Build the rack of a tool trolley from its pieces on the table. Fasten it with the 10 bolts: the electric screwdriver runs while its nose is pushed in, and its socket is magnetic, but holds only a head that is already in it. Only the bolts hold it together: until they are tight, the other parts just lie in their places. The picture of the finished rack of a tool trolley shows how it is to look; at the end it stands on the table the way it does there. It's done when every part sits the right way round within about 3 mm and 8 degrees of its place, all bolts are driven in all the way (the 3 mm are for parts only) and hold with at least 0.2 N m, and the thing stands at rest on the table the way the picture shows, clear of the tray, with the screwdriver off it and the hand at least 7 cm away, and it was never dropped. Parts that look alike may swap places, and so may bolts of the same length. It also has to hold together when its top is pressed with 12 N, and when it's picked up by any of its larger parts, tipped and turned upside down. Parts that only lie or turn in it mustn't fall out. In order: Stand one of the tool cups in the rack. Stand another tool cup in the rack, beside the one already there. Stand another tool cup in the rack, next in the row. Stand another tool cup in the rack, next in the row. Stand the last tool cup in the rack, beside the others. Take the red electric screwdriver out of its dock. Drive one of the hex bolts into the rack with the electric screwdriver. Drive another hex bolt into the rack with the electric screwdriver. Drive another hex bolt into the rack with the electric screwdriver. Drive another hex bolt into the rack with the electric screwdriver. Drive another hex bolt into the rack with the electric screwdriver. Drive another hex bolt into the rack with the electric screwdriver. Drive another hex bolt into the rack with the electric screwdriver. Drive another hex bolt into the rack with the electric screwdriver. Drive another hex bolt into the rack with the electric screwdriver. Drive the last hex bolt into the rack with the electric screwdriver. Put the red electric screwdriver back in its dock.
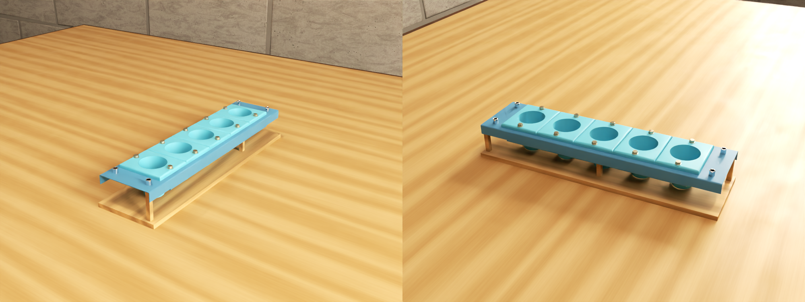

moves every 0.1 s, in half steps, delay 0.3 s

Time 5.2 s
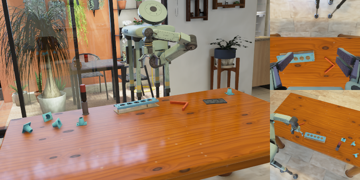C516 R520600747500600500595500530120e602564775

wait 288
R509502498
R526508496500498500500
R547514494501488498500
R568520491500474494500
R575522490499462489500
R571520489497454487500
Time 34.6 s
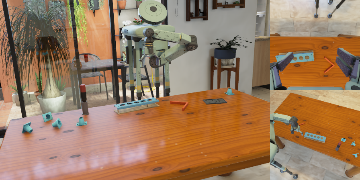C516 R522601747500600500595500531120e604565776

R562518491495450486460
R555518494495448486460
R554516498493448486460e505468545
R554514500491448485460e504474540
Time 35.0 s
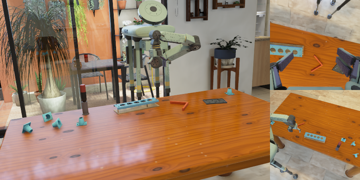C516 R537605745507600500584495554120e611566785

R550514499491450485460e509500521
R550516497489450487460
R550516497489450487460e506490526
R549516500487448486500e502488523
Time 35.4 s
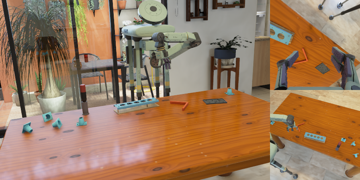C516 R549609744517599499556491583093e613561795

R546516499485450486500e510508511
R546516498483450485500
R548518498483452485500
R549518500483452487500e500488525
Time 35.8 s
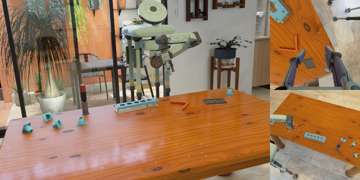C516 R559612744526597500524494597061e615560799

R549518500481452487500e508504519
R551518501479452486500e513520512
R551518503479454486500
R549516502477454486500
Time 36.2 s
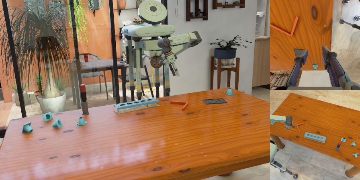C516 R571616743537593499482508598044e616559804

R549516502475454485500
R551516503474454487500
R551516503474456487500e505500520
R549516502472458487500e516524510
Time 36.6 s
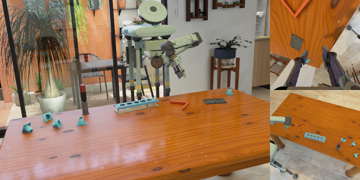C516 R582620744546589499451526583044e618561807

R549516502471458486500e520534509
R548516504471458486500
R548516504469458486500
R548518504467458485500
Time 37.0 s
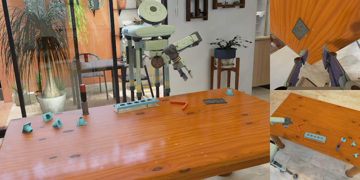C516 R593624744555583499430546555044e619562811

R549520502466460487500
R548518504466462487500
R550516507464462487500
R550518507464462487500
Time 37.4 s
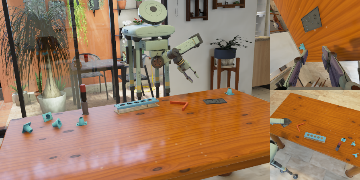C516 R604627745564577499424563517044e621564814

R550518507464464487500e513522514
R550518507462466486500
R552520507460466488500
R550520507460466488500
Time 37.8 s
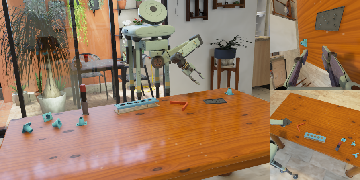C516 R615632746571570499431569478044e622566818

R547520508460468486500e506510510
R547518508458468485500
R545516510458470487500
R547518510456470487500
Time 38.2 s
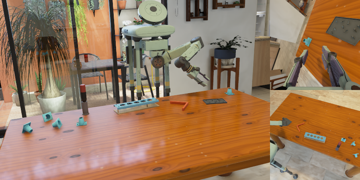C516 R626636747577563499448563442044e625572821

R550520513456472487500
R550520513456474487500e509530523
R554522516456474487500e503510519
R557526519456476487500e502510523
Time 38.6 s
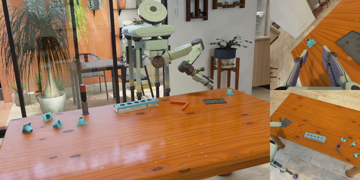C516 R637640749584555499471544415044e627577824

R561526520464482489500
R568530518471486492500
R561526512481492495500
R544524507
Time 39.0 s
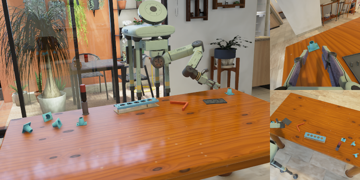C516 R648645753589546499492515401044e628581829

R528518503498500499500
R516512500
R510508501
hold
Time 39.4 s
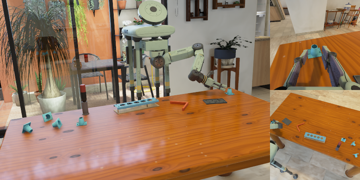C516 R661650755591542499499500400044e630587834

R500500500
hold
hold
hold
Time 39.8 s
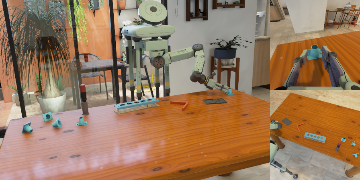C516 R663652755591542499499500400044e630588835

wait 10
R506502500
R518508501
R528514503
R526514503
R520512501
R515508500
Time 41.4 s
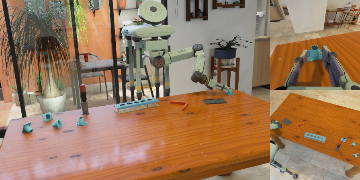C516 R666653755591542499499500400044e630589835

R511504499
R506502500
R502502499
hold
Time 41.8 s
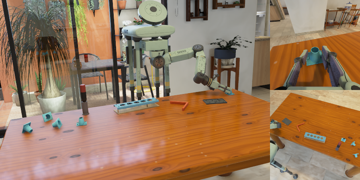C516 R670656756591542499499500400044e630590836

hold
R500498500500500500474
hold
hold
hold
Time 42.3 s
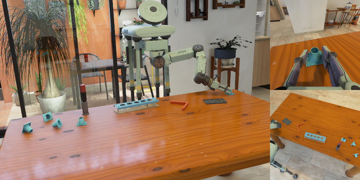C516 R671656756591542499499500400044e630590836

hold
hold
hold
hold
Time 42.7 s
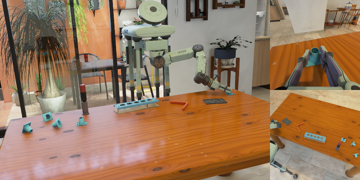C516 R671656756591542499499500400031e630590836

hold
hold
hold
hold
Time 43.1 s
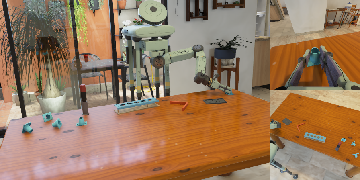C516 R671656755591542499499500400029e630590836

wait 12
R500498500e499492498
R500482500
R495466497502500501500
R471460492510504503500
R446466486520510501500
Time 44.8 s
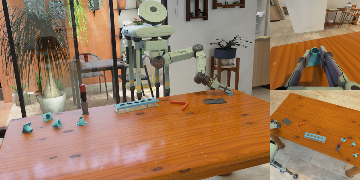C516 R671655756591542499499500400029e630590836

R439478482532516502500
R440488482544520505500
R447492482548522506500
R453494484548522506500
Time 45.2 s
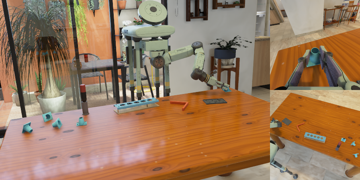C516 R663647753590543498493511401028e629584834

R455498484548524506500e486460457
R452498486548526506500
R450498487546524508500e497492472
R448500486546524508500e500506475
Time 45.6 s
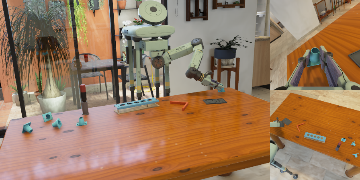C516 R651646750588547500476544413028e626576825

R450502487546526506500
R448502484546528506500
R450500485546526508500
R452502487546528508500e494498467
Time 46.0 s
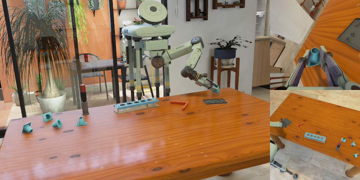C516 R640646747586551500459569440028e625572818

R452502487544528507500e503514474
R451504489544528507500
R451504489544528507500
R451502489544530507500
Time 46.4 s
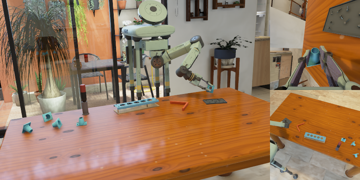C516 R631646744584554501448580471028e622569810

R452502487544530507500
R452500487544532507500
R453502490542530507500
R451502489544532507500
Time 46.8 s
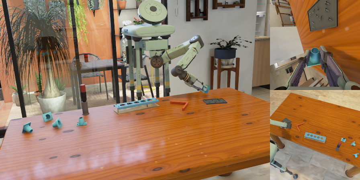C516 R619647742581559501442580516028e620568803

R451502489541532509500
R449500491539532508500
R449500491539532508500
R451500489541534509500e485502469
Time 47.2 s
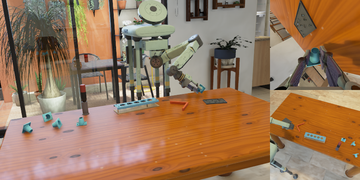C516 R608647739578562502447565554028e616565795

R453500492541534509500
R450500493541534509500
R450502493540534506500
R452504494537534508500
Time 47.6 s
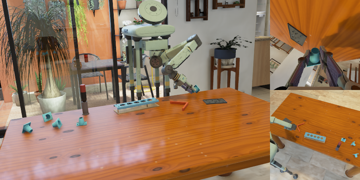C516 R597647737575566503461541582028e612564788

R452504494537536508500
R453502492537536508500
R449504489537534508500
R447506488533532509500
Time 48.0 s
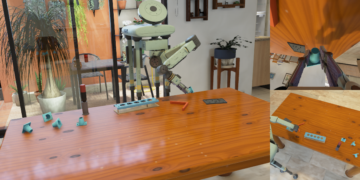C516 R586648736572569503484513598028e608565781

R443512489527526507500
R445518488519520505500
R461526490510512503500
R476530496
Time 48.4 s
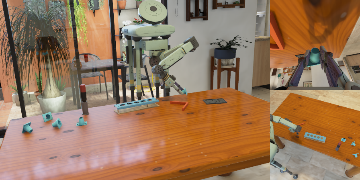C516 R575649734569572504509486599028e603566774

R490528499
R496520499
R500514500
R500508500
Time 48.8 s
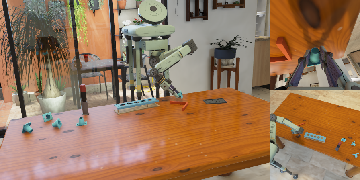C516 R567654732569573504516479596028e599570766

R500504500
hold
hold
hold
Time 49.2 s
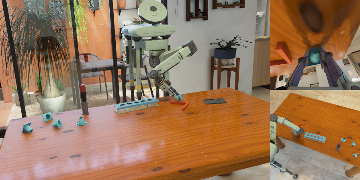C516 R567657732569573504516480597028e598572765

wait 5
R500500500502500501500
hold
R500500500500500500500
hold
hold
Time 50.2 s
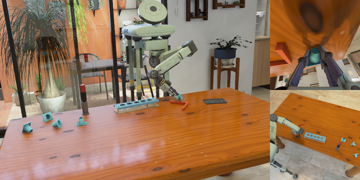C516 R567657732568573504516479596028e598573765

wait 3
R500502500
R500504500
R500506500
R501504498500500500515
hold
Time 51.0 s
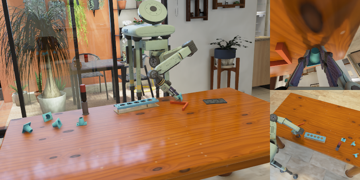C516 R567657732568573504516479596028e598573765

R500500500
hold
hold
hold
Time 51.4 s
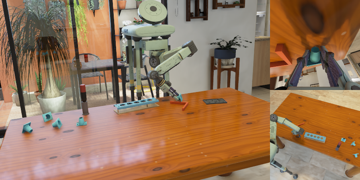C516 R567658732568573504516479596038e598573764

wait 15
R496492499
R488476499
R484464498500500506530
R490464497504498517500
R501470498508496531500e544500546
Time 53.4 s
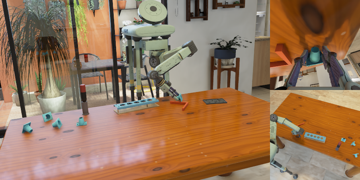C516 R567657732568573504516479596044e598573764

R507476496513494545500
R514482493514494551500
R520488493513494553500
R525492492513494555500
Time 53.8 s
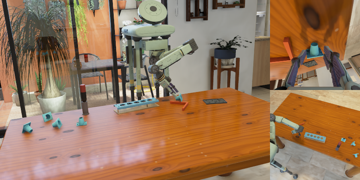C516 R565650732559581507518479596059e602570770

R529496493511494554500
R529500493511496554500
R526502494509496554500
R526504494509494554500
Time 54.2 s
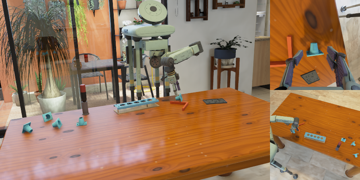C516 R569647730523596518523477595074e616578784

R528506497508494556500
R528508497508494556500
R525508498507494553500
R524508496505494553500
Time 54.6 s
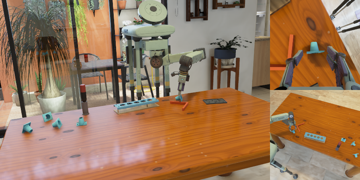C516 R575647729482595525528480594074e625592795

R526510496505494553500
R523512498505494553500e498550506
R521514499505492553500
R516516500504492549500e491556502
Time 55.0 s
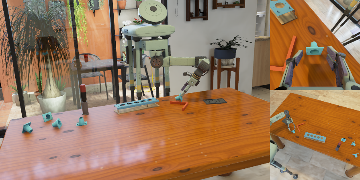C516 R580648728444578528531488594074e627609800

R506520500503494544500
R495518503504496532500
R484516504503496519500
R483512504499498510500
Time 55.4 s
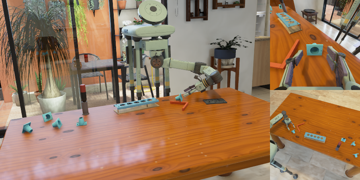C516 R585651728417549527529497596074e626621801

R484508504
R489506503500500500500
hold
hold
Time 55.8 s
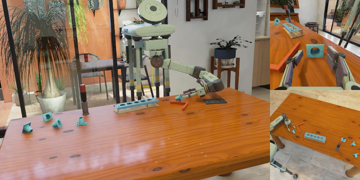C516 R583655728409533525526500596074e624630802

hold
hold
hold
hold
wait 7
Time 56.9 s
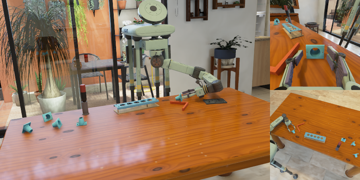C516 R581656729409533525526500596074e624630803

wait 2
R493504502
R486506505
R486506505502500501500
R491504504
R495504503
R496502501
hold
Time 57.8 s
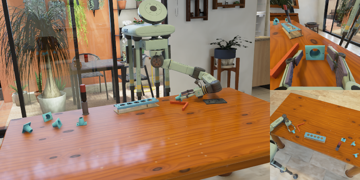C516 R579656730409533525527500596074e624631804

hold
R500500500500500500480
hold
hold
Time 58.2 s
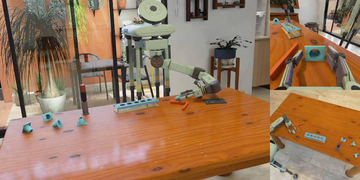C516 R578657730409533525526499596074e624632804

hold
hold
hold
R500500500500500500492
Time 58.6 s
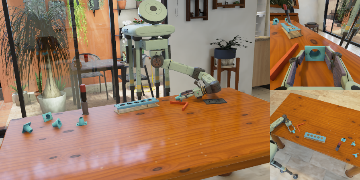C516 R578657730409533525526499596061e624632804

R500500500500500500504
hold
hold
hold
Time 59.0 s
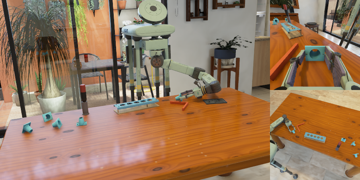C516 R578657730409533525526499596059e624632804

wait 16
R500488500
R499468502
R489446495501500498500
R471430486502500494500
R444434477504498486500
R421446469504494476500e507440475
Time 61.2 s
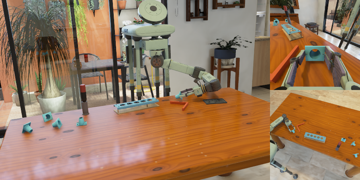C516 R578652730409533525526499596059e625631804

R408462466506492470500
R402474462507490465500
R403482460506488462500
R405482461504488462500e478414441
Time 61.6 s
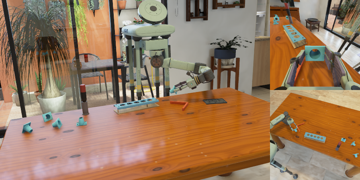C516 R564639725414545524524493597059e626621800

R404484463504486462500
R404490463504484462500
R403494460504484462500
R403490458501484463500e428410426
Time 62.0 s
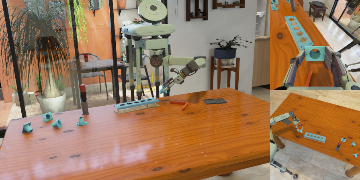C516 R543634716428566520513484598059e623604789

R399490459499484463500
R401490460499482463500
R401490460497480462500e395446427
R397492461495480462500e388474423
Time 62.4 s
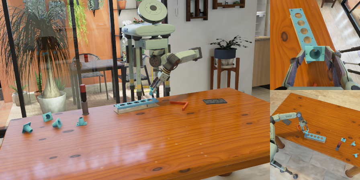C516 R522633708448584515496480598059e611585773

R400496462495482464500e383498424
R400498462495480464500e373498434
R398502461493480465500e360504441
R397506461492482469500e353508452
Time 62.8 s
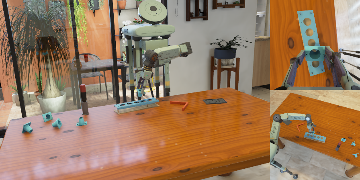C516 R500631700472596508478485596059e588574756

R406512463492486475500
R425518470494492484500
R454522480
R480526491
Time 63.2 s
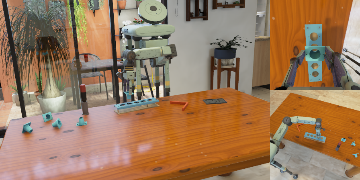C516 R478631692495600502463496593059e559575744

R495522497
R498518499500500500500
R500512500
R502508501
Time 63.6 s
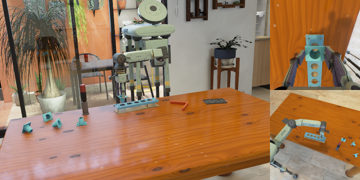C516 R469636688499600500460500592059e543577741

hold
R500502500
hold
hold
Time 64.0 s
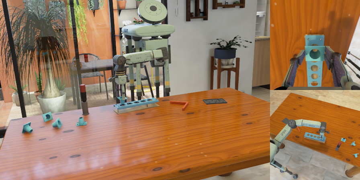C516 R469638688500600500460500592059e543578741

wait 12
R501506498
R501512498
R501522498
R500526500
R500530500
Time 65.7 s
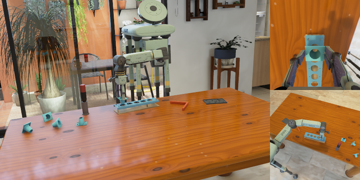C516 R469639688500600500460500592059e543579740

R500528500
R500524500
R500518500
R500512500
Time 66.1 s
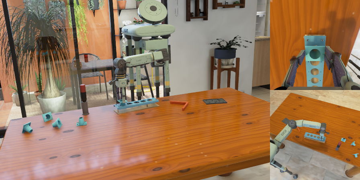C516 R469644688500600500460500592059e543581740

R500508500
R500506500
R500504500
R500504500
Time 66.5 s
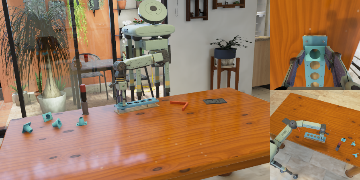C516 R469648688500600500460500592059e544583739

hold
R498502499
hold
hold
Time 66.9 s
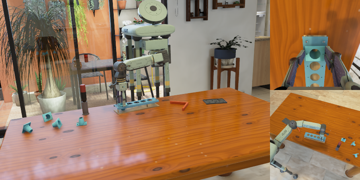C516 R469649688500600500460500592059e544584739

R500502500
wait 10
R500502500500500500514
R500502500500500500511
hold
hold
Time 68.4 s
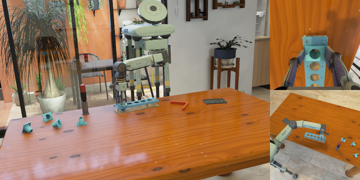C516 R469649688500600500460500592059e543584739

hold
hold
hold
hold
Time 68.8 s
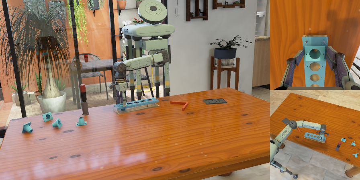C516 R469650688500600500460500592071e543584739

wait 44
R500498500
R500488500
R500474500
R500460500
R501452498
R501454498
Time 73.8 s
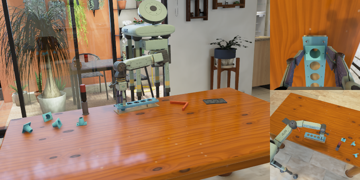C516 R469648688500600500460500592071e543583739

R500462500501500498500
R500472500
R502480501
R502490501
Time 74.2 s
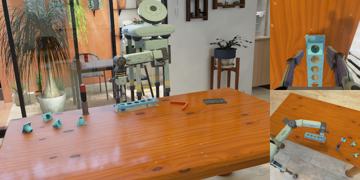C516 R469638688500600500460500592071e543579740

hold
hold
hold
hold
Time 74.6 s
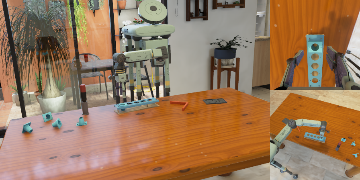C516 R469635688500600500460500592071e542577741

hold
B501498500
B501495500
B502492500
B503489500
B504485500
B505483500
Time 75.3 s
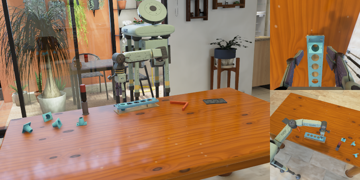C516 R468635687500600500460500592071e541577740

B506480500
B507478500
B507476500
B507473500
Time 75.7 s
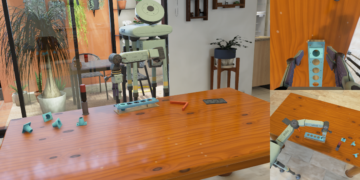C516 R462635683500600500460500592071e536577737

B508470500
B509468500
B510466500
B510464500
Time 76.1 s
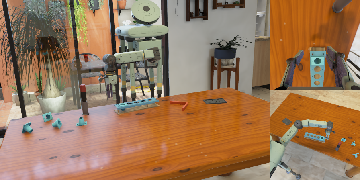C516 R453635677500600500460500592071e527577731

B511463500
B511460500
B511459500
B512458500
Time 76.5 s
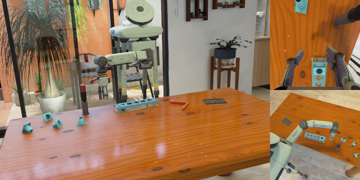C516 R440635668500600500460500592071e514577723

B512457500
R501500498 B513456501
B513456501
B513454500
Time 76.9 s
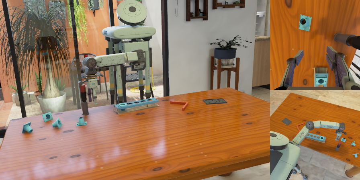C516 R424634658500600500460500592071e499577713

B512455500
B513455500
B513455500
B513455500
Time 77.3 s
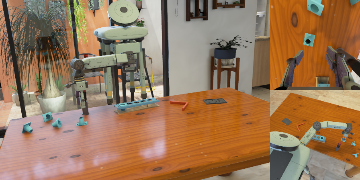C516 R407635647500600500460500592071e482577702

B512455500
B512455500
B512457500
B512458500
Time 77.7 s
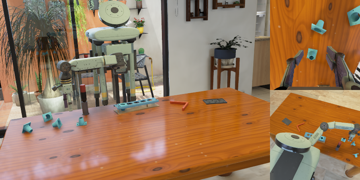C516 R390635635500600500460500592071e465577690

B512459500
B511461500
B511463500
B510464500
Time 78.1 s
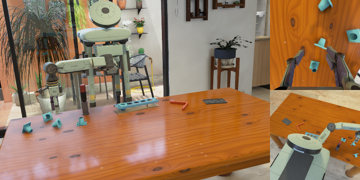C516 R374635625500600500460500592071e448577679

B510465500
B509468500
B508471500
B508473500
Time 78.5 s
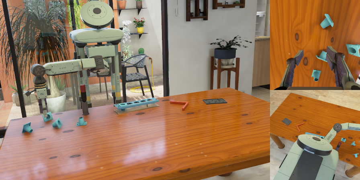C516 R360635615500600500460500592071e434577670

B507475500
B506478500
B506480500
B505483500
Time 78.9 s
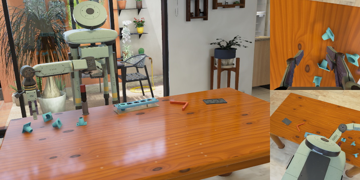C516 R349635608501600500460500592071e422577662

B504485500
B503489500
B502492500
B501495501
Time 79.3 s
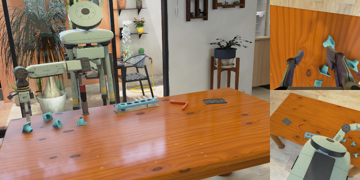C516 R341635603500600500460500592071e415577657

hold
hold
hold
hold
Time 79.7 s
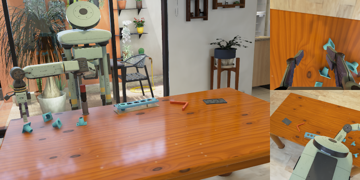C516 R339635602501600500460500592071e411577655

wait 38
R499500502
R491500512499508496500
R481502524496518491500
R473504534493530486500
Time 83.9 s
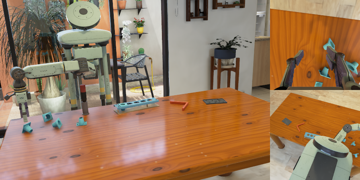C516 R339635602500600500460500592071e412577655

R470506538493542480500
R470506538492548473500
R470506538495548472503
R472508538497548472500
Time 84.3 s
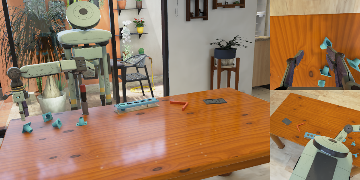C516 R335635607508600496477506597071e409576656

R474512537499546471495
R476518537502546469500
R481522534504542470500
R492526523505534474500
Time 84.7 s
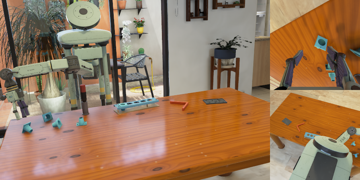C516 R329637616525596486515511598074e398574657

R499530512503526480500
R508532502501514488500
R511530497501506496500
R510524494
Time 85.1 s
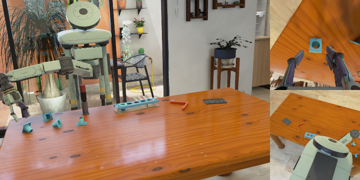C516 R325642622540589479544502590068e388575659

R507516496500500500500
hold
hold
R500500500
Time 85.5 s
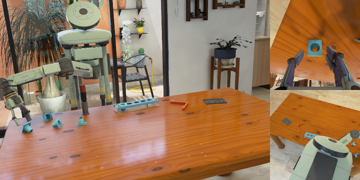C516 R327648621542588477548500588068e388578658

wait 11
R502506499
R509518496
R512526495
R510522494
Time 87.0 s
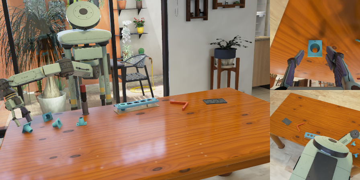C516 R328648621542588477548500588068e388578658

R507514498
R505510497
R503506497
R502504499
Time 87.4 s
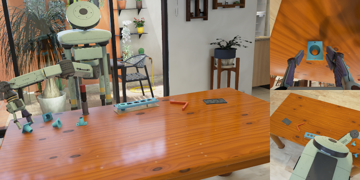C516 R329653620542588477548500588068e389580657

hold
hold
R500500500500500500475
hold
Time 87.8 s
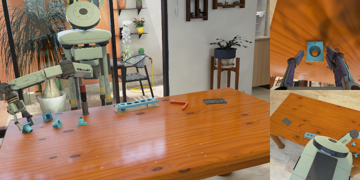C516 R330654619542588477548500588068e390581657

hold
hold
hold
hold
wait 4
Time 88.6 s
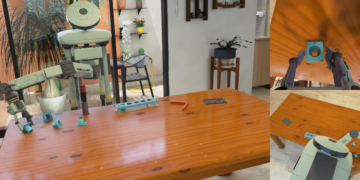C516 R330654620542588477548500588059e390581657

R500502500500500500492
R500502500500500500504
hold
hold
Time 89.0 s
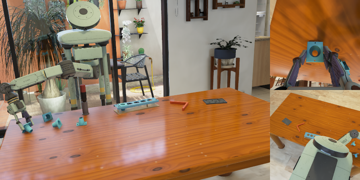C516 R330654620542588477548500588049e390581657

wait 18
R500492500
R502472499
R513452497499500502500
R536440497497496505500
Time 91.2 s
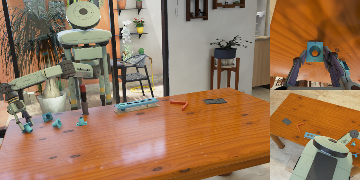C516 R330654620542588477548500588048e390581657

R561436497493488513500
R581442498487480519500e610456506
R593454501485474525500e633478506
R597466507484472529500e647506507
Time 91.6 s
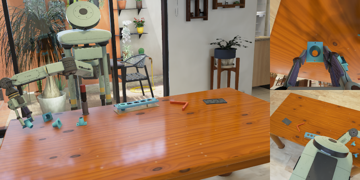C516 R334645619540588476547502588048e395575658

R598476511484470531500
R599484515486468531500e647520532
R600486520488468532500e647542540
R604492523489468534500
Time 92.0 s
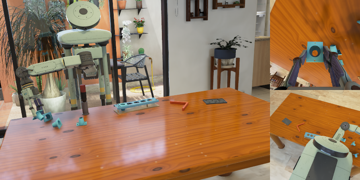C516 R353635620528592472529520593048e423570659

R603494525491470535500
R605494525493470535500e634542589
R603498527495470534500
R605504527497468536500e612544616
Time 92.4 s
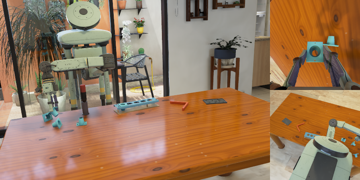C516 R375632624512593466501534594048e455575668

R600508528497470536500
R598510529499470537500
R597516533501470535500
R598518536503472536500
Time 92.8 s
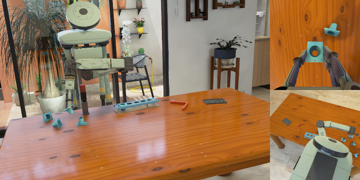C516 R398631629494592462470534589048e483585690

R593524539505474536500
R592530543505474536500
R586540543506476533500
R576548542506482524500
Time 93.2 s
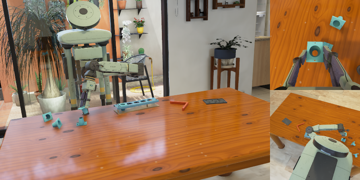C516 R417634636480589459446524580048e499602720

R561554536504488516500
R536550520
R516542508
R503528503502500499500
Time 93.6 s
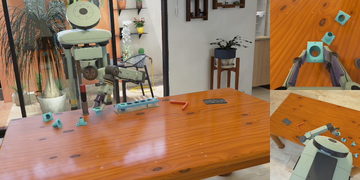C516 R438643646464583457427503568048e499621748

R499518502
R500512500
R500506500
hold
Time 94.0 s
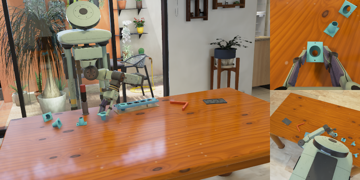C516 R443651649462582457426501567048e497628756

hold
hold
hold
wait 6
R500502500
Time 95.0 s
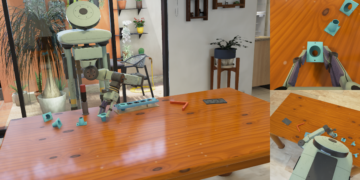C516 R443653649463582458425501567048e497628756

hold
hold
R500502500500500500520
hold
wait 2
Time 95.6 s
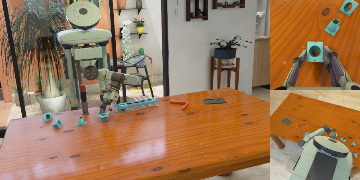C516 R443653649463582458425501567048e497628756

hold
hold
hold
hold
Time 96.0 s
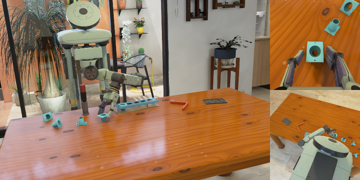C516 R443654649463582458425501567068e497628756

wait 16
R501488502
R506472508500500500506
R508468510499506496500
R505474505499514489500
R501478502499526481500e510474476
R501482502499536473500
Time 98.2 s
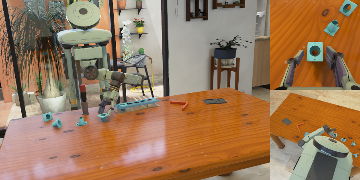C516 R443651650463582458425501567068e497627756

R501484502497542470500
R500484500499544471500
R501484498499546471500
R499484498501546471500
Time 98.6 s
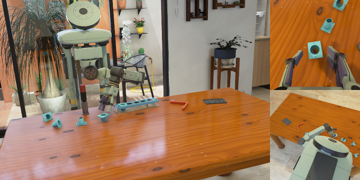C516 R444646651467587463440511579074e499621752

R497486497503546474500
R495488495504546476500
R492492490504548476500
R491498487506548477500
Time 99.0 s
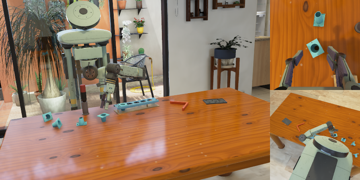C516 R444642651476593472473521594074e501611743

R491506487507548479500
R490510491507548481500
R493512494509548482500
R495512495511548482500
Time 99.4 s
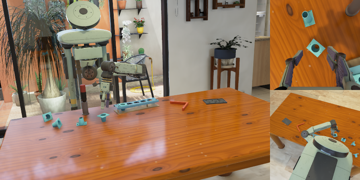C516 R443640649485597483512519597074e501603732

R497512495510546484500
R499512498509538490500
R498514499506528493500
R500518500503516495500
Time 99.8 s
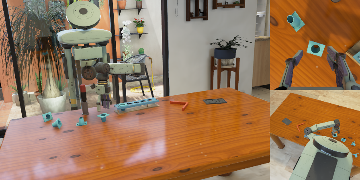C516 R441643647494600494549508587074e499599721

R500518500503508497500
R500516500
R500510500
hold
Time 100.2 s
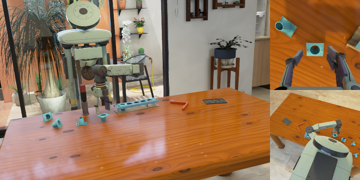C516 R441646647500600499567500574074e497598716

hold
hold
hold
hold
hold
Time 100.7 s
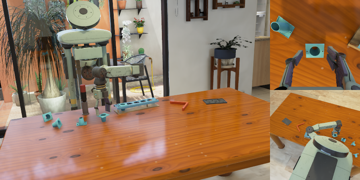C516 R441648647500600500568500573074e497599716

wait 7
R500504500
R500512500
R500516500
R500514500
R500508500
R500506500
hold
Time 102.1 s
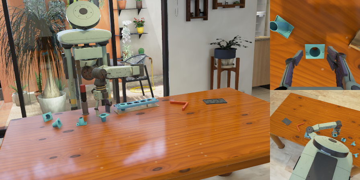C516 R441650647500600500568500573074e497600716

hold
R500500500498500499480
hold
hold
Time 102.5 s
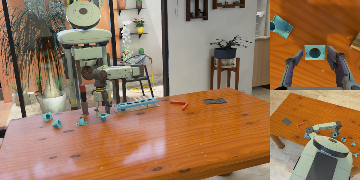C516 R441652647500600500568500573074e498601716

hold
hold
hold
R500500500500500500492
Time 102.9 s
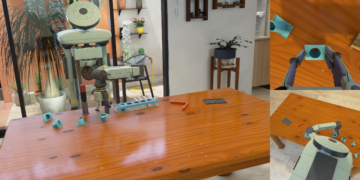C516 R441652647501600499568500574062e498601716

hold
R500500500500500500504
hold
hold
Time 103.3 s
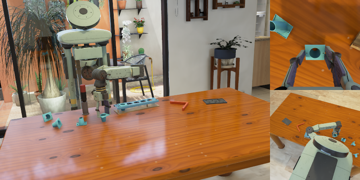C516 R441652647501600499568500573060e498601716

hold
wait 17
R500488500
R499470502
R506450508502496501500
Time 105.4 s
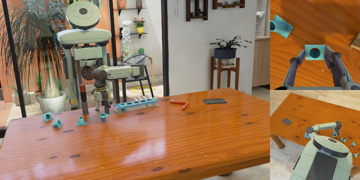C516 R441652647501600499568500573060e498601716

R514436516502490501500e502446523
R527442530499478502500e506440549
R543454548500464500500
R553468559500456500500
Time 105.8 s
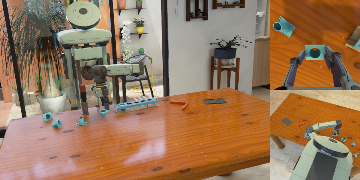C516 R442644648500600500566500575060e498598717

R554474564502450501500
R554480564502450501500
R558486565502448501500
R559492567502448501500
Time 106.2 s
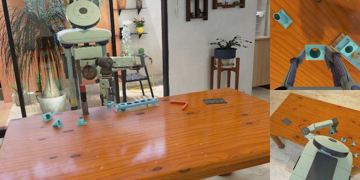C516 R451634658500600499543501590060e500588731

R557492568501450498500
R556496570501450498500e476486601
R557502568502450501500e464464600
R554504562502454501500
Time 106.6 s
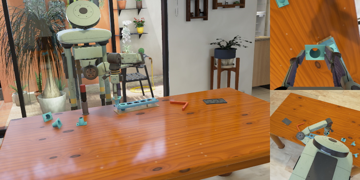C516 R464632673500600500505500600060e499587752

R548506554500462500500
R538512543500476500500
R530518535502486501500
R519522522
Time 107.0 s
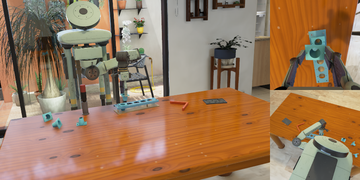C516 R476632687500600500470500595060e493583773

R509522506501498498500
R502518501
R500512500
R500508500
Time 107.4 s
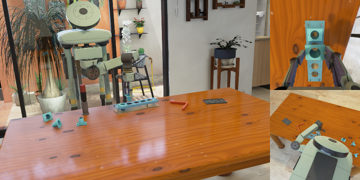C516 R481636693500600500461500592060e490586782

hold
R500502500
hold
hold
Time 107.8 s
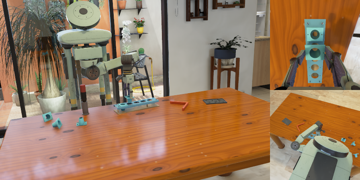C516 R482638693501600500461500592060e490587783

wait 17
R498504499
R498508499
R498516499
R498522499
R500526500
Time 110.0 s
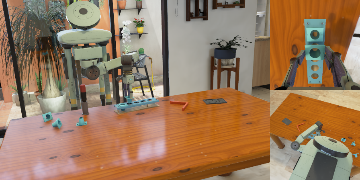C516 R481639693501600500461500592060e490587783

R500526500
R500524500
R500520500
R500514500
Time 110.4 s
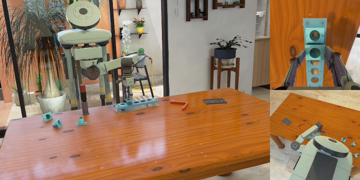C516 R481644693500600500461500592060e490589783

R500512500
R500508500
R500506500
R500504500
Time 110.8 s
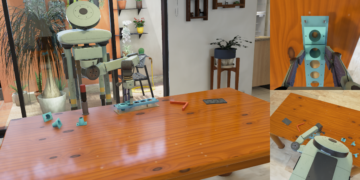C516 R481648693501600500461500592060e490591783

R500504500
R500504500
hold
hold
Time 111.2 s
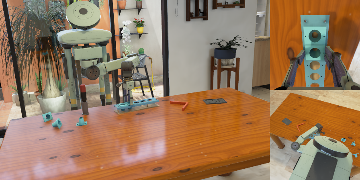C516 R481649693501600500461500592060e490592783

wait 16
R501502498500500500514
R501502498500500500510
hold
hold
hold
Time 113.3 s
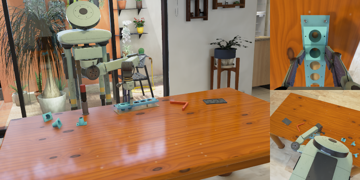C516 R481649693500600500461500592061e491592783

hold
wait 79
R500492500500500500509
R498474499
R486462490
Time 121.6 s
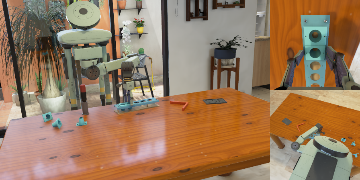C516 R481650693500600500461500592070e491592783

R458462472499500502500
R435470456500504506500
R420478448501508513500e524480432
R417488447500510516500
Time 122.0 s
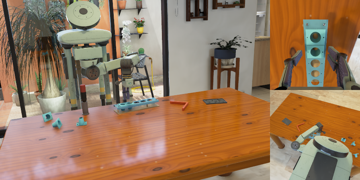C516 R479644691500600500461500592079e491590782

R413494444499510518500
R415498445497510518500
R417500445497512520500
R417500445497512520500
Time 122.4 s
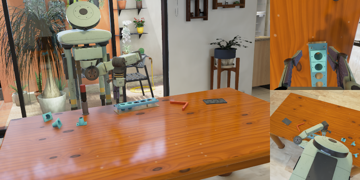C516 R462640680491600501466496594079e495586767

R416500443497512520500
R415502445497512520500
R418502443495510519500
R413502444495510519500
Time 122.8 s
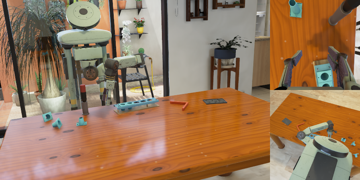C516 R443639668478598501475494597079e499588750

R413500446495510519500
R416500449493510519500
R418502448493510519500
R418504448493510519500
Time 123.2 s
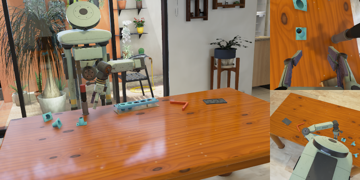C516 R424640657465594501484493599079e500592730

R417506447493510519500
R416508449493510519500
R416514449494508517500
R419520452494506515500
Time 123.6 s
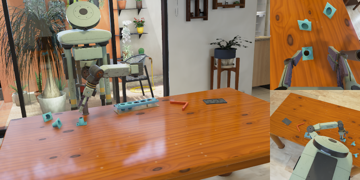C516 R406640645452588501493495600079e496598713

R421526461495504511500
R435530473495502505500
R458530487
R478526496498500501500
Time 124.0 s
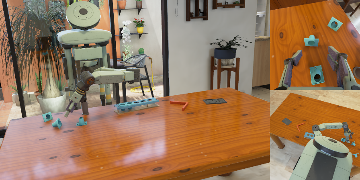C516 R388644635443582502500498600079e490605697

R488518499
R492512498
hold
hold
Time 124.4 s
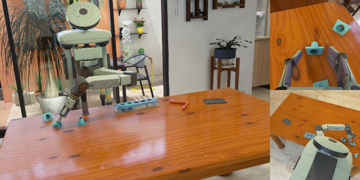C516 R379649633441581501501500600079e485608690

hold
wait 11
R498504499
R490514499
R486520498
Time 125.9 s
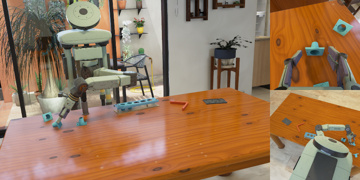C516 R379650633441581500501500600079e484609689

R488520499
R492516500
R494510500
R494506500
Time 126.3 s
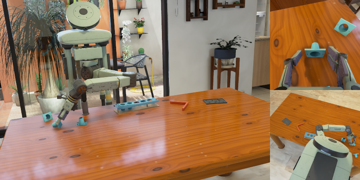C516 R376653632441581500501500600079e484610688

R496504499
hold
hold
R500500500500500500475
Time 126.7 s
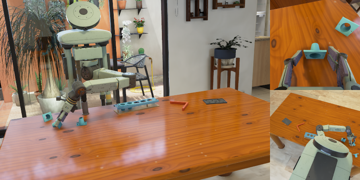C516 R375656632441581500501500600079e483611687

hold
hold
hold
hold
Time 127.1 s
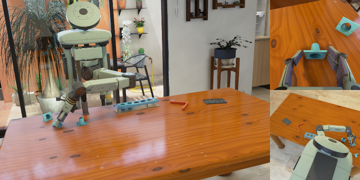C516 R375656632441581500501500600074e483611687

hold
R500500500500500500492
hold
R500502500500500500504
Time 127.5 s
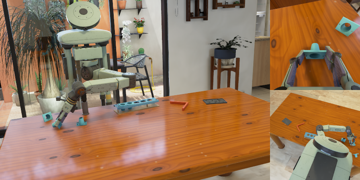C516 R375656632441581500501500600060e483611687

hold
hold
hold
hold
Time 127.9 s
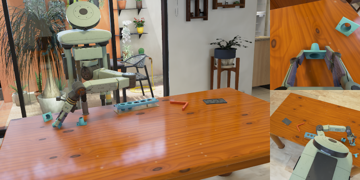C516 R375656632441581500501500600059e483611687

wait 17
R499492502
R499474502
R510452501499500498500
R529434501498502493500
R550432505493504486500
R568438509488506476500
R578450512485510469500
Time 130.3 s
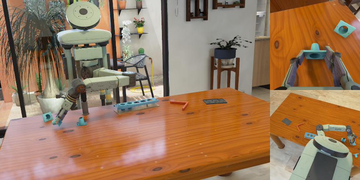C516 R376650632442581500501501600059e483608687

R582462511484512467500
R588472510484512465500
R590480511485512463500
R593484510487512462500e507442543
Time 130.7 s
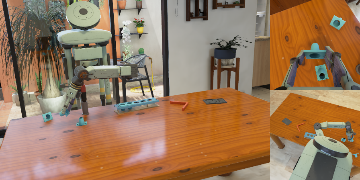C516 R389637634455589495506509599059e487594693

R595490510488512460500
R593496510489512462500
R593498510490512460500
R591502509492512461500
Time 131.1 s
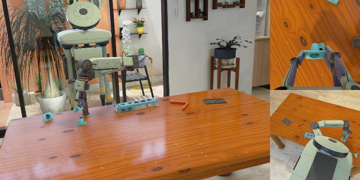C516 R409631636480597487518517597059e490582703

R588508512494512461500e508488533
R587514514494512461500e513510528
R589520515494512459500
R586526512496512460500
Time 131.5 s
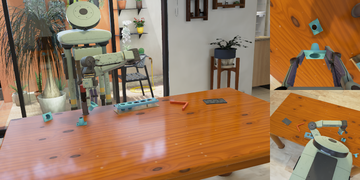C516 R427631638503598480530518594059e491574713

R582534509498510460500
R577544507499508465500
R570554508499506473500e508512519
R554558506500504484500
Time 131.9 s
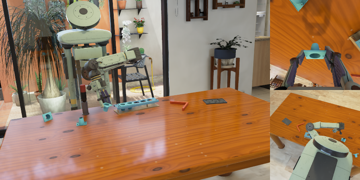C516 R448635641532591474545510589059e493574720

R532552502
R512540501
R501528502
R499518502
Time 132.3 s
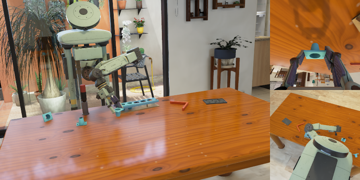C516 R463646643549582471550501587059e495575724

R498512499
R498506499
hold
hold
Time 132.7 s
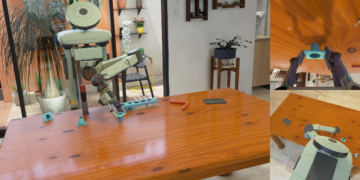C516 R465652643549582471550500586059e495578723

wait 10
R500502500
R502504501
R500504500
R500504500500500500519
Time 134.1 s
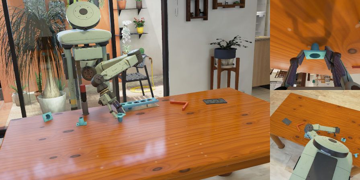C516 R465653643549582471550500586059e495578723

hold
hold
hold
hold
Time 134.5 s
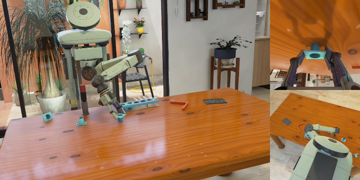C516 R465654643549582471550500586060e496579723

hold
hold
hold
hold
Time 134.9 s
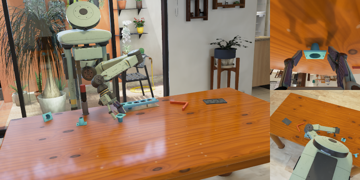C516 R465654643549582471550500586079e496579723

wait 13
R498494501
R493478504
R490466506501500502500
R493464504506500510500
R498466501511500520500
R500464500519500532500
R505466495524500541496
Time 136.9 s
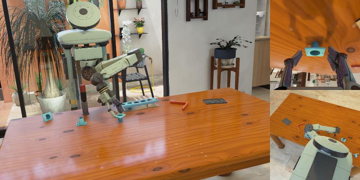C516 R464650644548583471550500586078e495576724

R516482488525500546500
R523500483524500543500
R518514488520500534500
R508520494514500524500
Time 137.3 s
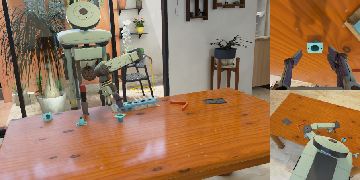C516 R464642644529594483550500586077e496577729

R502524499509500515500
R501524502505500505500
R499518502
R500512500500500500500
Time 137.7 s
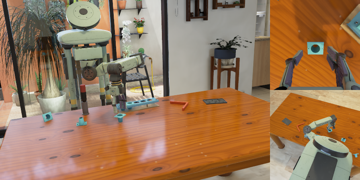C516 R467644641503600498550500586075e498585727

hold
hold
hold
hold
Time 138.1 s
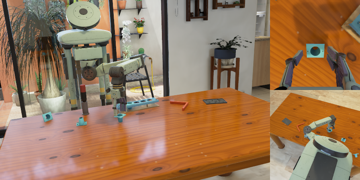C516 R467648641500600500550500586075e498587726

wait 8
R500504500
R501512498
R502518499
R502516501
R499510502
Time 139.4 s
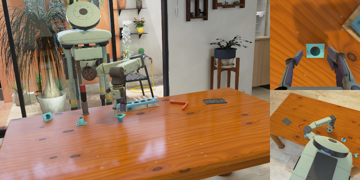C516 R467648641500600500550500586074e498587726

R499506502
R500504500
hold
R500500500500500500480
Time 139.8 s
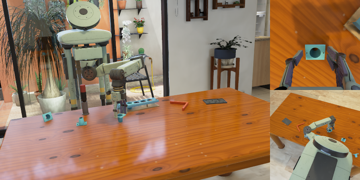C516 R467651641500600500550500586075e499589726

hold
hold
hold
hold
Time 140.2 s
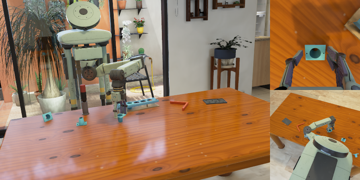C516 R467652641500600500550500586073e499589726

hold
R500500500500500500492
R500500500500500500504
hold
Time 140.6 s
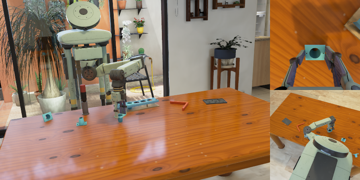C516 R467652641500600500550500586061e499589726

hold
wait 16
R500492500
R498472499
R500452508500496500500
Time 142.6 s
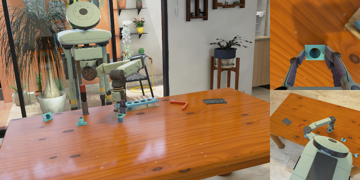C516 R467652641500600500550500586060e499589726

R509436523500492500500
R519434544500482500500
R529446565500468500500
R535464579501458502500
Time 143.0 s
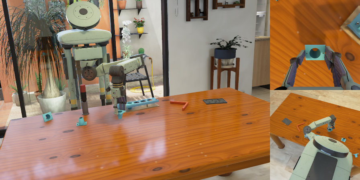C516 R467644643500600500549500587060e498586727

R539476587501454502500
R539486589502454501500
R539492587502456501500
R542496585502456501500
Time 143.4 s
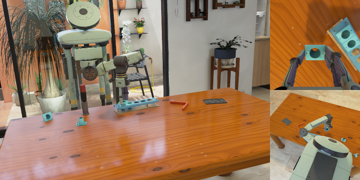C516 R474634657500600499525501597060e498580742

R545498588502454501500
R541500587502456501500
R536502584500458500500
R530506574500466500500
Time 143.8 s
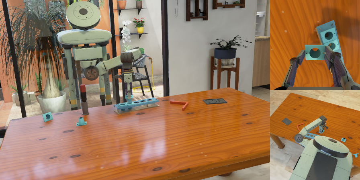C516 R483632676500600500491500600060e495578763

R527512563502478501500
R520520549502488501500
R510524525
R505522505
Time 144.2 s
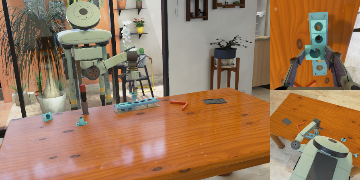C516 R491633694500600499464501593060e487579783

R501516498
R501510498
R500506500
hold
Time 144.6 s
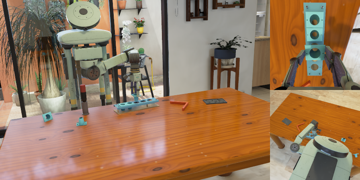C516 R493638699499600500461500592060e485582789

hold
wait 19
R500504500
R501508498
R501516498
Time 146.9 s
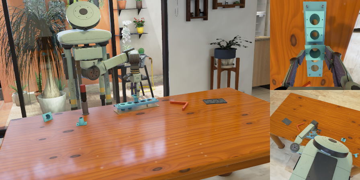C516 R493639698500600500461500592060e485583788

R501522498
R500526500500498500500
R500528500
R498524499
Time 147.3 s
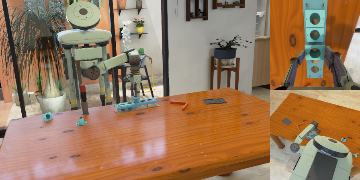C516 R493640698500600500461500592060e486584788

R498520499
R500514500
R500510500
R500508500
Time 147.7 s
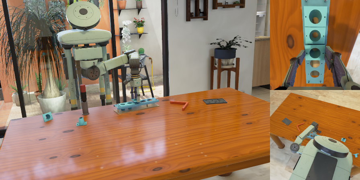C516 R493647698500600500460500592060e486586788

R500506500
R500504500
R500502500
R500502500
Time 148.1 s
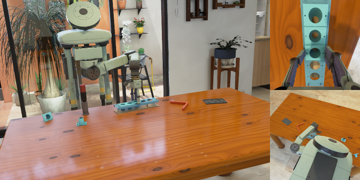C516 R493649698500600500460500592060e486587788

R500502500
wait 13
R500502500500500500514
R500502500500500500511
hold
hold
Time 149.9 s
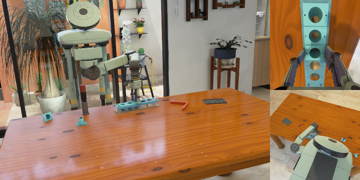C516 R493649698500600500460500592060e487588788

hold
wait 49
R500492500500500500508
R501474498
R488460491500498500500
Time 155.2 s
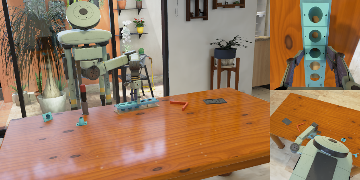C516 R493650698500600500460500592071e487588788

R461454475502494501500
R438462461503488503500
R424480451503478503500
R414492449503468503500
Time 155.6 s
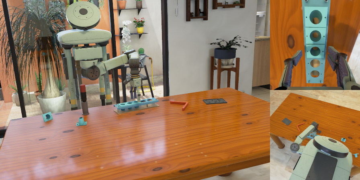C516 R492645697500600500459500591079e486585788

R411498454505462505500
R408498457507456506500e521482427
R407498461507454506500e524498422
R404500463507456506500
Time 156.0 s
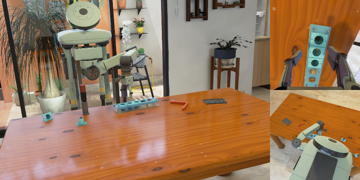C516 R476639688498600502445497584079e490577776

R405500467507458504500e518502416
R403500469509456504500e515506409
R407500468509456504500e511512408
R405498469510454503500e502500405
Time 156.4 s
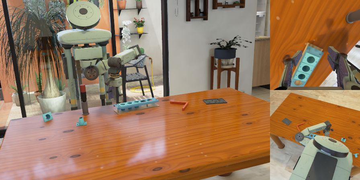C516 R456639679494600506421491561079e494573759

R404498471510456503500e494498405
R400498472510456503500e489500400
R404500473510456503500e486508401
R406500473512456503500e480512402
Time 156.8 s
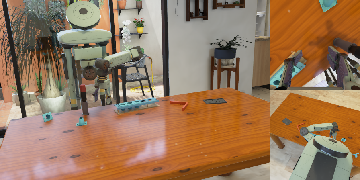C516 R435639672489599510406487531079e496574738

R408500474512456501500e470500408
R407500476513458499500e466510407
R403500477513458499500
R402500479512456501500e451492417
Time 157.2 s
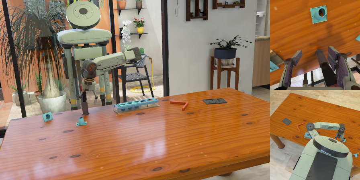C516 R413638666484598514401485497079e492574716

R400500480513456499500e449510417
R399500484515458500500e444512419
R398500486515458500500e438496428
R399498492513458497500e438508430
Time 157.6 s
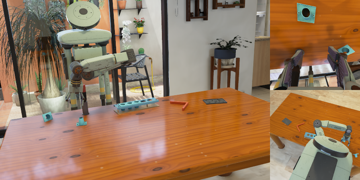C516 R392638661480596518407488465079e482573696

R396504496513462497500
R403516500511470499500e432508443
R418530506506480500500
R438538509504488501500
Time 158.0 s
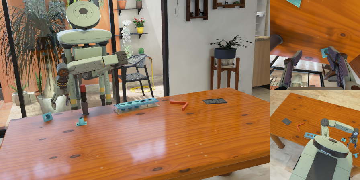C516 R370638659476595522423495437079e469575679

R465538507
R486532505
R497522503
R499512502
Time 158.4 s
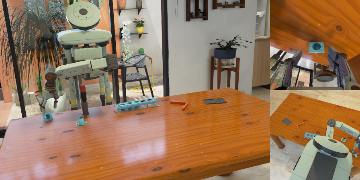C516 R352644660474594524434501425079e455576668

R500504500
hold
hold
hold
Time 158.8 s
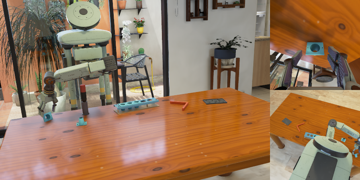C516 R350649661473593524435500424079e453578666

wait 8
R500502500
R497510503
R494522507
R494524507
R493520504
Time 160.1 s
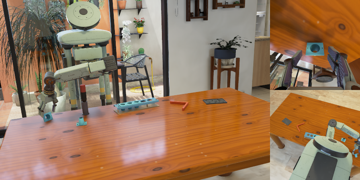C516 R350650661473593523435500424079e453578666

R495514503
R498508501
R500504500
R500504500
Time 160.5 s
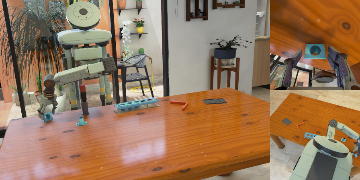C516 R348654662473593524435500424079e452580665

hold
hold
R500500500500500500475
hold
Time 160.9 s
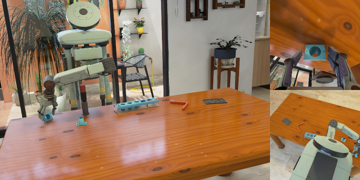C516 R348655662473593524435500424079e452580665

hold
hold
hold
hold
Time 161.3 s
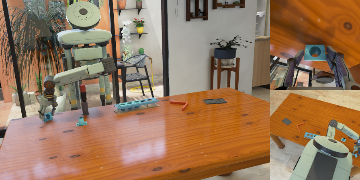C516 R348656662473593524435500424065e452580665

R500500500500500500492
hold
R500500500500500500504
hold
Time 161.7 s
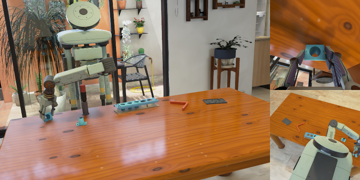C516 R348656662473593524435500424060e452580665

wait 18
R500496500
R500480500
R507460498
R530442489497500495500
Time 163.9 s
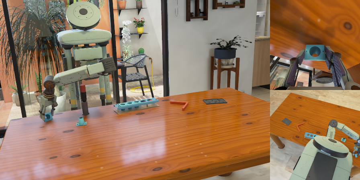C516 R348655662473593524435500424059e452580665

R552436476496500491500e530476526
R568440468493498486500e535492524
R576454462489498479500e529494522
R585464460486496474500e524494521
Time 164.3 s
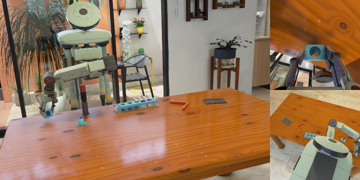C516 R351648661474594522435500424059e454576667

R588472465485496471500e524492521
R590478472483498471500e524496519
R591482476483498471500
R594488479483496471500e525472538
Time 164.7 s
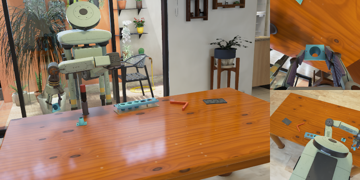C516 R367637653487598514437503423059e461574673

R596490481483496471500e531494533
R600494482482496473500e536506530
R600498481482496473500
R600502482482496473500
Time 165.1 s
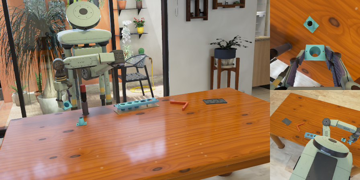C516 R387632648507600502440505421059e467571679

R595504485482496473500
R595504485480496472500
R594506487480498474500e525488546
R596508490480498474500
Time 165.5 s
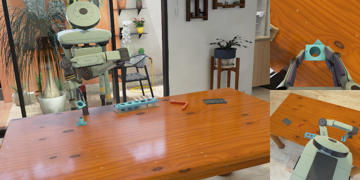C516 R408632644526596489443506418059e475569688

R595512492482496475500
R594518496480496474500e531518541
R595524502480498474500e537536541
R593532508479498476500
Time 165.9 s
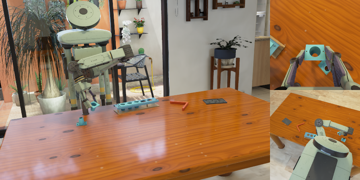C516 R429633641544586476446505416059e480566698

R590536511483498479500
R582544511488498484500
R566550509492500490500
R540548506495500495500
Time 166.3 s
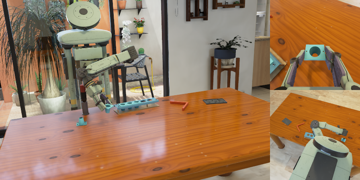C516 R450638641560572466449502414059e487570708

R517540505
R504530501
R500522500
R498516501
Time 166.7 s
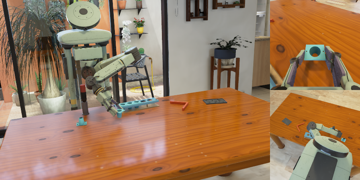C516 R464648643566564462450500414059e492574715

R498510499
R500504500
hold
hold
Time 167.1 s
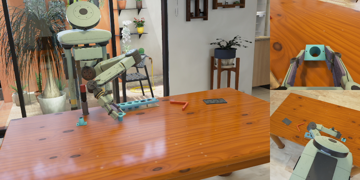C516 R465653643566564461450500413059e492577714

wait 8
R500502500
hold
R500502500
R500502500
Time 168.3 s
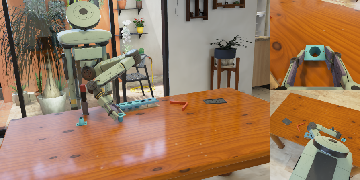C516 R465653643566564461450500414059e492577713

R500504500500500500519
hold
hold
hold
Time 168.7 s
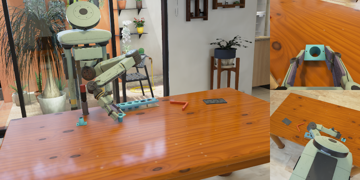C516 R465654643566564461450500414059e492578713

hold
hold
hold
hold
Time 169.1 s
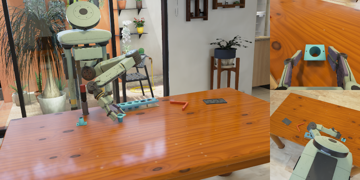C516 R465654643566564462450500414079e492578713

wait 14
R495490503
R488474505
R486466507503500505500
R490468508509500515500
R495472505516500527500
R499470502523500539500
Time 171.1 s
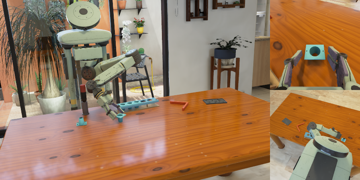C516 R464652644566564461450500414079e492576713

R505470497526500544496
R511472490525500546500
R518484488527500548500
R522500487527500548500
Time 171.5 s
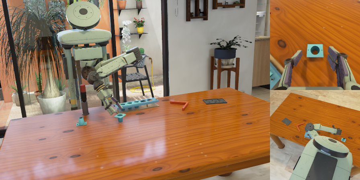C516 R462645645553580470450500414079e494574723

R520512489524500543500
R513518491520500536500
R505520495514500524500
R502522499509500513500
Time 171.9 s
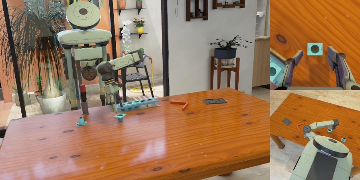C516 R465641643521597488450500414075e497580729

R501522498505500505500
R501518498
R502512501
hold
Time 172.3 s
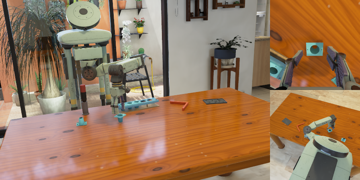C516 R467645641501600500449500414075e498587726

R500500500
hold
hold
hold
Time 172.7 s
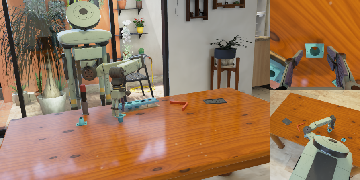C516 R467648641501600500449501414075e498588726

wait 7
R500504500
R502512501499500502500
R501516502
R501514502
R499510502
R500506500
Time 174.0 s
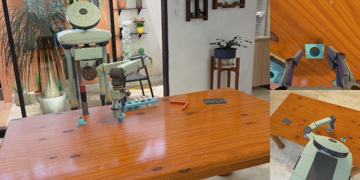C516 R467650641500600500449500414075e499589726

R500504500
hold
hold
R500500500500500500479
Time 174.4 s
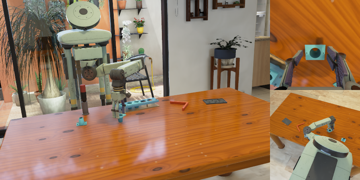C516 R468652642500600500449500414075e499590726

hold
hold
hold
hold
hold
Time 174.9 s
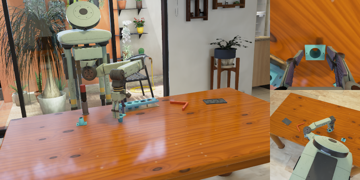C516 R467652642500600500449500414067e499590726

R500500500500500500492
hold
R500500500500500500504
hold
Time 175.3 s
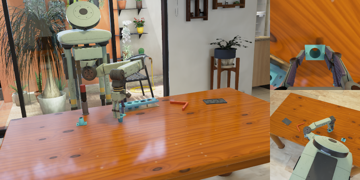C516 R467652642500600500449500414060e499590726

hold
hold
hold
hold
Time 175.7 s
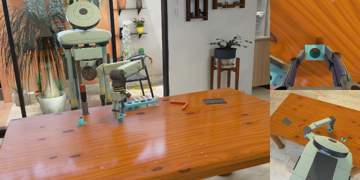C516 R467652642500600500449500414060e499590726

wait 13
R500494500
R500476500
R504456507500498500500
R515438522500494500500
R527434540500486500500
R536446559500474500500
R545462574502466501500
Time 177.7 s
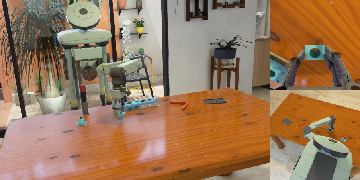C516 R468647642500600500450500413059e499588727

R548476579502462501500
R547484580502460501500
R549488583502460501500
R549490583502460501500e486502587
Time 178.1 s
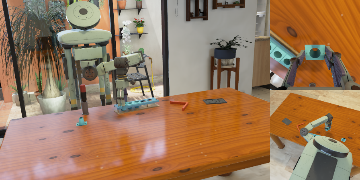C516 R475635654500600499465499406059e498582741

R549494583502462501500
R549498581502462501500
R549500581502460501500
R548502579500462500500
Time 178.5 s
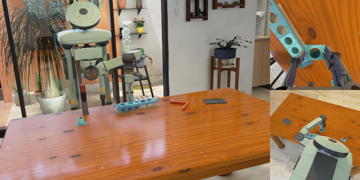C516 R486632672500600500495500400059e496580761

R548504577501466498500
R545506572502470499500
R536512559502480501500
R526520542500490500500
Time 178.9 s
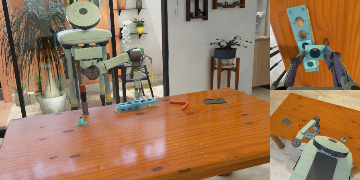C516 R497632690500600500524500403059e490581779

R512522524
R500520506
R500516500
R501510498
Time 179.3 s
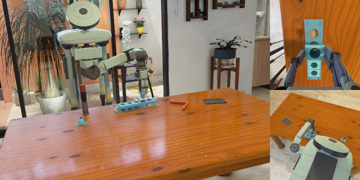C516 R505635703500600500540500408059e484583790

R501506498
hold
hold
hold
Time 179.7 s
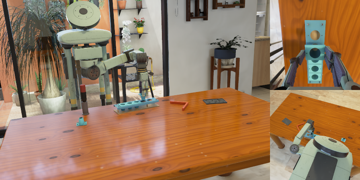C516 R505638704500600500540500408059e484584791

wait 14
R498502499
R498506499502500501500
R498512501
R498518501
R498524499
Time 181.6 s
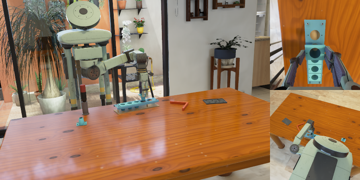C516 R505639703500600500540500408059e484585791

R500526500
R500526500
R500522500
R500516500
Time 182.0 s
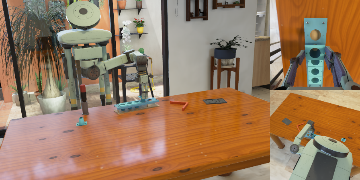C516 R505643703500600501540501408059e485586791

R498514499
R498510499
R500506500
R500504500
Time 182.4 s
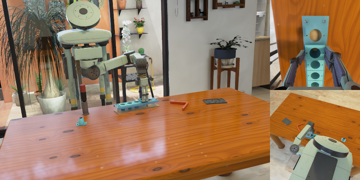C516 R505648703500600501540501408059e485588791

R500504500
R500504500
hold
R500502500
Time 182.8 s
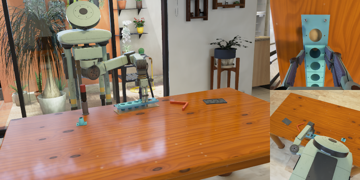C516 R505649703500600501540501408059e485589791

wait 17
R500502500500500500515
R500502500500500500510
hold
hold
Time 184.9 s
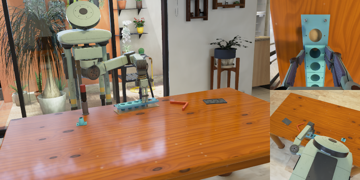C516 R505649703500600500540500408059e485589791

hold
hold
hold
hold
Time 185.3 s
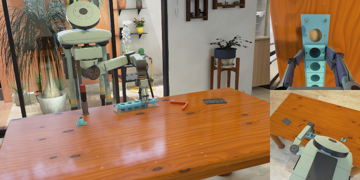C516 R505650703500600500540500408070e485589791

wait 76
R498492499
R498480499
R500464500e499490498
R502452501
R504454501
R502460501
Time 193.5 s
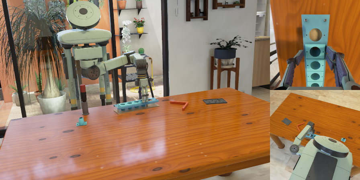C516 R504648703500600500540500408070e485588791

R500470500
R500476500
R502486501
R500494500
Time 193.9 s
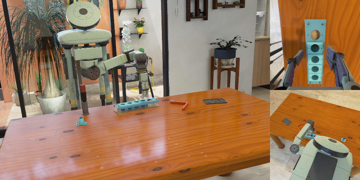C516 R505638703500600500540500408070e484585791

hold
hold
hold
hold
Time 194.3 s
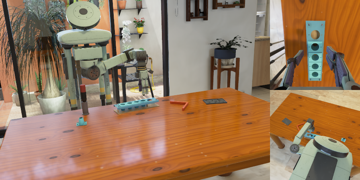C516 R505634703500600500540500408070e484583791

B497495500
B492488500
B487480500
B484473500
R500500500 B481467500
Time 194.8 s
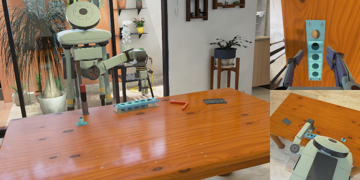C516 R504635704500600500540501408070e483583791

B478464500
B476462500
B477462500
B478464500
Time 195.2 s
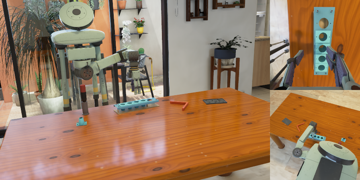C516 R492635707500600500540501408070e471583794

B480467500
B484473500
B488480500
B492487500
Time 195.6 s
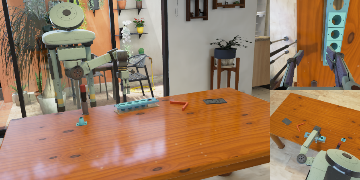C516 R471635712500600500540500408070e452583798

hold
hold
hold
hold
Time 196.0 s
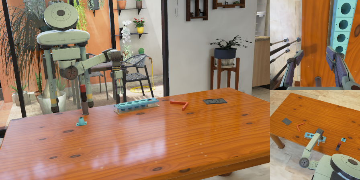C516 R462634714500600500540500408070e441583801

hold
hold
hold
hold
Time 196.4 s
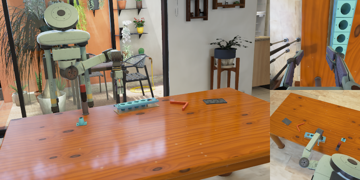C516 R462635714500600500540500408070e441583801

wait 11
R499500498
R493502486499504502500
R485504471499510502500
R478506457500522506500
R476506450499538512500
R479508453498546516500
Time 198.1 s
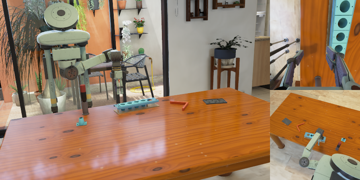C516 R461635712499600500538501407070e442583800

R483506461496550515500
R484506465494550517500
R483506469492548516474
R482506466490550516500
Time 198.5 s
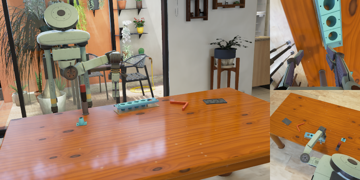C516 R457636703491600501514502401070e448586791

R482506466490550516500e512506468
R481506468488548515500
R483502469486546515500
R483504469485548517500e513522466
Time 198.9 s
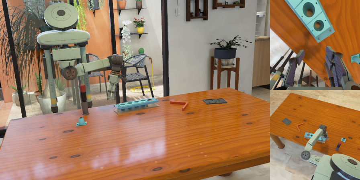C516 R452637695478598501472494404060e452592783

R484506467483548516500e510502468
R484506467481548516500
R484506467481546516500
R486510467479546517500e509528467
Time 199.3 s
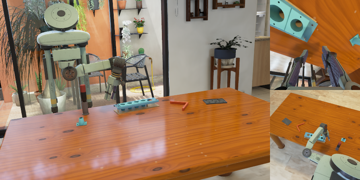C516 R449639688466594501441480421044e455595776

R486508467477546517500e506508470
R485504469478542515500
R485504469475542516500
R486506467473542516500e505530466
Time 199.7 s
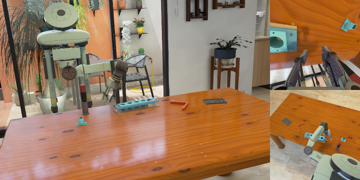C516 R445640680455589502422461451044e457599768

R486506465473542516500e503510466
R484506467471540515500
R484510467469540517500
R484510467469540517500
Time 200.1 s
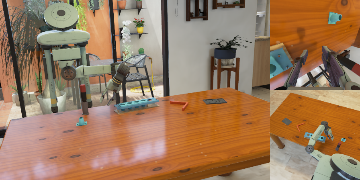C516 R442641673445583502417446486044e458604761

R482504466467540516500e501520465
R482506466467536516500e502506469
R482506466465536516500
R484504467462536517500
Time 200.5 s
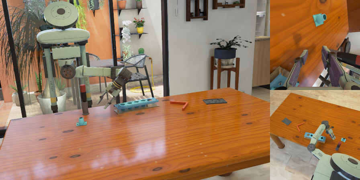C516 R438643666435576502427437524044e458610753

R483508469462534517500
R483510469462532517500
R481508468462532517500e491522465
R482508466461530517500e492508467
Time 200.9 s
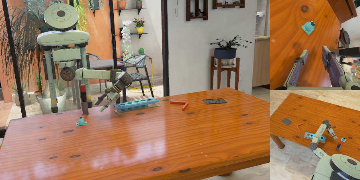C516 R435644659426568502446440559044e458615745

R481510468459528516500
R481510470459528516500
R481510468457526516500
R480510466457524516500
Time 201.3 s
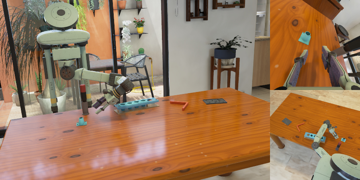C516 R431646652419558502470455584044e456620738

R476512465459522514500
R472514464466518512500
R468514463473514509500
R469514475484508506500
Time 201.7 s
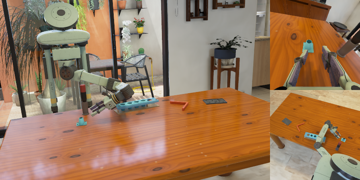C516 R426648645412548502492483598044e453628730

R470518488
R478514496498500501500
R486508498
R494504500
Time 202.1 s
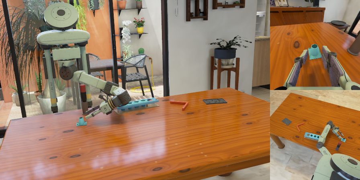C516 R420651639410543502502499600044e449633723

hold
hold
hold
hold
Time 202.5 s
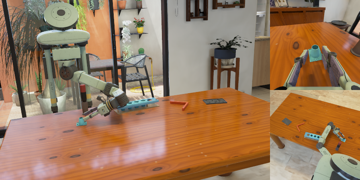C516 R417653638409542502502500600044e448635724

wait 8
R498502499
R485506500
R473510501
R475510502
R481508501
R487508501
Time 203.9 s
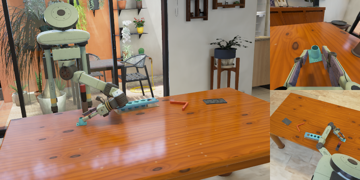C516 R415654639409542502502500600044e448636724

R492506500
hold
R496500499
R498500499500500500474
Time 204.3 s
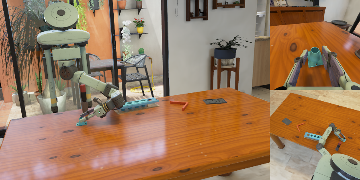C516 R411656639409542502502500600044e447638725

hold
hold
hold
hold
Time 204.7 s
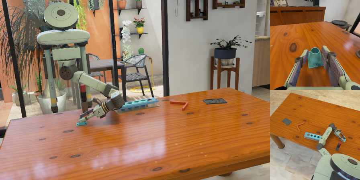C516 R411656639409542502502500600038e447639725

hold
hold
hold
hold
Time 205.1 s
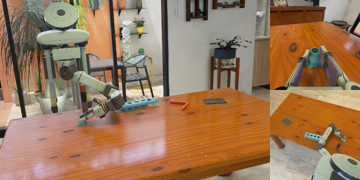C516 R411656639409542502502500600030e447639725

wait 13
R499488502
R499472502
R509460504504502491500
R523462508509504480500
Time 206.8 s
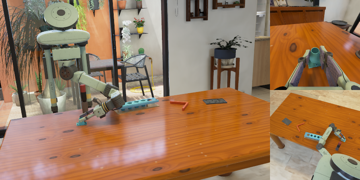C516 R411656639409542502502500600029e447639725

R531472508514506469500e521426485
R532482510519508459500e520410480
R532486510518508453500e515390481
R530488510517508449500e508378484
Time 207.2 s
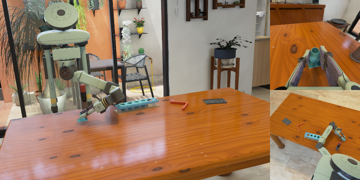C516 R413649640413549505503496600029e450632725

R530494512517506449500e501392482
R532498512517506449500e494406482
R530498510515504450500e488408482
R530500510514504448500e482416483
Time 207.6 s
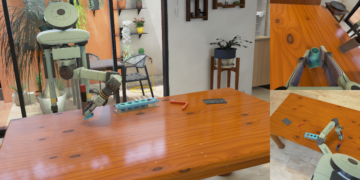C516 R420645642434573517505482598029e453610721

R532500512514504448500
R532496510511504449500
R530500512509504451500
R532504512507504448500
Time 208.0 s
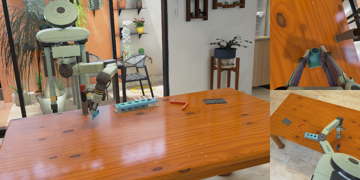C516 R427645644467590529499469595029e451590717

R532506512506502446500
R530506512506502446500
R532508512503504447500e472466482
R532510512503504447500
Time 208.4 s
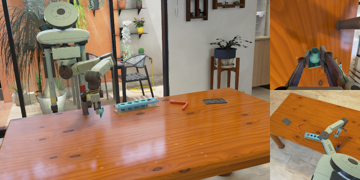C516 R434645647504593535489465593029e447579714

R531510514501504449500
R531510514499506450500
R531516514498506458500
R530518512500504467500
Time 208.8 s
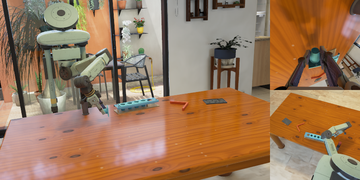C516 R441647650541583538477469592029e441572710

R523524508499502479500
R517530505
R510528503
R502522501500500500500
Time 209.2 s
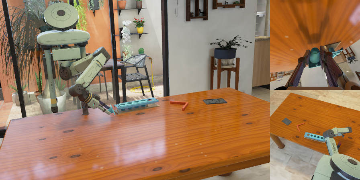C516 R448650653566566535472479594029e438570706

R500516500
R500510500
R500504500
R498502499
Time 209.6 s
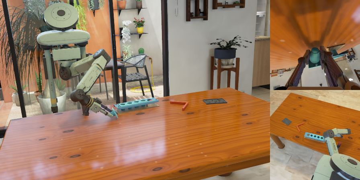C516 R450656653569564534472480594029e439574705

hold
R500500500
hold
hold
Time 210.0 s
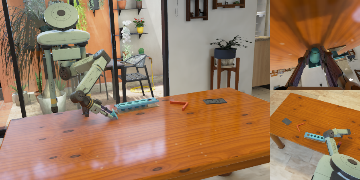C516 R450657653569564534472480594029e439574705

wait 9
R500502500
hold
R500504500
R500504500500500500515
hold
hold
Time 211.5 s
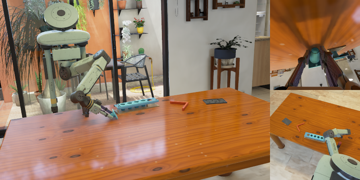C516 R450658653569564534472480594029e439575704

hold
hold
hold
hold
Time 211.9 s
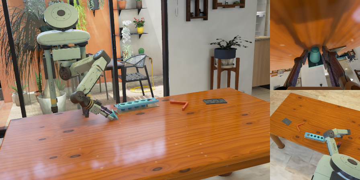C516 R450658653569564534472480594044e439575704

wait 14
R496492499
R488478497
R487466495499500504524
R491462494495500513500
R499464498491498527500
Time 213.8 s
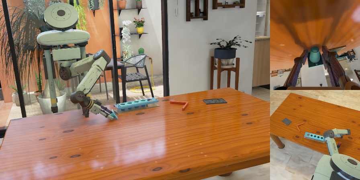C516 R450658653569564534472480594044e439575704

R506468500488498540500
R514470502486498548500
R520474503483496549500
R523478506483496549500
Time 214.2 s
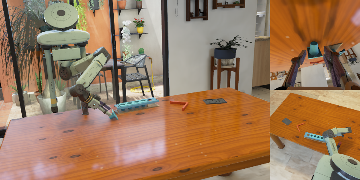C516 R448650652562571532473481594059e440570709

R529482508481498549500
R531484506481498551500
R533486509481498549500
R533490509481498549500
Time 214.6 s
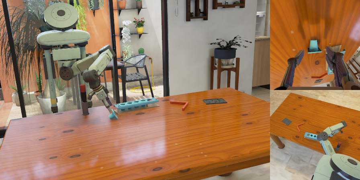C516 R451644653532592524478483596068e447569725

R533492509479498548500
R531498508480498546500
R525508508482498545500
R515518506483500541500
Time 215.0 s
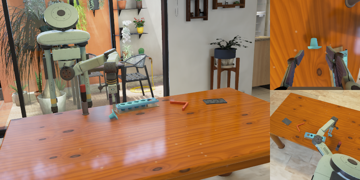C516 R458641655495599510482489598068e454578739

R503524503488500532500
R494526500491498520500
R488528499495498511500
R488526499
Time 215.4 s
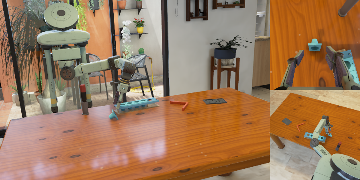C516 R464642656462593496483497599068e457591744

R492518500
R496510501
R498504499
hold
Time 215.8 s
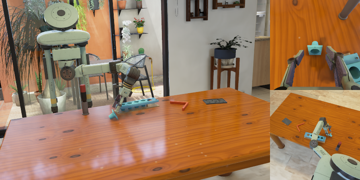C516 R462648656453588492483500599068e458598745

hold
hold
hold
hold
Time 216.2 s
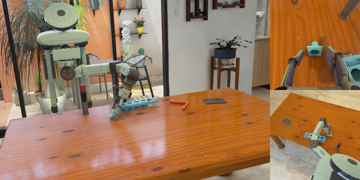C516 R461649656453588492483500598068e458598745

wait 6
R498504499
R492514498
R488522497
R488520497
R492514498
R494510500
R496506501
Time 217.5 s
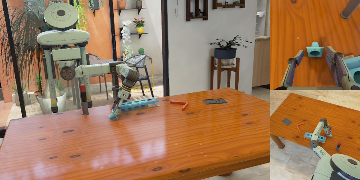C516 R460652656453588492483500598068e458600746

R498504499
R498504499
R500502500500502500475
hold
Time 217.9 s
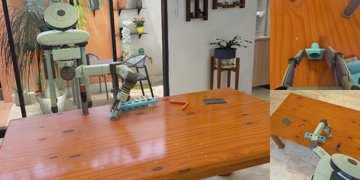C516 R458654656453588492483500598068e458601746

R500500500500500500500
hold
hold
hold
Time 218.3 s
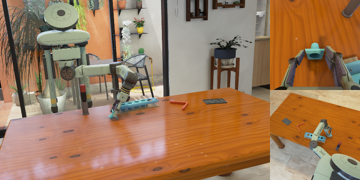C516 R458654655453588492483500599060e458601746

hold
R500500500500500500493
hold
hold
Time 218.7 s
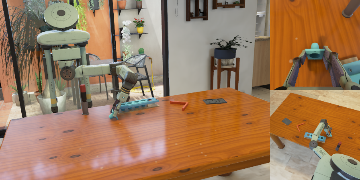C516 R458654655453588492483500599049e458601746

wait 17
R501488498
R501470498
R498466499496504491500
R494474500493508478500
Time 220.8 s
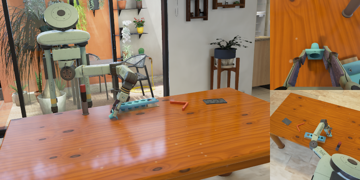C516 R458654655453588492483500599048e458601746

R492478500491512465500
R492480500488514458500
R491482502489516454500
R493482502492516452500
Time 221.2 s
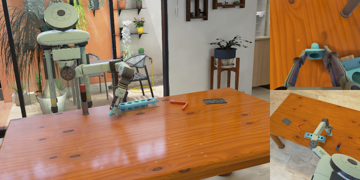C516 R457648655463593491488505599048e458596748

R491484502494518453500
R491488502496518453500
R489498501498518452500
R489510501500516452500e490466491
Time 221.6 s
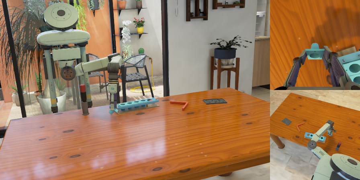C516 R456644656496599486503514599048e457586754

R489516501502516451500e499490481
R489516501504516453500
R490516499504512462500e500500469
R492514500504508468500e504518470
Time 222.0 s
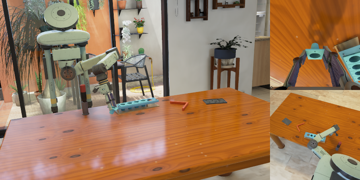C516 R454644656526595483519512597048e454576755

R498516499503504480500
R498522499503502490500
R499522502
R499518502e505516497
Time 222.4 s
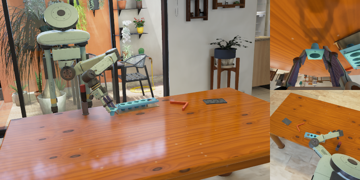C516 R452648656553583482531501595048e454577749

R500512500
R500510500
hold
hold
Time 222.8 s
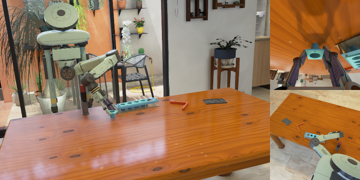C516 R452652656555582482531500595048e455580746

hold
R500500500
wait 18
R500502500
R500504500
hold
R500502500501500498520
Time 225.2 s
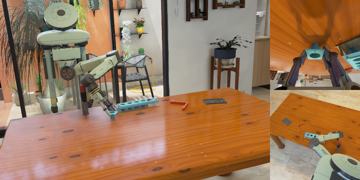C516 R452653656554582482531500595048e455581746

hold
hold
hold
hold
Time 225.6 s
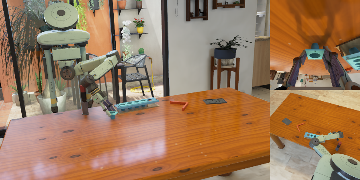C516 R452654656555582482531499595050e455581746

hold
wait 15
R498490501
R493474504
R491466504497496503506
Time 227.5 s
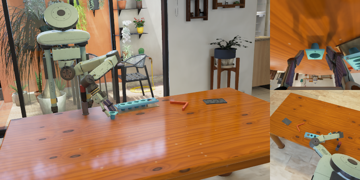C516 R452654656555582482531499595068e455581746

R491470502494488509500
R494478500488476515500
R498482499484464523500
R500484500483458525500
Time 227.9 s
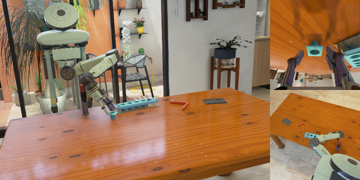C516 R450649657555582482530500595069e455579747

R500486500485456525500
R500486500485456525500
R500486500485456525500
R504486499488456524500
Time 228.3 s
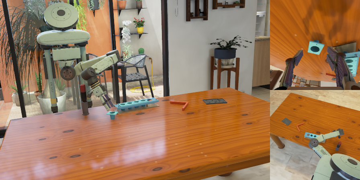C516 R450645657546588485505514599074e455580749

R509488498492454523500
R511492497492452523500
R514498493494452521500
R514502493496452522500
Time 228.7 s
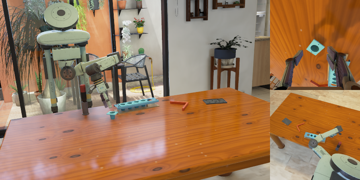C516 R450642657533594489469522593074e456584750

R511506497497452520500e504522491
R509512498497452520500
R507514498499452518500
R504516499502456517500
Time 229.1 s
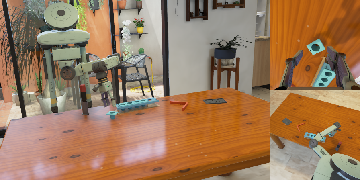C516 R453641656519598495434517574074e457586748

R502514499502462515500
R502514499501472511500
R502516501502482507500
R502516501501492502500
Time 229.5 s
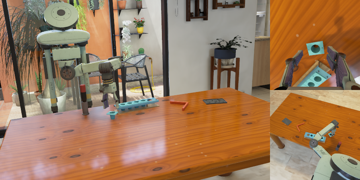C516 R454644655506600499411506545074e457591746

R500514500
R500512500
hold
hold
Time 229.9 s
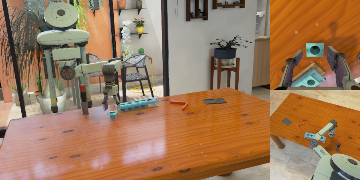C516 R454647655500600501405500531074e458593745

hold
hold
hold
hold
hold
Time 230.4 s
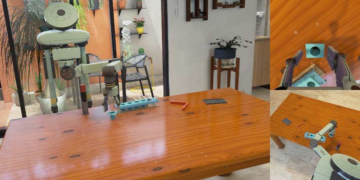C516 R454648655500600500405500532074e458593745

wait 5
R500508500
R500516500
R500516500
R500510500
R500506500
R500504500
hold
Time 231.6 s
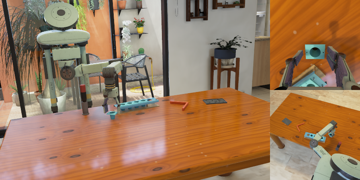C516 R455651655500600501405500532074e458595745

R500500500499500502480
hold
R500500500500498500500
hold
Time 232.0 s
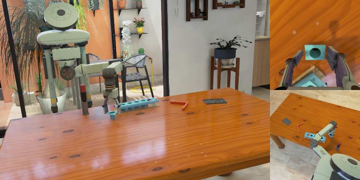C516 R455652655500600500405500532074e458595745

hold
hold
R500500500500500500492
hold
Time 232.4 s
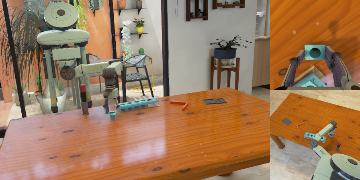C516 R454652655500600500405500531061e458595745

R500500500500500500504
hold
hold
hold
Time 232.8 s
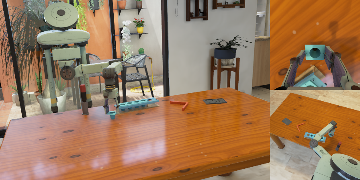C516 R454652655500600500405500531060e458595745

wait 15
R500496500
R500480500
R503460503500502500500
R515442514500504500500
R532436527500508500500
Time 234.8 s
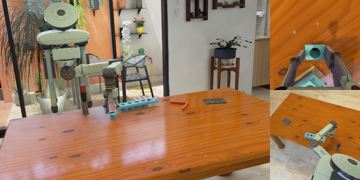C516 R454651655500600500405500531060e458595745

R549446542500518500500
R565460554500526500500
R569474559500528500500
R571482562500530500500
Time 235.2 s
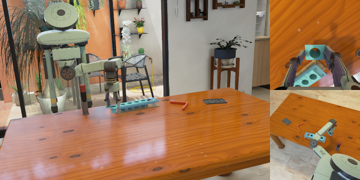C516 R458640658500600500406500534060e457590748

R572486564500532500500
R572490564502532501500e493486544
R569494561501530498500e490480539
R569496559501532498500
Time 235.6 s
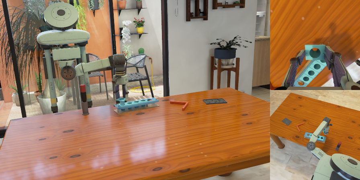C516 R472633670500600500415500553060e457588758

R573498562501532498500
R575500563500532500500
R573500562500530500500
R573500562501530498500
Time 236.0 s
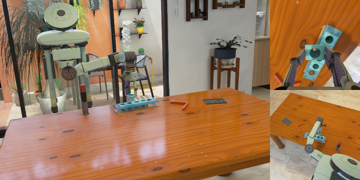C516 R488632684500600500430500572060e456586767

R575502563501530498500
R569508559501524498500
R554514545501514498500
R536518530501508498500
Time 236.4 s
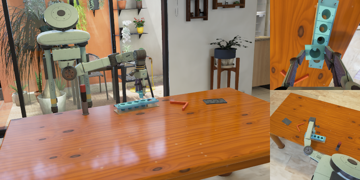C516 R504632698499600500449500586060e455588771

R515520512
R505520503
R500516500
R498512499
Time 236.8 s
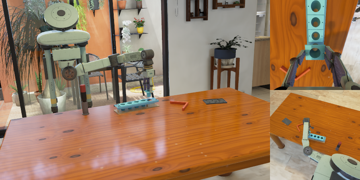C516 R516634708500600500461500592060e455589772

R498508499
R500504500
hold
hold
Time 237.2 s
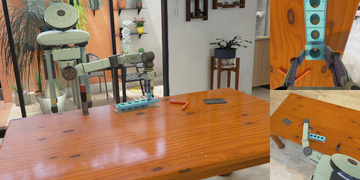C516 R517638708500600500461500592060e455591773

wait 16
R500502500
R500508500
R500514500
R500520500
R501524498
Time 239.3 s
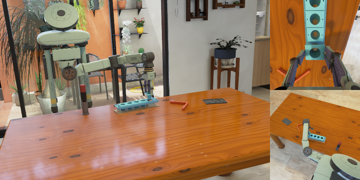C516 R517639708500600500461500592060e455592773

R500526500
R500524500
R499522502
R500518500
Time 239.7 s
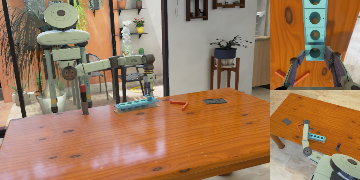C516 R517643708500600500461500592060e455594773

R500512500
R500508500
R500506500
R500504500
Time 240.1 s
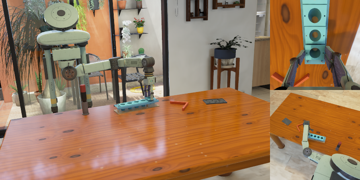C516 R517647708500600500461500592060e455596774

R500504500
R500504500
hold
hold
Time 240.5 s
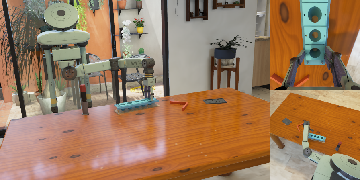C516 R517649708500600500461500592060e456597774

R500502500
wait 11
R500502500500500500514
R500502500500500500510
hold
hold
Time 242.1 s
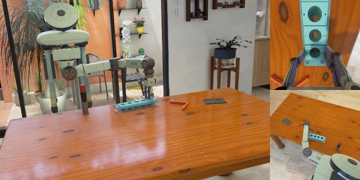C516 R517649708500600500461500592060e456597774

hold
hold
hold
hold
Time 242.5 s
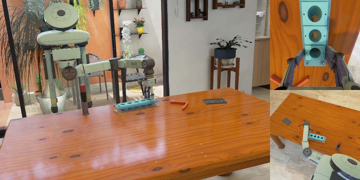C516 R517650708500600500461500592070e456597774

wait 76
R500492500
R500476500
R488462497499500502500
R463454492498500506500
R439452486497502512486
R424456482497504520500e496478509
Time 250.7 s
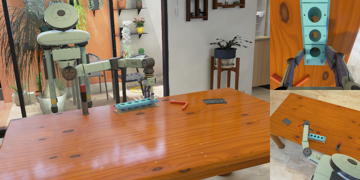C516 R517647708500600500461500592070e455596774

R414464480494506530500e495472505
R412470479493506533500e493464502
R410474479493506535500e493474502
R409474478491508535500e493476502
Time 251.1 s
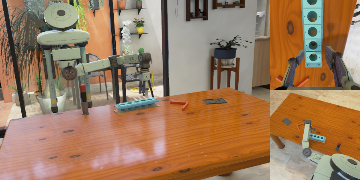C516 R505638706492600498462498593061e454591776

R409478476491508535500e495488505
R409478476491506535500
R407480476490506537500
R407480478489506536500
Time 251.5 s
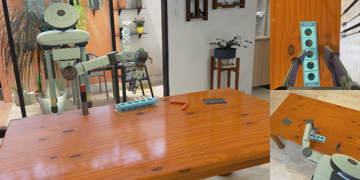C516 R486632701468595494468495595056e453585777

R407478478489506534500e502526509
R407476478489506536500
R408478480489506536500
R408482482489504536500e501538513
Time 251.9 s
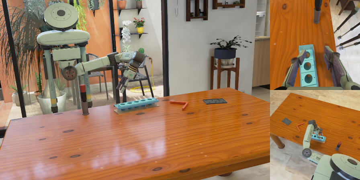C516 R466627696446583490474494596056e453588779

R408484480487504534500
R407486478488504532500
R407488476491502529500e500542506
R410494479492502523500
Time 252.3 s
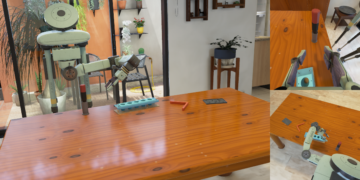C516 R446622692426566487479496598056e453595781

R426502483495502513500e499522504
R448508486
R469510492
R480510497
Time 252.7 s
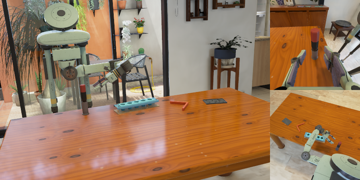C516 R426620688415550484482499598056e453603783

R488508499499498502500
hold
hold
hold
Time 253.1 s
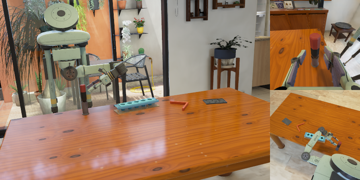C516 R417622686414548484482500598056e453605783

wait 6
R494504498
R481512495
R469518494
R462520494
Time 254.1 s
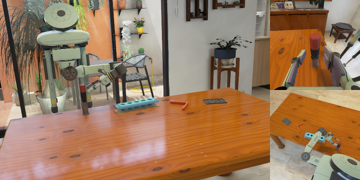C516 R417622686413547484481500598056e453605784

R467518493
R474514495e501500498
R482508497
R490504497
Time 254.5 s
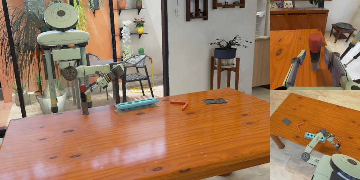C516 R411626685413547484482500598056e453608784

R494502498
R494504498
hold
hold
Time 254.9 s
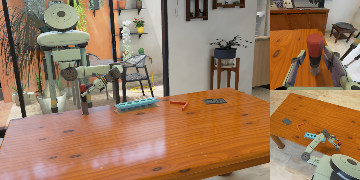C516 R407628684413547484481500598056e453608783

R500500500500500500464
hold
hold
hold
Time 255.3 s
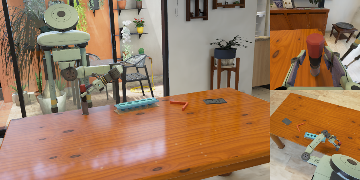C516 R406628684413547484482500598056e453608783

hold
hold
hold
hold
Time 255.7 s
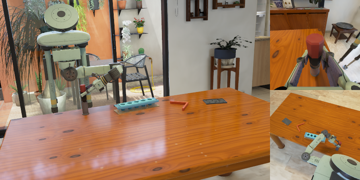C516 R406628684413547484482500598034e453608783

hold
hold
hold
hold
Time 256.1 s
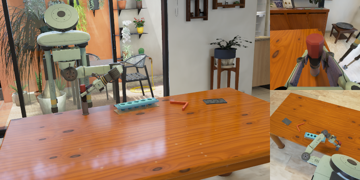C516 R406628684413547484482500598034e453608783

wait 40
R500500500
R500490500
R500478500
R502454501
R502430501
R501410502e502454494
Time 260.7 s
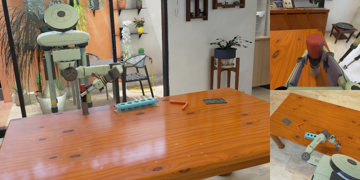C516 R406627684413547484481500598034e453608783

R499402502
R502406492504496501500e500444485
R506414479512492503500
R511428457526482505500
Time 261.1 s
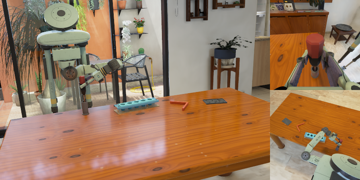C516 R406611684414548484481500598034e453601782

R518444440536472505500e492418459
R526460430546462506500
R534470426552456507500e492438452
R541480430552454507500e503474449
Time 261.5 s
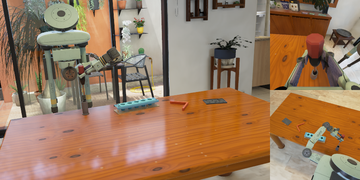C516 R408594677415549482472486595034e453588777

R546490435551454509500e504492452
R552496441551452511500e503496457
R559500447551452511500e504498460
R566506451550450513500e506502462
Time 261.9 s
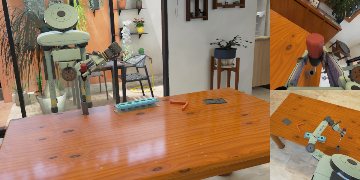C516 R416588662419553475447451570034e452575766

R569512458548450514500e505508466
R571518465548450514500
R571524473547450516500e501498480
R571532481545448516500e505508487
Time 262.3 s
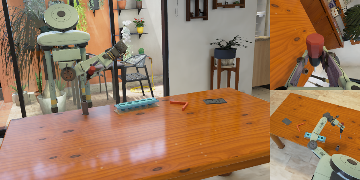C516 R429589650424557468436427524034e453574756

R569540487543448517500
R567546495543448519500
R563548504544448522500
R554552516542448523500e501504521
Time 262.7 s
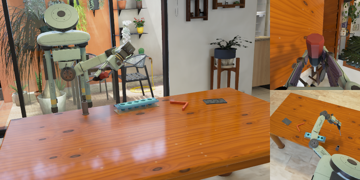C516 R444595645431560461446420473034e453575751

R546556522540446523500e504512534
R533560531539448525500
R523566537539446527500
R511568544537446526500e494506563
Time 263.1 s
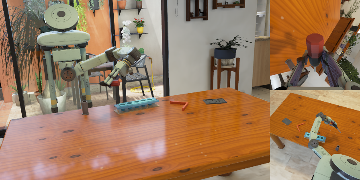C516 R456606646437563454478429433034e453575753

R503568550536446528500
R493566552534446529500e488504571
R481560549532446529500e484500568
R469556550529446530500e478498569
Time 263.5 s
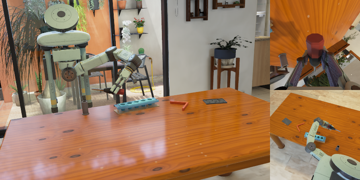C516 R461621654445565448522451416034e453576764

R460550550529446532500e474496568
R454544544528446534500e474498561
R449544538526444536500e473496555
R442540531524446535500e475500549
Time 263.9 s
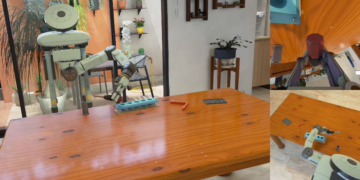C516 R456634665453567442564480426034e449576780

R440536524522448535500e477494540
R447536513519454530500e484494523
R457536505516462525500e493502513
R471532499510472519500e503512503
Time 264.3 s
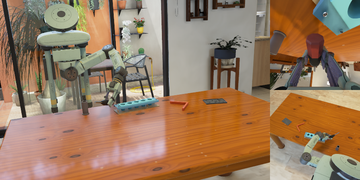C516 R444644672462568437590512458034e443575792

R485528496505482514500
R493524494502492507500
R497518495501498502500
R501508498
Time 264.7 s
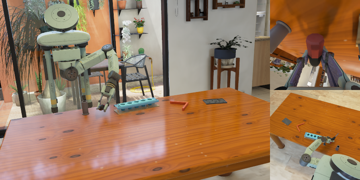C516 R436652673467568434594531485034e441575796

R502502501
hold
R500498500
hold
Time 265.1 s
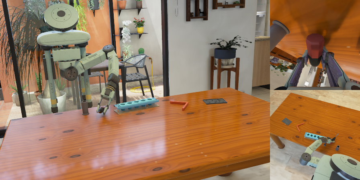C516 R435655672467568435594533487034e443576794

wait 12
R500490500
R499472502
R498452501e484488514
R498432499e484498523
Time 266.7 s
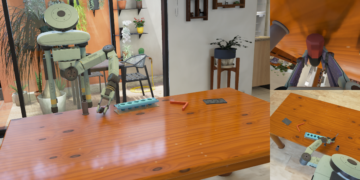C516 R435655672467568435594533487034e443576794

R499426498e487508526
R502434501e491508520
R502452501
R502464501
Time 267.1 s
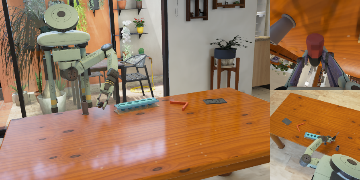C516 R435644672467569435594533487034e440574796

R500476500
hold
R500496500
hold
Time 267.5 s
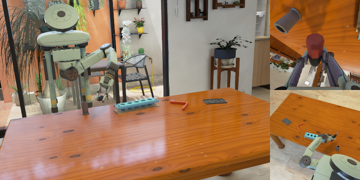C516 R435634672467568435594533487034e438573799

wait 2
B500501500
B500503500
B500505500
B500507500
B499509500
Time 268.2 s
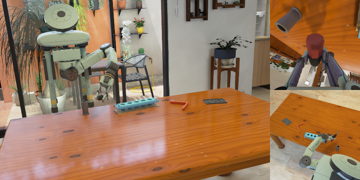C516 R435634672467568435594533487034e438573799

B499511500
B499513500
B499515500
B499517500
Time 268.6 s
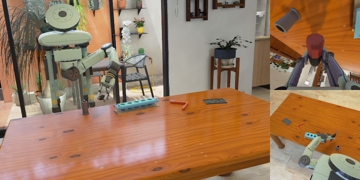C516 R438634673467568435594533487034e441573800

B499519501
B499521501
B499523500
B499525500
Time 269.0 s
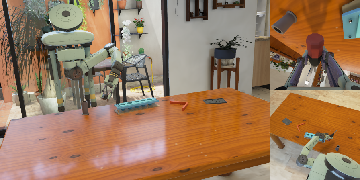C516 R444634676467568435594533487034e447573802

B498527500
B498529501
B498530501
B498531500
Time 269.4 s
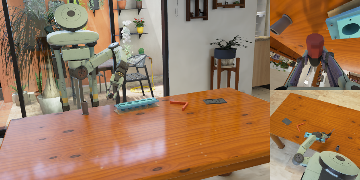C516 R453634679467568435594533487034e456573806

B498533500
B498535500
B498536501
B498538501
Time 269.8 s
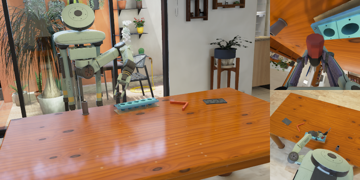C516 R466634684467568435594533488034e468573811

B498538500
B498540500
B498540501
B497542501
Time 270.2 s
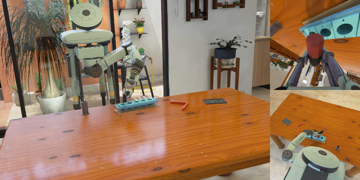C516 R480634690467568435594533488034e483573817

B497543500
B498544500
B498545501
B497544501
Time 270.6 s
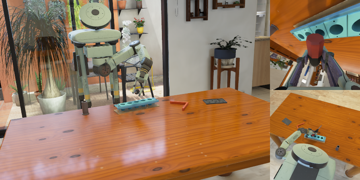C516 R497634696468568435594533488034e499573823

B497545500
B497545500
B498546501
B498547501
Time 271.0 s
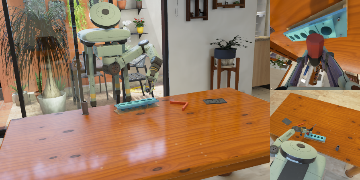C516 R516634704468568434594533488034e517573830

B497546501
B497546500
B497546500
B497546501
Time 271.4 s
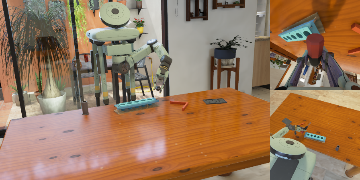C516 R535634711468568434594533488034e536573838

B497546501
B498547500
B498546500
B497544501
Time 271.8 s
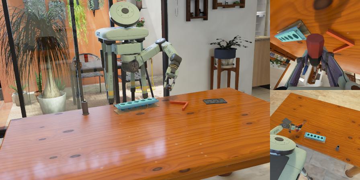C516 R553634719468568434594533488034e555573845

B497544501
B498543501
B498543500
B497541500
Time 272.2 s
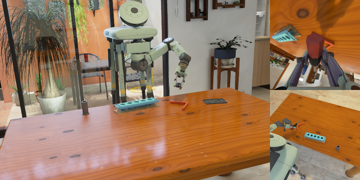C516 R572634726468568434594533488034e574573853

B497540501
B498539501
B498538500
B498537500
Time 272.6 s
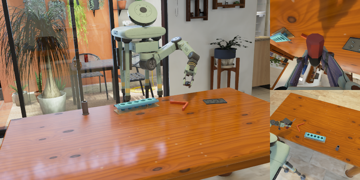C516 R590634733468568434594533489034e591573860

B498536501
B498534501
B498533500
B498531500
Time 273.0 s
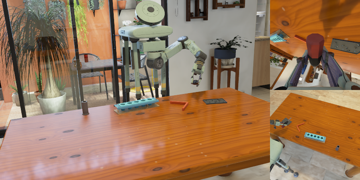C516 R605634739468568434594533489034e606573866

B498529500
B499528500
B499526501
B499524501
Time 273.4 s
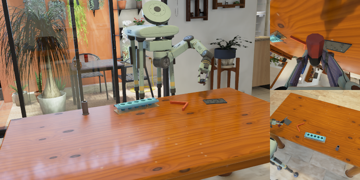C516 R619634745468568434594533489034e620573872

B498522500
B498520500
B499518500
B500517500
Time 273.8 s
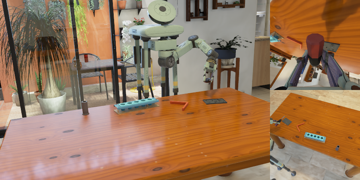C516 R630634749468568434594533489034e631573876

B499515500
B499512500
B499510500
B500508500
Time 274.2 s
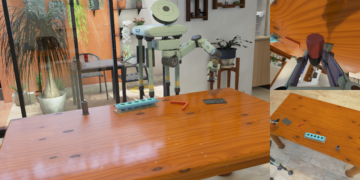C516 R638634752468568434594533489034e638573879

B500507500
B500504500
B500502500
hold
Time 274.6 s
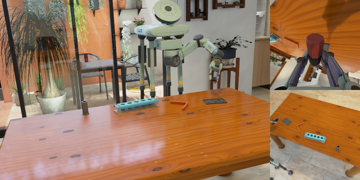C516 R642634754468568434594533489034e642573881

hold
hold
hold
hold
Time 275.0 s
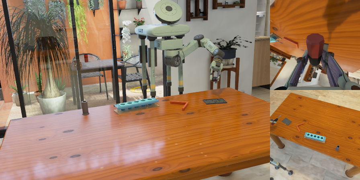C516 R643634754468568434594533489034e644573881

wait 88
R500500500
R499508498500504494500
R501516496500510484500
R514518493500522469500e517512484
R528514489501532457500e523514475
R538506481503540449500
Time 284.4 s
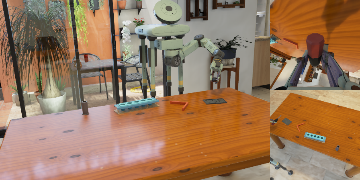C516 R643635754469569435595530487034e644573881

R540498475506546444500e523492450
R535490470508548444500e531510446
R532486465510550447500e534518441
R526480455511554449500e538520427
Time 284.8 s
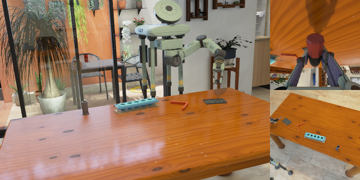C516 R649638751478579443592499462034e648573875

R518478445515554450500e531506413
R510476438516556453500e528502400
R503476435520558456500e520496392
R494476428521558460500e517502380
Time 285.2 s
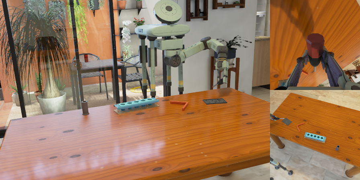C516 R656635742491590457564472429034e655576861

R485480422524558463500e505498371
R474488419526558465500
R465496421526556470500e484504370
R463502428523550475500
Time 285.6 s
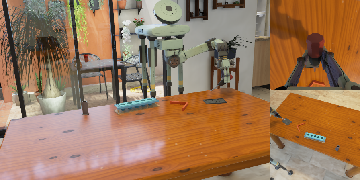C516 R656630727506596472518471406034e660577838

R468510442522540481500
R472512458516530486500
R476516471511520490500
R487520486505510497500
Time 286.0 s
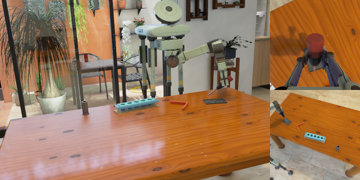C516 R649631711518597486475491404034e657577810

R491520496502504501500
R496516501
R499510502
R502506501
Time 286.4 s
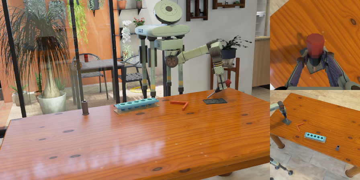C516 R645635705522597491463500407034e653577799

R500502500
hold
hold
hold
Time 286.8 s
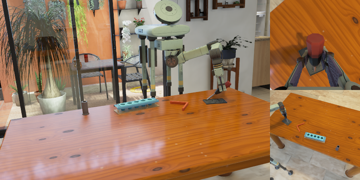C516 R645638705522597491463500407034e653578799

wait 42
R498498501
R495496503
R493496504
R493498504
R497504503
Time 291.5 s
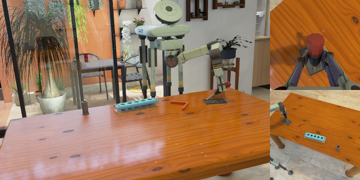C516 R644638706522597491463500407034e653578798

R500506500
R500504500
R500502500
R499502502
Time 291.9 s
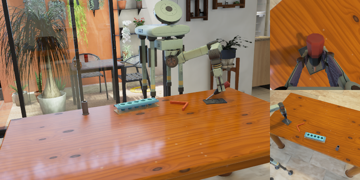C516 R643638706522597491463500407034e653578799

R501502502
R505500512500492500500
R513498530500474500500e508498517
R517498548500456500500
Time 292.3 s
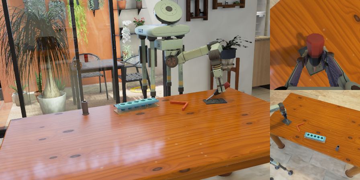C516 R643640706522597491463500407034e654579799

R514498557500446500500
R508498556502448501500
R504496547502456499500
R503496538502464499500
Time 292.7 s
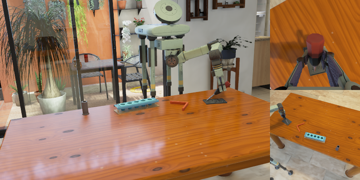C516 R646640714523597496485499401034e655578802

R499498527502474501500
R497498518500482500500
R497498512500490500500
R498498508500494500500
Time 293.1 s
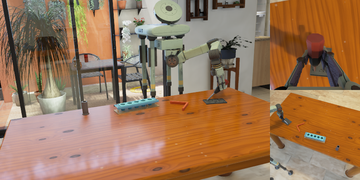C516 R647640723524597504516500401034e656575807

hold
hold
R500496500
hold
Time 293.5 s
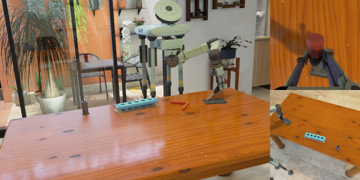C516 R647640725523597506524500403034e656574809

hold
R500498500
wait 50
R500496500
R503494497500498500500
R505492497
R506490500
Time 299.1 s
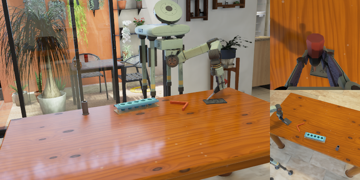C516 R647640725523597506523500403034e656574809

R510492503495504505500
R513500505485510511500
R520516509470520519500
R526530513456530526500
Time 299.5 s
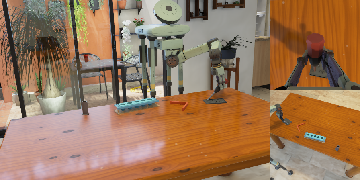C516 R648639725523597506524500403034e656574809

R528534511451532529500
R523530508454528525500
R515528504462522519500
R508522500472516511500
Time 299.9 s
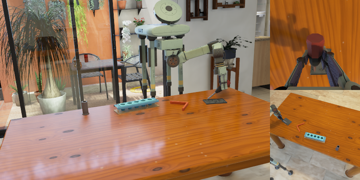C516 R652642727510598483511482402034e662583826

R502514499484508506500
R500508500
R499506502
R498504499
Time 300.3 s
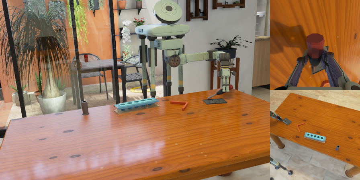C516 R656649728491590457499457410034e664602844

R498502499
R498500499
R498500501
R496500501
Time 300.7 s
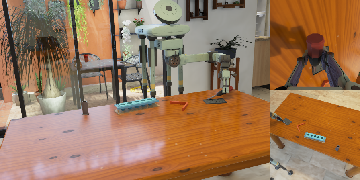C516 R655651727489588455499454411034e664605845

R494500500
R492498498
R490498497
R488498499
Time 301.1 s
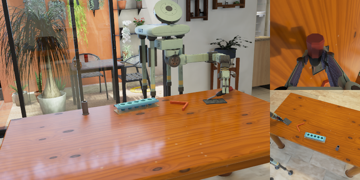C516 R655651727489588455499454411034e664605845

R488500499
hold
R496498499
R496498499
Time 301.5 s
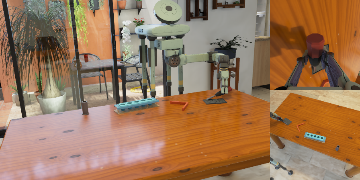C516 R653651727489588455499454411034e664605845

R496498501
R496498501
R496500499506498502500
R498500499516496502500
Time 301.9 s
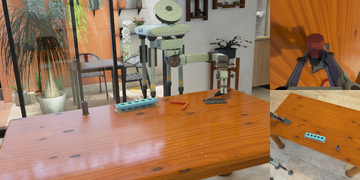C516 R651651727489588455499454411034e664605844

R500498500524492502500
R500498500528490503500
R500498500528490503500
R500496500526490503500
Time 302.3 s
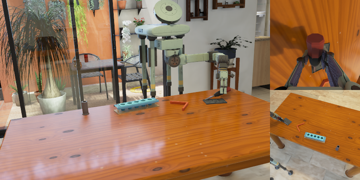C516 R651651727488591459501459409034e665603841

R500496500528490503500
R500498500528490503500
R500498500528490503500e493488447
R502498501526490503500
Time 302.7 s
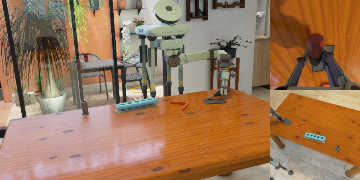C516 R651651727488597478509479403034e665596830

R502498501520492503500
R504496501510496501500
R506494502
R510492501
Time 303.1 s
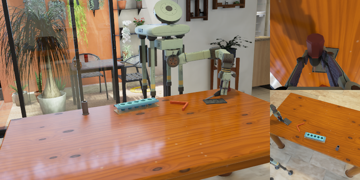C516 R651651727486599497517500401034e663592819

R516490502
R522488504
R524490504
R521492506
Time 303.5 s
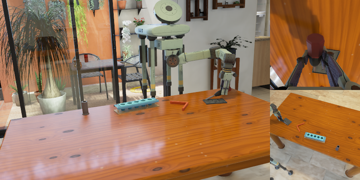C516 R652650727486599502518504402034e662591816

R515494504
hold
hold
hold
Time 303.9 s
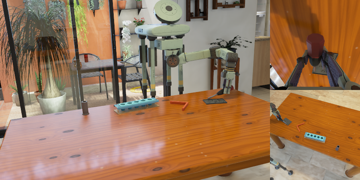C516 R657649728486599502518504402034e662591817

hold
hold
hold
hold
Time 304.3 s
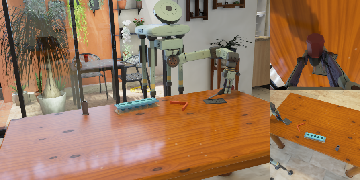C516 R658649728486599502518504402034e662591817

hold
hold
hold
hold
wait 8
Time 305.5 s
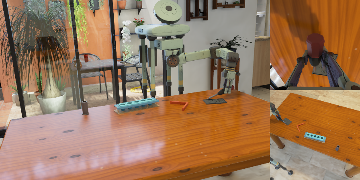C516 R658649728486599502518504402034e662591817

hold
hold
hold
hold
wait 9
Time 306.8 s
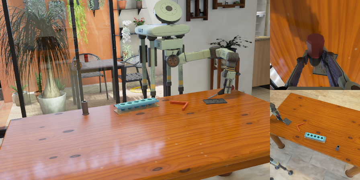C516 R658649728486599502518504402034e662591817

hold
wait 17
R500484500
R496466499
R474458487499504502500
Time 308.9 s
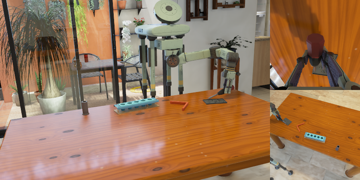C516 R658649728486599502518504402034e662591817

R447464472497510503500
R432478458496520507500
R430490451494528509500
R432498443491534512500
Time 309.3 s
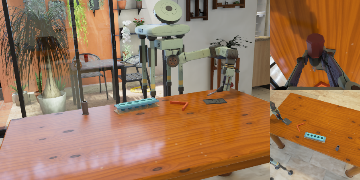C516 R655643727485599501517504402034e662588816

R432500437488538513500
R430500436486542513500
R427502438484542512500
R423502439484542512500
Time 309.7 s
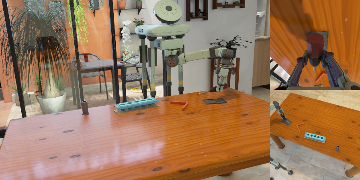C516 R639641715478598501494499400034e659589806

R421500438484542512500
R419496440482542512500
R418492442480540513500
R411490444478542513500
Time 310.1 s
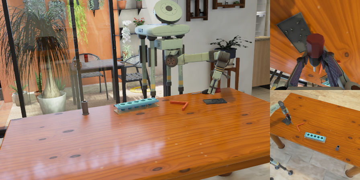C516 R622642701469595499463487408034e655595792

R408488447479542511500
R407486451479540511500
R406484455476538512500
R403482458476538512500
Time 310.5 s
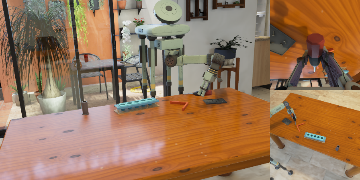C516 R604640688460591498438471427034e647599779

R405480461476538512500
R402476464474538512500
R403474469472536511500
R403468475472536511500
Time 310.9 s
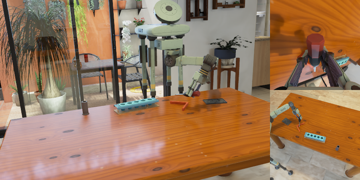C516 R582637679451587496423454455034e637602768

R404468481472536511500
R405468484470534511500
R404468487468534510500
R403466491468534510500e459512475
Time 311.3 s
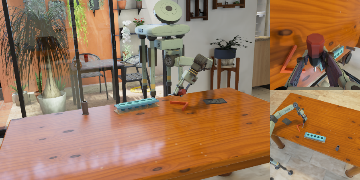C516 R561632672442581495419442489034e627603759

R410466495468532510500
R412466498468532510500
R413468500466532510500
R416466505466530510500
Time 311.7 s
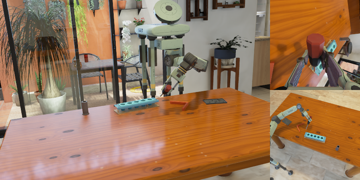C516 R540625670435575492425438523034e618604754

R417464509466530510500
R419464516465530509500
R422466521465528509500
R424470524463528509500
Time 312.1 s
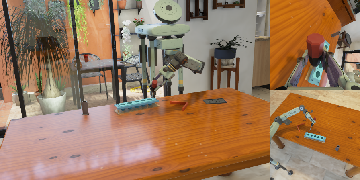C516 R521618670428568491439443555034e610606750

R429472525463526509500
R429474527461526508500
R433476526463526509500
R435480527465524507500
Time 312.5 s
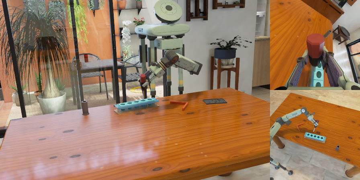C516 R504612675421561489457459581034e604607748

R438488525465520507500
R433492520467518506500
R429496511476514506500
R437502504484508504500
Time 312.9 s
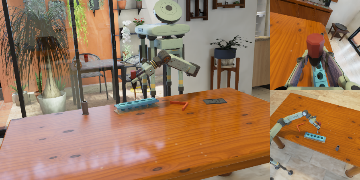C516 R489607680416553488475482595034e600610746

R452508500491504502500
R476512498
R490518499
R499518498
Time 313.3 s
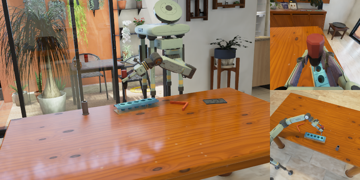C516 R475608683413548488485498599034e592613745

R501512498
R502508501
hold
R502502501
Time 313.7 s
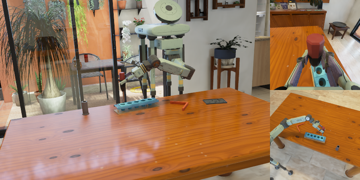C516 R472611682413548488485499599034e590614744

R500502500
hold
hold
hold
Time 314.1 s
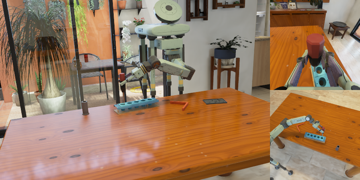C516 R472612682413548488485499599034e590615745

hold
hold
hold
hold
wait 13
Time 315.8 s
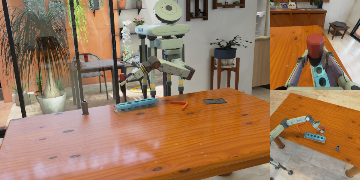C516 R472613682413548488485499599034e590615745

R501500498
R501502498
R500504500
R500504500
hold
R501500498
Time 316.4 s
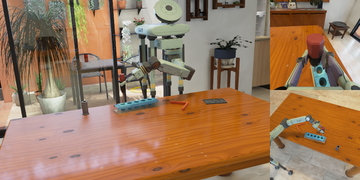C516 R472613682413548488485498599034e590616745

R500500500
R502502501
R502502501
R502502501
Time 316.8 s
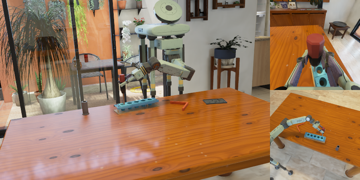C516 R472614682413548488485498599034e590616745

R500502500
R500502500
R502502501
hold
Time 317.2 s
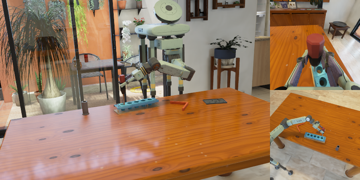C516 R472615682413548488485498599034e590617745

R502500501
R500500500498500499500
hold
R500500500
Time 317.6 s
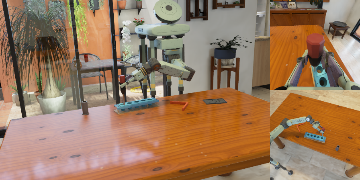C516 R472616682413547488485498599034e590617745

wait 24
R500500500
hold
R498500501
hold
hold
R500498500
hold
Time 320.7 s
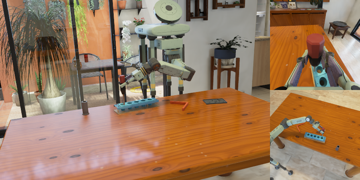C516 R472616682413548487485499599034e590617745

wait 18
R502502501
R502506501
R500510500
R498512499
R498512499
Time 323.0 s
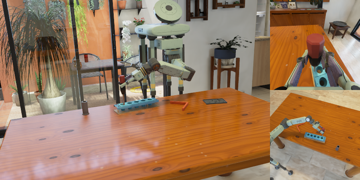C516 R472616682413547487485499599034e590617745

R500512500
hold
hold
hold
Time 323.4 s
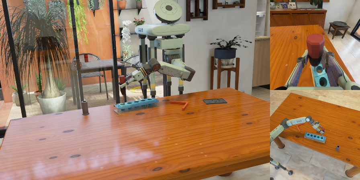C516 R472617682413547487485499599034e591618745

hold
hold
R501512498
hold
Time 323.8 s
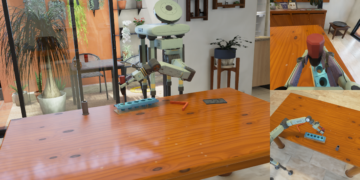C516 R472617682413547487485499599034e591618745

hold
hold
R498510499
R498512499
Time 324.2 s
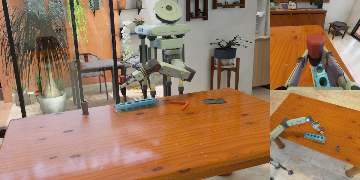C516 R472617682413547487485499599034e591619745

hold
hold
hold
R498512499
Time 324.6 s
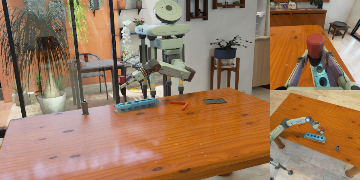C516 R472617682413547487485499599034e591618745

hold
R500512500
R500512500
hold
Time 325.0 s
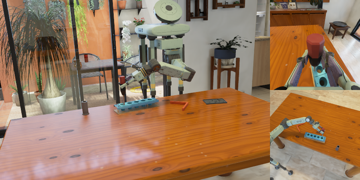C516 R472617682413547487485499599034e591619745

hold
hold
R499512498
R499514498
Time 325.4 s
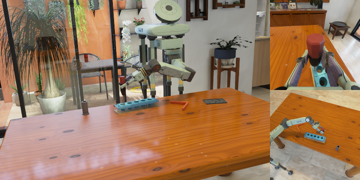C516 R472617682413547487485499599034e591619745

hold
hold
hold
hold
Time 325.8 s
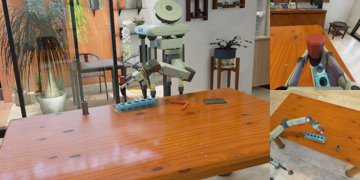C516 R472618682413547487485499599034e591619745

hold
hold
hold
hold
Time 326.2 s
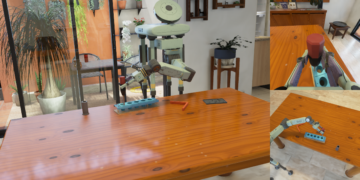C516 R472618682413547487485499599034e591619745

hold
hold
hold
hold
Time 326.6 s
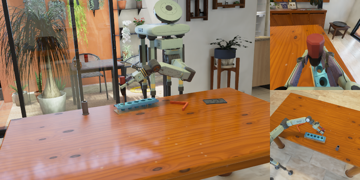C516 R472618682413547487485499599034e591619745

hold
hold
hold
hold
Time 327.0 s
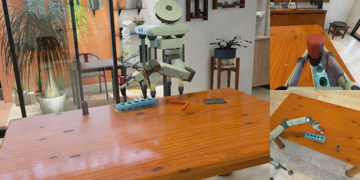C516 R472618682413547487485499599034e591619745

hold
hold
hold
hold
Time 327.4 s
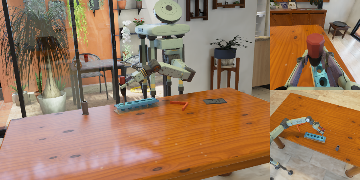C516 R472618682413547487485499599034e591619745

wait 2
R496508499501500496500
R492502498502500494500
R482502497502500486500
R468506496502500476500
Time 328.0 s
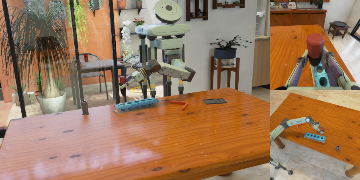C516 R472618682413547487485499599034e591619745

R458508493504500468500
R457510491505500466500
R461512492504500468500
R464512495504498470500
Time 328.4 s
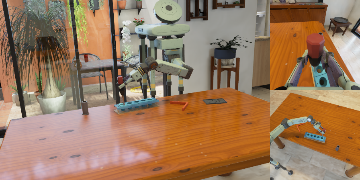C516 R468617682418556488485499599034e585611743

R468510496503498474500
R474506497501500480500
R480500497502500484500
R485490496501498490500
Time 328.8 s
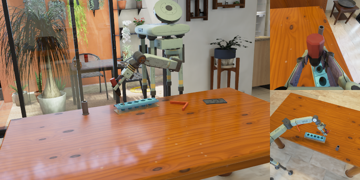C516 R460619680435576491485499599034e564598744

R488486499500500494500
hold
hold
hold
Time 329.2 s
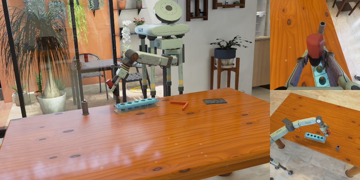C516 R455620679445583492485499599034e549591747

hold
hold
hold
hold
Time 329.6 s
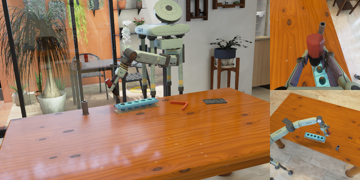C516 R454619679446584492485499599034e547590748

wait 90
R502496501
R508486502
R515472504
R541472509501502498500
R569482514499504498500
R588494519499508496500
R590500527499512496500
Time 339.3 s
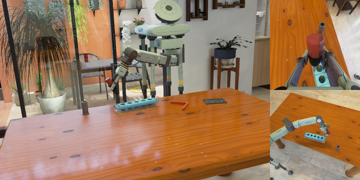C516 R455617680446584492485499599034e549589748

R583502532498514493500
R581504531496518491500
R583508532498520491500
R585512532498520491500
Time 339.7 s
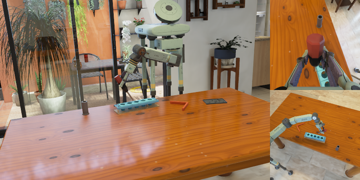C516 R472615684448585493490502599034e569590744

R583514532496520491500
R583510530496520491500
R583508530498520493500
R587508531498520493500
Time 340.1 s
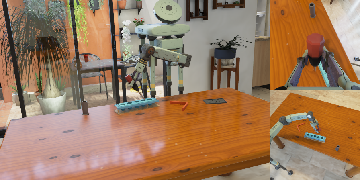C516 R490617690453588497503505600034e587592744

R587510531498520491500
R583508530498520491500e557516519
R585508530498520493500
R588508533500520494500
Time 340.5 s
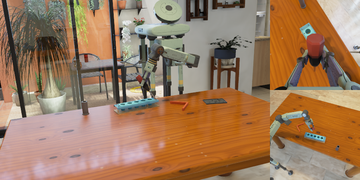C516 R508619697458591500518508598034e602594748

R593510532500522492500
R593508532500522492500
R589506529500520494500
R592506528498520493500e558500540
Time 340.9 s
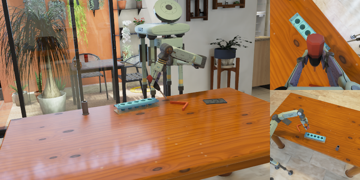C516 R527621703463593504532509594034e616598753

R592506528500522494500e556484546
R594508528500522494500e557476552
R592508526500520494500e554474553
R592506526500520494500e550470554
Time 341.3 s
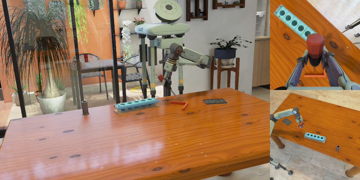C516 R546623710468595508547508588034e629599760

R594510528502520494500e547468558
R594510527502520494500e543472559
R594506527500520494500e536468559
R596506527500520494500e532468558
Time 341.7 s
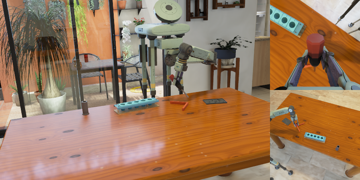C516 R567625716474596512561507579034e641594772

R597504525501520496500e529466557
R593502524501520496500e523466554
R597502525502520494500e517466552
R598502521502520494500
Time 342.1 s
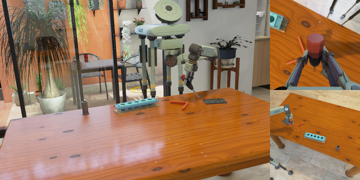C516 R588628722480597515572504569034e650588785

R602506520501516496500e515486545
R602510520501512496500e514476549
R590514519501508498500
R567518513501504498500e509502527
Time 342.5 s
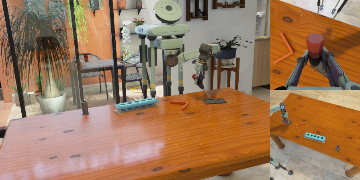C516 R609629727485597519582501557034e654583797

R540522506
R518518503
R506514502
R500510500
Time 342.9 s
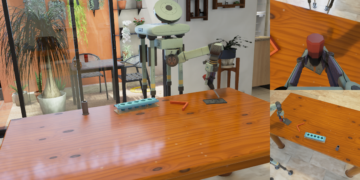C516 R628633731487597521585500552034e657581805

R498506499
R499504498
hold
hold
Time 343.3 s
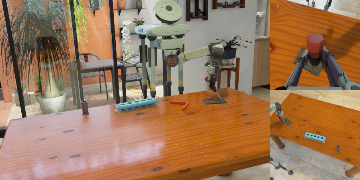C516 R630636731488597521585499552034e658583806

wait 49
R502498499
R503496495
R502498492500498500500
R500504494
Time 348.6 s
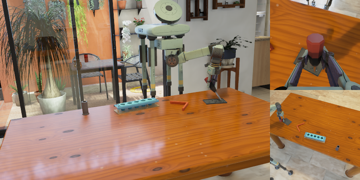C516 R630637731488597521585499552034e658583806

R501506496
R501506498
R500504500
R500502500
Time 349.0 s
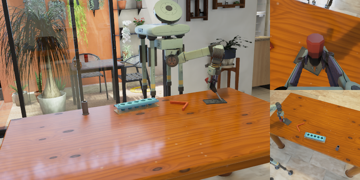C516 R630638729488597521585499553034e658583805

R502502501
R503500503
R507498506500502500500
R509498506500506500500
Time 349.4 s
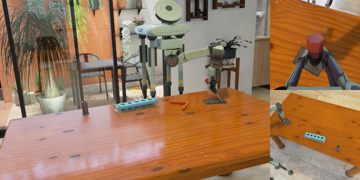C516 R630639729488597521585499553034e658584804

R514498508500514500500
R524496512500526500500
R528496513500528500500
R524498510500522500500
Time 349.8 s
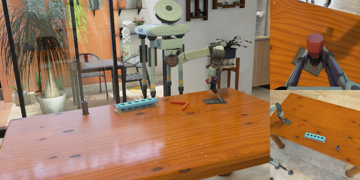C516 R632640730488597521587500550034e658585805

R517500506500516500500
R512498503500512500500
R506498502500508500500
R502498501
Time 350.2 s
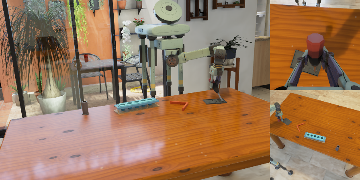C516 R637640733492597523594500534034e659585807

hold
hold
hold
hold
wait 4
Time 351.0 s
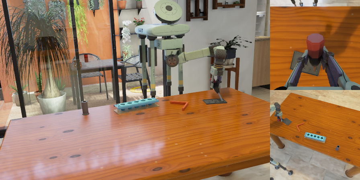C516 R638640733493597523596500529034e659586807

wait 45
R498496501
R497492503
R498490506
R500490508498500499500
R505496514490500506500
R511504520480500511500
R522518528468500519500
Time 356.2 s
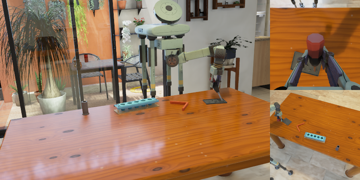C516 R638639734493597523596500529034e659585808

R526530534461502523500
R525534531461502523500
R519532523466500520500e504568596
R512528516476500514500
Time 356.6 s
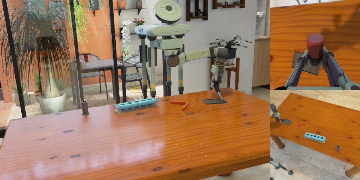C516 R641641739483598506595514528034e663590821

R507522512483500508500
R503512505491500504500
R502508501
R501504498
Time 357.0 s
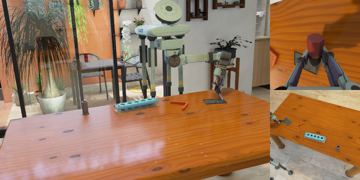C516 R645649743470594484592533521034e665605841

R501502498
hold
R501498498
R501498496
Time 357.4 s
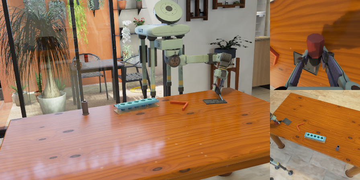C516 R645651744470593481592534521034e664608844

R501498496
R500498494
R500498492
R501498490
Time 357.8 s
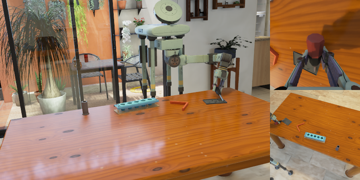C516 R645651743470593481592534521034e665608844

R501498488
R500498492
R499498496
R501498498
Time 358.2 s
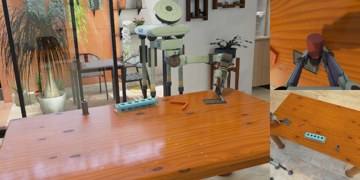C516 R645651741470593481592534521034e665608842

R501498496
R501498496
R499498496501502498500
R501498496502506486500
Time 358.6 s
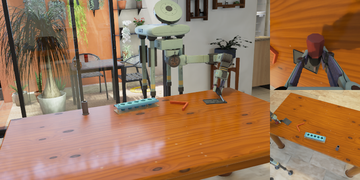C516 R645651740470593481592534521034e665608840

R501500498502508478500
R500498500500502492500
R500498500499496512500
R502498501499494520500
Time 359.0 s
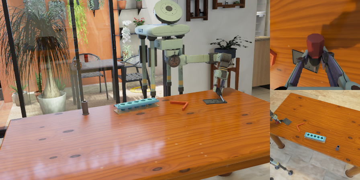C516 R645651739475595483594528518034e665606839

R502498501500494516500
R499496502500496508500
R499496504
R499494510
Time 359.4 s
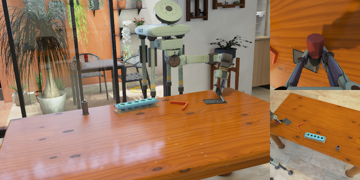C516 R646651739469593481592534520034e665608839

R498492516
R499490520
R498488524
R498490522
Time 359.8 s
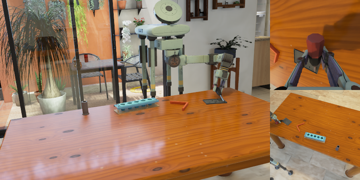C516 R645651740468593481591536521034e665609840

R499492520
R501496513
hold
R500498500
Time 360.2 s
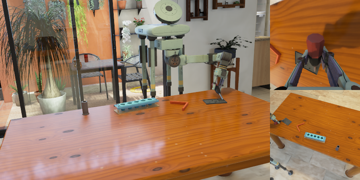C516 R645649745468593481591536521034e664608845

hold
hold
hold
hold
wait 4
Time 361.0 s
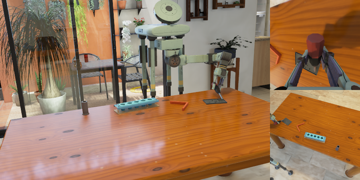C516 R645649746468593481591536521034e664608846

hold
hold
hold
hold
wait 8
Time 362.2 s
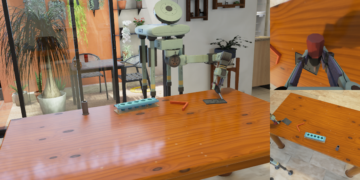C516 R645649746468593481591536521034e664608846

hold
hold
hold
hold
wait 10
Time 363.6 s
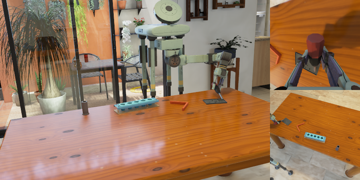C516 R645649746468593481591536521034e664608846

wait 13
R498490499
R496474501
R484460500
R452456496499498502500
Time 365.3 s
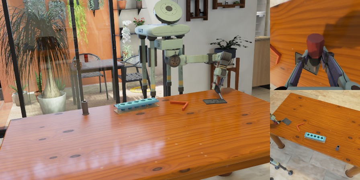C516 R645649746468593481591536521034e664608846

R422462490503496505500
R406468488504492507500
R404474487506490510500
R405476484507488514500
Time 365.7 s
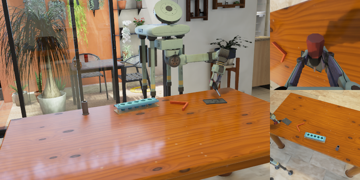C516 R638641745467592481590537522034e664605845

R404476479510486517500e501478457
R404478479511484515500
R406478480511482515500
R406478480510484517500
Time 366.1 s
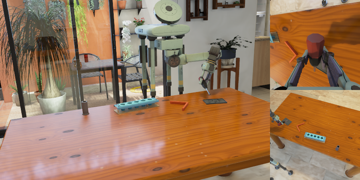C516 R617636742461591483585542532034e665601838

R408478480512484518500
R408476480512484516500
R412476479513484514500e489476446
R412476479512484516500
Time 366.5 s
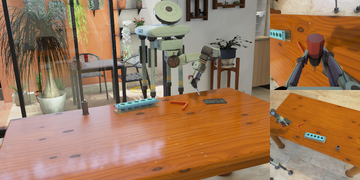C516 R596631738453587486575548546034e664596827

R415476478512486516500
R415474476512486516500
R420476475513486514500e480478441
R418474473515484514500
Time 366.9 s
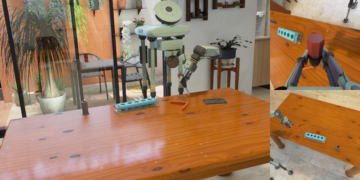C516 R576627733446583489564549559034e662592814

R419474471515486514500
R419476471515486514500
R423476472513486514500e467482444
R423476472515486514500
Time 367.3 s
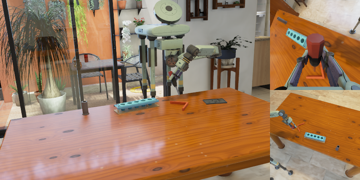C516 R558622728438578492552548571034e657587801

R423478470515486514500
R422478465517486513500
R424478466515488512500
R424478468515488512500e453490449
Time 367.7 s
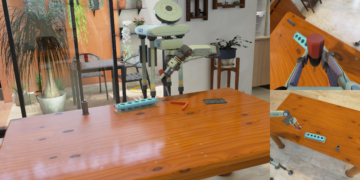C516 R543617723433574495541544580034e650584787

R423478470517488513500
R424480468517488513500
R424482466517488513500
R426486466517488513500
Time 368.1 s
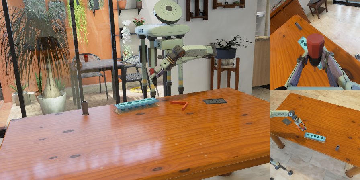C516 R523613715426567498528534590034e640582775

R426486466519490513500
R429484465519490513500e443504458
R431484463520490511500
R429486463518490511500
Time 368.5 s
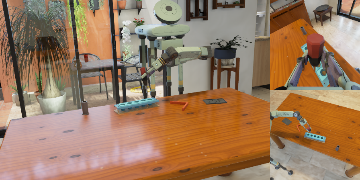C516 R507610708420560501518523596034e628583764

R425490464518490511500
R421494469516492508500
R422496476513494507500
R425500480509494506500
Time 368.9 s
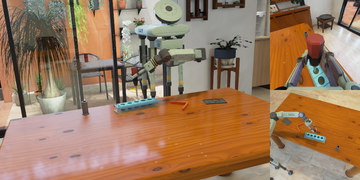C516 R490607700415553504511509599034e615585755

R432504484505496503500
R449510489501498502500
R469514492
R487516495
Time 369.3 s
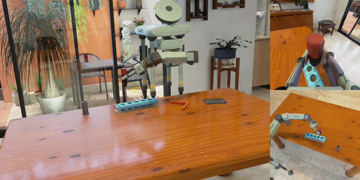C516 R473607696413548506506500600034e599588748

R496516499500500500500
R500514500
R502508499
R502504499
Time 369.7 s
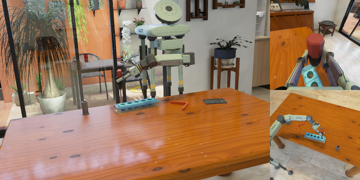C516 R467611694412548505506499600034e592590746

R502502501
hold
R500500500
hold
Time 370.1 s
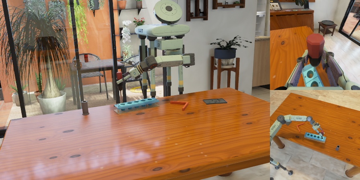C516 R467613694412548506506499600034e592591746

hold
hold
hold
hold
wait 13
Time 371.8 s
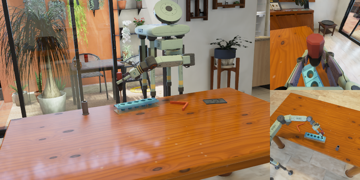C516 R467613694412548506506499600034e592592746

hold
hold
hold
hold
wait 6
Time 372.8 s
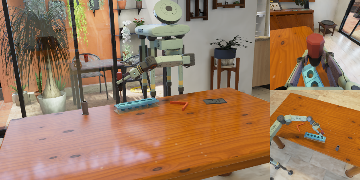C516 R467613694412548506506499600034e592592746

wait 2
R499500502
R499504502
R499504502
R500502500
hold
R502502501
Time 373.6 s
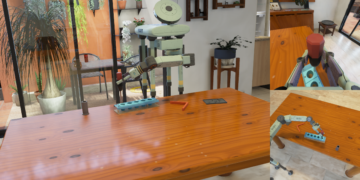C516 R467614694412548506506499600034e592592745

R502502501
R500502500502500501500
R495500497503500497500
R491500496504500493500
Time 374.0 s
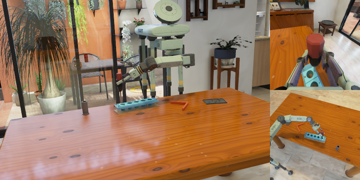C516 R467614694412548506506499600034e592592745

R491498496504500491500
R493500496504500493500
R497500497
R498502499
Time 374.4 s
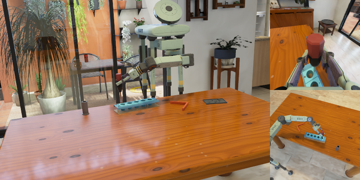C516 R466615693414550507506497600034e590592745

R500502500
R500502500
hold
R501500502
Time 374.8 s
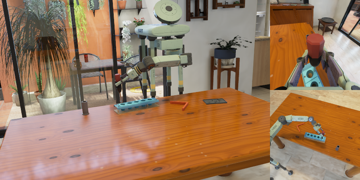C516 R465616693415552507506495600034e587591745

hold
hold
R500502500501500498500
hold
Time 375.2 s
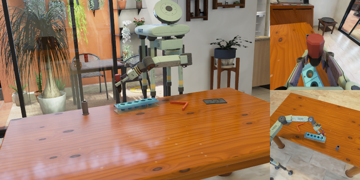C516 R465616693415552507506495600034e587591745

R500498500500500500500
hold
hold
hold
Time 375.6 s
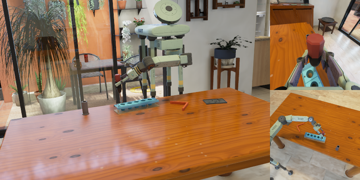C516 R465616693415553507506496600034e587591745

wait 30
R502502501
R502506501
R502510501
R502512501
R500510500
R500510500
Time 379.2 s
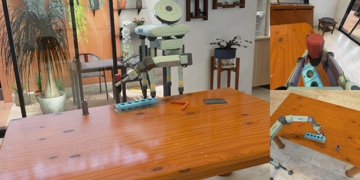C516 R465616693415552507506496600034e587591745

hold
hold
hold
R498510499
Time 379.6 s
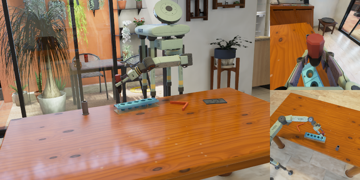C516 R465617693415552507505496600034e588591745

R500510500
hold
R502510501
R504510501499500502500
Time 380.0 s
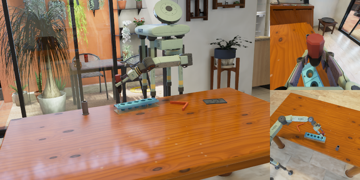C516 R465617693415552507505496600034e588591745

R505510503499500504500
R505508503499500504500
R505510503499502504500
R505510503499502502500
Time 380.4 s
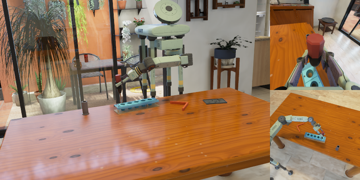C516 R465617693414551506505496600034e589592745

R505510503499500502500
R506510502499500502500
hold
hold
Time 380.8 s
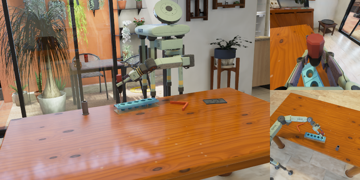C516 R467617694413548506506498600034e592594745

R500512500501500498500
hold
hold
hold
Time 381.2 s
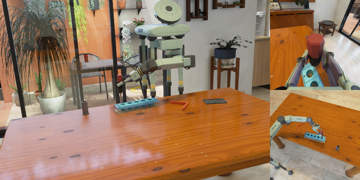C516 R467617694412547506506499600034e593595745

hold
hold
R500512500
hold
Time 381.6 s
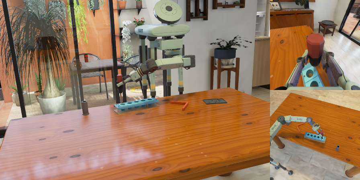C516 R467617694412547505506499600034e593595745

hold
hold
hold
hold
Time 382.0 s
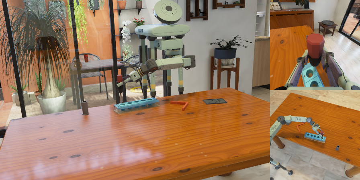C516 R467617694412547505506499600034e593595745

hold
hold
hold
hold
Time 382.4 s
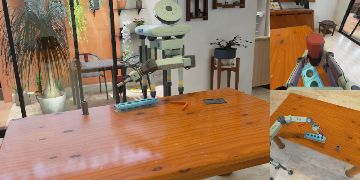C516 R467618694412547505506499600034e593595745

hold
hold
hold
hold
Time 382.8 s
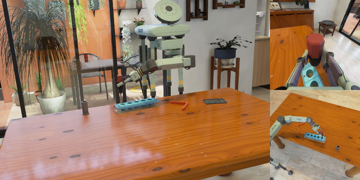C516 R467618694412547505506499600034e593595745

R500510500
hold
hold
hold
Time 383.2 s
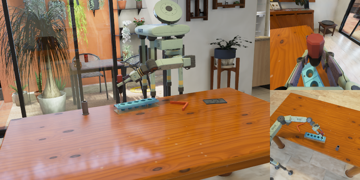C516 R467618694412547505506499600034e593595745

hold
hold
hold
hold
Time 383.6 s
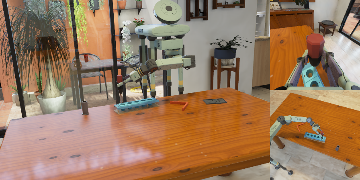C516 R467618694412547505506499600034e593595745

hold
R498508499
R494504500500500494500
R487500503499500487500
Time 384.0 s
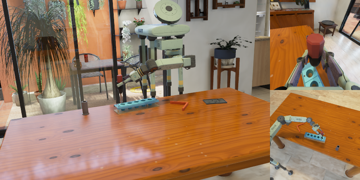C516 R467618694412547505505499600034e593595745

R474502504499500479500
R464506503499500471500
R458508504498500467500
R458508504499500465500
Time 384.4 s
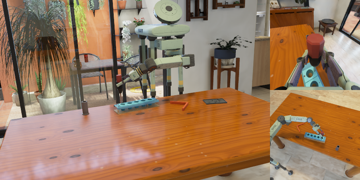C516 R466617694414550505506499600034e591592745

R462510503498500468500
R467510502499498473500
R473506499499498479500
R477500500498500483500
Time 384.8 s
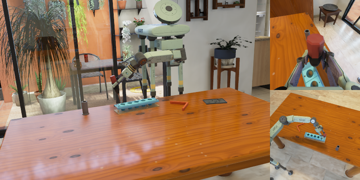C516 R458618695429570505506499600034e573581746

R481492501497500487500
R485488500499500489500
hold
R498496501
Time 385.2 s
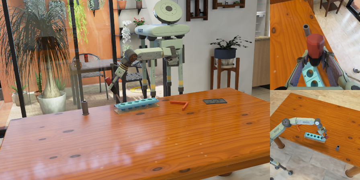C516 R451620695442582504506499600034e557578749

hold
hold
R500498500
hold
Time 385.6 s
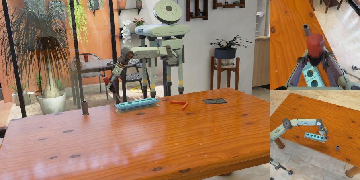C516 R449619695446584504506499600034e551578751

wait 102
R506490502
R514476502
R536470505
R565478511499504498500
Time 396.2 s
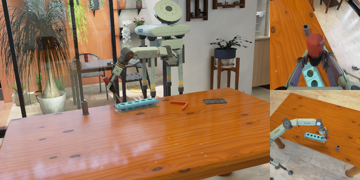C516 R449619695446584504506499600034e551578751

R587490514497508497500
R592500520497512495500e597498492
R587504525496516493500e587514492
R582506527494520492500
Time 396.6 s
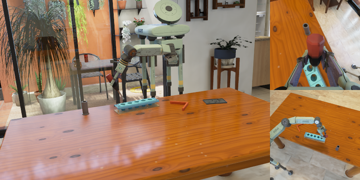C516 R457614696447585503506500600034e560573750

R581506529496520493500e574508503
R583508530496520493500e574516503
R588510529494522492500
R586510528494522492500
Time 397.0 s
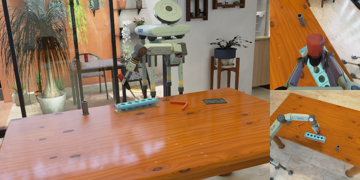C516 R476615701451587505517504598034e580573749

R589512529496522493500
R592514528496522493500
R592514526496522493500
R590512526498522491500
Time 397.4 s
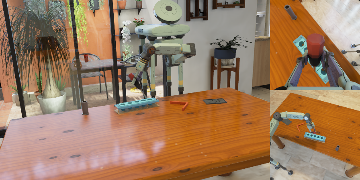C516 R494618707456590507532508594034e596575751

R590510526498522491500
R590508526498522493500
R592508526498522493500
R592508526498522493500e556502537
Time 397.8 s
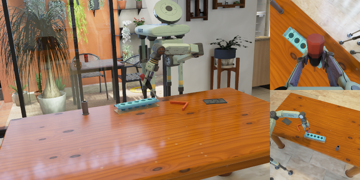C516 R514621713463592511547509588034e611576756

R595508525498522493500
R597508523498522493500
R597508523498524493500
R598508521500524494500
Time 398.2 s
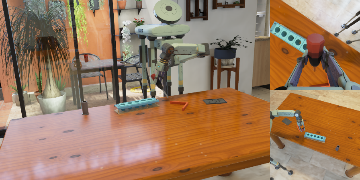C516 R531623718468594513559509580034e625578763

R600508520500522494500
R601506518500522494500e543502548
R601506518500522494500e538490551
R603508518500522494500
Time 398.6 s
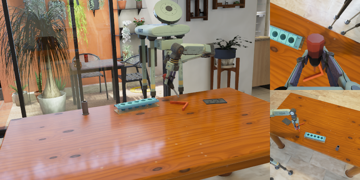C516 R552625723475596516572508569034e637580772

R598508519499522496500
R599506517501522496500e532510545
R601506516502522494500
R604504513502522494500e523490547
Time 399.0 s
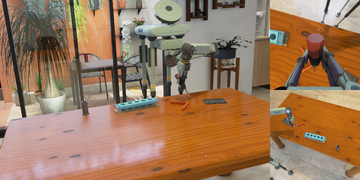C516 R577627727482597519584505554034e646581783

R602506512499520496500e518476550
R606508515499516496500
R592514513501510496500
R575518505501506496500
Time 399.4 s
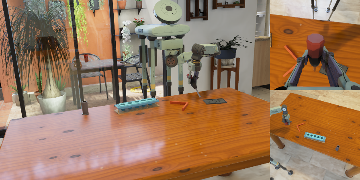C516 R599629730488597522592502540034e652582793

R549520500
R525520500
R509518498500500500500
R500512500
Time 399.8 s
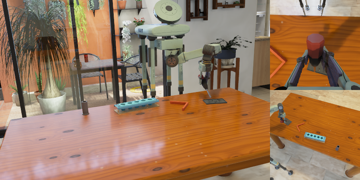C516 R619632733492597523595500532034e656583802

R498506499
R500504500
R500504500
hold
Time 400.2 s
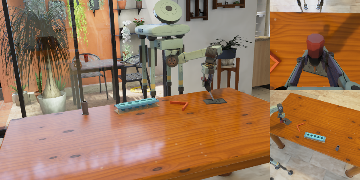C516 R622636733493597523595500531034e657585803

hold
hold
hold
hold
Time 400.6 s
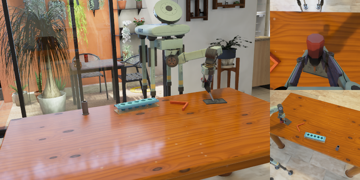C516 R622637733493597523595500531034e658586803

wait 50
R501496498
R502496494498502499500
R502496492
R502500494500502500500
R501504496
R501506498
R500504500
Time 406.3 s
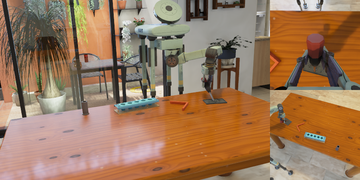C516 R622637732493597523595500530034e657586802

R498504499e499496502
R500504500
hold
R506500502498502499500
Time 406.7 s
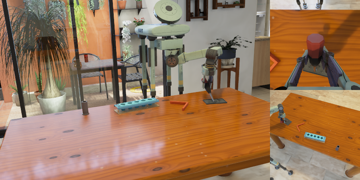C516 R622639731493597523595500530034e657586802

R513498505498512499500e498482508
R523498508500522500500e495470511
R531498508500528500500
R533498507500530500500
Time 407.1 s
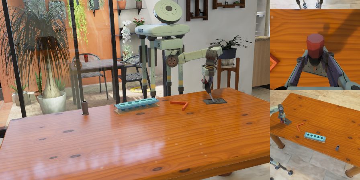C516 R623640731493597522596500529034e657586802

R528496505500524500500
R520496503501518498500
R512498501501514498500
R508500502500508500500
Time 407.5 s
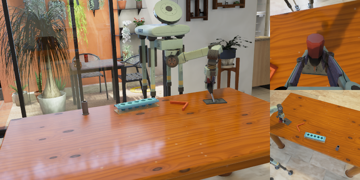C516 R629640733497597523600500510034e657583805

R504498501500504500500
hold
hold
hold
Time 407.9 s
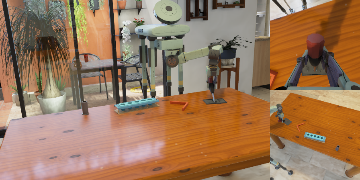C516 R632640733500597524600500499034e658583805

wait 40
R500498500
R502498501
R504498501
R504498501
hold
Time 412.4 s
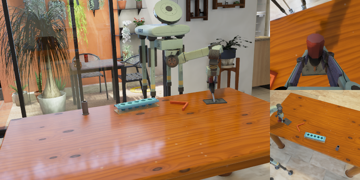C516 R632640733501597524600500498034e658583805

R502498501
hold
hold
hold
hold
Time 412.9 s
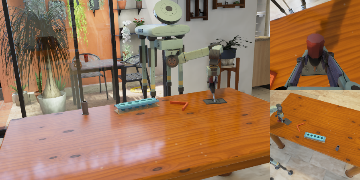C516 R633640734501597524600500498034e658583806

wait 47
R499496502
R497494503
R497492503
R498490506
R498490508499496502500
R493488504499486504500
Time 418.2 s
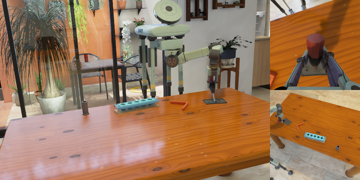C516 R633639734501597524600500499034e658583806

R487488501499478504500
R486490498499470504500
R486496498498468506500e502494509
R490500499498474506500
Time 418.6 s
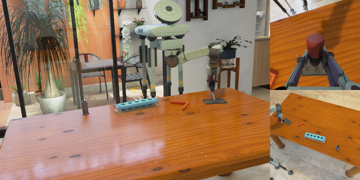C516 R632638735499597524600500501034e658583807

R494502500501486504500
R497504497499494502500
R499504498
R500504500
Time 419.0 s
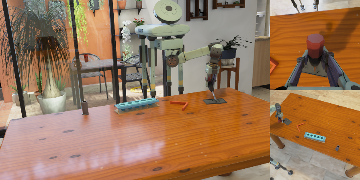C516 R629637735490597522597504524034e659582809

R500504500
R501502498
R499506502496500499500
R497518510483500495500
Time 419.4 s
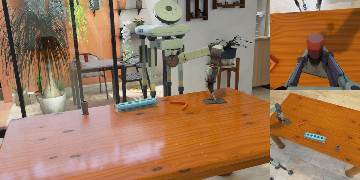C516 R629638735489597521596505527034e659583809

R496524515475500493500
R497516510480500497500
R499514504484500498500
R498522506481500495500
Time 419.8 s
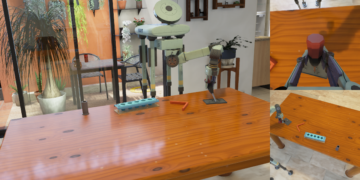C516 R628641735490598516596505526034e660584812

R497528510475500493500
R497526510478500496500
R498518506484500498500
hold
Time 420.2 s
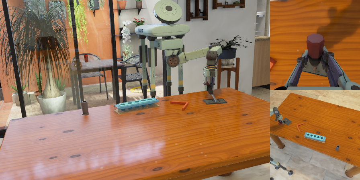C516 R628646737494600500596506526034e662587822

hold
hold
R499500502
hold
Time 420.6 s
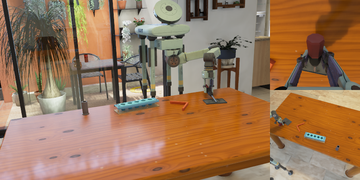C516 R628650738496599487597507525034e664590830

hold
hold
hold
hold
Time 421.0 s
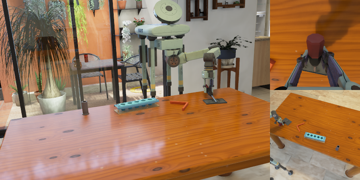C516 R628650738496599487597507525034e664590830

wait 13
R501500496
R502498494
R499500496
R499500496503502497500
R501500496505506483500
R501500496505508481500
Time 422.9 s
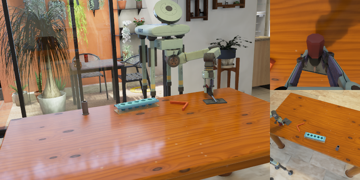C516 R628650738496599487597507525034e664590829

R500498500502502499500
R500498500498496516500
R502498501497492520500
R502498501498494514500
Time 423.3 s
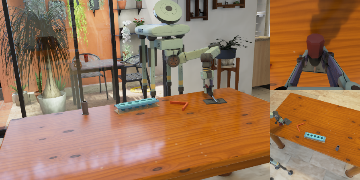C516 R628650737506599489598497522034e663587826

R499496502
R496496507
R497494512
R498490516
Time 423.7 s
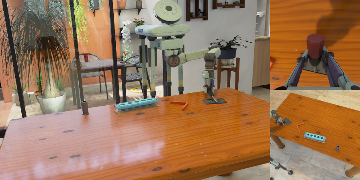C516 R628650737494599487596509525034e664591829

R497488520
R496488522
R496492522
R497494518
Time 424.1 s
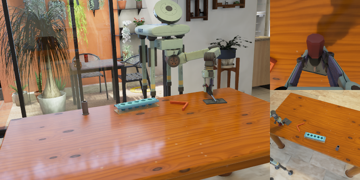C516 R627649740494599488596509526034e664590831

R497496510
hold
hold
R500496500
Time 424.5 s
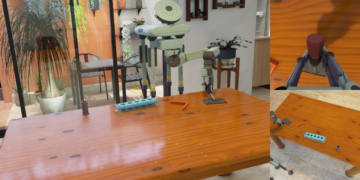C516 R627648744494599487596509525034e664590835

hold
hold
hold
hold
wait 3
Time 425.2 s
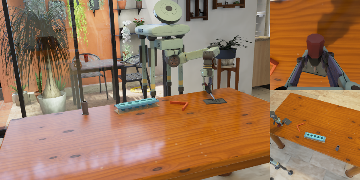C516 R627648744494599488596509525034e664590836

hold
hold
hold
hold
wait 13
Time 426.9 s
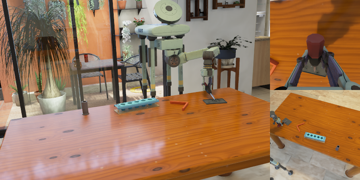C516 R627648744494599488596509525034e664590836

hold
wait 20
R498484501
R494468500
R471458499499498502500
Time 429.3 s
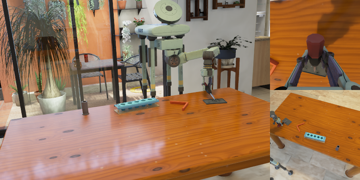C516 R627648744494599488596509525034e664590836

R441458495499496504500
R418464491500492508500
R406470488503488513500e492474452
R407474486504484517500
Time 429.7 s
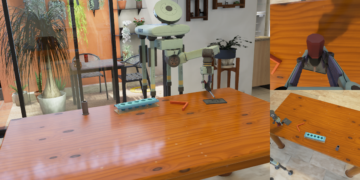C516 R624642744494599487596509526034e663587835

R408474482505482520500
R410476481505480520500
R412478479505480520500
R414476482507480520500
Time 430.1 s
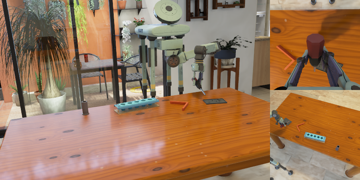C516 R605636742487598488592516535034e661582825

R412476481509480523500e484490448
R414476480507482520500
R417474478507482520500
R417472478510480519500
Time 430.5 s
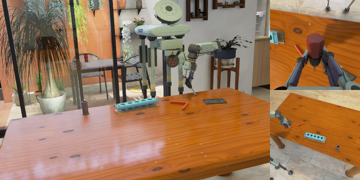C516 R585631738474596491583527549034e659580813

R417472476511480520500
R420472475511482520500
R424474474511482520500e473494452
R423474472511482520500
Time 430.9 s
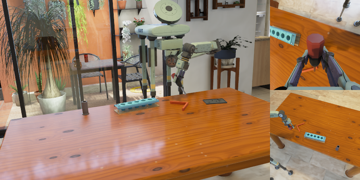C516 R566626733461592493570534563034e654577801

R425474472511482520500
R428476473513484520500
R428476473513484520500e470500457
R427476471516484519500
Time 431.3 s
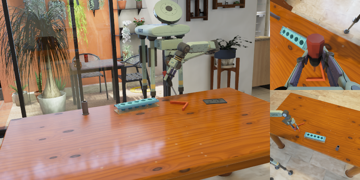C516 R549620728450586496555536575034e648576789

R431476472516484519500
R433476470516484519500
R436478469516484519500
R436480467516484519500
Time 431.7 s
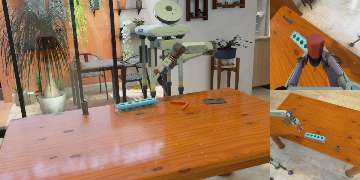C516 R533616722439579498541533585034e641576779

R436482467518486517500
R434482466518486517500
R436484467518486517500e460512465
R436486467520488518500
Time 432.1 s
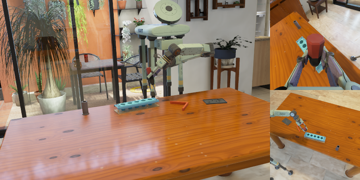C516 R518611715428570500526526593034e633579770

R437488465520488518500
R434490466518490517500
R433494470517490515500
R434498477513492512500
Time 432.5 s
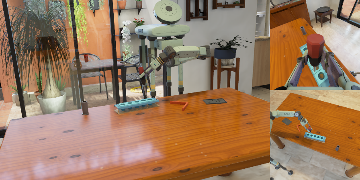C516 R504608708420560504515514598034e624583761

R435500479510494509500
R444504483e456504478
R459510491501498502500
R478514498
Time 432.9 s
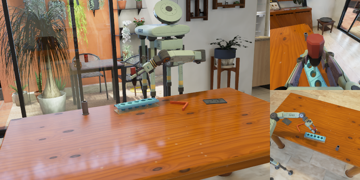C516 R489607701414550505507502600034e613588753

R494518500
R501512498
R502508499
R502506501
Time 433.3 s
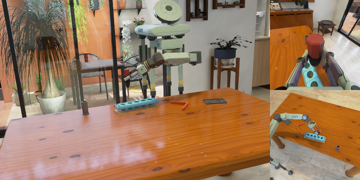C516 R479610699413548506506499600034e605589749

R499504502
hold
R500500500
hold
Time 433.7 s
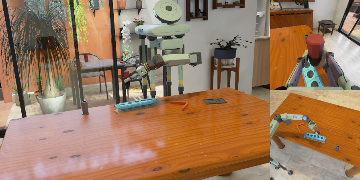C516 R479612699413548505506499600034e605591749

hold
hold
hold
hold
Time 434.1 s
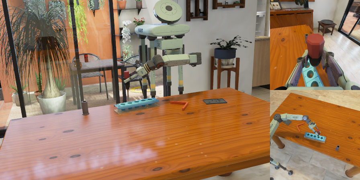C516 R479613699413548505506499600034e605591749

hold
hold
hold
hold
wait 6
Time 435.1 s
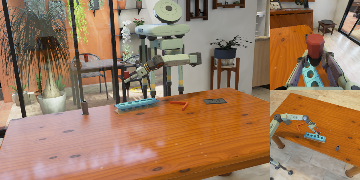C516 R479613699413548505506499600034e605591749

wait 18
R499498502
R499502504
R499504504
R500504500
hold
R500502500
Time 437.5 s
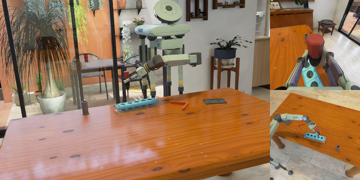C516 R479613699413548505506499600034e605591749

hold
R502500501
R502500501
R501502502
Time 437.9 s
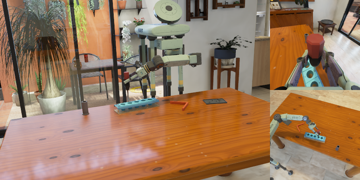C516 R479614699413548505506499600034e605592749

R499504502
R500504500
R500502500
R500502500
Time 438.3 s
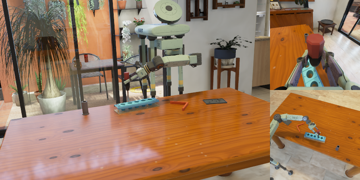C516 R479615699413548505506499600034e606592749

hold
R502500501
R501500502
hold
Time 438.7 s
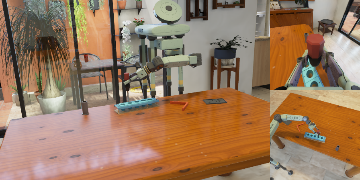C516 R479616699413548505506499600034e606593749

R500500500502500501500
hold
hold
hold
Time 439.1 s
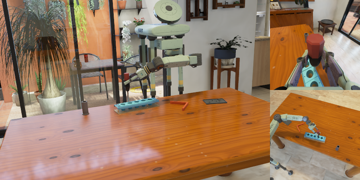C516 R479616700412548505505500600034e606593749

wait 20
R501504502
R501506502
R502510501
R500510500
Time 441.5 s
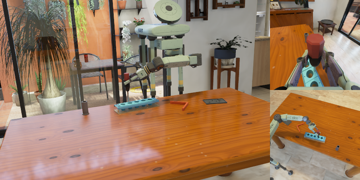C516 R479616699412548505506499600034e606593749

hold
R499508502
R500510500
R500510500
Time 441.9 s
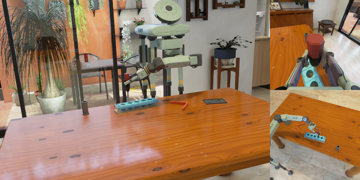C516 R479617700412547505505500600034e606594749

R500510500
hold
hold
R498510499
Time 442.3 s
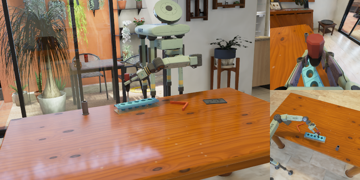C516 R479617699412547505505499600034e606594749

hold
hold
R499510502
hold
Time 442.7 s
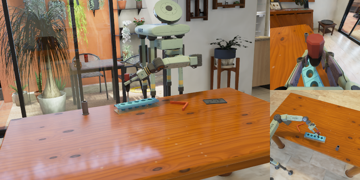C516 R479617699412547505505499600034e606594749

hold
hold
hold
R500510500
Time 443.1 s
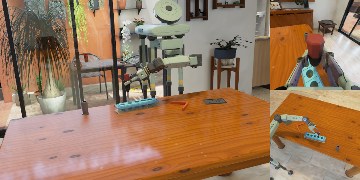C516 R479617700412547505505500600034e606594749

hold
hold
R498510499
hold
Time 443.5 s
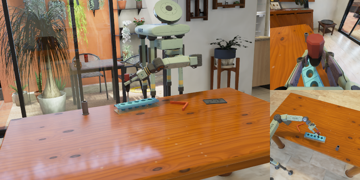C516 R479617700412547505505500600034e606594749

hold
R500512500
hold
hold
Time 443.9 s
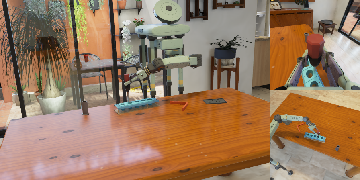C516 R479618699412547505505499600034e606594749

hold
hold
hold
hold
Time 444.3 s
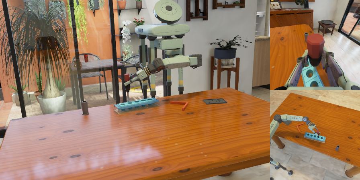C516 R479618699412547505505499600034e606595749

hold
hold
hold
hold
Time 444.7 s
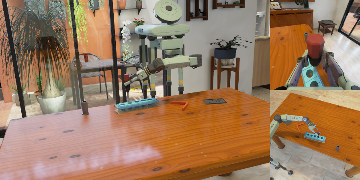C516 R479618699412547505505499600034e606595749

hold
hold
hold
hold
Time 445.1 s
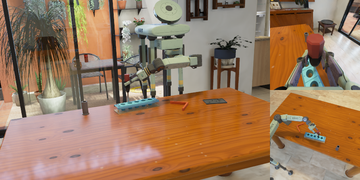C516 R479618699412547505505499600034e606595749

hold
hold
hold
hold
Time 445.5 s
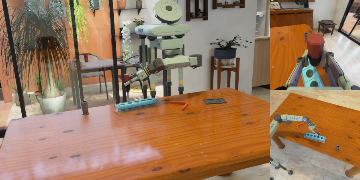C516 R479618699412547505505499600034e606595749

R499508502
hold
hold
hold
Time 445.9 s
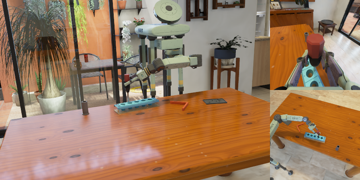C516 R479618699412547504504499600034e607595749

hold
R496504501501500496500
R492500500500500492500
R479500501501502482500
R468502502501502473500
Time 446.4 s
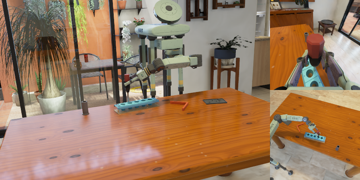C516 R479618699412547505505499600034e606595749

R460506504498500467500
R458508504499498465500
R460510504498498467500
R464512503499500471500
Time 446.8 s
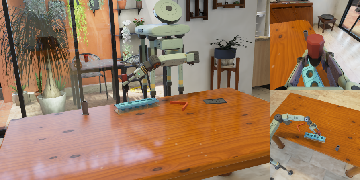C516 R475617700419558506506499600034e599587748

R470510503498500475500
R477506502499498481500
R481498501500498485500
R483490502501500490500e462502503
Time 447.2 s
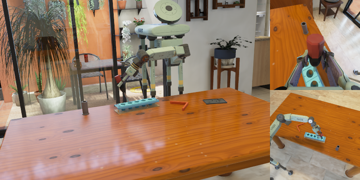C516 R467619700434575504506499600034e581575748

R489488501500500494500
hold
R501496498
hold
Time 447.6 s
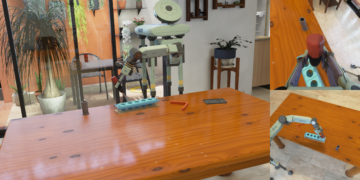C516 R462620701446584504505499600034e570573749

hold
hold
hold
hold
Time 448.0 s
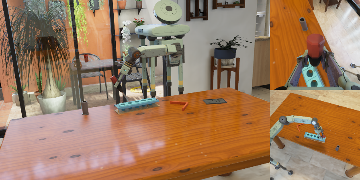C516 R461619701447584504505499600034e569573749

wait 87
R502492501
R510478503
R526472505498502499500e527500499
R557478513498504499500e559510495
R579488521497508497500e582514496
R589494523495514495500
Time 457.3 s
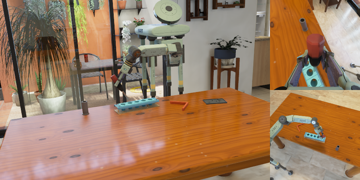C516 R463617701447585503505499600034e569573749

R584500528495518495500
R581506529494522492500
R581510531492524490500
R580510533492524492500
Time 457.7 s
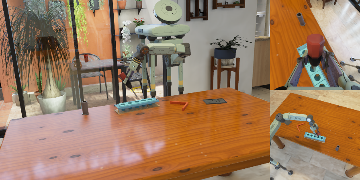C516 R479615705449586504513503599034e585574749

R580510535494524492500
R584512536494526490500
R582514534496526491500
R585514532496526493500e561502528
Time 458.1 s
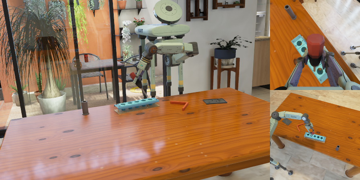C516 R497617712455589506529508595034e600574752

R583512532496526493500
R583512532496526493500
R585512530496526493500
R589510531496526493500
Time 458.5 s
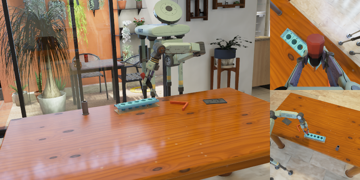C516 R515620719462592510547510588034e614574758

R591508532498526493500
R591510530498526493500
R592510526498526493500e551510544
R594510527498526493500
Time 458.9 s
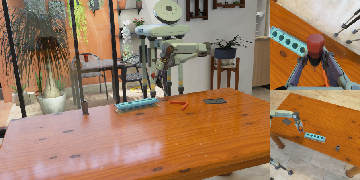C516 R534623725469594513563511577034e627577765

R594510527500526494500
R597508525500526494500e546512547
R600506522500526494500e542496554
R602504522500526494500
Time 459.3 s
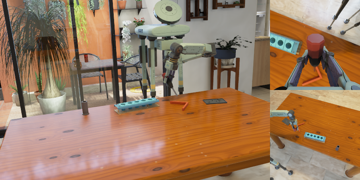C516 R554625731476596516577509563034e638580775

R598504521500526494500
R600504522500528494500e532512552
R602504520502528494500e527498557
R603506518502526494500e522480559
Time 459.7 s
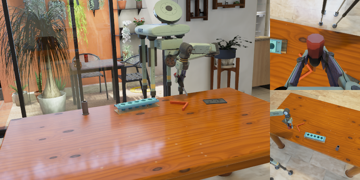C516 R576627736483597519588507547034e648581786

R604506515502526494500
R602506514502526494500e516492550
R598510513501522496500e513492547
R598512511501518496500e511488544
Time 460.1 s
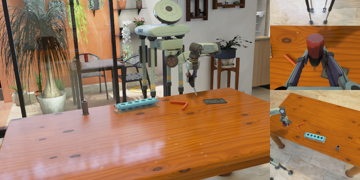C516 R598628740490597522596503529034e654582798

R593514508501514496500e506480541
R577518507501510496500
R550518505
R528518503e505506512
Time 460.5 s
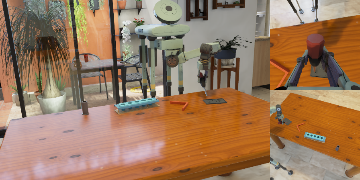C516 R619631742496597524599501514034e658580809

R512518501
R502514499
R501508498
hold
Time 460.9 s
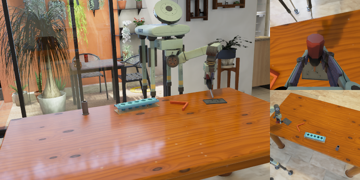C516 R629635743498597524599500511034e659580814

R500500500
hold
hold
hold
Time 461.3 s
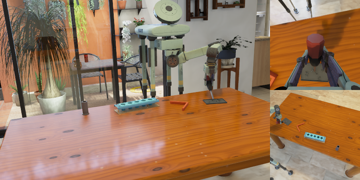C516 R629637743498597524599500511034e660581814

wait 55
R501498498
R500496492
R501498490
R502502492
R501504496
R501504498
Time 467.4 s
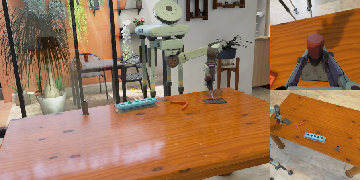C516 R629637742498597524599500511034e659582813

R500504500
R499502502
R498502501
R496500501
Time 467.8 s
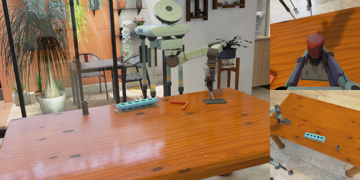C516 R630638741498597524599500511034e659582812

R492500500500494500500
R484498500500486500500
R469496498500472500500
R453496496500456500500
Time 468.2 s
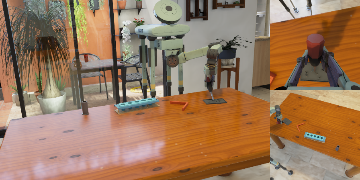C516 R629640741498597524599499511034e660583812

R450496493499452502500
R459496491499458502500e495486497
R467496491500466500500
R477498492498476499500
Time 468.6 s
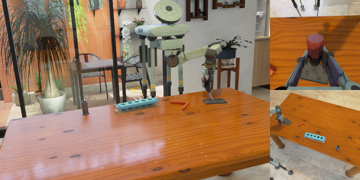C516 R624640741494597523596499527034e659582811

R486498492498486499500
R491496496500490500500
R495496497500494500500
hold
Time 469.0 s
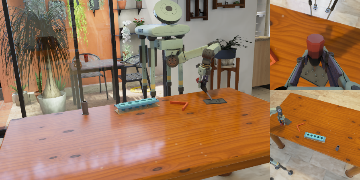C516 R615639739488597520584499554034e658579810

R498498499
hold
R500498500
hold
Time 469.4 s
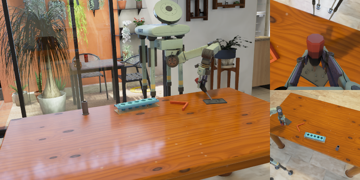C516 R614639738487597520581499559034e658579810

hold
hold
hold
hold
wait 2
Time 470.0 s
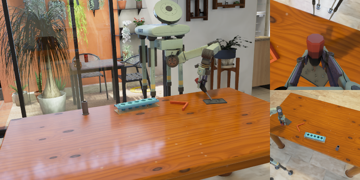C516 R614639738486597520581499559034e658579810

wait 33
R498498499
R496500501
R494500500
hold
R496498499
hold
R498498499
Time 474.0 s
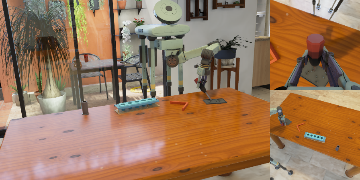C516 R613640738487597519581499559034e658579809

hold
hold
hold
hold
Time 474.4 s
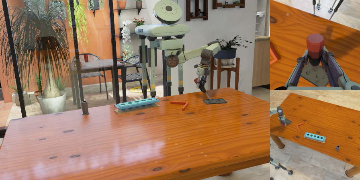C516 R612640738487597519581499559034e658579809

hold
hold
hold
hold
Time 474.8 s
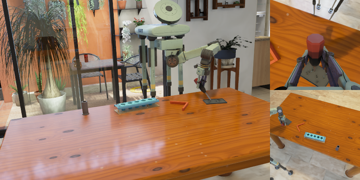C516 R612640738487597519581499559034e658579809

hold
hold
hold
hold
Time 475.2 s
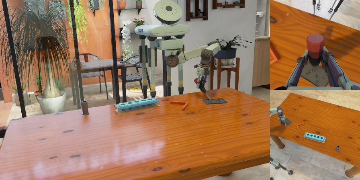C516 R612640738487597519581500559034e658579809

hold
hold
hold
hold
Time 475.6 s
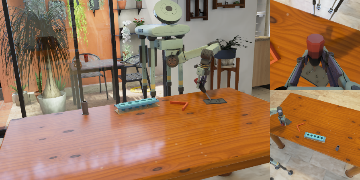C516 R612640738487597519581500559034e658579809

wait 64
R502496501
R503494503
R503490505
R498488506
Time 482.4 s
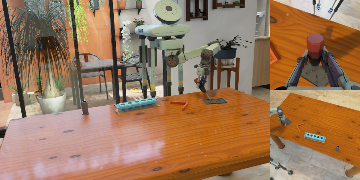C516 R613640738487597519581499559034e658579809

R498490506
hold
R500498500
hold
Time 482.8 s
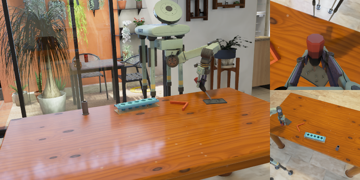C516 R613638739487597519581500559034e658578810

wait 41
Re507522498
Re512548493
Re513560491
Re511562488
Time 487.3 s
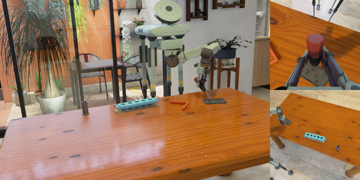C516 R613638740487597520581499559034e658578810

Re507560487
hold
hold
hold
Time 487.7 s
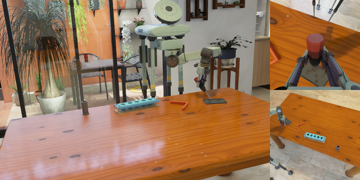C516 R613638740486597519581500559034e660590808

hold
hold
hold
hold
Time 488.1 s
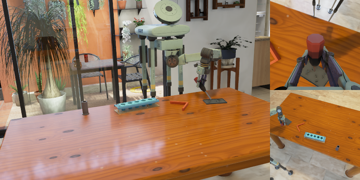C516 R613638740486597519581500559034e661594807

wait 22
R500496500500498500500
R497492497500494500500
R492488492501486496500e495474497
R483492479501470490500e487448486
R470500465500452485500
R465506452498438483500
R466510440498430483500
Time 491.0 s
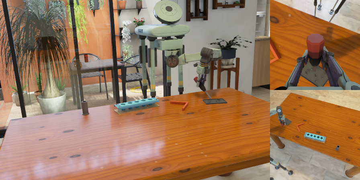C516 R612637739486597519578498563034e660592807

R477510430498426485500
R486510426496426484500e472484449
R499508425494426484500
R510506422494424484500
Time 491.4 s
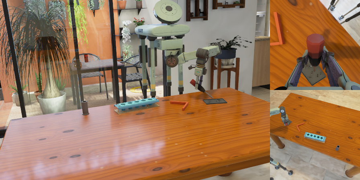C516 R605639729491599515543491590034e655583798

R522506423493424488500
R534506426491424487500
R544502435490426489500
R555498440490424489500
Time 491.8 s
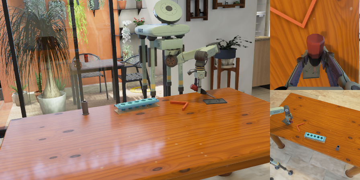C516 R604641712496600508487491599034e648580787

R564494446490424491500
R570492452488424491500
R578488462487424493500
R586486473487422495500
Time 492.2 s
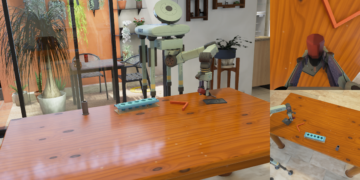C516 R613642698501600502435499576034e643578781

R588484486485424496500
R591482499485424496500
R592480511484426498500e520494534
R590480519484426500500
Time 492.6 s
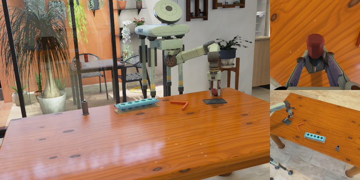C516 R629641689507600496404508528034e642576780

R582484527483428502500e532510545
R568486534485436502500
R556492537487446501500
R545492534489456501500
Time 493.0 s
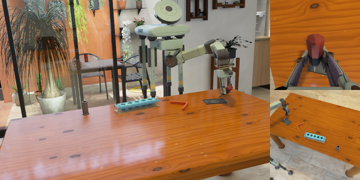C516 R649637690513599489405509471034e646575788

R529498524493470502500
R521504516496482501500
R509508506498492499500
R504506501
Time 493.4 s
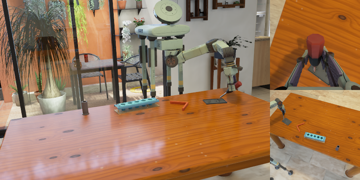C516 R661635697517597484425502434034e652575797

R500504500
R498502499
hold
R500498500
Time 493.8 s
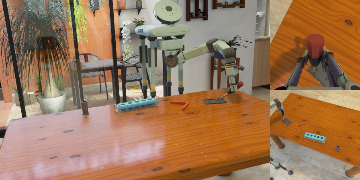C516 R664637699518597484431501428034e653575800

hold
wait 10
R499498502499500502500
hold
hold
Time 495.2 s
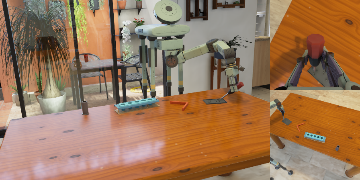C516 R664638699518597484431501428034e653575800

R498496499
hold
hold
hold
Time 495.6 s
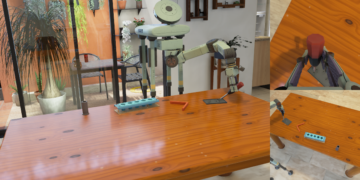C516 R664638699517597483431500428034e653575800

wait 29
R497496503
R494494507
R494496507500498500500
R497502503
R498506501
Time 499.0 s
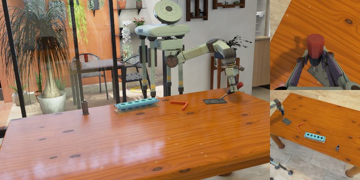C516 R664638700517597483431500428034e653575800

R498506501
R498504501
R500502500
R498500499
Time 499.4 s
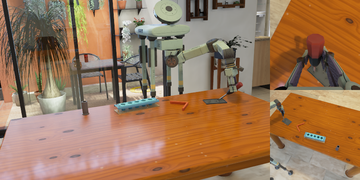C516 R663639700517597484431500427034e653575801

R497500497
R494498492500506500500
R489498487500516500500
R475498477500532500500
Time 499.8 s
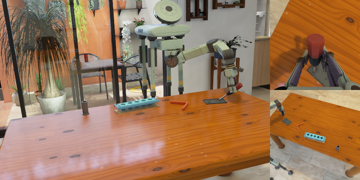C516 R663640700517597484431500427034e653575801

R463496468500546500500
R453496465500552500500
R446496468500556500500
R444496475498556499500
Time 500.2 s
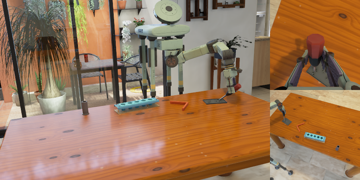C516 R659640696514597481420500440034e653577799

R443498481499556502500
R447498488499550502500
R458498493500540500500
R470496496500528500500
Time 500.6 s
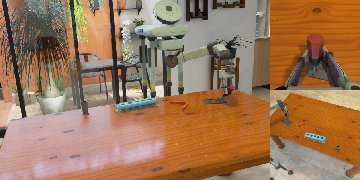C516 R647640690505597477402500479034e652580795

R475496500499522502500
R484498500499516502500
R490498499500510500500
hold
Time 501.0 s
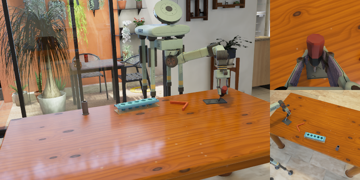C516 R639639688499597476400500506034e652582793

R498496501
hold
R500496500
hold
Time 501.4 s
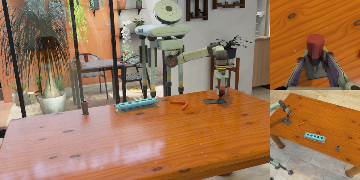C516 R637640688497597476401500513034e652583792

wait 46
R500496500
R502494499
R503490495500502500500
R500490494
R501496490508498500500
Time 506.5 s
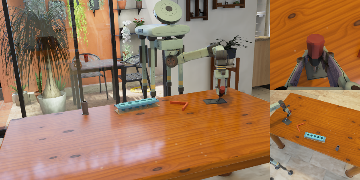C516 R637639688497597476401500512034e652583792

R505504483518494503500
R505518474526490503500
R504532470534488503500
R503534474531490502500
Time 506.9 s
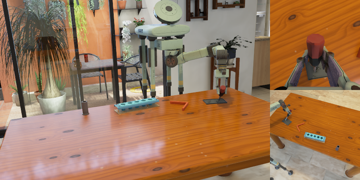C516 R637638687497598479401499513034e650583789

R502530484520492501500
R503518495513494499500
R502510501
R499504502
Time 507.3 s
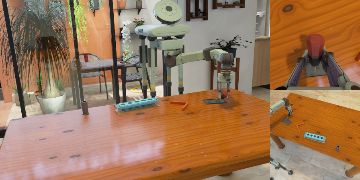C516 R638644681494600501400494504034e638588771

R499502502
R499500502
R499500502
R502504501506500502500
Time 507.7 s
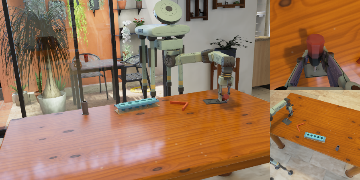C516 R638648680494600506400494501034e634590767

R502512499512500501500
R498514499513500499500
R498508501509500498500
R500502506504500499500
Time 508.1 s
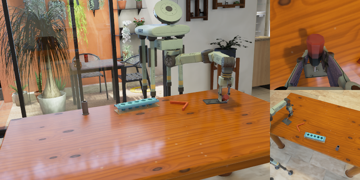C516 R639649681494600507400494501034e633591766

R499500512
R500498516
R499496518
R501498521
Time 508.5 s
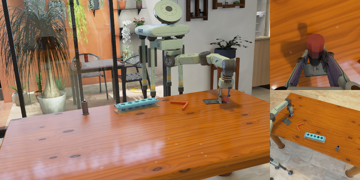C516 R639651681494599514400494501034e628593761

R499498520
R498498514
R499498510
R498498506
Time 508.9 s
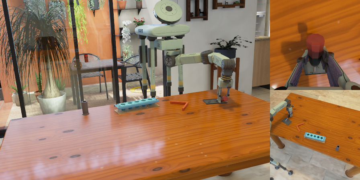C516 R639651685495599515400494501034e634592766

hold
hold
hold
hold
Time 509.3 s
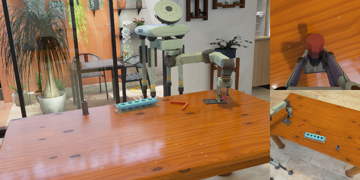C516 R638651687494599515400494501034e636591768

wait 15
R499496502
R501498504
R501498504
R499498504
R499498504499496487500
R499498504500492477500
R499498502499496489500
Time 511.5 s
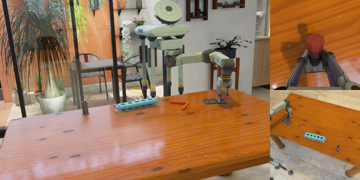C516 R639651688494599515400494501034e637591769

R500498500499504510500
R502498501499506520500
R500498500499506518500
R501496498499504510500
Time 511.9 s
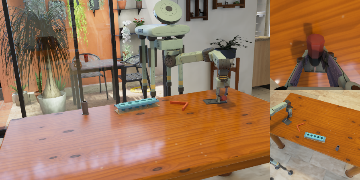C516 R638651688503599514400503498034e637589770

R501496496
R500494492
R500490485
R499488479
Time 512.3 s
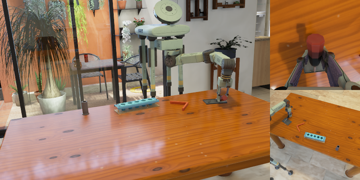C516 R638651688491599515400491502034e637591770

R500490477
R500492477
R501492480
R501494488
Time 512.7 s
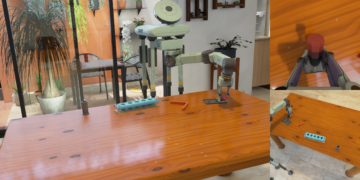C516 R638650685491599514400491502034e634592766

hold
hold
hold
hold
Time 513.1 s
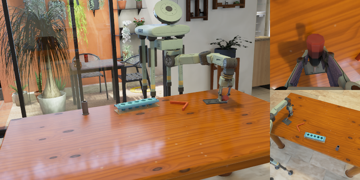C516 R639649681491599514400491502034e628593761

hold
hold
hold
hold
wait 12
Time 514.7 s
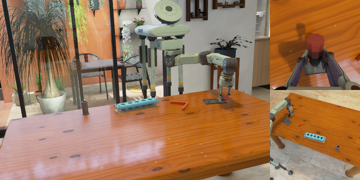C516 R639649681491599514400491502034e628593761

hold
hold
hold
hold
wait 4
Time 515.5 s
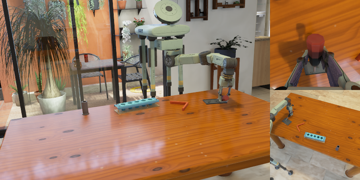C516 R639649681491599514400491502034e628593761

hold
hold
hold
hold
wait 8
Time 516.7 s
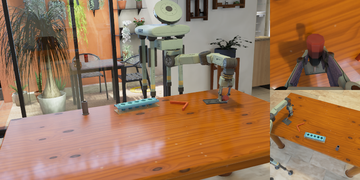C516 R639649681491599514400491502034e628593761

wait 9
R498492499
R496474499
R484458498502502501500
R452456494501504502500
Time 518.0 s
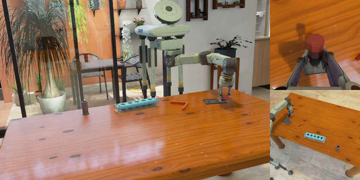C516 R639649681491599514400491502034e628593761

R421464488498508506500
R405470486497514510500
R402474489498518516500
R401480491497522520500
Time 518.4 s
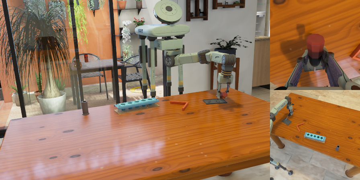C516 R634642680491598515401490503034e626590760

R401482491494524521500
R403482491494524521500
R404480494494524521500
R408478497493524521500
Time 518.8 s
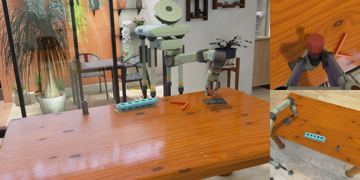C516 R613637678482597514403480517034e623588759

R405476500490526522500
R407476501490524522500
R411474502491524520500
R413474500489524520500
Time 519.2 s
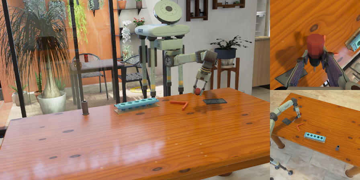C516 R592633676470594514412467535034e620589757

R415472501486522521500
R416472505486522521500
R418472506486522521500
R418472506486522521500
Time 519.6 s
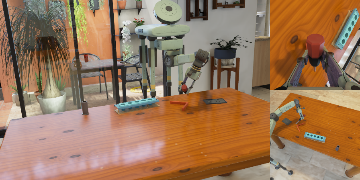C516 R572628677458590513426458553034e618590755

R422472507487520519500
R424470507484520521500
R423470509482520520500
R425472510482520520500
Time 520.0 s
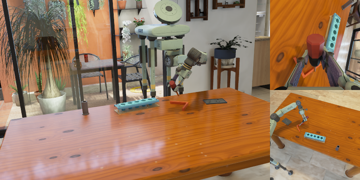C516 R553623678447584512444455569034e615592754

R427472510482520520500
R427472512480518520500
R429474512480518520500
R432476513480518522500
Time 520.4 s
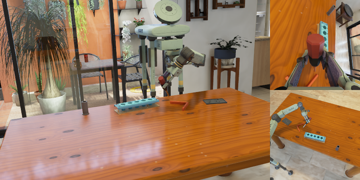C516 R537617680437577510462457582034e613595752

R438478515480516520500
R440480517478516519500
R440480515477516519500
R440484515477514519500
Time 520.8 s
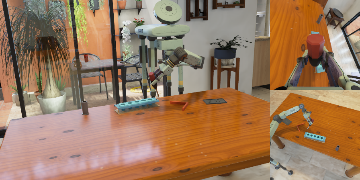C516 R521611682427568509480466592034e610598750

R442488516478512519500
R440490515478512519500
R437490513479512515500
R434496508484508512500
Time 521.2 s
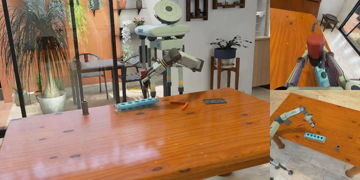C516 R508608686419559507495481598034e608603749

R435500504489506510500
R446508500492502506500
R464510497
R480516497
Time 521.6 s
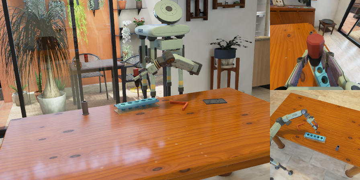C516 R494606688413550506504495600034e603608747

R492516498500500500500
R498514499
R500508500
R502506501
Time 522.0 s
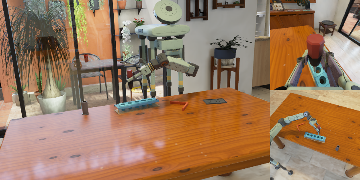C516 R485609688412548506506499600034e598610746

R502504499
R502502499
R500500500
hold
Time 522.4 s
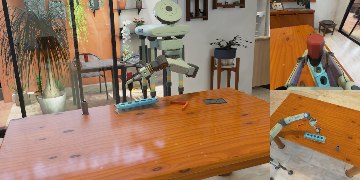C516 R484612688412548506506499600034e598612746

hold
hold
hold
hold
hold
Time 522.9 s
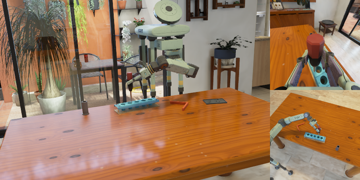C516 R484613688412548506506498600034e598612746

hold
hold
hold
hold
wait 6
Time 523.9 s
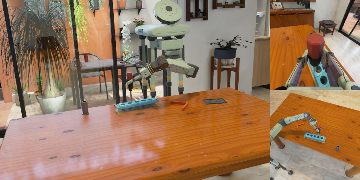C516 R484613688412548506506498600034e598612746

hold
hold
hold
hold
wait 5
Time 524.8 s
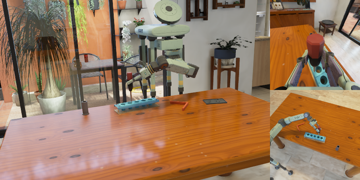C516 R484613688412548506506498600034e598612746

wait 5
R500500500
R501504498
R501506498
hold
R500500500
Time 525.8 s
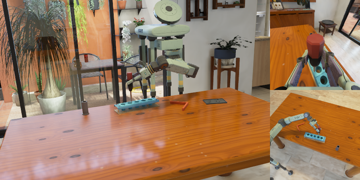C516 R484613688412548506506498600034e598612746

R500502500
hold
R500502500
R500502500
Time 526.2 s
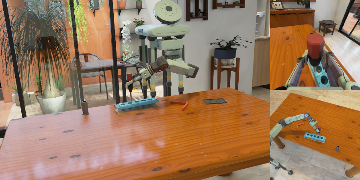C516 R484614687412548506506498600034e598613746

R501502502
R501502502
R500502500
R500502500
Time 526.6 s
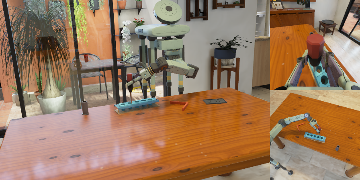C516 R484615687412548506506498600034e598613746

hold
R502500501
hold
R500500500
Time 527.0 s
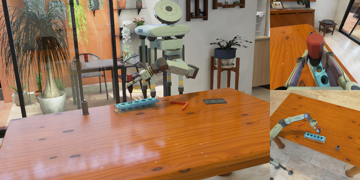C516 R484616687412548506506498600034e598614746

R500500500
hold
hold
hold
hold
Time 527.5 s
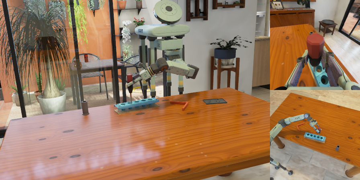C516 R484616687412548506506499600034e598614746

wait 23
R502504501
R502506501
R502508501
R500510500
R500510500
R500510500
hold
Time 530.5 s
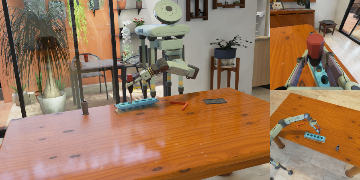C516 R485616687412547505506499600034e598615746

hold
hold
hold
R498510499
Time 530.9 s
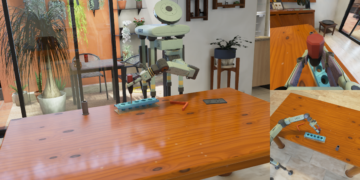C516 R485617687412547505505499600034e598615746

hold
hold
hold
hold
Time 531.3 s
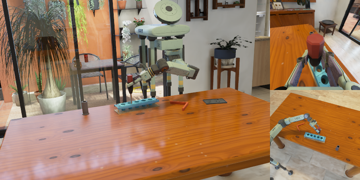C516 R485617687412547505505499600034e598615746

R500510500
hold
hold
R500510500
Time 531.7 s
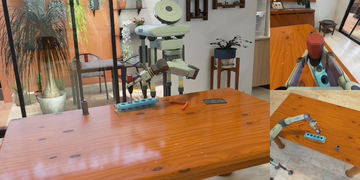C516 R484617687412547505505499600034e598615746

hold
hold
R500512500
hold
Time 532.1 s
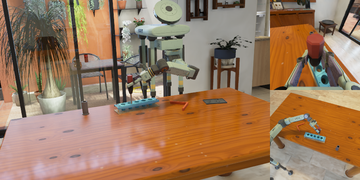C516 R485617687412547505505499600034e598616746

hold
R498512499
hold
hold
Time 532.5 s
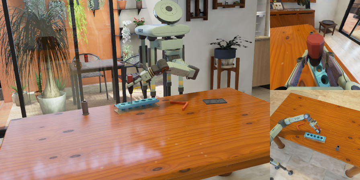C516 R485617687412547505505499600034e599616746

hold
hold
hold
hold
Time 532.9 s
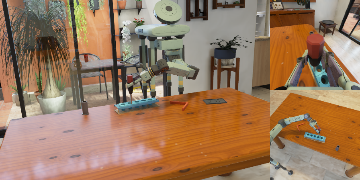C516 R485617687412547505505499600034e598616746

hold
hold
hold
hold
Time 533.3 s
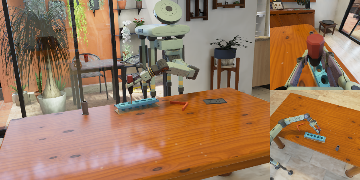C516 R485618687412547505505499600034e598616746

hold
hold
hold
hold
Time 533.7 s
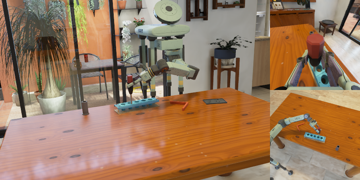C516 R485618687412547505505499600034e598616746

hold
hold
hold
hold
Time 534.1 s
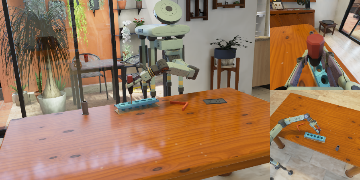C516 R485618687412547505505499600034e598616746

hold
hold
hold
hold
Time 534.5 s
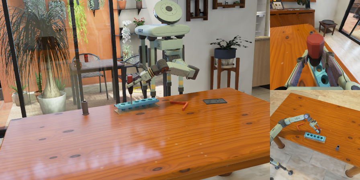C516 R485618687412547505505499600034e598616746

hold
hold
hold
hold
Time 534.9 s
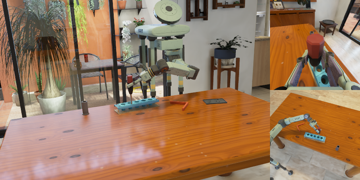C516 R484618687412547505505499600034e599616746

R498506501
R494502500500502494500
R487498501499502489500
R475500502499500479500
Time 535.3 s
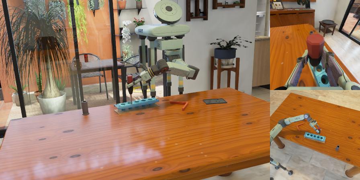C516 R485618687412547505505499600034e598616746

R465504501499500471500
R456506501499500465500
R458508502497498464500
R462510503496498468500
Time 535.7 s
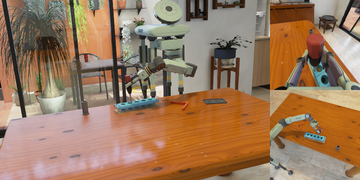C516 R481617688418557506506499600034e595610745

R467510502497500472500
R473506501498500477500
R479502501498500483500
R483492502497500487500
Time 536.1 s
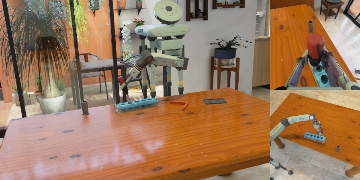C516 R472619688435576505506499600034e579597743

R487486503498500491500
R493488502499500496500
hold
hold
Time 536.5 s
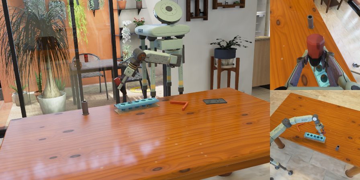C516 R467619688445584504506499600034e567591744

hold
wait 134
R502492501
R510478503
R528472505501498498500
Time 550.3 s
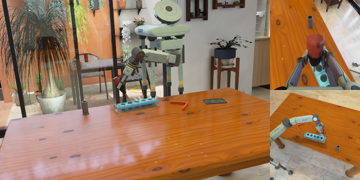C516 R467619688446584504505499600034e565589745

R555478504505494497500
R574490501507488498500
R580500494512482495500
R575504490515476491500
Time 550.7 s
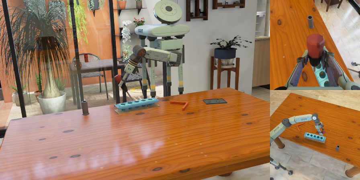C516 R471615689447585503504499600034e567588745

R570508483517472490500
R571510479517468490500
R571512481517468490500
R577514481515466489500
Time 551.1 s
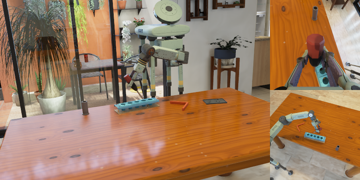C516 R488615687450587503488490599034e581587745

R577514481515466489500
R579516483515466489500
R580516486515468489500
R586516485513466489500
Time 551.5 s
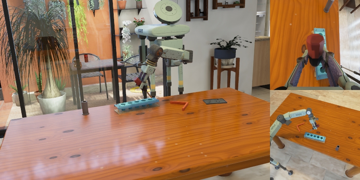C516 R504619683456590502463480591034e589586746

R589516484513466489500
R592516487513466489500e542488515
R591514491513464491500
R593514493511464490500
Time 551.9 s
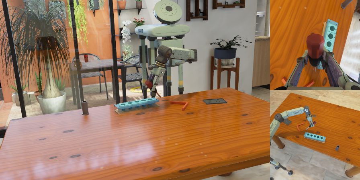C516 R522623679463593501440475576034e597585748

R597516492511464490500
R596512496511466490500
R597510500509466490500
R598510503509466490500
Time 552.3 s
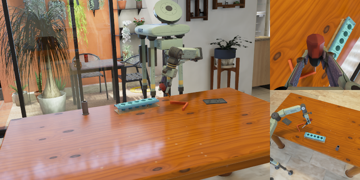C516 R542627677469595500420474554034e607583752

R602510504509464490500
R606512505509462490500
R603512508506464491500
R602512512506464491500
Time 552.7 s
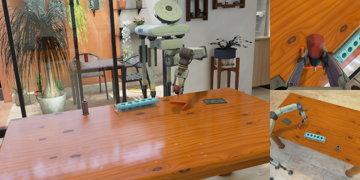C516 R564630677476597500407477529034e617582757

R604508515506462491500
R603506516506462491500
R605506519504464491500
R606506523504464491500
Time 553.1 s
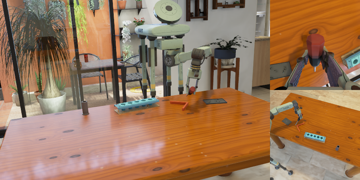C516 R587633679483599499401483500034e627581763

R607504526503462490500
R604502529503462490500
R601500532503464490500
R604498535502464492500
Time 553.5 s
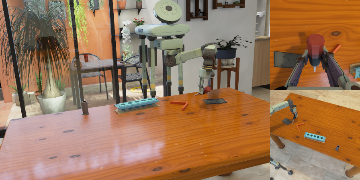C516 R607634682489599498404489476034e635579771

R603496539502464492500
R603496541500462492500
R597498542500466492500
R597500542500468494500e528510542
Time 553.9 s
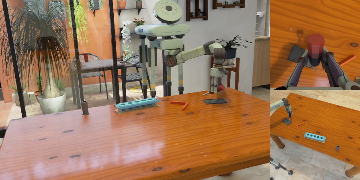C516 R632635690497600497416496447034e642577781

R597502540500472494500
R590510534499480496500
R574514525499488498500
R549518517
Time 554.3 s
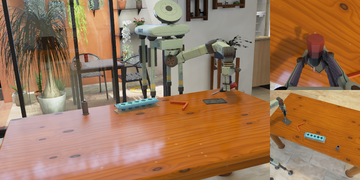C516 R654635699503600496432499427034e649576790

R529518509501498498500
R510514503
R502512501
R498508499
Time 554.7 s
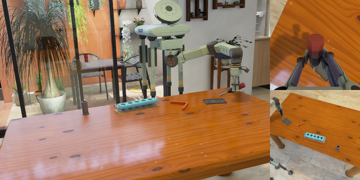C516 R668639704505600496438500422034e652579796

hold
R499500502
hold
R500498500
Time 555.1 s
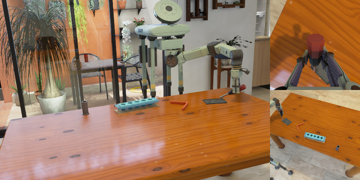C516 R669642704506600496438501422034e653580796

hold
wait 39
R495494503
R490492506500502500500
R490496506
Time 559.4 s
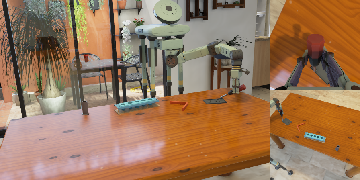C516 R669642704506600496438501422034e653580796

R493504504
R496506501
R498506501
R500504500
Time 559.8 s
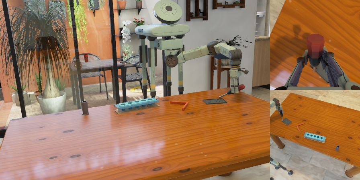C516 R667642705506600496437501422034e653579797

R500502500
R498502499
R497502497500502500500
R489500487500514500500
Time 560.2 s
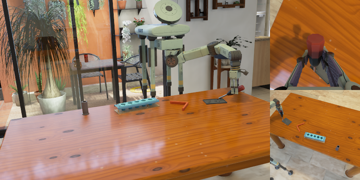C516 R667644705506600496437501422034e654580797

R478498474500528500500
R464496462500542500500
R455496457500552500500
R447496459500556500500
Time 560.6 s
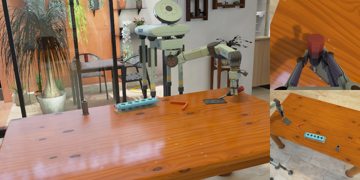C516 R665644703505600496432500427034e653581796

R441496464498556501500
R439496472498556501500
R439498480500554500500
R443498487500548500500
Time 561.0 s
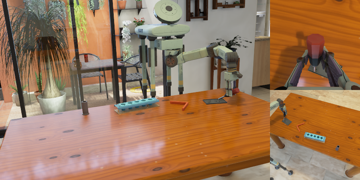C516 R655644694503600494409501458034e650583789

R454498494499538502500
R466496497499528502500
R475496500502520501500
R484498500502514501500
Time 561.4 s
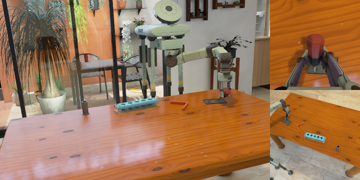C516 R643644690501600493400500495034e648584785

R488498499500510500500
hold
hold
hold
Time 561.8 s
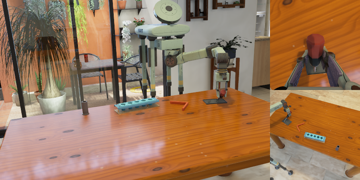C516 R638644690499600494400500509034e647584784

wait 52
R502496501
R502494499
R502490494
R500488492
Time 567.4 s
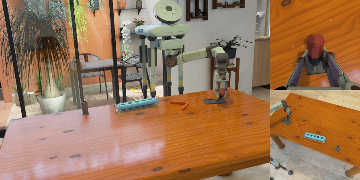C516 R637644690499600493401500510034e647584784

R501494490507500506500
R501504488515502514500
R500516484522502520500
R498522483525502523500
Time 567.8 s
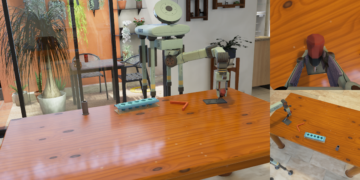C516 R638643689499600494401499510034e647584783

R497524487522502520500
R500522492515502514500
R501514496508500508500
R500506500
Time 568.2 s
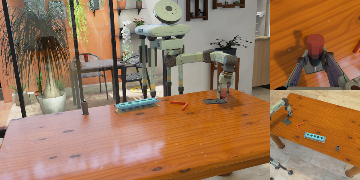C516 R638646686485598509402484510034e638591770

R502502501
R502502501
R499504502
hold
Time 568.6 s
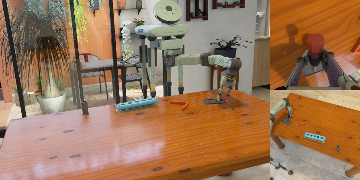C516 R638650685477596516403476509034e631596763

R501498502
R501496504
R500498506
R500498508
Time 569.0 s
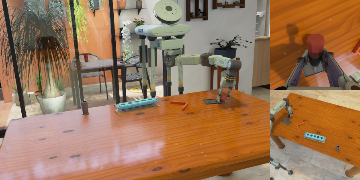C516 R638651685478596516403476509034e631596763

R502498509
R502498509
R500498508
R500498506
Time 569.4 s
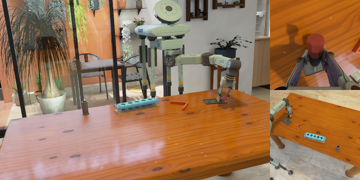C516 R638651686478596516403476509034e633596765

R501498504
R499498504
R499498504500498492500
R501498504498494483500
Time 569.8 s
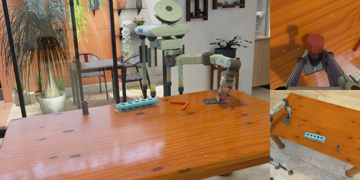C516 R638651688478596516403476509034e635595767

R501498504499492479500
R501500502501492480500
R501500502502492478500
R501498502500492477500
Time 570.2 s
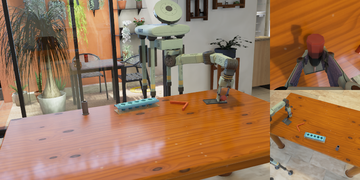C516 R638651688485598514402484507034e637593769

R500498500500494484500
R501498498
R500494492
R499490487
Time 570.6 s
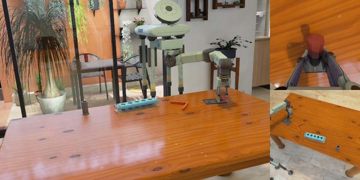C516 R638651688500599513400500501034e638590770

R499490481
R500490477
R500490477
R499492479
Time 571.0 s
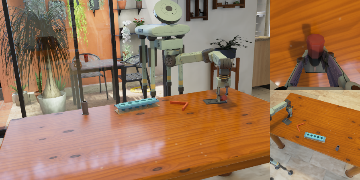C516 R638650686501599514400501500034e636589768

R499496487
R499498496
hold
hold
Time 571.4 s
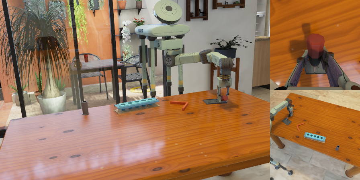C516 R638649681501599514400501501034e630590763

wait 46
R499496504500504506500
R499496512502508517500
R499496520503512530500
R498498524503516538500
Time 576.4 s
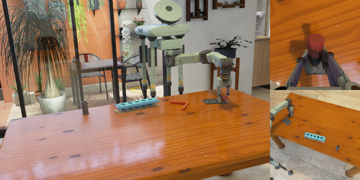C516 R638649681501599514400501501034e629591763

R497500520502516533500
R498502514500510523500
R497504510501506513500
R498506506
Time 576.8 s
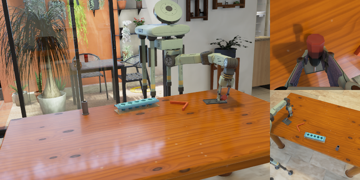C516 R637649685483597516402481509034e632594764

R499504504
R501502502500500500500
hold
R499500502
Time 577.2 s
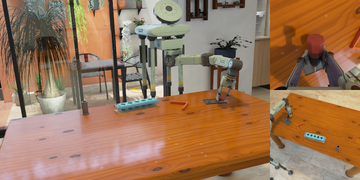C516 R637650687473595518406470515034e633596764

R499500502
R499500502
R499498502
R499498502
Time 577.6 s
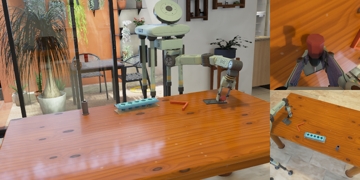C516 R637651688473595517406470515034e633597765

R501498504
R501498504
R501498504500498494500
R500498506499492481500
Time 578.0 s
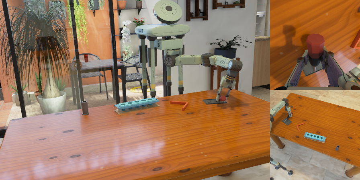C516 R637651688473595518406470514034e634597765

R500498506498490475500
R501500504501490473500
R501502502501488473500
R501500504501488471500
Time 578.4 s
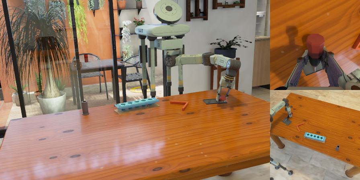C516 R637651688476596517404474514034e637595768

R501498502499492479500
R502498501
R501496496502498499500
R499492489
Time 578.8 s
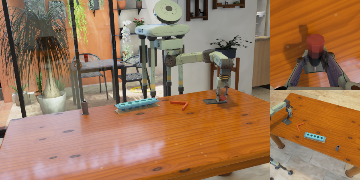C516 R637651688498599514400497506034e638590770

R497490481
R498488477
R500490475
R500492477
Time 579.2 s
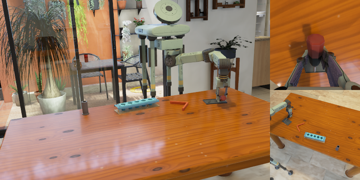C516 R637650687501599514400501504034e636589769

R498496485
R500496494
hold
hold
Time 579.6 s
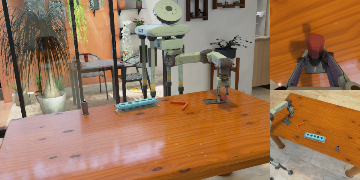C516 R637649682501599514400501504034e630590763

hold
hold
hold
hold
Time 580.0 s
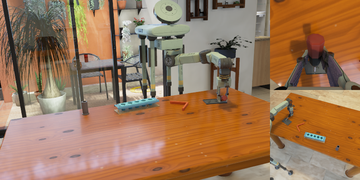C516 R637649681501599514400501504034e629590763

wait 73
R501498504
R505498514501498504500
R509496521500498508500
R507498522499498510500
R506500518500498508500
R505502512
R502504509501500502500
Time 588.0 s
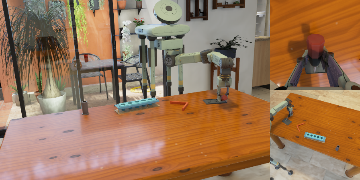C516 R638649684498599514400498503034e632590765

R500504506501500502500
R501504502
R500502500
R500502500
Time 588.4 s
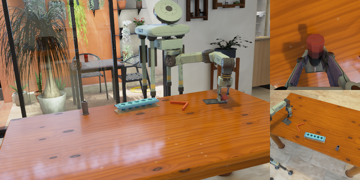C516 R639650687494599514400494502034e636591768

R499500502
R499500504
R499498504
hold
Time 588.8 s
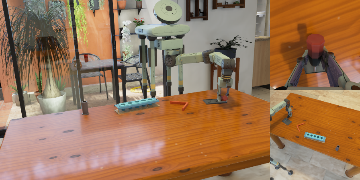C516 R639651687494599514400493502034e636592768

hold
R500498500
hold
hold
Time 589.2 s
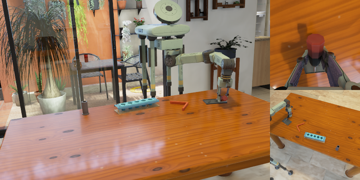C516 R639651688494599515400493502034e637591769

hold
hold
hold
hold
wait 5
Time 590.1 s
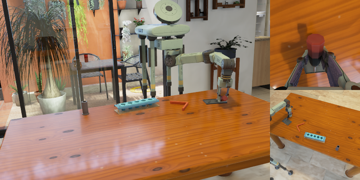C516 R639651688494599515400493502034e637592769

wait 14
R499498502
R499498504
R499498504498500499500
R501498504499498496500
R500500506500492484500
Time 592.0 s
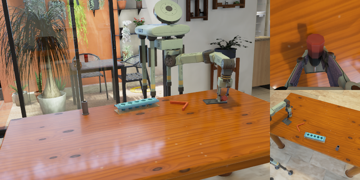C516 R639651688494599515400493502034e637592769

R501500504499492481500
R499500504499500498500
R501500502500506516500
R501500502500506523500
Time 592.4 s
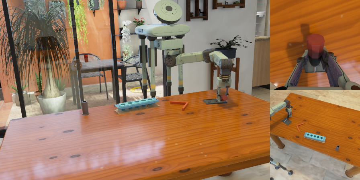C516 R639651689501599514400501499034e638590770

R502500501499506518500
R500500500
R501498496
R501494490
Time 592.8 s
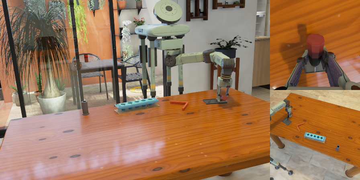C516 R639651689492599514400491503034e638591770

R500492484
R500490477
R500490475
R500492477
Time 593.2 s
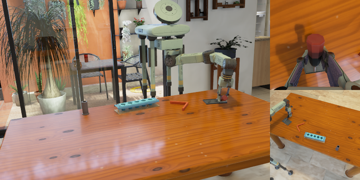C516 R639651687490598514401489504034e637592769

R498494483
R500494492
R501496498
hold
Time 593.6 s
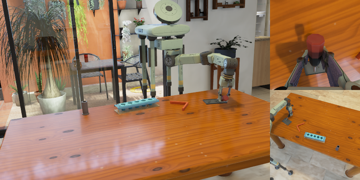C516 R639649682489598514401489504034e631593763

hold
R500498500502500501500
hold
hold
hold
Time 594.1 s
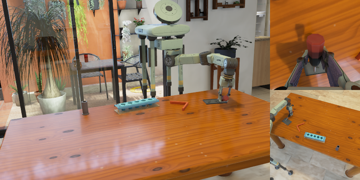C516 R639649681490599514401489504034e629593762

hold
hold
hold
hold
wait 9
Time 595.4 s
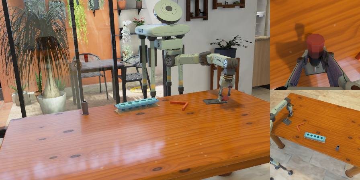C516 R639649681489598515401489504034e628593761

hold
hold
hold
hold
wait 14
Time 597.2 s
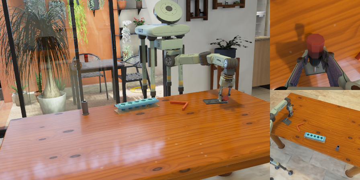C516 R639649681489598515401489504034e628593761

hold
hold
hold
hold
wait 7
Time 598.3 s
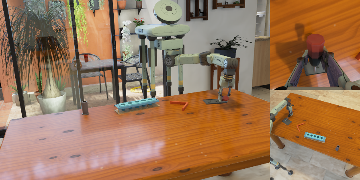C516 R639649681489598515401489504034e628593761

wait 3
R499488502
R498470501
R482458499
R447458497499504504500
R418464497498510508500
R407472499499514512500
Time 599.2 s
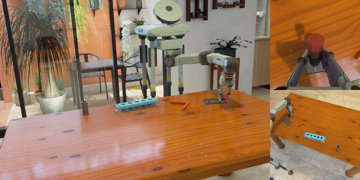C516 R639647682489598515401489504034e628592761

R403474498498518516500
R403476500495524519500
R407478501494526521500
R407478501494524521500
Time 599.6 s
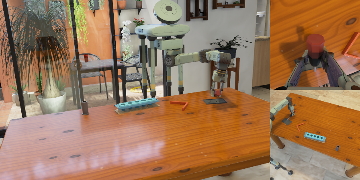C516 R624639681486598514402484510034e628588762

R405480500493524521500
R404478504491524520500
R407476507490524522500
R407476507490524522500
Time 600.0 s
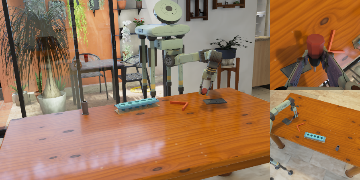C516 R603635681474596514408471528034e627588762

R414476507491524520500
R417472508488524522500
R419470510486524521500
R416470513486522521500
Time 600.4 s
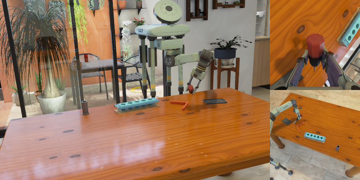C516 R582631682462592513420461546034e627590761

R415472515486522521500
R419470516486522521500
R426472516486520521500
R430474517484520521500
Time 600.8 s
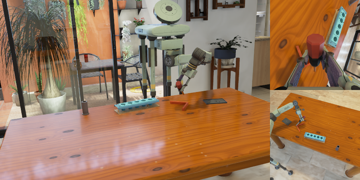C516 R564625684451586512437455563034e626592760

R430474517482520520500
R431472519480520520500
R432472522480520520500
R434472524480518520500e497514497
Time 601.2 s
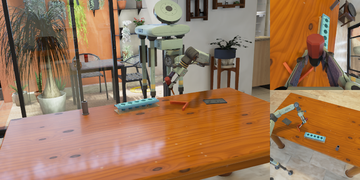C516 R547619688440579511455455577034e624596758

R434474524480518520500
R438474523480516520500
R438476523480516520500
R440480524478516519500
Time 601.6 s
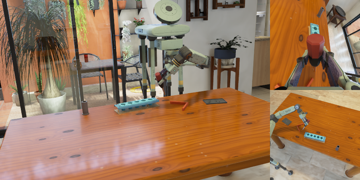C516 R532614692430571509473462589034e624599757

R440484524477516519500
R442484524477514519500
R442486524478512519500
R440490524479512517500
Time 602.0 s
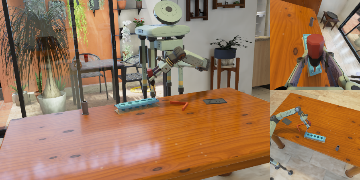C516 R518609698422562508489474596034e622604756

R437492519481510516500
R437498511487506511500
R445504506492504506500
R458510504495502503500
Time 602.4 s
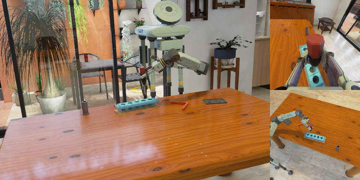C516 R505607703415552506502491600034e619611754

R473512501
R488516499499500502500
R499516498
R502512499
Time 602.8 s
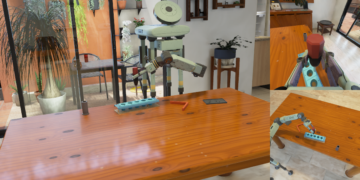C516 R493608705412548506506498600034e613614751

R502508501
R499506502
hold
R501500502
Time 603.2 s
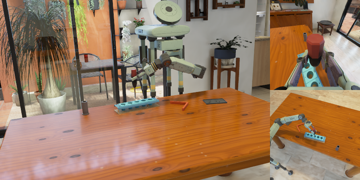C516 R491611704412547506506499600034e613616751

hold
hold
R500498500
hold
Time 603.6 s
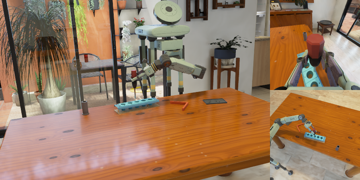C516 R491612705412547506506498600034e613616752

hold
hold
hold
hold
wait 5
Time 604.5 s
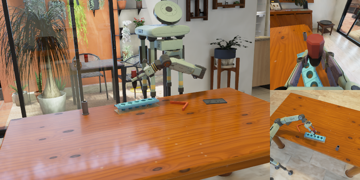C516 R491613705412547506506498600034e613616752

hold
hold
hold
hold
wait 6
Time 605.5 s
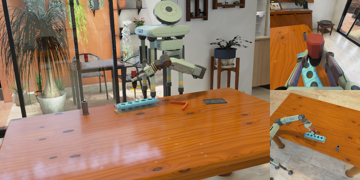C516 R491613705412547506506498600034e613616752

hold
hold
hold
hold
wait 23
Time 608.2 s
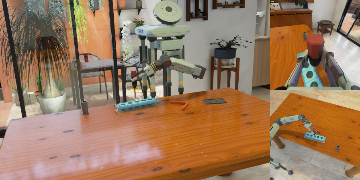C516 R491613705412547506506498600034e613616752

hold
R501502498
R501504498
R500504500
R500502500
R500502500
R500502500
R502502501
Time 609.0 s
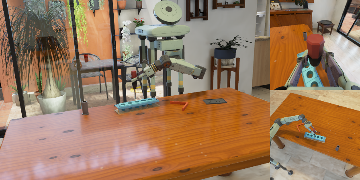C516 R491614704412547506506498600034e613617752

R502502501
R500504500
R500504500
hold
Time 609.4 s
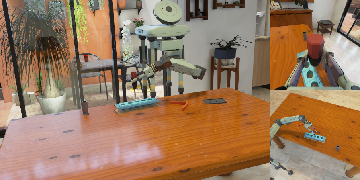C516 R491614704412547506506498600034e613618752

R502500501
R500502500
R499502502
hold
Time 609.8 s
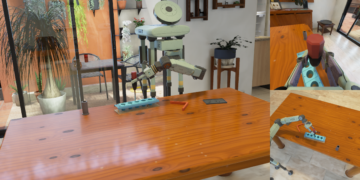C516 R491615704412547506506498600034e613618752

R500500500
hold
hold
hold
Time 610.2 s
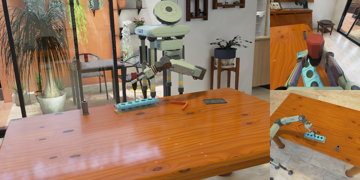C516 R491616704412547506506499600034e613618752

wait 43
R500502500
R502504501
R502508501
R500512500
R498512499
hold
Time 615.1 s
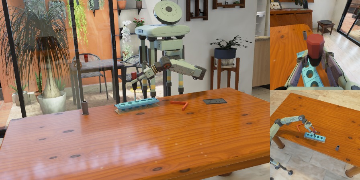C516 R491616704412547506506499600034e613619752

hold
R500508500
hold
hold
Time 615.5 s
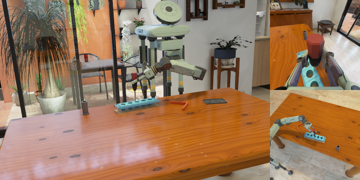C516 R491617704412546506506499600034e613619752

hold
R500510500
hold
hold
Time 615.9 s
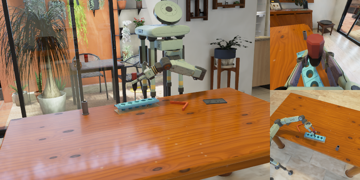C516 R491617704412546506506499600034e613619752

hold
hold
hold
hold
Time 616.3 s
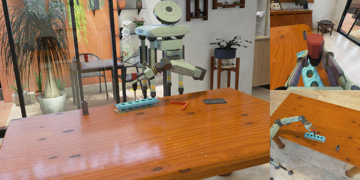C516 R492617705411546505506499600034e614620752

R498510499
hold
hold
R500510500
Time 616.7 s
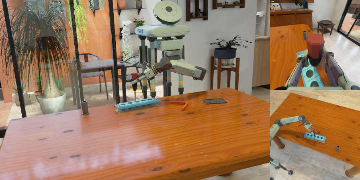C516 R492617705411546505506499600034e614620752

hold
R501510498
hold
hold
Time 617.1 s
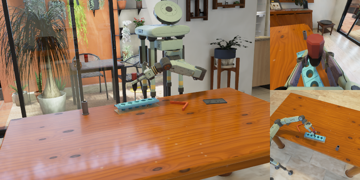C516 R491617705412546505506499600034e614620752

hold
hold
R500510500
hold
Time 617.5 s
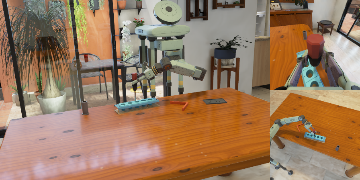C516 R492617704411546506506499600034e614620752

hold
hold
R499510498
hold
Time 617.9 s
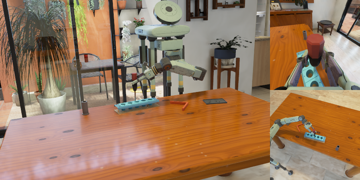C516 R492617704411546506506499600034e614620752

hold
R500510500
hold
hold
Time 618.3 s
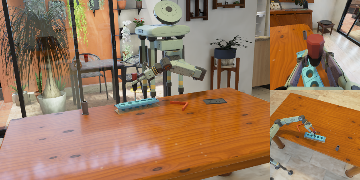C516 R492618704411546506506499600034e613620752

hold
hold
hold
hold
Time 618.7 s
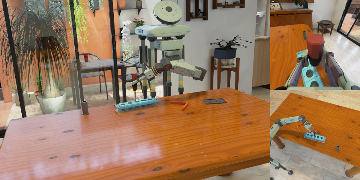C516 R492618704411546506506499600034e614620752

hold
hold
hold
hold
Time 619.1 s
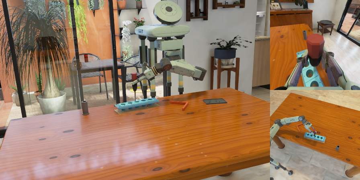C516 R492618704411546506506499600034e614620752

hold
hold
hold
hold
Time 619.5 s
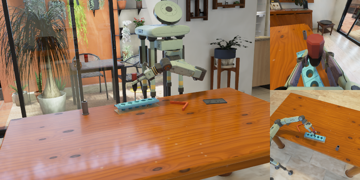C516 R492618704411546506506499600034e614620752

hold
hold
R496504499501500496500
R492500500500500492500
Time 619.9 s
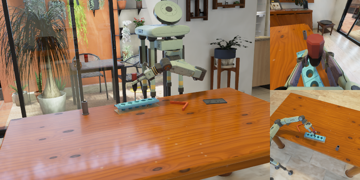C516 R491618704411546506506499600034e614620752

R483500502498500483500
R471502501498500475500
R463504501498500467500
R458506502497500462500
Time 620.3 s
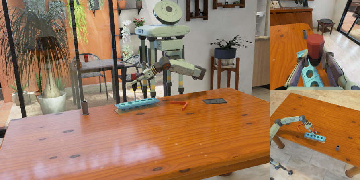C516 R490617704413549506506499600034e613618752

R460508502497500464500
R467510502498500468500
R471508501498500475500
R477506500497498479500
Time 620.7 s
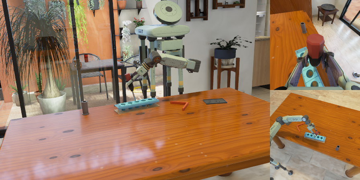C516 R482618705428569505506498600034e602603747

R481498501496498483500
R483490502497500487500
R487488501
R494492500499500498500
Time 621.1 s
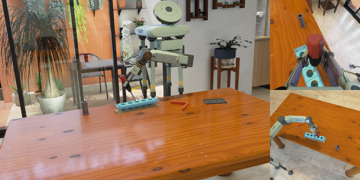C516 R476620705442581504505498600034e590593745

hold
hold
hold
hold
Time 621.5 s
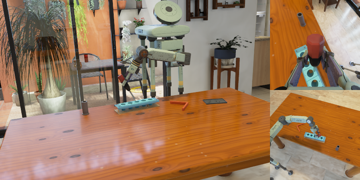C516 R474619705446584503505499600034e584589745

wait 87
R502496501
R510484501
R521474499502498499500
R545476493505494497500
R566488484507486496500
R575498474512478493500
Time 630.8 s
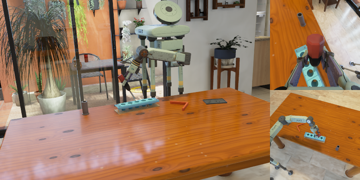C516 R474618705446584503505499600034e585589745

R572504469517472490500
R569508464518468488500
R570512462520464489500
R572516463520462489500
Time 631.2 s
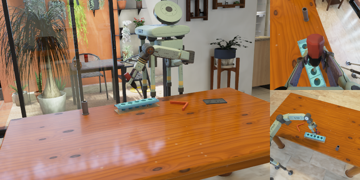C516 R487615702448585503495493600034e592587747

R574518461518462488500
R576518462516462488500
R580518463516460488500
R586520464516460488500
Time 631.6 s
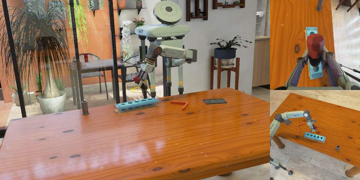C516 R502618694455589503468481593034e597585748

R590518465514460487500
R594518471513460489500
R595518475513460489500
R597520478511460488500
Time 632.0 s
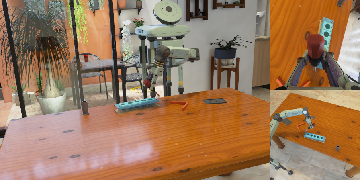C516 R519623686462593501441475577034e602584750

R596518480511460488500
R599514484511460488500
R602512487509460488500
R607512493507458487500
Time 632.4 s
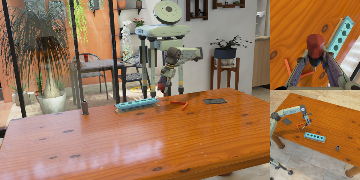C516 R540627680470595500419474552034e609583753

R606512497507458489500
R605510500507458489500
R606510505507458489500
R608508507507458489500
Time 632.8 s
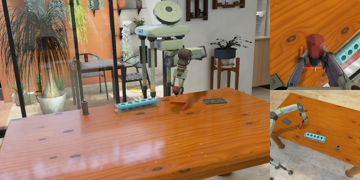C516 R562631677478598499405479523034e617581757

R608506507505458489500
R605502509505458489500
R605500511503458490500
R603500516503458490500
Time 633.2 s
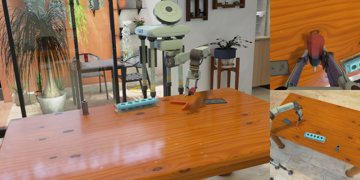C516 R583633677485599498401485494034e625580763

R606500523503458490500
R605498527501460490500
R604496529499460489500
R602500529498462491500e536506536
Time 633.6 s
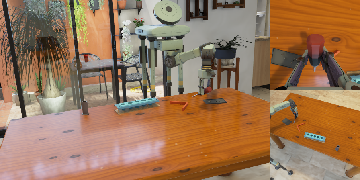C516 R609635679495600497409494459034e632578770

R596506527500468494500
R586512520499478496500
R567514511499488498500
R540518504
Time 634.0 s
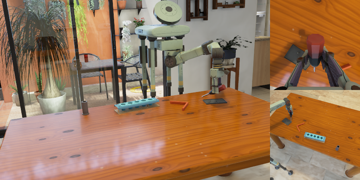C516 R631635685503600495425499434034e639576778

R518520501
R506516500501500498500
R502510501
R498506501
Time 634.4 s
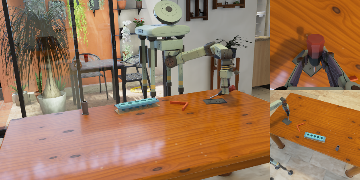C516 R646639688505600495433500426034e644579781

hold
R500500500
hold
hold
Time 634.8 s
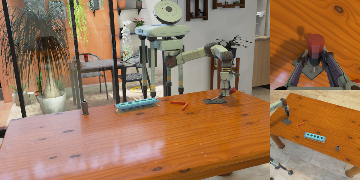C516 R647642688506600495433500426034e644580781

hold
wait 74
R495496505
R492496508
R494498507
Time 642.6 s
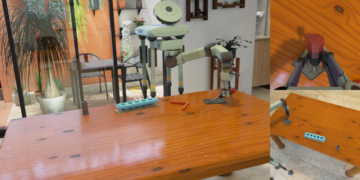C516 R647642688506600495433500426034e644581781

R497504503
R499506502501500502500
R499506502
R500504500
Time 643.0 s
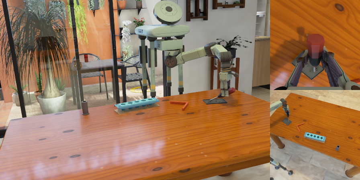C516 R646642689506600495433500426034e645580783

R500502500
R500500500
R499500498
R492500490500508500500
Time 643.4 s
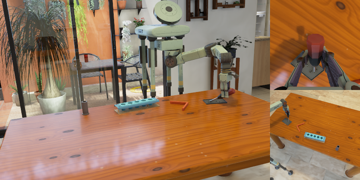C516 R646644689505600496433500426034e645581782

R484498483500518500500
R470496472500534500500
R456496464498548499500
R444498461498554499500
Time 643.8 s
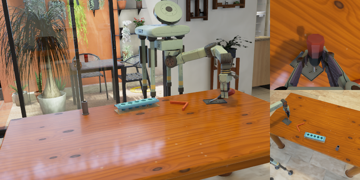C516 R645645688505600496431500427034e644582781

R443498466500554500500
R439498472500556500500
R438498478500554500500
R446498484498546501500
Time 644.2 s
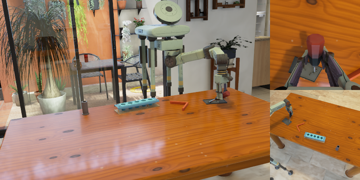C516 R635645680503600494409500458034e640584775

R455498490498538501500
R468498496500528500500
R474498497500520500500
R484498500499514502500
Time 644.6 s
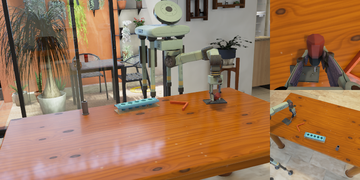C516 R622645676500600493400500495034e636585770

R488498499499510502500
hold
hold
hold
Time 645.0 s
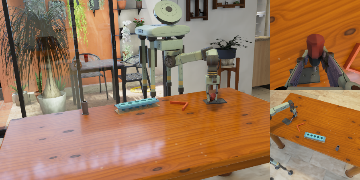C516 R618645676499600494400500509034e634586768

hold
hold
hold
hold
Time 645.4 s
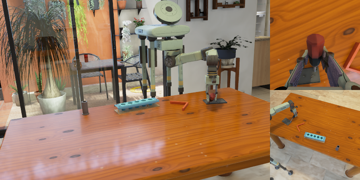C516 R617645675499600494401499510034e634586768

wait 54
R500496500
R502494499
R503490497
R501488496
R501488496499498496500
R502484499496492491500
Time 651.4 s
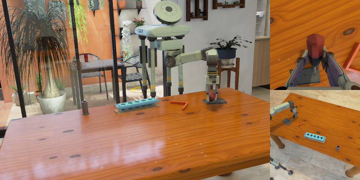C516 R617644675499600493401499510034e634586768

R501480504491484485500
R502476509485476478500
R499478512484474475500
R499482512483474477500e510478519
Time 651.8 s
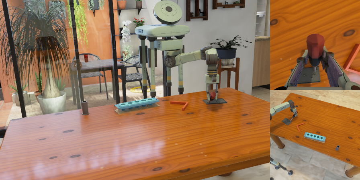C516 R618643674501600493400502509034e633584768

R499486510486480484500
R500492508490486489500
R500496506496492493500
R499500504
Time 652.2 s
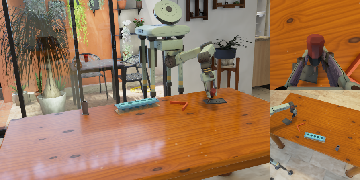C516 R618638677521596482403519488034e635577773

R499502502
R499502502500500500500
R499502502
hold
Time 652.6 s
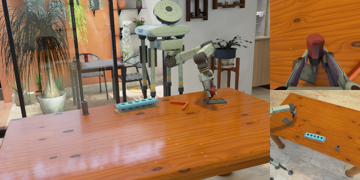C516 R618638678528594479405524480034e636575774

R499506498506500500500
R499518487519500499500
R498524485525500500500
R498516493518500501500
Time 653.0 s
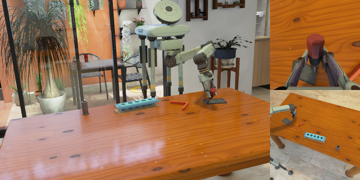C516 R618639678528594479405524480034e636576774

R501512498515500498500
R502520494519500497500
R500530494525500498500
R499528502523500500500
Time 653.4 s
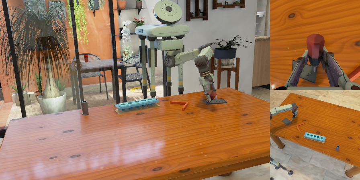C516 R617643676528596493405526483034e629580766

R497518510518500501500
R498510514513500499500
R500506516507500498500
R501502519
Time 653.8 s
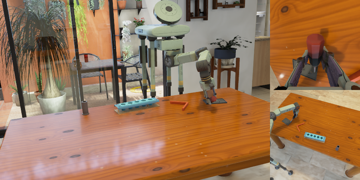C516 R618649675529595509405530488034e621586758

R501498519
R501498521
R499498520
R499498518
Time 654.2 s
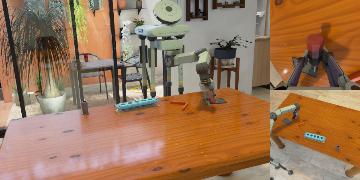C516 R618651679530594515406531490034e620587757

R499498518
R501498519
R500498515
R499500510
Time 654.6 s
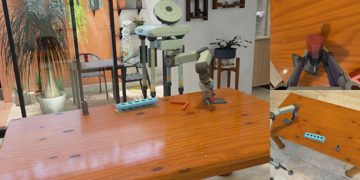C516 R618651683530594514406531490034e624585761

R501500504502500501500
hold
hold
hold
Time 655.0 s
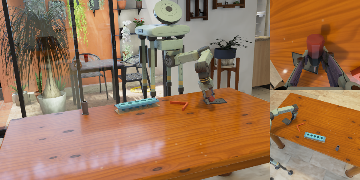C516 R618651686530594515406531490034e627584763

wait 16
R499498502
R499498504
R499498504
R498498506
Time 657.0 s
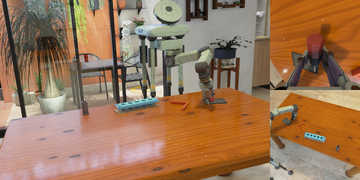C516 R618651686529594515405531490034e627584763

R498498506499500504500
R501498504498504514500
R501498504500508523500
R501498502502508525500
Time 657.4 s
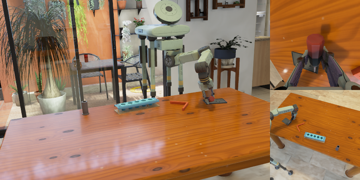C516 R618651687529594515405531491034e628584763

R500498500499508527500
R500498500499508527500
R500498500500508523500
R501498498501506513500
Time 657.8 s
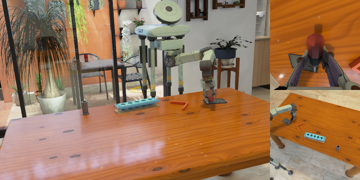C516 R618651688515598514401515496034e631586766

R500496494
R499492489
R500490485
R501490482
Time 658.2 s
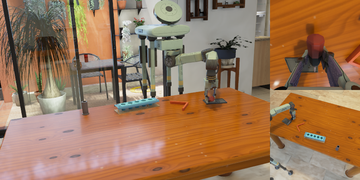C516 R618651687502599514400502501034e634589768

R500492477
R500492477
R499494481
hold
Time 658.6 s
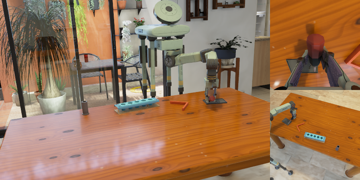C516 R618649684502599514400502501034e632589765

hold
hold
hold
hold
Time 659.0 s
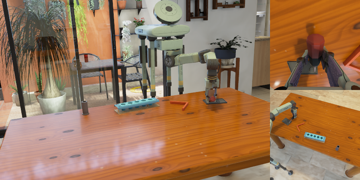C516 R618649681502599514400502501034e628590762

hold
hold
hold
hold
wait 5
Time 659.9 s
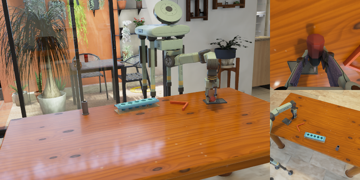C516 R618649681502599514400502501034e628590762

hold
hold
hold
hold
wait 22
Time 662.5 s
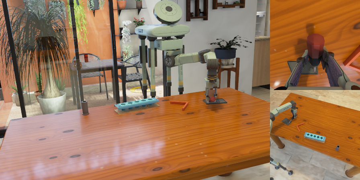C516 R618649681502599514400502501034e628590762

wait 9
R500494500
R499478498
R491462496
R461456492501504504500
R430460490500510508500
R410468487498516514500
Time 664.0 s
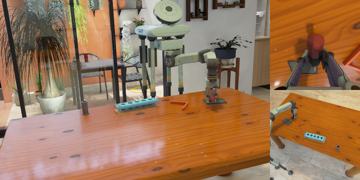C516 R618647680502599514400502501034e627589762

R408472489499522518500
R407476492498526522500
R408478495497528526500
R410476497495530528500
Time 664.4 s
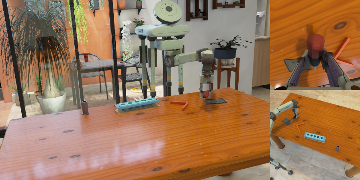C516 R605639678497599513400496507034e622586759

R408474497493530525500
R411474500493528525500
R413474502492528525500
R415472503489528526500
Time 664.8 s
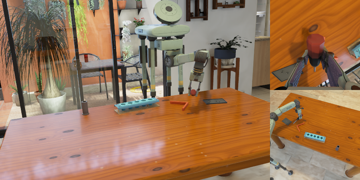C516 R585635677482597513406479528034e617587756

R416468505489526526500
R420468506489526526500
R424468507487528526500
R428468508485526525500
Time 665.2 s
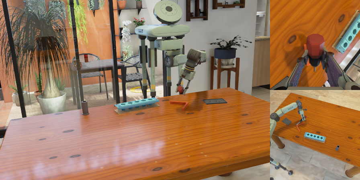C516 R565629677467594513420466549034e614589754

R429468511485524527500
R428468514483524527500
R434468514481524524500
R438468515481524524500
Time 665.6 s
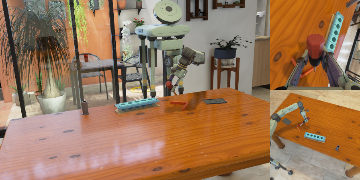C516 R549623679453587512439458567034e612591752

R438470517481522524500
R439470519479522526500
R445470521477520525500
R449472522477520525500
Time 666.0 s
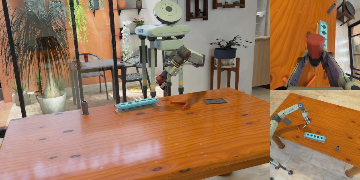C516 R534616682439579510461459582034e612595752

R449476522477520525500
R451480520477518523500e506528502
R453482521476516523500
R453486521474514522500
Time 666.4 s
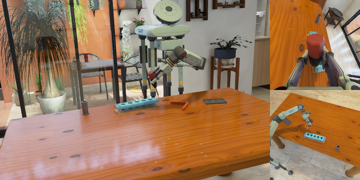C516 R521610686427568508482469593034e613601751

R453494521476514521500
R449496514481512518500
R445498506486508513500
R452504502492504508500
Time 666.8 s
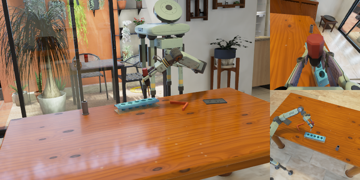C516 R510607691417556506498486599034e614608752

R465510499495502505500
R484514498
R496516499
R500514500
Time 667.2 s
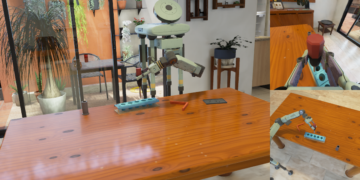C516 R499607693412548506506497600034e609613750

R502510501
R502506501
R500502500
R500502500
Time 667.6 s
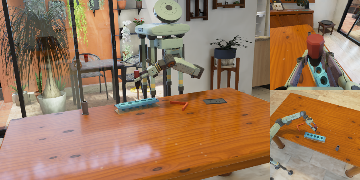C516 R496611693412547506506498600034e608616750

hold
hold
hold
hold
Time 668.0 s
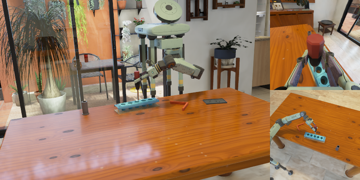C516 R496612692412547506506498600034e608616750

hold
hold
hold
hold
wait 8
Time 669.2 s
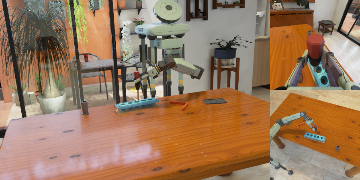C516 R496612692412547506506498600034e608616750

hold
hold
hold
hold
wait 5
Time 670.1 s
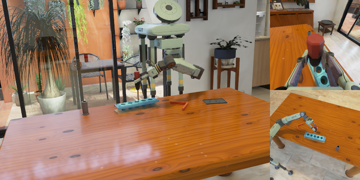C516 R496612692412547506506498600034e608616750

hold
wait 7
R500500500
R501502498
R501506498
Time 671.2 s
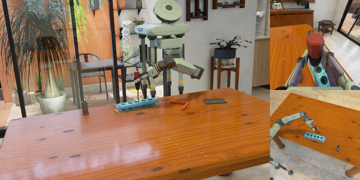C516 R496612692412547506506498600034e608616750

R500506500
R500504500
hold
R502502501
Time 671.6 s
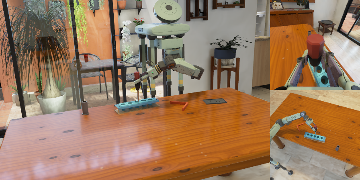C516 R496614692412547506506498600034e608617750

hold
R500502500
R500502500
hold
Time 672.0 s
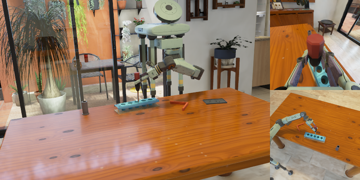C516 R496614692412547506506498600034e608617750

R502502501
R501502502
R501502502
R500502500
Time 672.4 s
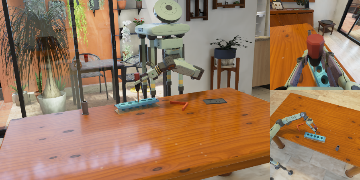C516 R496615692412547506506498600034e608618750

R500502500
hold
R500502500
hold
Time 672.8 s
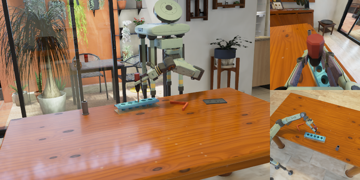C516 R496616692412547506506498600034e609618750

R500498500
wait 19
R502500501
R502504501
R502506501
R499510502
R499512502
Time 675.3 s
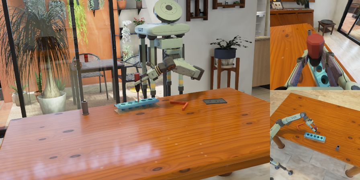C516 R496616692412547506506498600034e609618750

hold
R498510499
hold
hold
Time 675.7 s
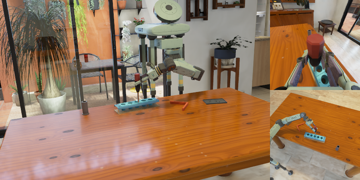C516 R497616693412546506506499600034e609619751

hold
hold
hold
R500510500
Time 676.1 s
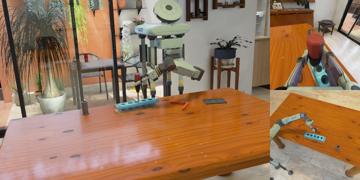C516 R497617693412547506506499600034e609619751

hold
hold
hold
R498510499
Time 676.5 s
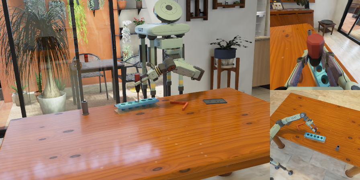C516 R497617693412546506506499600034e609620751

hold
hold
R498510499
hold
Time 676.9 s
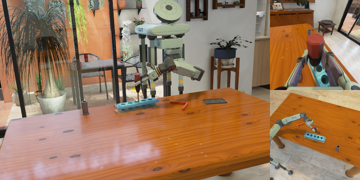C516 R497617692412546506506499600034e609620751

R500510500
hold
R500512500
hold
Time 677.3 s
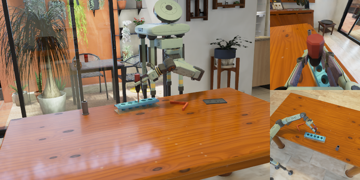C516 R497617692412546506506499600034e609620751

hold
hold
R499510498
hold
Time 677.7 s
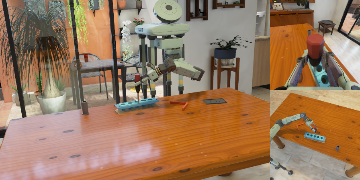C516 R497617693411546506506499600034e609620751

R498512499
hold
hold
hold
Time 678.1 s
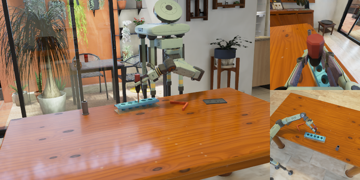C516 R497617692412546506506499600034e609620751

hold
hold
hold
R500510500
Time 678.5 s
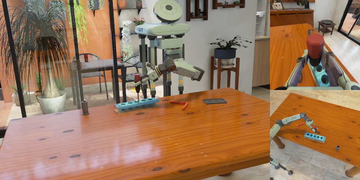C516 R497618692412546506506499600034e609620751

hold
hold
hold
hold
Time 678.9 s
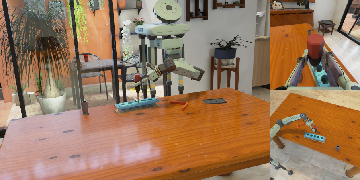C516 R497618692412546506506499600034e609620751

hold
hold
hold
hold
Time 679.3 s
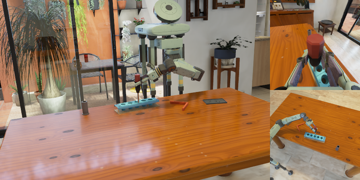C516 R497618692411546506506499600034e609620751

hold
hold
hold
hold
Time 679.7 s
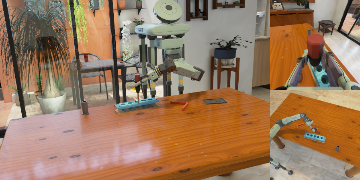C516 R497618692411546506506499600034e609620751

hold
hold
hold
hold
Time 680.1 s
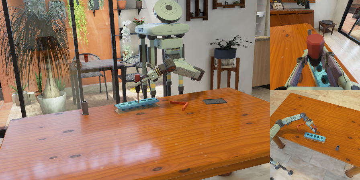C516 R497618692411546506506499600034e609620751

hold
hold
R498508499
R494504498502500494500
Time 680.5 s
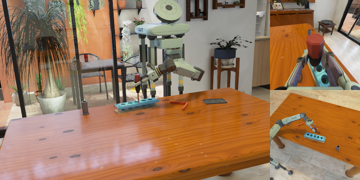C516 R497618692411546506506499600034e609620751

R488502499501500488500
R475502502500500477500
R464504503498500468500
R458508504497500464500
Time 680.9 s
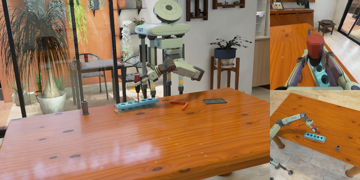C516 R496618692412547506506499600034e609619751

R458510502499500465500
R465510501498498468500
R468510502497498472500
R475508502498500477500
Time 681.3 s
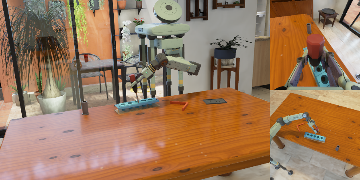C516 R489618693424564506506499600034e600606746

R479502503499500481500
R483496502500500485500
R487490503499500489500
R493492502
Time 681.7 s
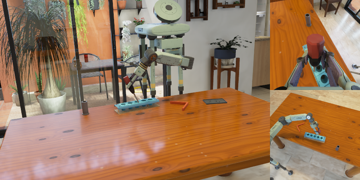C516 R483619693438578504505499600034e588596744

hold
hold
hold
R500496500
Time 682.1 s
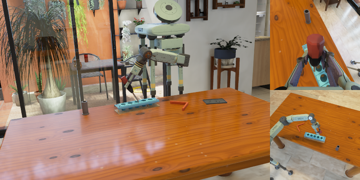C516 R479619694446584504505499600034e582591744

hold
hold
hold
R500498500
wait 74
R502496501
R508484502
R518472503500498500500
R543474501502494499500
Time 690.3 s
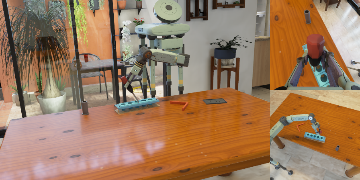C516 R479619693446584504505499600034e582591744

R567486497505488495500
R575496489510482492500
R570504483513476491500
R568510478513470489500
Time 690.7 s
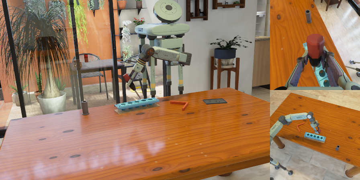C516 R485615694446584503502498600034e585589744

R570512477514468487500
R571512475514466487500
R570512471514464487500
R572514471514464487500
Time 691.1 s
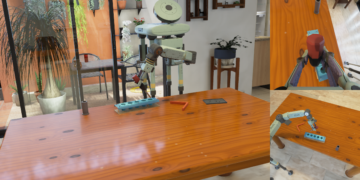C516 R501617690452588501482489598034e595588746

R577516474511464488500
R582516478509464488500
R582514480509464488500
R586514481509462488500
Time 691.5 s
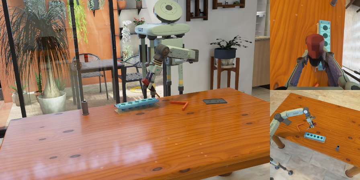C516 R517620683461592499455482588034e600585748

R591514482509462490500
R592512487509462490500
R593512491507462489500
R595512492507462489500
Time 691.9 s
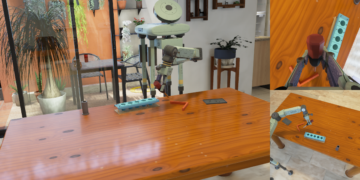C516 R535624679469595495431482570034e607583751

R597512492504462491500
R597510494504462491500
R598508497504462491500
R599506501503462490500
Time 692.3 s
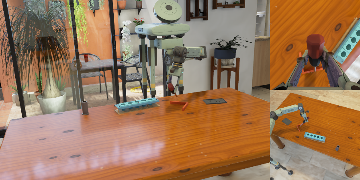C516 R556627676478597492413484547034e616582756

R602502504503462490500
R605502509502462492500
R603502510500462492500
R604502515500460492500
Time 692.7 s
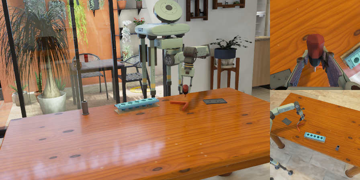C516 R577629676487599489402490519034e624580762

R599498517500462492500
R602496520498460491500
R599496524496462493500
R599498526495462495500
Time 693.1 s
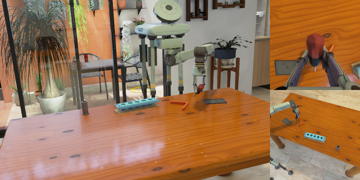C516 R600630678497599487401495489034e633577769

R600500528495462495500
R600500530496464493500
R597498533495464495500
R597500533495468495500
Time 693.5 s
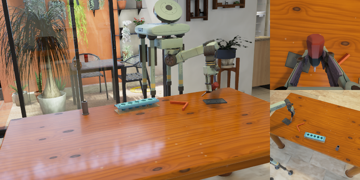C516 R622630683506599484408499461034e641574779

R593504530495474497500
R579510523497484497500
R560514516499492498500
R533516507
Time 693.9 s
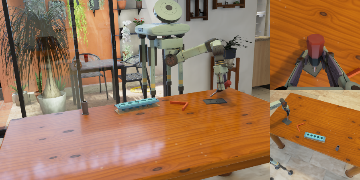C516 R643631690514597483421501439034e647573789

R516518502500498500500
R504514501
R500510500
R500506500
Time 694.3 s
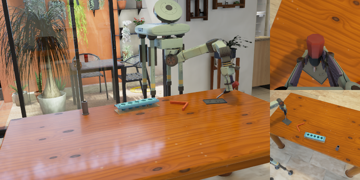C516 R655635693516597482424500435034e651574794

hold
hold
hold
hold
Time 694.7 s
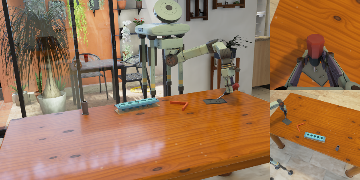C516 R655637693516597482425500434034e651576794

R500498500
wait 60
R498498501
R494496507
R492496508
R494498507
R497504503
R499506502
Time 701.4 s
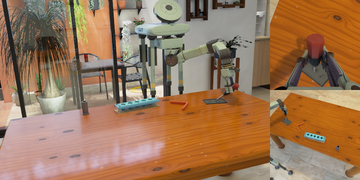C516 R654637693516597482425500434034e651576794

R500506500
R500504500
R500502500
R498500499498500499500
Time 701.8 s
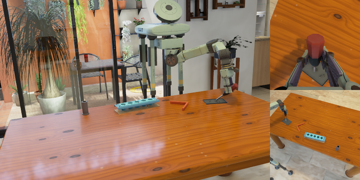C516 R654638694516597482425500434034e652576795

R493500494498504499500
R480498482500522500500
R464498472500542500500
R452496469500552500500
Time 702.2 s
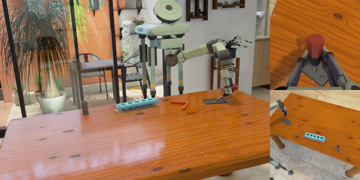C516 R654640694516597482425500434034e652576795

R447496472500554500500
R444496475500556500500
R445496480499554502500
R452496487499546502500
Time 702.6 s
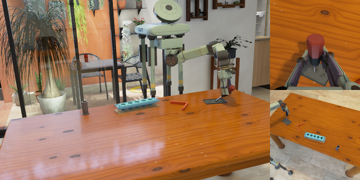C516 R647640689511597478410500456034e651579792

R463498492498536501500
R472498497498526499500
R480498499500520500500
R485498500502514501500
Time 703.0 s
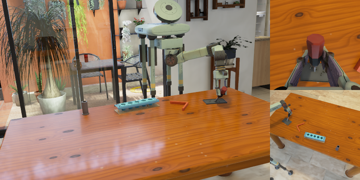C516 R635639684501597476400500494034e650582788

R489498501502508501500
hold
hold
hold
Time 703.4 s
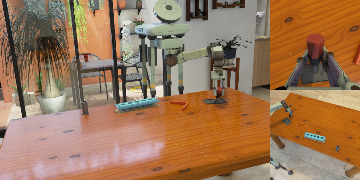C516 R631640684497597476401500510034e650583787

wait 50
R500496500
R502494499
R503490497
R501488496
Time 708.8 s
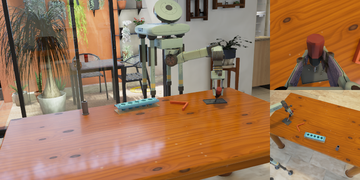C516 R630640684497597476401500512034e650583787

R500494492503496497500
R499502487511490488500
R499516481522482479500
R497528472531472467500
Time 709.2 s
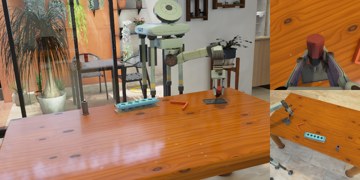C516 R630638683497597477401500511034e649583786

R497534470533466459500
R500532477529470460500
R504526485523476467500
R504520491515482475500
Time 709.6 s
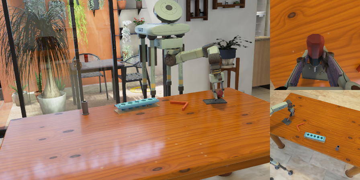C516 R630643678517598496402517497034e638581773

R503514495508490484500
R504510501504496491500
R503506503
R499504502
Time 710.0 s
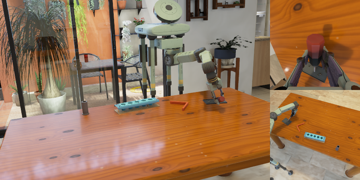C516 R630649675537592515409539485034e619586756

R499502502
R499502502
R499500504
R498500506
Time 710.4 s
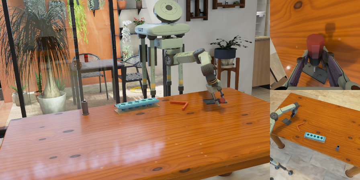C516 R631651675539590516410542485034e617587755

R500500506
R500498506
R500498506
R501498511
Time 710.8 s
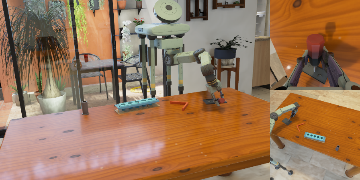C516 R631651676539590517410542485034e617587755

R500498515
R500498516
R501498519
R501498521
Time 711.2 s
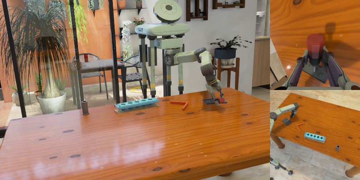C516 R631651678539590517410542485034e619586756

R499498520
R499498518
R499498518
R500500516
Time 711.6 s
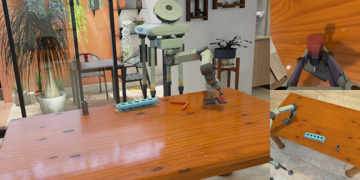C516 R631651682540590516410542485034e624584760

R499500512
R500500506
R499498502
R499498502
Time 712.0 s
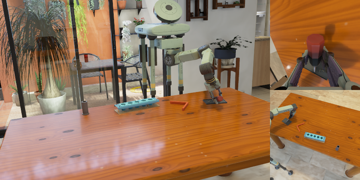C516 R631651686540590517410542485034e627582763

hold
hold
hold
hold
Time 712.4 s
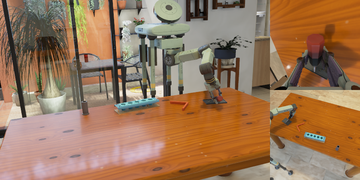C516 R631651687539590517410542485034e628582763

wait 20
R499500502
R498500506
hold
R501498504499500504500
R501498504498504514500
R501498504498508524500
R501500502499508527500
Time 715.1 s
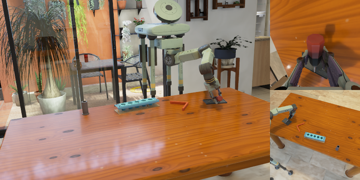C516 R631651688540590517410542485034e628582764

R502500501499510527500
R500500500499510527500
R500498500499510527500
R499498502499510527500
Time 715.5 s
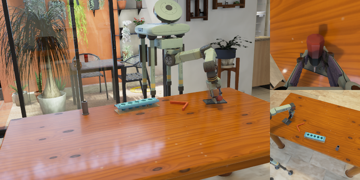C516 R631651688527595515405528489034e633583767

R500498500498508522500
R501498498498504514500
R500496494
R499492489
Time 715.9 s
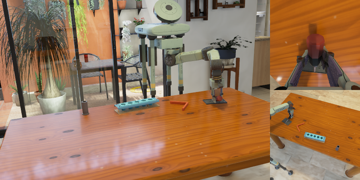C516 R631651688508599514400509497034e636586769

R500490484
R501488480
R500490477
R500492477
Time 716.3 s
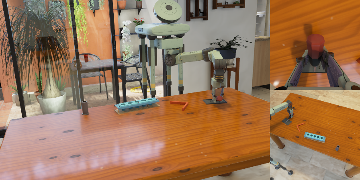C516 R631651687502599514400502499034e636588769

R499494481
hold
hold
hold
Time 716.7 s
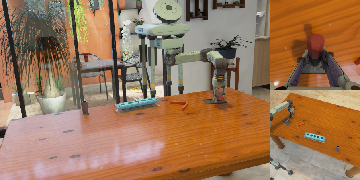C516 R631649682502599514400502499034e631588764

hold
hold
hold
hold
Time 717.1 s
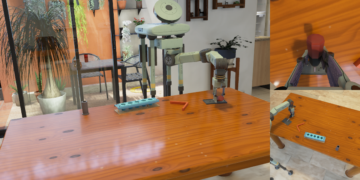C516 R631649681502599513400502499034e630588763

hold
hold
hold
hold
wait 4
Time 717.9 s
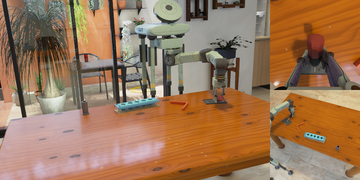C516 R631649681502599513400502499034e630588763

hold
hold
hold
hold
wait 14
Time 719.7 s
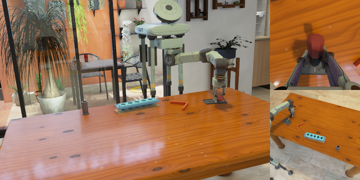C516 R631649681502599513400502499034e630588763

hold
hold
hold
hold
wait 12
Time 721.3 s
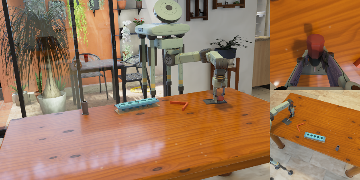C516 R631649681502599513400502499034e630588763

hold
hold
hold
hold
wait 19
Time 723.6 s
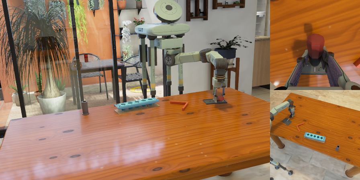C516 R631649681502599513400502499034e630588763

hold
hold
hold
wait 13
R500494500
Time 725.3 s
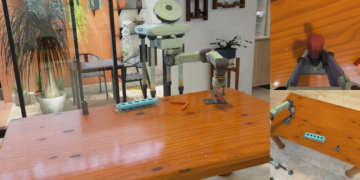C516 R631649681502599513400502499034e630588763

R498478499
R490462499
R459456498501504504500
R427462495502510509500
R410470497501518513500
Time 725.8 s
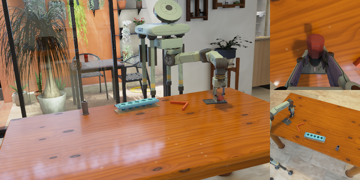C516 R631647681502599514400502499034e630588763

R407476501499522518500
R408478503498526522500
R404478504497528526500
R406478504495528526500
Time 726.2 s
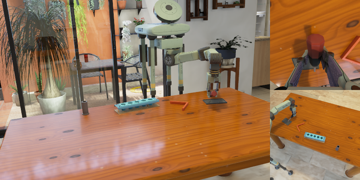C516 R617640680497599514400497506034e627584762

R405478506493530527500
R409476507493530527500
R409472509493528527500
R411472510492528525500
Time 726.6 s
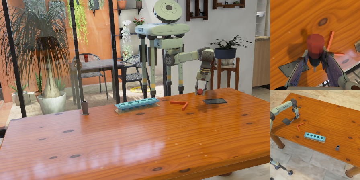C516 R596635681483598513406480527034e626585761

R414472513489528526500
R416470513487526526500
R420468514485526525500
R421468519485526525500
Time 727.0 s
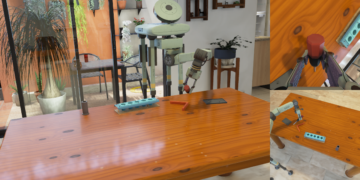C516 R577630683467594513419465548034e625587760

R424468522485526527500
R426466524483526527500
R429466525483524525500
R433468526481524524500
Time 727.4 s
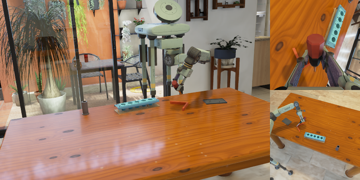C516 R559624687453588511438458566034e625590759

R435468527481522526500
R437468527479522526500
R441468528477522525500
R442472531477520525500
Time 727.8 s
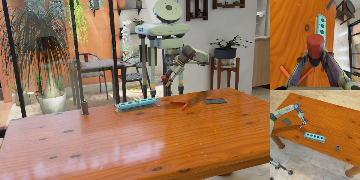C516 R543617692439579510460459582034e626595759

R447476530477518523500
R447480530476518523500
R446480532475518525500
R449484530476516523500
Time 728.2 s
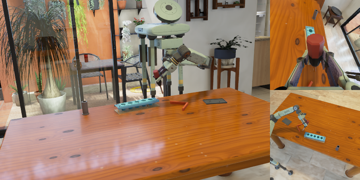C516 R529611698427568508481468593034e627602759

R449486528476514523500
R446494525479512517500
R443500520484508514500
R448504511490506508500
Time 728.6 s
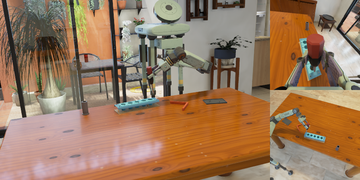C516 R518607705417556507498485599034e627610759

R459510506495502505500
R479514501
R493518502
R500514500
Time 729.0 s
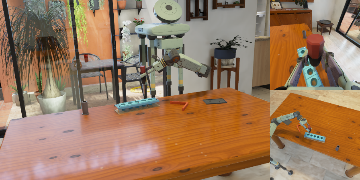C516 R506607709412548506506498600034e623616757

R500512500
R502508501
hold
R502502501
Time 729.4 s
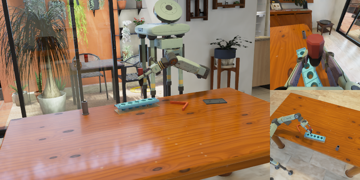C516 R503611709412547505505499600034e622619757

hold
hold
R499498502
hold
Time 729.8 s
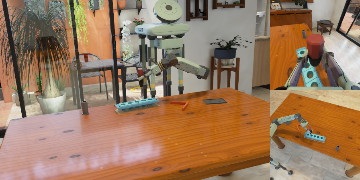C516 R503612709412547505505499600034e622619758

hold
hold
hold
hold
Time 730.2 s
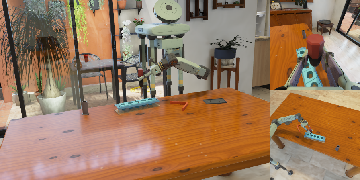C516 R503613710412547505505499600034e622620758

hold
hold
hold
hold
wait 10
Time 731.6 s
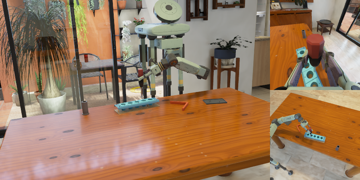C516 R503613710412547505505499600034e622620758

hold
hold
hold
hold
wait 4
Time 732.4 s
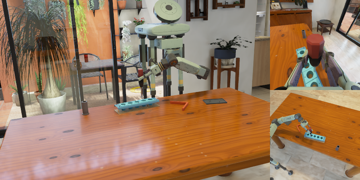C516 R503613710412547505505499600034e622620758

hold
hold
hold
hold
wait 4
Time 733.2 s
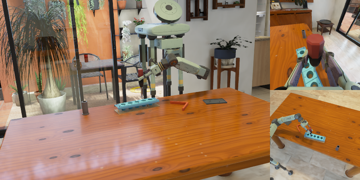C516 R503613710412547505505499600034e622620758

hold
hold
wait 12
R502502501
R501504502
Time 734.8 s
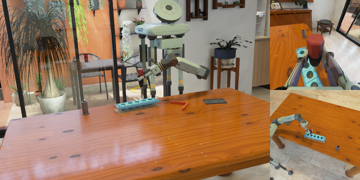C516 R503613710412547505505499600034e622620758

R499504502
R500502500
R500502500
R502502501
R502502501
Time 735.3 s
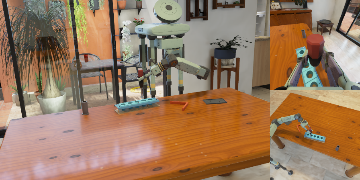C516 R503613710412547505505499600034e622620758

R500502500
R500502500
R501502498
R501502498
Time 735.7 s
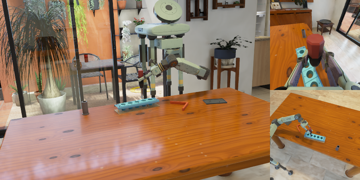C516 R503614710412547505505499600034e622621758

R500502500
R501502502
R502502501
hold
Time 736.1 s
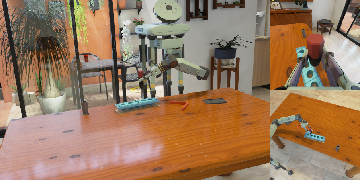C516 R503615709412547505505499600034e622621758

R501502498
R500498500
hold
hold
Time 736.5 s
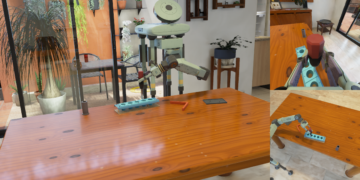C516 R503616710412547505505499600034e622622758

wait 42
R500500500
R500504500
R500506500
R500510500
R500510500
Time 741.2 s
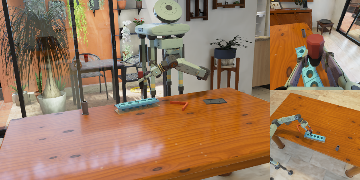C516 R503616710412547505505499600034e622621758

R500510500
hold
hold
R501508498
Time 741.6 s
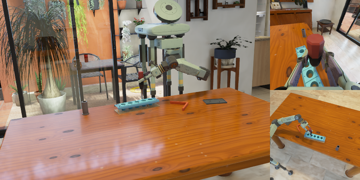C516 R503616710412547505505499600034e623622758

R500508500
hold
R498508499
hold
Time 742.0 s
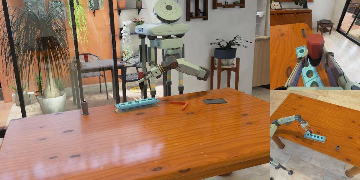C516 R503617710412547505505499600034e623622759

hold
R498508499
R501510498
R501510498500502500500
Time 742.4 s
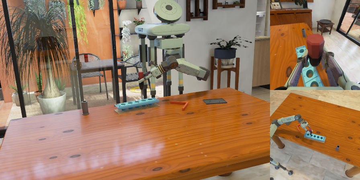C516 R503617710412547505505499600034e623622759

hold
R498508499
hold
hold
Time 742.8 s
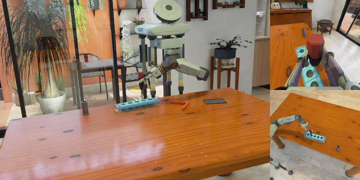C516 R503617709412546506506499600034e622623759

R500508500
hold
hold
hold
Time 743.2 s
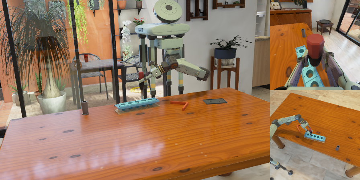C516 R503617709412547506506499600034e622623758

R498510499
hold
hold
hold
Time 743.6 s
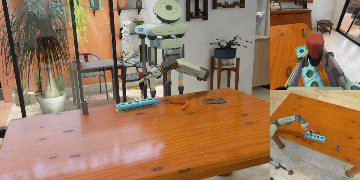C516 R503617710412546506506499600034e622623759

hold
hold
R498510499
hold
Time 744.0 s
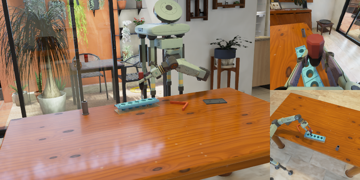C516 R503617710412546506506499600034e622623759

hold
hold
hold
R498510499
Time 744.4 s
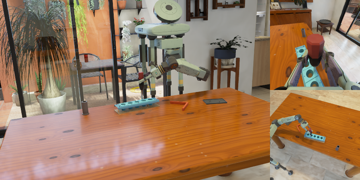C516 R503617710412547506506499600034e622623759

hold
hold
hold
hold
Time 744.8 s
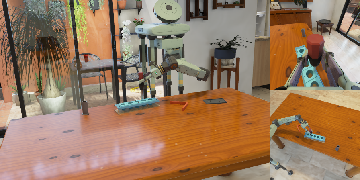C516 R503618710412547506506499600034e622623759

hold
hold
hold
hold
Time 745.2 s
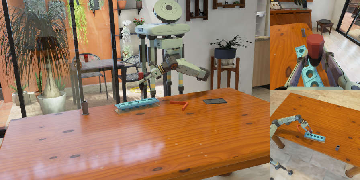C516 R503618710412547506506499600034e622623759

hold
hold
hold
R500508500
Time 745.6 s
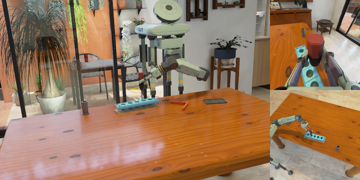C516 R503618710412547506506499600034e622623759

hold
hold
hold
hold
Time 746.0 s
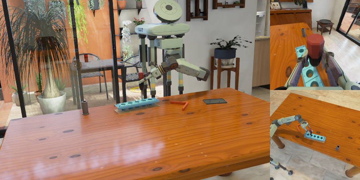C516 R503618710412547506506499600034e623623759

hold
hold
hold
hold
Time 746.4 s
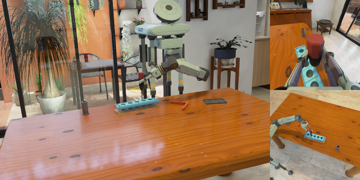C516 R503618710412546506506499600034e622623759

hold
R498508499
R494504498499500496500
R488500499501500490500
R477500500499500481500
R466504504497500472500
R460506504496500466500
R458508504497500464500
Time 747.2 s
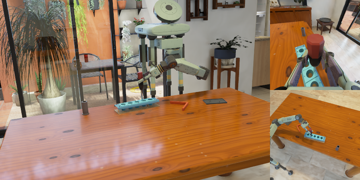C516 R501617709414551506506498600034e621621757

R462510503498500468500
R468508502499500473500
R473506501498498477500
R479504503499498481500
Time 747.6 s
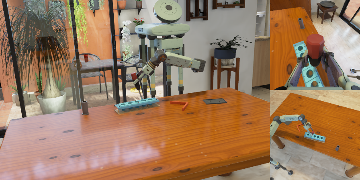C516 R493618710430571505506499600034e612604751

R481496501498500485500
R485490502499500489500
R490490499
hold
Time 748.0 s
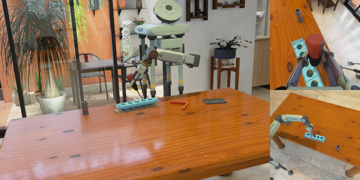C516 R487620710443582504505499600034e602594747

hold
R502498501
hold
hold
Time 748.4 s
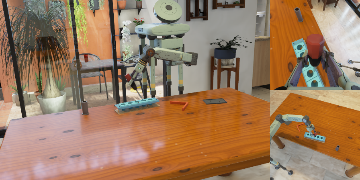C516 R485619710445584504505499600034e597590747

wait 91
R502494501
R508482502
R521472499501498498500
R544478491505490495500
R563490479512482493500
R566502468517472490500
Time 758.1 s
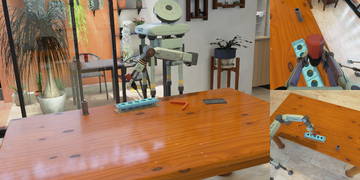C516 R486618711445584504505499600034e598590747

R562508458520464489500
R560512452522460487500
R563516450522456485500
R564520453521454485500
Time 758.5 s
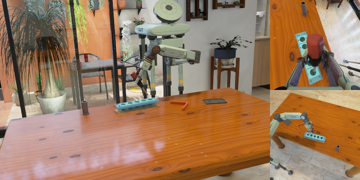C516 R498615706449586503492491599034e603587749

R567522455521454485500
R576522456521452485500
R579522459519454484500
R582524461516454486500
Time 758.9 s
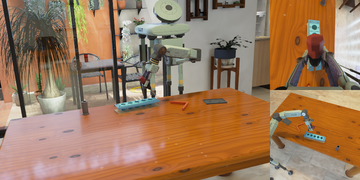C516 R511619696457590503459478589034e605584750

R588524465514452485500
R592522470514452485500
R597520478512452485500
R602518483512450485500
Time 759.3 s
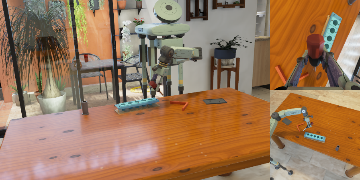C516 R528625686467594503428473564034e607583752

R600514489512452487500
R603512492510452486500
R606512497508450484500
R609508501508450484500
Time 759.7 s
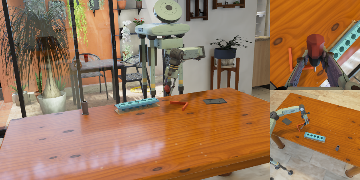C516 R549630681476597502408477531034e613581755

R605504509506452485500
R606502513504450486500
R605500519504450486500
R603498525504450486500
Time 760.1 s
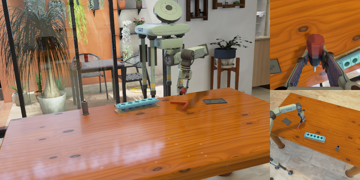C516 R572633680486599501401487493034e621578760

R598496529504450486500e541490540
R596492535502450486500e543498542
R595492539499450487500
R592492543497450487500e543500548
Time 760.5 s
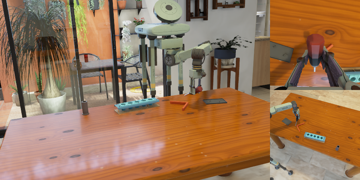C516 R595634684496600500410497456034e630574768

R590488544497450487500
R584490551495448486500e536492553
R573488552495450486500e538500553
R569490551493452488500
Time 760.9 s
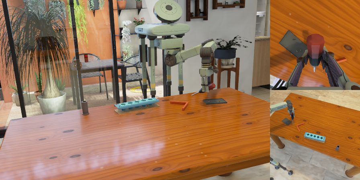C516 R616633692506600499433504426034e640573778

R567494551493452488500e527494555
R566500548492458490500e529512549
R562502539494466492500
R557508527495476495500
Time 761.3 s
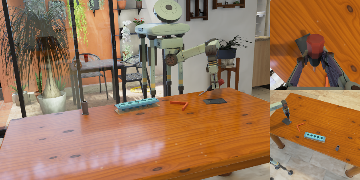C516 R633631703517599499466504406034e648572790

R547514518497486497500
R529518508
R514516504
R504512501501500498500
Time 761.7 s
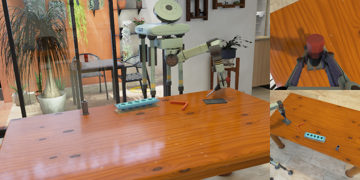C516 R647632711523597499492500400034e653573800

R500508500
R498506499500500500500
R500504500
hold
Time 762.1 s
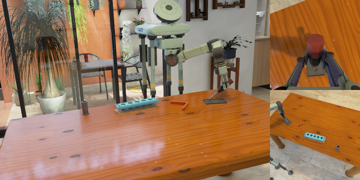C516 R651636712524597499495500400034e654575802

hold
hold
hold
hold
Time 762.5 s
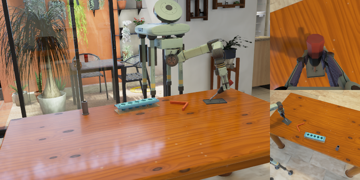C516 R651637712524597499495500400034e655576801

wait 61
R496496501
R492496500
R492500500
R494504500
R498506501e504512501
R500504500
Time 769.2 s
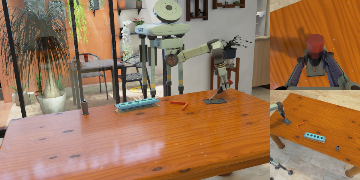C516 R650637712524597499495500400034e654575801

R500504500
R500502500
R499502498
R496500491500504500500
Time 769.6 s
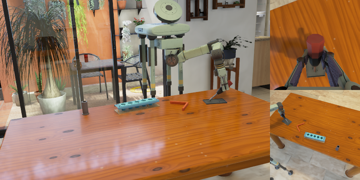C516 R650639712524597499495500400034e655577801

R493498469500524500500
R489496448500548500500
R483498440500560500500
R477498444498560499500
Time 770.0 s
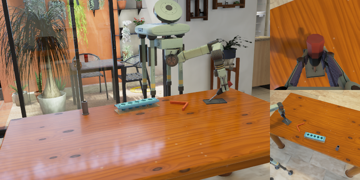C516 R649639711524597498491500400034e655578800

R470498449498556501500
R463496453498554501500
R465496460498548499500
R472496472498538499500
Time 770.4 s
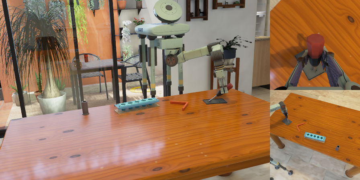C516 R645640698521597489451500413034e653581794

R480496482500528500500
R483498487500520500500
R486498492499514502500
R491498496499508502500
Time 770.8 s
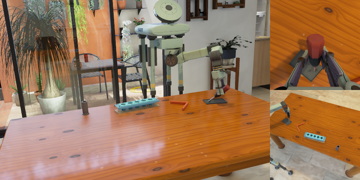C516 R638639691516597482425500434034e651583790

R496496499500504500500
hold
hold
hold
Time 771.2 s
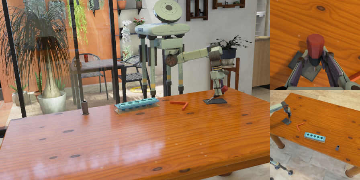C516 R636640689514597480419499441034e651584788

hold
R500498500
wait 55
R500496500
R502494499
R503492495
R500490494
R496490491502502501500
R488496482511510499500
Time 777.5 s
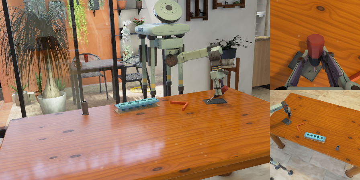C516 R636639689514597480419500441034e650584788

R479508470521522499500
R468524455531534500500
R461532451536540503500
R458536454536538505500
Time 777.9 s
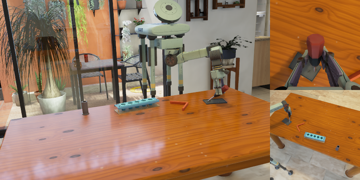C516 R635638686513598483417502444034e648583784

R463534466530532504500
R476526481518524503500
R484518492512516503500
R494512498
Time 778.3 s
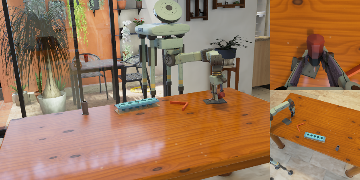C516 R627645676509599506405510470034e629589763

R498506499
R502502501
R499500502
R499500502
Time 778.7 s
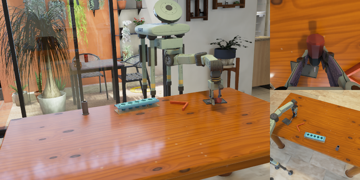C516 R623650674508598515402511483034e618593755

R499500504
R498498506
R498498506
R498498506
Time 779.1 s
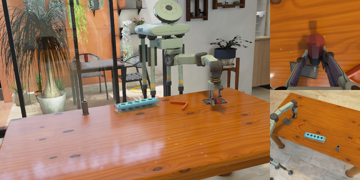C516 R624651674508599515402511483034e619593755

R498498508
R497498512
R496498514
R498498516
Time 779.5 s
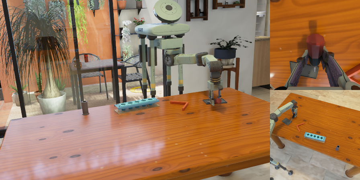C516 R623651675508598515402511483034e621593756

R499498518
R499498520
R498498522
R498498522
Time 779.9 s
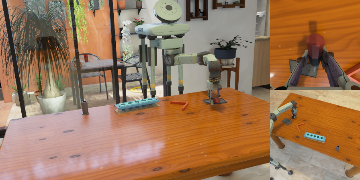C516 R623651678508598515402511483034e625593759

R497498520
R497498518
R498498516
R499498512
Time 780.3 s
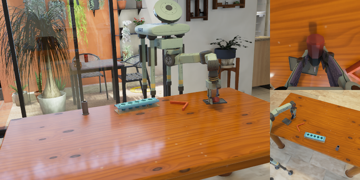C516 R622651683508599515402511483034e630592763

R498498508
hold
hold
hold
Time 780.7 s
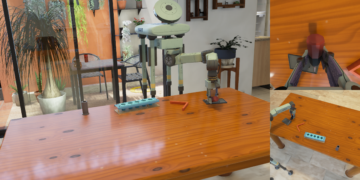C516 R622651686508599515402511483034e634591766

hold
R500498500
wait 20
R499498502
R499498504
R499498504
R499498504
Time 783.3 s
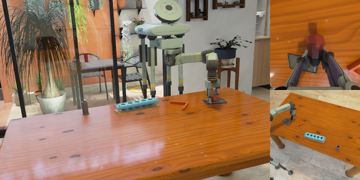C516 R622651686508598515402511483034e634591766

R499498504
R501498504498504508500
R501498502497508520500
R500498500498506516500
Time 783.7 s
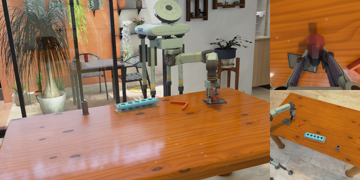C516 R622651687508598515402511483034e634591766

R500498500501498498500
R498498499502494484500
R498496499503494482500
R500496500501496488500
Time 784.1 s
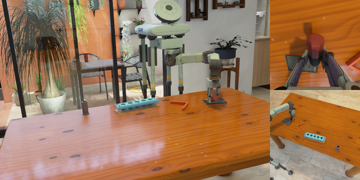C516 R622651688500599514401502486034e637592768

R501496498
R502496494
R501494488
R500490484
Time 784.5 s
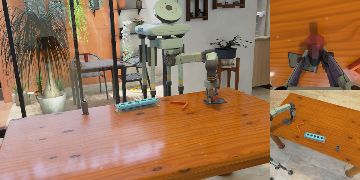C516 R622651688510598516402513483034e634590767

R500488477
R502490476
R504492478
R502494486
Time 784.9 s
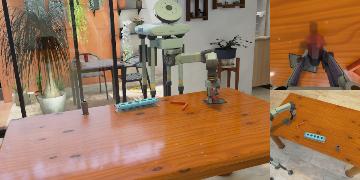C516 R622650685510598516402512483034e632590765

R500496494
hold
hold
hold
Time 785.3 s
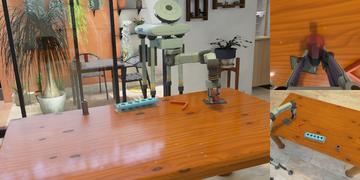C516 R622649681510598516402512483034e627591761

hold
hold
hold
hold
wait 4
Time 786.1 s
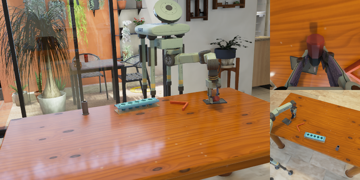C516 R622649681510598515402512483034e627591761

hold
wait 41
R498484499
R494466500
R470456496501506504500
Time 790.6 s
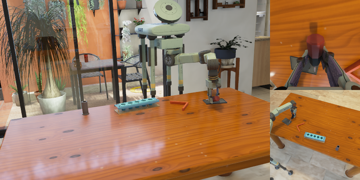C516 R622649681510598515402512483034e627591761

R438458492502512509500
R414468488502518515500
R408478487501524521500
R408482489499530527500
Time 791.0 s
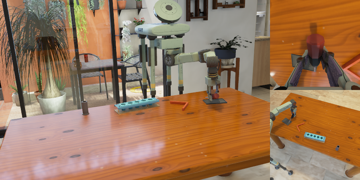C516 R620643680509598515402511484034e626588760

R406482494498534531500
R408480497496534530500
R406478496494534530500
R407476499492532529500
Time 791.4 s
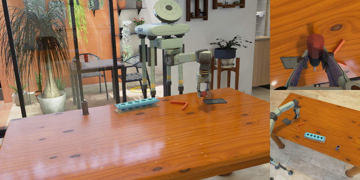C516 R600638678497599516400496502034e620588756

R408474503491532529500
R412472506491532529500
R412470506488532530500
R420468506486532529500
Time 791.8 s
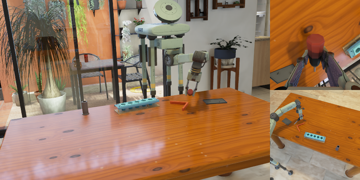C516 R580634677479597515407475528034e616590754

R421466509486532529500
R427466510484530529500
R428464514482530530500
R433462518480528530500
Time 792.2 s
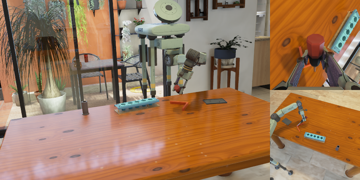C516 R561628679462591513425461552034e615592753

R436460523478528527500
R442462524476526527500
R444464525476526529500
R446466525476526529500
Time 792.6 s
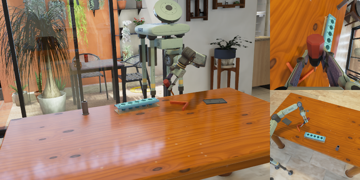C516 R545621682445583512448455573034e615596752

R450468526474524528500
R454472527472522528500
R458476528473520526500
R457480530471520525500
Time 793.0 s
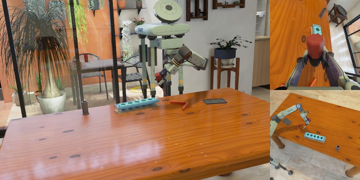C516 R532613687432572510473462589034e617602753

R459482531470520527500
R458488526473516524500
R453494521477512519500
R453502513484508512500
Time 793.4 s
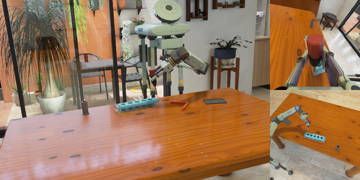C516 R522608693420559507494480598034e619611755

R460508504492504506500
R475514500
R490518499499500502500
R500516500
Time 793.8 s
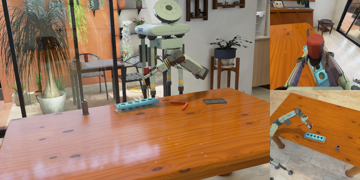C516 R512607698413548506505497600034e618619755

R502512501
R500508500
R500504500
R500502500
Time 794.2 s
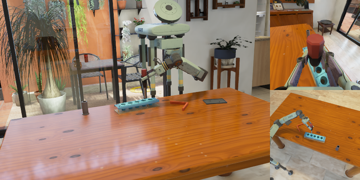C516 R509611698412547506506499600034e616622755

R500502500
hold
hold
hold
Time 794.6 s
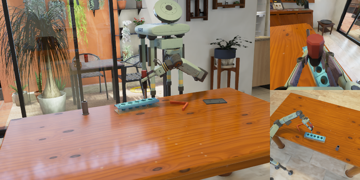C516 R509612698412547506506498600034e616623755

hold
hold
hold
hold
hold
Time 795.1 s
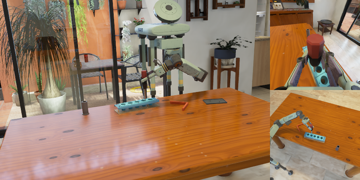C516 R508613698412547506506498600034e616623755

hold
hold
hold
hold
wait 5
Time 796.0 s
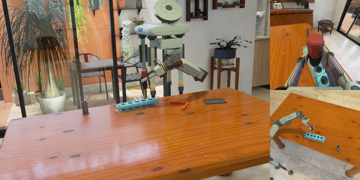C516 R508613698412547506506498600034e616623755

hold
hold
hold
hold
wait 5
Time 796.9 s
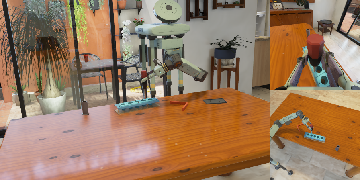C516 R508613698412547506506498600034e616623755

hold
hold
hold
hold
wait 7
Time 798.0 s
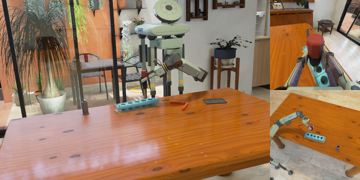C516 R508613698412547506506498600034e616623755

hold
hold
hold
hold
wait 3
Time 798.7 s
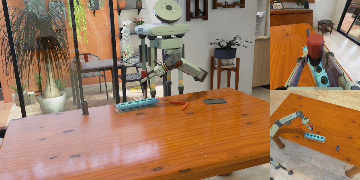C516 R508613698412547506506498600034e616623755

hold
R500500500
R498502499
R498504499
R500502500
R502502501
hold
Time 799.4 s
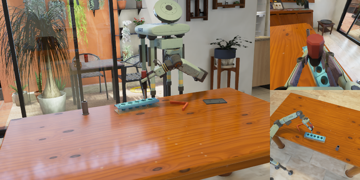C516 R508613697412547506506498600034e616623755

R500502500
R498502499
R500502500
R502502501
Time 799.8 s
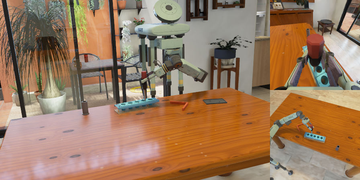C516 R508614697412547506506498600034e616624755

R502504501
hold
R500502500
R501502502
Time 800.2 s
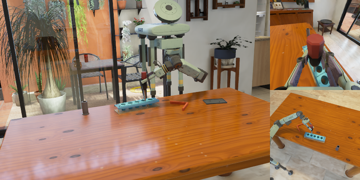C516 R508615697412547506506498600034e616624755

R502502501
R500500500
hold
hold
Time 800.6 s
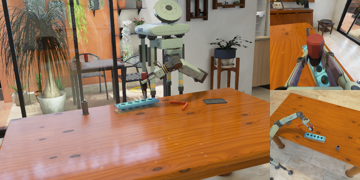C516 R508616698412547506506499600034e616625755

hold
R500502500
hold
hold
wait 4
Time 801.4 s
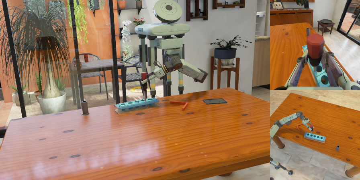C516 R508616697412547506506499600034e616625755

hold
hold
hold
hold
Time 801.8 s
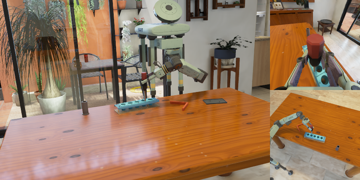C516 R508616697412547506506499600034e616625756

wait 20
R500504500
R500506500
R500508500
R500510500
R500510500
R500510500
hold
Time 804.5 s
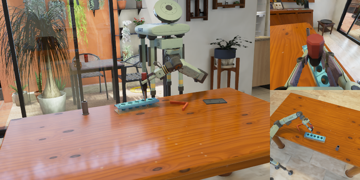C516 R508616698412547506506499600034e617626756

hold
hold
R500510500
hold
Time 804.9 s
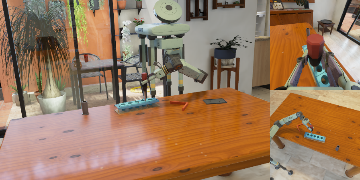C516 R508617698412546506506499600034e617626756

hold
hold
hold
R501510498
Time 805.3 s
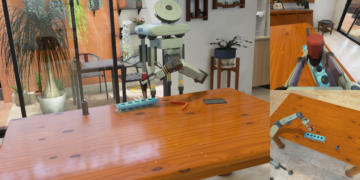C516 R509617698411546505506499600034e617627756

hold
hold
hold
hold
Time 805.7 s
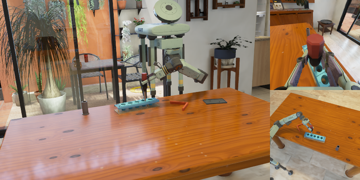C516 R509617698411546506506499600034e617627756

hold
hold
hold
R500510500
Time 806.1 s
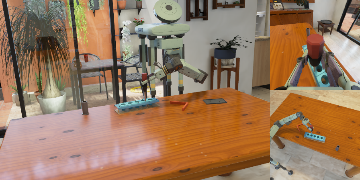C516 R509617698411546506506499600034e617627756

hold
hold
R501510498
hold
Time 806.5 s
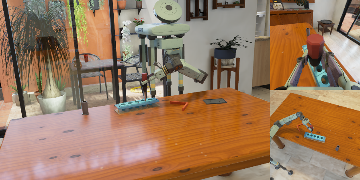C516 R509617698411546506506499600034e617627756

hold
hold
hold
hold
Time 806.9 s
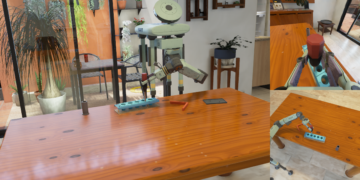C516 R509617698411546506506499600034e617627756

R501510498
hold
hold
hold
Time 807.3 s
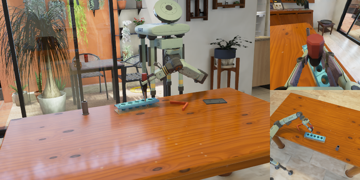C516 R509617698411546506506499600034e617627756

hold
hold
hold
hold
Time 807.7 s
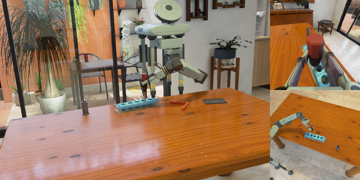C516 R509618697411546506506499600034e617627756

hold
hold
hold
hold
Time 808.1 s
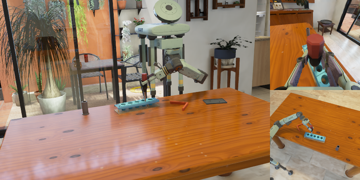C516 R509618697411546506506499600034e617627756

hold
hold
hold
hold
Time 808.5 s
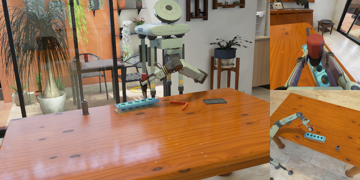C516 R509618697411546506506499600034e617627756

hold
hold
hold
hold
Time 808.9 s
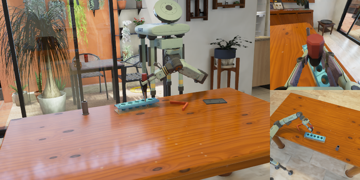C516 R509618697411546506506499600034e617627756

hold
hold
hold
hold
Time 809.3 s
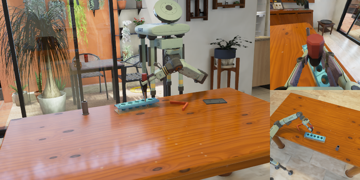C516 R509618697411546506506499600034e617627756

hold
R496502501500500494500
R487498501499500487500
R477500500499500479500
R467502502499500471500
R458506502497500464500
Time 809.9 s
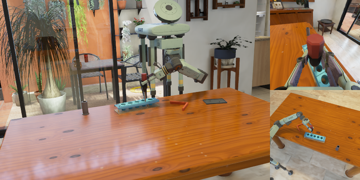C516 R508617698412548506506499600034e617626756

R458510502497500464500
R463510501498500467500
R468510502497500470500
R475508502498500477500
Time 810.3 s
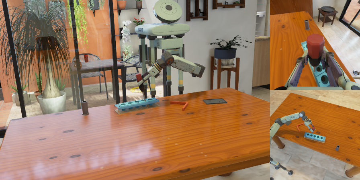C516 R500618698425566505506499600034e611613750

R477504500497500481500
R481496501498498485500
R485488502499498489500
R491490502499500496500
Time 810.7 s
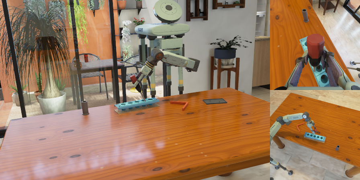C516 R493620698440580505506498600034e600601746

hold
hold
R501496502500500500500
hold
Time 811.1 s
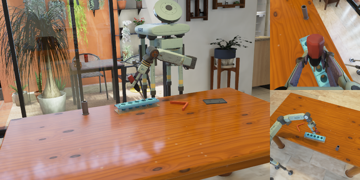C516 R491619699446584504505499600034e594596745

R500496500
hold
R500498500
hold
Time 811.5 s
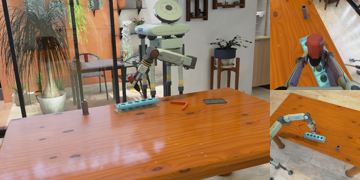C516 R491619699446584504505499600034e595596745

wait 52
R500492500
R500478500
R499464502
R501458502
R500458500
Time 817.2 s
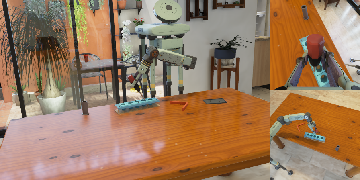C516 R491618699446584504505499600034e594596745

R501464498
R500476500
R502488501
hold
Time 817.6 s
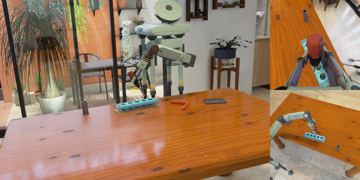C516 R491611699446584504505499600034e593592745

hold
R500498500
hold
B501503500
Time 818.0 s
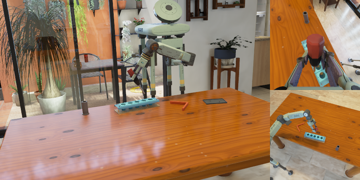C516 R491608699446584504505499600034e592590745

B502511499
B504520498
B506528497
B508533497
B509536497
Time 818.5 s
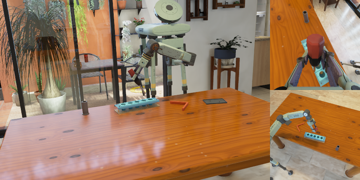C516 R493608699446584504506499600034e594590746

B509536497
B508535497
B507531497
B506525498
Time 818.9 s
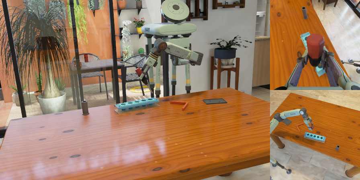C516 R506608701446584504506499600034e606590747

R498498499 B504518499
B502509499
hold
hold
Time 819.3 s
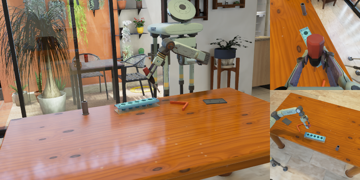C516 R518608703446584505507499600034e619590748

hold
hold
hold
hold
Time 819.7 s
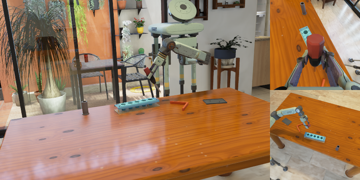C516 R518608703446584505507499600034e621590748

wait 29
R502498501
R517500506
R534504513498504499500
R553510526492510498500
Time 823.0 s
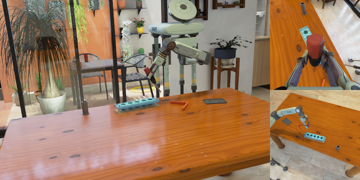C516 R519608703446584505507499600034e621590748

R566514540487518495500
R571516552481526493500
R568516557479530493500
R567520561480532491500
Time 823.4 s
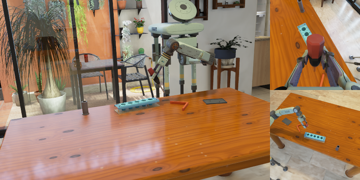C516 R527610707447585504512503599034e628592749

R571522562478534488500
R572522558480534489500
R578524559480534489500
R580526558480534489500
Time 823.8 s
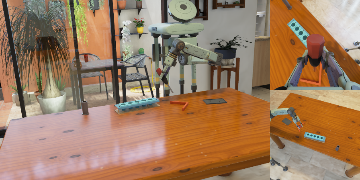C516 R542614719452588501534518592034e645595755

R579528554482534489500
R582530550483536487500
R586532549483536487500
R591532546483536487500
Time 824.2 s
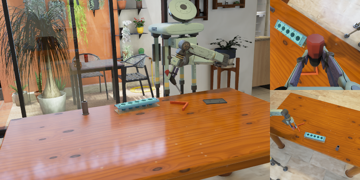C516 R559620731459591497557528577034e659599763

R590532542485536488500
R589530540485536486500e549540564
R591528538485536486500
R594528535485536486500e553508590
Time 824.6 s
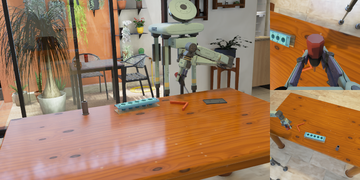C516 R578627741466594494577532555034e673606775

R597528531487536486500e553500598
R598528528488536484500e546500601
R601528524489536485500e539498603
R600524520489532485500e529502603
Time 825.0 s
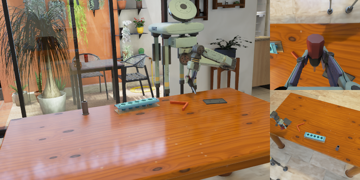C516 R598634749473596491591528529034e684612792

R598528519491528487500e522496605
R581526515492520490500e516492589
R563526512495512495500
R535520507499506498500
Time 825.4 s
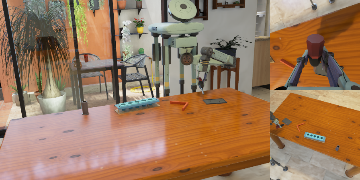C516 R619640754480597489598520503034e693614815

R515518504
R504514501
R500510500
R498504499
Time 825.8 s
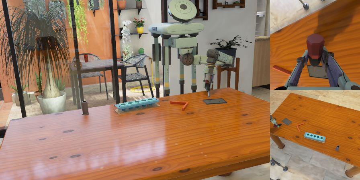C516 R631646756482598488598517494034e695616830

R498502501
hold
hold
hold
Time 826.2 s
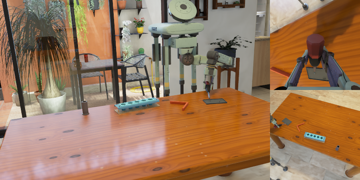C516 R631649756483598488598517494034e695617831

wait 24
R502496494
R500494485499500502500
R499494479499500504500
R499498479498500506500
R500500484
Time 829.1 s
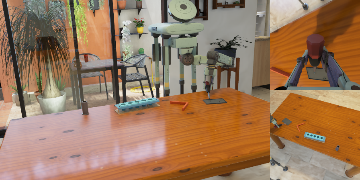C516 R631649756483598488598517494034e695617831

R501504488499500502500
R501504490
R500504494
R499502498
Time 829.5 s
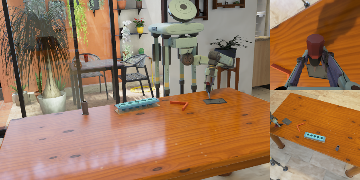C516 R631649752480597488598520494034e695618828

R500502500
R501502498
hold
R499500498
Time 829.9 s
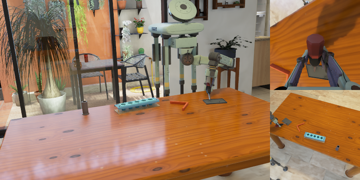C516 R631650750479597488598520494034e694618827

R499498496
R500498494
R500498492
R500498492
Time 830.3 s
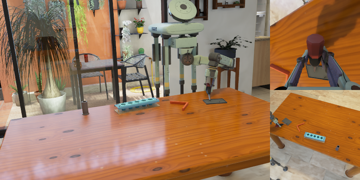C516 R631651750479597488598520494034e694619827

R499498489
R495498486
R496498483
R499498481
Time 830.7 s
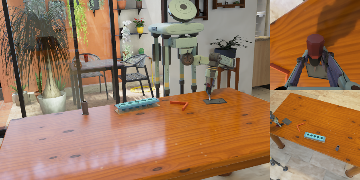C516 R631651748479597488598520494034e694619825

R499498481
R497498481
R497498481
R498498483
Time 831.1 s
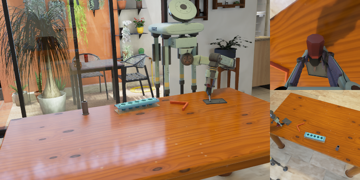C516 R630651744479597488598520494034e694618822

R498498485
R499498489
R500498494
hold
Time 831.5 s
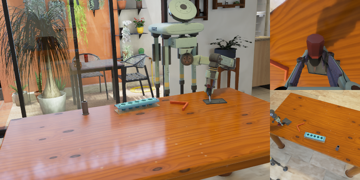C516 R629651740479597488598520494034e693617818

hold
hold
hold
hold
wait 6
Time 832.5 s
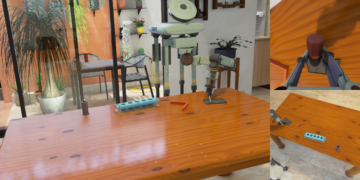C516 R629651739479597488598520494034e693617816

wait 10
R501498498
R499498496
R499498496
R499496496
R499496496500502492500
R499498496498506483500
R501500498496508476500
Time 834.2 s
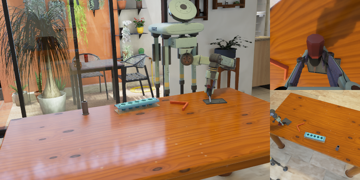C516 R629651738479597488598520494034e693617815

R500500500496508476500
R499498502498506485500
R501496504
R502494509
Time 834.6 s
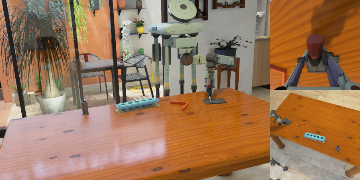C516 R629651738492599487599507489034e692612812

R503492513
R503490519
R504490524
R504492524
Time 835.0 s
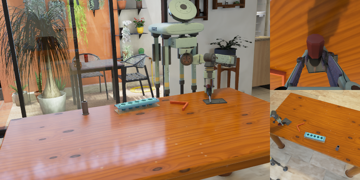C516 R629650739496599486599503487034e692610811

R503492519
R501494513
hold
hold
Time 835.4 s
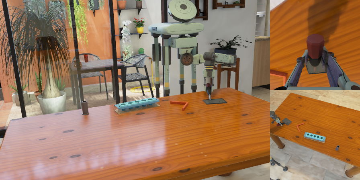C516 R630649744496599486599502487034e693609815

R500498500
hold
hold
hold
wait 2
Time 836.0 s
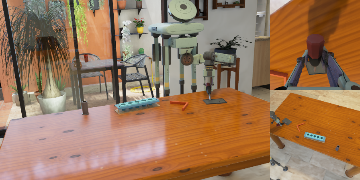C516 R630649745496599486599503487034e694609816

hold
hold
hold
hold
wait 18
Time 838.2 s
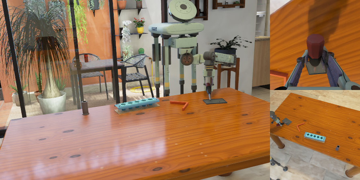C516 R630649745496599486599503487034e694609816

hold
hold
hold
hold
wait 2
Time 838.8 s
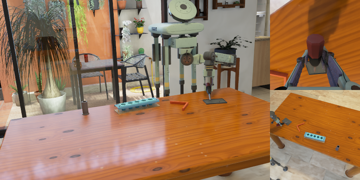C516 R630649745496599486599503487034e694609816

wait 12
R500494500
R498478499
R489462501500498500500
R458458502501494504500
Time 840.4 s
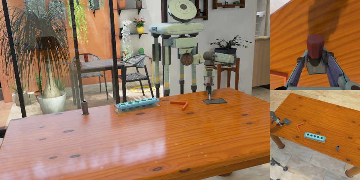C516 R630649745496599487599503487034e694609816

R427462502502488509500
R413468502504482516500
R408472503505476522500
R407474499506470524500
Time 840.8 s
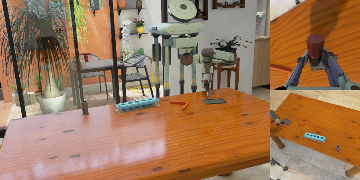C516 R624642745494599487599505491034e693605812

R408476497508468527500
R408474495509468527500
R409472493512470526500
R410470489514470526500
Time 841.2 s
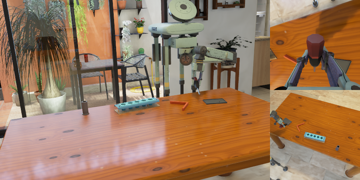C516 R604636745482598489598519511034e689602800

R412470488514470526500
R419470485514470526500
R422470482516470525500
R423470480518472525500
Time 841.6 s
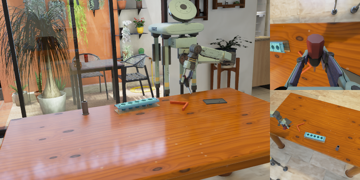C516 R584630743466594492587534535034e682601788

R425468478518472525500
R428464475521472524500
R428464473521472524500
R433466472523474523500
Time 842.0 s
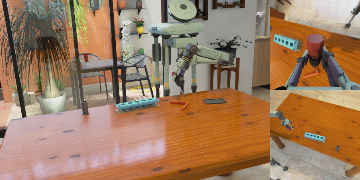C516 R567624740451587495570542558034e676600778

R439468472523476523500
R440466470523476523500
R440466468525476523500
R443470465527476522500
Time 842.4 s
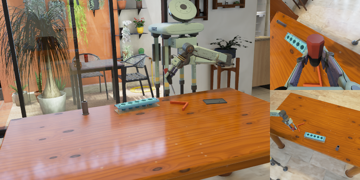C516 R551617734438578499549540577034e668600770

R446474463527478522500
R447476464527480522500
R448478462529480522500
R450482460530482520500
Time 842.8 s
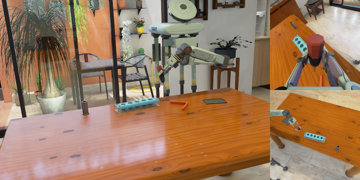C516 R538611727426567502529529591034e660602764

R452488463528484518500
R450496470523488514500
R447500480517490513500
R457506489510494509500
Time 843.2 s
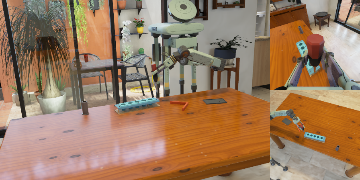C516 R527607718416555505512510599034e652605758

R470512494503498503500
R485516500
R496516501
R502514501
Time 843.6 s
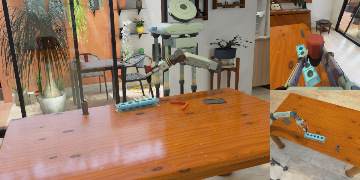C516 R516608715412547506506499600034e644609754

R502510501
R502506501
R502502501
R502502501
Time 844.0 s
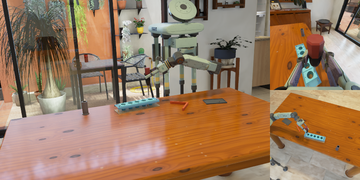C516 R515611715412547506506499600034e643610754

hold
hold
hold
hold
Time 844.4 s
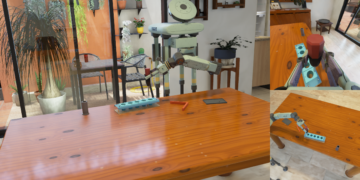C516 R515612715412548506506499600034e644611754

hold
hold
hold
hold
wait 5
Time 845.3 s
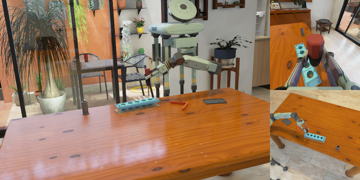C516 R515612715412548506506499600034e644611754

hold
hold
hold
hold
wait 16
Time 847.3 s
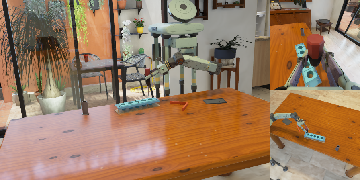C516 R515612715412548506506499600034e644611754

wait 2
R499500502
R498504501
R499504502
R500504500502500501500
R502502501
R502502501
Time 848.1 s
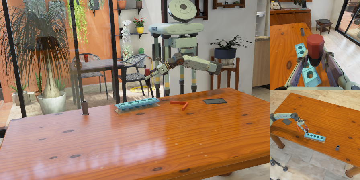C516 R515613715412548506506499600034e644611754

R502502501
R500502500
R500504500
R500498500
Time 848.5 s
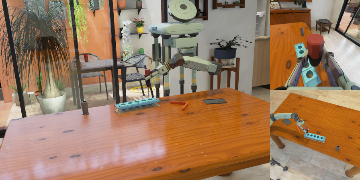C516 R515614715412547506506498600034e644612754

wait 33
R500496500
R500494500
R500494500
hold
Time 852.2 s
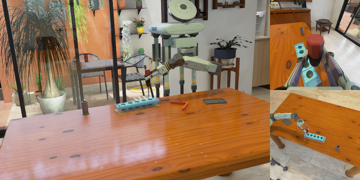C516 R515614715412547506506498600034e644612754

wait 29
R501500498
R501502498
hold
R502500501
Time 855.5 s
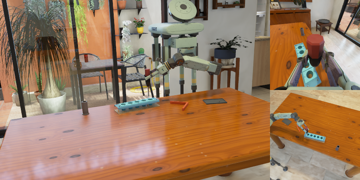C516 R515613715412547506506498600034e643612754

hold
hold
R501498502
hold
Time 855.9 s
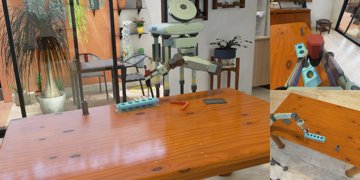C516 R515614714412547506506498600034e643612754

R499498502
R498498501
R496500499
R499500498
R503500497
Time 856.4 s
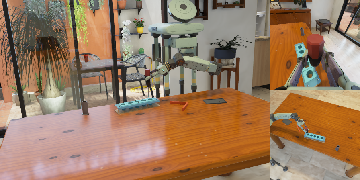C516 R515614715412547506506498600034e644612754

R502502499
R502502501
R499500502
R499500502
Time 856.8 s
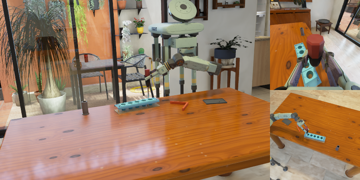C516 R515614715412547507506498600034e643612754

R500502500
R502504501
hold
R500500500
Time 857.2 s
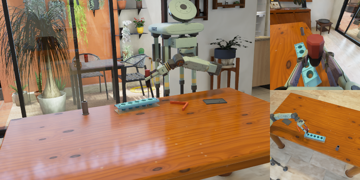C516 R515615715412547506506498600034e643613754

R500500500
R502502501
hold
R500498500500500500500
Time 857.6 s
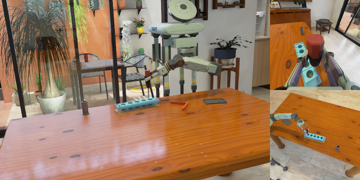C516 R515616714412547506506498600034e644613754

hold
hold
hold
hold
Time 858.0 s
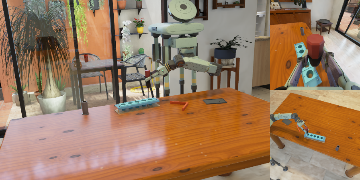C516 R515616715412547506506499600034e644614754

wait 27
R502502501
R502506501
R500510500
R498512499
R498510499
hold
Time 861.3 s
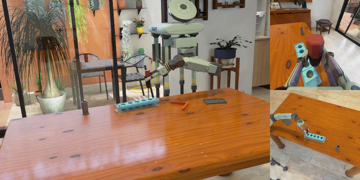C516 R515616715412547506506499600034e644614754

R498510499
hold
hold
R500510500
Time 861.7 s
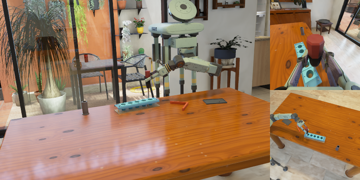C516 R515616715412547506506499600034e644614754

hold
hold
hold
hold
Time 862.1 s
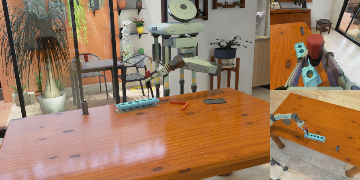C516 R515617715412547506506499600034e644614754

hold
hold
hold
hold
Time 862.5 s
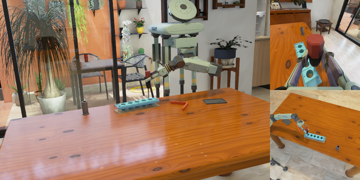C516 R515617715412546506506499600034e644615754

hold
hold
hold
R500510500
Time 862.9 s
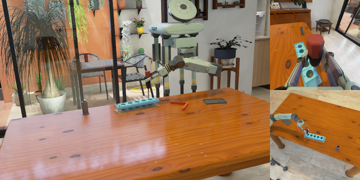C516 R515617715412546506506499600034e644615754

hold
hold
hold
R498510499
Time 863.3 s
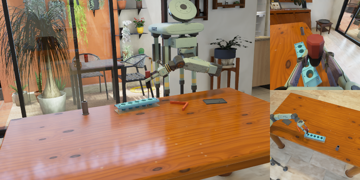C516 R515617715412546506506499600034e644615754

hold
hold
hold
hold
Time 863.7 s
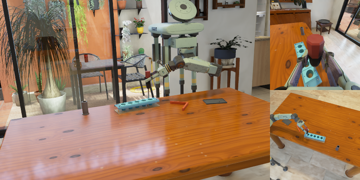C516 R515617715412546506506499600034e644615755

R500510500
hold
hold
hold
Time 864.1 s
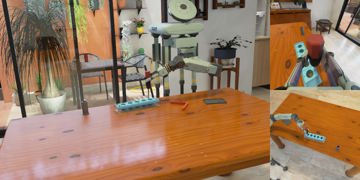C516 R515617715412547506506499600034e644615754

hold
hold
hold
hold
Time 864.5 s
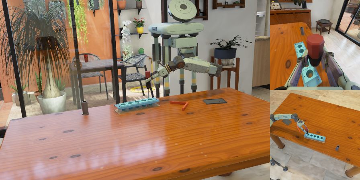C516 R515617715412546506506499600034e644615755

hold
hold
hold
hold
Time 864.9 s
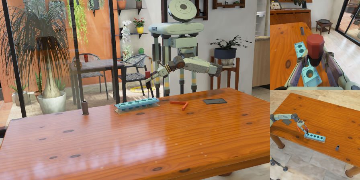C516 R515617715412546506506499600034e644615755

hold
hold
hold
hold
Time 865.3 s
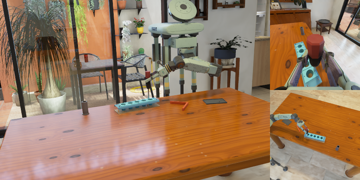C516 R515618715412546506506499600034e644615755

hold
hold
R500508500
hold
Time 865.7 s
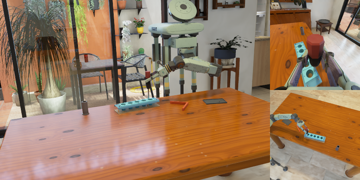C516 R515618715412546506506499600034e644615755

hold
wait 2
R496504499501500496500
R492500500500500492500
R483500502498500485500
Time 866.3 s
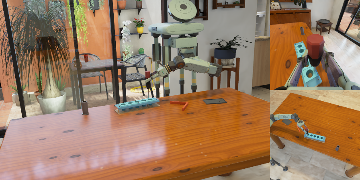C516 R515618715412546506506499600034e644615755

R472502503498500475500
R462506503498500467500
R458508504497500464500
R460510504496500466500
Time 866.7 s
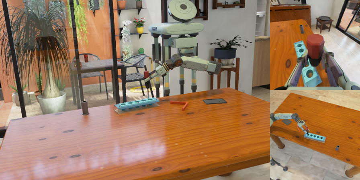C516 R512617715415553506506499600034e642611753

R462512503498498468500
R469510500498498475500
R477506502499500479500
R481500501498500483500
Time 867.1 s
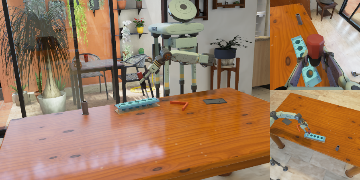C516 R503619715432573505506499600034e628594749

R485490500499500489500
R489488501498500493500
R494492500
R498496499
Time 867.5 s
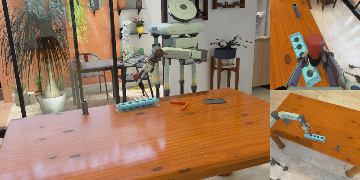C516 R498620716444583504506499600034e616586748

hold
hold
hold
hold
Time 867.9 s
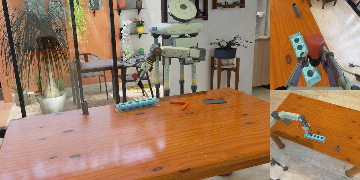C516 R497619716446584503506500600034e612584748

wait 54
R502496501
R508484500
R520472501
R546476506499506498500
R568488509495512495500
R579496514493518494500
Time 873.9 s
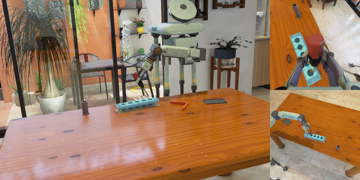C516 R498617715446584503506500600034e613583748

R577504522492524492500
R576510526490528489500
R573512527488530489500
R577512530488534489500
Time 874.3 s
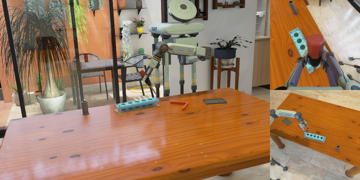C516 R513615718449586505516504599034e623582750

R577510530490532489500
R582514527492532490500
R585516524492534492500
R585516522494534492500
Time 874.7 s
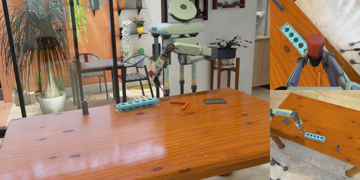C516 R529618724457590508538510592034e635583753

R586514520494532490500
R590514521494534490500
R593512522494534490500
R594512520496532491500
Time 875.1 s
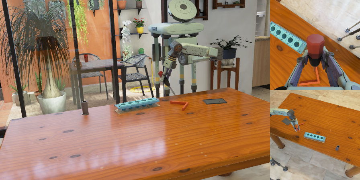C516 R545621728464593511557513581034e647586757

R597512517496534491500
R598512513496534493500
R603512510498536493500e549508542
R601510510498534491500e547482549
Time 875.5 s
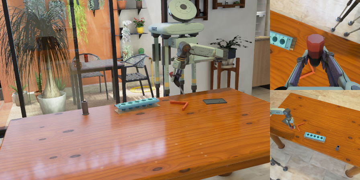C516 R565624733473595514576512564034e659589764

R601508510498534491500e545460557
R599504509500534494500e539456558
R604502506500534494500e536452561
R605502502500534492500e529466555
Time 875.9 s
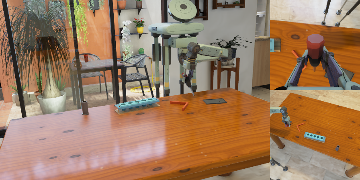C516 R589627736484597518592508539034e670590774

R601502499502534492500e520466549
R605504494502534494500e520478542
R605504492502532494500e519490538
R601508493502530494500e513482537
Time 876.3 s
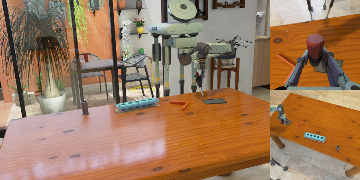C516 R611628737493598521599504515034e678582786

R598512490502524494500e512482534
R585514491501516496500
R567520495501510498500
R542522498
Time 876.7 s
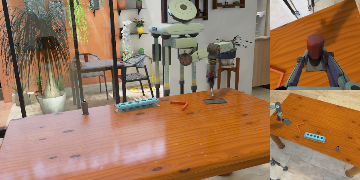C516 R634630735501597523600501491034e682578795

R517520498
R504514499
R500510500
R498506499
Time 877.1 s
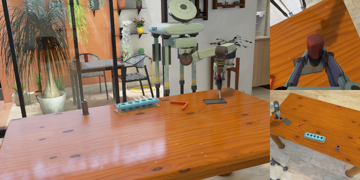C516 R646635734504597524599500485034e685580800

R498504499
hold
R500498500
hold
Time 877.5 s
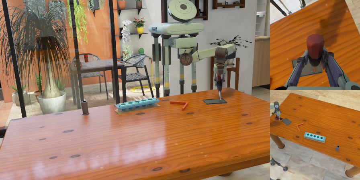C516 R646637734504597524599500485034e685581800

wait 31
R501496498
R500494492
R499496487
R499502489500502500500
R499506496
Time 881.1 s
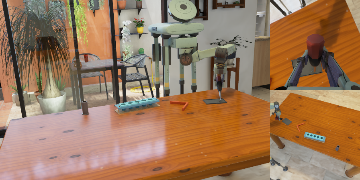C516 R647637734504597524599500485034e685582799

R499504498
R501504498
R501504498
R498502499
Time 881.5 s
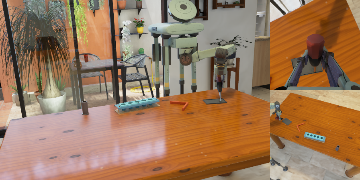C516 R646638732504597524599500484034e685582798

R496500501
R489498503500492500500
R478498507500478500500
R465496509500464500500
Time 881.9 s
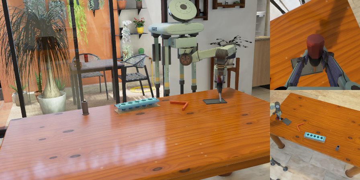C516 R646639732504597524599500484034e685583797

R450496508500454500500e496486499
R443496504500446500500
R441498497500444500500
R446500494499448502500
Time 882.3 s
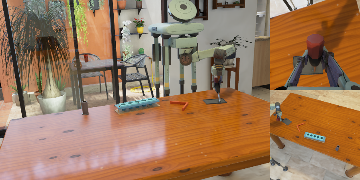C516 R640639733500597524600499504034e684582797

R457500491499458502500
R468498490499468502500
R478496490500476500500
R486496492500482500500
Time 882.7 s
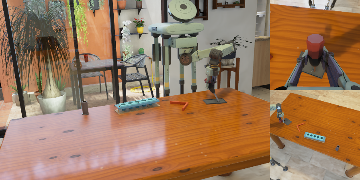C516 R628640732490597522590499543034e683580795

R489498495500488500500
R493498496
R497498497500498500500
hold
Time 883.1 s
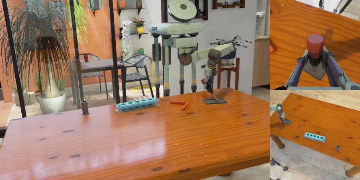C516 R623639731487597520582499557034e682579794

hold
hold
hold
hold
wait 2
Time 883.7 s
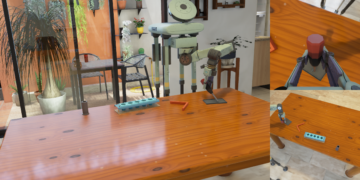C516 R623640730486597520581499559034e681579793

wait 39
R500496500
R501494502
R503494505
R502492507
R501492511496502501500
R506496518489512501500
R515506529482522499500e524500550
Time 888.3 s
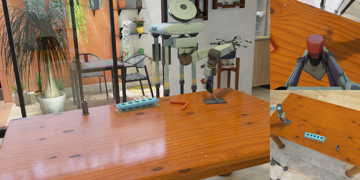C516 R623639731486597520581499559034e681579794

R527520540469536498500
R534532546463548499500
R534536538464546495500
R529534524470538494500
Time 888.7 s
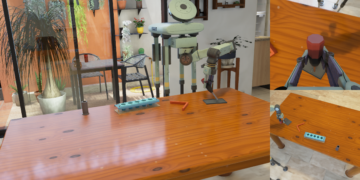C516 R625640736488599511587505548034e685579800

R521526516479528494500
R514518510487516495500
R507512504495508497500
R502506499
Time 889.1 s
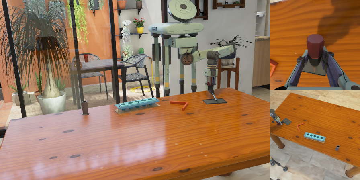C516 R632648743491599489598511516034e693586819

R501502498
R500502500
hold
R500500500
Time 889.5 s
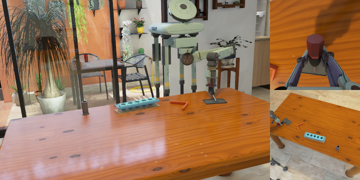C516 R633651743492599486599509510034e694589823

R501500498
R501500496
R502500494
R502500492
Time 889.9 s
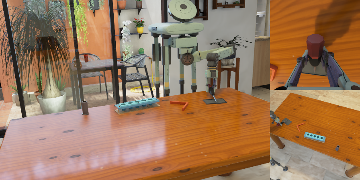C516 R633651743492599485599509510034e694589823

R501498490
R501498488
R501498490
hold
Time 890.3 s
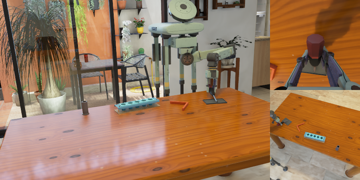C516 R634651742492599485599509510034e694589822

R499500496
R499500496
R499500496
R501498496501502498500
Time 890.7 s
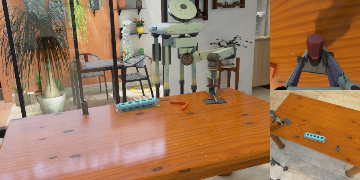C516 R634651740492599485599509510034e693589821

R501498496501506488500
R501498498502508478500
R498498499503510472500
R500498500502508476500
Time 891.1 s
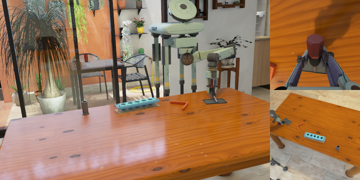C516 R634651739494599485599508509034e693589820

R501498502502506486500
R500496506
R499494510
R500492515
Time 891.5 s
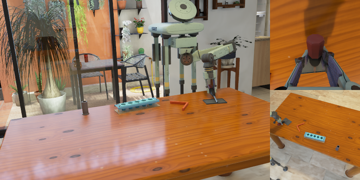C516 R634651739511598486599489503034e690581812

R499490520
R498490524
R496492524
R499494518
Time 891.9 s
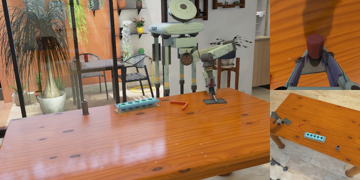C516 R634650741512598487599489502034e690580813

R499496512
R499496504
hold
hold
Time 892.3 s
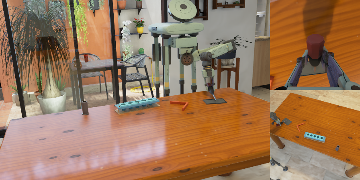C516 R633649745512598487599488502034e690579817

hold
hold
R500498500
hold
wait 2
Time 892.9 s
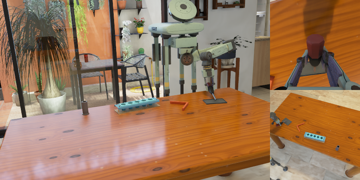C516 R633649746512598487599489502034e690579817

hold
hold
hold
hold
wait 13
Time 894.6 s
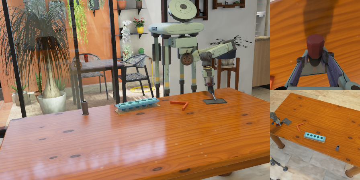C516 R633649746512598487599489502034e690579817

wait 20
R500496500
R498484501
R492466500
R466456497499496504500
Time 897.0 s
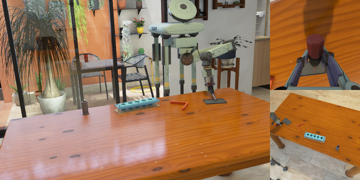C516 R633649746512598487599489502034e690579817

R434458493500490508500
R416466491500484515500
R412474490501478521500
R410476489501474527500
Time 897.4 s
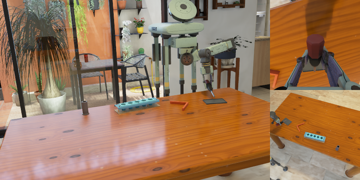C516 R628642746510599487599491504034e689577816

R411476485503472530500
R409474483505470530500e481500456
R409474483505470528500
R411472483507472529500
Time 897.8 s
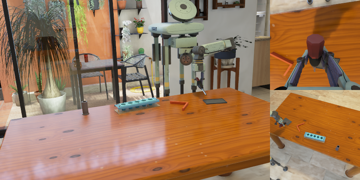C516 R609636743496599489597506521034e685575804

R414470480509472529500
R419470477511472528500
R422470476511472528500
R423468472511472528500
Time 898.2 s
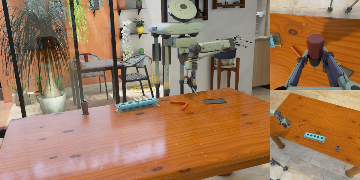C516 R589631740478597492587524543034e680575794

R426468468514474526500
R426466466516474527500e471506461
R429466465518474527500
R433464464518474527500
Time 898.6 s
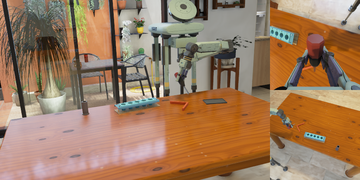C516 R572625734460592494570534562034e675576784

R437464463518476525500
R441468464520478526500
R442470462522476526500
R444470461523478524500
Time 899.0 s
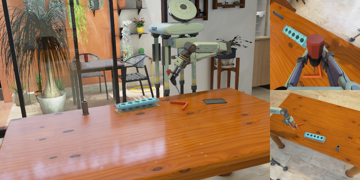C516 R557618726444583498550535579034e668578776

R448472460523480524500
R451476458525480525500
R453478459527480524500e472522472
R453482459527482524500
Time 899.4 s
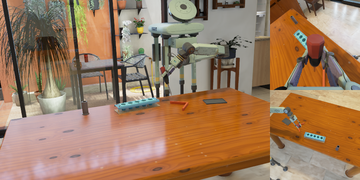C516 R544611718430571501530528591034e662583768

R453486459527484524500
R450492462524488521500
R446498469519490515500
R451504481512494509500
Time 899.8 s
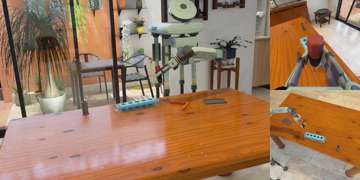C516 R533607709418557504513511599034e655589761

R461508490505496505500
R479512494501498502500
R492516498
R500514500
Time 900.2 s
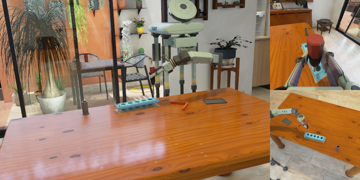C516 R522608703412548506507499600034e646595755

R502510501
R502506501
R500504500
hold
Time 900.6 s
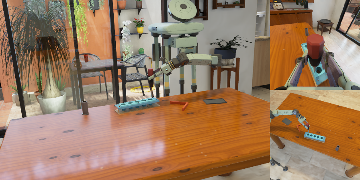C516 R520611703412547506506499600034e644597754

R500500500
hold
hold
hold
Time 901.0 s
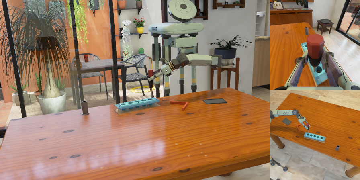C516 R520612703412547506506499600034e644598754

hold
hold
hold
hold
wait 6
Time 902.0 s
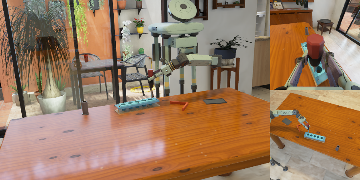C516 R520612703412547506506499600034e644598754

hold
hold
hold
hold
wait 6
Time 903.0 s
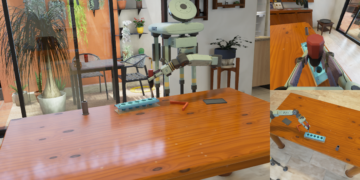C516 R520612703412547506506499600034e644598754

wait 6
R500502500
R500506500
hold
R500502500
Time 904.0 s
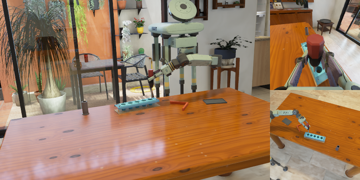C516 R520612703412547506506499600034e644598754

R499502502
hold
R502502501
hold
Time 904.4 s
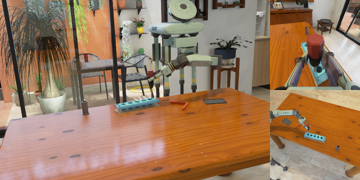C516 R520614702412547506506499600034e644598754

R502502501
R502502501
R501504502
R501504502
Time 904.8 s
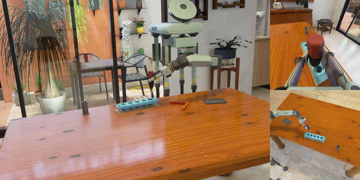C516 R520614703412547506506499600034e644599754

R500502500
R500500500
R500502500
hold
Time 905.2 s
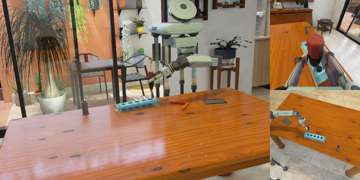C516 R520616703412547506506499600034e645600754

R500498500
hold
hold
hold
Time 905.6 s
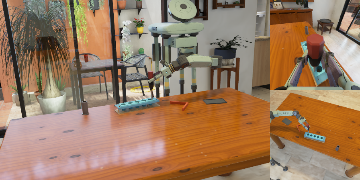C516 R520616703412547506506499600034e645600754

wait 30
R502502501
R502506501
R502510501
R502512501
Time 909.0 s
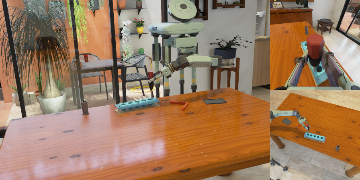C516 R520616703412547506506499600034e644599754

R502512501
R500512500
hold
hold
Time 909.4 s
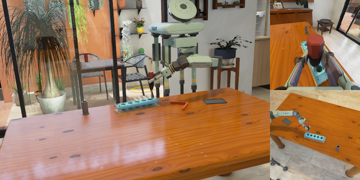C516 R520616703412547506506499600034e645600754

R502510501
hold
hold
R500510500
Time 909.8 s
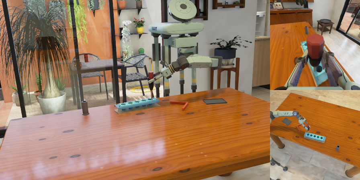C516 R520616703412547506506499600034e645601754

R499510498
hold
R501510498
hold
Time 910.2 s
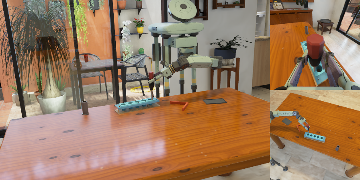C516 R520617703412547505506499600034e645601754

hold
R500510500
hold
hold
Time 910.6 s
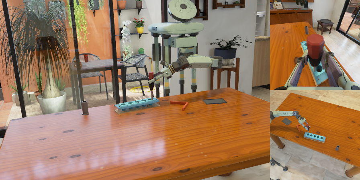C516 R520617703412547506506499600034e645601754

R500510500
hold
R500510500
hold
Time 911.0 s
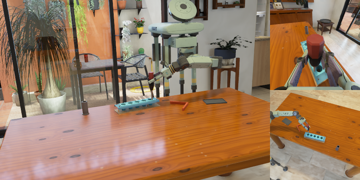C516 R520617703412547506506499600034e645601754

R500512500
hold
hold
hold
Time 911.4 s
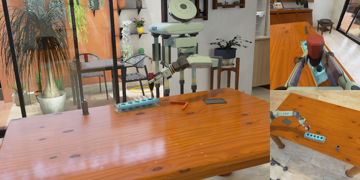C516 R520617703412547505506499600034e645601754

R499512498
hold
hold
R500512500
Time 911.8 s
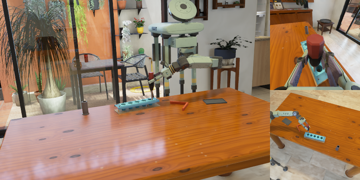C516 R520617703412547505506499600034e645601754

hold
hold
hold
R500512500
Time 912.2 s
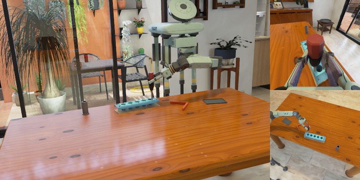C516 R520617703412547506506499600034e645601754

hold
hold
hold
hold
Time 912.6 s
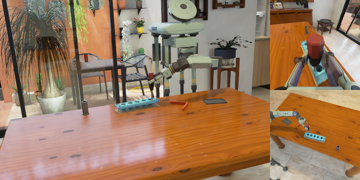C516 R520617703412547505506499600034e645601754

hold
hold
hold
hold
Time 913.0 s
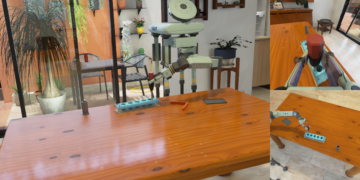C516 R520618703412547505506499600034e645601754

hold
hold
hold
hold
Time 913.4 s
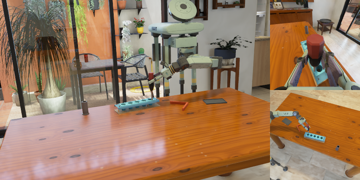C516 R520618703412547506506499600034e645601754

hold
hold
hold
hold
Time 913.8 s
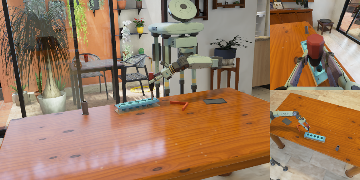C516 R520618703412547505505499600034e645601754

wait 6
R498508499501500496500
R494502500502500492500
R484502500500500484500
R470504503498500475500
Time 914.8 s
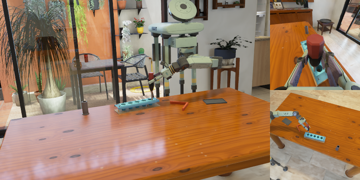C516 R520618703412547505506499600034e645601754

R462506503498500467500
R456510501499500465500
R459512500499500465500
R465512501498500468500
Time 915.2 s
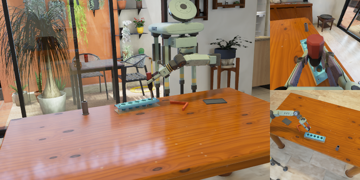C516 R517617703417556505506499600034e640593753

R471512501496498474500
R477508502497498479500
R481502501498500485500
R485492500499500489500
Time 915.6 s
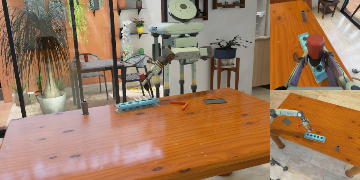C516 R508619703434575505506498600034e623580750

R489486501498500493500
hold
hold
hold
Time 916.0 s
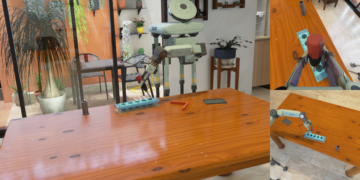C516 R503620703445583504505499600034e613575750

R500498500
hold
hold
hold
hold
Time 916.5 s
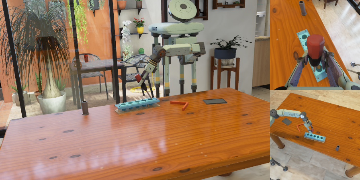C516 R503619704446584503505499600034e612574750

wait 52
R500492500
R500478500
R500464500
R500458500
R499458502
R501466502
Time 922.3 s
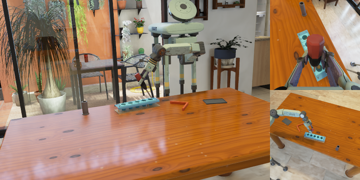C516 R503616704446584503505499600034e611573751

R501476502
R500486500
R500494500
hold
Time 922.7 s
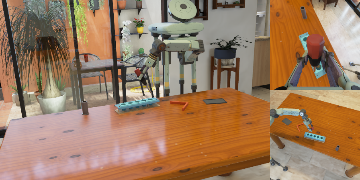C516 R503609704446584503505500600034e610570752

hold
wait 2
B500497500
B501493500
R500498500501500498500 B502488500
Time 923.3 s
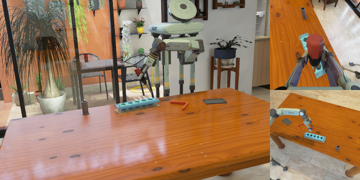C516 R503608704446584503505499600034e610570752

B502484500
B503480500
B503476500
B504473500
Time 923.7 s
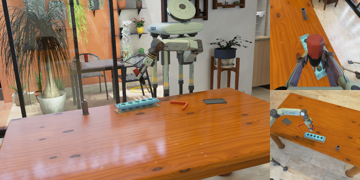C516 R499608702446584504505499600034e607570751

B504470501
B505467501
B505464500
B505462500
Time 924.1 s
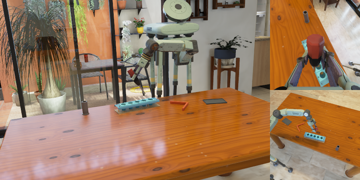C516 R490608698446584504505499600034e598570746

B505459500
B506457501
B506456501
B506457500
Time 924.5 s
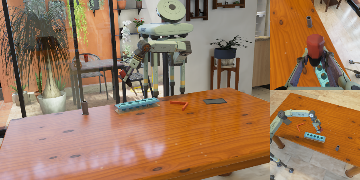C516 R475608691446584503505499600034e584570740

B506457500
B506456500
B506457501
B505459500
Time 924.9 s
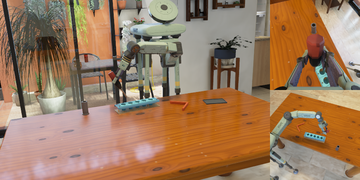C516 R460608683446584503505499600034e567570732

R502496501 B505460500
B505462500
B505464501
B505467501
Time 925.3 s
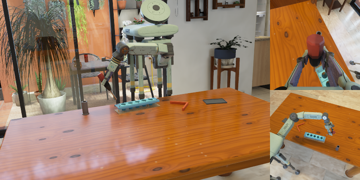C516 R444608675446584503505499600034e550570723

B504469500
B503473500
B503478500
B503481500
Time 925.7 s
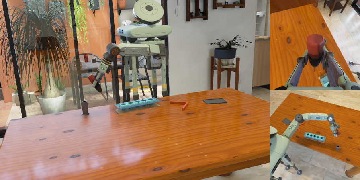C516 R428608667446584503505499600034e536570717

B502485500
B502489500
B501493500
hold
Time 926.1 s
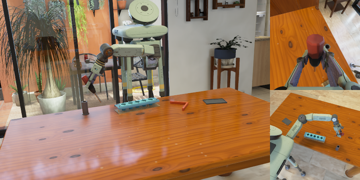C516 R419608663446584503505499600034e526570712

hold
hold
hold
hold
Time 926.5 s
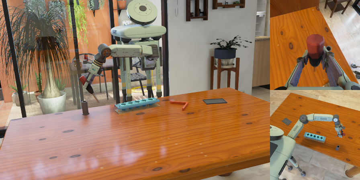C516 R417608662446584503505499600034e523570711

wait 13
R499496502
R491492512501504502500
R479486524502508507500
R476478535506516516500
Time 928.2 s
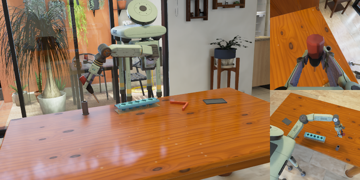C516 R417608662446584503505499600034e524570711

R481472543510526523500
R485470542511530528500
R483472541511530530500
R483478541510528532500
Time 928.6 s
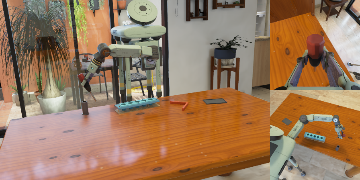C516 R413605668440579511514497599034e524571710

R486482540510528532500
R487488536508526531500
R488494530507522529500
R488506524505514520500
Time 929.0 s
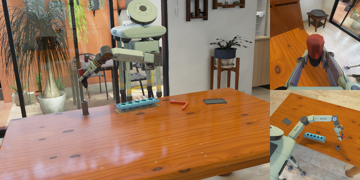C516 R410600676430566529534495594034e526581707

R488516515503508511500
R491518510
R499516504
R502514501500500500500
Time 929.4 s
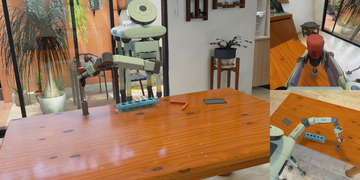C516 R406600683424548544549498587034e526593705

R500510500
R500508500
hold
R502502501
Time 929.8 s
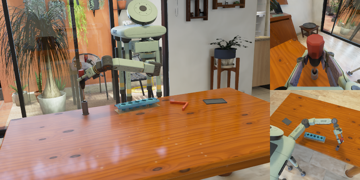C516 R406604684424547545550499586034e526596705

R500502500
hold
hold
R502498501
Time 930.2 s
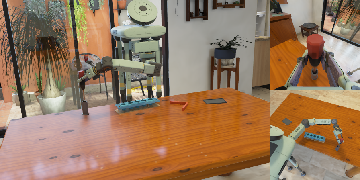C516 R406605684424547545550499586034e526597705

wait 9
R502504501
R502512501
R500524500
R498536499
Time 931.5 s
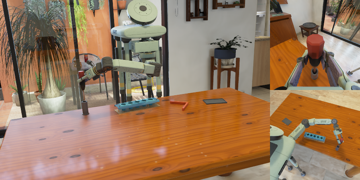C516 R406605684424547545550499586034e526597705

R500548500
R500556500
R500554500e506526500
R502548501
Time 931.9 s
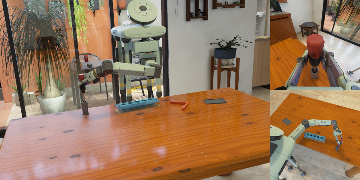C516 R406612684424547545550499586034e526601704

R502538501
R500528500
R500520500
R502510501
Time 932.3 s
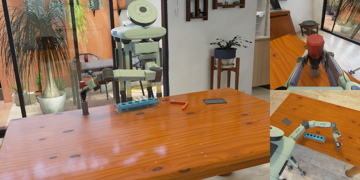C516 R406623684424547545550499586034e528607704

R502504501
R502502501
hold
hold
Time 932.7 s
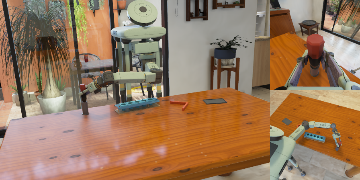C516 R406627684424547545550499586034e528609705

hold
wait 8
R502500501500500500522
R500500500
hold
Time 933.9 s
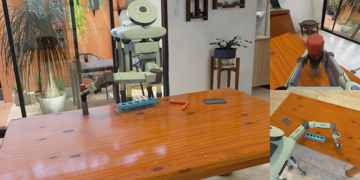C516 R406628684424547545550499586034e528610705

R500502500
hold
hold
hold
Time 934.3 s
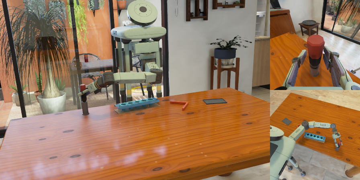C516 R406628684424547545550499586053e528610705

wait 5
R512492493
R529482485
R548466475
R562450469
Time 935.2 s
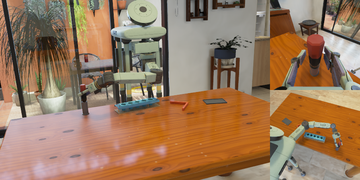C516 R406628684424547545550499586056e528610705

R564434467
R556426467
R544430474
R531444483
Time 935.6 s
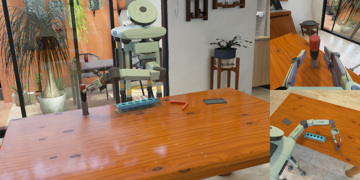C516 R417619678424547544550499587056e533607705

R520458489
R511470490
R505484495
hold
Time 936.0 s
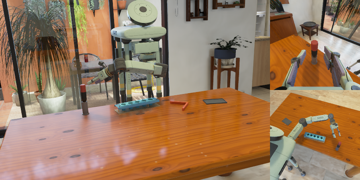C516 R426605673424547544550499587056e536600706

hold
hold
hold
hold
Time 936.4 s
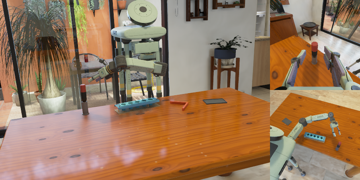C516 R427602672424547545550499586056e536598706

hold
hold
hold
hold
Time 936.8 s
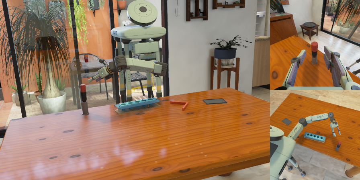C516 R427602672424547545550499586056e536598706

hold
hold
hold
hold
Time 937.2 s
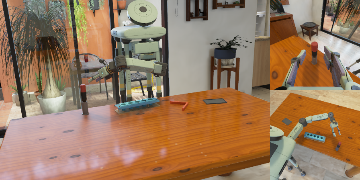C516 R427602672424547545550499586056e536598706

done
